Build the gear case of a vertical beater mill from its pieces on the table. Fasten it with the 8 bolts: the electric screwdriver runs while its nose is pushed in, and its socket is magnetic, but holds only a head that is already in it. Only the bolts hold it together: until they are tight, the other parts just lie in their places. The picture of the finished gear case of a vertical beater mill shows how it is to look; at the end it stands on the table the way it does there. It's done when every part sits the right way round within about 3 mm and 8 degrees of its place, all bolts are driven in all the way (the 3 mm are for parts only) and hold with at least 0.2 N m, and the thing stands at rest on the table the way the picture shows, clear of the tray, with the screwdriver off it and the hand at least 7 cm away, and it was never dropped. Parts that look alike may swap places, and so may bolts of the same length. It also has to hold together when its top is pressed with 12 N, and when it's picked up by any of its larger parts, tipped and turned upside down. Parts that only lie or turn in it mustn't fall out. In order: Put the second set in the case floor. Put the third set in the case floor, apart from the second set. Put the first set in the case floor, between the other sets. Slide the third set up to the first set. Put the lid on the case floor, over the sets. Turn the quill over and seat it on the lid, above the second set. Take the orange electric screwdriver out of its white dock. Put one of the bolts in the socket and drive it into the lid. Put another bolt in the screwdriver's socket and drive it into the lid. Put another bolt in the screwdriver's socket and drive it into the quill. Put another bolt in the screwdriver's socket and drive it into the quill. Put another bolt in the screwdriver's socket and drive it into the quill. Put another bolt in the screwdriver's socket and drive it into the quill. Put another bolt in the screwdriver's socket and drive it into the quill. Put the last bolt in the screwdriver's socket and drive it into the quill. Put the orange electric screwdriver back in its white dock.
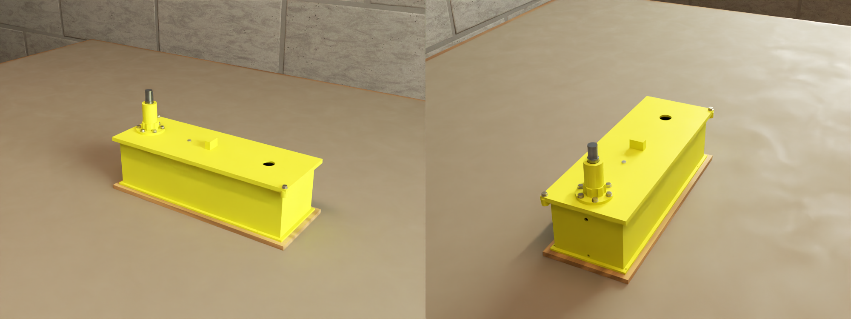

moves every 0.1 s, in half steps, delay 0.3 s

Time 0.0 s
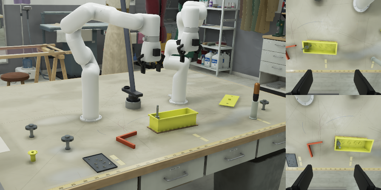C517 R511607701500600500582500557089e409548731 L564598735500600500583500556089e571547841

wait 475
L502500501
R493504496501504503500 L509506505500498500500
R482510491500510504500 L520512510501496498500
R466520482501518507500 L538522518502492496500
R454526476501526512500 L552532525503488495500
R438534468502534517500 L573542533503484495500
R427540462501540521500 L579544539501482494500
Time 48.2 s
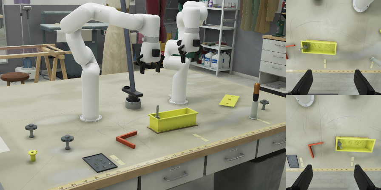C517 R510608700498600500584501554089e409548731 L566599736500600500582500557089e571547842

R419546453498544521500 L588548544502480492500
R418546455497544523500 L584548542503482490500
R417546452494544524500 L584548542503482490500
R416550454493546526500 L587548545502480492500
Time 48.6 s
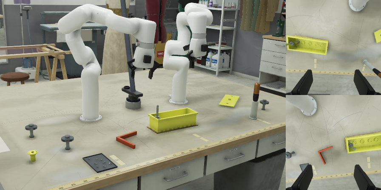C517 R495617692486599503595513528089e407549733 L583609744505600503573495568089e572549849

R420548454492544525500 L585542544502480492500
R417550452489544526500 L591540545503478490500
R419546456487540525500 L591528543501478489500
R417546457484540526500 L593520546500476487500
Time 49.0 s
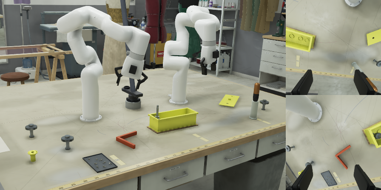C517 R480625683472596506596528499089e408548735 L599618752510599505565490576089e571550853

R413548459483542525500 L595510547500474487500
R410550464481542524500 L595504547501474485500
R411548472479540518500 L598500546499474484500
R410546478476538515500 L598500546499472484500
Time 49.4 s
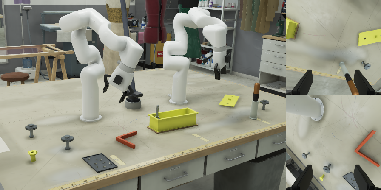C517 R462636673457590509584543467089e413547735 L619624762516598509550485585089e569550855

R405546482476540512500 L599500547499472484500
R404546489475538509500e482504509 L599500547499472484500
R403546492473538508500 L602498551498472483500
R407544492473538508500 L598498549498474483500
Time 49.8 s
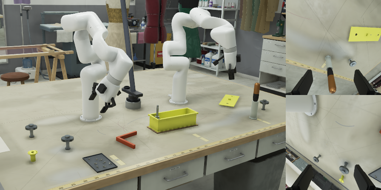C517 R442646667448585511562547437089e416547735 L639625772523596513530480593089e567550853

R407544492473538508500 L598498549496474482500
R407546492474536507500 L596502546496474482500
R409546493474536507500 L591518543494472481500
R409546493473536508500 L582540538495472479500
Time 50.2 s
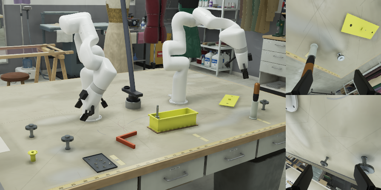C517 R420657664445583512533535412089e414547737 L663625784532593518505479598089e568547844

R406544494473536508500 L561568530495472479500
R410542491474534507500 L536590514492476480500
R423536492477530506500 L513604505493478483500
R434530493479524505500 L504608502493480483500
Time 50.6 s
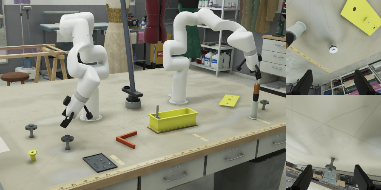C517 R399667663443582513505519402089e419546732 L682631793540589522482484597089e572546832

R454522494485516503500 L498610495493482483500
R471512494489510503500 L499606497494484486500e534524409
R485506494 L499598497494486486500
R491502495497502501500 L499582497495488488500
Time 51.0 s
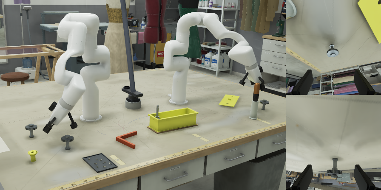C517 R384674662443581513483504401089e425547723 L685652795546585526464491593089e579548818

L497560496496492491500
L497538496497494494500
L501518498
hold
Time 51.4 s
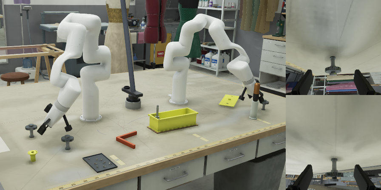C517 R381676661442581512480500402089e426547721 L685670795550582528455497589089e584554803

L501502498
hold
hold
hold
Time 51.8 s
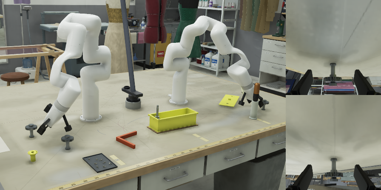C517 R381676661442581512480500402089e426547721 L685675794552581528452500588089e586557797

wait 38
R500498500
R498488499498506499500
R496474495497512496500
R492454489497520494500
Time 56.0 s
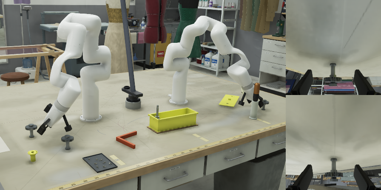C517 R381676661442581512480500402089e426547721 L685675794552581528452500588089e586557797

R489438487497528494500
R485418481497536494500
R485414481499542493500
R482420475499550493500
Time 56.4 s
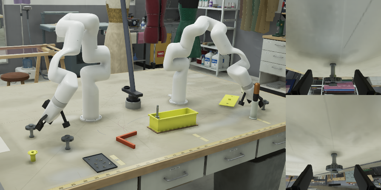C517 R379669660446583516469499405089e423547726 L685675794552581528452500588089e586557797

R481450476503554495500
R481494476504556497500
R483538477504554500500e581536371
R480572478507552504500
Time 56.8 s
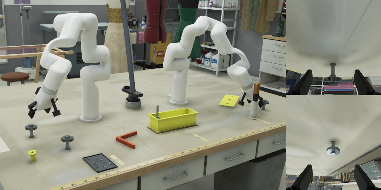C517 R375651655460586533436500423089e423547725 L685675794552581528452500588089e586557797

R482588479506546505500
R483586485506538505500
R485570490504530505500
R491548491504520502500
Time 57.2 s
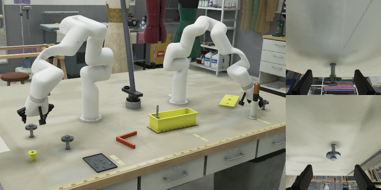C517 R372661650472584548414501448089e435554704 L685675794552581528452500588089e586557797

R496528495502512501500
R498512495
R499506502
R500502500
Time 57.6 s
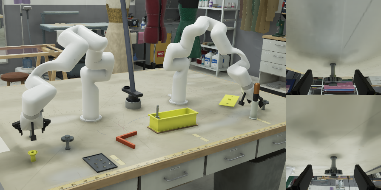C517 R369675648481581556406500467089e437568684 L685675794552581528452500588089e586557797

hold
hold
hold
hold
hold
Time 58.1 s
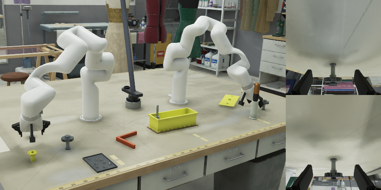C517 R369676648481581556405500468089e437568684 L685675794552581528452500588089e586557797

R500498500500502500500
hold
R498500499
hold
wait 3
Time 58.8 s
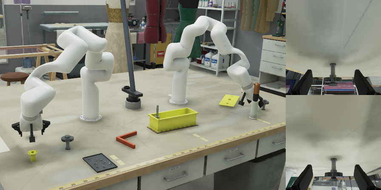C517 R369676648482581556405500469089e437568684 L685675794552581528452500588089e586557797

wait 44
R500498500500500500460
R499494502496500498460
R498486504490498497460
R495476509480498494500
R495466513472498490464
R492454520464500488500
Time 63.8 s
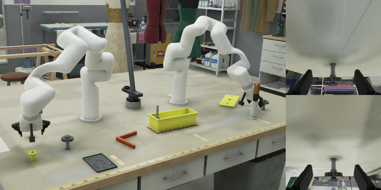C517 R369675648482581555405500468088e437568685 L685675794552581528452500588089e586557797

R492446523456498484500
R489444530452498484500
R487446538453498482500
R489466542464496486500
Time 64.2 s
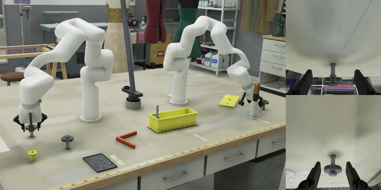C517 R368668651487592538406500467054e432556699 L685675794552581528452500588089e586557797

R488480541475496492500
R491492534487496495500
R491496522494498499500
R496500512498498499500
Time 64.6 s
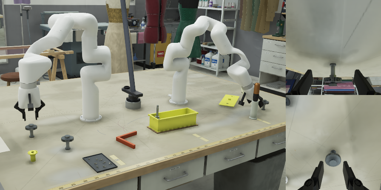C517 R365658658498600507406500465045e416547733 L685675795552581528452500588089e586557797

R496500507
R498498504
hold
hold
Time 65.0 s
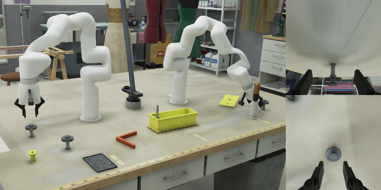C517 R364657664500600500407500463045e412548745 L685675794552581528452500588089e586557797

hold
hold
hold
hold
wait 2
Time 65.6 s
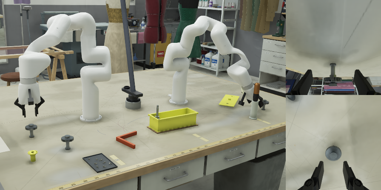C517 R364656664500600500407500463045e412548745 L685675794552581528452500588089e586557797

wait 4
R500502500
R500510500
R501522498
R503534499
R502540501500502500500
R502540501
R498532499
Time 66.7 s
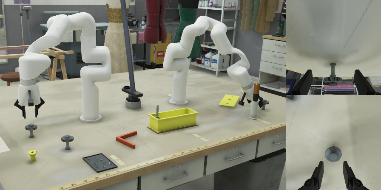C517 R364659663500600500407500463045e413547741 L685675794552581528452500588089e586557797

R497526501
R499520502
R500510500
R500506500
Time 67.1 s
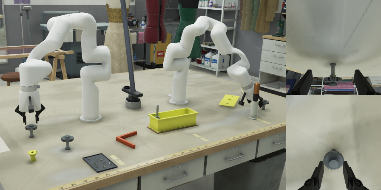C517 R364667664500600501407500464045e415547734 L685675794552581528452500588089e586557797

hold
hold
R500500500500500500460
R500500500500500500460
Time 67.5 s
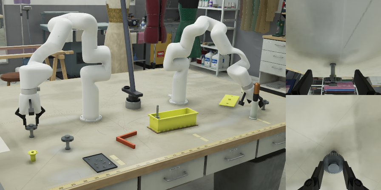C517 R364669664500600500407500464045e417547730 L685675794552581528452500588089e586557797

R500500500500500500460
R500498500500500500462
hold
hold
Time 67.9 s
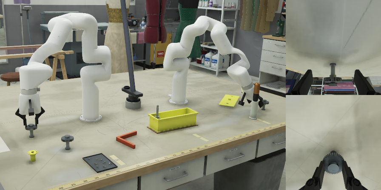C517 R364670664500600500407500464037e417547729 L685675794552581528452500588089e586557797

hold
hold
hold
hold
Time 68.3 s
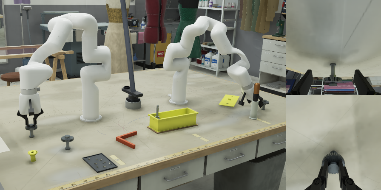C517 R364669664500600501407500464024e417547730 L685675794552581528452500588089e586557797

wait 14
R501486498
R503472499
R507448499
R521432504498502499500
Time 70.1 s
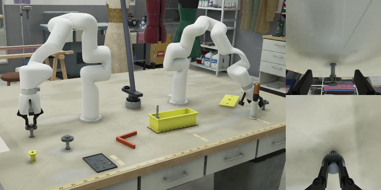C517 R364669664500600500407500464024e417547730 L685675794552581528452500588089e586557797

R545428510498508499500
R574438518501512498500
R591450525503512499500
R594452527502514501500
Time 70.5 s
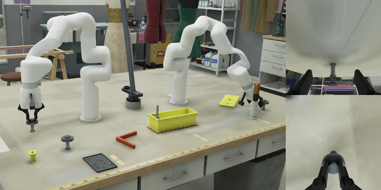C517 R366660664500600499407499464024e412548745 L685675794552581528452500588089e586557797

R597458526501514498500
R601456523501514498500 L500500500
R602456524501514498500
R600458525503514499500e496534550
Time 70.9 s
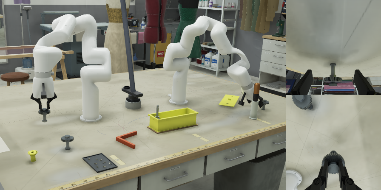C517 R382649669499600499404499473024e413554766 L685675794552581528452500588089e586557797

R597458526501514498500
R599456527502514496500
R597458526502514496500
R598462524501514498500
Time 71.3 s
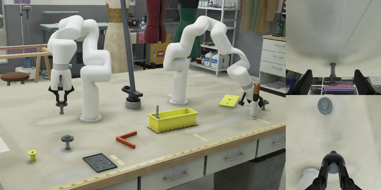C517 R406638675499600499401498485024e414563782 L685675794552581528452500588089e586557797

R603468527501516498500
R606474526501516498500
R608484527501518498500
R607490529501520498500
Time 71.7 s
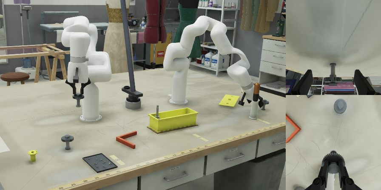C517 R423631679499600499400499495024e413567786 L685675794552581528452500588089e586557797

R607496529502520496500
R606498526502520496500
R607500529501520498500
R607500529501520498500
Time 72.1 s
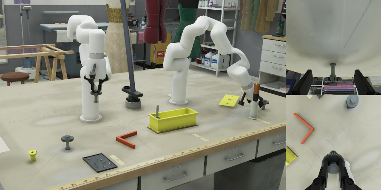C517 R445628685498600499400498509024e413568787 L685675794552581528452500588089e586557797

R610500528501520498500
R608500527501520498500
R608498527499520497500
R609498530501520498500
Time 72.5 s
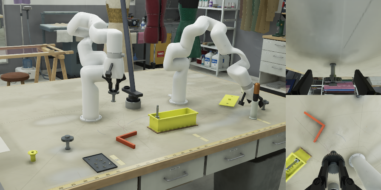C517 R467628691499600499403499524024e414564783 L685675794552581528452500588089e586557797

R607498529501520498500
R605500528501520498500
R607498529499520497500
R605498528499520497500
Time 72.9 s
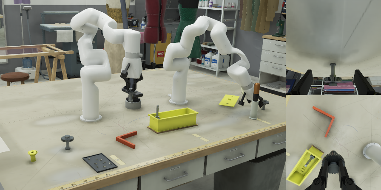C517 R490628696499600499408499538024e420558776 L685675794552581528452500588089e586557797

R605500528501522498500
R602508526501526498500
R585530522499536497500
R569556520501544498500
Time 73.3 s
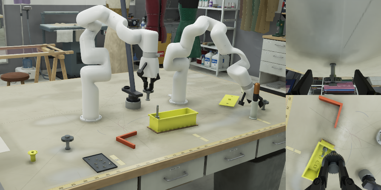C517 R515628703499600499416499554024e431551763 L685675794552581528452500588089e586557797

R539566511501544498500e531494458
R516558504499538497500
R502544501499528497500
R498530499500518500500
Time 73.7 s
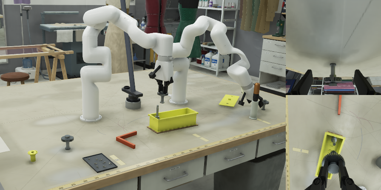C517 R530634707499600500430499572024e437548753 L685675794552581528452500588089e586557797

R500514500500508500500
R498508499500504500500
hold
hold
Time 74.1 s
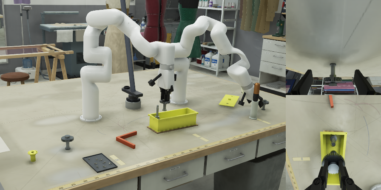C517 R532645708499600500448500585024e440548748 L685675794552581528452500588089e586557797

hold
hold
hold
hold
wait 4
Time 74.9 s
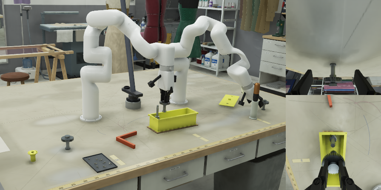C517 R532645708500600500448500586024e440548748 L685675794552581528452500588089e586557797

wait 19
R500502500
R500514500498500504500
R501528498496502507500e510498467
R504536497495502506500e519500472
R504542500495500506500
R504544502
R502546501496500503500
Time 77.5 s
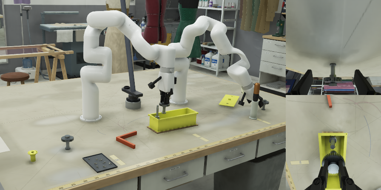C517 R532650707496600498449500586024e443548743 L685675794552581528452500588089e586557797

R500544500496500503500
R500538500
R499524497499500502500
R499514497
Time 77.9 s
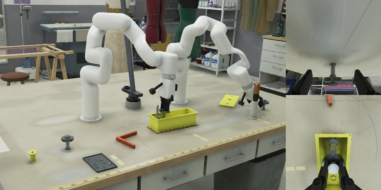C517 R532658708493600496449500586024e449550747 L685675794552581528452500588089e586557797

R500508500
R499506502
R500504500
hold
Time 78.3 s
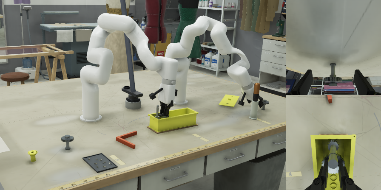C517 R532665707492600495449500586024e454552752 L685675794552581528452500588089e586557797

hold
R500498500
hold
hold
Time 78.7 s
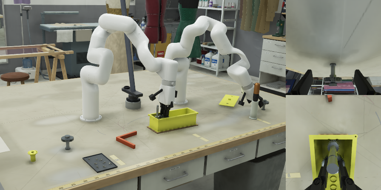C517 R532666707492600495449500586024e455553752 L685675794552581528452500588089e586557797

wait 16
R500500500
hold
hold
R498502499
R500500500
R500500500501500498500
hold
R502500501
hold
R502498501501500498500
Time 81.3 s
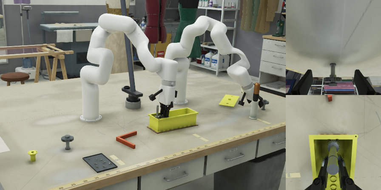C517 R532666707492600495449500586024e455553752 L685675794552581528452500588089e586557797

hold
R500500500501500498500
R500500500501500498500
R498498499501500498500
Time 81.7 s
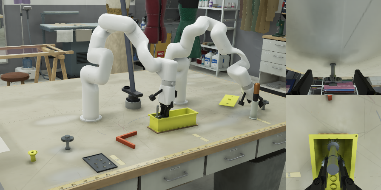C517 R532666708493600496449500586024e454552752 L685675794552581528452500588089e586557797

R496498498501500498500
hold
R498500499503500499500
hold
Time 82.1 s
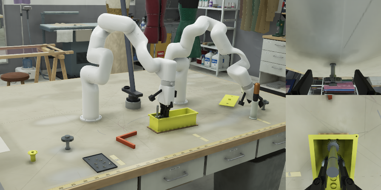C517 R532666707495600496449501586024e453552751 L685675794552581528452500588089e586557797

R498502499
hold
hold
hold
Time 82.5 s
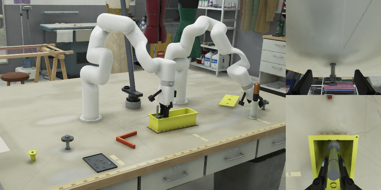C517 R532666707495600497449500586024e453552750 L685675794552581528452500588089e586557797

hold
hold
Re532550611
hold
L500500500
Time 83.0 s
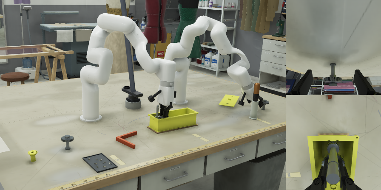C517 R532666707495600497449500586024e453552750 L685675794552581528452500588089e586557797

R499496493
hold
L500500500
hold
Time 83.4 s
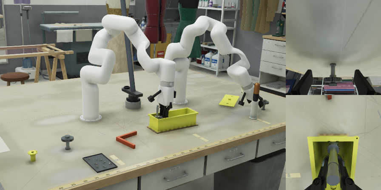C517 R532666707495600498449500586024e457558764 L685675794552581528452500588089e586557797

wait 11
R498502499499502502500
R498504499
hold
R498502499501500498500
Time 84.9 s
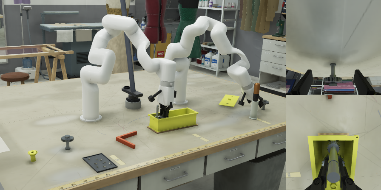C517 R532666707495600497449500586024e458558764 L685675794552581528452500588089e586557797

R498502499500500496500
R496504498
R498504499502500496500
R496504498
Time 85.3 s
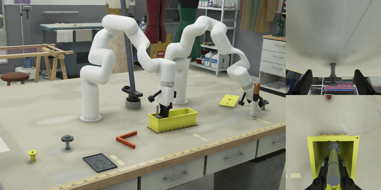C517 R532667707495600498450500586024e458558764 L685675794552581528452500588089e586557797

R496504498502500496500
hold
hold
hold
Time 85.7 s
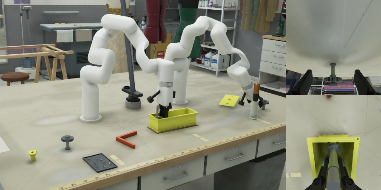C517 R531667707498600499450500586024e457557763 L685675794552581528452500588089e586557797

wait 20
R498506499500500500515
R498506499500500500513
hold
hold
hold
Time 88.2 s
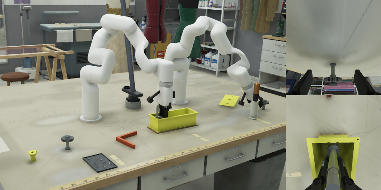C517 R531667707499600499450500587027e456557763 L685675794552581528452500588089e586557797

hold
hold
hold
hold
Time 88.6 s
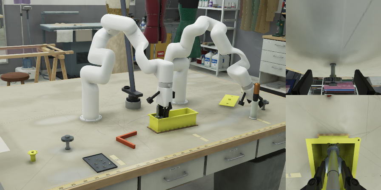C517 R531667707499600499450500586037e456557763 L685675794552581528452500588089e586557797

hold
hold
hold
hold
hold
hold
hold
hold
hold
hold
hold
hold
hold
hold
hold
hold
hold
hold
hold
hold
hold
hold
hold
hold
hold
hold
hold
hold
hold
hold
hold
hold
hold
hold
hold
hold
hold
R500500500
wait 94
L500500500500500500460
R500492500 L502494501497498501460
R500478500 L505486503492494503460
R500464500 L512472506486486506500
R500454500 L518460509481478510462
R500440500 L522450509473470513500
R500426500500500500540 L524446510468460515500
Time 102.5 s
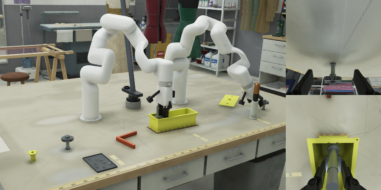C517 R531666707499600499450500587037e455556763 L685674795550582527451502587083e586556799

R489416492500504500540 L525448513466450514500
R474414480500508500540 L520460508468444510500
R452432462500514500540 L515472510471440508500
R430458448500520500539 L514480507474440507500
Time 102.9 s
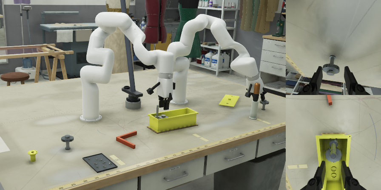C517 R531653707499600499450501586037e449554764 L690665797538590521432511572046e587552811

R417476439500524500500 L512486506478438504500
R419478440500524500500 L510492507480438503500
R419478440500524500500 L510496507481438501500
R417478434498524499500 L510498507484436501500
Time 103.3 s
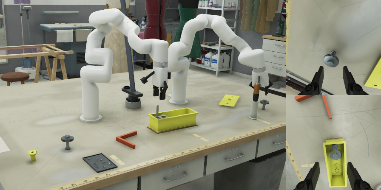C517 R519638698501600498461502592072e441555770 L694657799523597513406519528045e589552813

R419480435499524497500e508508511 L509502505486436502500
R420478438499524497500 L510498503486436502500
R417478434498524499500 L508500506487436504500
R417480434498524499500 L508500502487436504500
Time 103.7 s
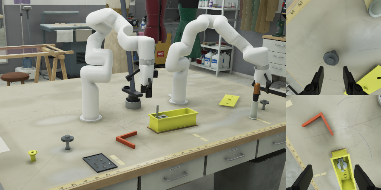C517 R502633684502600497478503597089e441557774 L696657800516598509404518479045e591554811

R414488439499524497500 L507500504488436505500
R411494442498524495500 L506500505490434506500
R411510449496524491500 L509500505491434504500e515514481
R412526456492522489500 L509502505493436505500
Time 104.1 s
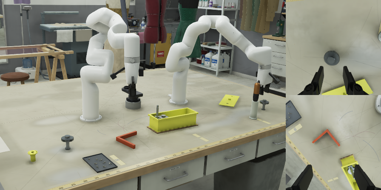C517 R486629672503600496493504600089e443557772 L697657801511599506421513440045e593555809

R410544464491522486500e509502500 L510500503492438507500
R417552473490520484500 L509498505493444505500
R417558477491520482500 L504500505495456504500
R415560478491520482500 L504500502498470504500
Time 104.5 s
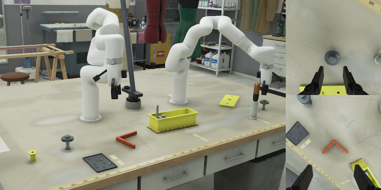C517 R465632660510599492513507599089e445556770 L699657802504600503464504407045e598559805

R414560480491518482500 L504500502499484502500
R415558478491518482500 L502500501499492502500
R415560478492520480500
R415558476492520480500
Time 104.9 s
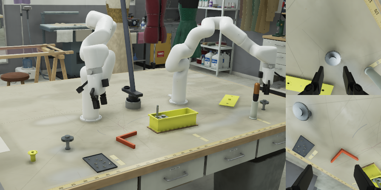C517 R449643656520597485526509596089e444554767 L700656802500600501491501400045e599560803

R415560478494518481500
R414558475494518481500
R415558478494518481500
R417558477494518481500
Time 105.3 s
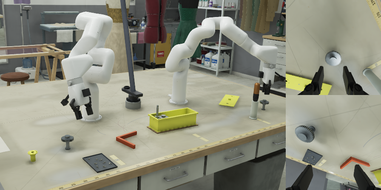C517 R431655651531592478540508591089e438548753 L700656802500600500494500400045e600561803

R423552478496516482500
R437544483498514483500
R453530487498510487500
R465522493497506492500
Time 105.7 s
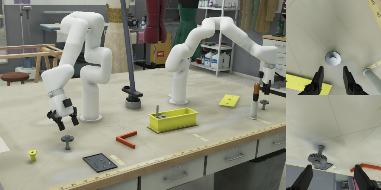C517 R411669646542585469554504584089e424546728 L700657802500600500494500400045e600561803

R482512495497504496500
R494506499
hold
R499498497500500500500
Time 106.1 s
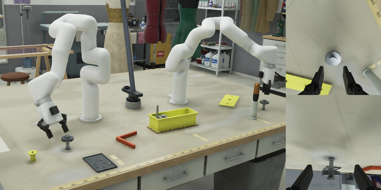C517 R402675644547581465559501581089e418549719 L700657802500600500494500400045e600561803

hold
hold
hold
hold
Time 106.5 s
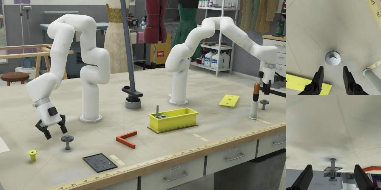C517 R401676643547581465559501581089e418549719 L700657802500600500494500400045e600560803

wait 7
L500502500
L500510500
L500522500
L499534502500498500500
L499540502
L499540502
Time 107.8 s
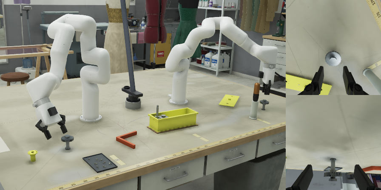C517 R402676643547581465559500581089e418549719 L701657802500600500494500400045e600561803

L500534500
L501524498
L500520500
L501512498
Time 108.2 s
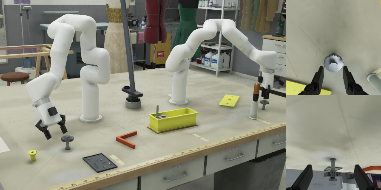C517 R402676643547581465559500581089e418549719 L700665803499600500495500400045e602563802

L501506503
hold
hold
L500500500500500500460
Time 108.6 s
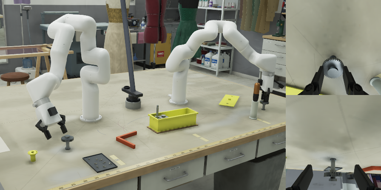C517 R402676643547581465559500581089e418549719 L700669802500600500495500400045e604564801

L500500500500500500460
L500500500500500500460
L500500500500500500463
hold
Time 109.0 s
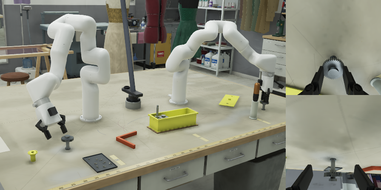C517 R402676643547581465559500581089e418549719 L700670803500600500495500400042e604564801

hold
hold
hold
hold
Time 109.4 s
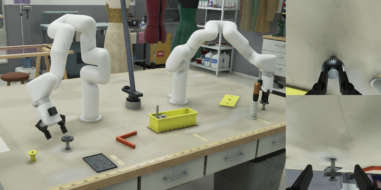C517 R402676643547581465559500581089e418549719 L700670803500600500495500400024e604564801

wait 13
L500496500
L500486500
L500470500
L499446497
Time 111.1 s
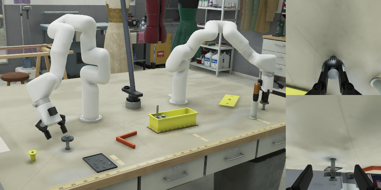C517 R402676643547581465559500581089e418549719 L700670803500600500495500400024e604564801

L489430492500498500500
L467424481500496500500
L445426471500494500500
L432432462500492500500
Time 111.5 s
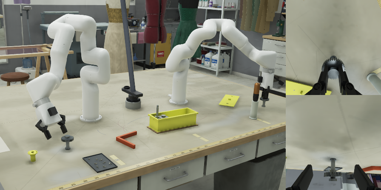C517 R401676643547581465559501581089e418549719 L700662802500600500495500400024e602562802

L426440457502492501500
L426442457502492501500
L424442456499492502500
L424444456499492502500
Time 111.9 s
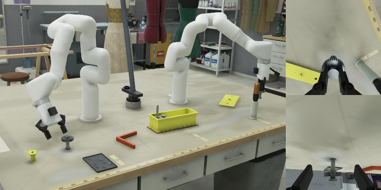C517 R402675643547581465559501581089e418549719 L686646794501600500501500400024e585551811

L419444451499492502500
L415452451502492501500
L412460452502492501500
L409472446502492501500
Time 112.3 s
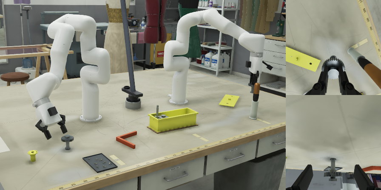C517 R401676643547581465559500581089e418549719 L672636786501600500506500400024e577547823

L409480446499490502500e483504550
L410492448499490502500
L410494448500490500500
L404498446500492500500
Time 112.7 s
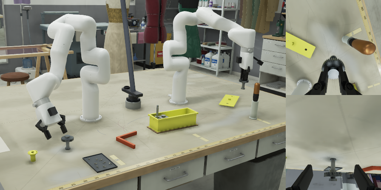C517 R401676643547581465559500581089e418549719 L653628776501600501513501401024e570546838

L406496446500492500500
L411498451499490502500
L408498447499490502500
L410498451500490500500
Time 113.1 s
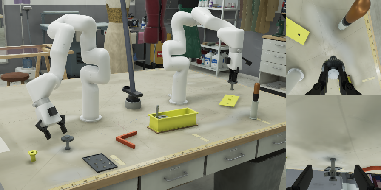C517 R402676643547581465559500581089e418549719 L631628764501600501521500402024e566548846

L409496450500492500500
L409498450500492500500e505498496
L411498449499490502500
L412500447499490502500
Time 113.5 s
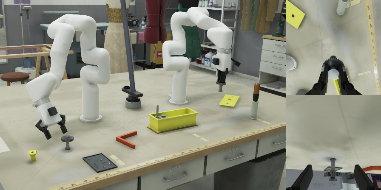C517 R402676643547581465559500581089e418549719 L614628754500600500527500404024e564548847

L411500447500490500500
L407506445500490500500
L411514447500490500500
L411522449500492500500
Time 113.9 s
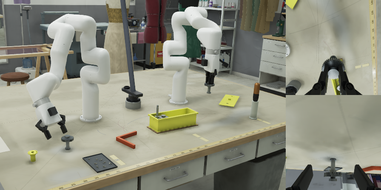C517 R401676643547581465559501581089e418549719 L595628743500600500534500406024e565547845

L412526452500492500500
L412530452499490502500
L417532452497490501500
L416536454500492500500
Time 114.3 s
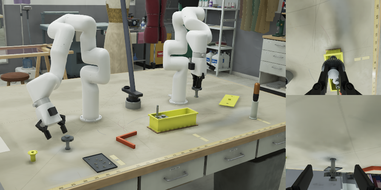C517 R402676643547581465559501581089e418549719 L573633731500600501541501409024e564546834

L417536452500492500500
L429532459500492500500
L439526466497494501500
L457518478497496501500
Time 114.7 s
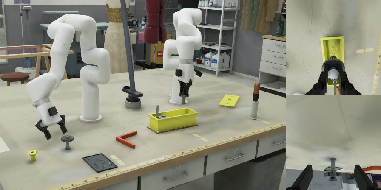C517 R402676643547581465559501581089e418549719 L557639722500600501546501411024e563546825

L473510486
L489504492500498500500
L496500495
L498498499
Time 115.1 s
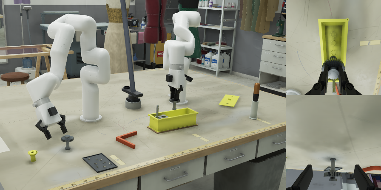C517 R402676643547581465559501581089e418549719 L545645715500600500550501414024e562547815

hold
L500498500
hold
hold
hold
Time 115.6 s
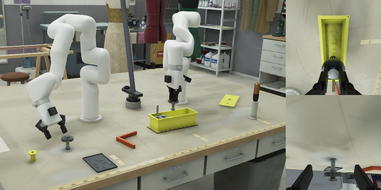C517 R402676643547581465559500581089e418549719 L544645715500600501551501414024e561548813

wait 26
L500504500499500502500
L500516500497500505500
L500532500495500509500
L502542501493498510500
L502546501494498508500
L502548501495500506500
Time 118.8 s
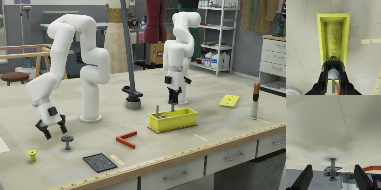C517 R402676643547581465559500581089e418549719 L544648715497600499551501414024e562548813

L500544500497500505500
L502540501498500504500
L500532500
L500524500499500502500
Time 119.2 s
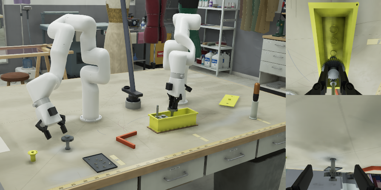C517 R402676643547581465559500581089e418549719 L544658715492600496551500414024e562548811

L498512499
L500506500
L499506502
L498502499
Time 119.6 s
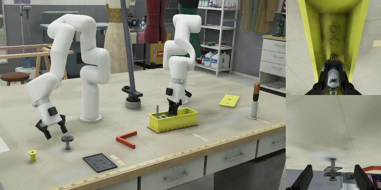C517 R402676643547581465559500581089e418549719 L544665714490599495551501414024e562549807

hold
hold
L500498500
hold
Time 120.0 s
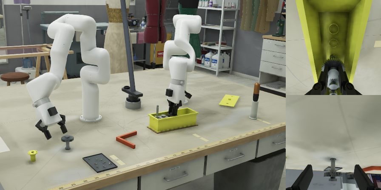C517 R402676643547581465559500581089e418549719 L544666714490599495551501414024e562550806

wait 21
L503500499
hold
L502500501
L500500500
hold
L500500500
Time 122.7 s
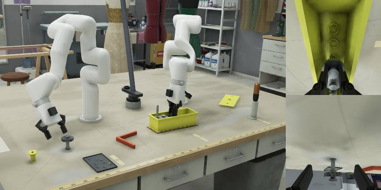C517 R402676643547581465559500581089e418549719 L544666715490599495551501414024e562550806

L500500500499500497500
L502500501
L502500501501500498500
hold
L500498500501500498500
hold
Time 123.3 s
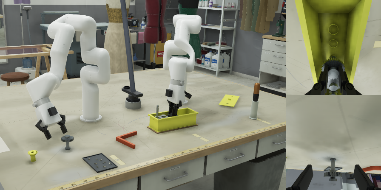C517 R402676643547581465559500581089e418549719 L545666715491599495551500414024e562550806

L498500499501500498500
hold
L496500498501500498500
L496500498501500498500
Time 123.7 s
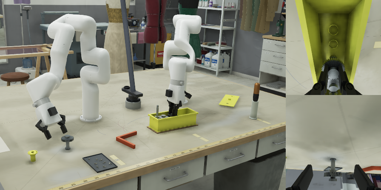C517 R402676643547581465559500581089e418549719 L545667715492600495551500414024e562550806

hold
hold
hold
hold
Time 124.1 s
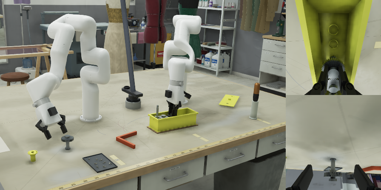C517 R402676643547581465559500581089e418549719 L544667714493600496551500414024e562550805

hold
hold
hold
L500500500
hold
hold
L500498500
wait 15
L500498500501500498500
L500500500
L498500499502500496500
hold
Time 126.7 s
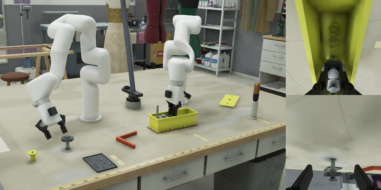C517 R402676643547581465559500581089e418549719 L544667714493600496551500414024e562550805

L498500499501500498500
L498502499501500498500
L498502499502500496500
L496502498502500496500
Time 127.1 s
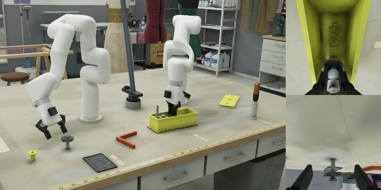C517 R402676643547581465559500581089e418549719 L544667714495600497551500414024e561550804

L496502498502500496500
L495502497502500496500
L495502497502502496500
L500498500500500500500
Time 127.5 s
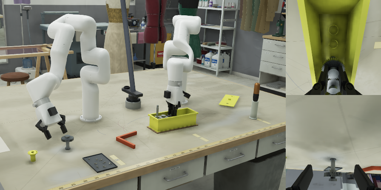C517 R402676643547581465559500581089e418549719 L544667714497600499551500414024e561551803

L499500502
hold
L500500500
hold
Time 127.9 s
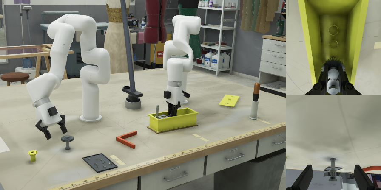C517 R402676643547581465559500581089e418549719 L544667714498600500551501414024e561551803

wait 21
L500502500501500498500
L498502499502500496500
L498502499502502496500
L498504499502504496500
L496504498503500495500
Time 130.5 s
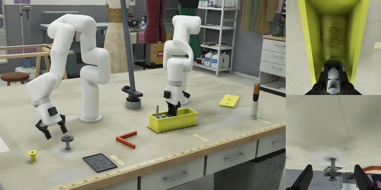C517 R402676643547581465559500581089e418549719 L544667714498600499551501414024e561551803

hold
hold
L496504498502500496500
hold
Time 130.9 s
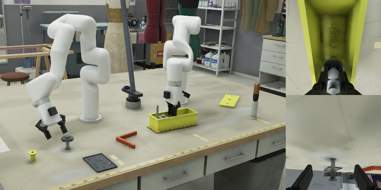C517 R402676643547581465559500581089e418549719 L544667714500600501551501414024e561551802

hold
hold
hold
hold
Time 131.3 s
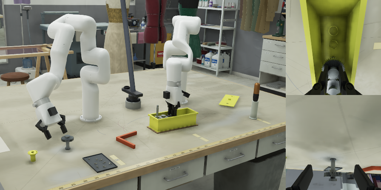C517 R401676643547581465559500581089e418549719 L544667714501600501551501414024e561551802

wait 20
L497504501497500501500
L499502502496500503500
L501498503496500503500
L504494502
L504488502499500502500
L502482501500502500500
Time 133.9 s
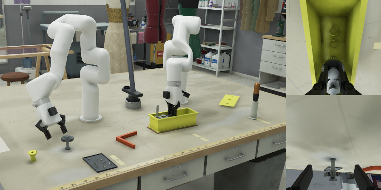C517 R401676643547581465559500581089e418549719 L544667714500600500551500414024e561551803

L504482502501512498500
L505488503500522500500
L510492503499536502500
L512498506500550500500
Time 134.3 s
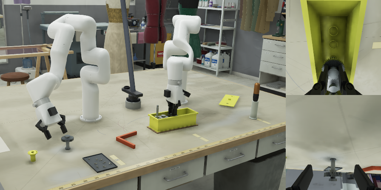C517 R402676643547581465559500581089e418549719 L544665715499600499551500414024e561550805

L514498507498564499500
L516498508497570501500
L516498508497572501500
L518498509498572499500
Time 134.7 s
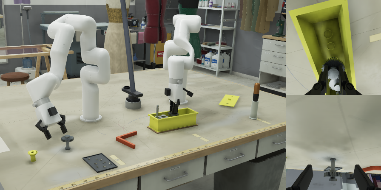C517 R402676643547581465559500581089e418549719 L546664716499600499521500402024e562549807

L516496508496572498500
L517498511496572498500
L515498510497574501500
L516496508497574501500
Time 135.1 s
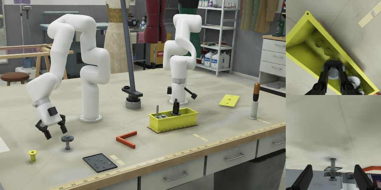C517 R402676643547581465559500581089e418549719 L549664717498600498474498404024e563549808

L517500511498574499500
L517500511496574498500
L516498508496574498500
L518498509496572498500
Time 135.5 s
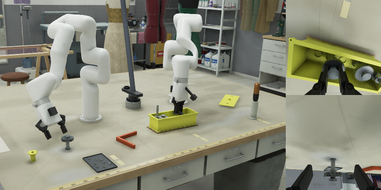C517 R402676643547581465559500581089e418549719 L553664720497600497423496436024e563548811

L517500511496574498500
L518498509496574498500
L517498511498574499500
L517498511496574498500
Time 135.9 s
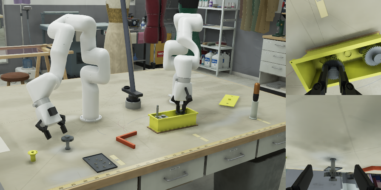C517 R402676643547581465559500581089e418549719 L556664722497600497402496479024e564548813

L516496508496574500500
L515498510496570498500
L516498508496562498500
L514500507496554498500
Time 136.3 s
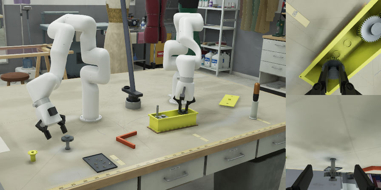C517 R402676643547581465559500581089e418549719 L560664724496600496406497533024e564547815

L512498504498540499500
L504498505500528500500
L501498503500516500500
L502498501500508500500
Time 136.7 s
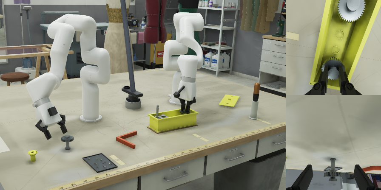C517 R402676643547581465559500581089e418549719 L564664726495600496434500575024e564547817

hold
hold
hold
hold
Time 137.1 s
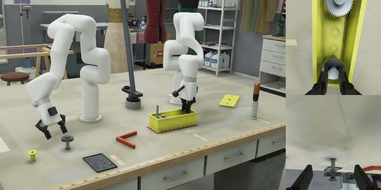C517 R402676643547581465559500581089e418549719 L564664726494600496443500582024e564547817

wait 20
L500500500
L500504500499502497500
L500506500
L499504502
L500502500
L502502501
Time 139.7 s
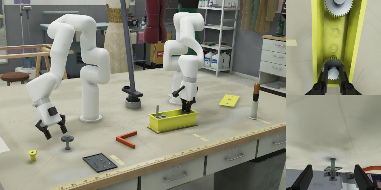C517 R402676643547581465559500581089e418549719 L564665726495600496443500582024e564547816

L500504500
L502504501
L500498500
hold
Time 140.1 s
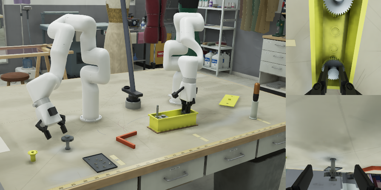C517 R402676643547581465559500581089e418549719 L564666726495600496444501583024e564547816

hold
hold
hold
hold
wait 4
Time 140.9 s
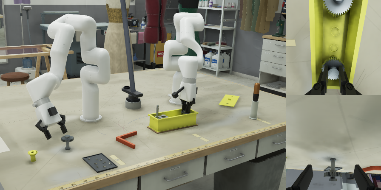C517 R402676643547581465559500581089e418549719 L564666726496600496444501583024e564547816

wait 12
L500498500500500500514
L500500500500500500513
hold
hold
hold
hold
hold
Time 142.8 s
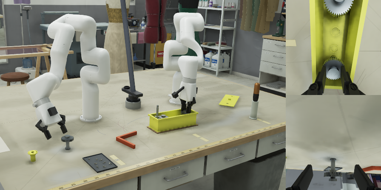C517 R402676643547581465559500581089e418549719 L564666726496600496444501583038e564547816

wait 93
R499500497500496500500 L500494500
R499500493501490503500 L500482500
R498500487502480505500 L501468498
R499500481503466508500 L500456500
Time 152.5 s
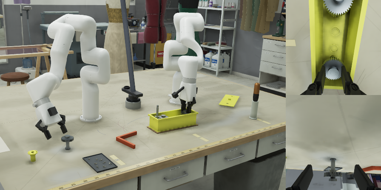C517 R402676643547581465559500581089e417549719 L564666726496600496444500583037e564547816

R497500476504458509500 L500444500
R497500471505452507500 L501428498
R496500469504448505500 L507420504
R496500469504448502500 L519416515
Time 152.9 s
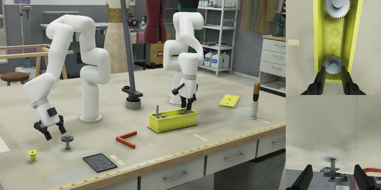C517 R401676641549583473547502588089e416550716 L564660727496600496443501583037e563546820

R496500469503448499500 L538424531
R497500471502448496500 L561446548503498499500
R497500471501450494500 L577470560
R497500471502452492500 L583474566503500499500
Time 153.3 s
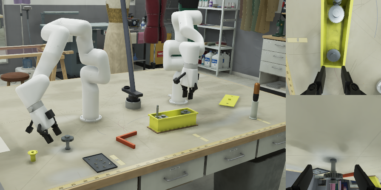C517 R400675634552585494511500599089e413554706 L566644728496600496444501583037e562546830

R496500478503460490500 L583476566504502497500
R497500485502474492500 L582476563504500497500
R497502492500486496500 L582478563
R499500493499492497500 L585476567503500499500
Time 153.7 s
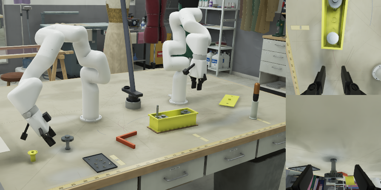C517 R400675627553583517470500595089e407563693 L583634741497600496443501582037e559548845

R500498496501496498500 L580478567504500497500
L579478564504500497500
L577478560504500497500
L569480554
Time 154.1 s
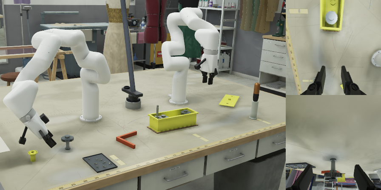C517 R399676626554581523461500592089e406566691 L598629753497600498444501583037e557549851

L555482542
L537488528
L520494517
L510496507501500498500
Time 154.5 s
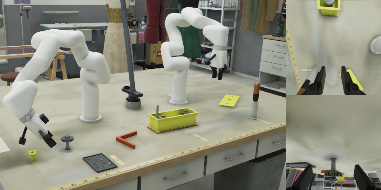C517 R399675625554581523460500592089e406566690 L615624767499600499443500582037e555551855

L504500502
hold
L500500500
hold
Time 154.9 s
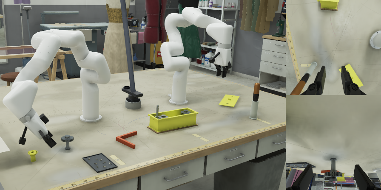C517 R399675625554581523460500592089e406566690 L619623770499600499444500583037e555551855

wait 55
R500498500497498501460
R504488502495494502460
R507474504491490504460
R512456504486482506500
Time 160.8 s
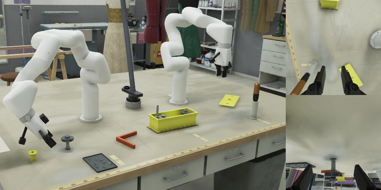C517 R399675625554581523460500592089e406566690 L619623770499600500443500582037e555551855

R515440506479474509500
R520422506474466511500
R523412508470458514464
R520416508469452516500
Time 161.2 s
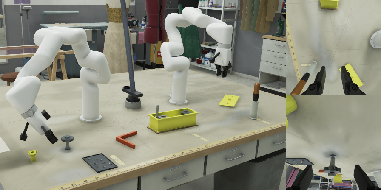C517 R401669626549585521451507587086e410559697 L619623770499600500443500582037e555551855

R522434509471444512500
R519450507471438508500
R512470506475438505500
R511486506476434503500
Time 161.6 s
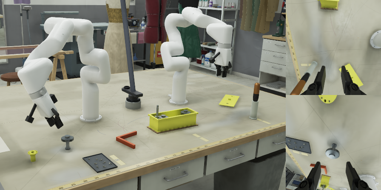C517 R405653628536592516429516568054e417552709 L619623770499600500443500582037e555551855

R512492502478432502500
R506502505479432501500
R507506504482434500500
R505510503484434501500
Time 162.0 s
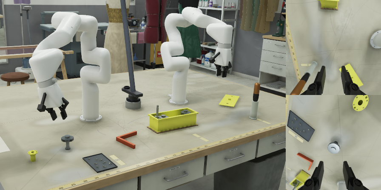C517 R408646629526596511406523524045e422548718 L619623770499600500443500582037e555551855

R506510501482432500500
R505512503484432501500
R505510503484432501500
R508510502486430502500
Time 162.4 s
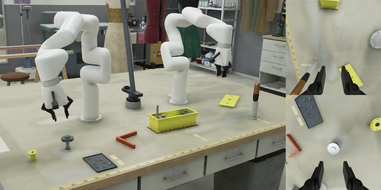C517 R410646629520598509406522473045e423548720 L619623770499600500443500582037e555551855

R505512503487432502500
R508510502486432502500
R505508503487432502500
R505510503489432503500
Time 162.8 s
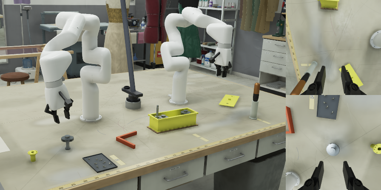C517 R411649630516598507432516428045e424547722 L619623770499600500443500582037e555551855

R507512504489430503500
R505510503489432503500
R505510503491432504500
R505510503494432503500
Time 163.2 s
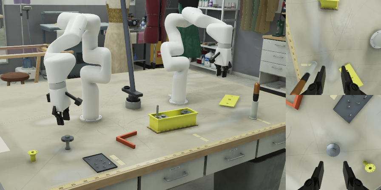C517 R413651631510599505484506402045e425547724 L619623770499600500443500582037e555551855

R505512503494430503500
R507512504493430505500
R508510502493432505500
R506508501495438504500
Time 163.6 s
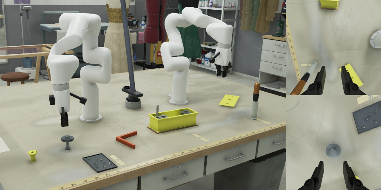C517 R414653631506600503534501406045e426547725 L619623770499600500443500582037e555551855

R504508502497444505500
R504506502498460504500
R502502501499474502500
R502502501499486502500
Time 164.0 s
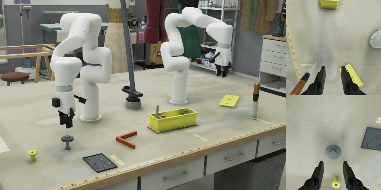C517 R415656632501600501574499433045e427547725 L619623770499600500443500582037e555551855

hold
R502500501500498500500
hold
R498500499
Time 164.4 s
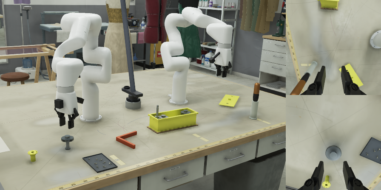C517 R416656632499600500585500447045e427547726 L619623770499600500443500582037e555551855

hold
hold
hold
hold
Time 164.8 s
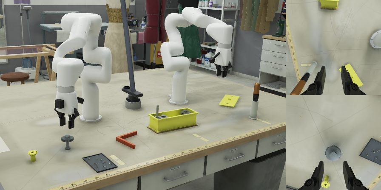C517 R416656632500600500585500448045e427547726 L619623770499600500443500582037e555551855

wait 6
R501506503
R501516503
R501528503
R500536500
R499542502
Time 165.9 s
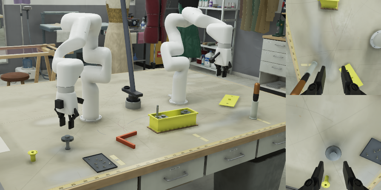C517 R416657632500600500585500447045e427547726 L619623770499600500443500582037e555551855

R499538502
R500530500
R500522500
R500516500
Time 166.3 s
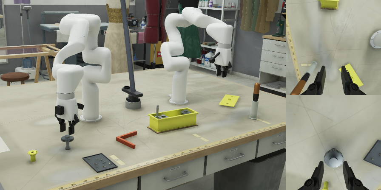C517 R416665633500600500585500447045e426547721 L619623770499600500443500582037e555551855

R500508500
hold
R500500500
R500500500500500500460
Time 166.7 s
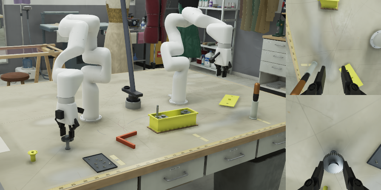C517 R416669633500600500585500447045e425548718 L619623770499600500443500582037e555551855

R500500500500500500460
R500500500500500500460
R500500500500500500462
hold
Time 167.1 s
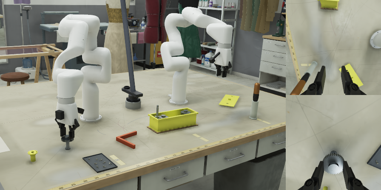C517 R416670633500600500585500447037e425548718 L619623770499600500443500582037e555551855

hold
hold
hold
hold
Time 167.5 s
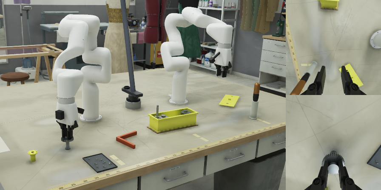C517 R416669633500600500585500447024e425548718 L619623770499600500443500582037e555551855

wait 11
R500490500
R500476500
R499452497498502499500
R499428497
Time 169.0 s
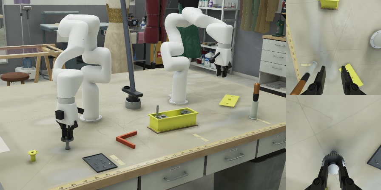C517 R416669633500600500585500447024e425548718 L619623770499600500443500582037e555551855

R499412497500504500500
R501398498500508500500
R503392499500510500500e518496548
R508392502500512500500
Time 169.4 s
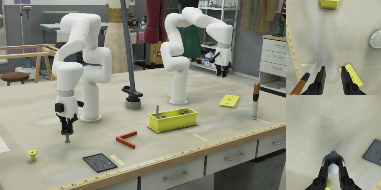C517 R416659633500600500584500446024e426547724 L619623770499600500443500582037e555551855

R527404514502512501500
R550420530502512501500
R572446544500508500500
R584470551500506500500
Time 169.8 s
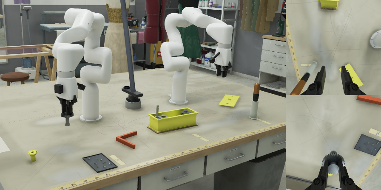C517 R418635634500600499579500439024e430546737 L619623770499600500443500582037e555551855

R587494554503506499500e521510556
R590498556
R586498556500504500500
R590498556500504500500
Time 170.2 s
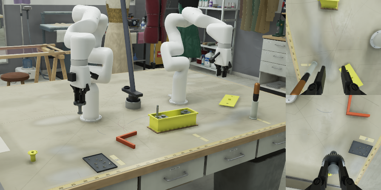C517 R435628645500600499576500435024e435547750 L619623770499600500443500582037e555551855

R588496553500506500500e508516545
R590498556
R588498557501504498500
R589498558501504498500
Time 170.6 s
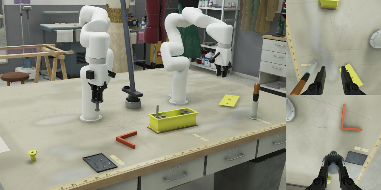C517 R451628655499600499574500432024e436550759 L619623770499600500443500582037e555551855

R588498555500506500500e499512529
R587498554
R588496555500504500500e500510518
R588496557501504498500
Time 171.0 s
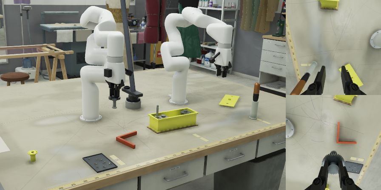C517 R470628667499600499571500430024e436553767 L619623770499600500443500582037e555551855

R592496557501504498500
R590498556500504500500e503502504
R586500556500506500500
R586498556
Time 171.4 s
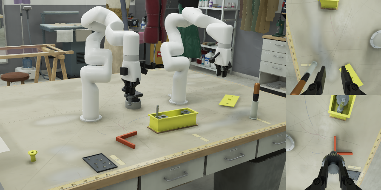C517 R489628679500600499569500427024e436555771 L619623770499600500443500582037e555551855

R589498558501504498500e510496489
R588498555500504500500
R588500555500504500500
R589498553499506497500e521492477
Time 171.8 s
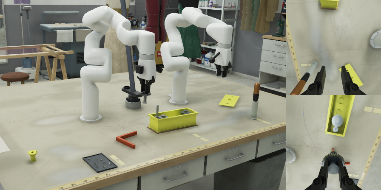C517 R508628692499600499567500425024e436555770 L619623770499600500443500582037e555551855

R591498554499506497500
R587502554500504500500e531496471
R580520551500508500500
R571540546501512498500e542508488
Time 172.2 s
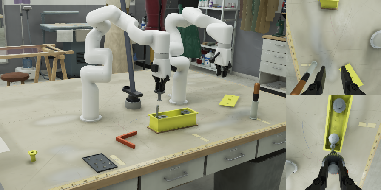C517 R527628704499600499563500423024e440553766 L619623770500600500443500582037e555551855

R545558526499514497500
R520566510499514497500
R501558498501512498500
R499536497501508498500
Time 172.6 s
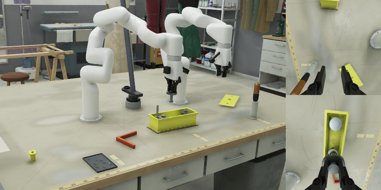C517 R543634714499600500558501418024e448553761 L619623770500600500443500582037e555551855

R499520497
R498508499
hold
hold
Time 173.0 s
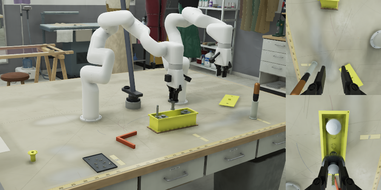C517 R544645715500600500552500414024e453555762 L619623770500600500443500582037e555551855

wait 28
R500504500499500502500
R502514501497500505500
R504528502496500507500
R504538502496500507500
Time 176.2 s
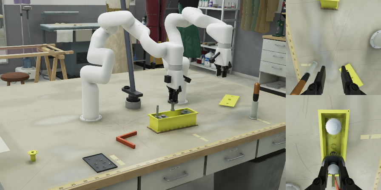C517 R544646714500600500552500414024e453556763 L619623770499600500443500582037e555551855

R502546501496500507500
R502546501497500505500
R502542501498500504500
R501540498498500504500
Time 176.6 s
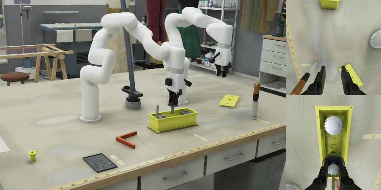C517 R545651715495600498551501414024e458558764 L619623770499600500443500582037e555551855

R500534500498500504500
R500524500
R502512501
R500508500
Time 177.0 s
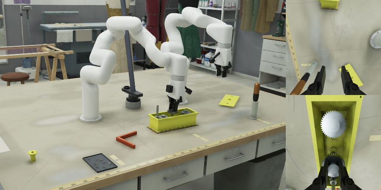C517 R545661715491600496552501414024e463562766 L619623770500600500443500582037e555551855

R500504500
R499502502
R500502500
R500500500
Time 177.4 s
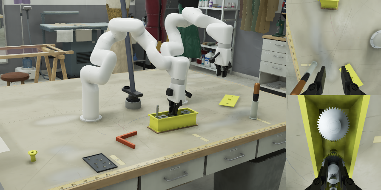C517 R545665715490599496551501414024e465564767 L619623770499600500443500582037e555551855

hold
hold
hold
hold
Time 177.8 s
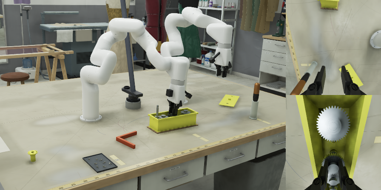C517 R545666715490599496551501414024e466564767 L619623770499600500443500582037e555551855

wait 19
R498500499
R497502496
hold
R498502499
hold
R500500500
R500500500501500498500
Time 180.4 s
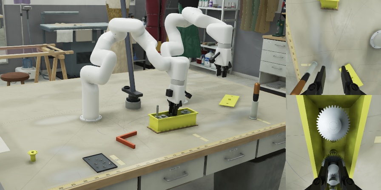C517 R545666715490599496551501414024e465564767 L619623770499600500443500582037e555551855

hold
R502500501
R502498501
R502498501501500498500
hold
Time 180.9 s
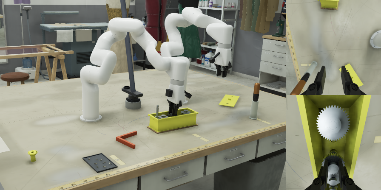C517 R545666715491600496551501414024e465563767 L619623770499600500443500582037e555551855

R500498500501500498500
R498498499501500498500
R496500498501500498500
R496500498501500498500
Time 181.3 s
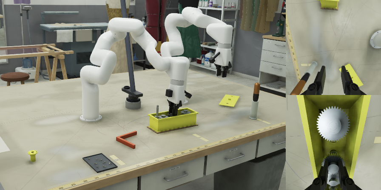C517 R545666715492600497551501414024e465563767 L619623770499600500443500582037e555551855

R498500499501500498500
hold
hold
hold
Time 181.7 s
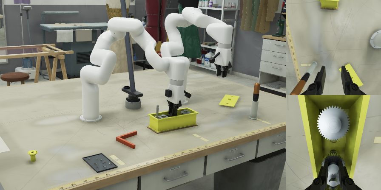C517 R544666715494600497552501414024e464563766 L619623770499600500443500582037e555551855

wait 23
R500500500499500502500
R502502501496500507500
R502502501495500509500
hold
R498500499
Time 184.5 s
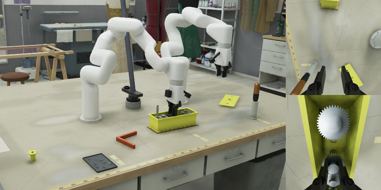C517 R544666714493600497551501414024e465563767 L619623770499600500443500582037e555551855

R500500500
hold
R502500501500500500500
R502500501501500498500
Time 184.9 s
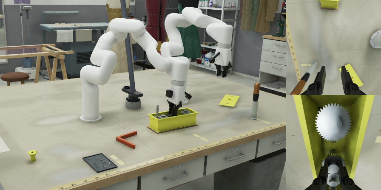C517 R544667715490599495551501414024e466564767 L619623770499600500443500582037e555551855

hold
hold
R502500501499500497500
hold
R500500500502500496500
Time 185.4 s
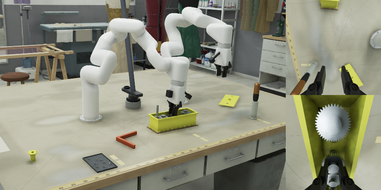C517 R545667715490599496551501414024e466564767 L619623770499600500443500582037e555551855

R498498499
R496498498
R496498498501500498500
R496500498
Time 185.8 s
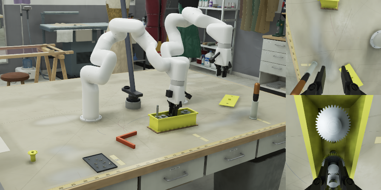C517 R545667715492600496551501414024e465564767 L619623770499600500443500582037e555551855

hold
R500500500
hold
hold
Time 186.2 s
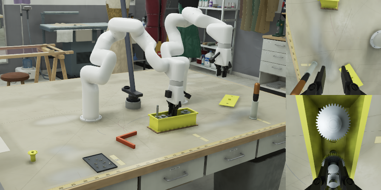C517 R544667714493600497551501414024e464563766 L619623770499600500443500582037e555551855

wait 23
R498502499
hold
R496502498501500498500
R496502500502500496500
R496504500502500496500
R498504499
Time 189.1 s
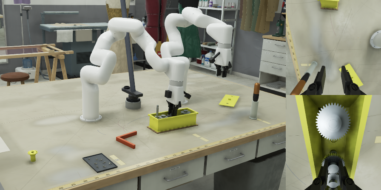C517 R544667714493600497551501414024e464563766 L619623770499600500443500582037e555551855

R496504498501500498500
R496504498502500496500
hold
hold
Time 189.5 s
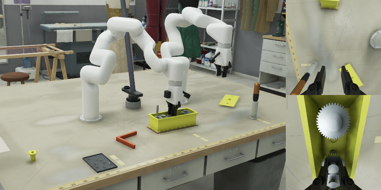C517 R544667714496600498552500414024e463562766 L619623770499600500443500582037e555551855

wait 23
R498506499500500500515
R498506499500500500513
hold
hold
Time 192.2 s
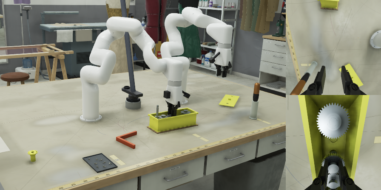C517 R544667714498600499552500414024e463561765 L619623770499600500443500582037e555551855

hold
hold
hold
hold
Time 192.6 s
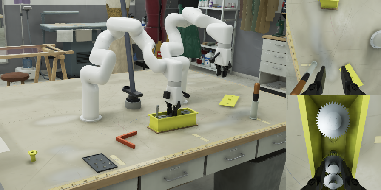C517 R543667714498600499551500414037e463561765 L619623770499600500443500582037e555551855

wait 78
R500494500 L497502496500494500500
R500482500 L494506490500488500500
R500466500 L486512479500476500500
R500454500 L480518469500464500500
R500440500 L474522459501450498500
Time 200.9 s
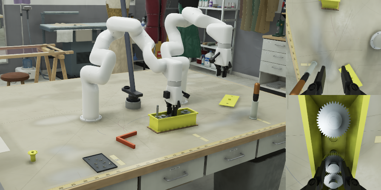C517 R543667714497600499551500414037e462561765 L619623770499600499441500581037e555551855

R502428501500500500519 L470526453500440500500
R493420492 L467528447500436500500
R478418477 L465532446500432500500
R456440455501502503500 L463530445500432500500
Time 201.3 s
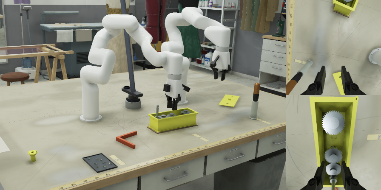C517 R543656714498600499551500414037e458558764 L614627763500600500420500560037e555549851

R437470440501504503500 L463530442498430499500
R423494428 L463530445498432499500
R423500426500504500500e480496503 L464530447498432499500
R422502425 L462530451500432500500
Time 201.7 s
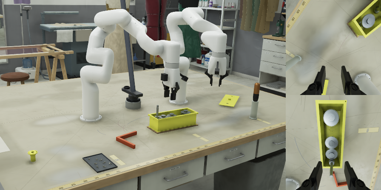C517 R537641707498600499551500414056e449553760 L607634751499600501401499513037e556547842

R421500427500504500500e493500505 L458526455498432499500
R423500426500504500500 L459522463498430499500
R423500426500504500500e500498496 L456522468498430499500
R424500429502504501500 L455522474500432500500
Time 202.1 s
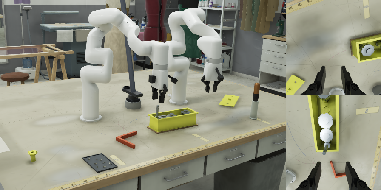C517 R518641690499600499548500412056e444552761 L598641739500600501409500458037e559546832

R422498425500504500500 L451520477500432500500
R422500425500504500500e504494479 L452518479498430499500
R423500426500504500500 L450516483497430501500
R423498426500504500500 L448518487499432502500
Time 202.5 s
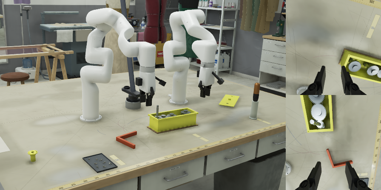C517 R504641676499600500546500411056e443551759 L589645733500600501437501422037e560546829

R423498426500504500500 L450516488500432500500
R423498426497506501500e497492458 L450516488500430500500
R421502427497508501500 L448516487500430500500
R421504432500508500500 L452514488500436500500
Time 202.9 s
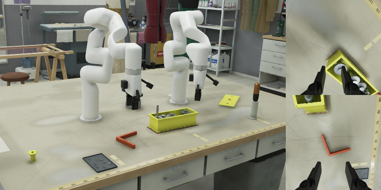C517 R488641661499600500544500410056e443549753 L579649730500600500483500402037e560546827

R416508436500512500500 L458510489500444500500
R413510441500514500500 L470508493500458500500
R410516448500518500500 L479506496500474500500
R406518451497522501500 L488504496499484502500
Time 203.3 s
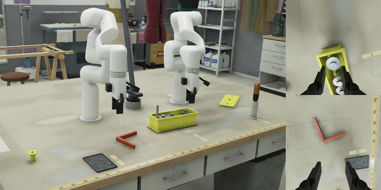C517 R470641645500600500538500408056e441547743 L568652727500600501531500405037e560546824

R413520455497522501500 L495502497499492502500
R411520454500522500500 L498502499500496500500
R406524455500522500500
R409522455499522502500 L500500500
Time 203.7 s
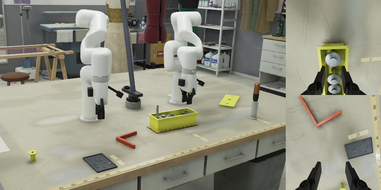C517 R449645633500600500523500403056e435546732 L564653726500600500549500413037e560546822

R406522451499524502500
R406520451500524500500
R411520454500522500500e448516453
R409520455497522501500
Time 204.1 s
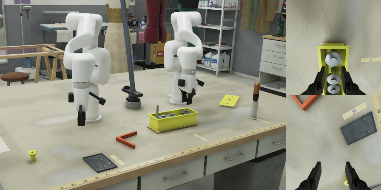C517 R428650623499600500506500400056e426548721 L564653726500600500550500413037e560546822

R406522455497522501500
R410520456500520500500
R407520454500522500500
R417518457500520500500
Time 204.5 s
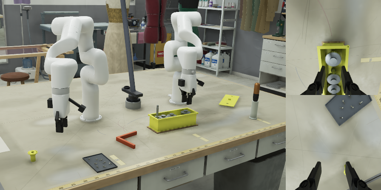C517 R409654613499600500490500401056e415551711 L564653726500600500550500413037e560546822

R431516464499516502500
R449514473499514502500
R460510481500510500500
R480506487498504499500
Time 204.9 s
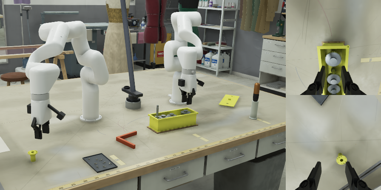C517 R393658605500600500477500403056e408556703 L564653726500600500550500413037e560546822

R490500493497502501500
hold
hold
hold
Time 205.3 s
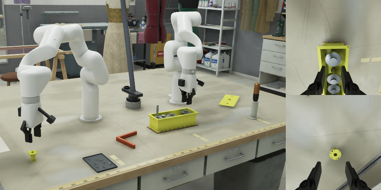C517 R386660601500600500471500404056e404560699 L564653726500600500550500413037e560546822

R500500500
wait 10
L500502500
L500510500
L497520501
L497534501
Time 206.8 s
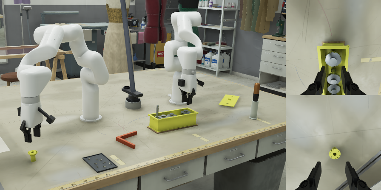C517 R385660601499600500471499404056e404560699 L564653726500600500550500413037e560546822

L498540499
L500540500
L500532500
L500524500
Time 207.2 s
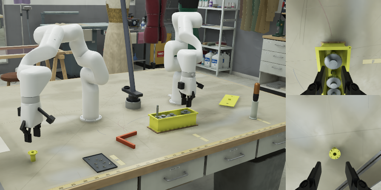C517 R385660601499600500471499404056e404560699 L564658726500600501550501413037e562546820

L500518500
L500510500
L500506500
hold
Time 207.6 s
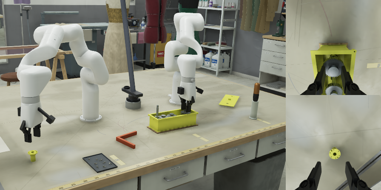C517 R385660601499600500471499404056e404560699 L564665726500600501550501413037e565547815

hold
L500500500498500499463
hold
L499500502500500500500
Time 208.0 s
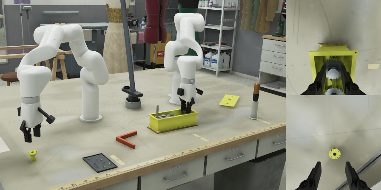C517 R385660601499600500471499404056e404560699 L564666726500600500550500413037e565547814

hold
hold
hold
hold
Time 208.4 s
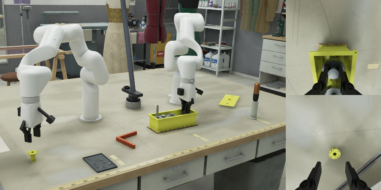C517 R385660601499600500471499404056e404560699 L564666726500600500550500413024e565547815

hold
hold
hold
hold
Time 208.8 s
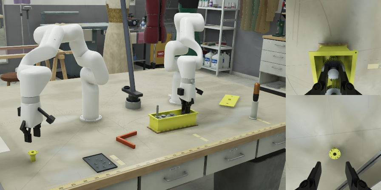C517 R385660601499600500471499404056e404560699 L564666726500600500550500413024e565547815

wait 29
L500498500
L498492499
L496486498499500502500
L488486489497498505500
L477490483496498507500
L469494482494498511500
L469498482493498510500
L480504487495498506500
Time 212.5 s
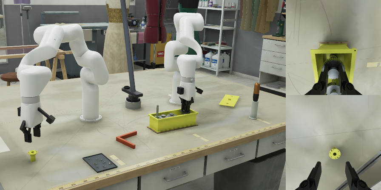C517 R385660601499600500471499404056e404560699 L562664725498600499551500414024e564547815

L490504493496500503500
L497504496
L498506499499500502500
hold
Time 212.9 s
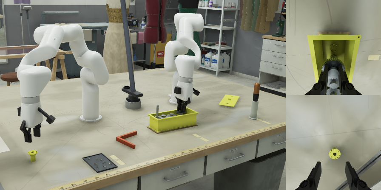C517 R385660601499600500471499404056e404560699 L556664722492600495551500414024e565547814

L500502500
L501500498
hold
hold
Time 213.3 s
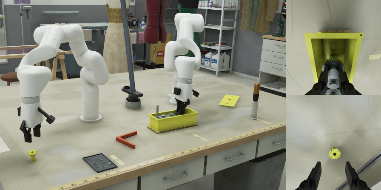C517 R385660601499600500471499404056e404560699 L556666722491599495551500414024e565548813

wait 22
L500500500
hold
hold
L500500500
hold
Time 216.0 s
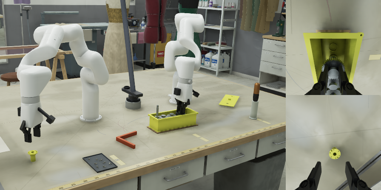C517 R385660601499600500471499404056e404560699 L556666722491599495551500414024e565548813

L502500501
L502500501501500498500
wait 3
L500498500501500498500
hold
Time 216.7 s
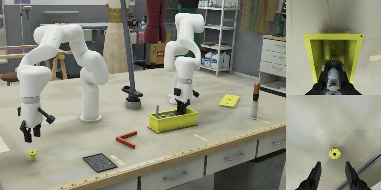C517 R385660601499600500471499404056e404560699 L556666722492600495551500414024e566548812

L500500500503500499500
L498500499
L498500499501500498500
L496500498
L498500499501500498500
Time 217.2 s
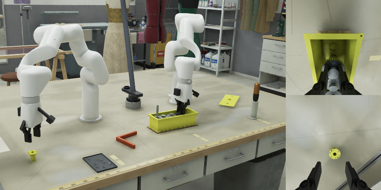C517 R385660601499600500471499404056e404560699 L556666722493600496551500414024e566548812

L498500499
hold
L500500500
hold
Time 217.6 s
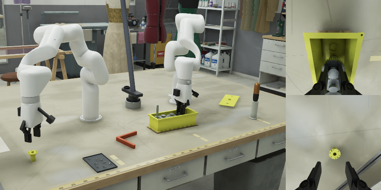C517 R385660601499600500471499404056e404560699 L556667721494600497551500414024e566548811

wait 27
L498500499501500498500
hold
L498502499502500496500
L498502499
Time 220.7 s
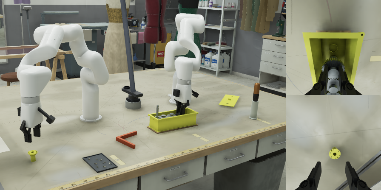C517 R385660601499600500471499404056e404560699 L556667721494600497551500414024e566548811

L498502499502500496500
hold
L498502499502500496500
L498502499502500496500
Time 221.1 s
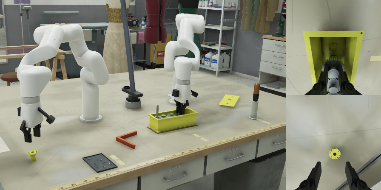C517 R385660601499600500471499404056e404560699 L555667721497600498551500414024e566549810

L498502499502500496500
hold
hold
hold
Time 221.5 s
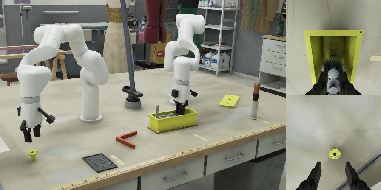C517 R385660601499600499471499404056e404560699 L555667721499600499551500414024e567549809

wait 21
L500504500501500498515
L500504500501500498513
hold
hold
hold
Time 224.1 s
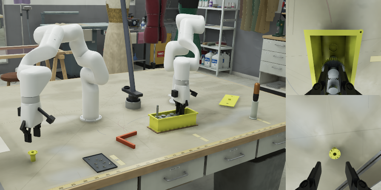C517 R385660601499600500471499404056e404560699 L555667721500600500551500414025e567549808

hold
hold
hold
hold
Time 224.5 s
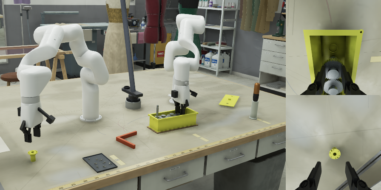C517 R385660601499600500471499404056e404560699 L555668721500600500551500414037e567549808

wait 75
L500492500
L498480499
L499464497499502502500
L500456500
L502440501
L499428502500500500487
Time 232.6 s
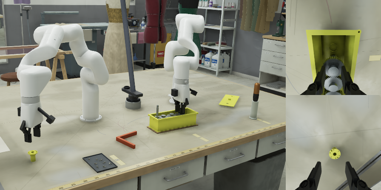C517 R385660601499600500471499404056e404560699 L555665721500600500551500414037e566549810

L510418507500502500500
L524418519502508501500
L548438538502518501500e482496561
L566474555503526499500
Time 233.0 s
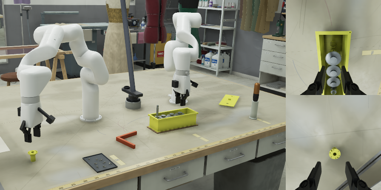C517 R385660601500600500471499404056e404560699 L555652721500600499550499414034e562547817

L581498569503530499500
L581504569500530500500
L585504571500530500500
L581506569502530501500
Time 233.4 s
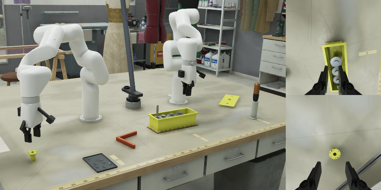C517 R385660601500600500471499404056e404560699 L566641730500600500537500407024e558546830

L580504567500530500500
L578502566501528498500
L580502567501530498500
L578504566503530499500
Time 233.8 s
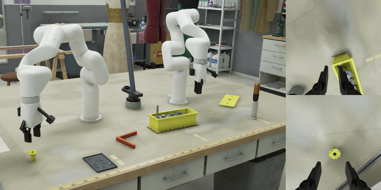C517 R385660601500600500471499404056e404560699 L583642745499600500515500401024e554547842

L581504569502528501500
L576504567500528500500
L575508573501524498500
L572510578501520498500e493508521
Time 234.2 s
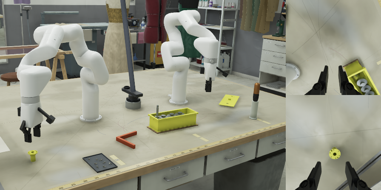C517 R385660601500600500471499404056e404560699 L603643761499600500490500400024e552550850

L561514582501514498500
L557518586501510498500
L549522587501508498500
L549522589501506498500
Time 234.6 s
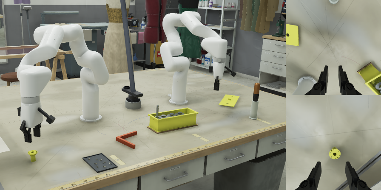C517 R385660601500600500471499404056e404560699 L618645778500600499476499403024e550551854

L549524591503504499500
L550522589501504498500
L549522589500504500500
L549524591500504500500
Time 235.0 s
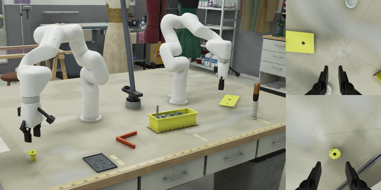C517 R385660601500600500471499404056e404560699 L627649794500600500471500404024e547553856

L549522587503504499500
L549522589503504499500
L549520589501506498500
L548520590
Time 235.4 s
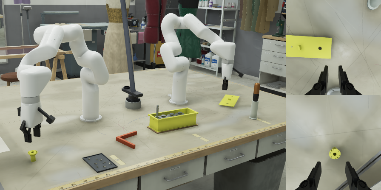C517 R385660601499600500471499404056e404560699 L637654814499600499468499405024e548552854

L545520582501504498500
L539518572501504498500e540492485
L530514551
L522508536501502498500
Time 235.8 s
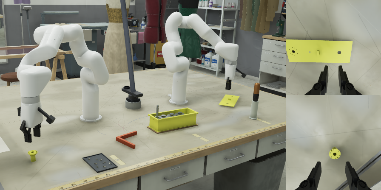C517 R385660601499600500471499404056e404560699 L649659835499600500464499407024e556549848

L511504517
hold
L503502499
hold
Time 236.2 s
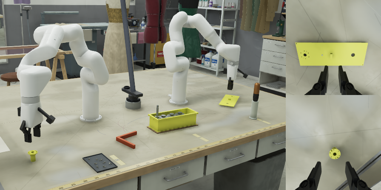C517 R385660601499600500471499404056e404560699 L653662843500600500462500407024e562548846

L500500500
hold
hold
hold
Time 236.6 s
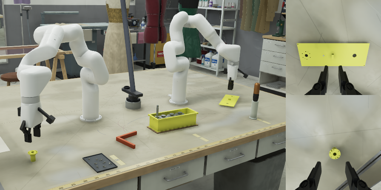C517 R385660601499600500471499404056e404560699 L654662843500600500462500407024e562548846

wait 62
L500502500
L500512500
L500526500
L500544500
L502554501
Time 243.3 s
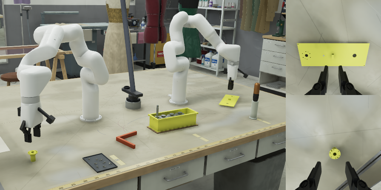C517 R385660601499600500471499404056e404560699 L654662843500600500462500407024e562548846

L502552501
L504544502
L502538501
L500536500
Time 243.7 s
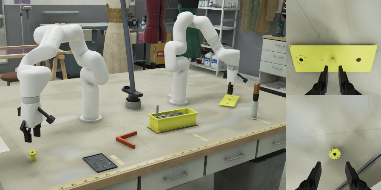C517 R385660601499600500471499404056e404560699 L654671843499600500462500407024e570547840

L500530500
L499522502
L500512500
L500506500
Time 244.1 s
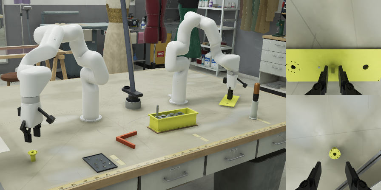C517 R385660601499600500471499404056e404560699 L654679843500600500462500407024e580547828

hold
hold
L500502500500500500476
hold
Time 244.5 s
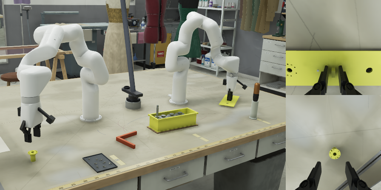C517 R385660601499600500471499404056e404560699 L654682844500600500463500407024e583548824

hold
hold
hold
L501500503
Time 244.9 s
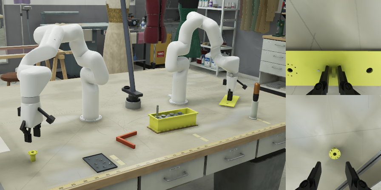C517 R385660601499600500471499404056e404560699 L654682844500600500463500407015e583549824

hold
hold
hold
hold
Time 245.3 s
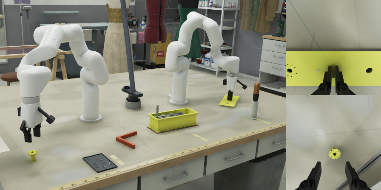C517 R385660601499600500471499404056e404560699 L654682844500600500462500407008e583549824

L501496503
hold
L502496501
hold
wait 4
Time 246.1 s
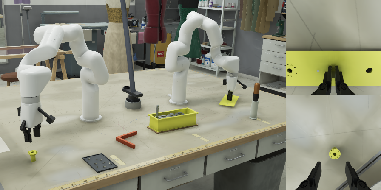C517 R385660601499600500471499404056e404560699 L654682844500600500463500407007e583548824

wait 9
L500490500
L500478500
L499464497501502498500
L495454493
L486450484500508500500
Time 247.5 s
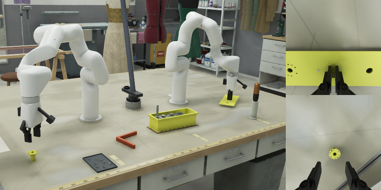C517 R385660601499600499471499404056e404560699 L654680844500600500463500407007e580548827

L476450472500516500500
L463452454500524500500
L452452441502532501500
L443450432502536501500
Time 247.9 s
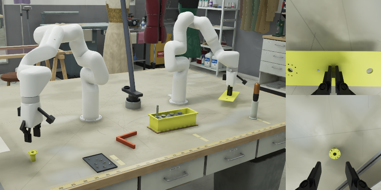C517 R385660601500600499471499404056e404560699 L652672841500600500458500409007e571547840

L442452429500536500500
L440450428500538500500
L438452425502540501500
L440450426500540500500e465540554
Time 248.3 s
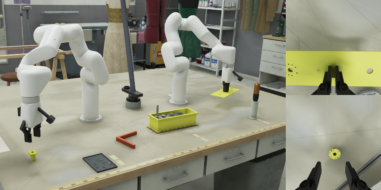C517 R385660601500600499471499404056e404560699 L640661827501600500437501423007e549552857

L440450426499538502500
L440448426499538502500
L438450425502540501500
L437454426500540500500
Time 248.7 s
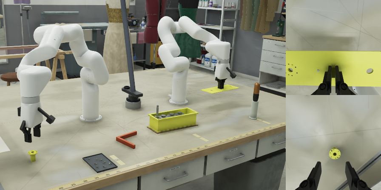C517 R385660601500600499471499404056e404560699 L629652814501600500419501441007e541559865

L438458425500542500500
L437466422499546502500
L435474421500548500500
L434484423500550500500e557488503
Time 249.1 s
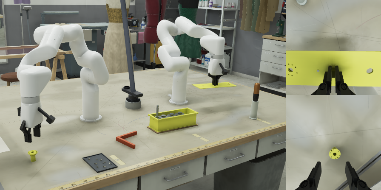C517 R385660601499600500471499404056e404560699 L616643798501600500406501466007e541565874

L436488424500550500500
L436492424499552502500
L438494425500552500500
L440496428498550499500
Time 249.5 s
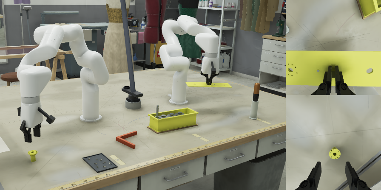C517 R385660601499600500471499404056e404560699 L601639781501600500400501505007e554563876

L437496426498550499500
L439494427498550499500
L439494427500548500500
L437494426499550502500
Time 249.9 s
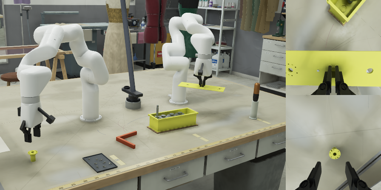C517 R385660601499600500471499404056e404560699 L590639767500600500407500537007e562558870

L437496426497550501500
L439496430498548499500
L438498429498550499500
L439496427498550499500
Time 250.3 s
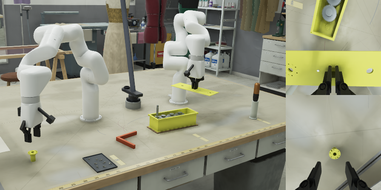C517 R385660601499600499471499404056e404560699 L577639752500600500427500568007e569551857

L442496429498548499500
L440496428498548499500
L442498434498548499500
L447498438499548502500
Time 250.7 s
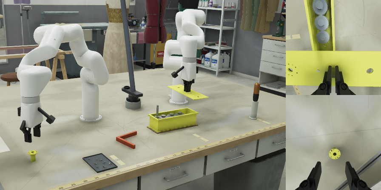C517 R385660601499600499471499404056e404560699 L564639737500600500457500590007e569547841

L454496445497548501500
L464498456497546501500
L472498467497546501500
L482500475498548499500
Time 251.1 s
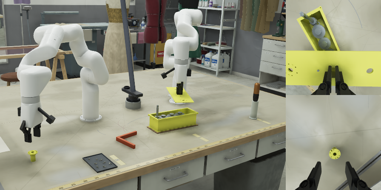C517 R385660601499600499471499404056e404560699 L551640722500600501497499600007e564546822

L485502481498548499500
L490502488498548499500
L495502493497548501500
L497502496497546501500
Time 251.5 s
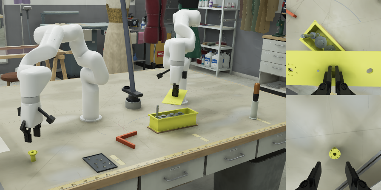C517 R385660601499600499471499404056e404560699 L546640716500600500529500596007e562547818

L500506500500544500500
L500506500500546500500
L501504498497546501500
L500502500497538501500
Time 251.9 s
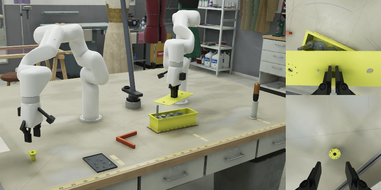C517 R385660601499600500471499404056e404560699 L545642715500600500564500577007e561547815

L502500501498526499500
L501498498499516502500
L500498500499510502500
hold
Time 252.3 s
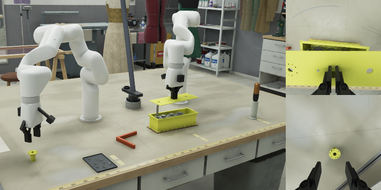C517 R385660601499600500471499404056e404560699 L545643715500600499582501557007e561547815

L500496500
hold
hold
hold
hold
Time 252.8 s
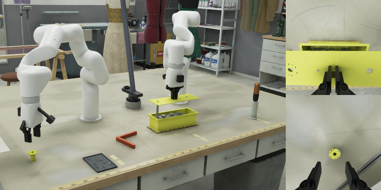C517 R385660601499600500471499404056e404560699 L545644715500600499586501552007e561547815

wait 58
L500500500501502503500
L500506500
L503510499499502502500
L502508501
L502506501
L500506500
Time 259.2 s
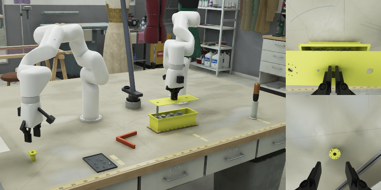C517 R385660601499600500471499404056e404560699 L545646715499600500586501551007e561547814

L500504500
L500502500
hold
L499498497
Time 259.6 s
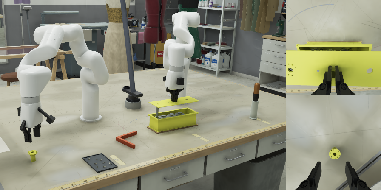C517 R385660601499600500471499404056e404560699 L545647715499600500586501550007e561548814

L501498498
hold
L499498502
hold
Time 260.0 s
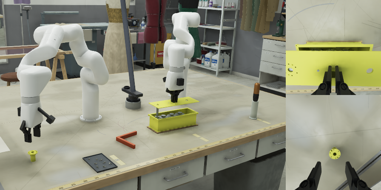C517 R385660601499600500471499404056e404560699 L545648715499600500586501550007e561548814

hold
hold
hold
L501498498
hold
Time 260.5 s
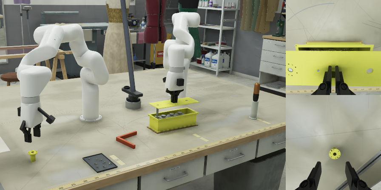C517 R385660601499600500471499404056e404560699 L545649715499600499586502551007e561548813

hold
L500496500
L500498500
hold
L500498500
hold
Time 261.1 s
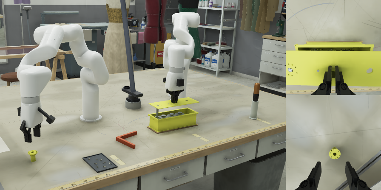C517 R385660601499600500471499404056e404560699 L545649715499600499586502550007e561548813

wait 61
L500502500
L500506500500500500500
L499508502
L500506500
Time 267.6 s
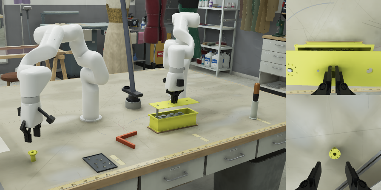C517 R385660601499600500471499404056e404560699 L545649715499600499586502550007e561548813

L500504500
hold
L500498500
hold
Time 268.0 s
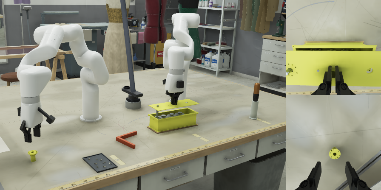C517 R385660601499600500471499404056e404560699 L545652715499600500586501551007e560548812

hold
L500498500
L499498502
hold
L497498501
hold
L498500499
L501500498
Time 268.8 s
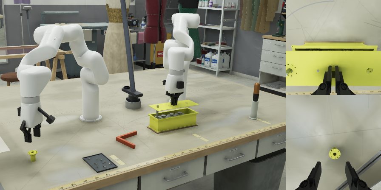C517 R385660601499600500471499404056e404560699 L545652715498600499586502551007e560548812

hold
hold
L500496500
L500498500
hold
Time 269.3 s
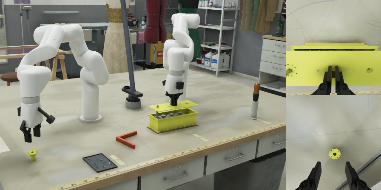C517 R385660601499600500471499404056e404560699 L545653715499600500586501551007e560548811

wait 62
L500500500
L500506500500500500500
L500510500501500498500
L500508500
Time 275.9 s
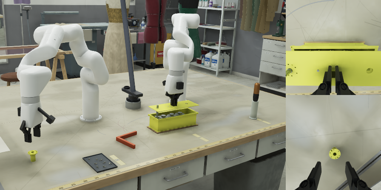C517 R385660601499600500471499404056e404560699 L545653715499600500586501551007e560548811

L500506500
L500506500
L500508500
L500506500501500498500
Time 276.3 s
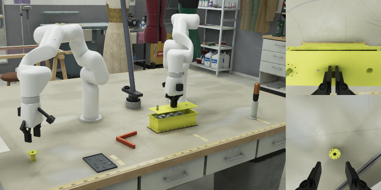C517 R385660601499600500471499404056e404560699 L545656715500600500586500551007e560549810

L500506500
L500506500501500498500
L500506500
L500506500501500498500
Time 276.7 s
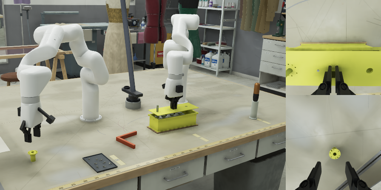C517 R385660601499600500471499404056e404560699 L545658715501600501586499551007e559549809

L500504500
hold
hold
hold
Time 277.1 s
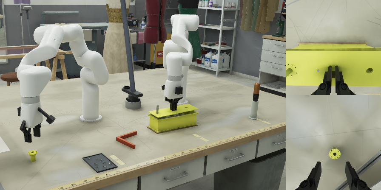C517 R385660601499600500471499404056e404560699 L545660715502600502586497551007e559549807

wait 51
L500498500
L500500500
L500502500
L500502500
L502502501
L500500500
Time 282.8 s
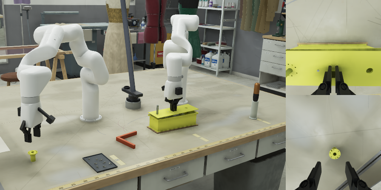C517 R385660601499600500471499404056e404560699 L545661715502600502586497551007e558550807

L500500500
L500502500
L502502501
L500500500
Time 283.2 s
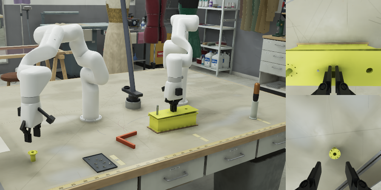C517 R385660601499600500471499404056e404560699 L545662715502600501586498551007e558550806

L500500500
L500500500
L502500501
L502500501
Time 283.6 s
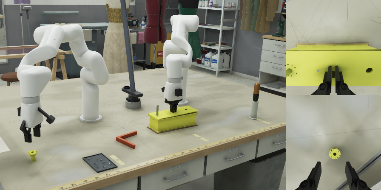C517 R385660601499600500471499404056e404560699 L545663715502600501586497551007e558550806

L500500500
L500500500500502500500
L500500500
L500500500499500502500
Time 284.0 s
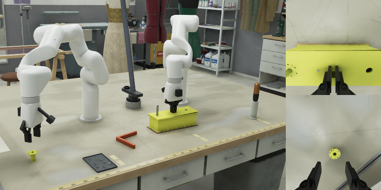C517 R385660601499600500471499404056e404560699 L545663715502600501586498551007e558550805

L500500500
L500500500499500502500
L500500500
L502500501499500502500
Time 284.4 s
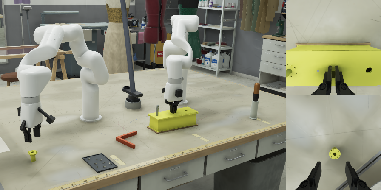C517 R385660601499600500471499404056e404560699 L545664715501600501586499551007e558550806

L502502501
L502502501498500504500
hold
hold
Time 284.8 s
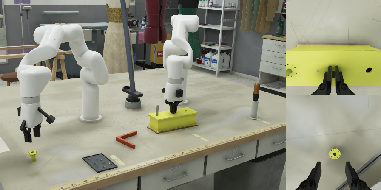C517 R385660601499600500471499404056e404560699 L545664715500600500586500551007e558550806

hold
hold
hold
hold
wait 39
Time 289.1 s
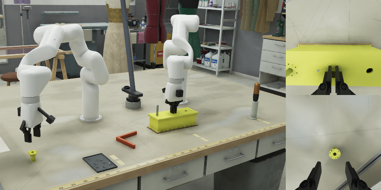C517 R385660601499600500471499404056e404560699 L545664715499600499586502551007e559550806

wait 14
L500506500502500501516
hold
hold
hold
L503506504
hold
hold
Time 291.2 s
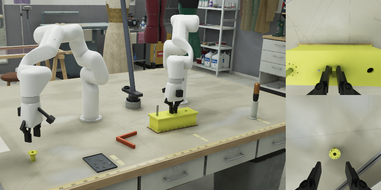C517 R385660601499600499471499404056e404560699 L545664715498600499586502551023e559550806

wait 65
R500504500
R499516497
R499530497
R498546495
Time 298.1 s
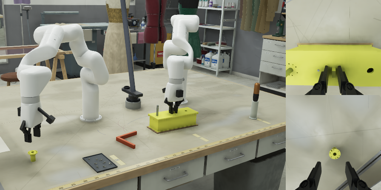C517 R385660601499600499471499404056e404560699 L545664715498600499586502551023e559550806

R498552495
R501550498
R501536498
R499528497
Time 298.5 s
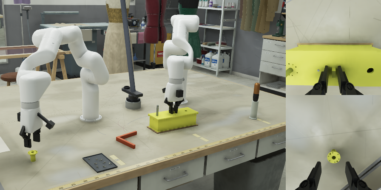C517 R385667600500600500470500404056e403562697 L545664715498600499586502551023e559550806

R500524500
R500514500
hold
R500502500
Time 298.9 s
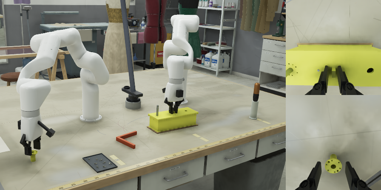C517 R385675600500600500470500404056e401566693 L545664715498600499586502551023e559550806

R500500500500500500460
R500500500500500500460
R498500499500500500460
hold
R500500500500500500460
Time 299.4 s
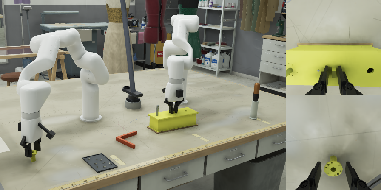C517 R385676600500600500471500404056e401566693 L545664715498600499586502551023e559550806

R500500500500500500490
R500500500500500500490
R500500500500500500490
hold
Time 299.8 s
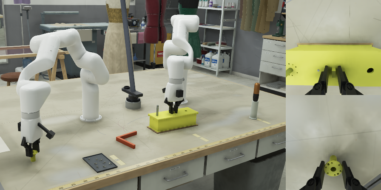C517 R385676600500600500470500404040e401566693 L545664715498600499586502551023e559550806

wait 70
R500498500 L501504503
R500486500 L501494503
R502470501 L501480503
R504448500 L500462500
R511434508503502495500 L499446497
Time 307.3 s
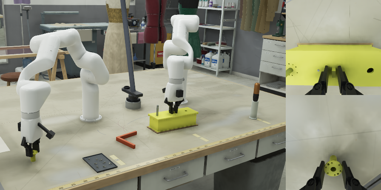C517 R385676600500600500471500404039e401566693 L545664715498600499586502551023e559550806

R536428521508506489500 L498430499
R560438536515508481500 L498420499499496502512
R586456547519508476500 L496418498494482511500
R588464553522512475500 L496426498489468521500
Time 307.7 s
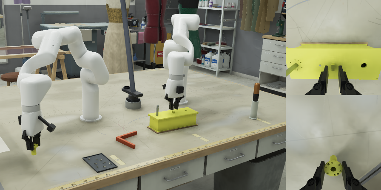C517 R386667601501600500470500405039e403562696 L545657715498600500586502551024e560549810

R591472554523512474500 L496446498487458529500
R591470554524510472500 L497466501489452535500
R592468557524510472500 L498476504491450538500e523498543
R592470557526510473500 L495484504493452539500
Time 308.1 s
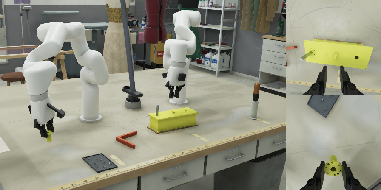C517 R402656610516598511465516408039e407558702 L545640715491599494579511561035e563547819

R593470555526510473500e504492513 L494488508494454542500
R593472555525510474500 L497492510496456543500
R593470555526510475500 L498494512499456545500
R594468558527510474500 L494496515503458547500
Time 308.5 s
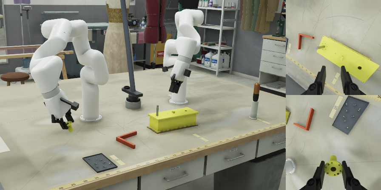C517 R424649623538589527463541416039e411554706 L544634715467592478541535584036e568546831

R587472559526510475500 L493496514505462547500
R587474563526508475500 L495496513507462551500
R580476567525506477500 L494492515509464552500
R578478575527508478500 L495490518511466553500
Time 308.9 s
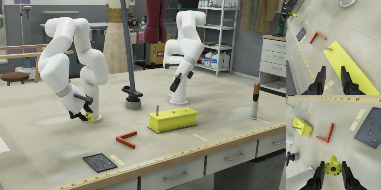C517 R443642635555574538466561429039e414552709 L543633718447577465500541591036e572547837

R575480577525508477500 L493486517513472552500
R573480581525506479500 L495482518514474555500
R572482583525504479500 L495474518516476556500
R571482584526504480500 L495468518516478556500e522510523
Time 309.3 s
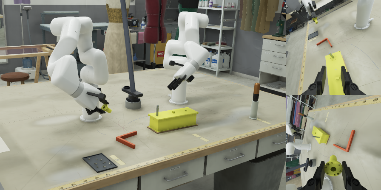C517 R459638648566559546473576441039e417551712 L542631721434560455466530589036e574547841

R568484581526504480500 L490460515516484556500
R572484583526504480500 L481462510518486557500
R568484581524504481500 L463474492513492540500
R568484581526502480500 L451492477509496523500
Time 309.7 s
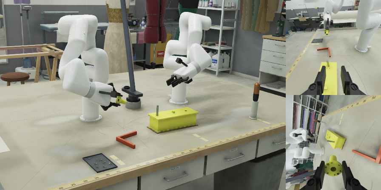C517 R474634665575540552483589457039e423548719 L540626725423536447444501583036e578549846

R570482582526502480500 L457502475
R570482582526502480500 L471506482501500503500
R569482579525502482500 L487504491
R568482578525500482500 L493502496
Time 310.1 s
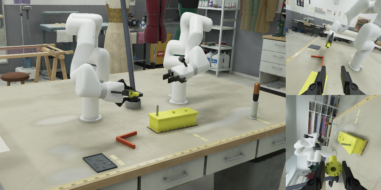C517 R491630684581516557497597477039e430547725 L532621723419518444442475577036e578548841

R559484569522500484500
R546488555518500487500
R533492540514500490500
R521494525508502493500
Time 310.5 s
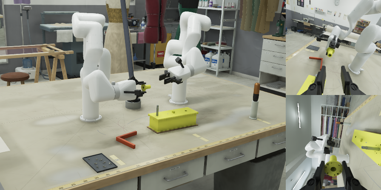C517 R505626701582495557510599495039e433547727 L530621721419517444442474577036e577548839

R513496514
R506500505501500498500
hold
R500500500
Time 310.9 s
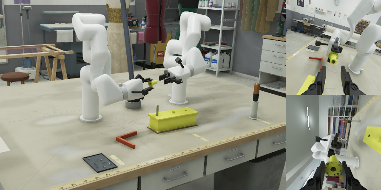C517 R512625709581485556516599503039e434547726 L530621721419517444442474577036e577548839

hold
hold
hold
hold
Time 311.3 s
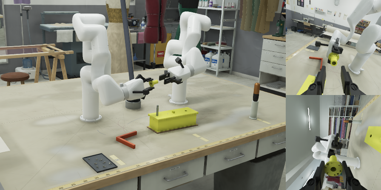C517 R512625709581484556517599503039e433547726 L530621721419517444442474577036e577548839

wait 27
L495500497
L487502491
L476506485
L469508482
L471508482497500501500
L476506485
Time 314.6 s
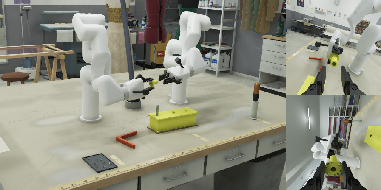C517 R512625709581484556517599503039e433547726 L528622720419517444442474577036e577547838

L481504488
L485500490
L492504494
L493502496
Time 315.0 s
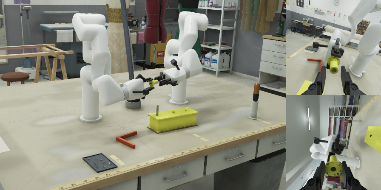C517 R512625709581484556517599503039e433547726 L523623717419516444442475577036e573546832

hold
hold
L500500500500500500464
hold
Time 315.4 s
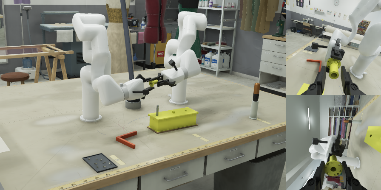C517 R512625709581484556517599503039e433547726 L520624715419516444442475577036e572546830

hold
hold
hold
hold
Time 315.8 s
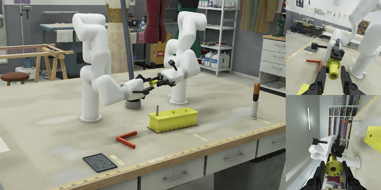C517 R512625709581484556517599503039e433547726 L520624715419516444442475578031e572546830

hold
hold
hold
hold
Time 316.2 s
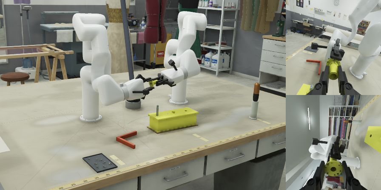C517 R512625709581484556517599503039e433547726 L520624715419516444442475578020e572546830

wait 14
R500500500500500500516
hold
hold
hold
L500498500
hold
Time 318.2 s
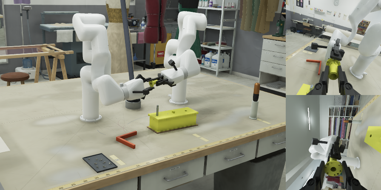C517 R512625709581484556517599503045e433547726 L520624715419516444442475577020e572546830

hold
hold
hold
hold
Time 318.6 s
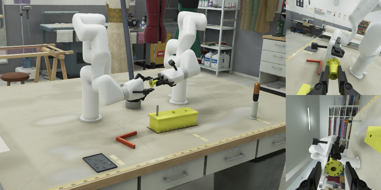C517 R512625709581484556517599503056e433547726 L520624715419516444442475577020e572546830

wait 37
R496500498 L504498502
R489502492 L511498508
R475506483 L523494512503498499500
R461508471 L528486510511498497500
R455512461498500504460 L524480497520498492500
R456516450494500508460 L507478474531496484500
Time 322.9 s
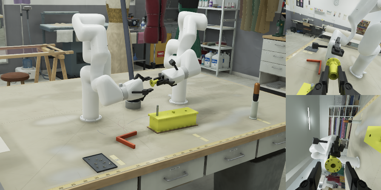C517 R511625708581484556517599503056e433547725 L522623716419517444442475577020e572546831

R463520438487500511460 L491486461539494477500
R470524423479500518500 L485496463540494467500
R476528411472498524461 L489512469536496460500
R478528403470498527500 L491518475533496459500
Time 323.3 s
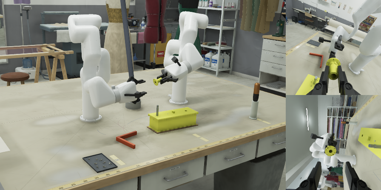C517 R502628699582489556513599500053e429548720 L525620714422532447438466571020e575547836

R478530400470498527500 L493524478534496457500
R478530403470498527500 L496524482532496456500
R477530402470498527500 L497526485532498456500
R479530399469498529500 L498532487533498454500
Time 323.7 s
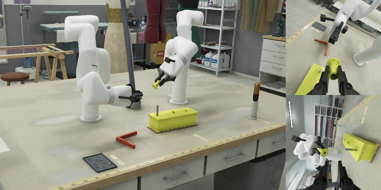C517 R496634680581514556496598481017e426549716 L523623708438566458426468560020e569546831

R478530403469496529500 L500532487533498454500
R474530403469496529500 L500532487531500453500
R467528404470496532500 L500532487531500453500
R462522408468496535500 L501534489528498458500
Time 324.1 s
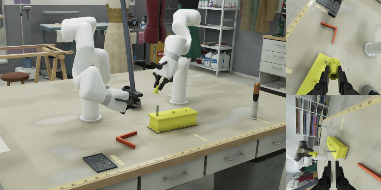C517 R491641659575541552478589460009e423551710 L522629705464590476417481552020e563546821

R456516407466496539500e500506487 L500534491522498466500
R447512411467496541500 L499530497512500481500
R438510416468498544500 L497522501
R435504417465498545500 L501512498
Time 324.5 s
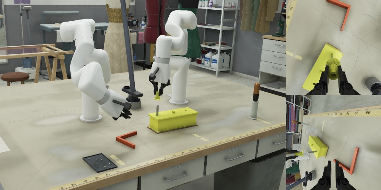C517 R483646636558571540459567439009e422554703 L523637702497600498413499549020e553552803

R433504420467498546500 L499508502
R435500421469498547500
R443500427471498543500 L500498500500500500500
R449502437474498536500
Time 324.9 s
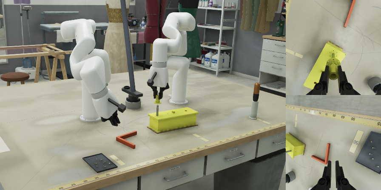C517 R470648620535591523445540427009e424554702 L522640701500600500413500549020e552552801

R460502452481498528500
R473502470487498520500
R485500485492498511500
R492502494496500507500
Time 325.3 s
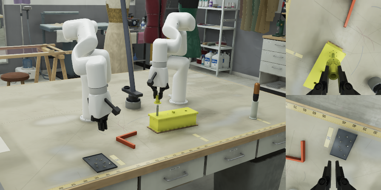C517 R458648603506600504439506421009e426555700 L522640702500600500413500549020e552552801

hold
hold
hold
hold
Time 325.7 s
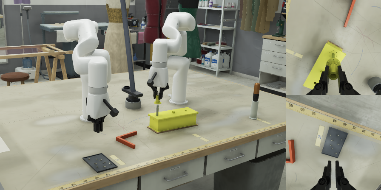C517 R456648601500600500439500421009e427556699 L522640702500600500413500549020e552552801

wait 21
L500502500
L502506501
L503512504
L504512502
L502510501497502501500
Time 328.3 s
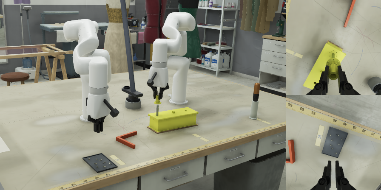C517 R456648601499600500439500421009e427556699 L522640702500600500413500549020e552552801

L500508500
L500504500500500500500
hold
R498500499 L500502500
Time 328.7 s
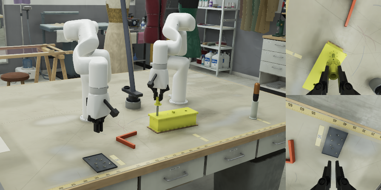C517 R456648601499600500439500421009e427556699 L523642702500600499413500549020e552552801

hold
hold
hold
L499500502
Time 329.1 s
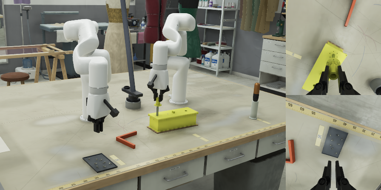C517 R456648601499600500439500421009e427556699 L523643702500600499413500549020e552553801

hold
L498500499
hold
L501500498
hold
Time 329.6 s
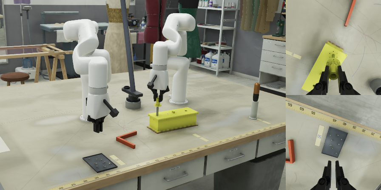C517 R455648601499600500439500421009e427556699 L523644702500600499413500549020e552553801

hold
L500502500
hold
hold
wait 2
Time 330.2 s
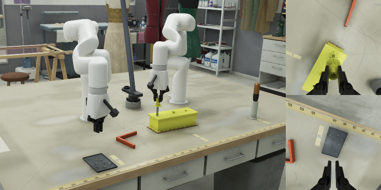C517 R455648601499600500439500421009e427556699 L523644702500600499413500549020e552553801

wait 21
L502504501
L502508501
L502512501
L500512500
L500510500
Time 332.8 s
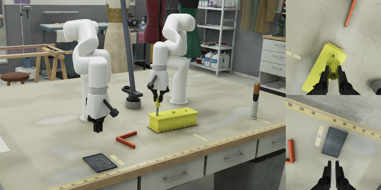C517 R455648601499600500439500421009e427556699 L523644702500600499413500549020e552553801

L500506500
hold
L500504500
hold
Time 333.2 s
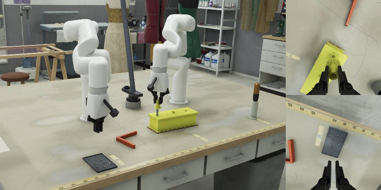C517 R455648601499600500439500421009e427556699 L523647702500600499413500549020e552553800

hold
L501504503
hold
L499504502
hold
hold
L500506500
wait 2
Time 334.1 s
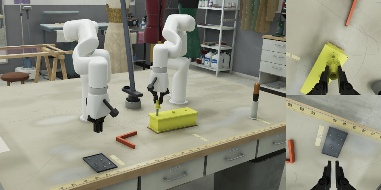C517 R455648601499600500439500421009e427556699 L523647702500600499413500549020e552553800

hold
L499508502
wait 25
L499508502500500500500
L499502502
L499500502499500502500
L499502502
hold
L500502500
hold
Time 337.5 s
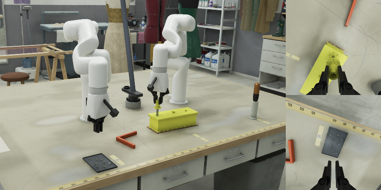C517 R455648601499600500439500421009e427556699 L523647702499600498413500549020e552553800

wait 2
L498500499
hold
L501500498
hold
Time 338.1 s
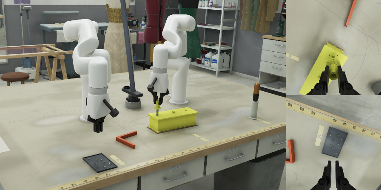C517 R455648601499600500439500421009e427556699 L523647702499600498413500549020e552553800

L503500499
hold
L500500500
L500500500
L500502500e492500503
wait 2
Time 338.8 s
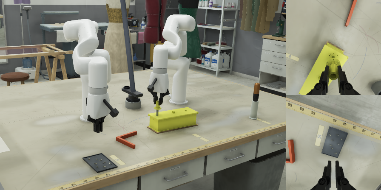C517 R455648601499600500439500421009e427556699 L523648702499600499413500549020e552553800

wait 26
L500504500
L500508500501500498500
L500512500
L500510500
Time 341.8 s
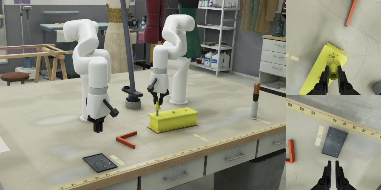C517 R455648601499600500439500421009e427556699 L523648702499600498413500549020e551553800

L500510500
L500510500
L500512500
L500512500
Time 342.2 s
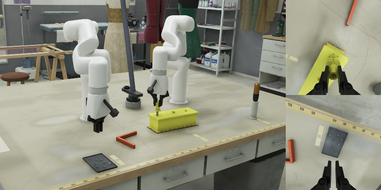C517 R455648601499600500439500421009e427556699 L523651702500600499413500549020e550554799

L500512500
L500510500
L500510500
L500510500
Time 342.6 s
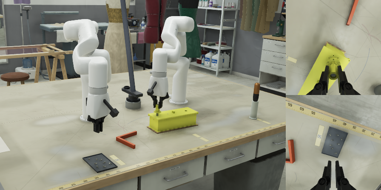C517 R455648601499600500439500421009e427556699 L523653702500600499413500549020e550554799

L500512500
L500512500
L502510501
L502508501
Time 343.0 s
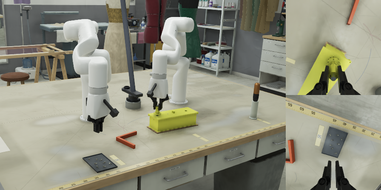C517 R455648601499600500439500421009e427556699 L523656702500600499413500549020e550555798

L500506500
L500506500
L500504500
hold
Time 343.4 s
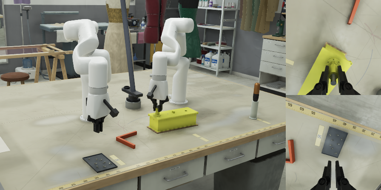C517 R455648601499600500439500421009e427556699 L523657702500600499413500549020e550555797

L502504501
hold
hold
hold
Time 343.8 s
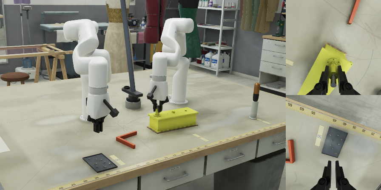C517 R455648601499600500439500421009e427556699 L523658702500600499413500549020e549555797

hold
L502504501
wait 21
L502504501500500500516
hold
hold
hold
hold
hold
L498500499
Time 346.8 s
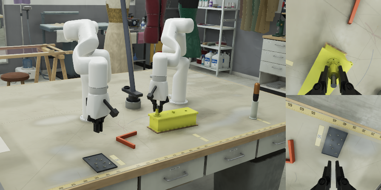C517 R455648601499600500439500421009e427556699 L523659702500600499413500549032e549555797

hold
hold
hold
hold
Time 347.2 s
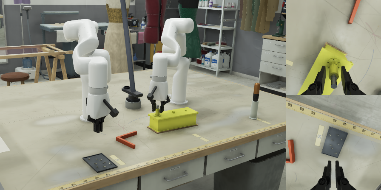C517 R455648601499600500439500421009e427556699 L523659702500600499413500549036e549555797

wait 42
L500490500
L500476500
L501458498
L500448500
L500440500
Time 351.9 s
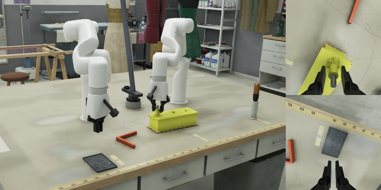C517 R455648601499600500439500421009e427556699 L523656702500600499413500550036e550555797

L500434500501500498524
L523438503501494498500
L550440508502486501500
L580450510502478501500
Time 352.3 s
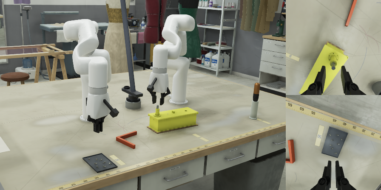C517 R455648601499600500439500421009e427556699 L523646702499600498413500549036e551553800

R500500500 L595464518502474501500
L597478521503474499500
L603476518500472500500
L596478519500474500500
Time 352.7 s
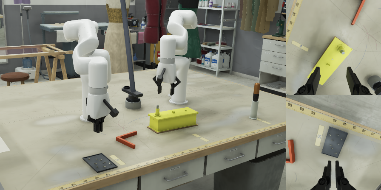C517 R455648601499600500439500421009e427556699 L535634704500600499408500539060e556550806

L600476521501472498500
L598476520503472499500
L602476517502472501500
L600476516502474501500
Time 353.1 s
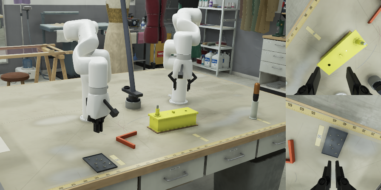C517 R456648601499600500439500421009e427556699 L559629709500600499402500517060e563547814

L600474516500472500500
L599476518500472500500
L600478521501472498500
L599480527501472498500
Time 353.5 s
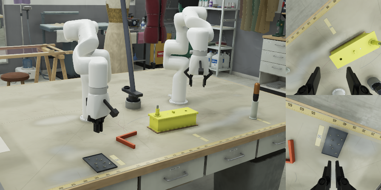C517 R456648601499600500439500421009e427556699 L577624712500600500400500500060e565547817

L599484531500472500500
L599488540500472500500
L593490546500472500500
L591496550500472500500
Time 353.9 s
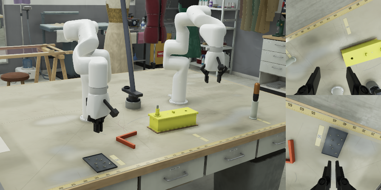C517 R456648601499600500439500421009e427556699 L602619718500600500403500476060e568547819

L589500553502472501500
L589500555501474498500
L592498557501472498500
L590500556500472500500
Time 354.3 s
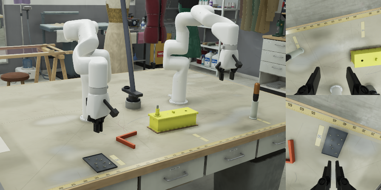C517 R455648601499600500439500421009e427556699 L619618727500600500409500459060e570546821

L589502555500472500500
L588502555500472500500
L585502553500474500500
L587502554500474500500
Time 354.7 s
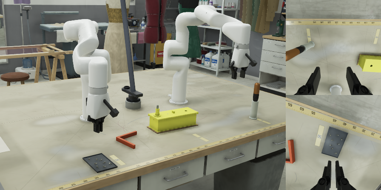C517 R455648601499600500439500421009e427556699 L641618741500600500421500439060e572547822

L588500555500472500500
L576500549501476498500e513508466
L566500541501480498500
L546500529500486500500
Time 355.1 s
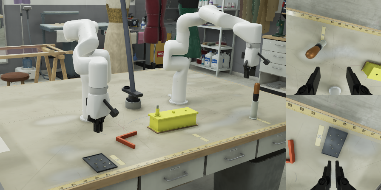C517 R456648601499600500439500421009e427556699 L659618752499600500435500424060e575548817

L531500518500490500500
L517502511
L507502504
L504502502500498500500
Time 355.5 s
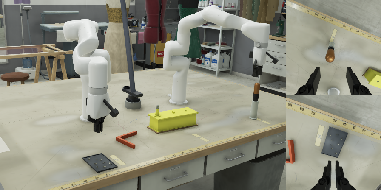C517 R456648601499600500439500421009e427556699 L669618759499600500443500418060e577549812

hold
hold
hold
hold
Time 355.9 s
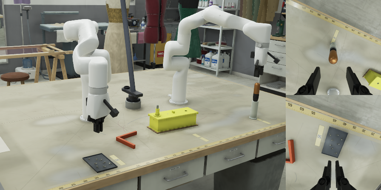C517 R456648601499600500439500421009e427556699 L671619760500600500445500416060e578550811

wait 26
L500504500500500500492
L500514500
L500528500
L500544500
L503550499
L500550500
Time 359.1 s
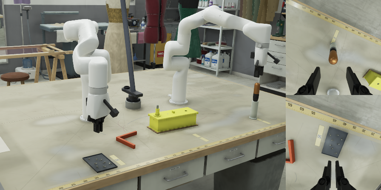C517 R456648601499600500439500421009e427556699 L671621759500600500445500416054e578550810

L500546500
L502546501
L500548500
L500544500
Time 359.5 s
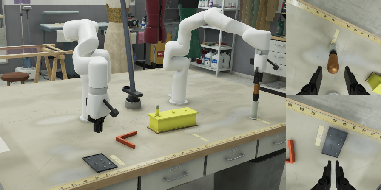C517 R456648601499600500439500421009e427556699 L671630759499600500445500416052e578550809

L500542500
L498530499
L501518498
L502510501
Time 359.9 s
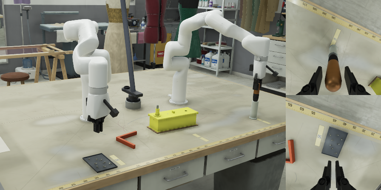C517 R456648601499600500439500421009e427556699 L671641760499600501445500416052e580552805

L500506500
hold
hold
L500500500500500500460
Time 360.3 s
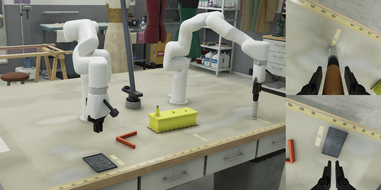C517 R456648601499600500439500421009e427556699 L671644759499600500445500416052e580552804

L500500500500500500460
L500500500500500500460
L500500500500500500460
L500500500500500500460
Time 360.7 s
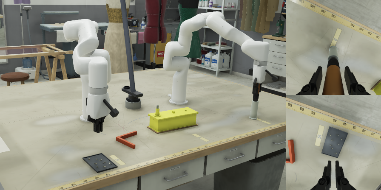C517 R456648601499600500439500421009e427556699 L671644759500600500445500416052e580552804

L500500500500500500467
hold
hold
hold
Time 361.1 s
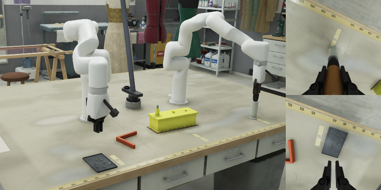C517 R455648601499600500439500421009e427556699 L671644759500600500445500416033e580552804

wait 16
L500498500
L500488500
L500472500
L502446501
L503428499
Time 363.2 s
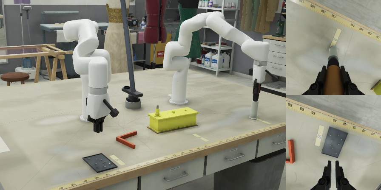C517 R456648601499600500439500421009e427556699 L671644759500600500445500416033e580552805

L503416499
L499418497
L499418497
L499418497
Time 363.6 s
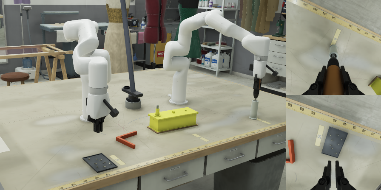C517 R455648601499600500439500421009e427556699 L671633760500600500445500416033e579550809

L499414497
L493414492500500500500
L466428471
L436456449
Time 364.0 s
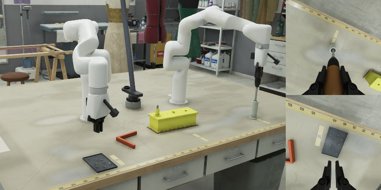C517 R456648601499600500439500421009e427556699 L671618759500600500445500416033e578550811

L420478433
L417490434
L416496436
L416498436
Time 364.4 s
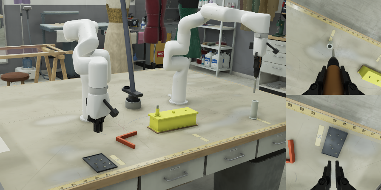C517 R455648601499600500439500421009e427556699 L662604752500600500445500416033e575548814

L415500433
L416500436
L414498432
L415496433
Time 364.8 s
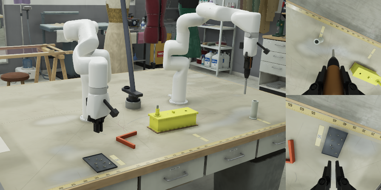C517 R456648601499600500439500421009e427556699 L646603740500600500445500416033e573548817

L414498432
L411502433
L414504435
L415504433
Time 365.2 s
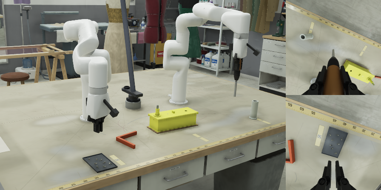C517 R455648601499600500439500421009e427556699 L626603724500600500445500416033e570548814

L414508432e477510461
L416512436
L418512437
L418514437
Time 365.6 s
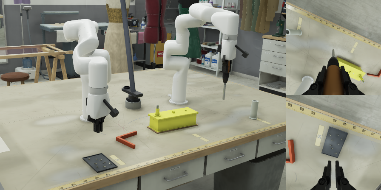C517 R455648601499600500439500421009e427556699 L610604712500600500445500416033e568549809

L415518438
L420516438
L428512444
L437510452
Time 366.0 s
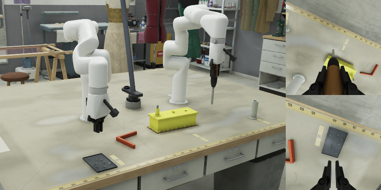C517 R455648601499600500439500421009e427556699 L592607698500600501445500416033e564552800

L458508464
L474504475
L488500489
L494498495
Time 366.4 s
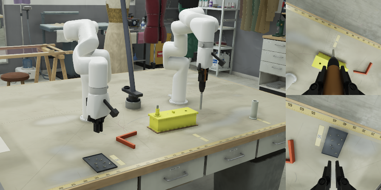C517 R456648601499600500439500421009e427556699 L576610686500600501445501416033e559557790

hold
hold
hold
hold
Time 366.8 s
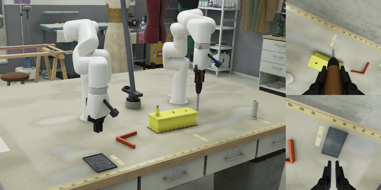C517 R455648601499600500439500421009e427556699 L572611682500600500445500416033e559559787

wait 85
R501504503500506500500
R500510504500516500500
R498522508503530499500
R497530510504542500500
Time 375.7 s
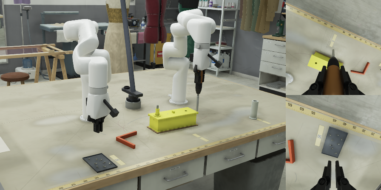C517 R455648601499600500439500421009e427556699 L572611682500600500445500416033e559559787

R498540512506554501500
R499544515506562501500
R494550515505568503500
R496550516505568503500
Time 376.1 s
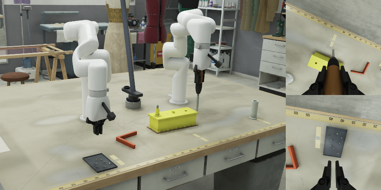C517 R455652603500600502424501435009e428556699 L572611682500600500445500416033e559559787

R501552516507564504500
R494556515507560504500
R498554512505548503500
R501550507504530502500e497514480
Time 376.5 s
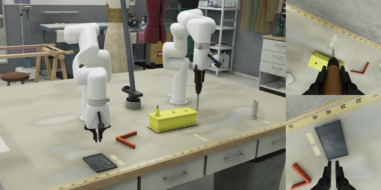C517 R455663606501600507401502484009e429558695 L572611682500600500445500416033e559559787

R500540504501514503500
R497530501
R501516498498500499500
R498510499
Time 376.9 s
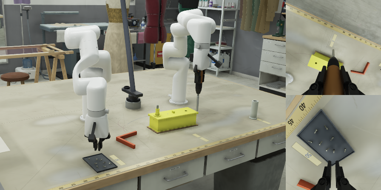C517 R454675608501599511401500514009e429561691 L572611682500600500445500416033e559559787

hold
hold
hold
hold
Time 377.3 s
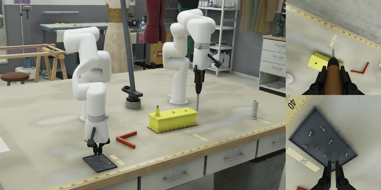C517 R454678608501599510401500515009e429562690 L572611682500600500445500416033e559559787

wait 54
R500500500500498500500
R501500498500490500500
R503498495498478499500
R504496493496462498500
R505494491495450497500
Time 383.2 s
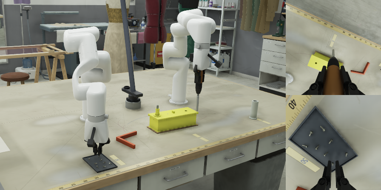C517 R454678608501599510401500513009e429562690 L572611682500600500445500416033e559559787

R506492488495438497500
R506490488496434498500
R505490487496432498500
R506492488496430498500
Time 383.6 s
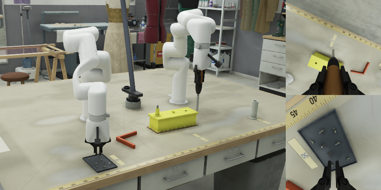C517 R455677607500600508402501482009e429562690 L572611682500600500445500416033e559559787

R505494487496430498500
R503492486496430500500
R505492487496430500500
R507492486497430501500
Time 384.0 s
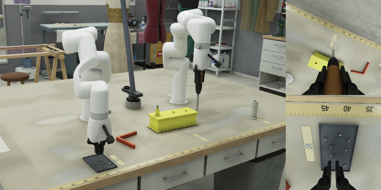C517 R456675604498600504423501436009e427563689 L572611682500600500445500416033e559559787

R506492488499430502500e486506493
R506492488498430504500
R503490486496430503500
R506492488498430504500
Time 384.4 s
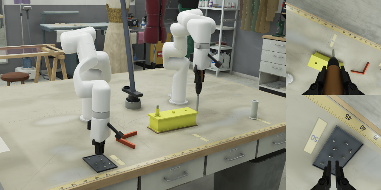C517 R458673601496600500472499404009e425564688 L572611682500600500445500416033e559559787

R503492486500430504500
R506496488500432504500
R505498487499430506500
R503506486499436506500
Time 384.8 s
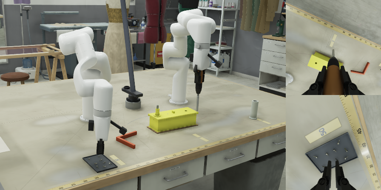C517 R459671598494600496523498403009e423564687 L572611682500600500445500416033e559559787

R506520489500448504500
R505532494501464503500
R502530496499482502500
R500522500
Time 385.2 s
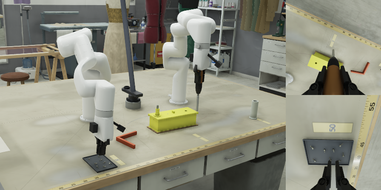C517 R459673595493599493564499424009e421567685 L572611682500600500445500416033e559559787

R500514500
hold
hold
R500498500500500500500
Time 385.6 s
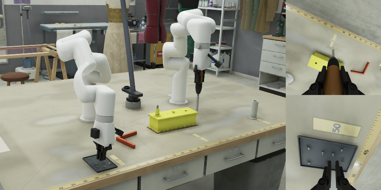C517 R460678595493599492570499429009e421568683 L572611682500600500445500416033e559559787

hold
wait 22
R500506500
R500514500
R500518500
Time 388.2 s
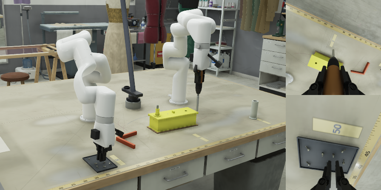C517 R460678595492599492570500429009e421569683 L572611682500600500445500416033e559559787

R500516500500498500500
R500514500
R499512502
R500506500
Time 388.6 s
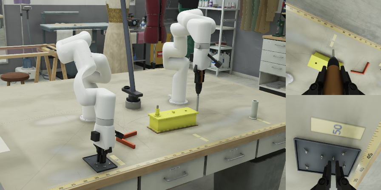C517 R460681595493599492570500429009e421570682 L572611682500600500445500416033e559559787

R500504500
R500504500
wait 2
R500504500500500500495
R500504500500500500495
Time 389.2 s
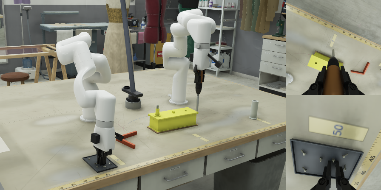C517 R460683595493599492571500430009e421571681 L572611682500600500445500416033e559559787

R500504500500500500495
R500504500500500500492
hold
hold
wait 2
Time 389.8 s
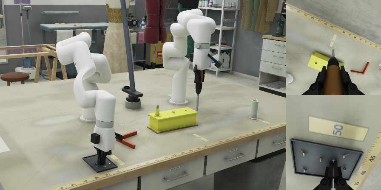C517 R460683595493599492571500430002e421571681 L572611682500600500445500416033e559559787

hold
hold
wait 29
R499504502
hold
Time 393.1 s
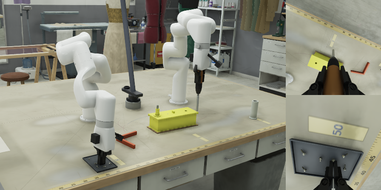C517 R460683595493599492571500430002e421571681 L572611682500600500445500416033e559559787

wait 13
R499502502 L500500500
R499492502 L500506500
R499478502 L499514502
R505452503502500496500 L498522499
R515436510505500494500e489480521 L498528499
R537436528517500484500 L500528500
R564450551531500475500 L502518501
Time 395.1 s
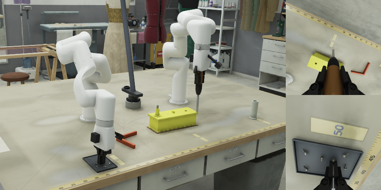C517 R460681595493599492571500430002e421570682 L572613683500600501445500416033e558559787

R579464564539500468500 L500506500
R591474568542498463500 L499504502
R588482569543498461500
R591478568544498460500
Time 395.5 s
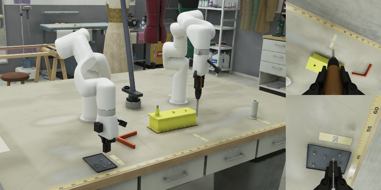C517 R469668603506600507571501430002e418567685 L572619682500600500445500416033e558559788

R589478567543500461500
R590478570544500460500
R586478568543498461500
R586478565542498463500
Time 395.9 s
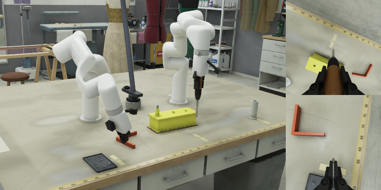C517 R486664615528591532572502431002e416571681 L572619683500600500445500416033e558559788

R586482568538500466500e489554469
R589488567532500469500
R586498568525500474500
R586504568519500481500
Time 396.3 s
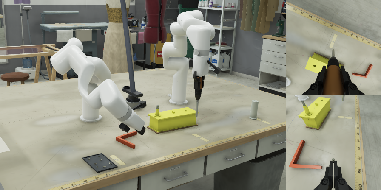C517 R507659631551563559573503432002e413584673 L572619683500600500445500416033e558559788

R586512568512500486500
R585518567506500492500
R584520564503500495500
R582522563503502495500
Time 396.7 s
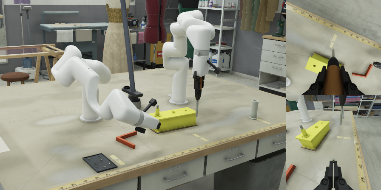C517 R525658646560542568574503433002e415591669 L572619683500600500445500416033e558559788

R581522565503502495500
R583524566503500495500
R582522563502500496500
R582522563502502496500
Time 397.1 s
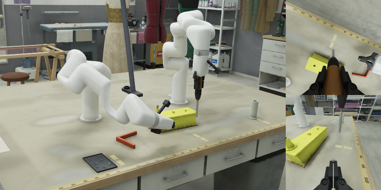C517 R541662658561538569575501434002e421594667 L572619683500600500445500416033e558559788

R576518558503502495500
R564514547
R547510531501500498500
R531506523501500498500
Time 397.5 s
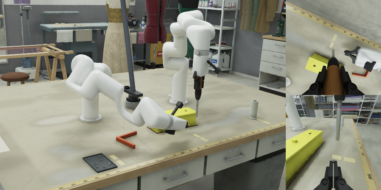C517 R560667673562533571575500434002e434602664 L572619683500600500445500416033e558559788

R515506510
R507502504
hold
R501500498
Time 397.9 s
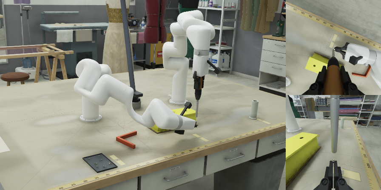C517 R569669679563532571575500434002e439605664 L572619683500600500445500416033e558559788

hold
hold
hold
hold
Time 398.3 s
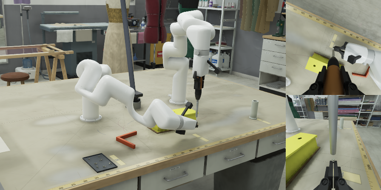C517 R570669680563532571575500434002e440605664 L572619683500600500445500416033e558559788

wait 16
L500500500
L500506500
L501512498
L501514498
L500514500
L500510500
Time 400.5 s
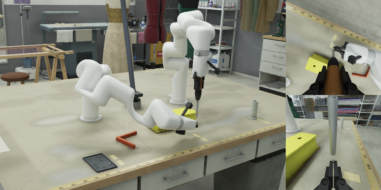C517 R570669680563532571575500434002e440605664 L572620683500600500445500416033e558559788

L498506499
hold
hold
hold
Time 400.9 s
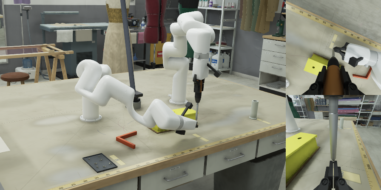C517 R570669680563532571575500434002e440605664 L572623682500600500445500416033e558559788

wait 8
L502500501
hold
L500500500
L500500500
L500502500
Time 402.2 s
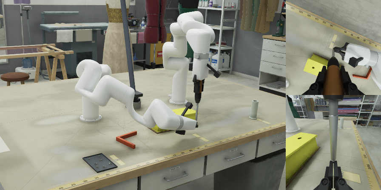C517 R570669680563532571575500434002e440605664 L572624682500600500445500416033e558559788

L499502502
R500498500 L500500500
hold
L500502500
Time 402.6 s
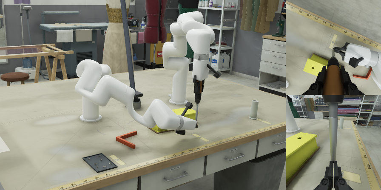C517 R570670680563532571575500434002e440605664 L572624682500600500445500416033e558559788

L500502500
L502502501
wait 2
L499500502
R500498500501500498500
hold
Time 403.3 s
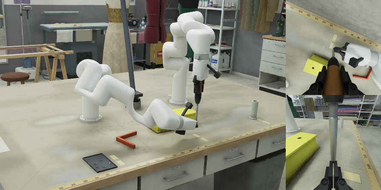C517 R570670680563532571575500434002e440605665 L572624682500600500445500416033e558559788

L499500497
L501500498500508500500
L500500500500524500500
L500500500500536500500
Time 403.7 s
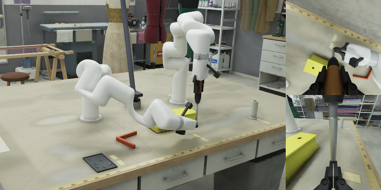C517 R570670680563531571575500434002e440605664 L572624682500600500445500416033e558559788

L500500500501540498500
L500498500498538499500
L502498501500538500500
L500498500500540500500
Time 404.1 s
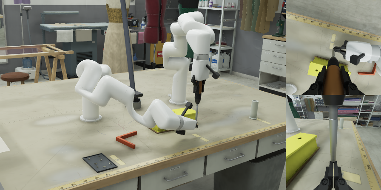C517 R570669680563531571575500434002e440606664 L572625682500600501430500428033e558559788

L498498499500540500500
L500498500500540500500
L501498498500538500500
L500500500500538500500
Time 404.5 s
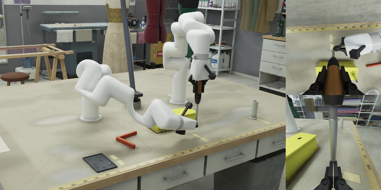C517 R570669680563531571575500434001e440605664 L572625683500600500412500452033e559558788

L500500500500538500500
L500500500500538500500
L500500500500538500500
L500500500498540499500
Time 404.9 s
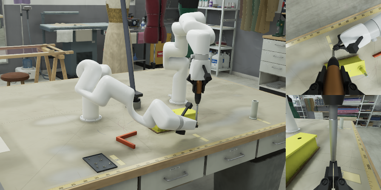C517 R570670680563531571575500433001e440605664 L572625682500600500402500479033e560558788

L500500500500540500500
L501498498500530500500
L500500500
hold
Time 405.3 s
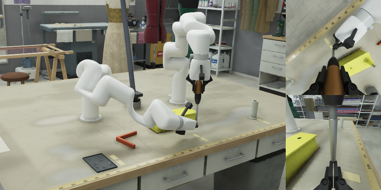C517 R570670680563531571575500433002e440605664 L572625682500600500400500508033e561558789

hold
hold
hold
hold
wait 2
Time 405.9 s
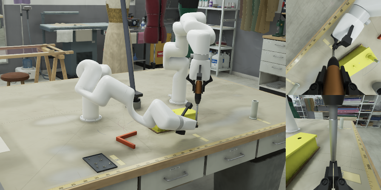C517 R570670680563531571575500434001e440605664 L572625682500600500402500517033e562558789

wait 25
R500500500500500500514
R500500500500500500504
hold
hold
hold
hold
L500494500
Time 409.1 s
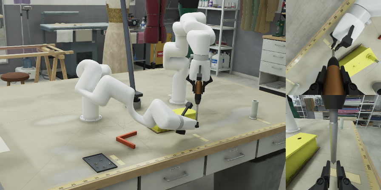C517 R570669680563531571575500434010e440605664 L572625682500600500402500517033e562558789

L500486500
R498498499 L500476500
R491496491 L495466502
R482494479 L486462506
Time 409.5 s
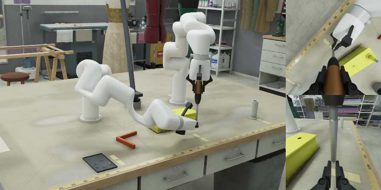C517 R570670680563531571575500434010e440605664 L572624682500600500402500517033e562558789

R467492465498500504500 L467462512
R451492456495500506500 L449458521
R432492444489500512500 L432454527
R418496441487500520500 L423450532
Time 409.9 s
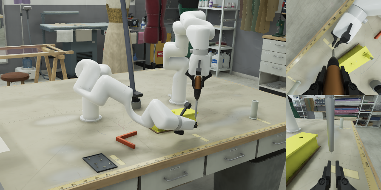C517 R567669677563532571575500433010e438605664 L570618683500600500401500517033e562558789

R414496439484502523500 L419454534
R411502442481502524500 L415462537
R411504442480502526500 L413472538
R409504441479502527500 L411480537
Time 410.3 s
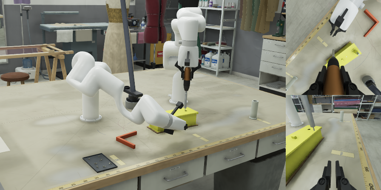C517 R550667663559547566573503432010e429592667 L553607690500600500402500517033e559554796

R411504442479502527500 L410490539
R409502441479502527500 L408494538
R408502438479504527500 L407498540
R410502439479504527500 L411504537
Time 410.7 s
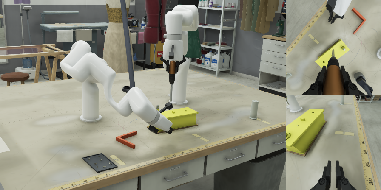C517 R533668653551564557571505430010e425583672 L537603697500600500402500517033e557552801

R411502442479504527500 L423524532
R412500440477504526500 L439544527
R410500439477504526500 L467556516
R412500440478504525500 L488552505
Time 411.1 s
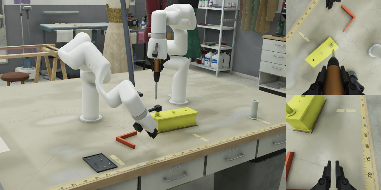C517 R511669638536583543567508426010e423570681 L515605706500600500402501517033e554551805

R410500439476504524500 L500542500
R411500442475506526500 L502528501
R409498441475506526500 L502512501
R411500442476506524500 L503504499
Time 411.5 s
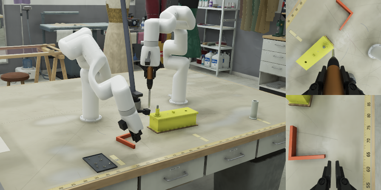C517 R494669627524593529563508423010e423566686 L511615708501600500402501517033e553550806

R411504442476506524500
R412502443476504524500
R421504448477504522500
R431510455481504519500
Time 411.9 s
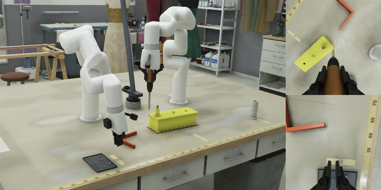C517 R474669614507599511559505419010e423562690 L511618708500600500402500517033e553550806

R451524468486502513500
R465536477488502510500
R485538490
R502528496
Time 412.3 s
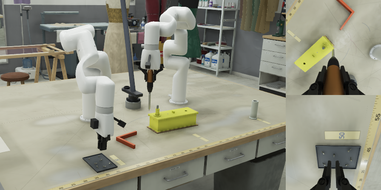C517 R458670603493600497556501417010e424561692 L511618708500600500402500517033e553550806

R503520499
hold
R502502501
hold
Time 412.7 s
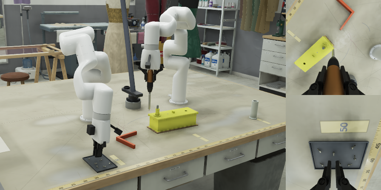C517 R455678601490599493555500417010e424563688 L511618708500600500402500517033e553550806

hold
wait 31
L499502502
L499506502
L500510500
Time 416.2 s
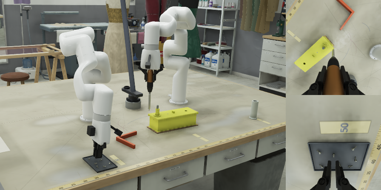C517 R455678601490599493555499417010e424563688 L511618708500600500402500517033e553550806

L498508499
L500510500
L500508500
L500508500
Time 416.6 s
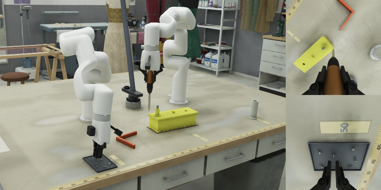C517 R455678601490599493555499417010e424563688 L511620708500600500402500517033e553550806

L500508500
hold
L500502500
L500498500
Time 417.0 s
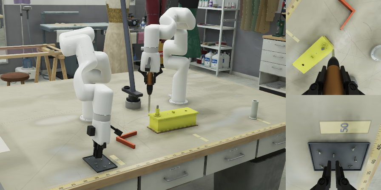C517 R455678601490599493555499417010e424563688 L511622708500600500402500517033e553550806

L502500501
hold
L500500500
hold
hold
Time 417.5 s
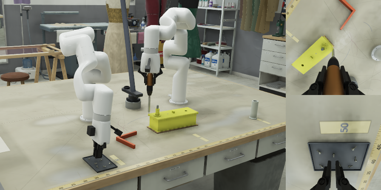C517 R455678601490599493555499417010e424563688 L511623708500600500402500517033e553550806

hold
L501498498
hold
L500500500
hold
L500500500
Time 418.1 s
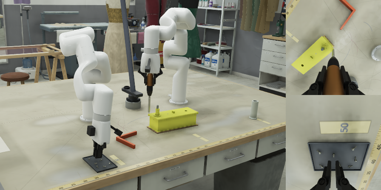C517 R455678601490599493555499417010e424563688 L511623708500600500402500517033e553550806

L500502500
hold
hold
hold
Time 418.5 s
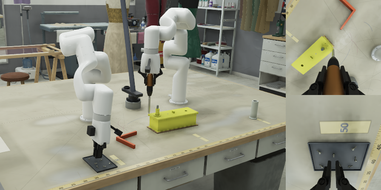C517 R455678601490599493555499417010e424563688 L511624708500600500402500517033e553550806

hold
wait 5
L500502500
L500506500
L500512500
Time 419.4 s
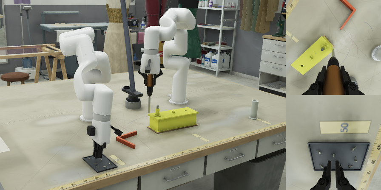C517 R455678601490599493555499417010e424563688 L511624708500600500402500517033e553550806

L500514500
hold
hold
hold
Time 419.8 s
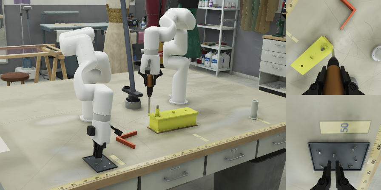C517 R455678601490599493555499417010e424563688 L511625708500600500402500517033e553551806

L500510500
hold
L500512500
hold
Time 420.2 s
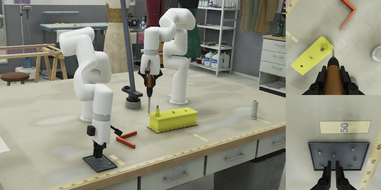C517 R455678601490599493555499417010e424563688 L511625708500600500402500517033e553551806

L502512501
L502512501
hold
L500512500
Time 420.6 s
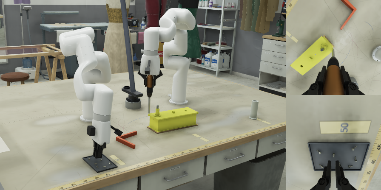C517 R455678601490599493555499417010e424563688 L511626708500600500402500517033e553551805

L500514500
hold
hold
hold
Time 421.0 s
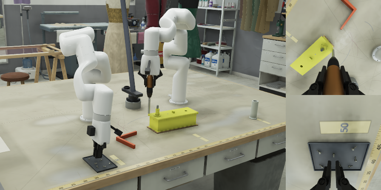C517 R455678601490599493555499417010e424563688 L511626708500600501402500517033e553551805

hold
L502514501
hold
hold
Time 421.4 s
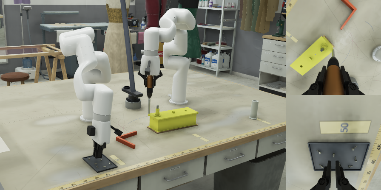C517 R455678601490599493555499417010e424563688 L511626708500600501402500517033e553551805

hold
hold
L499514502
hold
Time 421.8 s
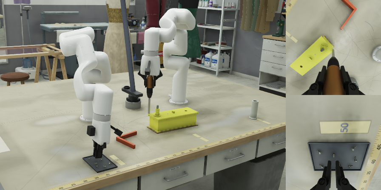C517 R455678601490599493555499417010e424563688 L511626708500600501402500517033e553551805

hold
hold
hold
R500504500 L502514501
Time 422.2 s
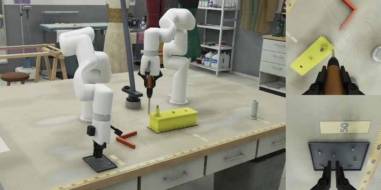C517 R455678601490599493555499417010e424563688 L511626708501600500402500517033e553551805

R500512500
R500518500
R501520498
R501516498
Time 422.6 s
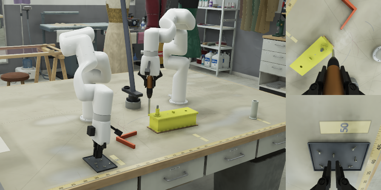C517 R455678601490599493555499417010e424564688 L511627708501600500401501517032e553551805

R500512500 L499514502
R500508500
R500508500500498500500
R500506500
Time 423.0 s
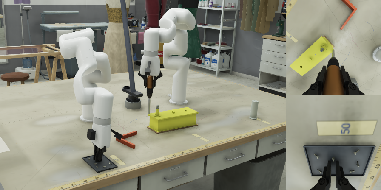C517 R455682601490599493555499417010e424565686 L511627708500600500401500517032e553551805

hold
R499506502
hold
R499506502500500500495
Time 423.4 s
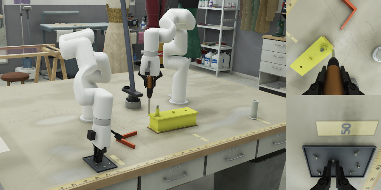C517 R455683601490599493556499417010e424566686 L511627708501600500402501517032e553551805

R499506502500500500495
R499506502500500500495
hold
R500506500500500500494
hold
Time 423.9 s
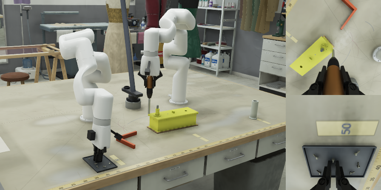C517 R455683601490599493556500417006e424566686 L511627708501600500402501517032e553551805

hold
hold
hold
hold
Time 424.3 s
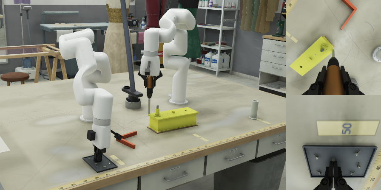C517 R455683601490599493556500417002e424566686 L511627708501600500402501517032e553551805

hold
hold
hold
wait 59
R500498500 L501510503
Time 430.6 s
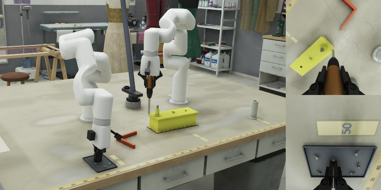C517 R455683601490599493556500417002e424566686 L511627708501600500402501517032e553551805

R500486500 L501502503
R504464502501500498500 L501494503
R511440506504500497500 L499488502
R530434520513500489500 L499472502
R557444539525498477500e483492511 L500448500
R574460552535496468500 L504424497
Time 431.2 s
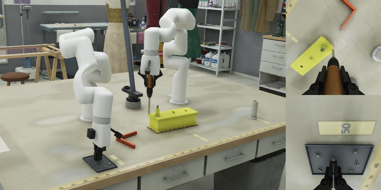C517 R455678601491599493556500417002e424563689 L511626708500600500402500517032e553550806

R588472560540494462500 L511414497
R592480562543494461500 L530420486
R592482566544496460500 L562442472
R591478563541496460500 L592476462
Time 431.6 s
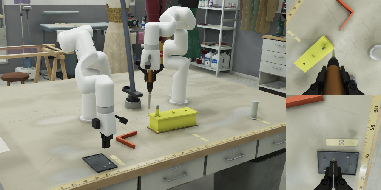C517 R466668609504600508558504418002e422562691 L511617708500600500402500517032e554550806

R591478563539496460500 L600490460
R593480564539496460500 L596496460
R594480562540496458500 L598504459
R594482562539496460500 L603516459500500500500
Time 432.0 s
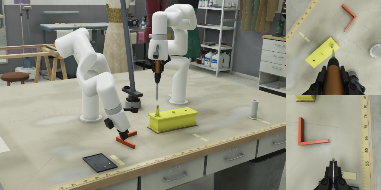C517 R485663622530588536563510423002e418567685 L524605703501600500402501517032e555551804

R590486561532498465500 L596522460
R592492562525498470500 L593532460
R591500563519498476500 L591544464
R587508561512498481500e511534479 L583546467
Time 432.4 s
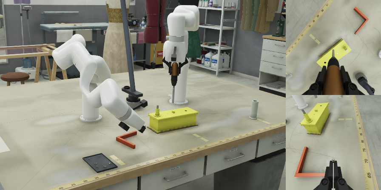C517 R504659635551563559568512428002e416576678 L544606695500600500402500518032e558552800

R587514559505500487500 L568542473
R586522561503500490500 L554532479
R589522562500498491500 L540522485
R587524559499498493500 L519512490
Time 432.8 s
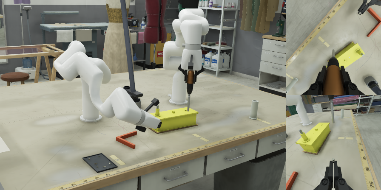C517 R524658648559544568572510431001e418584672 L564614687500600500402500518032e561555793

R587522559499500493500 L506504497
R589522562500500491500 L504500497
R588522560500500491500
R584520555501500494500 L500498500
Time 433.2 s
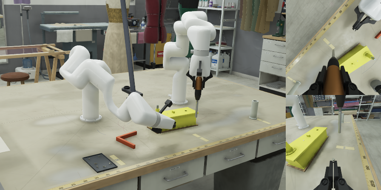C517 R544663662561539570574505433001e428591668 L572620683500600500402500518032e563558789

R573516550501500494500
R554512535498500495500
R537510524
R522506514499500497500
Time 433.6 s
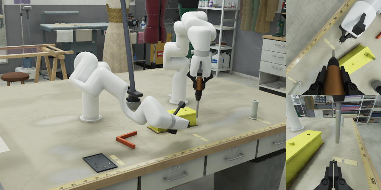C517 R561667674562535571575502434001e436597666 L573620683500600500402500518032e563558789

R511504506
hold
hold
hold
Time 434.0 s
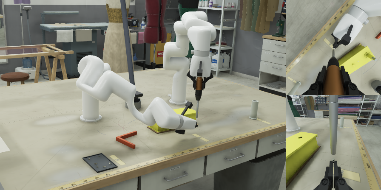C517 R570669680562533571575500434002e442601666 L573620683500600500402500518032e563558789

hold
R500500500
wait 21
L500500500
L499504497
L499508497
L499510497
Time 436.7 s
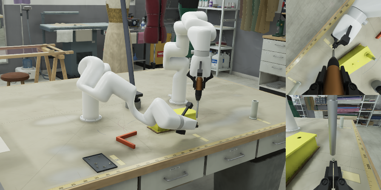C517 R570670680563533571575500434002e442601666 L573620683500600500402500518032e563558789

R500498500 L499508497
L499506497
L500504500
hold
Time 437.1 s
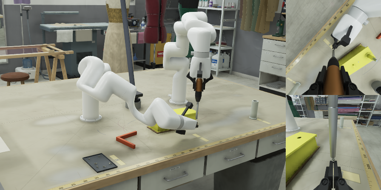C517 R570670680563533571575500434002e442601666 L572622682500600500402500518032e563558789

hold
hold
hold
hold
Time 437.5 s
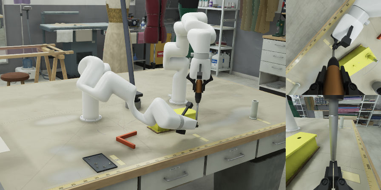C517 R570669680563533571575500434002e442601666 L572623682500600500402500518032e563558789

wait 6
L500500500
hold
L500502500
hold
L500502500
hold
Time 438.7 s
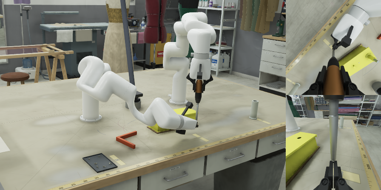C517 R570669680563533571575500434002e442601666 L572624682500600500402500518032e563558789

R500500500 L500502500
hold
hold
L501500498
hold
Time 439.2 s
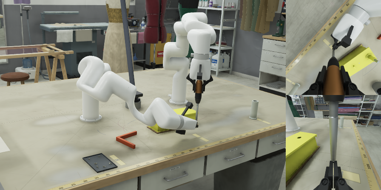C517 R570670680563533571575500434002e442601666 L572624682500600500402500518032e563558789

L502500501
L501500503
hold
L497500501
L498500499
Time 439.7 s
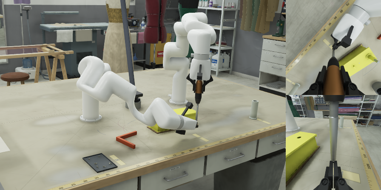C517 R570670680563533571575500434002e442601666 L572624682500600500402500518032e563558788

hold
L501500498500492500500
L500500500499476502500
L500500500500464500500
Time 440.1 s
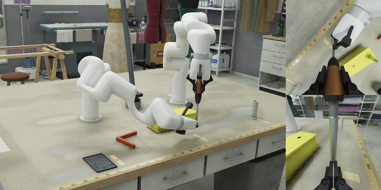C517 R570670680563533571575500434002e442601666 L572624682500600500402500518032e563558788

L500500500500460500500
L498500499500460500500
L500500500500462500500
L500498500500462500500
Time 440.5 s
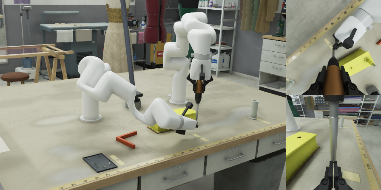C517 R570670680563533571575500434002e442601666 L572624682500600500400500499032e563558788

L500498500500462500500
L500500500500460500500
L500500500500460500500
L500500500500460500500
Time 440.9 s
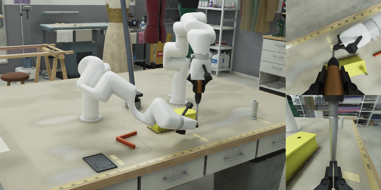C517 R570670680563533571575500434002e442601666 L572624682500600500403500474032e562558788

L500498500500462500500
L500498500500462500500
L500496500500462500500
L500498500500462500500
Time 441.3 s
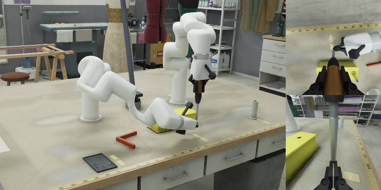C517 R570669680563533571575500434002e442601666 L572624682500600500417500444032e561558788

L500500500500462500500
L500500500500470500500
L500500500500484500500
L500498500
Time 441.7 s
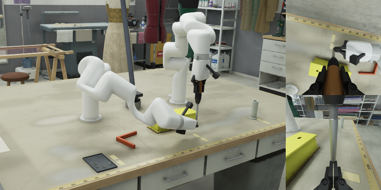C517 R570669680563533571575500434001e442601666 L572624682500600500434500425032e561558788

hold
hold
hold
hold
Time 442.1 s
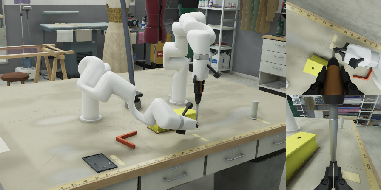C517 R570669680563533571575500434002e442601666 L572625682500600500446500416032e561558788

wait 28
R500500500500500500514
R500500500500500500504
hold
hold
hold
hold
hold
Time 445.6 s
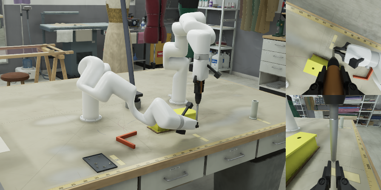C517 R570669680563533571575500434010e442601666 L573625682500600500445500416032e561558788

L500488500
R498500499 L499476502
R493498492 L502466510
R484494483501502503500 L504468522
R467492467503504508500 L510474546
R453490455506506514500 L513482570
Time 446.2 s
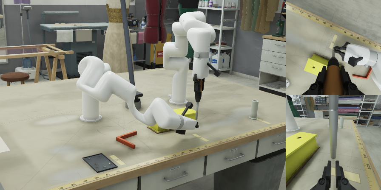C517 R570669680563533571575500434010e442601666 L572621682500600500445500416032e561558788

R440492446510510528500 L518486586
R427494441516516542500 L520486601
R421496440520522553500 L521484601
R417502443521528559500 L518486600
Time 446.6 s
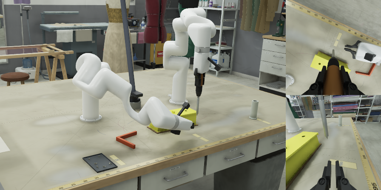C517 R562668672563536569572508431010e438598666 L575617694500600500445500416032e562553798

R420500442520532560500 L515494584
R419504444520536560500 L511506565
R419502444520538560500 L506518539
R417502443519540559500 L502520514
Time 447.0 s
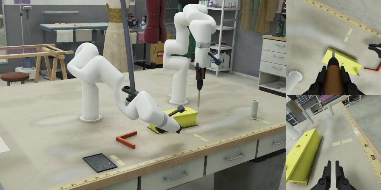C517 R545667659558550564548543423010e433585671 L579614715500600500445500416032e566547819

R417502443518542557500 L499516502
R419502444514546555500
R417502443512550554500 L501500498
R421502448512550551500
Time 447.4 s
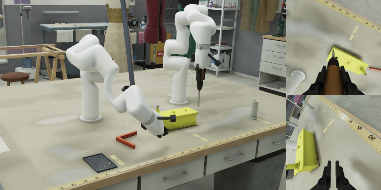C517 R527668647551565556500565424010e433574678 L580618722500600500445500416032e568546828

R418502446512552551500
R418502441509554548500
R416502440507556547500
R419502444506558544500
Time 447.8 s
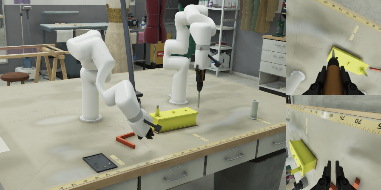C517 R510669635542578546449562441010e434568684 L580619722500600500445500416032e568546827

R420500442503560542500
R418500441501562541500
R420502445498562538500
R419502444498564535500
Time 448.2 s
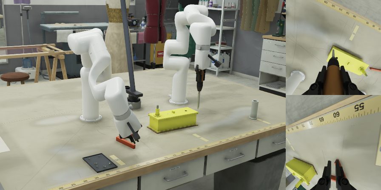C517 R492669623531588535412541475010e435565687 L580619722500600500445500416032e568546827

R419502444494564533500
R419504444492566532500
R428506451493560526500
R434510454493554521500
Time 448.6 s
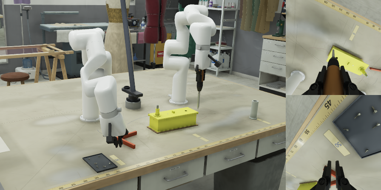C517 R472669609518596520404513525010e436563689 L580619722500600500445500416032e568546827

R451522465493540517500
R470532475494528512500
R483538489496514507500
R492532498
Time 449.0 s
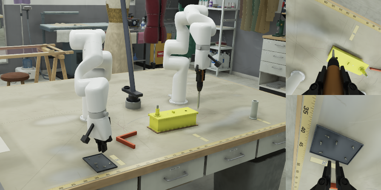C517 R459671600510599511418501558010e437564688 L580619722500600500445500416032e568546827

R501518498498500499500
R502512501
hold
hold
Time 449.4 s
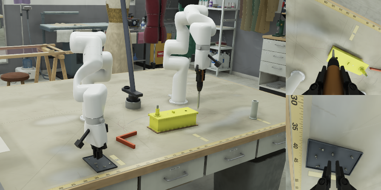C517 R455677598506599508424499565010e438567686 L580619722500600500445500416032e568546827

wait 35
L500500500
L500502500
L499506502
L500508500
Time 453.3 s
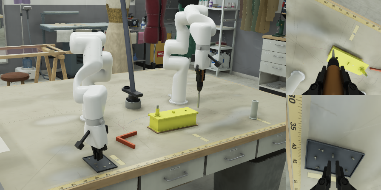C517 R456678598507599508424500565010e438567685 L580619722500600500445500416032e568546827

L500508500
L500508500
L501508503
L500506500
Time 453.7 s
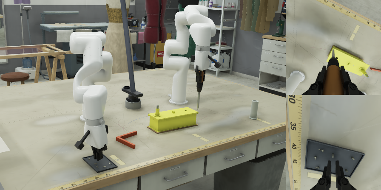C517 R456678598507599508424500565010e438567685 L580620722500600500445500416032e568546827

L500506500
L500504500
hold
L500498500
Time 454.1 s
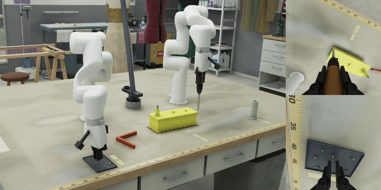C517 R456678598507599508424500565010e438567685 L580622722500600500445500416032e567546827

L500500500
hold
hold
hold
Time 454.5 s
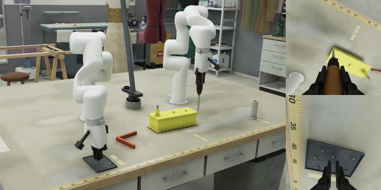C517 R456678598507599508424500565010e438567685 L580623722500600500445500416032e567546827

L498500499
hold
L500500500
hold
hold
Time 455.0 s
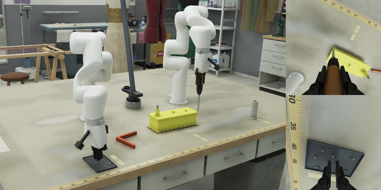C517 R456678598507599508424500565010e438567685 L580624722500600500446500416032e567546827

L500500500
hold
L500502500
L500502500
hold
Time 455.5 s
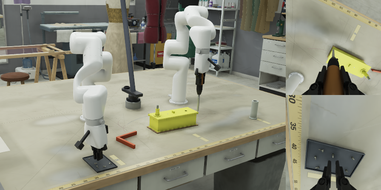C517 R456678598507599508424500565010e438567685 L580624722500600500445500416032e567546827

hold
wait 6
L500502500
L500508500
L500512500
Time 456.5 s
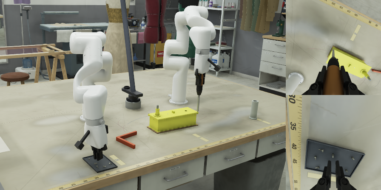C517 R456678598507599508424500565010e438567685 L580624722500600500445500416032e567546827

L499514502
L499512502
hold
hold
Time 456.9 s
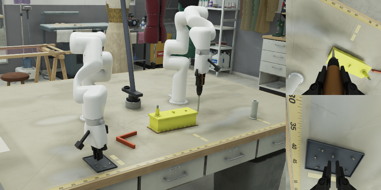C517 R456678598507599508424500565010e438567685 L580625722500600501445501416032e567546826

hold
hold
L499512502
hold
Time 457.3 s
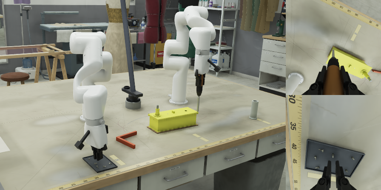C517 R456678598507599508424500565010e438567685 L580625722500600501446501416032e567546826

hold
L500512500
hold
hold
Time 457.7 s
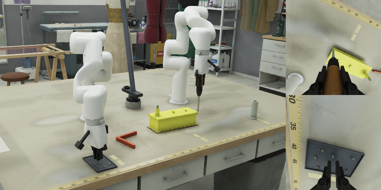C517 R456678598507599508424500565010e438567685 L580626722500600501445501416032e567546826

hold
L499512502
hold
hold
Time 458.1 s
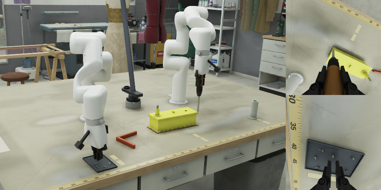C517 R456678598507599508424500565010e438567685 L580626722500600501446501416032e567546826

hold
L499512502
hold
hold
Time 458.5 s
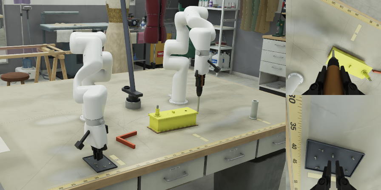C517 R456678598507599508424500565010e438567685 L580626722500600501446501416032e567546826

hold
L499512502
hold
R500506500
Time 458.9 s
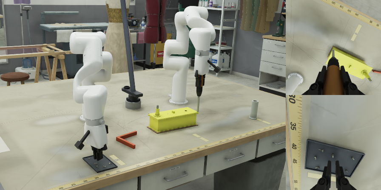C517 R456678598507599508424500565010e438567685 L580626722500600501446501416032e567546826

R500514500 L500512500
R500520500
R501518498500502500500
R501514498
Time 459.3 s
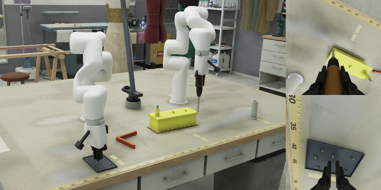C517 R456679598507599508424500565010e438567685 L580626722500600501446501416032e567546826

R500510500 L499512502
R500506500
R502506501
R502506501
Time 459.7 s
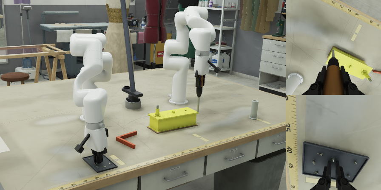C517 R456683597507599508425500566010e438569684 L580627722500600501446501416032e567546826

L499512502
hold
R501506503500500500495
R501506503500500500495
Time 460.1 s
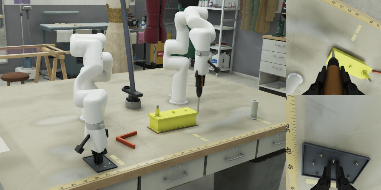C517 R456683597507599508425500566010e438569684 L580627722500600501446501416032e567546826

R501506503500498500495
hold
R502506501
hold
hold
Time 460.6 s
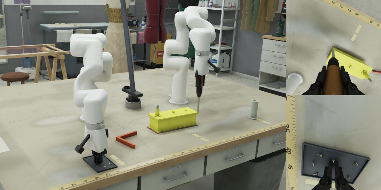C517 R456683598506599508425500566002e438569684 L580627722500600501446501416032e567546826

hold
hold
hold
hold
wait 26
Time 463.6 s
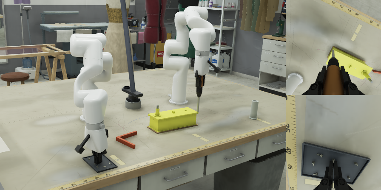C517 R456683597507600507424500565002e438569684 L580627722500600501446501416032e567546826

hold
hold
hold
hold
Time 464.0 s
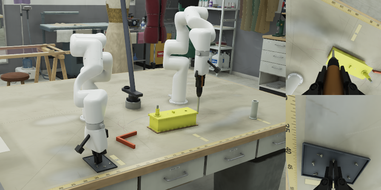C517 R456683597507600507424500565002e438569684 L580627722500600501446501416032e567546826

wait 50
R501500503 L499510502
R501488503 L499504502
R504468502 L499496502
R508442502501496498500 L500490500
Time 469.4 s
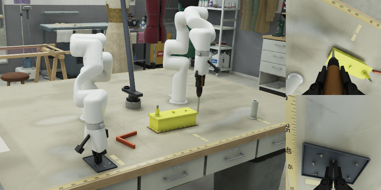C517 R456683597507600507424500565002e438569684 L580627722500600501446501416032e567546826

R522432514504484493500 L500480500
R543436529506466488500 L499462497
R565444545509452482500 L497454480
R576454553509444478500 L489470452
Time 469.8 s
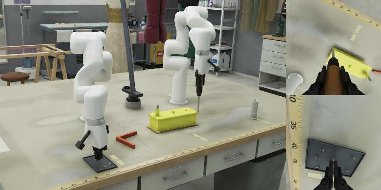C517 R457675598507599508423501563002e437565688 L580626722500600500445500416032e567546827

R578464559508438475500 L484488426
R585468562507436470500 L480496408
R588472564506436467500 L483504403498500499500
R584480560502438465500e491498500 L480506404
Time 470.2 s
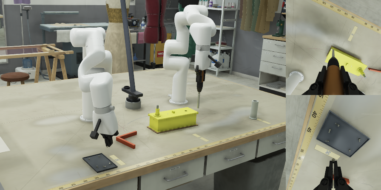C517 R468664606515598516408508538002e437561692 L579619717500600500446500416032e567546823

R588488564502436461500 L483504408
R587494563501438460500 L485504420
R585496562497442458500 L489502438
R588498564496442455500 L493500458
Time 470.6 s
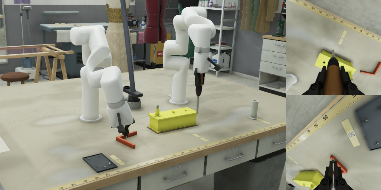C517 R487658619526592529405529492002e436560694 L575619698500600500445501416032e563551803

R586498561495444454500 L494500477
R586498561492446451500 L499498488
R588498564491448448500
R586500565489450447500
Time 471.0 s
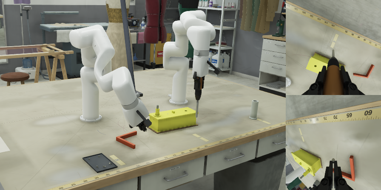C517 R506657633537583542431554453002e436561692 L572620684500600500445501416032e561557790

R583500561486454445500
R585504562486456445500
R587508563484458444500 L498498499
R586516561482460443500
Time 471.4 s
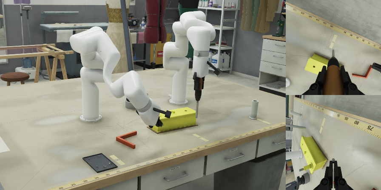C517 R524657647546571553477567430002e436564688 L572620682500600500445500416032e561558789

R584522560481464441500
R579526560481468441500
R579530557479470441500
R574532552479474444500
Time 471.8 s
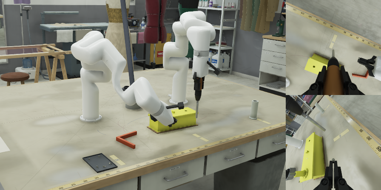C517 R543659660554557562528557423002e438571682 L572620682501600500445500416032e561558789

R567530549483480451500
R556528540486484459500
R543518529488490467500
R529516518491494477500
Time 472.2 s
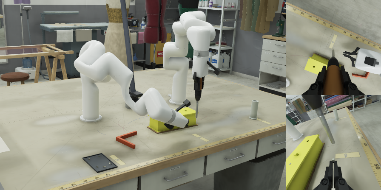C517 R561665674560540569567522429002e443588671 L572620682501600500445500416032e561558789

R515510510495498488500
R509502505498498495500
hold
R500504500500500500500
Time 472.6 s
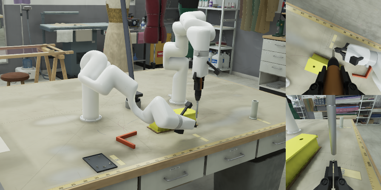C517 R569669679563532571574503433002e445595669 L572620682501600500445500416032e561558789

hold
hold
hold
hold
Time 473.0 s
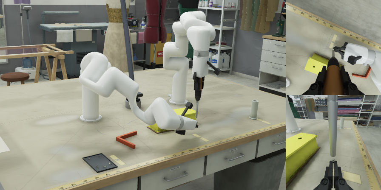C517 R570669680563531571575500434002e446597668 L572620682500600500445500416032e561558789

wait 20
L500502500
L500508500
L502512501
L500510500
R500498500 L500506500
L500504500
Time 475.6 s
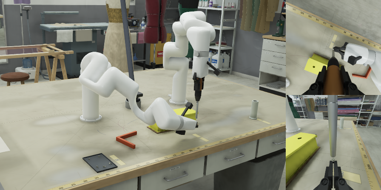C517 R570670680563531571575500434002e446597668 L572621682500600500445500416032e561558789

hold
hold
hold
hold
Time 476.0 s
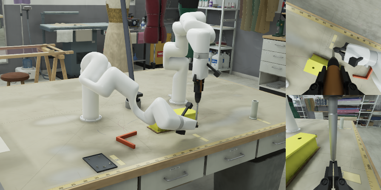C517 R570669680563531571575500434002e446596668 L572623682500600500445500416032e561558789

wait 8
L500500500
L500502500
L500502500
L500502500
hold
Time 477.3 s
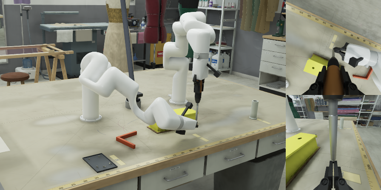C517 R570669680563531571575500434002e446596668 L572623682500600500445500416032e561558789

L500502500
hold
L499502497
hold
L500502500
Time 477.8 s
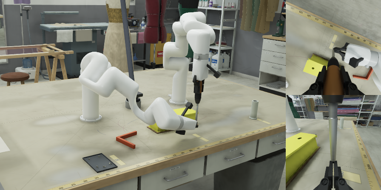C517 R570670680563532571575500434002e446596668 L572624682500600500445500416032e561558789

L502500501
L502500501
L501500503
L499500502
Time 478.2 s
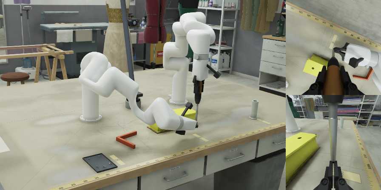C517 R570670680563532571575500434002e446597668 L572624682500600500445500416032e561558788

hold
L498500499
L499500497500506500500
L501500498500520500500
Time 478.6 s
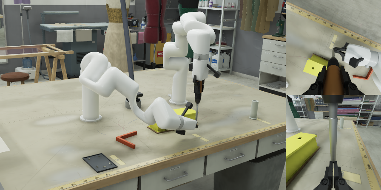C517 R570669680563532571575500434002e446596668 L572624682500600500445500416032e561558789

L500500500500532500500
L500498500500538500500
L500498500500540500500
L500500500499540502500
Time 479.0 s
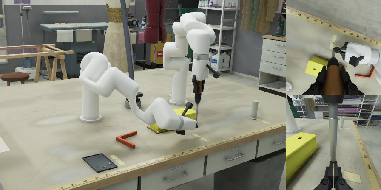C517 R570670680563532571575500434002e446596668 L572624682501600500438500422032e561558788

L500500500499538502500
L500498500500540500500
L498498499500540500500
L500500500500538500500
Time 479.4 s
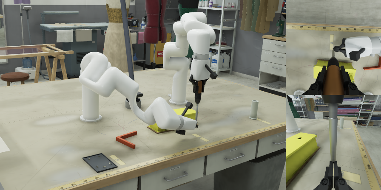C517 R570669680563532571575500434002e446596668 L572624682500600500416500446032e563558789

L500500500499538502500
L500498500500538500500
L500498500500540500500
L500500500500538500500
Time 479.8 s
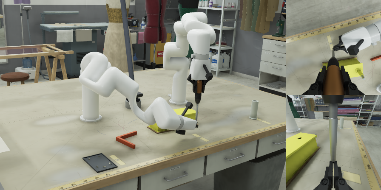C517 R570669680563532571575500434002e446596668 L572624682500600500405500469032e563558789

L500498500499538502500
L500498500499538502500
L500498500500536500500
L498498499500520500500
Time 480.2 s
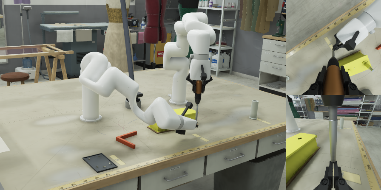C517 R570669680563531571575500434002e446596668 L572625682500600500400500498032e564558789

hold
hold
hold
Le523500503
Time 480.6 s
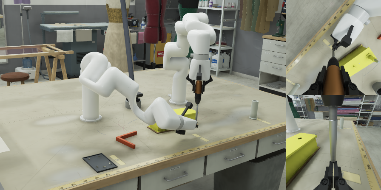C517 R570669680563531571575500434002e446596668 L572625682500600500402500518032e565558789

hold
hold
L500498500
hold
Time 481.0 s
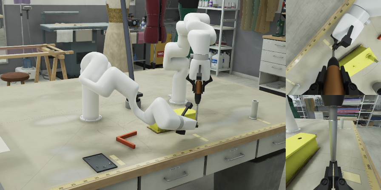C517 R570669680563531571575500434002e446596668 L572625682500600500402500518032e566558789

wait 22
R500502500500500500504
hold
hold
R500500500
hold
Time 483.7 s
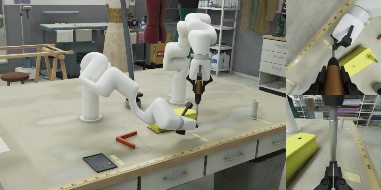C517 R570669680563531571575500434002e446597668 L572625682500600500402500518032e568558789

hold
hold
L500490500
L500478500
R494498495 L495466502
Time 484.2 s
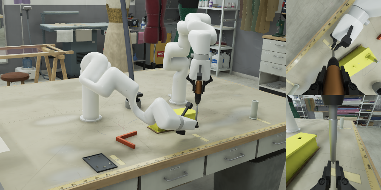C517 R570670680563531571575500434010e446597668 L572625682499600499402499518032e568558789

R486496484 L487458502
R472492467502504505500 L467456507
R458490455506506514500 L448452513
R445492446513510527500 L428448517
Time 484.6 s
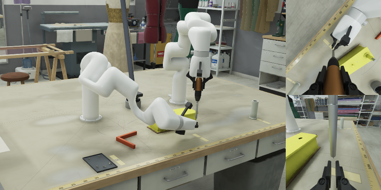C517 R569669679563531571575500434010e446596668 L572620683499600499402499517032e568558789

R432496440518516539500 L418446523
R425498432522522552500 L407454526
R426498434526526559500 L400464527
R428500440527530561500 L400478527
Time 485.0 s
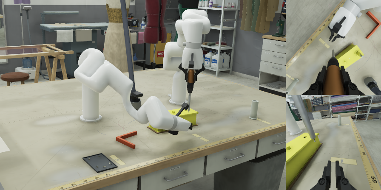C517 R557668668562537569568519429010e440590670 L557608686499600499402499517032e564556792

R426502439527534561500 L399488529
R427500437525538560500 L398496528
R426500439524538558500 L403500526
R426500439522540557500 L426514520
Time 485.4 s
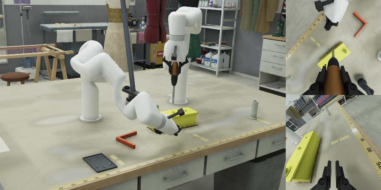C517 R541668654558551564533556424010e438580675 L536604692499600499402500518032e559554795

R426504439522544557500 L458534512
R428502440521546554500 L485548503500500500500
R428502440520548553500 L493554501
R427500437518550552500 L497546501
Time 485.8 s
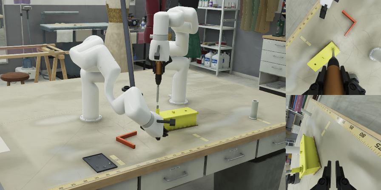C517 R526668641552564556482573434010e438574679 L520607696500600499402500518032e556554796

R430500439517550549500 L502534501
R429502438515552549500 L503518499
R425500436512556547500 L502508501
R426502439513558545500
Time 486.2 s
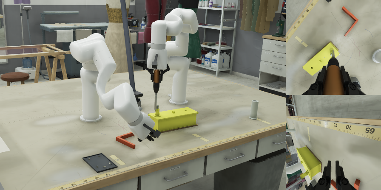C517 R510669628545575548435565460010e438571681 L519617697500600499402500518032e556554797

R426504439512558542500
R426502439510560541500
R428498440507562538500
R428500440506564537500
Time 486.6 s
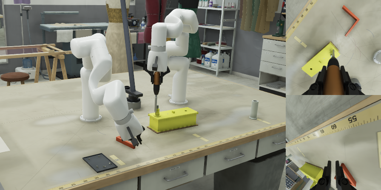C517 R496669616538584540410543494010e439571682 L520618697500600499402500518032e556554797

R424502438504566536500
R432506444502560530500
R436510449501556528500
R452520459501544521500
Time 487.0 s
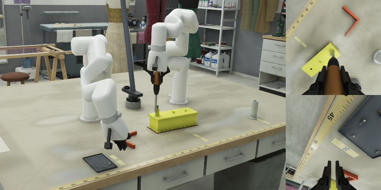C517 R480669602529591529410517540010e440571681 L520618697500600499402500518032e556554797

R466532471499534515500
R481538485500518509500
R494530495
R499520497
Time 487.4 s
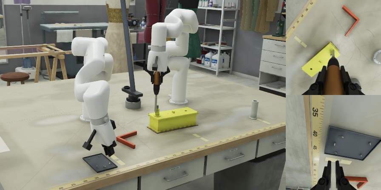C517 R467672592522596520429501571010e441574680 L520618697500600499402500518032e556554797

R500512500
hold
hold
hold
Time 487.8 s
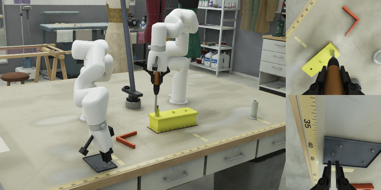C517 R466678591520596519433499574010e441577677 L520618697500600499402500518032e556554797

hold
hold
hold
hold
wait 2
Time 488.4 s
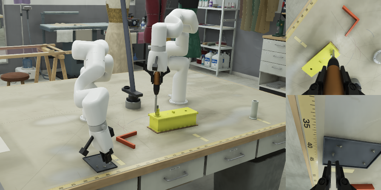C517 R466678591520596519433500574010e441577677 L520618697500600499402500518032e556554797

hold
hold
hold
hold
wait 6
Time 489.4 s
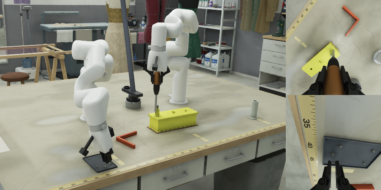C517 R466678591520596519433500574010e441577677 L520618697500600499402500518032e556554797

hold
hold
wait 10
L502502501
L504504502
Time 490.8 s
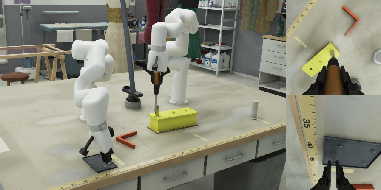C517 R466678591520596519433500574010e441577677 L520618697500600499402500518032e556554797

L503508504
L501506503
L501508503
L503508504
L502508501
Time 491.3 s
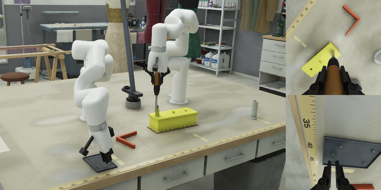C517 R466678591520596519433500574010e441577677 L520619697500600499402500518032e557553798

L500506500
hold
L502502501
L502498501
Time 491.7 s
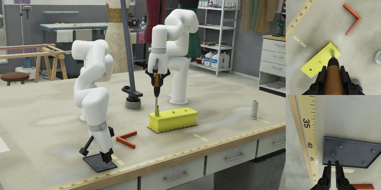C517 R466678591520596519433500574010e441577677 L520621698500600499402500518032e557553798

hold
L499500502
hold
hold
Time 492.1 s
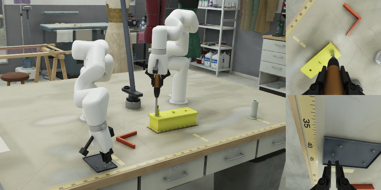C517 R466678591520596519433500574010e441577677 L520622698500600499402500518032e557553798

L499498497
hold
hold
hold
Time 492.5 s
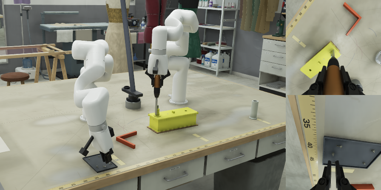C517 R466678591520596519433500574010e441577677 L520623698500600499402500518032e557553798

L502500501
hold
L501500498
L499500497
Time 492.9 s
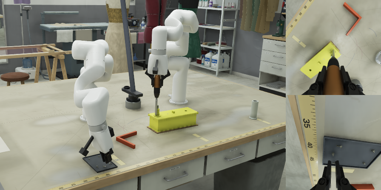C517 R466678591520596519433500574010e441577677 L520623698500600500402500518032e557553798

L500502500
hold
L500498500
hold
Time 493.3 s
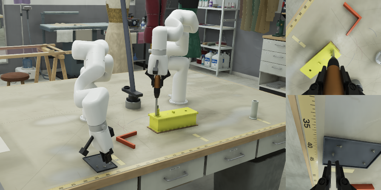C517 R466678591520596519433500574010e441577677 L520623698500600500402500518032e557553798

hold
hold
hold
hold
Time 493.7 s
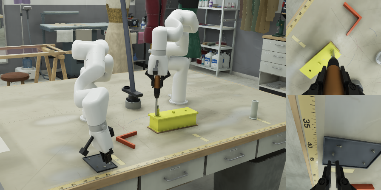C517 R466678591520596519433500574010e441577677 L520624698500600500402500518032e557553798

hold
L500502500
L500506500
L500512500
L500514500498500499500
L500514500
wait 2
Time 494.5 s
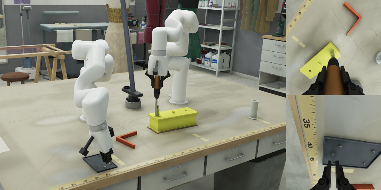C517 R466678591520596519433500574010e441577677 L520624698500600500402500518032e557553798

hold
hold
L501512498
L501514498
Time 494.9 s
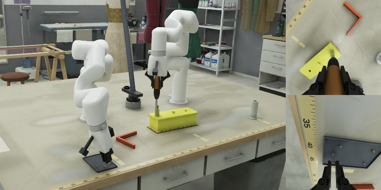C517 R466678591520596519433500574010e441577677 L520624698500600500402500518032e557553798

hold
hold
L502512501
hold
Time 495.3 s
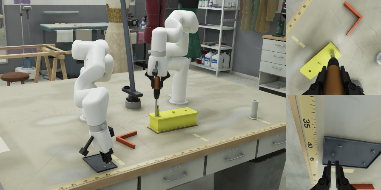C517 R466678591520596519433500574010e441577677 L520625698500600500402500518032e557553798

hold
L501514498
hold
hold
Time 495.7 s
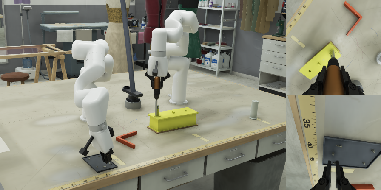C517 R466678591520596519433500574010e441577677 L520625698500600500402500518032e557553798

L502512501
hold
hold
L501514498
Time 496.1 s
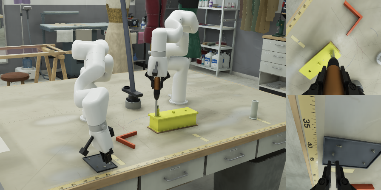C517 R466678591520596519433500574010e441577677 L520625698500600500402500518032e557553798

hold
hold
L502512501
L502514501
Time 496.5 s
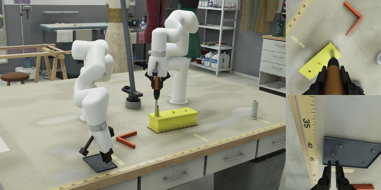C517 R466678591520596519433500574010e441577677 L520625698500600500402500518032e557553798

hold
R500504500500502500500
R500510500
R500516500
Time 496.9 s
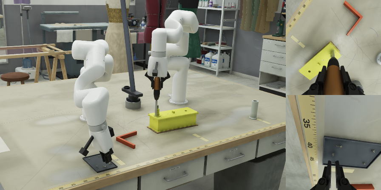C517 R466678591520596519433500574010e441577677 L520626698500600500402500518032e557553798

R500518500
R500516500 L502514501
R500512500
R500510500
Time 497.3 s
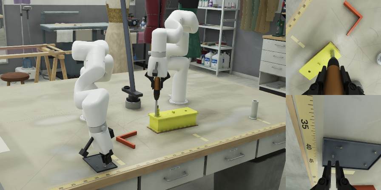C517 R466680591520596519433499575010e442578677 L520626698500600500402500518032e557553798

R500506500
R500504500
R500506500
L501516498
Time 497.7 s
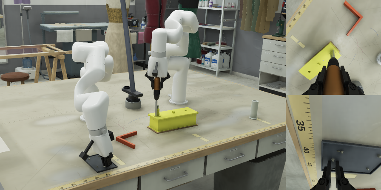C517 R466682591520596519433500575010e442579676 L520626698500600500402500518032e557553798

hold
R499506502500500500495 L502514501
R499506502500500500495
R499506502500500500495
R500504500500500500492
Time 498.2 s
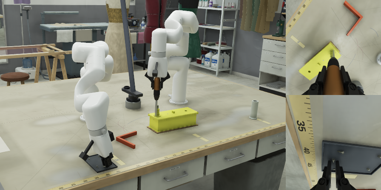C517 R466682591520596518433500575010e442579676 L520626697500600500402500518032e557554797

R500504500
L502516501
hold
hold
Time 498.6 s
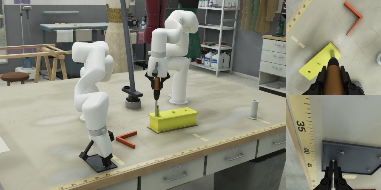C517 R466682591520596518433500575002e442579676 L520626698500600500402500518032e557553798

hold
hold
hold
hold
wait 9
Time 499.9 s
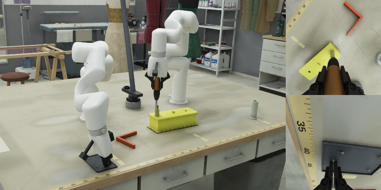C517 R466682591520596518433500575002e442579676 L520626698500600499402500518032e557553798

hold
hold
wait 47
L502514501
R499494502 L502508501
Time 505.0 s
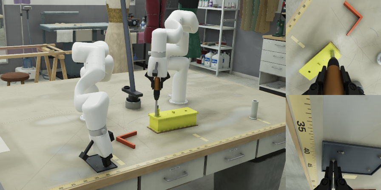C517 R466682591520596518433500575002e442579676 L520626697500600499402500518032e557553798

R501480503 L503500499
R505454503501496498500 L502492501
R512436506500490496500 L502486501
R529432522498476490500 L500466500
R546442542499460484500 L502440496
R565450557499446479500 L510426489
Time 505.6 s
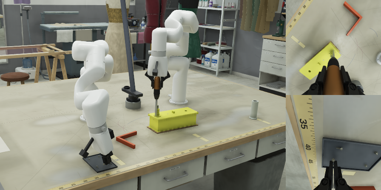C517 R466678591521596519433500574002e441577677 L520625698500600499402500518032e557553798

R571458562497440476500 L522430480
R576468567497436471500 L545456456
R576472567494436468500 L566488438
R577476565493438467500 L583514433
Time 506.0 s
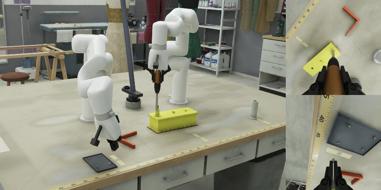C517 R477664600526594524413511548002e440569684 L522613696500600498402500518032e557554797

R579482568491436466500 L586514434
R579488568489438465500 L592512449
R576494567488440462500 L595522469
R574498566487442460500 L597524492
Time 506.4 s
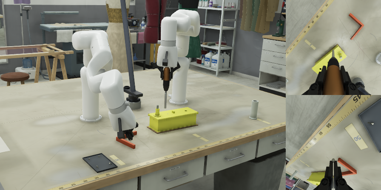C517 R494659615533588534406534503002e440565688 L536611684500600499402500518032e559560786

R577498565487442460500 L596526510
R579498568484442458500 L592524519
R579498568483444455500e497504496 L576522519
R578498568483448455500 L551514515
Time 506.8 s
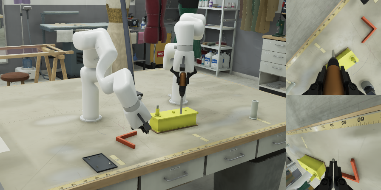C517 R508658627539582541423554465002e440564690 L554615678500600499402500518032e563561784

R578498566482448452500 L533510510
R582502568480448451500 L520504506
R579506564478452450500 L508500502
R578512566478454450500
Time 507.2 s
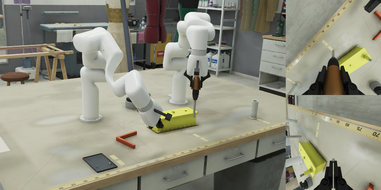C517 R527657644546573550471566430002e441565689 L571620682500600499402500518032e568558789

R578518568478456448500 L502498501
R576524567476458447500
R574528566475460449500
R571532562476464451500
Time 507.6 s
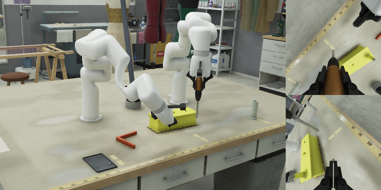C517 R542658656551565557516557420002e443568686 L572620682500600499402500518032e568558790

R570532557478466452500
R556528545481474459500
R547522536485480465500
R532514526490488477500
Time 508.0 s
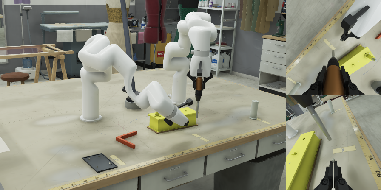C517 R559664670555555562558529423002e446576680 L572620682500600499402500518032e568557790

R519508516493492487500
R508504506497496494500
R503504506497498496500
hold
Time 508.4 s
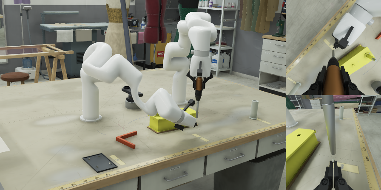C517 R569669679558548566574504432002e450585675 L572620682500600499402500518032e568557790

hold
hold
hold
hold
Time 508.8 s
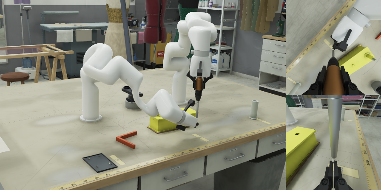C517 R570669680558548566575500434002e450586674 L572620682500600499402500518032e568557790

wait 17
L500500500
L498506499
L497512501
L497512501
R500498500 L500506500
L501502498
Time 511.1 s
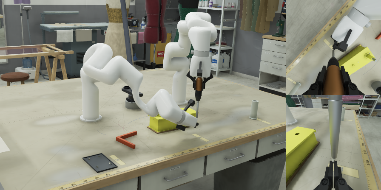C517 R570669680558548566575500434002e450586674 L572621682500600499402500518032e568558790

hold
hold
hold
hold
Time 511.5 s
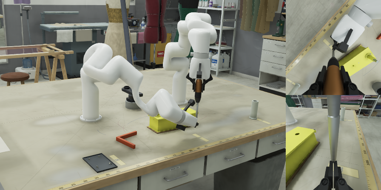C517 R570669680558548566575500434002e450586674 L572623682500600499402500518032e568558790

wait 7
L499500502
hold
L499500502
L500500500
L500502500
hold
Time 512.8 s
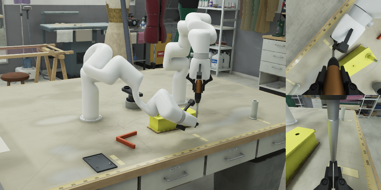C517 R570669680558548566575500434002e450586674 L572624683500600499402500518032e568557790

L500502500
hold
hold
hold
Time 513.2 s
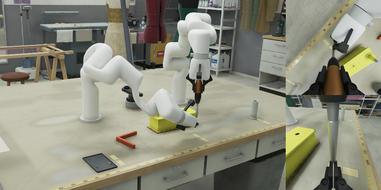C517 R570669680558548566575500434002e450586674 L572624682500600499402500518032e568557790

hold
L502502501
hold
L501500503
hold
R501498498
L498500499
hold
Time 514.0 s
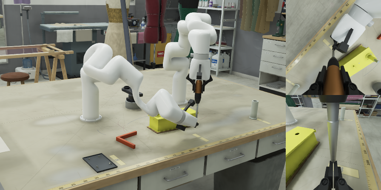C517 R570669680558548566575500434002e450586675 L572624683500600499402500518032e568557790

L498500499502492501500
L500498500502476501500
L500500500500464500500
L500500500500460500500
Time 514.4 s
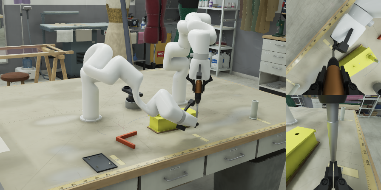C517 R570669680558548566575500434002e450586674 L572624683500600499401501516032e568557790

L500500500500460500500
L500498500500460500500
L500498500500462500500
L500500500500462500500
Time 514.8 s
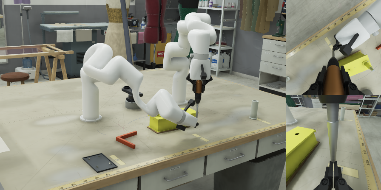C517 R570669680558548566575500434002e450586674 L572624682501600499400501491032e568557790

L500500500500462500500
L500500500500462500500
L500498500500460500500
L499500502500460500500
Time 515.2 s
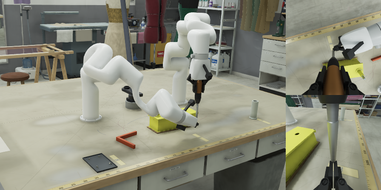C517 R570669680558548566575500434002e450586674 L572624682501600499407501463032e567557790

L499498502500462500500
L500496500502462501500
L500498500502462501500
L500500500500460500500
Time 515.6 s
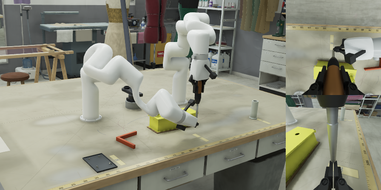C517 R570669680558548566575500434002e450586674 L572624683501600499424500435032e566557790

L500500500500470500500
hold
hold
hold
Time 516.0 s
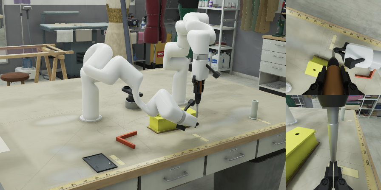C517 R570669680558548566575500434002e450586674 L572625683502600499444500417032e565557790

hold
Le509500500
hold
hold
hold
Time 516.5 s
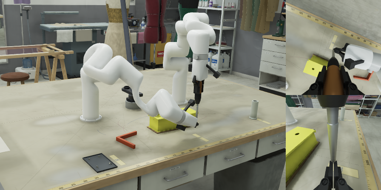C517 R570669680558548566575500434002e450586674 L572625682502600499445500417032e566557790

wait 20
R500500500500500500514
R500500500500500500504
hold
L500498500500498500500
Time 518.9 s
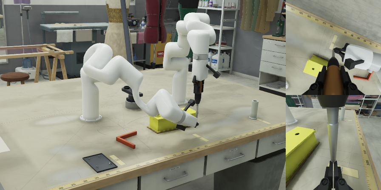C517 R570669680558548566575500434002e450586674 L572625683502600499445500417032e566557790

hold
hold
L500494500
L500486500
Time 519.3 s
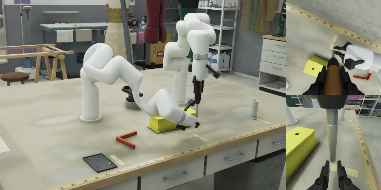C517 R570669680558548566575500434010e450586674 L572625683502600500445501416032e566558790

R498500499 L497476501
R491496491 L492468503
R481490481502500501500 L480466508
R466486466503504506500 L461468518
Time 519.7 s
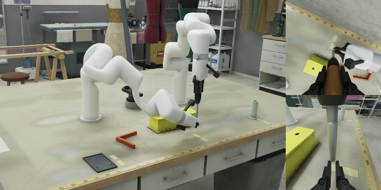C517 R570669680558548566575500434010e450586674 L572623683502600500446501416032e566557790

R452486459506506514500 L445474528
R436486451510512523500 L428478535
R421490448514518534500 L419474539
R413496450516522542500 L414470543
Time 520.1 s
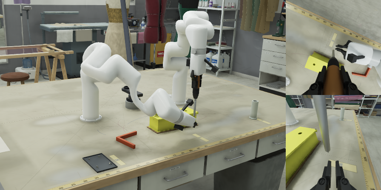C517 R566667676558548566574502433010e448584674 L568617685502600499446500416032e565556792

R412500452516526547500 L417470542
R407504449517530549500 L414470543
R406504451519532550500 L414472543
R408504452517532549500 L421472540
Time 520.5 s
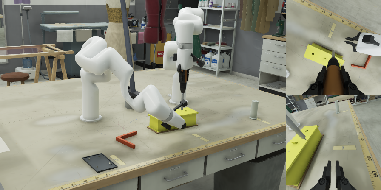C517 R550665665554555563562524425010e442576678 L552612693502600499446500416032e562552799

R409502450513532548500 L430480535
R405502448513536549500 L442500529
R408504452512536547500 L464526517
R408504452512538547500 L485548508
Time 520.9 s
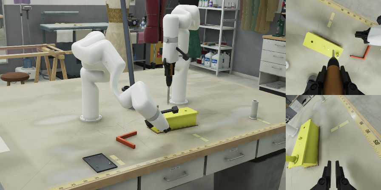C517 R528666653546567558524554419010e438567685 L532606703502600500446501416032e559550806

R409504450510540546500 L491548504499502502500
R411502451508540545500 L499536502
R410502451506540544500 L502524501
R409502450505542543500 L501512498
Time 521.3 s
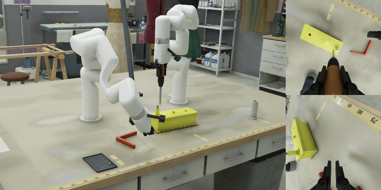C517 R510667644537576553486562422010e437565688 L525611706502600500446501416032e558549807

R410502451504542540500 L501504498
R407502449503544542500 L500500500
R408504452502544539500
R412502452498546538500
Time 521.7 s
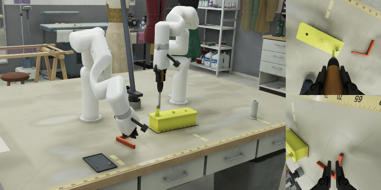C517 R491668634528584547445554436010e436563689 L525618706501600499445500416032e558549808

R409502450498548539500
R411502449496548538500
R412504452495546536500
R422508459496540529500
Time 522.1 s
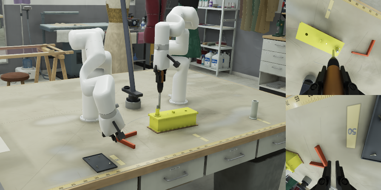C517 R471668623517590541414534462010e435563689 L525618706501600499445500416032e558549808

R434514466494534524500
R452528475495526518500
R470538484496516512500
R489534492
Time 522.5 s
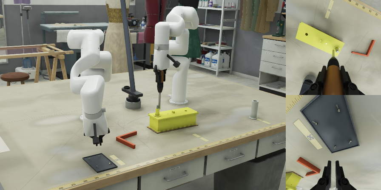C517 R451669612506594533400507496010e435565687 L525618706501600499445500416032e558549808

R497528496498502504500
R498516499
hold
hold
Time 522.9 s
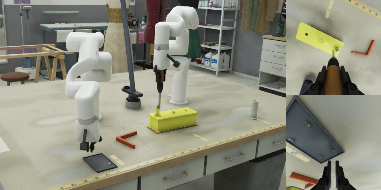C517 R445675609502595531400500506010e435568684 L525618706501600499445500416032e558549808

hold
hold
hold
hold
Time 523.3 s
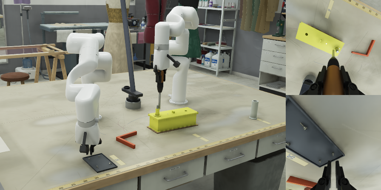C517 R445677609502595531400500507010e436568684 L525618706501600499445500416032e558549808

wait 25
L501502498
L499506497
L499508497
L499506497
L498506499
L498510499
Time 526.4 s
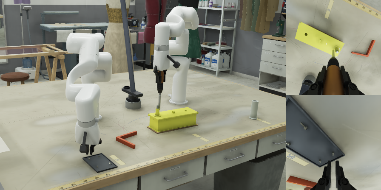C517 R445677609502595531400500507010e436568684 L525619706501600499445500416032e558549807

L498510499
L499508497
L499506497
L500504500
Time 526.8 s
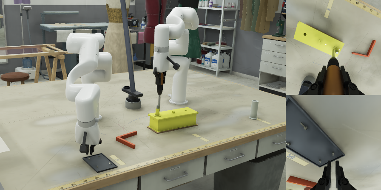C517 R445677609502595531400500507010e436568684 L524621705501600499445500416032e558550807

hold
L502498501
hold
L499500502
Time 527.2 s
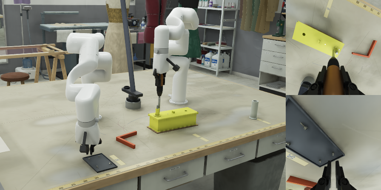C517 R445677609502595531400500507010e436568684 L524623705501600499445500416032e558550806

hold
L498500499
hold
L501498498
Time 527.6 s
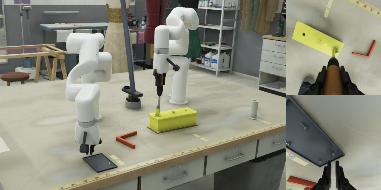C517 R445677609502595531400500507010e436568684 L524623705501600499445500416032e558550807

hold
L502498501
L500500500
L500502500
L500502500
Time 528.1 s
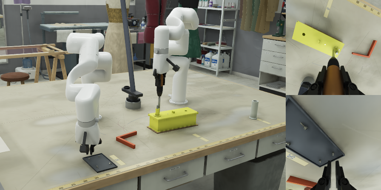C517 R445677609502595531400500507010e436568684 L524623705501600499445500416032e558550806

L500502500
hold
hold
hold
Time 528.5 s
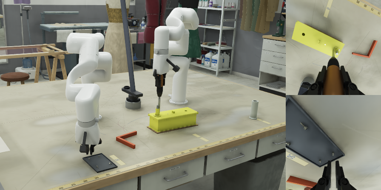C517 R445677609502595531400500507010e436568684 L524624705501600499445500416032e558550806

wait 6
L500502500
L500508500
L500512500
L500516500
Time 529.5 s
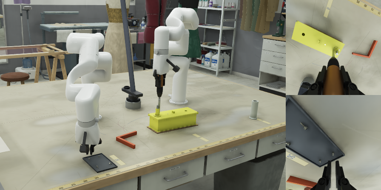C517 R445677609502595531400500507010e436568684 L524624705501600499445500416032e558550806

hold
hold
hold
hold
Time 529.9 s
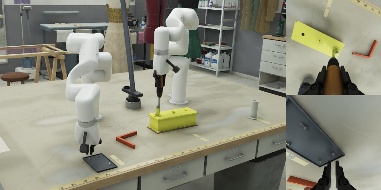C517 R445677609502595531400500507010e436568684 L524624705501600500445500416032e558550806

hold
L501514503
hold
hold
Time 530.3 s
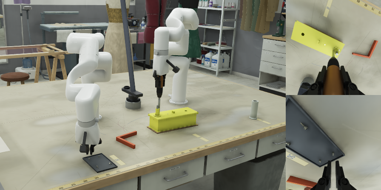C517 R445677609502595531400500507010e436568684 L524625705501600500445500416032e558550806

hold
L500514500
hold
L502514501
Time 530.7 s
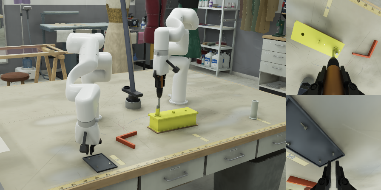C517 R445677609502595531400500507010e436568684 L524625705501600499445500416032e558550806

hold
L501514503
hold
hold
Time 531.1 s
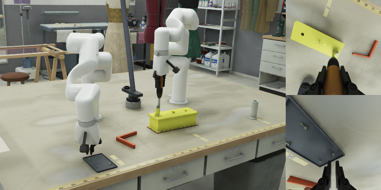C517 R445677609502595531400500507010e436568684 L524625705501600500445500416032e558550806

hold
L501514503
hold
L502514501
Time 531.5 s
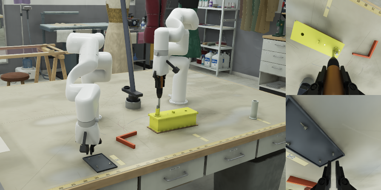C517 R445677609502595531400500507010e436568684 L524625705501600499445500416032e558550806

hold
hold
hold
L501514503
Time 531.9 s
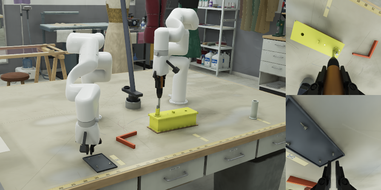C517 R445677609502595531400500507010e436568684 L524625705501600500445500416032e558550806

L501514503
R500502500
R501510498
R501518498 L501514503
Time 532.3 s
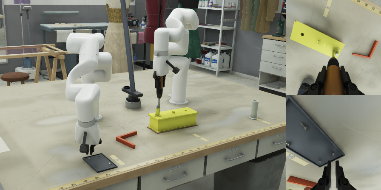C517 R445677609502595531400500507010e436568684 L524626705501600499445500416032e558550806

R500520500501502498500
R500518500 L501514503
R498514499
R502510501
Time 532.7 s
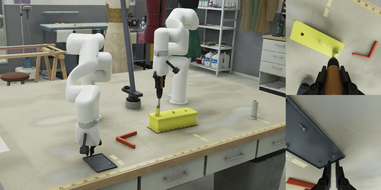C517 R445679609502595531400500507010e436569683 L524626705501600499446500416032e558550806

R500504500
R500506500 L501516503
hold
hold
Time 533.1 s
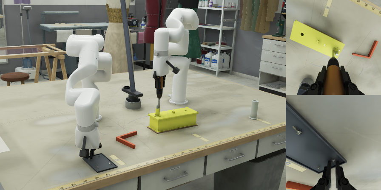C517 R445682608503595531400500508010e436570682 L524626705501600499445500416032e558550806

hold
R499506502500500500495
R499506502500500500495
R499506502500500500495
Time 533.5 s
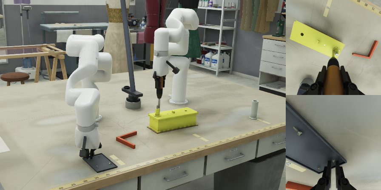C517 R445682608503595531400500508010e436570682 L524626705501600499445500416032e558550806

hold
R504506502502500501494
hold
hold
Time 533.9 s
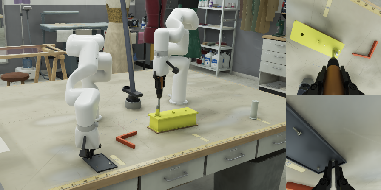C517 R445682608502595530400500508002e436570682 L524626705501600499445500416032e558550806

hold
hold
hold
hold
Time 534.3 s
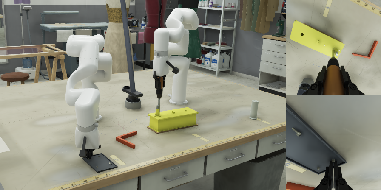C517 R445682608502595531400499508002e436570682 L524626705501600499445500416032e558550806

hold
hold
hold
hold
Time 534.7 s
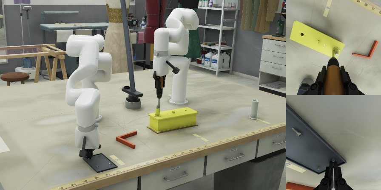C517 R445682608502595531400499508002e436570682 L524626705501600499445500416032e558550806

hold
hold
hold
hold
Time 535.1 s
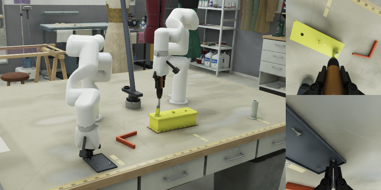C517 R445682608502595531400499508002e436570682 L524626705501600499445500416032e558550806

hold
hold
hold
hold
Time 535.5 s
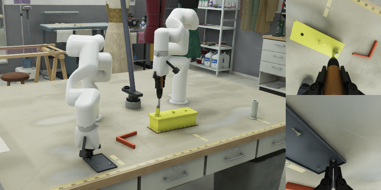C517 R445682608502595531400499508002e436570682 L524626705501600499445500416032e558550806

hold
hold
hold
hold
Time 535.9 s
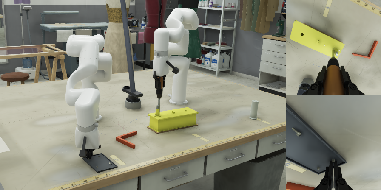C517 R445682608502595531400499508002e436570682 L524626705501600499445500416032e558550806

hold
hold
hold
hold
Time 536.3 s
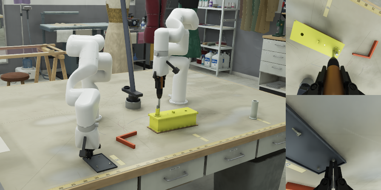C517 R445682608502595531400499508002e436570682 L524626705501600499445500416032e558550806

hold
hold
hold
hold
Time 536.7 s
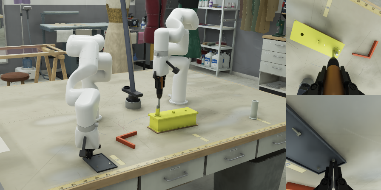C517 R445682608502595531400499508002e436570682 L524626705501600499445500416032e558550806

hold
hold
hold
hold
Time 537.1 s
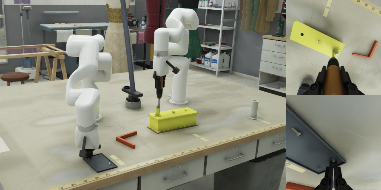C517 R445682608502595531400499508002e436570682 L524626705501600499445500416032e558550806

hold
hold
hold
hold
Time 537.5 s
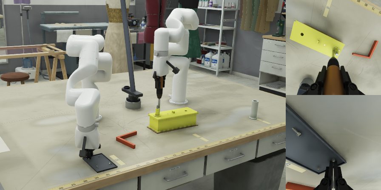C517 R445682608502595531400499508002e436570682 L524626705501600499445500416032e558550806

hold
R501504503 L502514501
R501494503 L502508501
R503480504 L502500501
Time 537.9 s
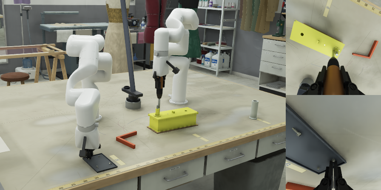C517 R445682608502595531400499508002e436570682 L524626705501600499445500416032e558550806

R505454503499496497500 L501492503
R513434505500492496500 L501486503
R535432519504482488500 L501468503
R561442534506470480500 L501444498
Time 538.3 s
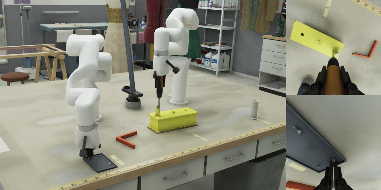C517 R445681609502595531400500508002e436570682 L524625705501600499445500416032e558550806

R580452546507460474500 L510430494
R583460548505456469500 L524428488
R588468553506454467500 L554454474
R589472551504456466500 L578490462
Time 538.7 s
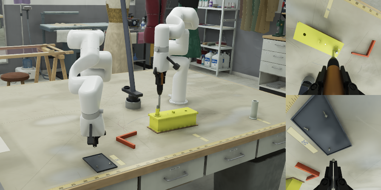C517 R455666614507594533401510491002e436563690 L525617705501600499445500417032e558550807

R593478551502456465500 L596516455
R590486552501456464500 L592506453
R594488554500456462500 L593500456
R596492554498456461500 L598504459
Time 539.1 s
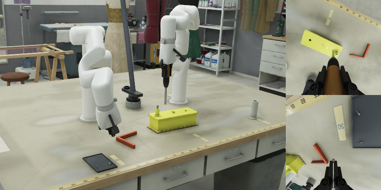C517 R471660623515591539412531463002e436560693 L535610700502600500445501416032e559550804

R592498553498458461500 L595502457
R594500554496458460500 L593504456
R592500553494458459500 L577520466
R595496552491460457500 L553534476
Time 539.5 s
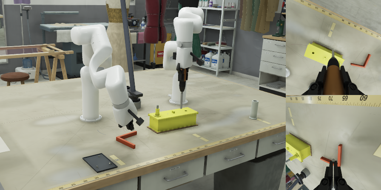C517 R491657635525585546440551438002e437559695 L555612691501600500445500416032e563553797

R590498552491462457500 L524536485
R591500554491462457500e505510487 L509528496
R592500553489464456500 L501516498
R593502551487464455500
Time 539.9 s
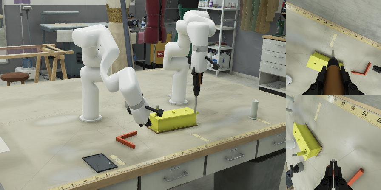C517 R514657647536577552485560422002e440560694 L572617683501600500445500417032e567558789

R592510553487466455500
R592516553486468454500
R589522549485470456500
R588528548485472456500
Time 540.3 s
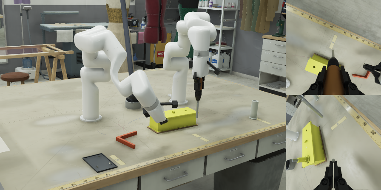C517 R531657657543570557521554418002e441563691 L572620682501600499445500416032e567558790

R583532548485474456500
R581532547484476458500
R573528538485480463500 L500500500
R558524532488486471500
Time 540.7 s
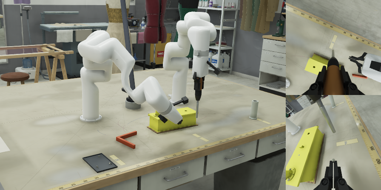C517 R550661668550561562555532423002e446570685 L572620682501600499445500416032e567557790

R541518521491490477500
R526512516494494486500
R513506505495498493500
R507504504
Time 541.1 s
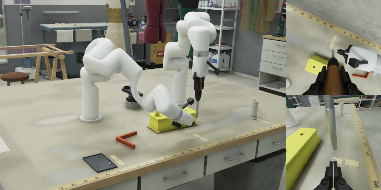C517 R566667677556552564573507432002e451580679 L572620682501600499445500416032e567557790

hold
hold
hold
R500500500
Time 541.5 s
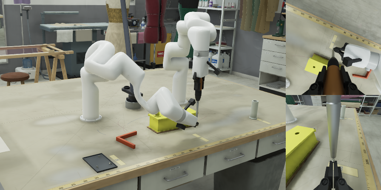C517 R570669680557551564575500434002e453583677 L572621682501600499445500416032e567557790

hold
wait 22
L500504500
L498510499
L498512499
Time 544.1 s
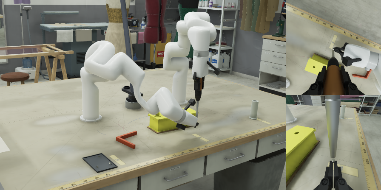C517 R570669679557551564575500434002e453583677 L572620682501600499445500416032e567557790

L498510499
R500498500 L501506498
L500504500
L500500500
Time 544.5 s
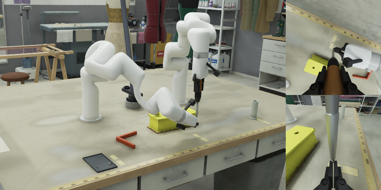C517 R570669679557551564575500434002e453583677 L572623682501600499445500416032e567558789

hold
hold
hold
hold
hold
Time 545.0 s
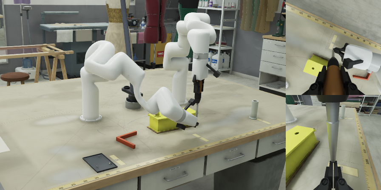C517 R570669679557551564575500434002e453582677 L572624682501600499445500416032e567558789

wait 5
L500500500
hold
L500502500
hold
L500502500
L500502500
hold
L500502500
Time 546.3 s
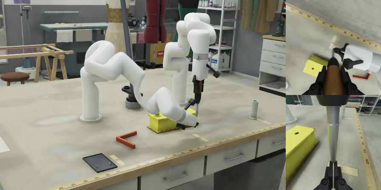C517 R570669679557551564575500434002e453582677 L572624682501600499445500416032e567558789

hold
R500498500 L501502498
hold
L502500501
hold
L501500503
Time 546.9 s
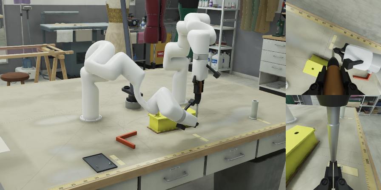C517 R570669679557551564575500434002e453582677 L572625682501600500445500416032e567558789

R500498500501500498500 L499500502
hold
L498500499
L499500497500504500500
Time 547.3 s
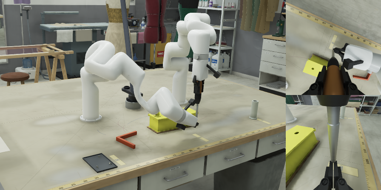C517 R570669679557551564575500434002e453582677 L572624682501600499445500416032e567558789

L501500498500518500500
L500500500500532500500
L500498500500538500500
L500498500500538500500
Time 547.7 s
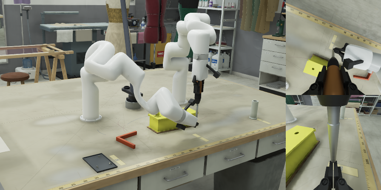C517 R570669679558551564575500434002e453583677 L572624682501600499443500418032e567558789

L500500500500538500500
L500500500500538500500
L500498500500538500500
L500496500500538500500
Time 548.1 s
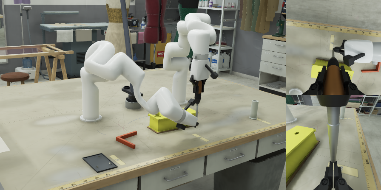C517 R570669679558550564575499434002e453583677 L572624682501600499420500440032e568558789

L501498498500540500500
L501500498500540500500
L500500500500538500500
L500500500500538500500
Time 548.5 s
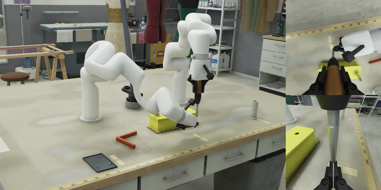C517 R570669679558550564575499434001e453583677 L572625682500600499406500465032e569558789

L500500500500540500500
L500500500500540500500
L500500500500538500500
L500500500500534500500
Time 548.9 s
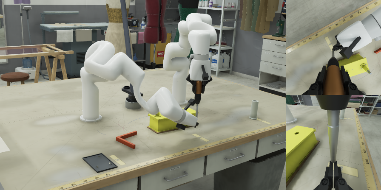C517 R570669679558550564575500434002e453583677 L572625682500600499401500490032e569558789

L500500500500522500500
hold
hold
hold
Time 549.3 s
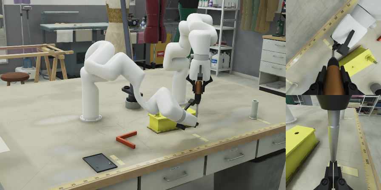C517 R570669679557551564575500434002e453583677 L572625682499600500402500517032e570558789

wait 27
R500500500500500500514
R500500500500500500504
hold
hold
hold
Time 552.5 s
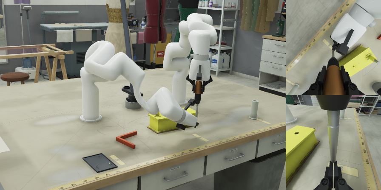C517 R570669680557551564575500434005e453583677 L572625682500600500402500518032e570558789

hold
hold
L500490500
L500478500
R494496495 L496468500
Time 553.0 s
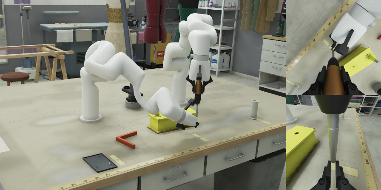C517 R570669679558551564575499434010e453583677 L572625682500600500402500518032e570558789

R487492486 L488464501
R475486471502502505500 L471466508
R460484464505504512500 L455466513
R443484454509512521500 L435468520
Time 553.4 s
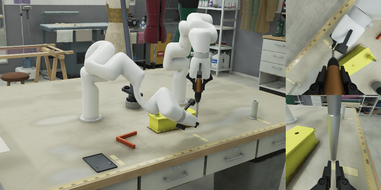C517 R569668679557550564575500434010e452582677 L571621682500600500402500518032e570558789

R425488450515518532500 L419470525
R419494453519524541500 L414472527
R412500452522530550500 L410478530
R408504452522536552500 L410486530
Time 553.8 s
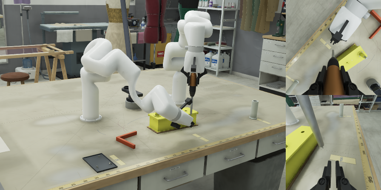C517 R561666672556553564571508430010e448578678 L563615685500600500402500518032e567556791

R406504451520538553500 L407492531499500502500
R406504451519538555500 L410492530
R408504452520540553500 L413488529
R408504452518542552500 L435490520
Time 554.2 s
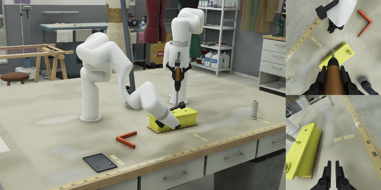C517 R543665661550562560546540421010e443570683 L544611691500600500402500518032e563554796

R410504453516542551500 L469496508
R410502453514544550500 L493516501
R410504453513544549500 L497538501
R409502450510548550500 L499544502
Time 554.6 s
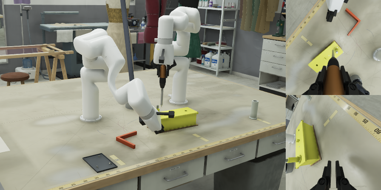C517 R522666651542572555501561421010e441565688 L526609697499600499402500518032e560553799

R409502450509548548500 L503532499
R407504449507550547500 L501514498
R408506452505550546500 L502508501
R411502454504552545500
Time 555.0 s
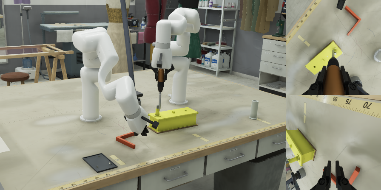C517 R503667641532580550453559435010e440563691 L525616697499600500402499518032e560553798

R406502451502554544500
R408504452501554541500
R416504454499552540500
R420508458499548536500
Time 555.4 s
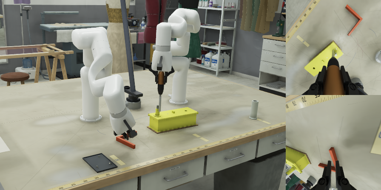C517 R480668629520588543412536468010e438562692 L525618697499600499402499518032e560553799

R431512464496542529500
R449522473497530523500
R467534481499520515500
R480538490498512508500
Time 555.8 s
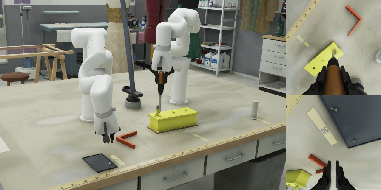C517 R462669619511592537401510504010e438563690 L525618697499600499402499518032e560553799

R493528496498504504500
R501518498
R502510501
R500502500
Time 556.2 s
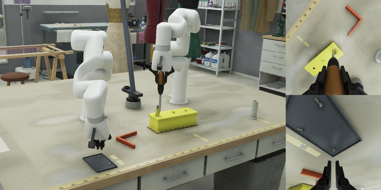C517 R455675616507594534402501517010e439565687 L525618697499600499402499518032e560553799

hold
R500502500
hold
hold
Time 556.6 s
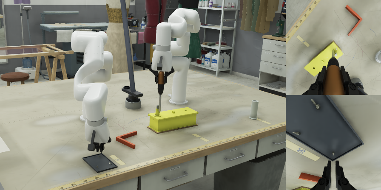C517 R455677616506594534402500517010e439566687 L525618697499600499402499518032e560553799

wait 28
L497502501
L496506503
L496510503
L499508502
L499506502
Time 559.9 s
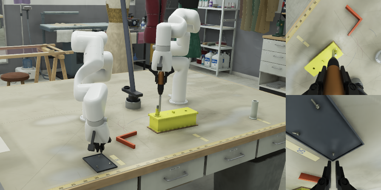C517 R455678616506594534402500517010e439566687 L525619697499600499402499518032e560553799

L499508502
L499508502
L499508502
hold
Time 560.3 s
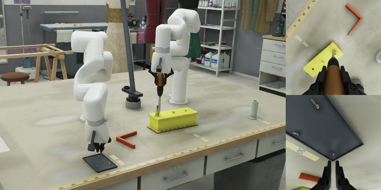C517 R455678616506594534402500517010e439566687 L524621698499600499402499518032e560552799

L500500500
L502500501
hold
hold
L498498499
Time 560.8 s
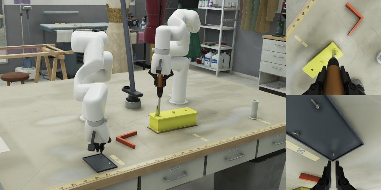C517 R455678616506594534402500517010e439566687 L524622698499600499402499518032e560552799

L498500499
hold
L500500500
hold
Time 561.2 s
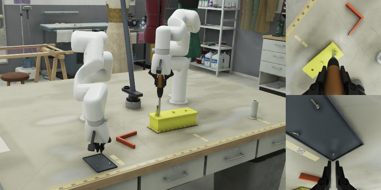C517 R455678616506594534402500517010e439566687 L524622698499600499402499517032e560552799

hold
L502498501
L502500501
L500500500
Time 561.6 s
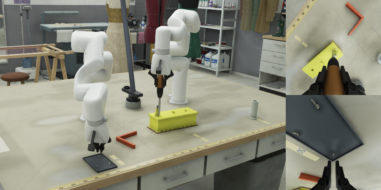C517 R455678616506594534402500517010e439566687 L524623698499600499402499518032e560552799

L500502500
L500502500
hold
hold
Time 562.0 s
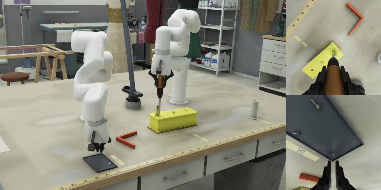C517 R455678616506594534402500517010e439566687 L525623698499600499402499518032e560552799

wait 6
L500500500
L500506500
L500510500
L499514502
L499516502
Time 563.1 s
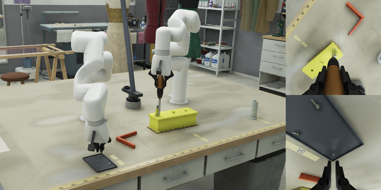C517 R455678616506594534402500517010e439566687 L525624698499600499402499518032e560552799

hold
hold
hold
hold
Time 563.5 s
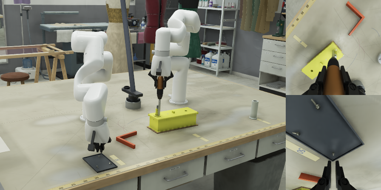C517 R455678616506594534402500517010e439566687 L524625698499600499402499518032e560552799

L500512500
L500514500
hold
hold
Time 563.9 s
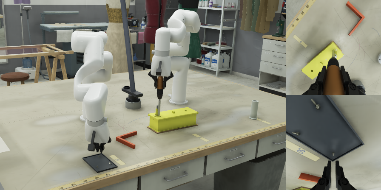C517 R455678616506594534402500517010e439566687 L524625698499600499402499518032e560553799

L501514503
hold
hold
hold
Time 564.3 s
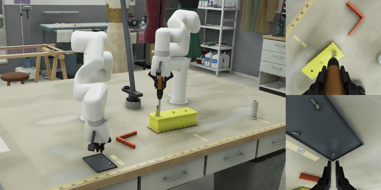C517 R455678616506594534402500517010e439566687 L524625698499600499402499518032e560553799

L500514500
hold
L499514502
L501514503
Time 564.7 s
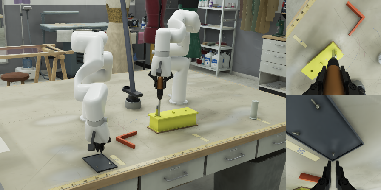C517 R455678616506594534402500517010e439566687 L524625698499600499402499518032e560553799

hold
hold
L500514500
hold
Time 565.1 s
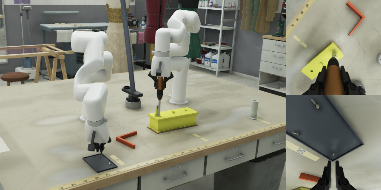C517 R455678616506594534402500517010e439566687 L524625698499600499402500518032e560553799

L499516502
L501514503
hold
hold
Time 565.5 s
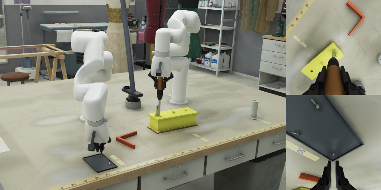C517 R455678616506594534402500517010e439566687 L524625698499600499402499518032e560553798

R500508500 L500516500
R500516500
R502522501
R501518498
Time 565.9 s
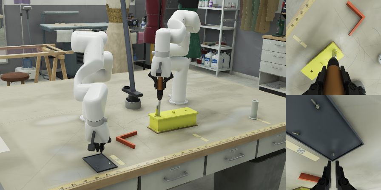C517 R455678615506594534402500517010e439566686 L524626698499600499402499518032e560553799

R501512498 L501514503
R500508500
R500506500
R500506500
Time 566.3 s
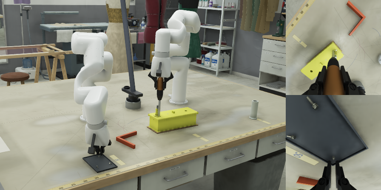C517 R456682615506594534401500517010e440568685 L524626698499600499401499517032e560553799

R500506500 L499516502
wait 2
R499506502500500500495
R499506502500500500495
R499506502500500500495
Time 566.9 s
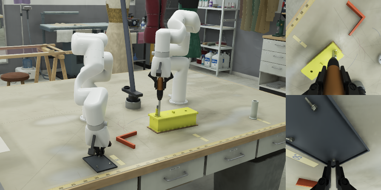C517 R456682615506594534402500517010e440568685 L524626698499600499402499517032e560553799

hold
R501506503500500500494
R502500501
hold
hold
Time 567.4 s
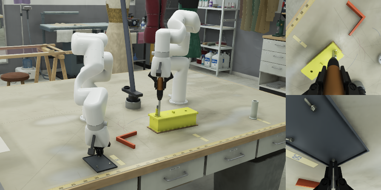C517 R455682615506594534402500517002e440568685 L524626698499600499402500517032e560553799

R500506500
hold
hold
hold
hold
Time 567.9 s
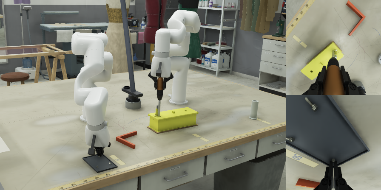C517 R456682615506594533402500517002e440568685 L524626698499600499402500518032e560553799

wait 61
R499496502 L500510500
R501484503 L500502500
R505460503501496498500 L501496503
R512438504500492496500 L501490503
R529430513501482489500 L499474502
R554434530504470479500 L500452500
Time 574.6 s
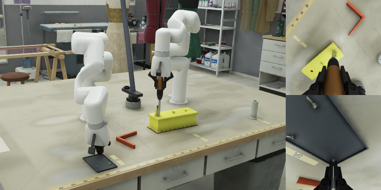C517 R456679616506594534401500516002e439566686 L524625698499600499402499518032e560553799

R574448543503458472500 L505430496
R582456550503452468500 L513424489
R589466551503450463500 L533442467
R591472550502448462500 L556474444
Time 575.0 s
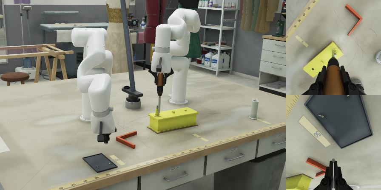C517 R466665621511593536401514496002e438561693 L525617698499600499402499518032e560552800

R590476549500450462500 L574508432
R593482551498450461500 L576512432
R594492554495450457500 L580512442
R597496553494450456500 L591522460
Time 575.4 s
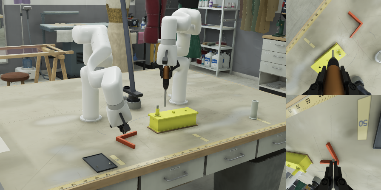C517 R483659631519589542414536464002e439559696 L533610689499600500402499517032e560555794

R593500551494454456500 L595526482
R594500554492454455500 L598524499
R592500553490454454500 L586524513
R591498550488456453500 L572522517
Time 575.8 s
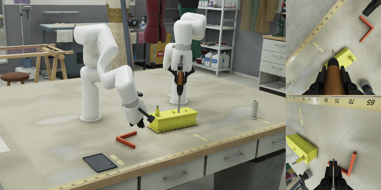C517 R503657642529583548447556436002e440558697 L551614679499600499402499518032e564561784

R595500552487456452500 L555516515
R591502550487458452500 L537510510
R592506553485460451500 L517506507
R590512552482462452500 L507500504
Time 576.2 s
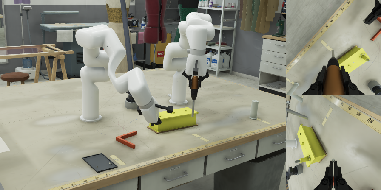C517 R526657654539574554498560420002e443560695 L570619681499600499402499517032e570558789

R592518553482464452500 L504498502
R589528551482466452500
R584534546482468452500
R583536548481470454500
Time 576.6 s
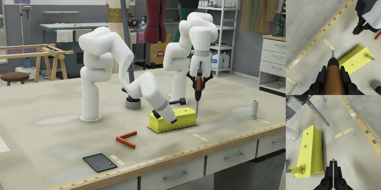C517 R546659666547566559541543420002e447565690 L572620682499600499402499518032e571558790

R572530540481476459500 L500498500
R559524531485482465500
R543520520488486476500
R528514515494490486500
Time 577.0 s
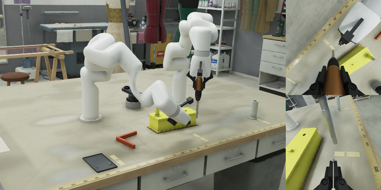C517 R561665675552558562567518428002e452572684 L572621683499600499402499518032e571558790

R515506506496496491500
R504504500
R503500504
hold
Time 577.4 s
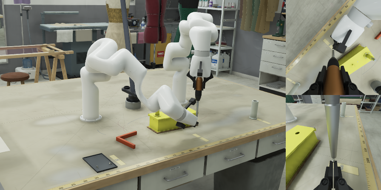C517 R569669679555554564575501434002e455579681 L572620683499600499402499518032e571558790

hold
hold
hold
hold
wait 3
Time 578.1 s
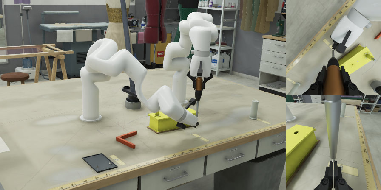C517 R570669680556553563575500434002e455580680 L572621683499600499402499518032e571558790

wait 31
L500504500
L500510500
L500512500
L500508500
L500504500
L500502500
L500500500
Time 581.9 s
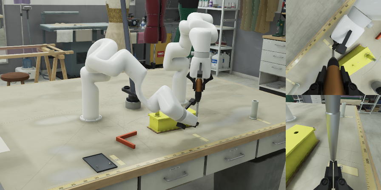C517 R570669680556553563575500434002e455580680 L572623682499600499402499518032e571558790

hold
hold
hold
hold
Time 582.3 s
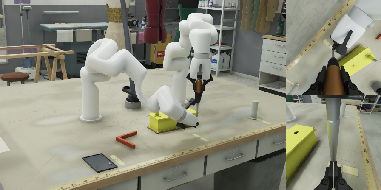C517 R570669680556553563575500434002e455580680 L572624682499600499402499518032e571558790

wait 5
L498500499
hold
L500502500
hold
L500502500
hold
L500502500
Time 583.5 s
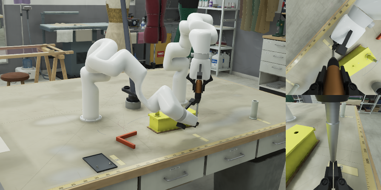C517 R570669680556553563575500434002e455580680 L572624682499600499402499518032e571558790

L500502500
L500502500
L500502500
hold
L502500501
hold
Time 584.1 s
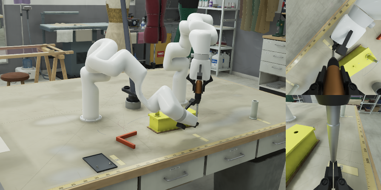C517 R570669680556554563575500434002e455580680 L572624682499600499402499518032e571558789

L501500503
L499500502
L497500501
L498500499
L499500497500498500500
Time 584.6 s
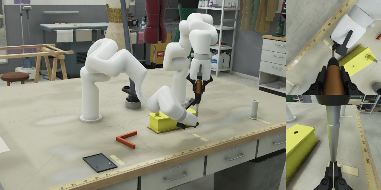C517 R570669680556554563575500434002e456580680 L572624683499600499402499518032e571558790

L501500498499486502500
L500500500499470502500
L500500500500462500500
L498500499500462500500
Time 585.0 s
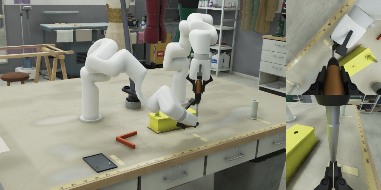C517 R570669680556554563575500434002e456580680 L572624682499600499401499513032e571558790

L500500500500462500500
L502500501500460500500
L500498500500462500500
L500498500500460500500
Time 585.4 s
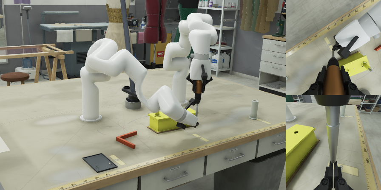C517 R570669680556554563575500434002e456580680 L572624682499600499401499489032e570558790

L500498500498460499500
L500500500498462499500
L500500500500462500500
R500498500 L502500501500460500500
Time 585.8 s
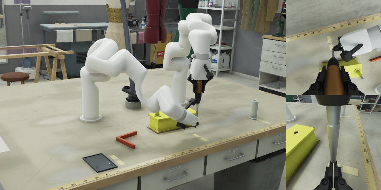C517 R570669680556554563575500434002e456580680 L572624682500600498410499457032e569557790

L500498500500462500500
L500498500500462500500
L500500500500462500500
L500500500500462500500
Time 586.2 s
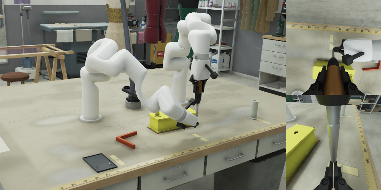C517 R570669680556554563575500434002e456580680 L572624682501600498424499435032e568557790

L498500499501476498500
hold
hold
L502500501
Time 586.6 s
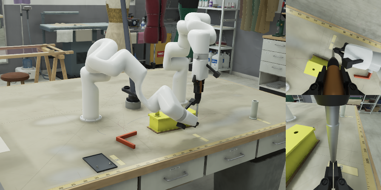C517 R570669680556554563575500434002e456580681 L572624682501600498444499417032e568557790

hold
hold
R500500500501500498500
hold
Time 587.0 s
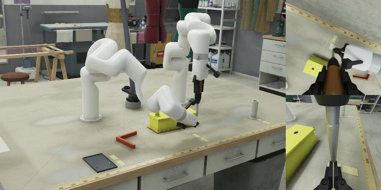C517 R570669680556554563575500434002e456580681 L572624682501600499445500416032e567557790

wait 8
L500500500
hold
L502500501
hold
hold
L499500502
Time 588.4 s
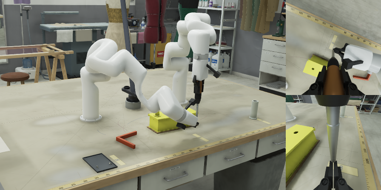C517 R570669680556553563575500434002e455580680 L572624682501600499445500416032e567557790

hold
L498500499
L499500497500500500500
L501500498
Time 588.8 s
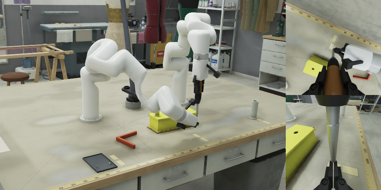C517 R570669680556553563575500434002e455580680 L572624683501600499445499416032e567557790

hold
hold
L500500500500508500500
L500500500500524500500
L500500500500536500500
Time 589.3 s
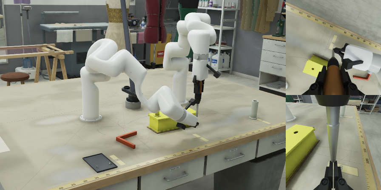C517 R570669679556553563575500434002e455580680 L572624682501600499445500416032e567557790

L500500500500538500500
L500500500500538500500
L498498499498540499500
L500498500500540500500
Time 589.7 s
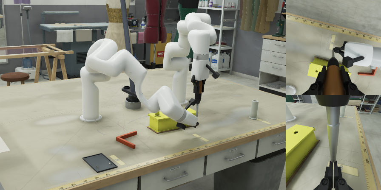C517 R570669680556553563575500434002e455580680 L572624682500600499428500431032e568557790

R500498500 L500498500500538500500
L500500500500538500500
L498498499500540500500
L500498500499538502500
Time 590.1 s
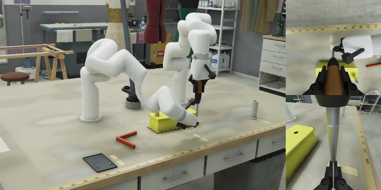C517 R570669680556553563575500434002e455580680 L572625682500600499411500454032e569557790

L500500500499538502500
L498500499500540500500
L498500499500540500500
L500500500500538500500
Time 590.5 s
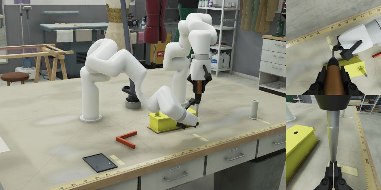C517 R570669679556553563575500434001e455580680 L572625682499600498402499482032e570557790

L502500501500538500500
L500500500500530500500
hold
L500500500500504500500
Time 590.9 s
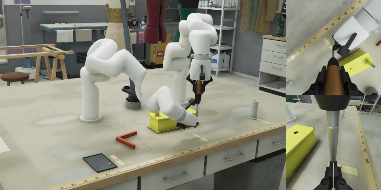C517 R570669680556553563575500434001e455580680 L572625682499600499401500511032e570558790

hold
hold
hold
hold
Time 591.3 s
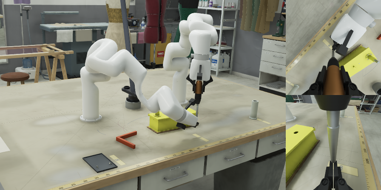C517 R570669680556553563575500434001e455580680 L572625682499600499402499518032e571558790

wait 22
R500500500500500500514
R500500500500500500504
hold
hold
hold
hold
hold
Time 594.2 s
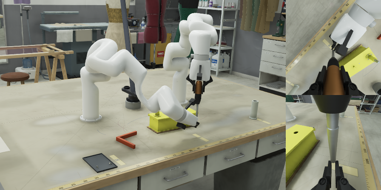C517 R570669680556553563575500434010e455580680 L572625683499600499402499518032e571558790

L500486500
R498500499 L500476500
R493494492 L496466500
R484490483501502503500 L488464505
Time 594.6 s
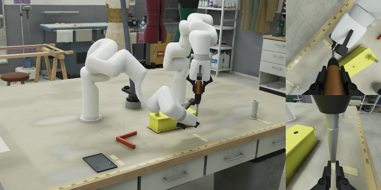C517 R570669680556553563575500434010e455580680 L572625683499600499402499518032e571558790

R471484469503506508500 L471460512
R460484461507512517503 L454456519
R448484448514526530500 L437454526
R440490442522536541500 L429450533
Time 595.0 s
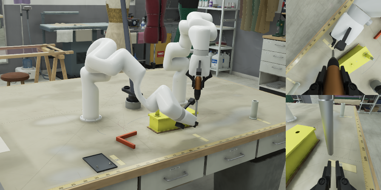C517 R566667676556554563574502432010e453578681 L570617684499600499402499518032e570557791

R437494447523544546497 L424452537
R440498451524548549500 L419460539
R445500453525550547500 L416472540
R443504454525552547500 L413480538
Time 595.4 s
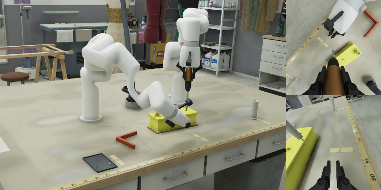C517 R554665665555561557550530419013e449571685 L555607690499600498402499518032e566553797

R444502455524554544500 L405488539
R449502455523556543500 L409498540
R444504455523558542500 L412500540
R444502455521558538500 L421502535499500502500
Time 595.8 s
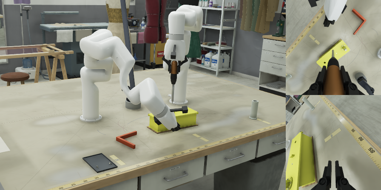C517 R542665655553570547503555416008e447565690 L536603698499600499402500518032e562551802

R445502453522560536500 L448518522
R448504457521562533500 L479540509
R445504453519564533500 L499552502
R445502453520564531500 L500550500
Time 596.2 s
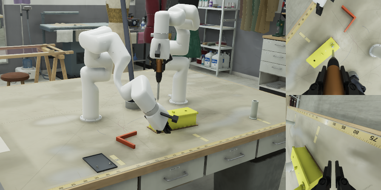C517 R531666645550578537452561437008e446561695 L520605706499600498402499518032e559550806

R445500453519566528500 L500540500
R444502455518566525500 L502530501
R446502456518568523500 L500514500
R444504455517568523500 L501504498
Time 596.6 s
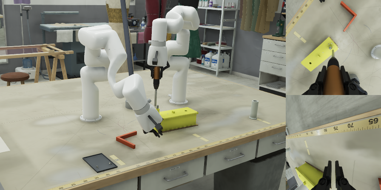C517 R520666636548584527421554472008e445560697 L520615706499600499402499518032e559550806

R444502453517570520500
R445502453516572517500 L500500500
R444504455513570514500
R444504453512572511500
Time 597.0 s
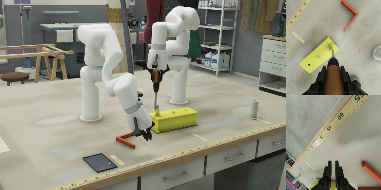C517 R508667626544589515411540523008e445558700 L520618706499600498402499518032e559550806

R444502453513572509500
R448502457512572506500
R445502453512572504500
R445502453511574501500
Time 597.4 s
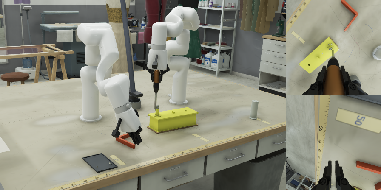C517 R496668616540592502434527569008e444557701 L520618706499600498402499518032e559550806

R444500453509574500500
R446502456508572497500
R444504455507572495500
R443502454506574492500
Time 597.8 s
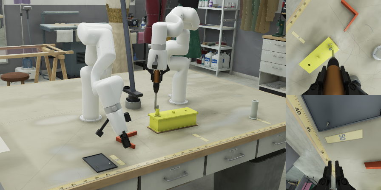C517 R483668605535593488486518597008e444557700 L520618706499600498402499518032e559550806

R445500453506574489500
R445502453505572487500
R444508455506570485500
R446510456504568484500
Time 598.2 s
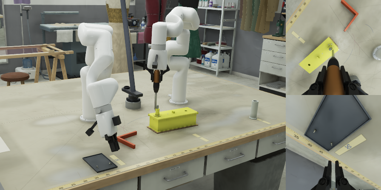C517 R471668596531592475540512591008e445559698 L520618706499600498402499518032e559550806

R458522464502554488500
R472534476501538489500
R483536489499520493500
R494528495
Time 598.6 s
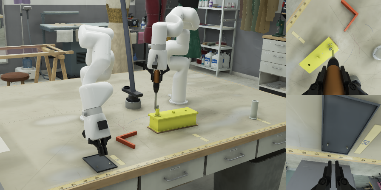C517 R461670588527590465576503565008e446561695 L520618706499600498402499518032e559550806

R505516498499500502500
R502512501
R500502500
hold
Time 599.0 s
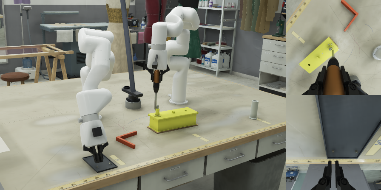C517 R458676585526589462583500555008e447565691 L520618706499600498402499518032e559550806

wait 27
L500500500
L503502499
L503506499
L504508497
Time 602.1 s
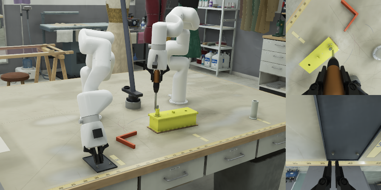C517 R458677585525589462583500555008e447565690 L520618706499600498402499518032e559550806

L502508496
L502508496
L501508498
L500508500
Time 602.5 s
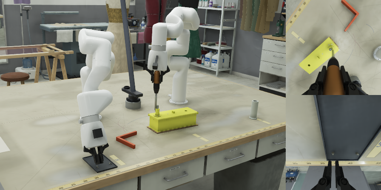C517 R458677585525589462583500555008e447565690 L520620706499600498402499518032e559550806

L500506500
hold
L500500500
hold
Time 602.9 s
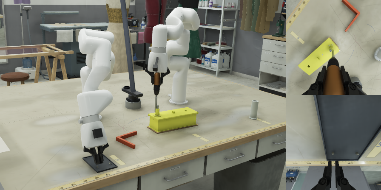C517 R458677585525589462583500555008e447565690 L520622705499600498402499518032e559550805

L502500501
hold
L500500500
hold
L498500499
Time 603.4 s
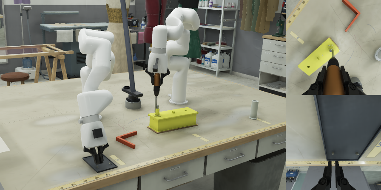C517 R458677585525589462583500555008e447565690 L520623705499600498402499518032e559550806

hold
L501500498
hold
hold
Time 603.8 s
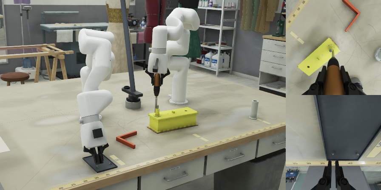C517 R458677585525589462583500555008e447565690 L520623705499600498402499518032e559550805

L500500500
hold
L499502502
hold
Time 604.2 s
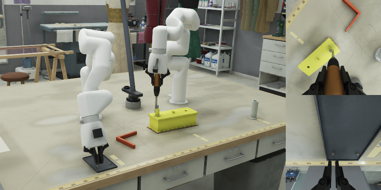C517 R458677585525589462583500555008e447565690 L520623705499600499402499518032e559550805

L500500500
hold
hold
hold
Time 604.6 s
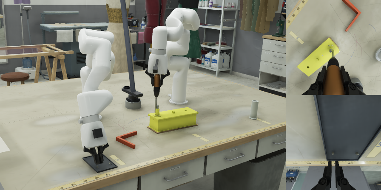C517 R458677585525589462583500555008e447565690 L520624705499600498402499518032e559550805

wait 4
L500502500
L500508500
L500512500
L500514500
hold
L500512500
hold
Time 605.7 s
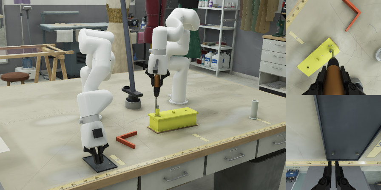C517 R458677585525589462583500555008e447565690 L520624705499600499402499518032e559550805

hold
hold
L501512503
L501514503
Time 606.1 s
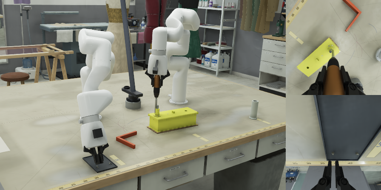C517 R458677585525589462583500555008e447565690 L520625705499600499402499518032e559550805

hold
hold
hold
L500514500
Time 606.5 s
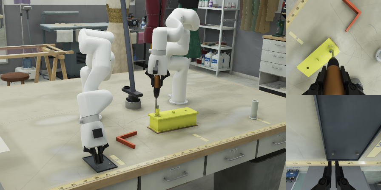C517 R458677585525589462583500555008e447565690 L520625705498600498402499518032e559550805

hold
hold
L501514503
hold
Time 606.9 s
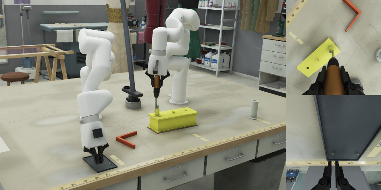C517 R458677585525589462583500555008e447565690 L520625705498600498402499518032e559550805

hold
hold
L499514502
hold
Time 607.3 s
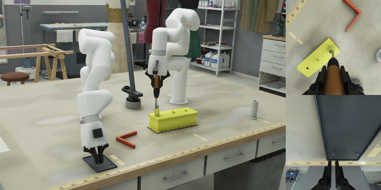C517 R458677585525589462583500555008e447565690 L520625705498600498402499518032e559550805

hold
hold
L501514503
R500502500 L501516503
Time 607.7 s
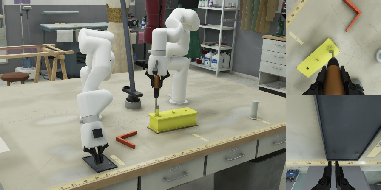C517 R458677585525589462583500555008e447565690 L520625705499600498402499518032e559550805

R500508500
R500516500
R497520501
R498518499
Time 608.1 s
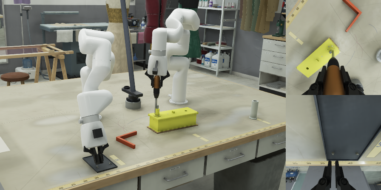C517 R458677585525589462583500555008e447565690 L520626705499600498402499518032e559550805

R498512499 L501516503
R500508500
R500506500
R500506500
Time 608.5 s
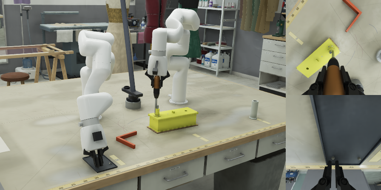C517 R458681585525589462583500555008e447567688 L520626705499600498402499518032e559550805

hold
hold
L501516503
R500506500500502500495
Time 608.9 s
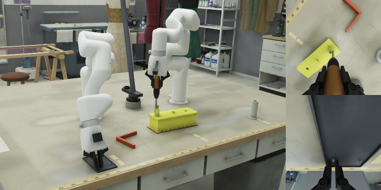C517 R458682585525589462583500555008e447567688 L520626705499600498402499518032e559550805

hold
R500506500500500500500
hold
R497504501500500500494
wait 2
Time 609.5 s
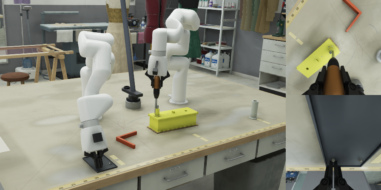C517 R458682585525589462583500555002e447568688 L520626705499600498402499518032e559550805

hold
R499504502
hold
hold
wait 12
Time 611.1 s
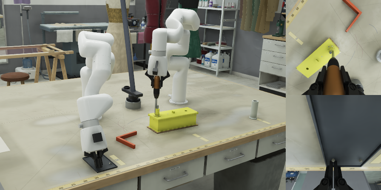C517 R458682585525589462584500555002e447568687 L520626705499600498402499518032e559550805

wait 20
R499502502 L501514503
R499490502 L501508503
R499474502 L501500503
R506450501499494502500 L501492503
R513438509500484504500 L501484503
R530438525499464511500 L501466503
R544446537499446515500 L499442502
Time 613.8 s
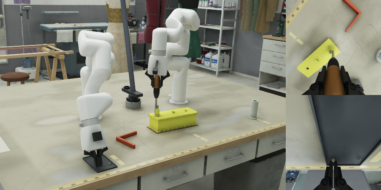C517 R458678585525589462583500555002e447565690 L520625705499600498402499518032e559550805

R556462548498434517500 L497424501
R556472549497430514500 L505418498499500502500
R560476549495428513500 L533428488495500504500
R558476548494428511500 L566456478495500504500
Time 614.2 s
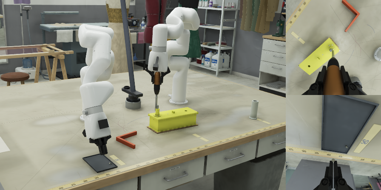C517 R464667590527590467567506574002e446560697 L520619705498600498402499518032e559550806

R560478549494428508500 L590482470495498504500
R560480549493428505500 L598492468495500504500
R562486550494428503500 L600500469495500504500
R557490550492428503500 L599508470
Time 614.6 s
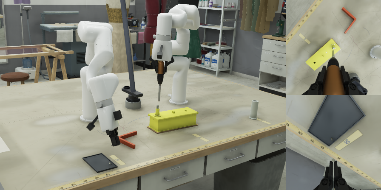C517 R476662600532592479520515597002e444556703 L527605703497600496402497518032e561549807

R558492548489426499500 L596518471496500503500
R560496549488426496500 L592530471496500503500
R558498548489430494500 L586542473
R556498547489430492500 L579546474497500501500
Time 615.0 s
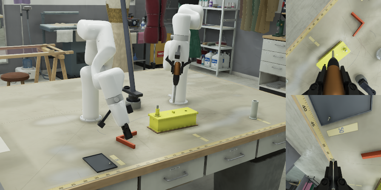C517 R490658612537593494461522589002e443554707 L550606695493600493402495518032e565550806

R558498548488428489500 L571548476497500501500
R558498548486428488500 L559540481
R556498547485430485500 L535526489499500502500
R556500549484432483500 L520514492499500502500
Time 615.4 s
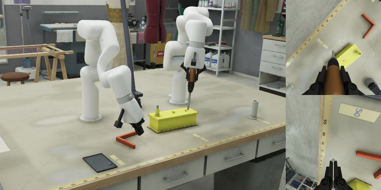C517 R503658623541591507422531554002e444554706 L568615690492599491402494518032e569552801

R557500550484432478500 L513508496
R559498551483432477500 L507502499
R559500551482432475500
R560500549483434473500 L500498500
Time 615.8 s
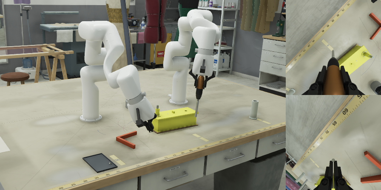C517 R515658633544588518410544506002e445555705 L576621687491599491402493518032e571553799

R558500548481436472500
R560498549480436469500
R557502550479438467500
R557506550478438464500
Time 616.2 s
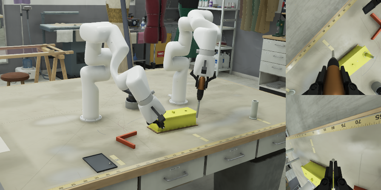C517 R528657644548582530430557457002e447557703 L576621687491599490402493518032e571553799

R558510548479440462500
R559514551478440459500
R556518547478444459500
R558520548477446457500
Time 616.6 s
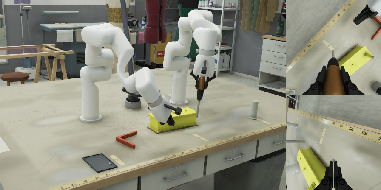C517 R539658653551577539466560428002e449559700 L576621687491599490402493518032e571553799

R558524548476448456500
R556526547475450453500
R556524547478452452500
R553524546478454452500
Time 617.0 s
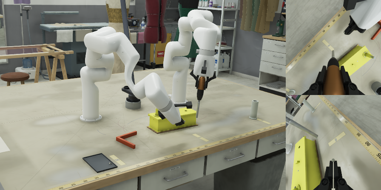C517 R553662665553567552524547415002e453566692 L576621687491599490402493518032e571553799

R546520537479462458500
R539516529482472466500
R526510520490482477500
R515506515494488486500
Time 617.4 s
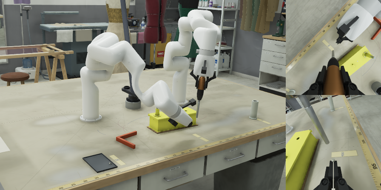C517 R563667674555559559560521423002e456572687 L576621687491599490402493518032e571553799

R506504505497494492500
R503502504497498496500
hold
R502498501
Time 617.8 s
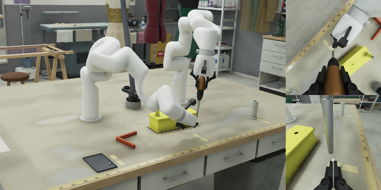C517 R569669679556554563574502433002e458578684 L576621687491599490402493518032e571553799

hold
hold
hold
hold
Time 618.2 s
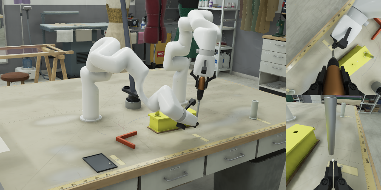C517 R570669679556553563575500434002e458578684 L576621687491599490402493518032e571553799

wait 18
L499500497
L499504493
L498508490
L498510490
L497506494
L497504496
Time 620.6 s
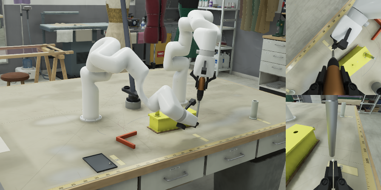C517 R570669679556553563575500434002e458578684 L576622686491599490402493518032e571553799

hold
L500502500
hold
hold
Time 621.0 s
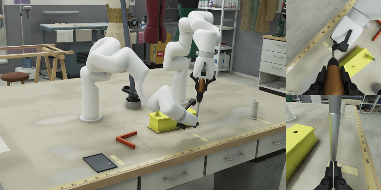C517 R570669679556553563575500434002e458578684 L575623685491599490402493518032e571554797

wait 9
L502500501
hold
L500502500
hold
L500502500
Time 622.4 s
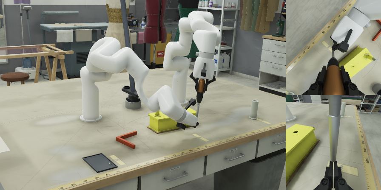C517 R570669679556553563575500434002e458578684 L576624685491599490402493518032e571554797

L500502500
hold
L499502497
R500498500
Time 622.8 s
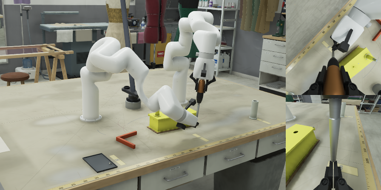C517 R570669679556553563575500434002e458578684 L576624685491599490402493518032e571554797

L500500500
L502500501
hold
L501502503
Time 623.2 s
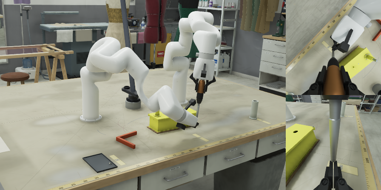C517 R570670679556554563575500434002e459578684 L575625685491599491402492518032e571554796

L499500502
hold
hold
L498500499500496500500
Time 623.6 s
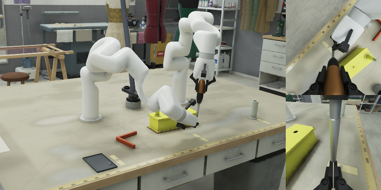C517 R570669679556554563575500434002e459578684 L576625685490599490402492518032e571554797

L500500500502480501500
L500500500502466501500
L500500500503462504500
L500500500504462502500
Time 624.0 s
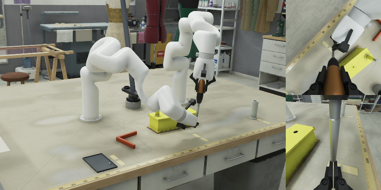C517 R570669679556554563575500434002e459578684 L575625685491599490402493517032e571554797

L500500500504462502500
L500500500504462502500
L502500501503462504500
L500498500504462502500
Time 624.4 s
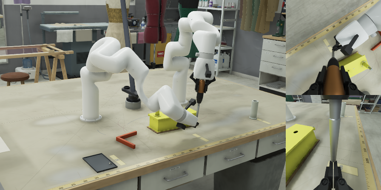C517 R570669679556554563575500434002e459578684 L575625685492599490401491487032e570554797

L500498500504460502500
L500500500504460502500
L500500500503460504500
L500500500504462502500
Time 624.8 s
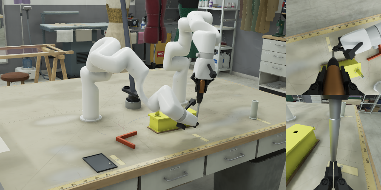C517 R570669679556554563575500434002e459578684 L576624685493599490408489462032e570554797

L500498500504462502500
L500500500504462502500
L502500501504462502500
L500498500502468501500
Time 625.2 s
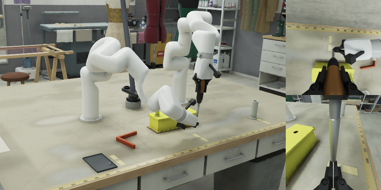C517 R570669679556554563575500434002e459578684 L575625685494599491423489437032e569554797

L500498500502480501500
hold
hold
hold
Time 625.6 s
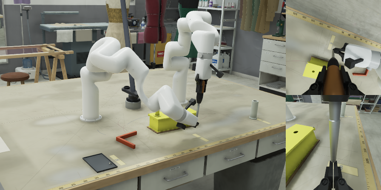C517 R570669679556554563575500434001e458578684 L576625685494599491445489417032e569554797

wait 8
L502500501
hold
hold
L500502500
hold
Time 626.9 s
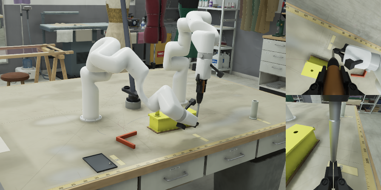C517 R570669679556554563575500434001e458578684 L576625685494599491446489417032e569554797

L500500500
hold
L502500501
hold
L501500503
L499500502
hold
L498500499
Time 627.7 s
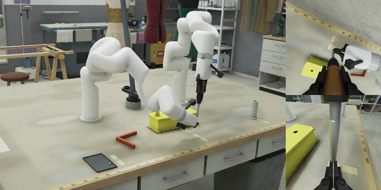C517 R570669679556554563575500434001e459578684 L576625685494599491446489417032e569554797

hold
L501500498
hold
L502500501500504500500
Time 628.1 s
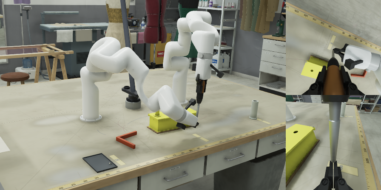C517 R570669679556554563575500434001e459578684 L576625685494599491446489417032e569554797

L501500503499520497500
L499500502497534496500
L500500500497538496500
L500500500496538498500
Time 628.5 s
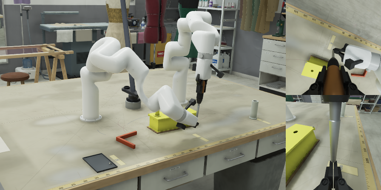C517 R570669679556554563575500434001e459578684 L576625685494599491443489418032e569554797

L500500500497538496500
L498500499497538496500
L500500500497538496500
L502498501496540498500
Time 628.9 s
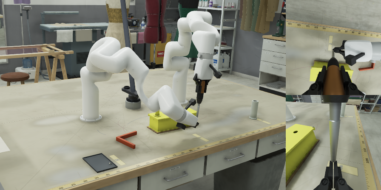C517 R570669679556554563575500434001e458578684 L576625685494599490420489441032e569553797

L500498500496540498500
L498500499496538498500
L498500499496538498500
L500498500496538498500
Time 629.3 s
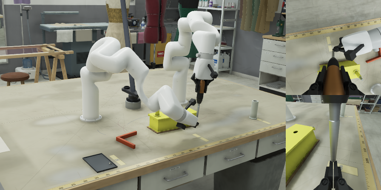C517 R570669679556554563575500434002e459578684 L576625685493599490408490463032e570553797

L498498499497538496500
L499500497496538498500
L500500500496540498500
L502500501496534500500
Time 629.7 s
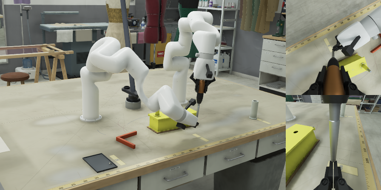C517 R570669679556554563575500434001e458578684 L575625685492599490401492495032e571554797

L498498499498520499500
hold
hold
L500500500
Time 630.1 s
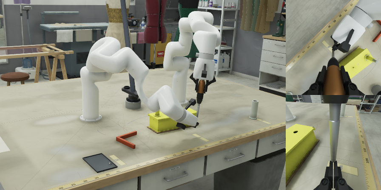C517 R570669679556554563575500434001e458578684 L576625685491599490402493517032e571554797

hold
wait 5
L498500499500496500500
L498500499499488502500
L498500499499484502500
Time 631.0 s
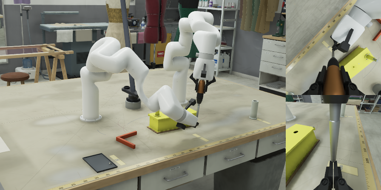C517 R570669679556554563575500434001e458578684 L576625685491599491402493518032e571554797

L500498500499484502500
L498500499500490500500
hold
L499500497499498502500
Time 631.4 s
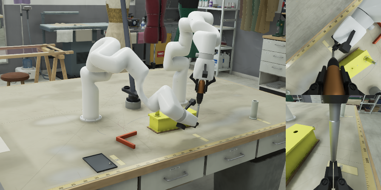C517 R570669679556554563575500434002e458578684 L576625685491599490401492509032e571554797

hold
hold
hold
hold
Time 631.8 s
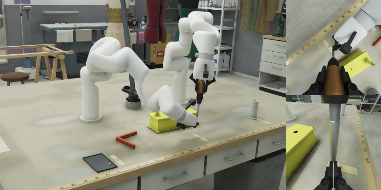C517 R570669679556554563575500434002e458578684 L575625685491599491400492506032e571554797

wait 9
L498498499
hold
hold
hold
hold
hold
hold
L499500497
hold
hold
L500498500
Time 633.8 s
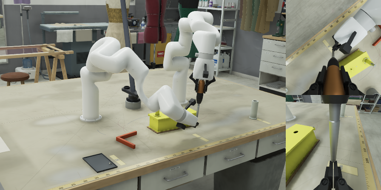C517 R570669679556554563575500434002e458578684 L575625685492599491400492506032e571554797

hold
L499498502
L498500499
L496500498
hold
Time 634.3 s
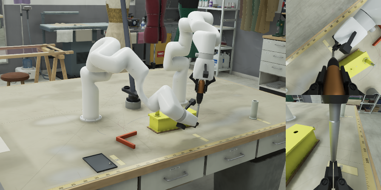C517 R570669679556554563575500434002e458578684 L575625685492599491400492506032e571554797

L499498497499498502500
L501498498499484502500
L500500500500470504500
L500500500500462504500
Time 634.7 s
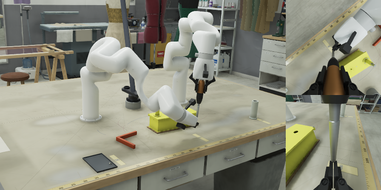C517 R570669679556554563575500434002e458578684 L575625685492599491400493506032e571554797

L500500500501462503500
L498498499503460504500
L501500498503460504500
L501500498503462504500
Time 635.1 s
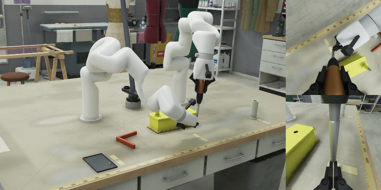C517 R570669679556554563575500434001e458578684 L575625685493599490402491484032e570554797

L500500500501462503500
L500500500501460503500
L500498500501462503500
L500500500503462504500
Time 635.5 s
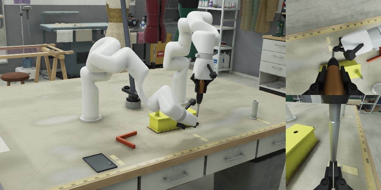C517 R570669679556554563575500434002e458578684 L575625685494599491411490456032e570554797

L500500500503462504500
L500500500503460504500
L498498499501462503500
L500500500501462503500
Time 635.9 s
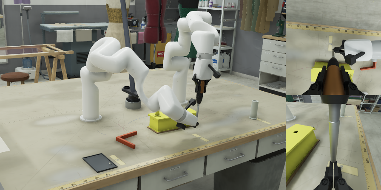C517 R570669679556554563575500434002e458578684 L575625685495599491427490432032e569554796

L501500498503464504500
L501500498501476503500
L500500500500492500500
hold
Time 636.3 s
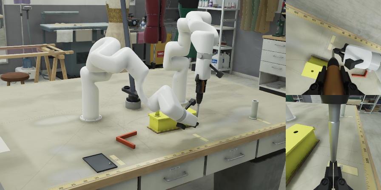C517 R570669679556554563575500434001e458578684 L575625685495600491447490416032e568554796

hold
hold
hold
hold
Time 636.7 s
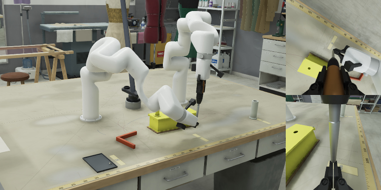C517 R570669679556554563575500434002e459578684 L575625685495600492456491411032e568554796

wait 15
R500500500501500498514
R500500500501500498504
hold
hold
hold
hold
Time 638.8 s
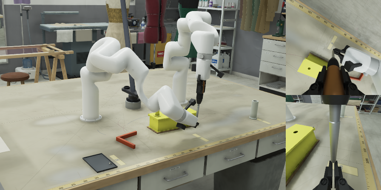C517 R570669679557553563575499434009e458578683 L575625685495600492456491411032e568554796

L500492500
L500482500
R496498498 L499470502
R491494491 L495464504
R480488478499500502500 L482462509
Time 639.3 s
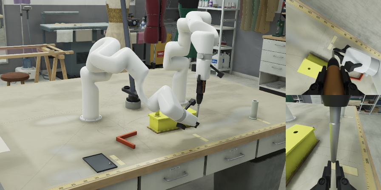C517 R570669679557553563575499434010e458578683 L575625685495600492456491411032e568554796

R465484464499502506500 L462460512501500498500
R450482454500504513505 L443456518502500496500
R437486444500506522500 L431454525505500496500
R428492440499508529500 L424450526
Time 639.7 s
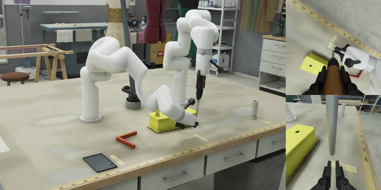C517 R568668677556553563575500434010e457577683 L574619686495600492456490411032e568553798

R419500431497512537500 L414454527504500497500
R416504431498512539497 L410464530505500496500
R419502440497514541500 L409478532505500496500
R417504439494516542500 L407486531503500495500
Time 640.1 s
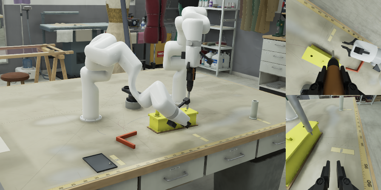C517 R555665666551562560571510430015e453572686 L560609690498600493456493410032e565551801

R419500435493516539507 L410496530503500495500
R419504435493516539500 L423510527504500497500
R419504435491518538500 L445526519
R421504439490518537500 L469540511503500499500
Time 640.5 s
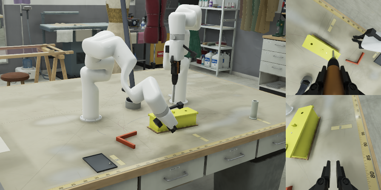C517 R535666650535578552555528421012e450568689 L538604698502600496456497410032e560550804

R418504437490518537500 L487550504
R420504438488520536500 L496548503
R421504436485520537500 L502536501
R420502433484520535500 L502520501
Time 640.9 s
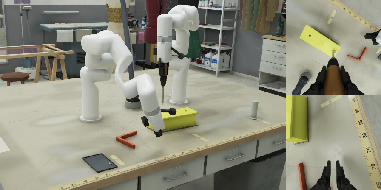C517 R519667638520588544537534414012e450567690 L528609701503600498456499410032e559550804

R421502436484520535500 L501508498
R419504435484522535500
R421504439483522532500
R418504437479522532500
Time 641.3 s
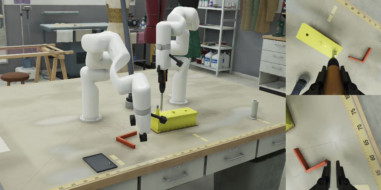C517 R500667622500595531511531406012e451568689 L528617701503600498456500410032e559550804

R421504439479520532500
R429506442480518530500
R431510446480518526500
R446516456484514519500
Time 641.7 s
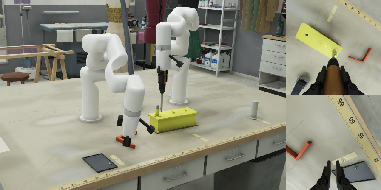C517 R484668610484596522491520403012e452570688 L528618701503600498456500410032e559550804

R462528469488510514500
R476538481493506510500
R490536493
R499524497
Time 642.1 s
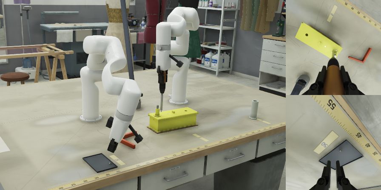C517 R470670599469594512476504403012e454573685 L528618701503600498456500410032e559550804

R500512500
R502508501
hold
hold
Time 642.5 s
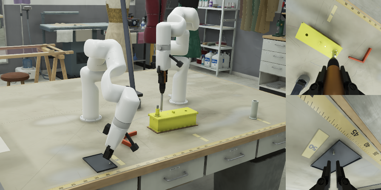C517 R466676596465593510473500404012e455576683 L528618701503600498456500410032e559550804

hold
hold
hold
hold
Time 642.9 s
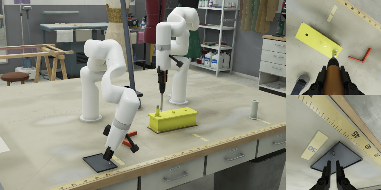C517 R467677596466593510473500404012e455577683 L528618701503600498456500410032e559550804

hold
hold
hold
hold
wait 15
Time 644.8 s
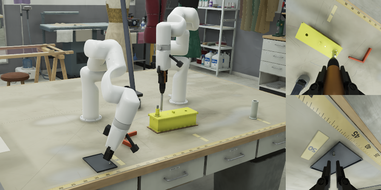C517 R467677596466593510473500404012e455577683 L528618701503600498456500410032e559550804

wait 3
L497502501
L497506501
L497510501
L498508499
L496508498
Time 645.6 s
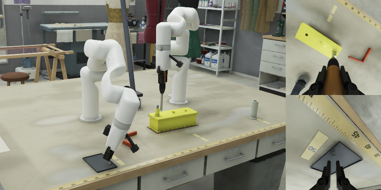C517 R467677596466593510473500404012e455577683 L527618701503600498456500410032e559550804

L496508500
L497510501
L500508500
L500504500
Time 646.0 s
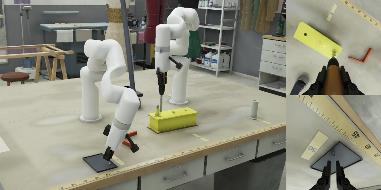C517 R467677596466593510473500404012e455577683 L527620701503600498456500410032e559551804

L500502500
hold
hold
L500500500
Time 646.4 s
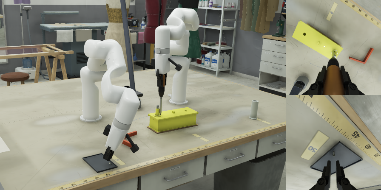C517 R467677596466593510473500404012e455577683 L527622701503600498456500410032e558551804

hold
hold
hold
hold
L500500500
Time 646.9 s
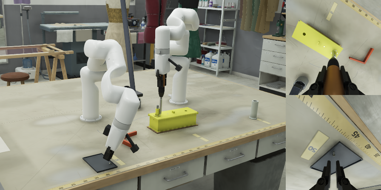C517 R467677596466593510473500404012e455577683 L526623701503600498456500410032e558551804

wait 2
L500500500
hold
L500502500
L500502500
hold
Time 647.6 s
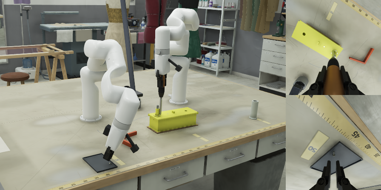C517 R467677596466593510473500404012e455577683 L526623701503600498456500410032e558551804

hold
hold
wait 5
L500500500
L500506500
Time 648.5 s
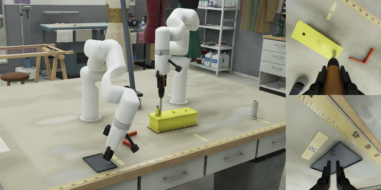C517 R467677596466593510473500404012e455577683 L527624701503600498456500410032e558551804

L500510500
L500514500
L500514500
hold
hold
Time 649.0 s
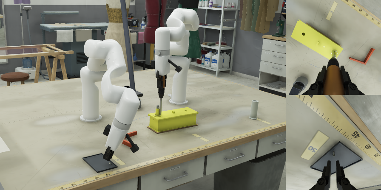C517 R467677596466593510473500404012e455577683 L526624701503600498456500410032e558551803

hold
hold
L502512501
L502514501
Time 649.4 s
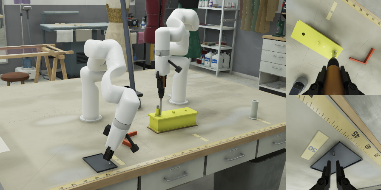C517 R467677596466593510473500404012e455577683 L526624701503600499456500410032e558551803

hold
hold
L502514501
hold
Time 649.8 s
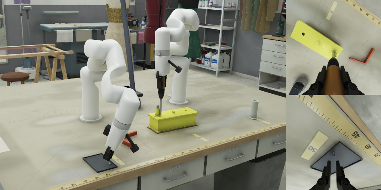C517 R467677596466593510473500404012e455577683 L526625701503600498456500410032e558551803

hold
hold
hold
L502514501
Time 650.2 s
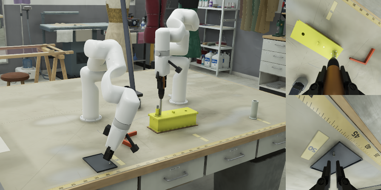C517 R467677596466593510473500404012e455577683 L527625701503600499456500410032e558551803

hold
hold
L500514500
hold
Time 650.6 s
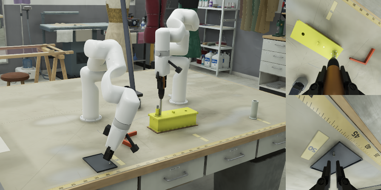C517 R467677596466593510473500404012e455577683 L527625701503600499456500410032e558551803

hold
L501514503
hold
hold
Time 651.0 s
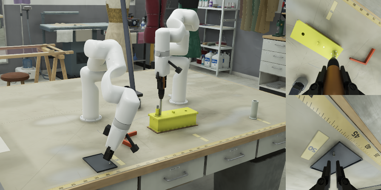C517 R467677596466593510473500404012e455577683 L526625701503600499456500410032e558551803

hold
L502514501
hold
hold
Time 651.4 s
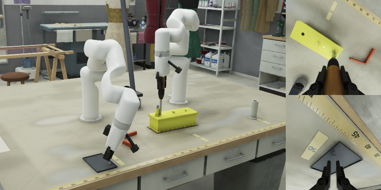C517 R467677596466593510473500404012e455577683 L526626701503600498456500410032e558551803

hold
L502514501
R498504499 L502514501
R500510500
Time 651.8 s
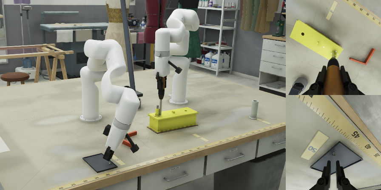C517 R467677596466593510473500404012e455577683 L527626701503600498456500410032e558551803

R500516500
R502518501
R501516498
R501512498
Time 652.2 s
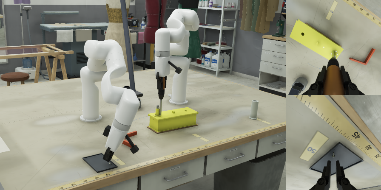C517 R467679596465593510473500404012e455577682 L527626701503600499456500410032e558551803

R500508500
R502506501
R501506503
R501506503
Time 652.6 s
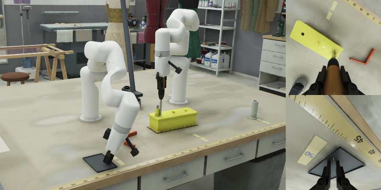C517 R467682596466593510473500404012e456579681 L527626701503600499456500410032e558551803

R501506503500500500488
hold
hold
hold
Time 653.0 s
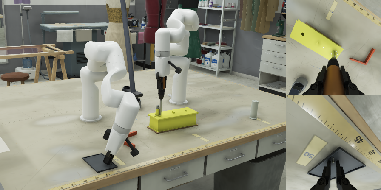C517 R467682596466593510473500404012e456579681 L527626701503600499456500410032e558551803

hold
hold
hold
hold
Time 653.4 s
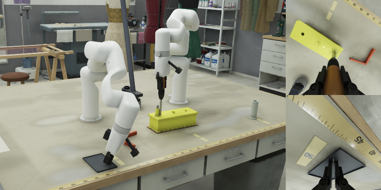C517 R467682596466593510473500404006e456579681 L527626701503600499456500410032e558551803

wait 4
R499500502
R499492502
R493482501
R481482497
R470490498
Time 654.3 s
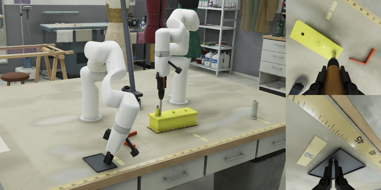C517 R467682597465593510473500404006e456578682 L527626701503600499456500410032e558551803

R473504500500502500500
R487510500
R496512500
R497514501
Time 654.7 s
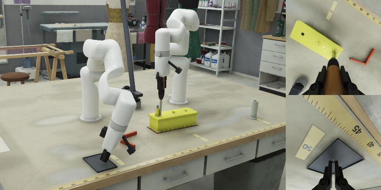C517 R462680596466593510473500404006e454576682 L527626701503600499456500410032e558551803

R498510499
R500506500500500500515
R500502500500500500506
hold
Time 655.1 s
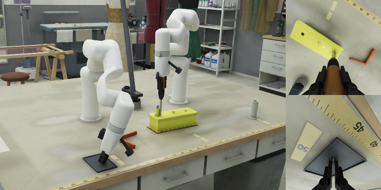C517 R461682596466593510472500404006e454577682 L527626701503600499456500410032e558551803

hold
hold
hold
hold
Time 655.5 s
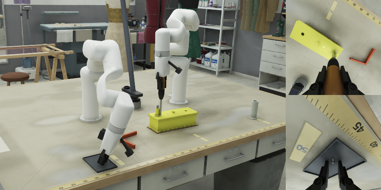C517 R461682596466593510472500404020e454577682 L527626701503600498456500410032e558551803

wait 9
R500494500
R500484500500500500497
R501472498496512500500
R502466496489528499500
R504474497483546498500
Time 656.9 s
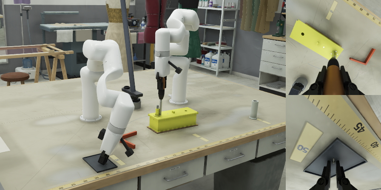C517 R461682596466593510472500404012e454576682 L527626701503600499456500410032e558551803

R505484498477558497500
R505496503477564497500
R503496499478566495500e511492513
R505494496479566496500
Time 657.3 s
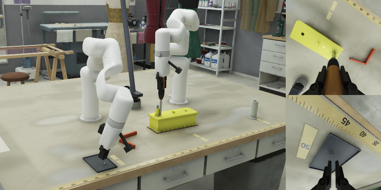C517 R462676596468594509454493411008e453574684 L527626701503600498456500410032e558551803

R505496498480568494500
R505496498480568494500
R501494498482568495500
R507496499485568494500
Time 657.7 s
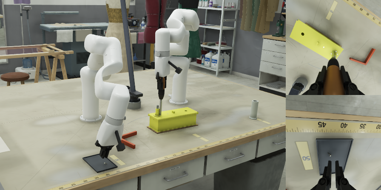C517 R463675596475597507418483445008e455572687 L527626701503600499456500410032e558551803

R505494498486568493500
R504496500486568493500
R505496498488568494500
R503494499490568493500
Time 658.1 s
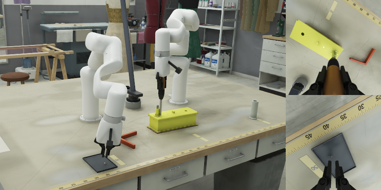C517 R463674595482598505402483494008e456571688 L527626701503600499456500410032e558551803

R504494497490570493500
R504494497491570491500
R507496499494568490500
R503494499496568491500
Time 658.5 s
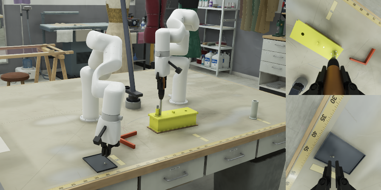C517 R464673595490599503411490545008e457570690 L527626701503600499456500410032e558551803

R504494500496568491500
R507496499496568491500
R504498497498570490500
R504502497501570489500
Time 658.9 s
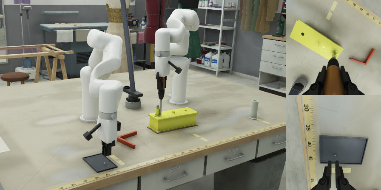C517 R465671595498600501445498583008e457569692 L527626701503600499456500410032e558551803

R505504498501568489500
R506516501500558491500
R501528498501544494500
R500534500502524496500
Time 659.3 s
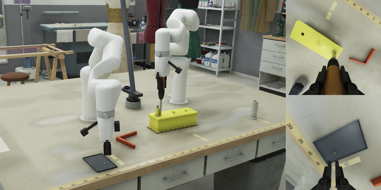C517 R466671594505600499494501600008e458568693 L527626701503600498456500410032e558551803

R504528500499510497500
R500516500
R499510502
hold
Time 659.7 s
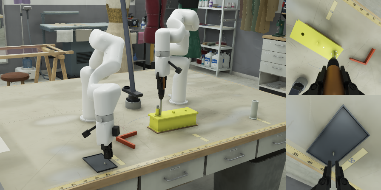C517 R467676595510599497527500596008e460570692 L527626701503600498456500410032e558551803

R500502500
hold
hold
hold
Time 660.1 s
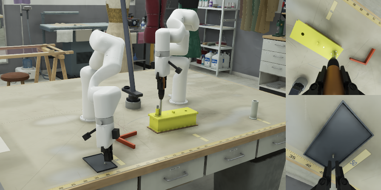C517 R467678595510599497528500596008e460571691 L527626701503600498456500410032e558551803

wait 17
R500502500
R500510500
R500516500
R500520500
R501516498
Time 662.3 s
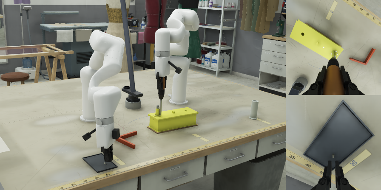C517 R467679595510599497528500596008e460571691 L527626701503600498456500410032e558551803

R502512501
R502506501
R500506500
hold
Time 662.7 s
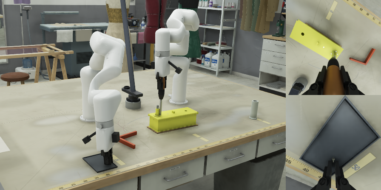C517 R467682595510599497528500596008e461572690 L527626701503600498456500410032e558551803

hold
R500506500502500501500
hold
hold
hold
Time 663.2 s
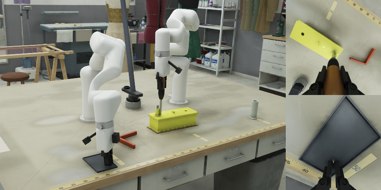C517 R467683594510599497528500596008e461573690 L527626701503600498456500410032e558551803

R499504502500500500495
hold
hold
hold
hold
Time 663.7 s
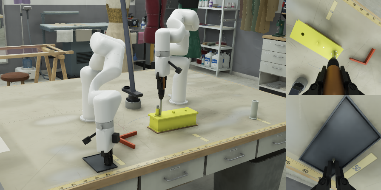C517 R467683594510599497528500596008e461573690 L527626701503600498456500410032e558551803

hold
hold
hold
hold
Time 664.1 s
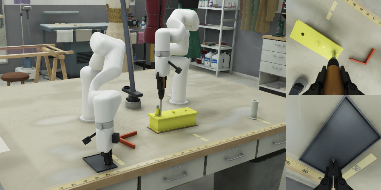C517 R467683594510599497528500596002e461573690 L527626701503600498456500410032e558551803

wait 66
R502500501
R502488501 L501506503
R504470502501498498500 L501496503
R505444503501492498500 L499488502
R516434513502480496500 L500478500
R535434527504460493500 L500454500
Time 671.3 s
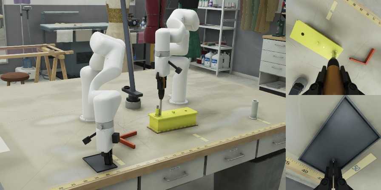C517 R467682595510599498528500596002e460572691 L527625701503600498456500410032e558551803

R548446541506442489500 L505432498
R555460547505434487500 L520430492
R557470550504430484500 L543444482500500500500
R559472551503428481500 L572476470
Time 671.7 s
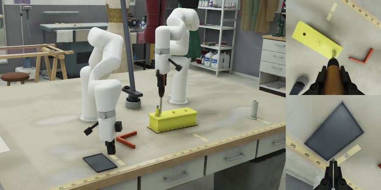C517 R473668599514599502506498600002e456565696 L527619701503600498456499410032e559550804

R561474552502428479500 L592512462
R560478549501430476500 L600530460
R562482550498430474500 L598524459
R562486550496432473500 L596524462
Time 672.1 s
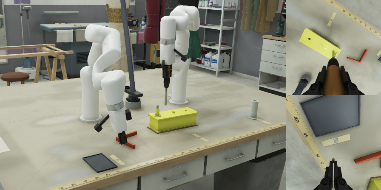C517 R483662608522597512461498592002e453562698 L535610698503600497456499410032e560551803

R563488553495432470500 L594526463
R559494551494434468500 L583522467
R559498551493436465500 L564514472
R561500552492436464500e505504498 L546510481498500499500
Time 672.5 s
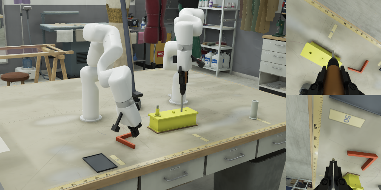C517 R497658619530593524421510560002e451560699 L556616689503600498456499410032e564553797

R561500552489438460500 L528506490
R562500550487438460500 L512500495
R557500546486442459500 L504498497
R560498549485442456500
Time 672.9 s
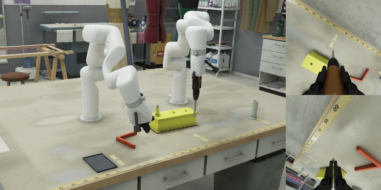C517 R509657630537586535407534517002e451560699 L571620684503600498456499410032e567556792

R558498548484444453500
R559498551482446452500
R560498549481448450500 L500498500
R559500547479450449500
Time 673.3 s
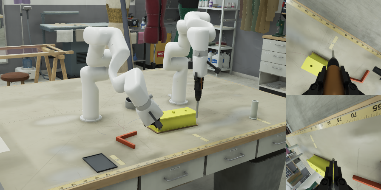C517 R523657640545577545424559473002e452561698 L572621683503600498456499410032e567557791

R559504547478452448500
R560508549478454448500
R558512548477458445500
R561518552476458442500
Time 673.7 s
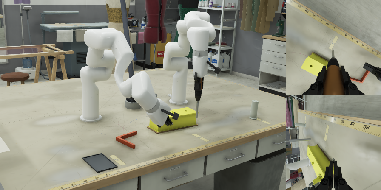C517 R535657651551567554467573441002e453563696 L572621683503600497456499410032e567557791

R561522552476460442500
R559526551474464441500
R556528547474468441500e523534478
R558528548473468439500
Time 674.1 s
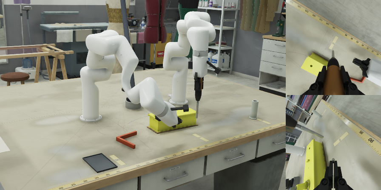C517 R550660663557553563525561425002e456569690 L572621683503600497456499410032e567557791

R555530547475472444500
R547524536478480452500
R537516528482486461500
R523512521489490474500
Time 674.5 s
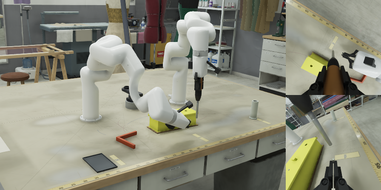C517 R562666674561539569564528428002e461578685 L572621683503600497456499410032e567557791

R512508511494496486500
R508502502495498493500
R503502504497500496500
hold
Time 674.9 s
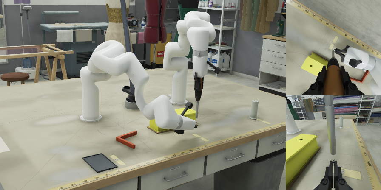C517 R569669679562532571574504433002e463582683 L572621683503600498456499410032e567557791

hold
hold
hold
hold
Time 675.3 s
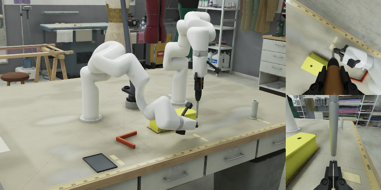C517 R570670680563531571575499433002e463583683 L572621683503600498456499410032e567557791

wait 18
L498504499
L496510498
L496512498
R500498500 L498506499
L501500498
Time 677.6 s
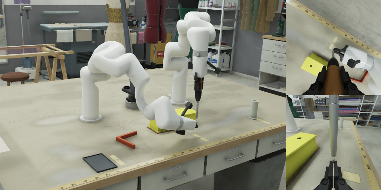C517 R570669680563531571575499433002e463583683 L572622683503600498456499410032e567557791

L500500500
hold
hold
hold
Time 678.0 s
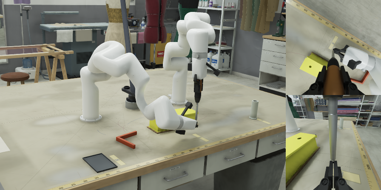C517 R570669680564531571574499433002e463582683 L572623682503600498456499410032e567557791

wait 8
L502500501
hold
L503502499
hold
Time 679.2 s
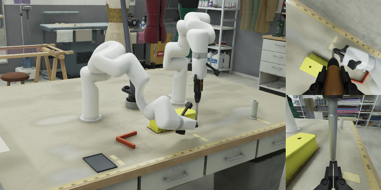C517 R570669680563531571575499433002e463582683 L572623682503600498456499410032e567557791

L500502500
hold
L497502501
L498502499
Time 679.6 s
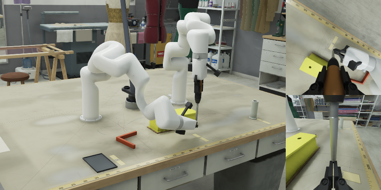C517 R570669680563531571574499433002e463582683 L572624682503600497456499410032e567557791

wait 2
L502500501
hold
L501500503
hold
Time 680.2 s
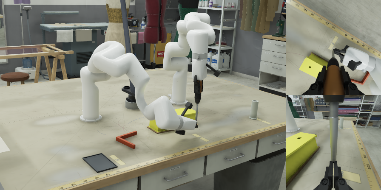C517 R570670680563532571574499433002e463583683 L572624682503600498456499410032e567557791

hold
L498502499
hold
L498500499500510500500
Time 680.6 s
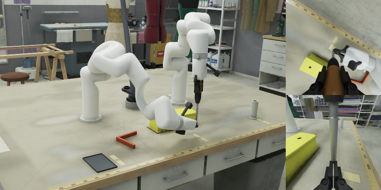C517 R570669680563532571575499433002e463582683 L572624683503600497456499410032e567557791

L500500500500524500500
L502500501500534500500
L502500501500540500500
L500498500500540500500
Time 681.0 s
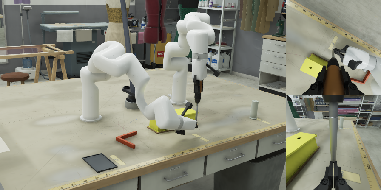C517 R570669680563532571574499433002e463582683 L572624682503600497451499413032e567557791

L499498497500538500500
L501498498500538500500
L500500500500538500500
L500500500500538500500
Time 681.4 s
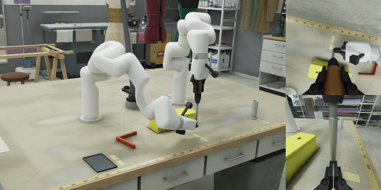C517 R570669680563532571575499433001e463582683 L572624683502600497429499430032e568556791

R500500500 L500500500500540500500
L500498500500540500500
L500498500500540500500
L498498499500538500500
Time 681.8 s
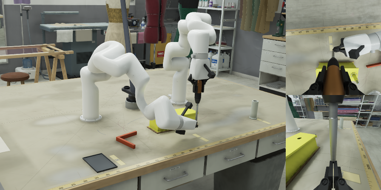C517 R570669680563532571574499433001e463582683 L572624682501600496412499453032e569556791

L500500500500538500500
L500500500500538500500
L500500500500540500500
L501498498499530502500
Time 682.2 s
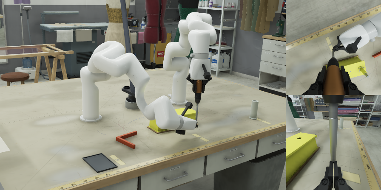C517 R570669680563532571575499433001e463582683 L572624682500600496401500484032e570557792

hold
L500496500500502500500
hold
hold
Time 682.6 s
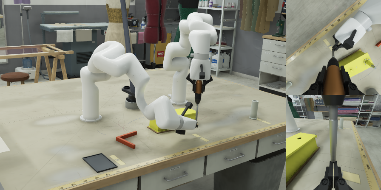C517 R570669680564531571574499433002e463582683 L572624682499600496400499505032e571557791

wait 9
R500502500500500500504
hold
hold
hold
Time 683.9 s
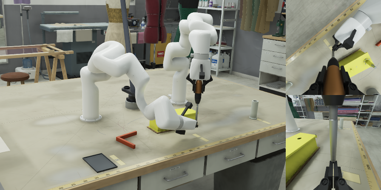C517 R570669680564531571575499433002e463583683 L572624682499600496400499505032e571557791

hold
hold
L500496500
L498486499
R499498497 L498474499
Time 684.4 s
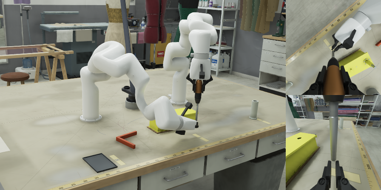C517 R570670680564531571575499433010e463583683 L572624682499600496400499505032e571557792

R491496491 L492466503
R478494477499500502500 L483462507
R461488462497500505500 L465458511
R451482452495500509500 L451456517
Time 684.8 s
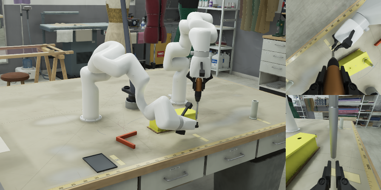C517 R570669680563531571575499433010e463583683 L572621682499600496400499505032e571557791

R437476443490502515500 L435454525
R425472436485504524500 L425448526
R422468434481506528500 L415454530
R421470436478506529500 L412464531
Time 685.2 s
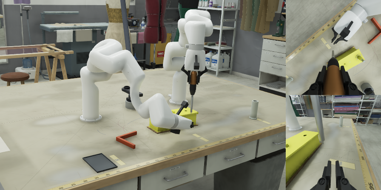C517 R559666669562538569574502433010e458577684 L562611686499600496400499505032e568554795

R418470437477506531500 L409476532
R420466438477508531500 L408486533
R421468436477508531500 L406492532
R420470438477508531500 L407496531
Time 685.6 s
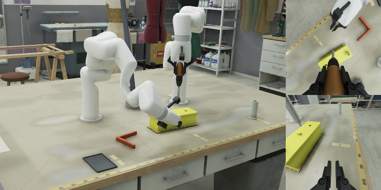C517 R544660657556557560570505429010e453569689 L545604692499600496400499505032e564553798

R419468435477510531500 L412500531
R422466437475510530500 L425506526
R421468439475510530500 L454524514
R422466437474510527500 L481546506
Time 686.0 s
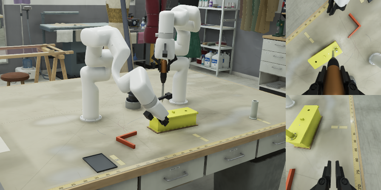C517 R527653643545578544563508423010e448561697 L526603699499600496400499505032e560552801

R422468437474510527500 L500556500502500501500
R425468441475510526500 L500548500
R435470448479510523500 L503538499
R447478459484508519500 L503524499
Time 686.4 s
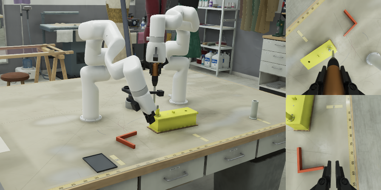C517 R508646628528593524554505416010e444555704 L517611701499600497400499505032e559551802

R467486472487506511500 L503512499
R479492480491504509500
R488496489
hold
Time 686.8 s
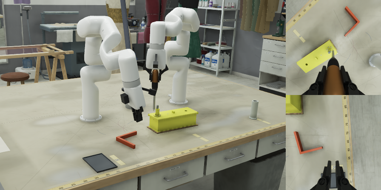C517 R497641620518598511549501413010e443554707 L517617701499600497400499505032e559551802

hold
R500500500
hold
hold
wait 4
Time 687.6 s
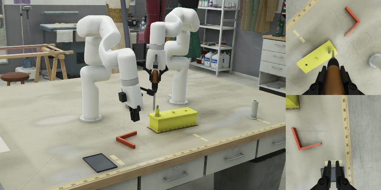C517 R494640618515599508548500412010e442553707 L517617701499600497400499505032e559551802

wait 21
L500500500
L500504500
L502508501
L502510501
L503508499
L501508498
L503510499
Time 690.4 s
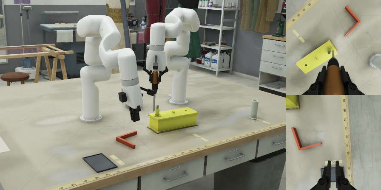C517 R494640618515599508548500412010e442553707 L518619701499600497400499505032e559551802

L502510501
L500506500
L500502500
L500502500
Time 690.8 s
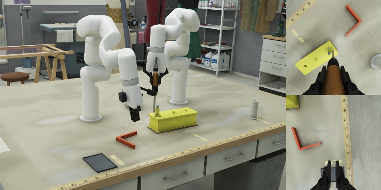C517 R494640618515599508548500412010e442553707 L518622701499600497400499505032e559551802

hold
L500500500
L499500502
hold
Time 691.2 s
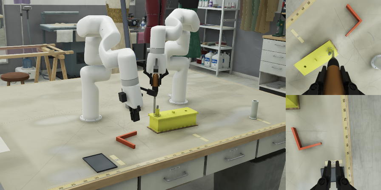C517 R494640618515599508548500412010e442553707 L518622701499600497400499505032e559551802

hold
L498498499
L499500497
L501500498
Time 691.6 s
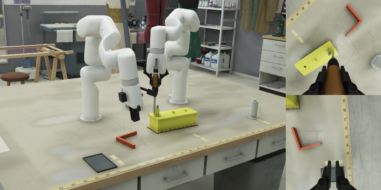C517 R494640618515599508548500412010e442553707 L518623701499600497400499505032e559551802

hold
L502498501
L499500502
hold
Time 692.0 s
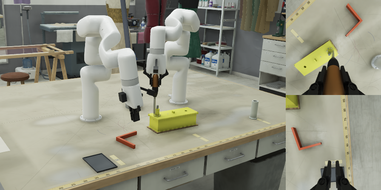C517 R494640618515599508548500412010e442553707 L518623701499600497400499505032e559551802

L500502500
hold
hold
L500498500
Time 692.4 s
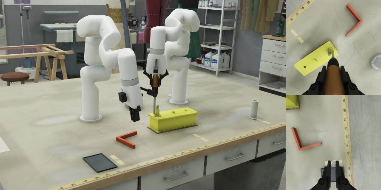C517 R494640618515599508548500412010e442553707 L518623701499600497400499505032e559551802

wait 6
L500502500
L500506500
L500510500
L500514500
L500514500
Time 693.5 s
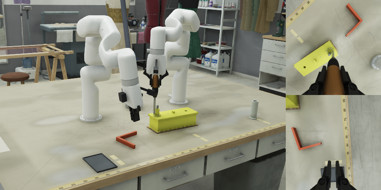C517 R494640618515599508548500412010e442553707 L518624701499600497400499505032e559551802

hold
hold
hold
hold
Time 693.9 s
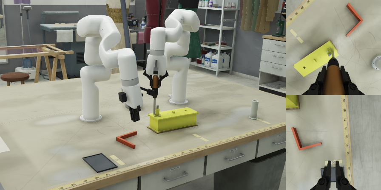C517 R494640618515599508548500412010e442553707 L518625701499600497400499505032e559552801

L499512502
hold
L500514500
hold
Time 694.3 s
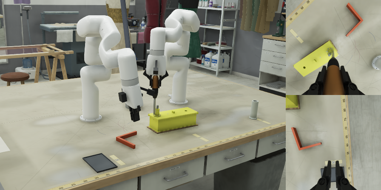C517 R494640618515599508548500412010e442553707 L518625701499600497400499505032e559552801

hold
hold
L499514502
hold
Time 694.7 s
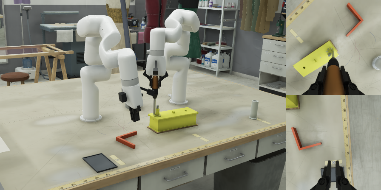C517 R494640618515599508548500412010e442553707 L518625701499600497400499505032e559552801

hold
hold
L499514502
hold
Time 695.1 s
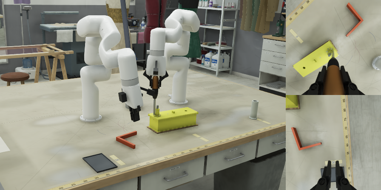C517 R494640618515599508548500412010e442553707 L518625701499600497400500505032e559552801

hold
hold
L499514502
hold
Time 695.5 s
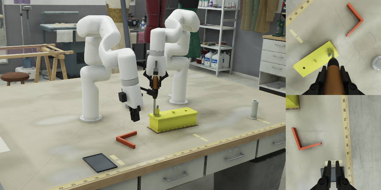C517 R494640618515599508548500412010e442553707 L518625701499600497400499505032e559552801

hold
hold
L500514500
hold
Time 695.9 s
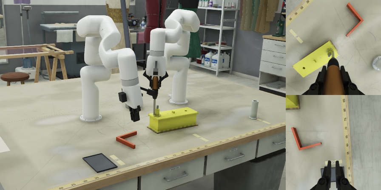C517 R494640618515599508548500412010e442553707 L518625701499600497400499505032e559552801

hold
hold
L499514502
hold
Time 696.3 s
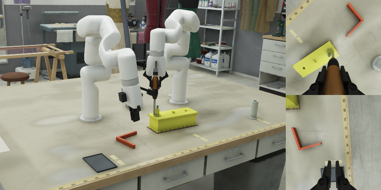C517 R494640618515599508548500412010e442553707 L518626701499600497400500505032e559552801

hold
L499514502
hold
hold
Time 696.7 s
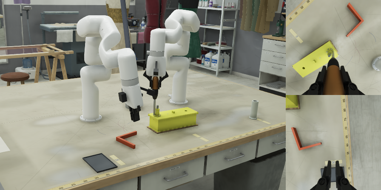C517 R494640618515599508548500412010e442553707 L518626701499600497400499504032e559552801

hold
hold
L501516503
hold
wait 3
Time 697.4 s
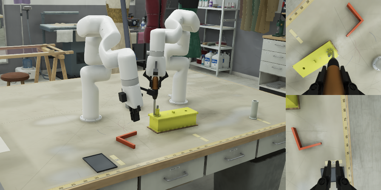C517 R494640618515599508548500412010e442553707 L518626701499600497400500505032e559552801

hold
hold
hold
hold
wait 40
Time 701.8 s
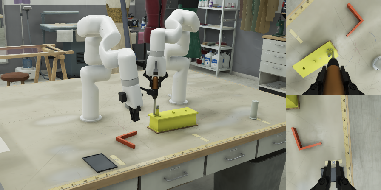C517 R494640618515599508548500412010e442553707 L518626701499600497400499505032e559552801

hold
L499512502
L499504502
L501496503
L501488503
L499478502
L499454502
L498432499
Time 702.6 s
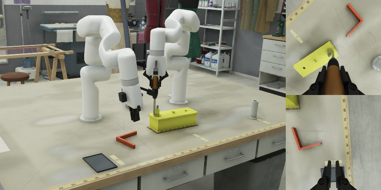C517 R494640618515599508548500412010e442553707 L518625701499600496400499505032e559551801

L499416497
L512418504
L545434517
L580464528
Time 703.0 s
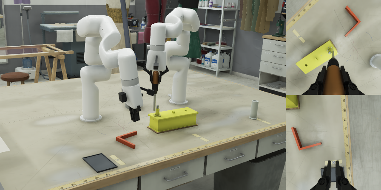C517 R494640618515599508548500412010e442553707 L518615701499600496400499505032e559551802

L600484534
R500500500 L598492537
L601496539500500500500
L603498536
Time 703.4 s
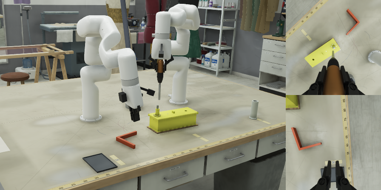C517 R495640618515599508548500412010e442553707 L527604705499600496400499506032e560549808

L599498536
L599500540
L600498538
L600500538
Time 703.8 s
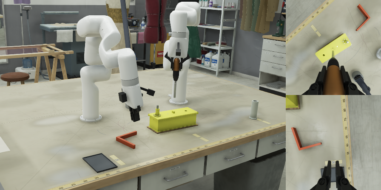C517 R495640618515598508548500412010e442553707 L548603712498600496400499506032e562546820

L601500539
L601498539
L598498537
L597500539
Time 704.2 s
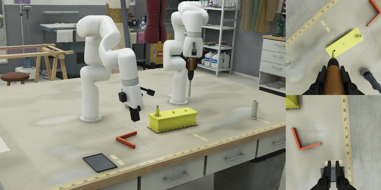C517 R495640618515598508548500412010e442553707 L572603722499600496400499506032e561546831

L600498538
L599496536
L596498537
L600498538
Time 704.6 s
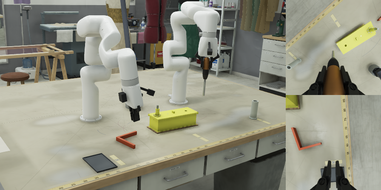C517 R494640618515598508548500412010e442553707 L590603729499600496400499506032e562546834

L598498537
L600498537
L600498538
L600498538
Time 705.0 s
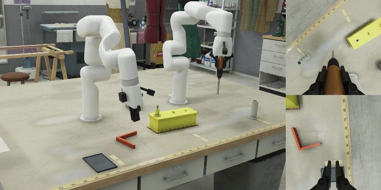C517 R495640618515599508548500412010e442553707 L611603737498600496400499506032e563546834

L600498538
L597500535
L598498537
L598498537
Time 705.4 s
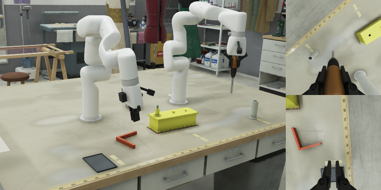C517 R494640618515599508548500412010e442553707 L633603745499600496400499506032e566546830

L598500537
L592508535
L577516529
L555524520
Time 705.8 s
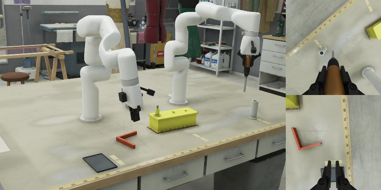C517 R495640618515599508548500412010e442553707 L654603753498600496400499506032e573547823

L528528510
L509522505
L498514499
hold
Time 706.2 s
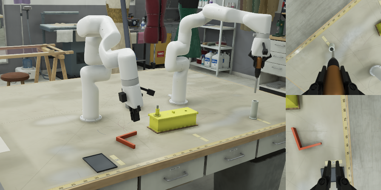C517 R495640618515599508548500412010e442553707 L670607759498600496400498506032e580549816

hold
hold
hold
hold
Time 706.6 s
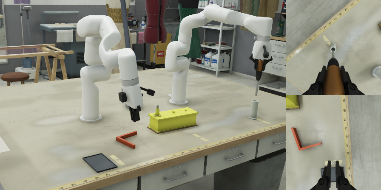C517 R495640618515599508548500412010e442553707 L672610760499600496400499506032e580549816

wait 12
L500502500
L500512500
L498522499
L498528499
L499532497498500499500
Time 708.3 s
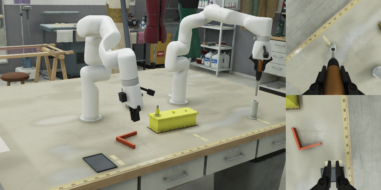C517 R495640618515599508548500412010e442553707 L671611760499600496400499506032e580549816

L500538500
L500542500
L500546500
L500550500
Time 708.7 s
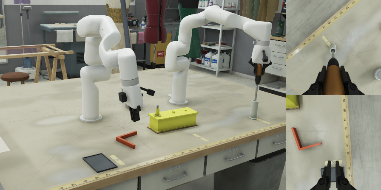C517 R495640618515599508548500412010e442553707 L671617759499600496400499505032e580549816

L500554500
L500552500
L498550499
L500546500
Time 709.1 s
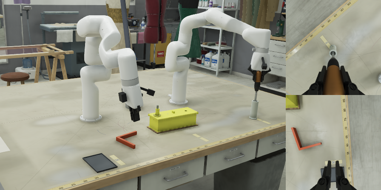C517 R495640618515599508548500412010e442553707 L671629759499600496400499505032e581549815

L500534500
L501522503
hold
hold
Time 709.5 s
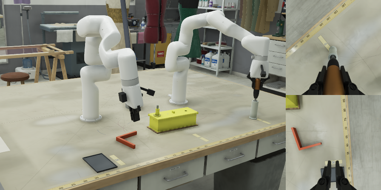C517 R495640618515599508548500412010e442553707 L671639759499600496400499506032e582550814

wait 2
L500498500
hold
L500500500
L500504500
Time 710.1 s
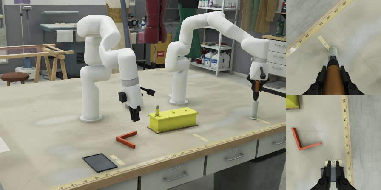C517 R495640618515599508548500412010e442553707 L671641760499600496400499505032e583550813

L500506500
L500508500
L501506498
L500508500
L500508500
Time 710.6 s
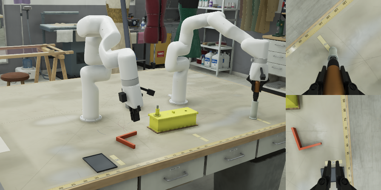C517 R495640618515599508548500412010e442553707 L671642759499600496400499505032e583550813

L500508500
L500508500
L500508500
L500498500
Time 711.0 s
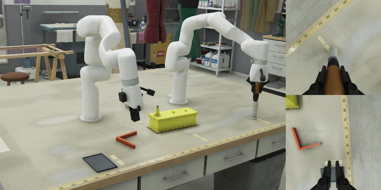C517 R495640618515599508548500412010e442553707 L671644759499600496400499505032e583550813

hold
hold
hold
hold
hold
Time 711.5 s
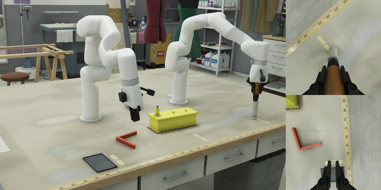C517 R495640618515599508548500412010e442553707 L671645759499600496400499505032e584551812

hold
L500500500500500500527
hold
hold
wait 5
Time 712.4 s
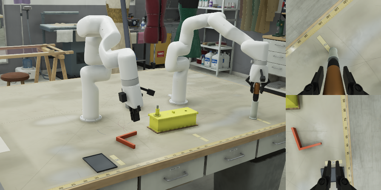C517 R495640618515599508548500412010e442553707 L671644759499600496400499505051e584551812

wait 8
L500496500
L500488500
L501474498
L501456498
L502442501
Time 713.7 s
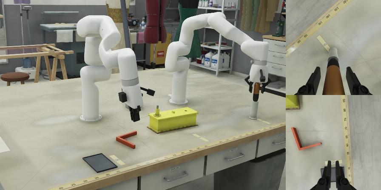C517 R495640618515599508548500412010e442553707 L671644759499600496400499505060e583550813

L502424501
L502420501
L500426500
L500440500
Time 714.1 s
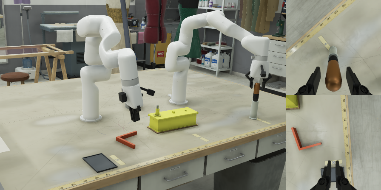C517 R494640618515599508548500412010e442553707 L671634759499600495400499505060e581549815

L500460500
L500478500
L500490500
L500494500
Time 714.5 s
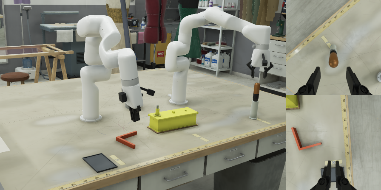C517 R494640618515599508548500412010e442553707 L671620759499600495400500505059e580549817

hold
hold
hold
hold
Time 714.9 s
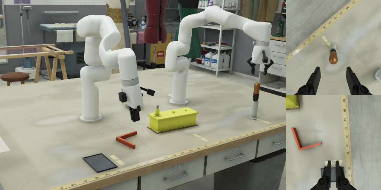C517 R495640618515599508548500412010e442553707 L671617759499600496400499505059e580549817

hold
hold
hold
hold
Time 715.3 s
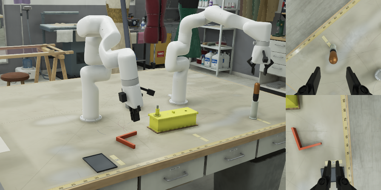C517 R495640618515599508548500412010e442553707 L671617759499600496400499505060e580549817

hold
hold
hold
hold
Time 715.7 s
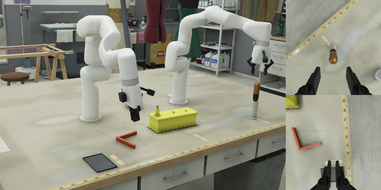C517 R494640618515599508548500412010e442553707 L671617759499600496400499505060e580549817

done
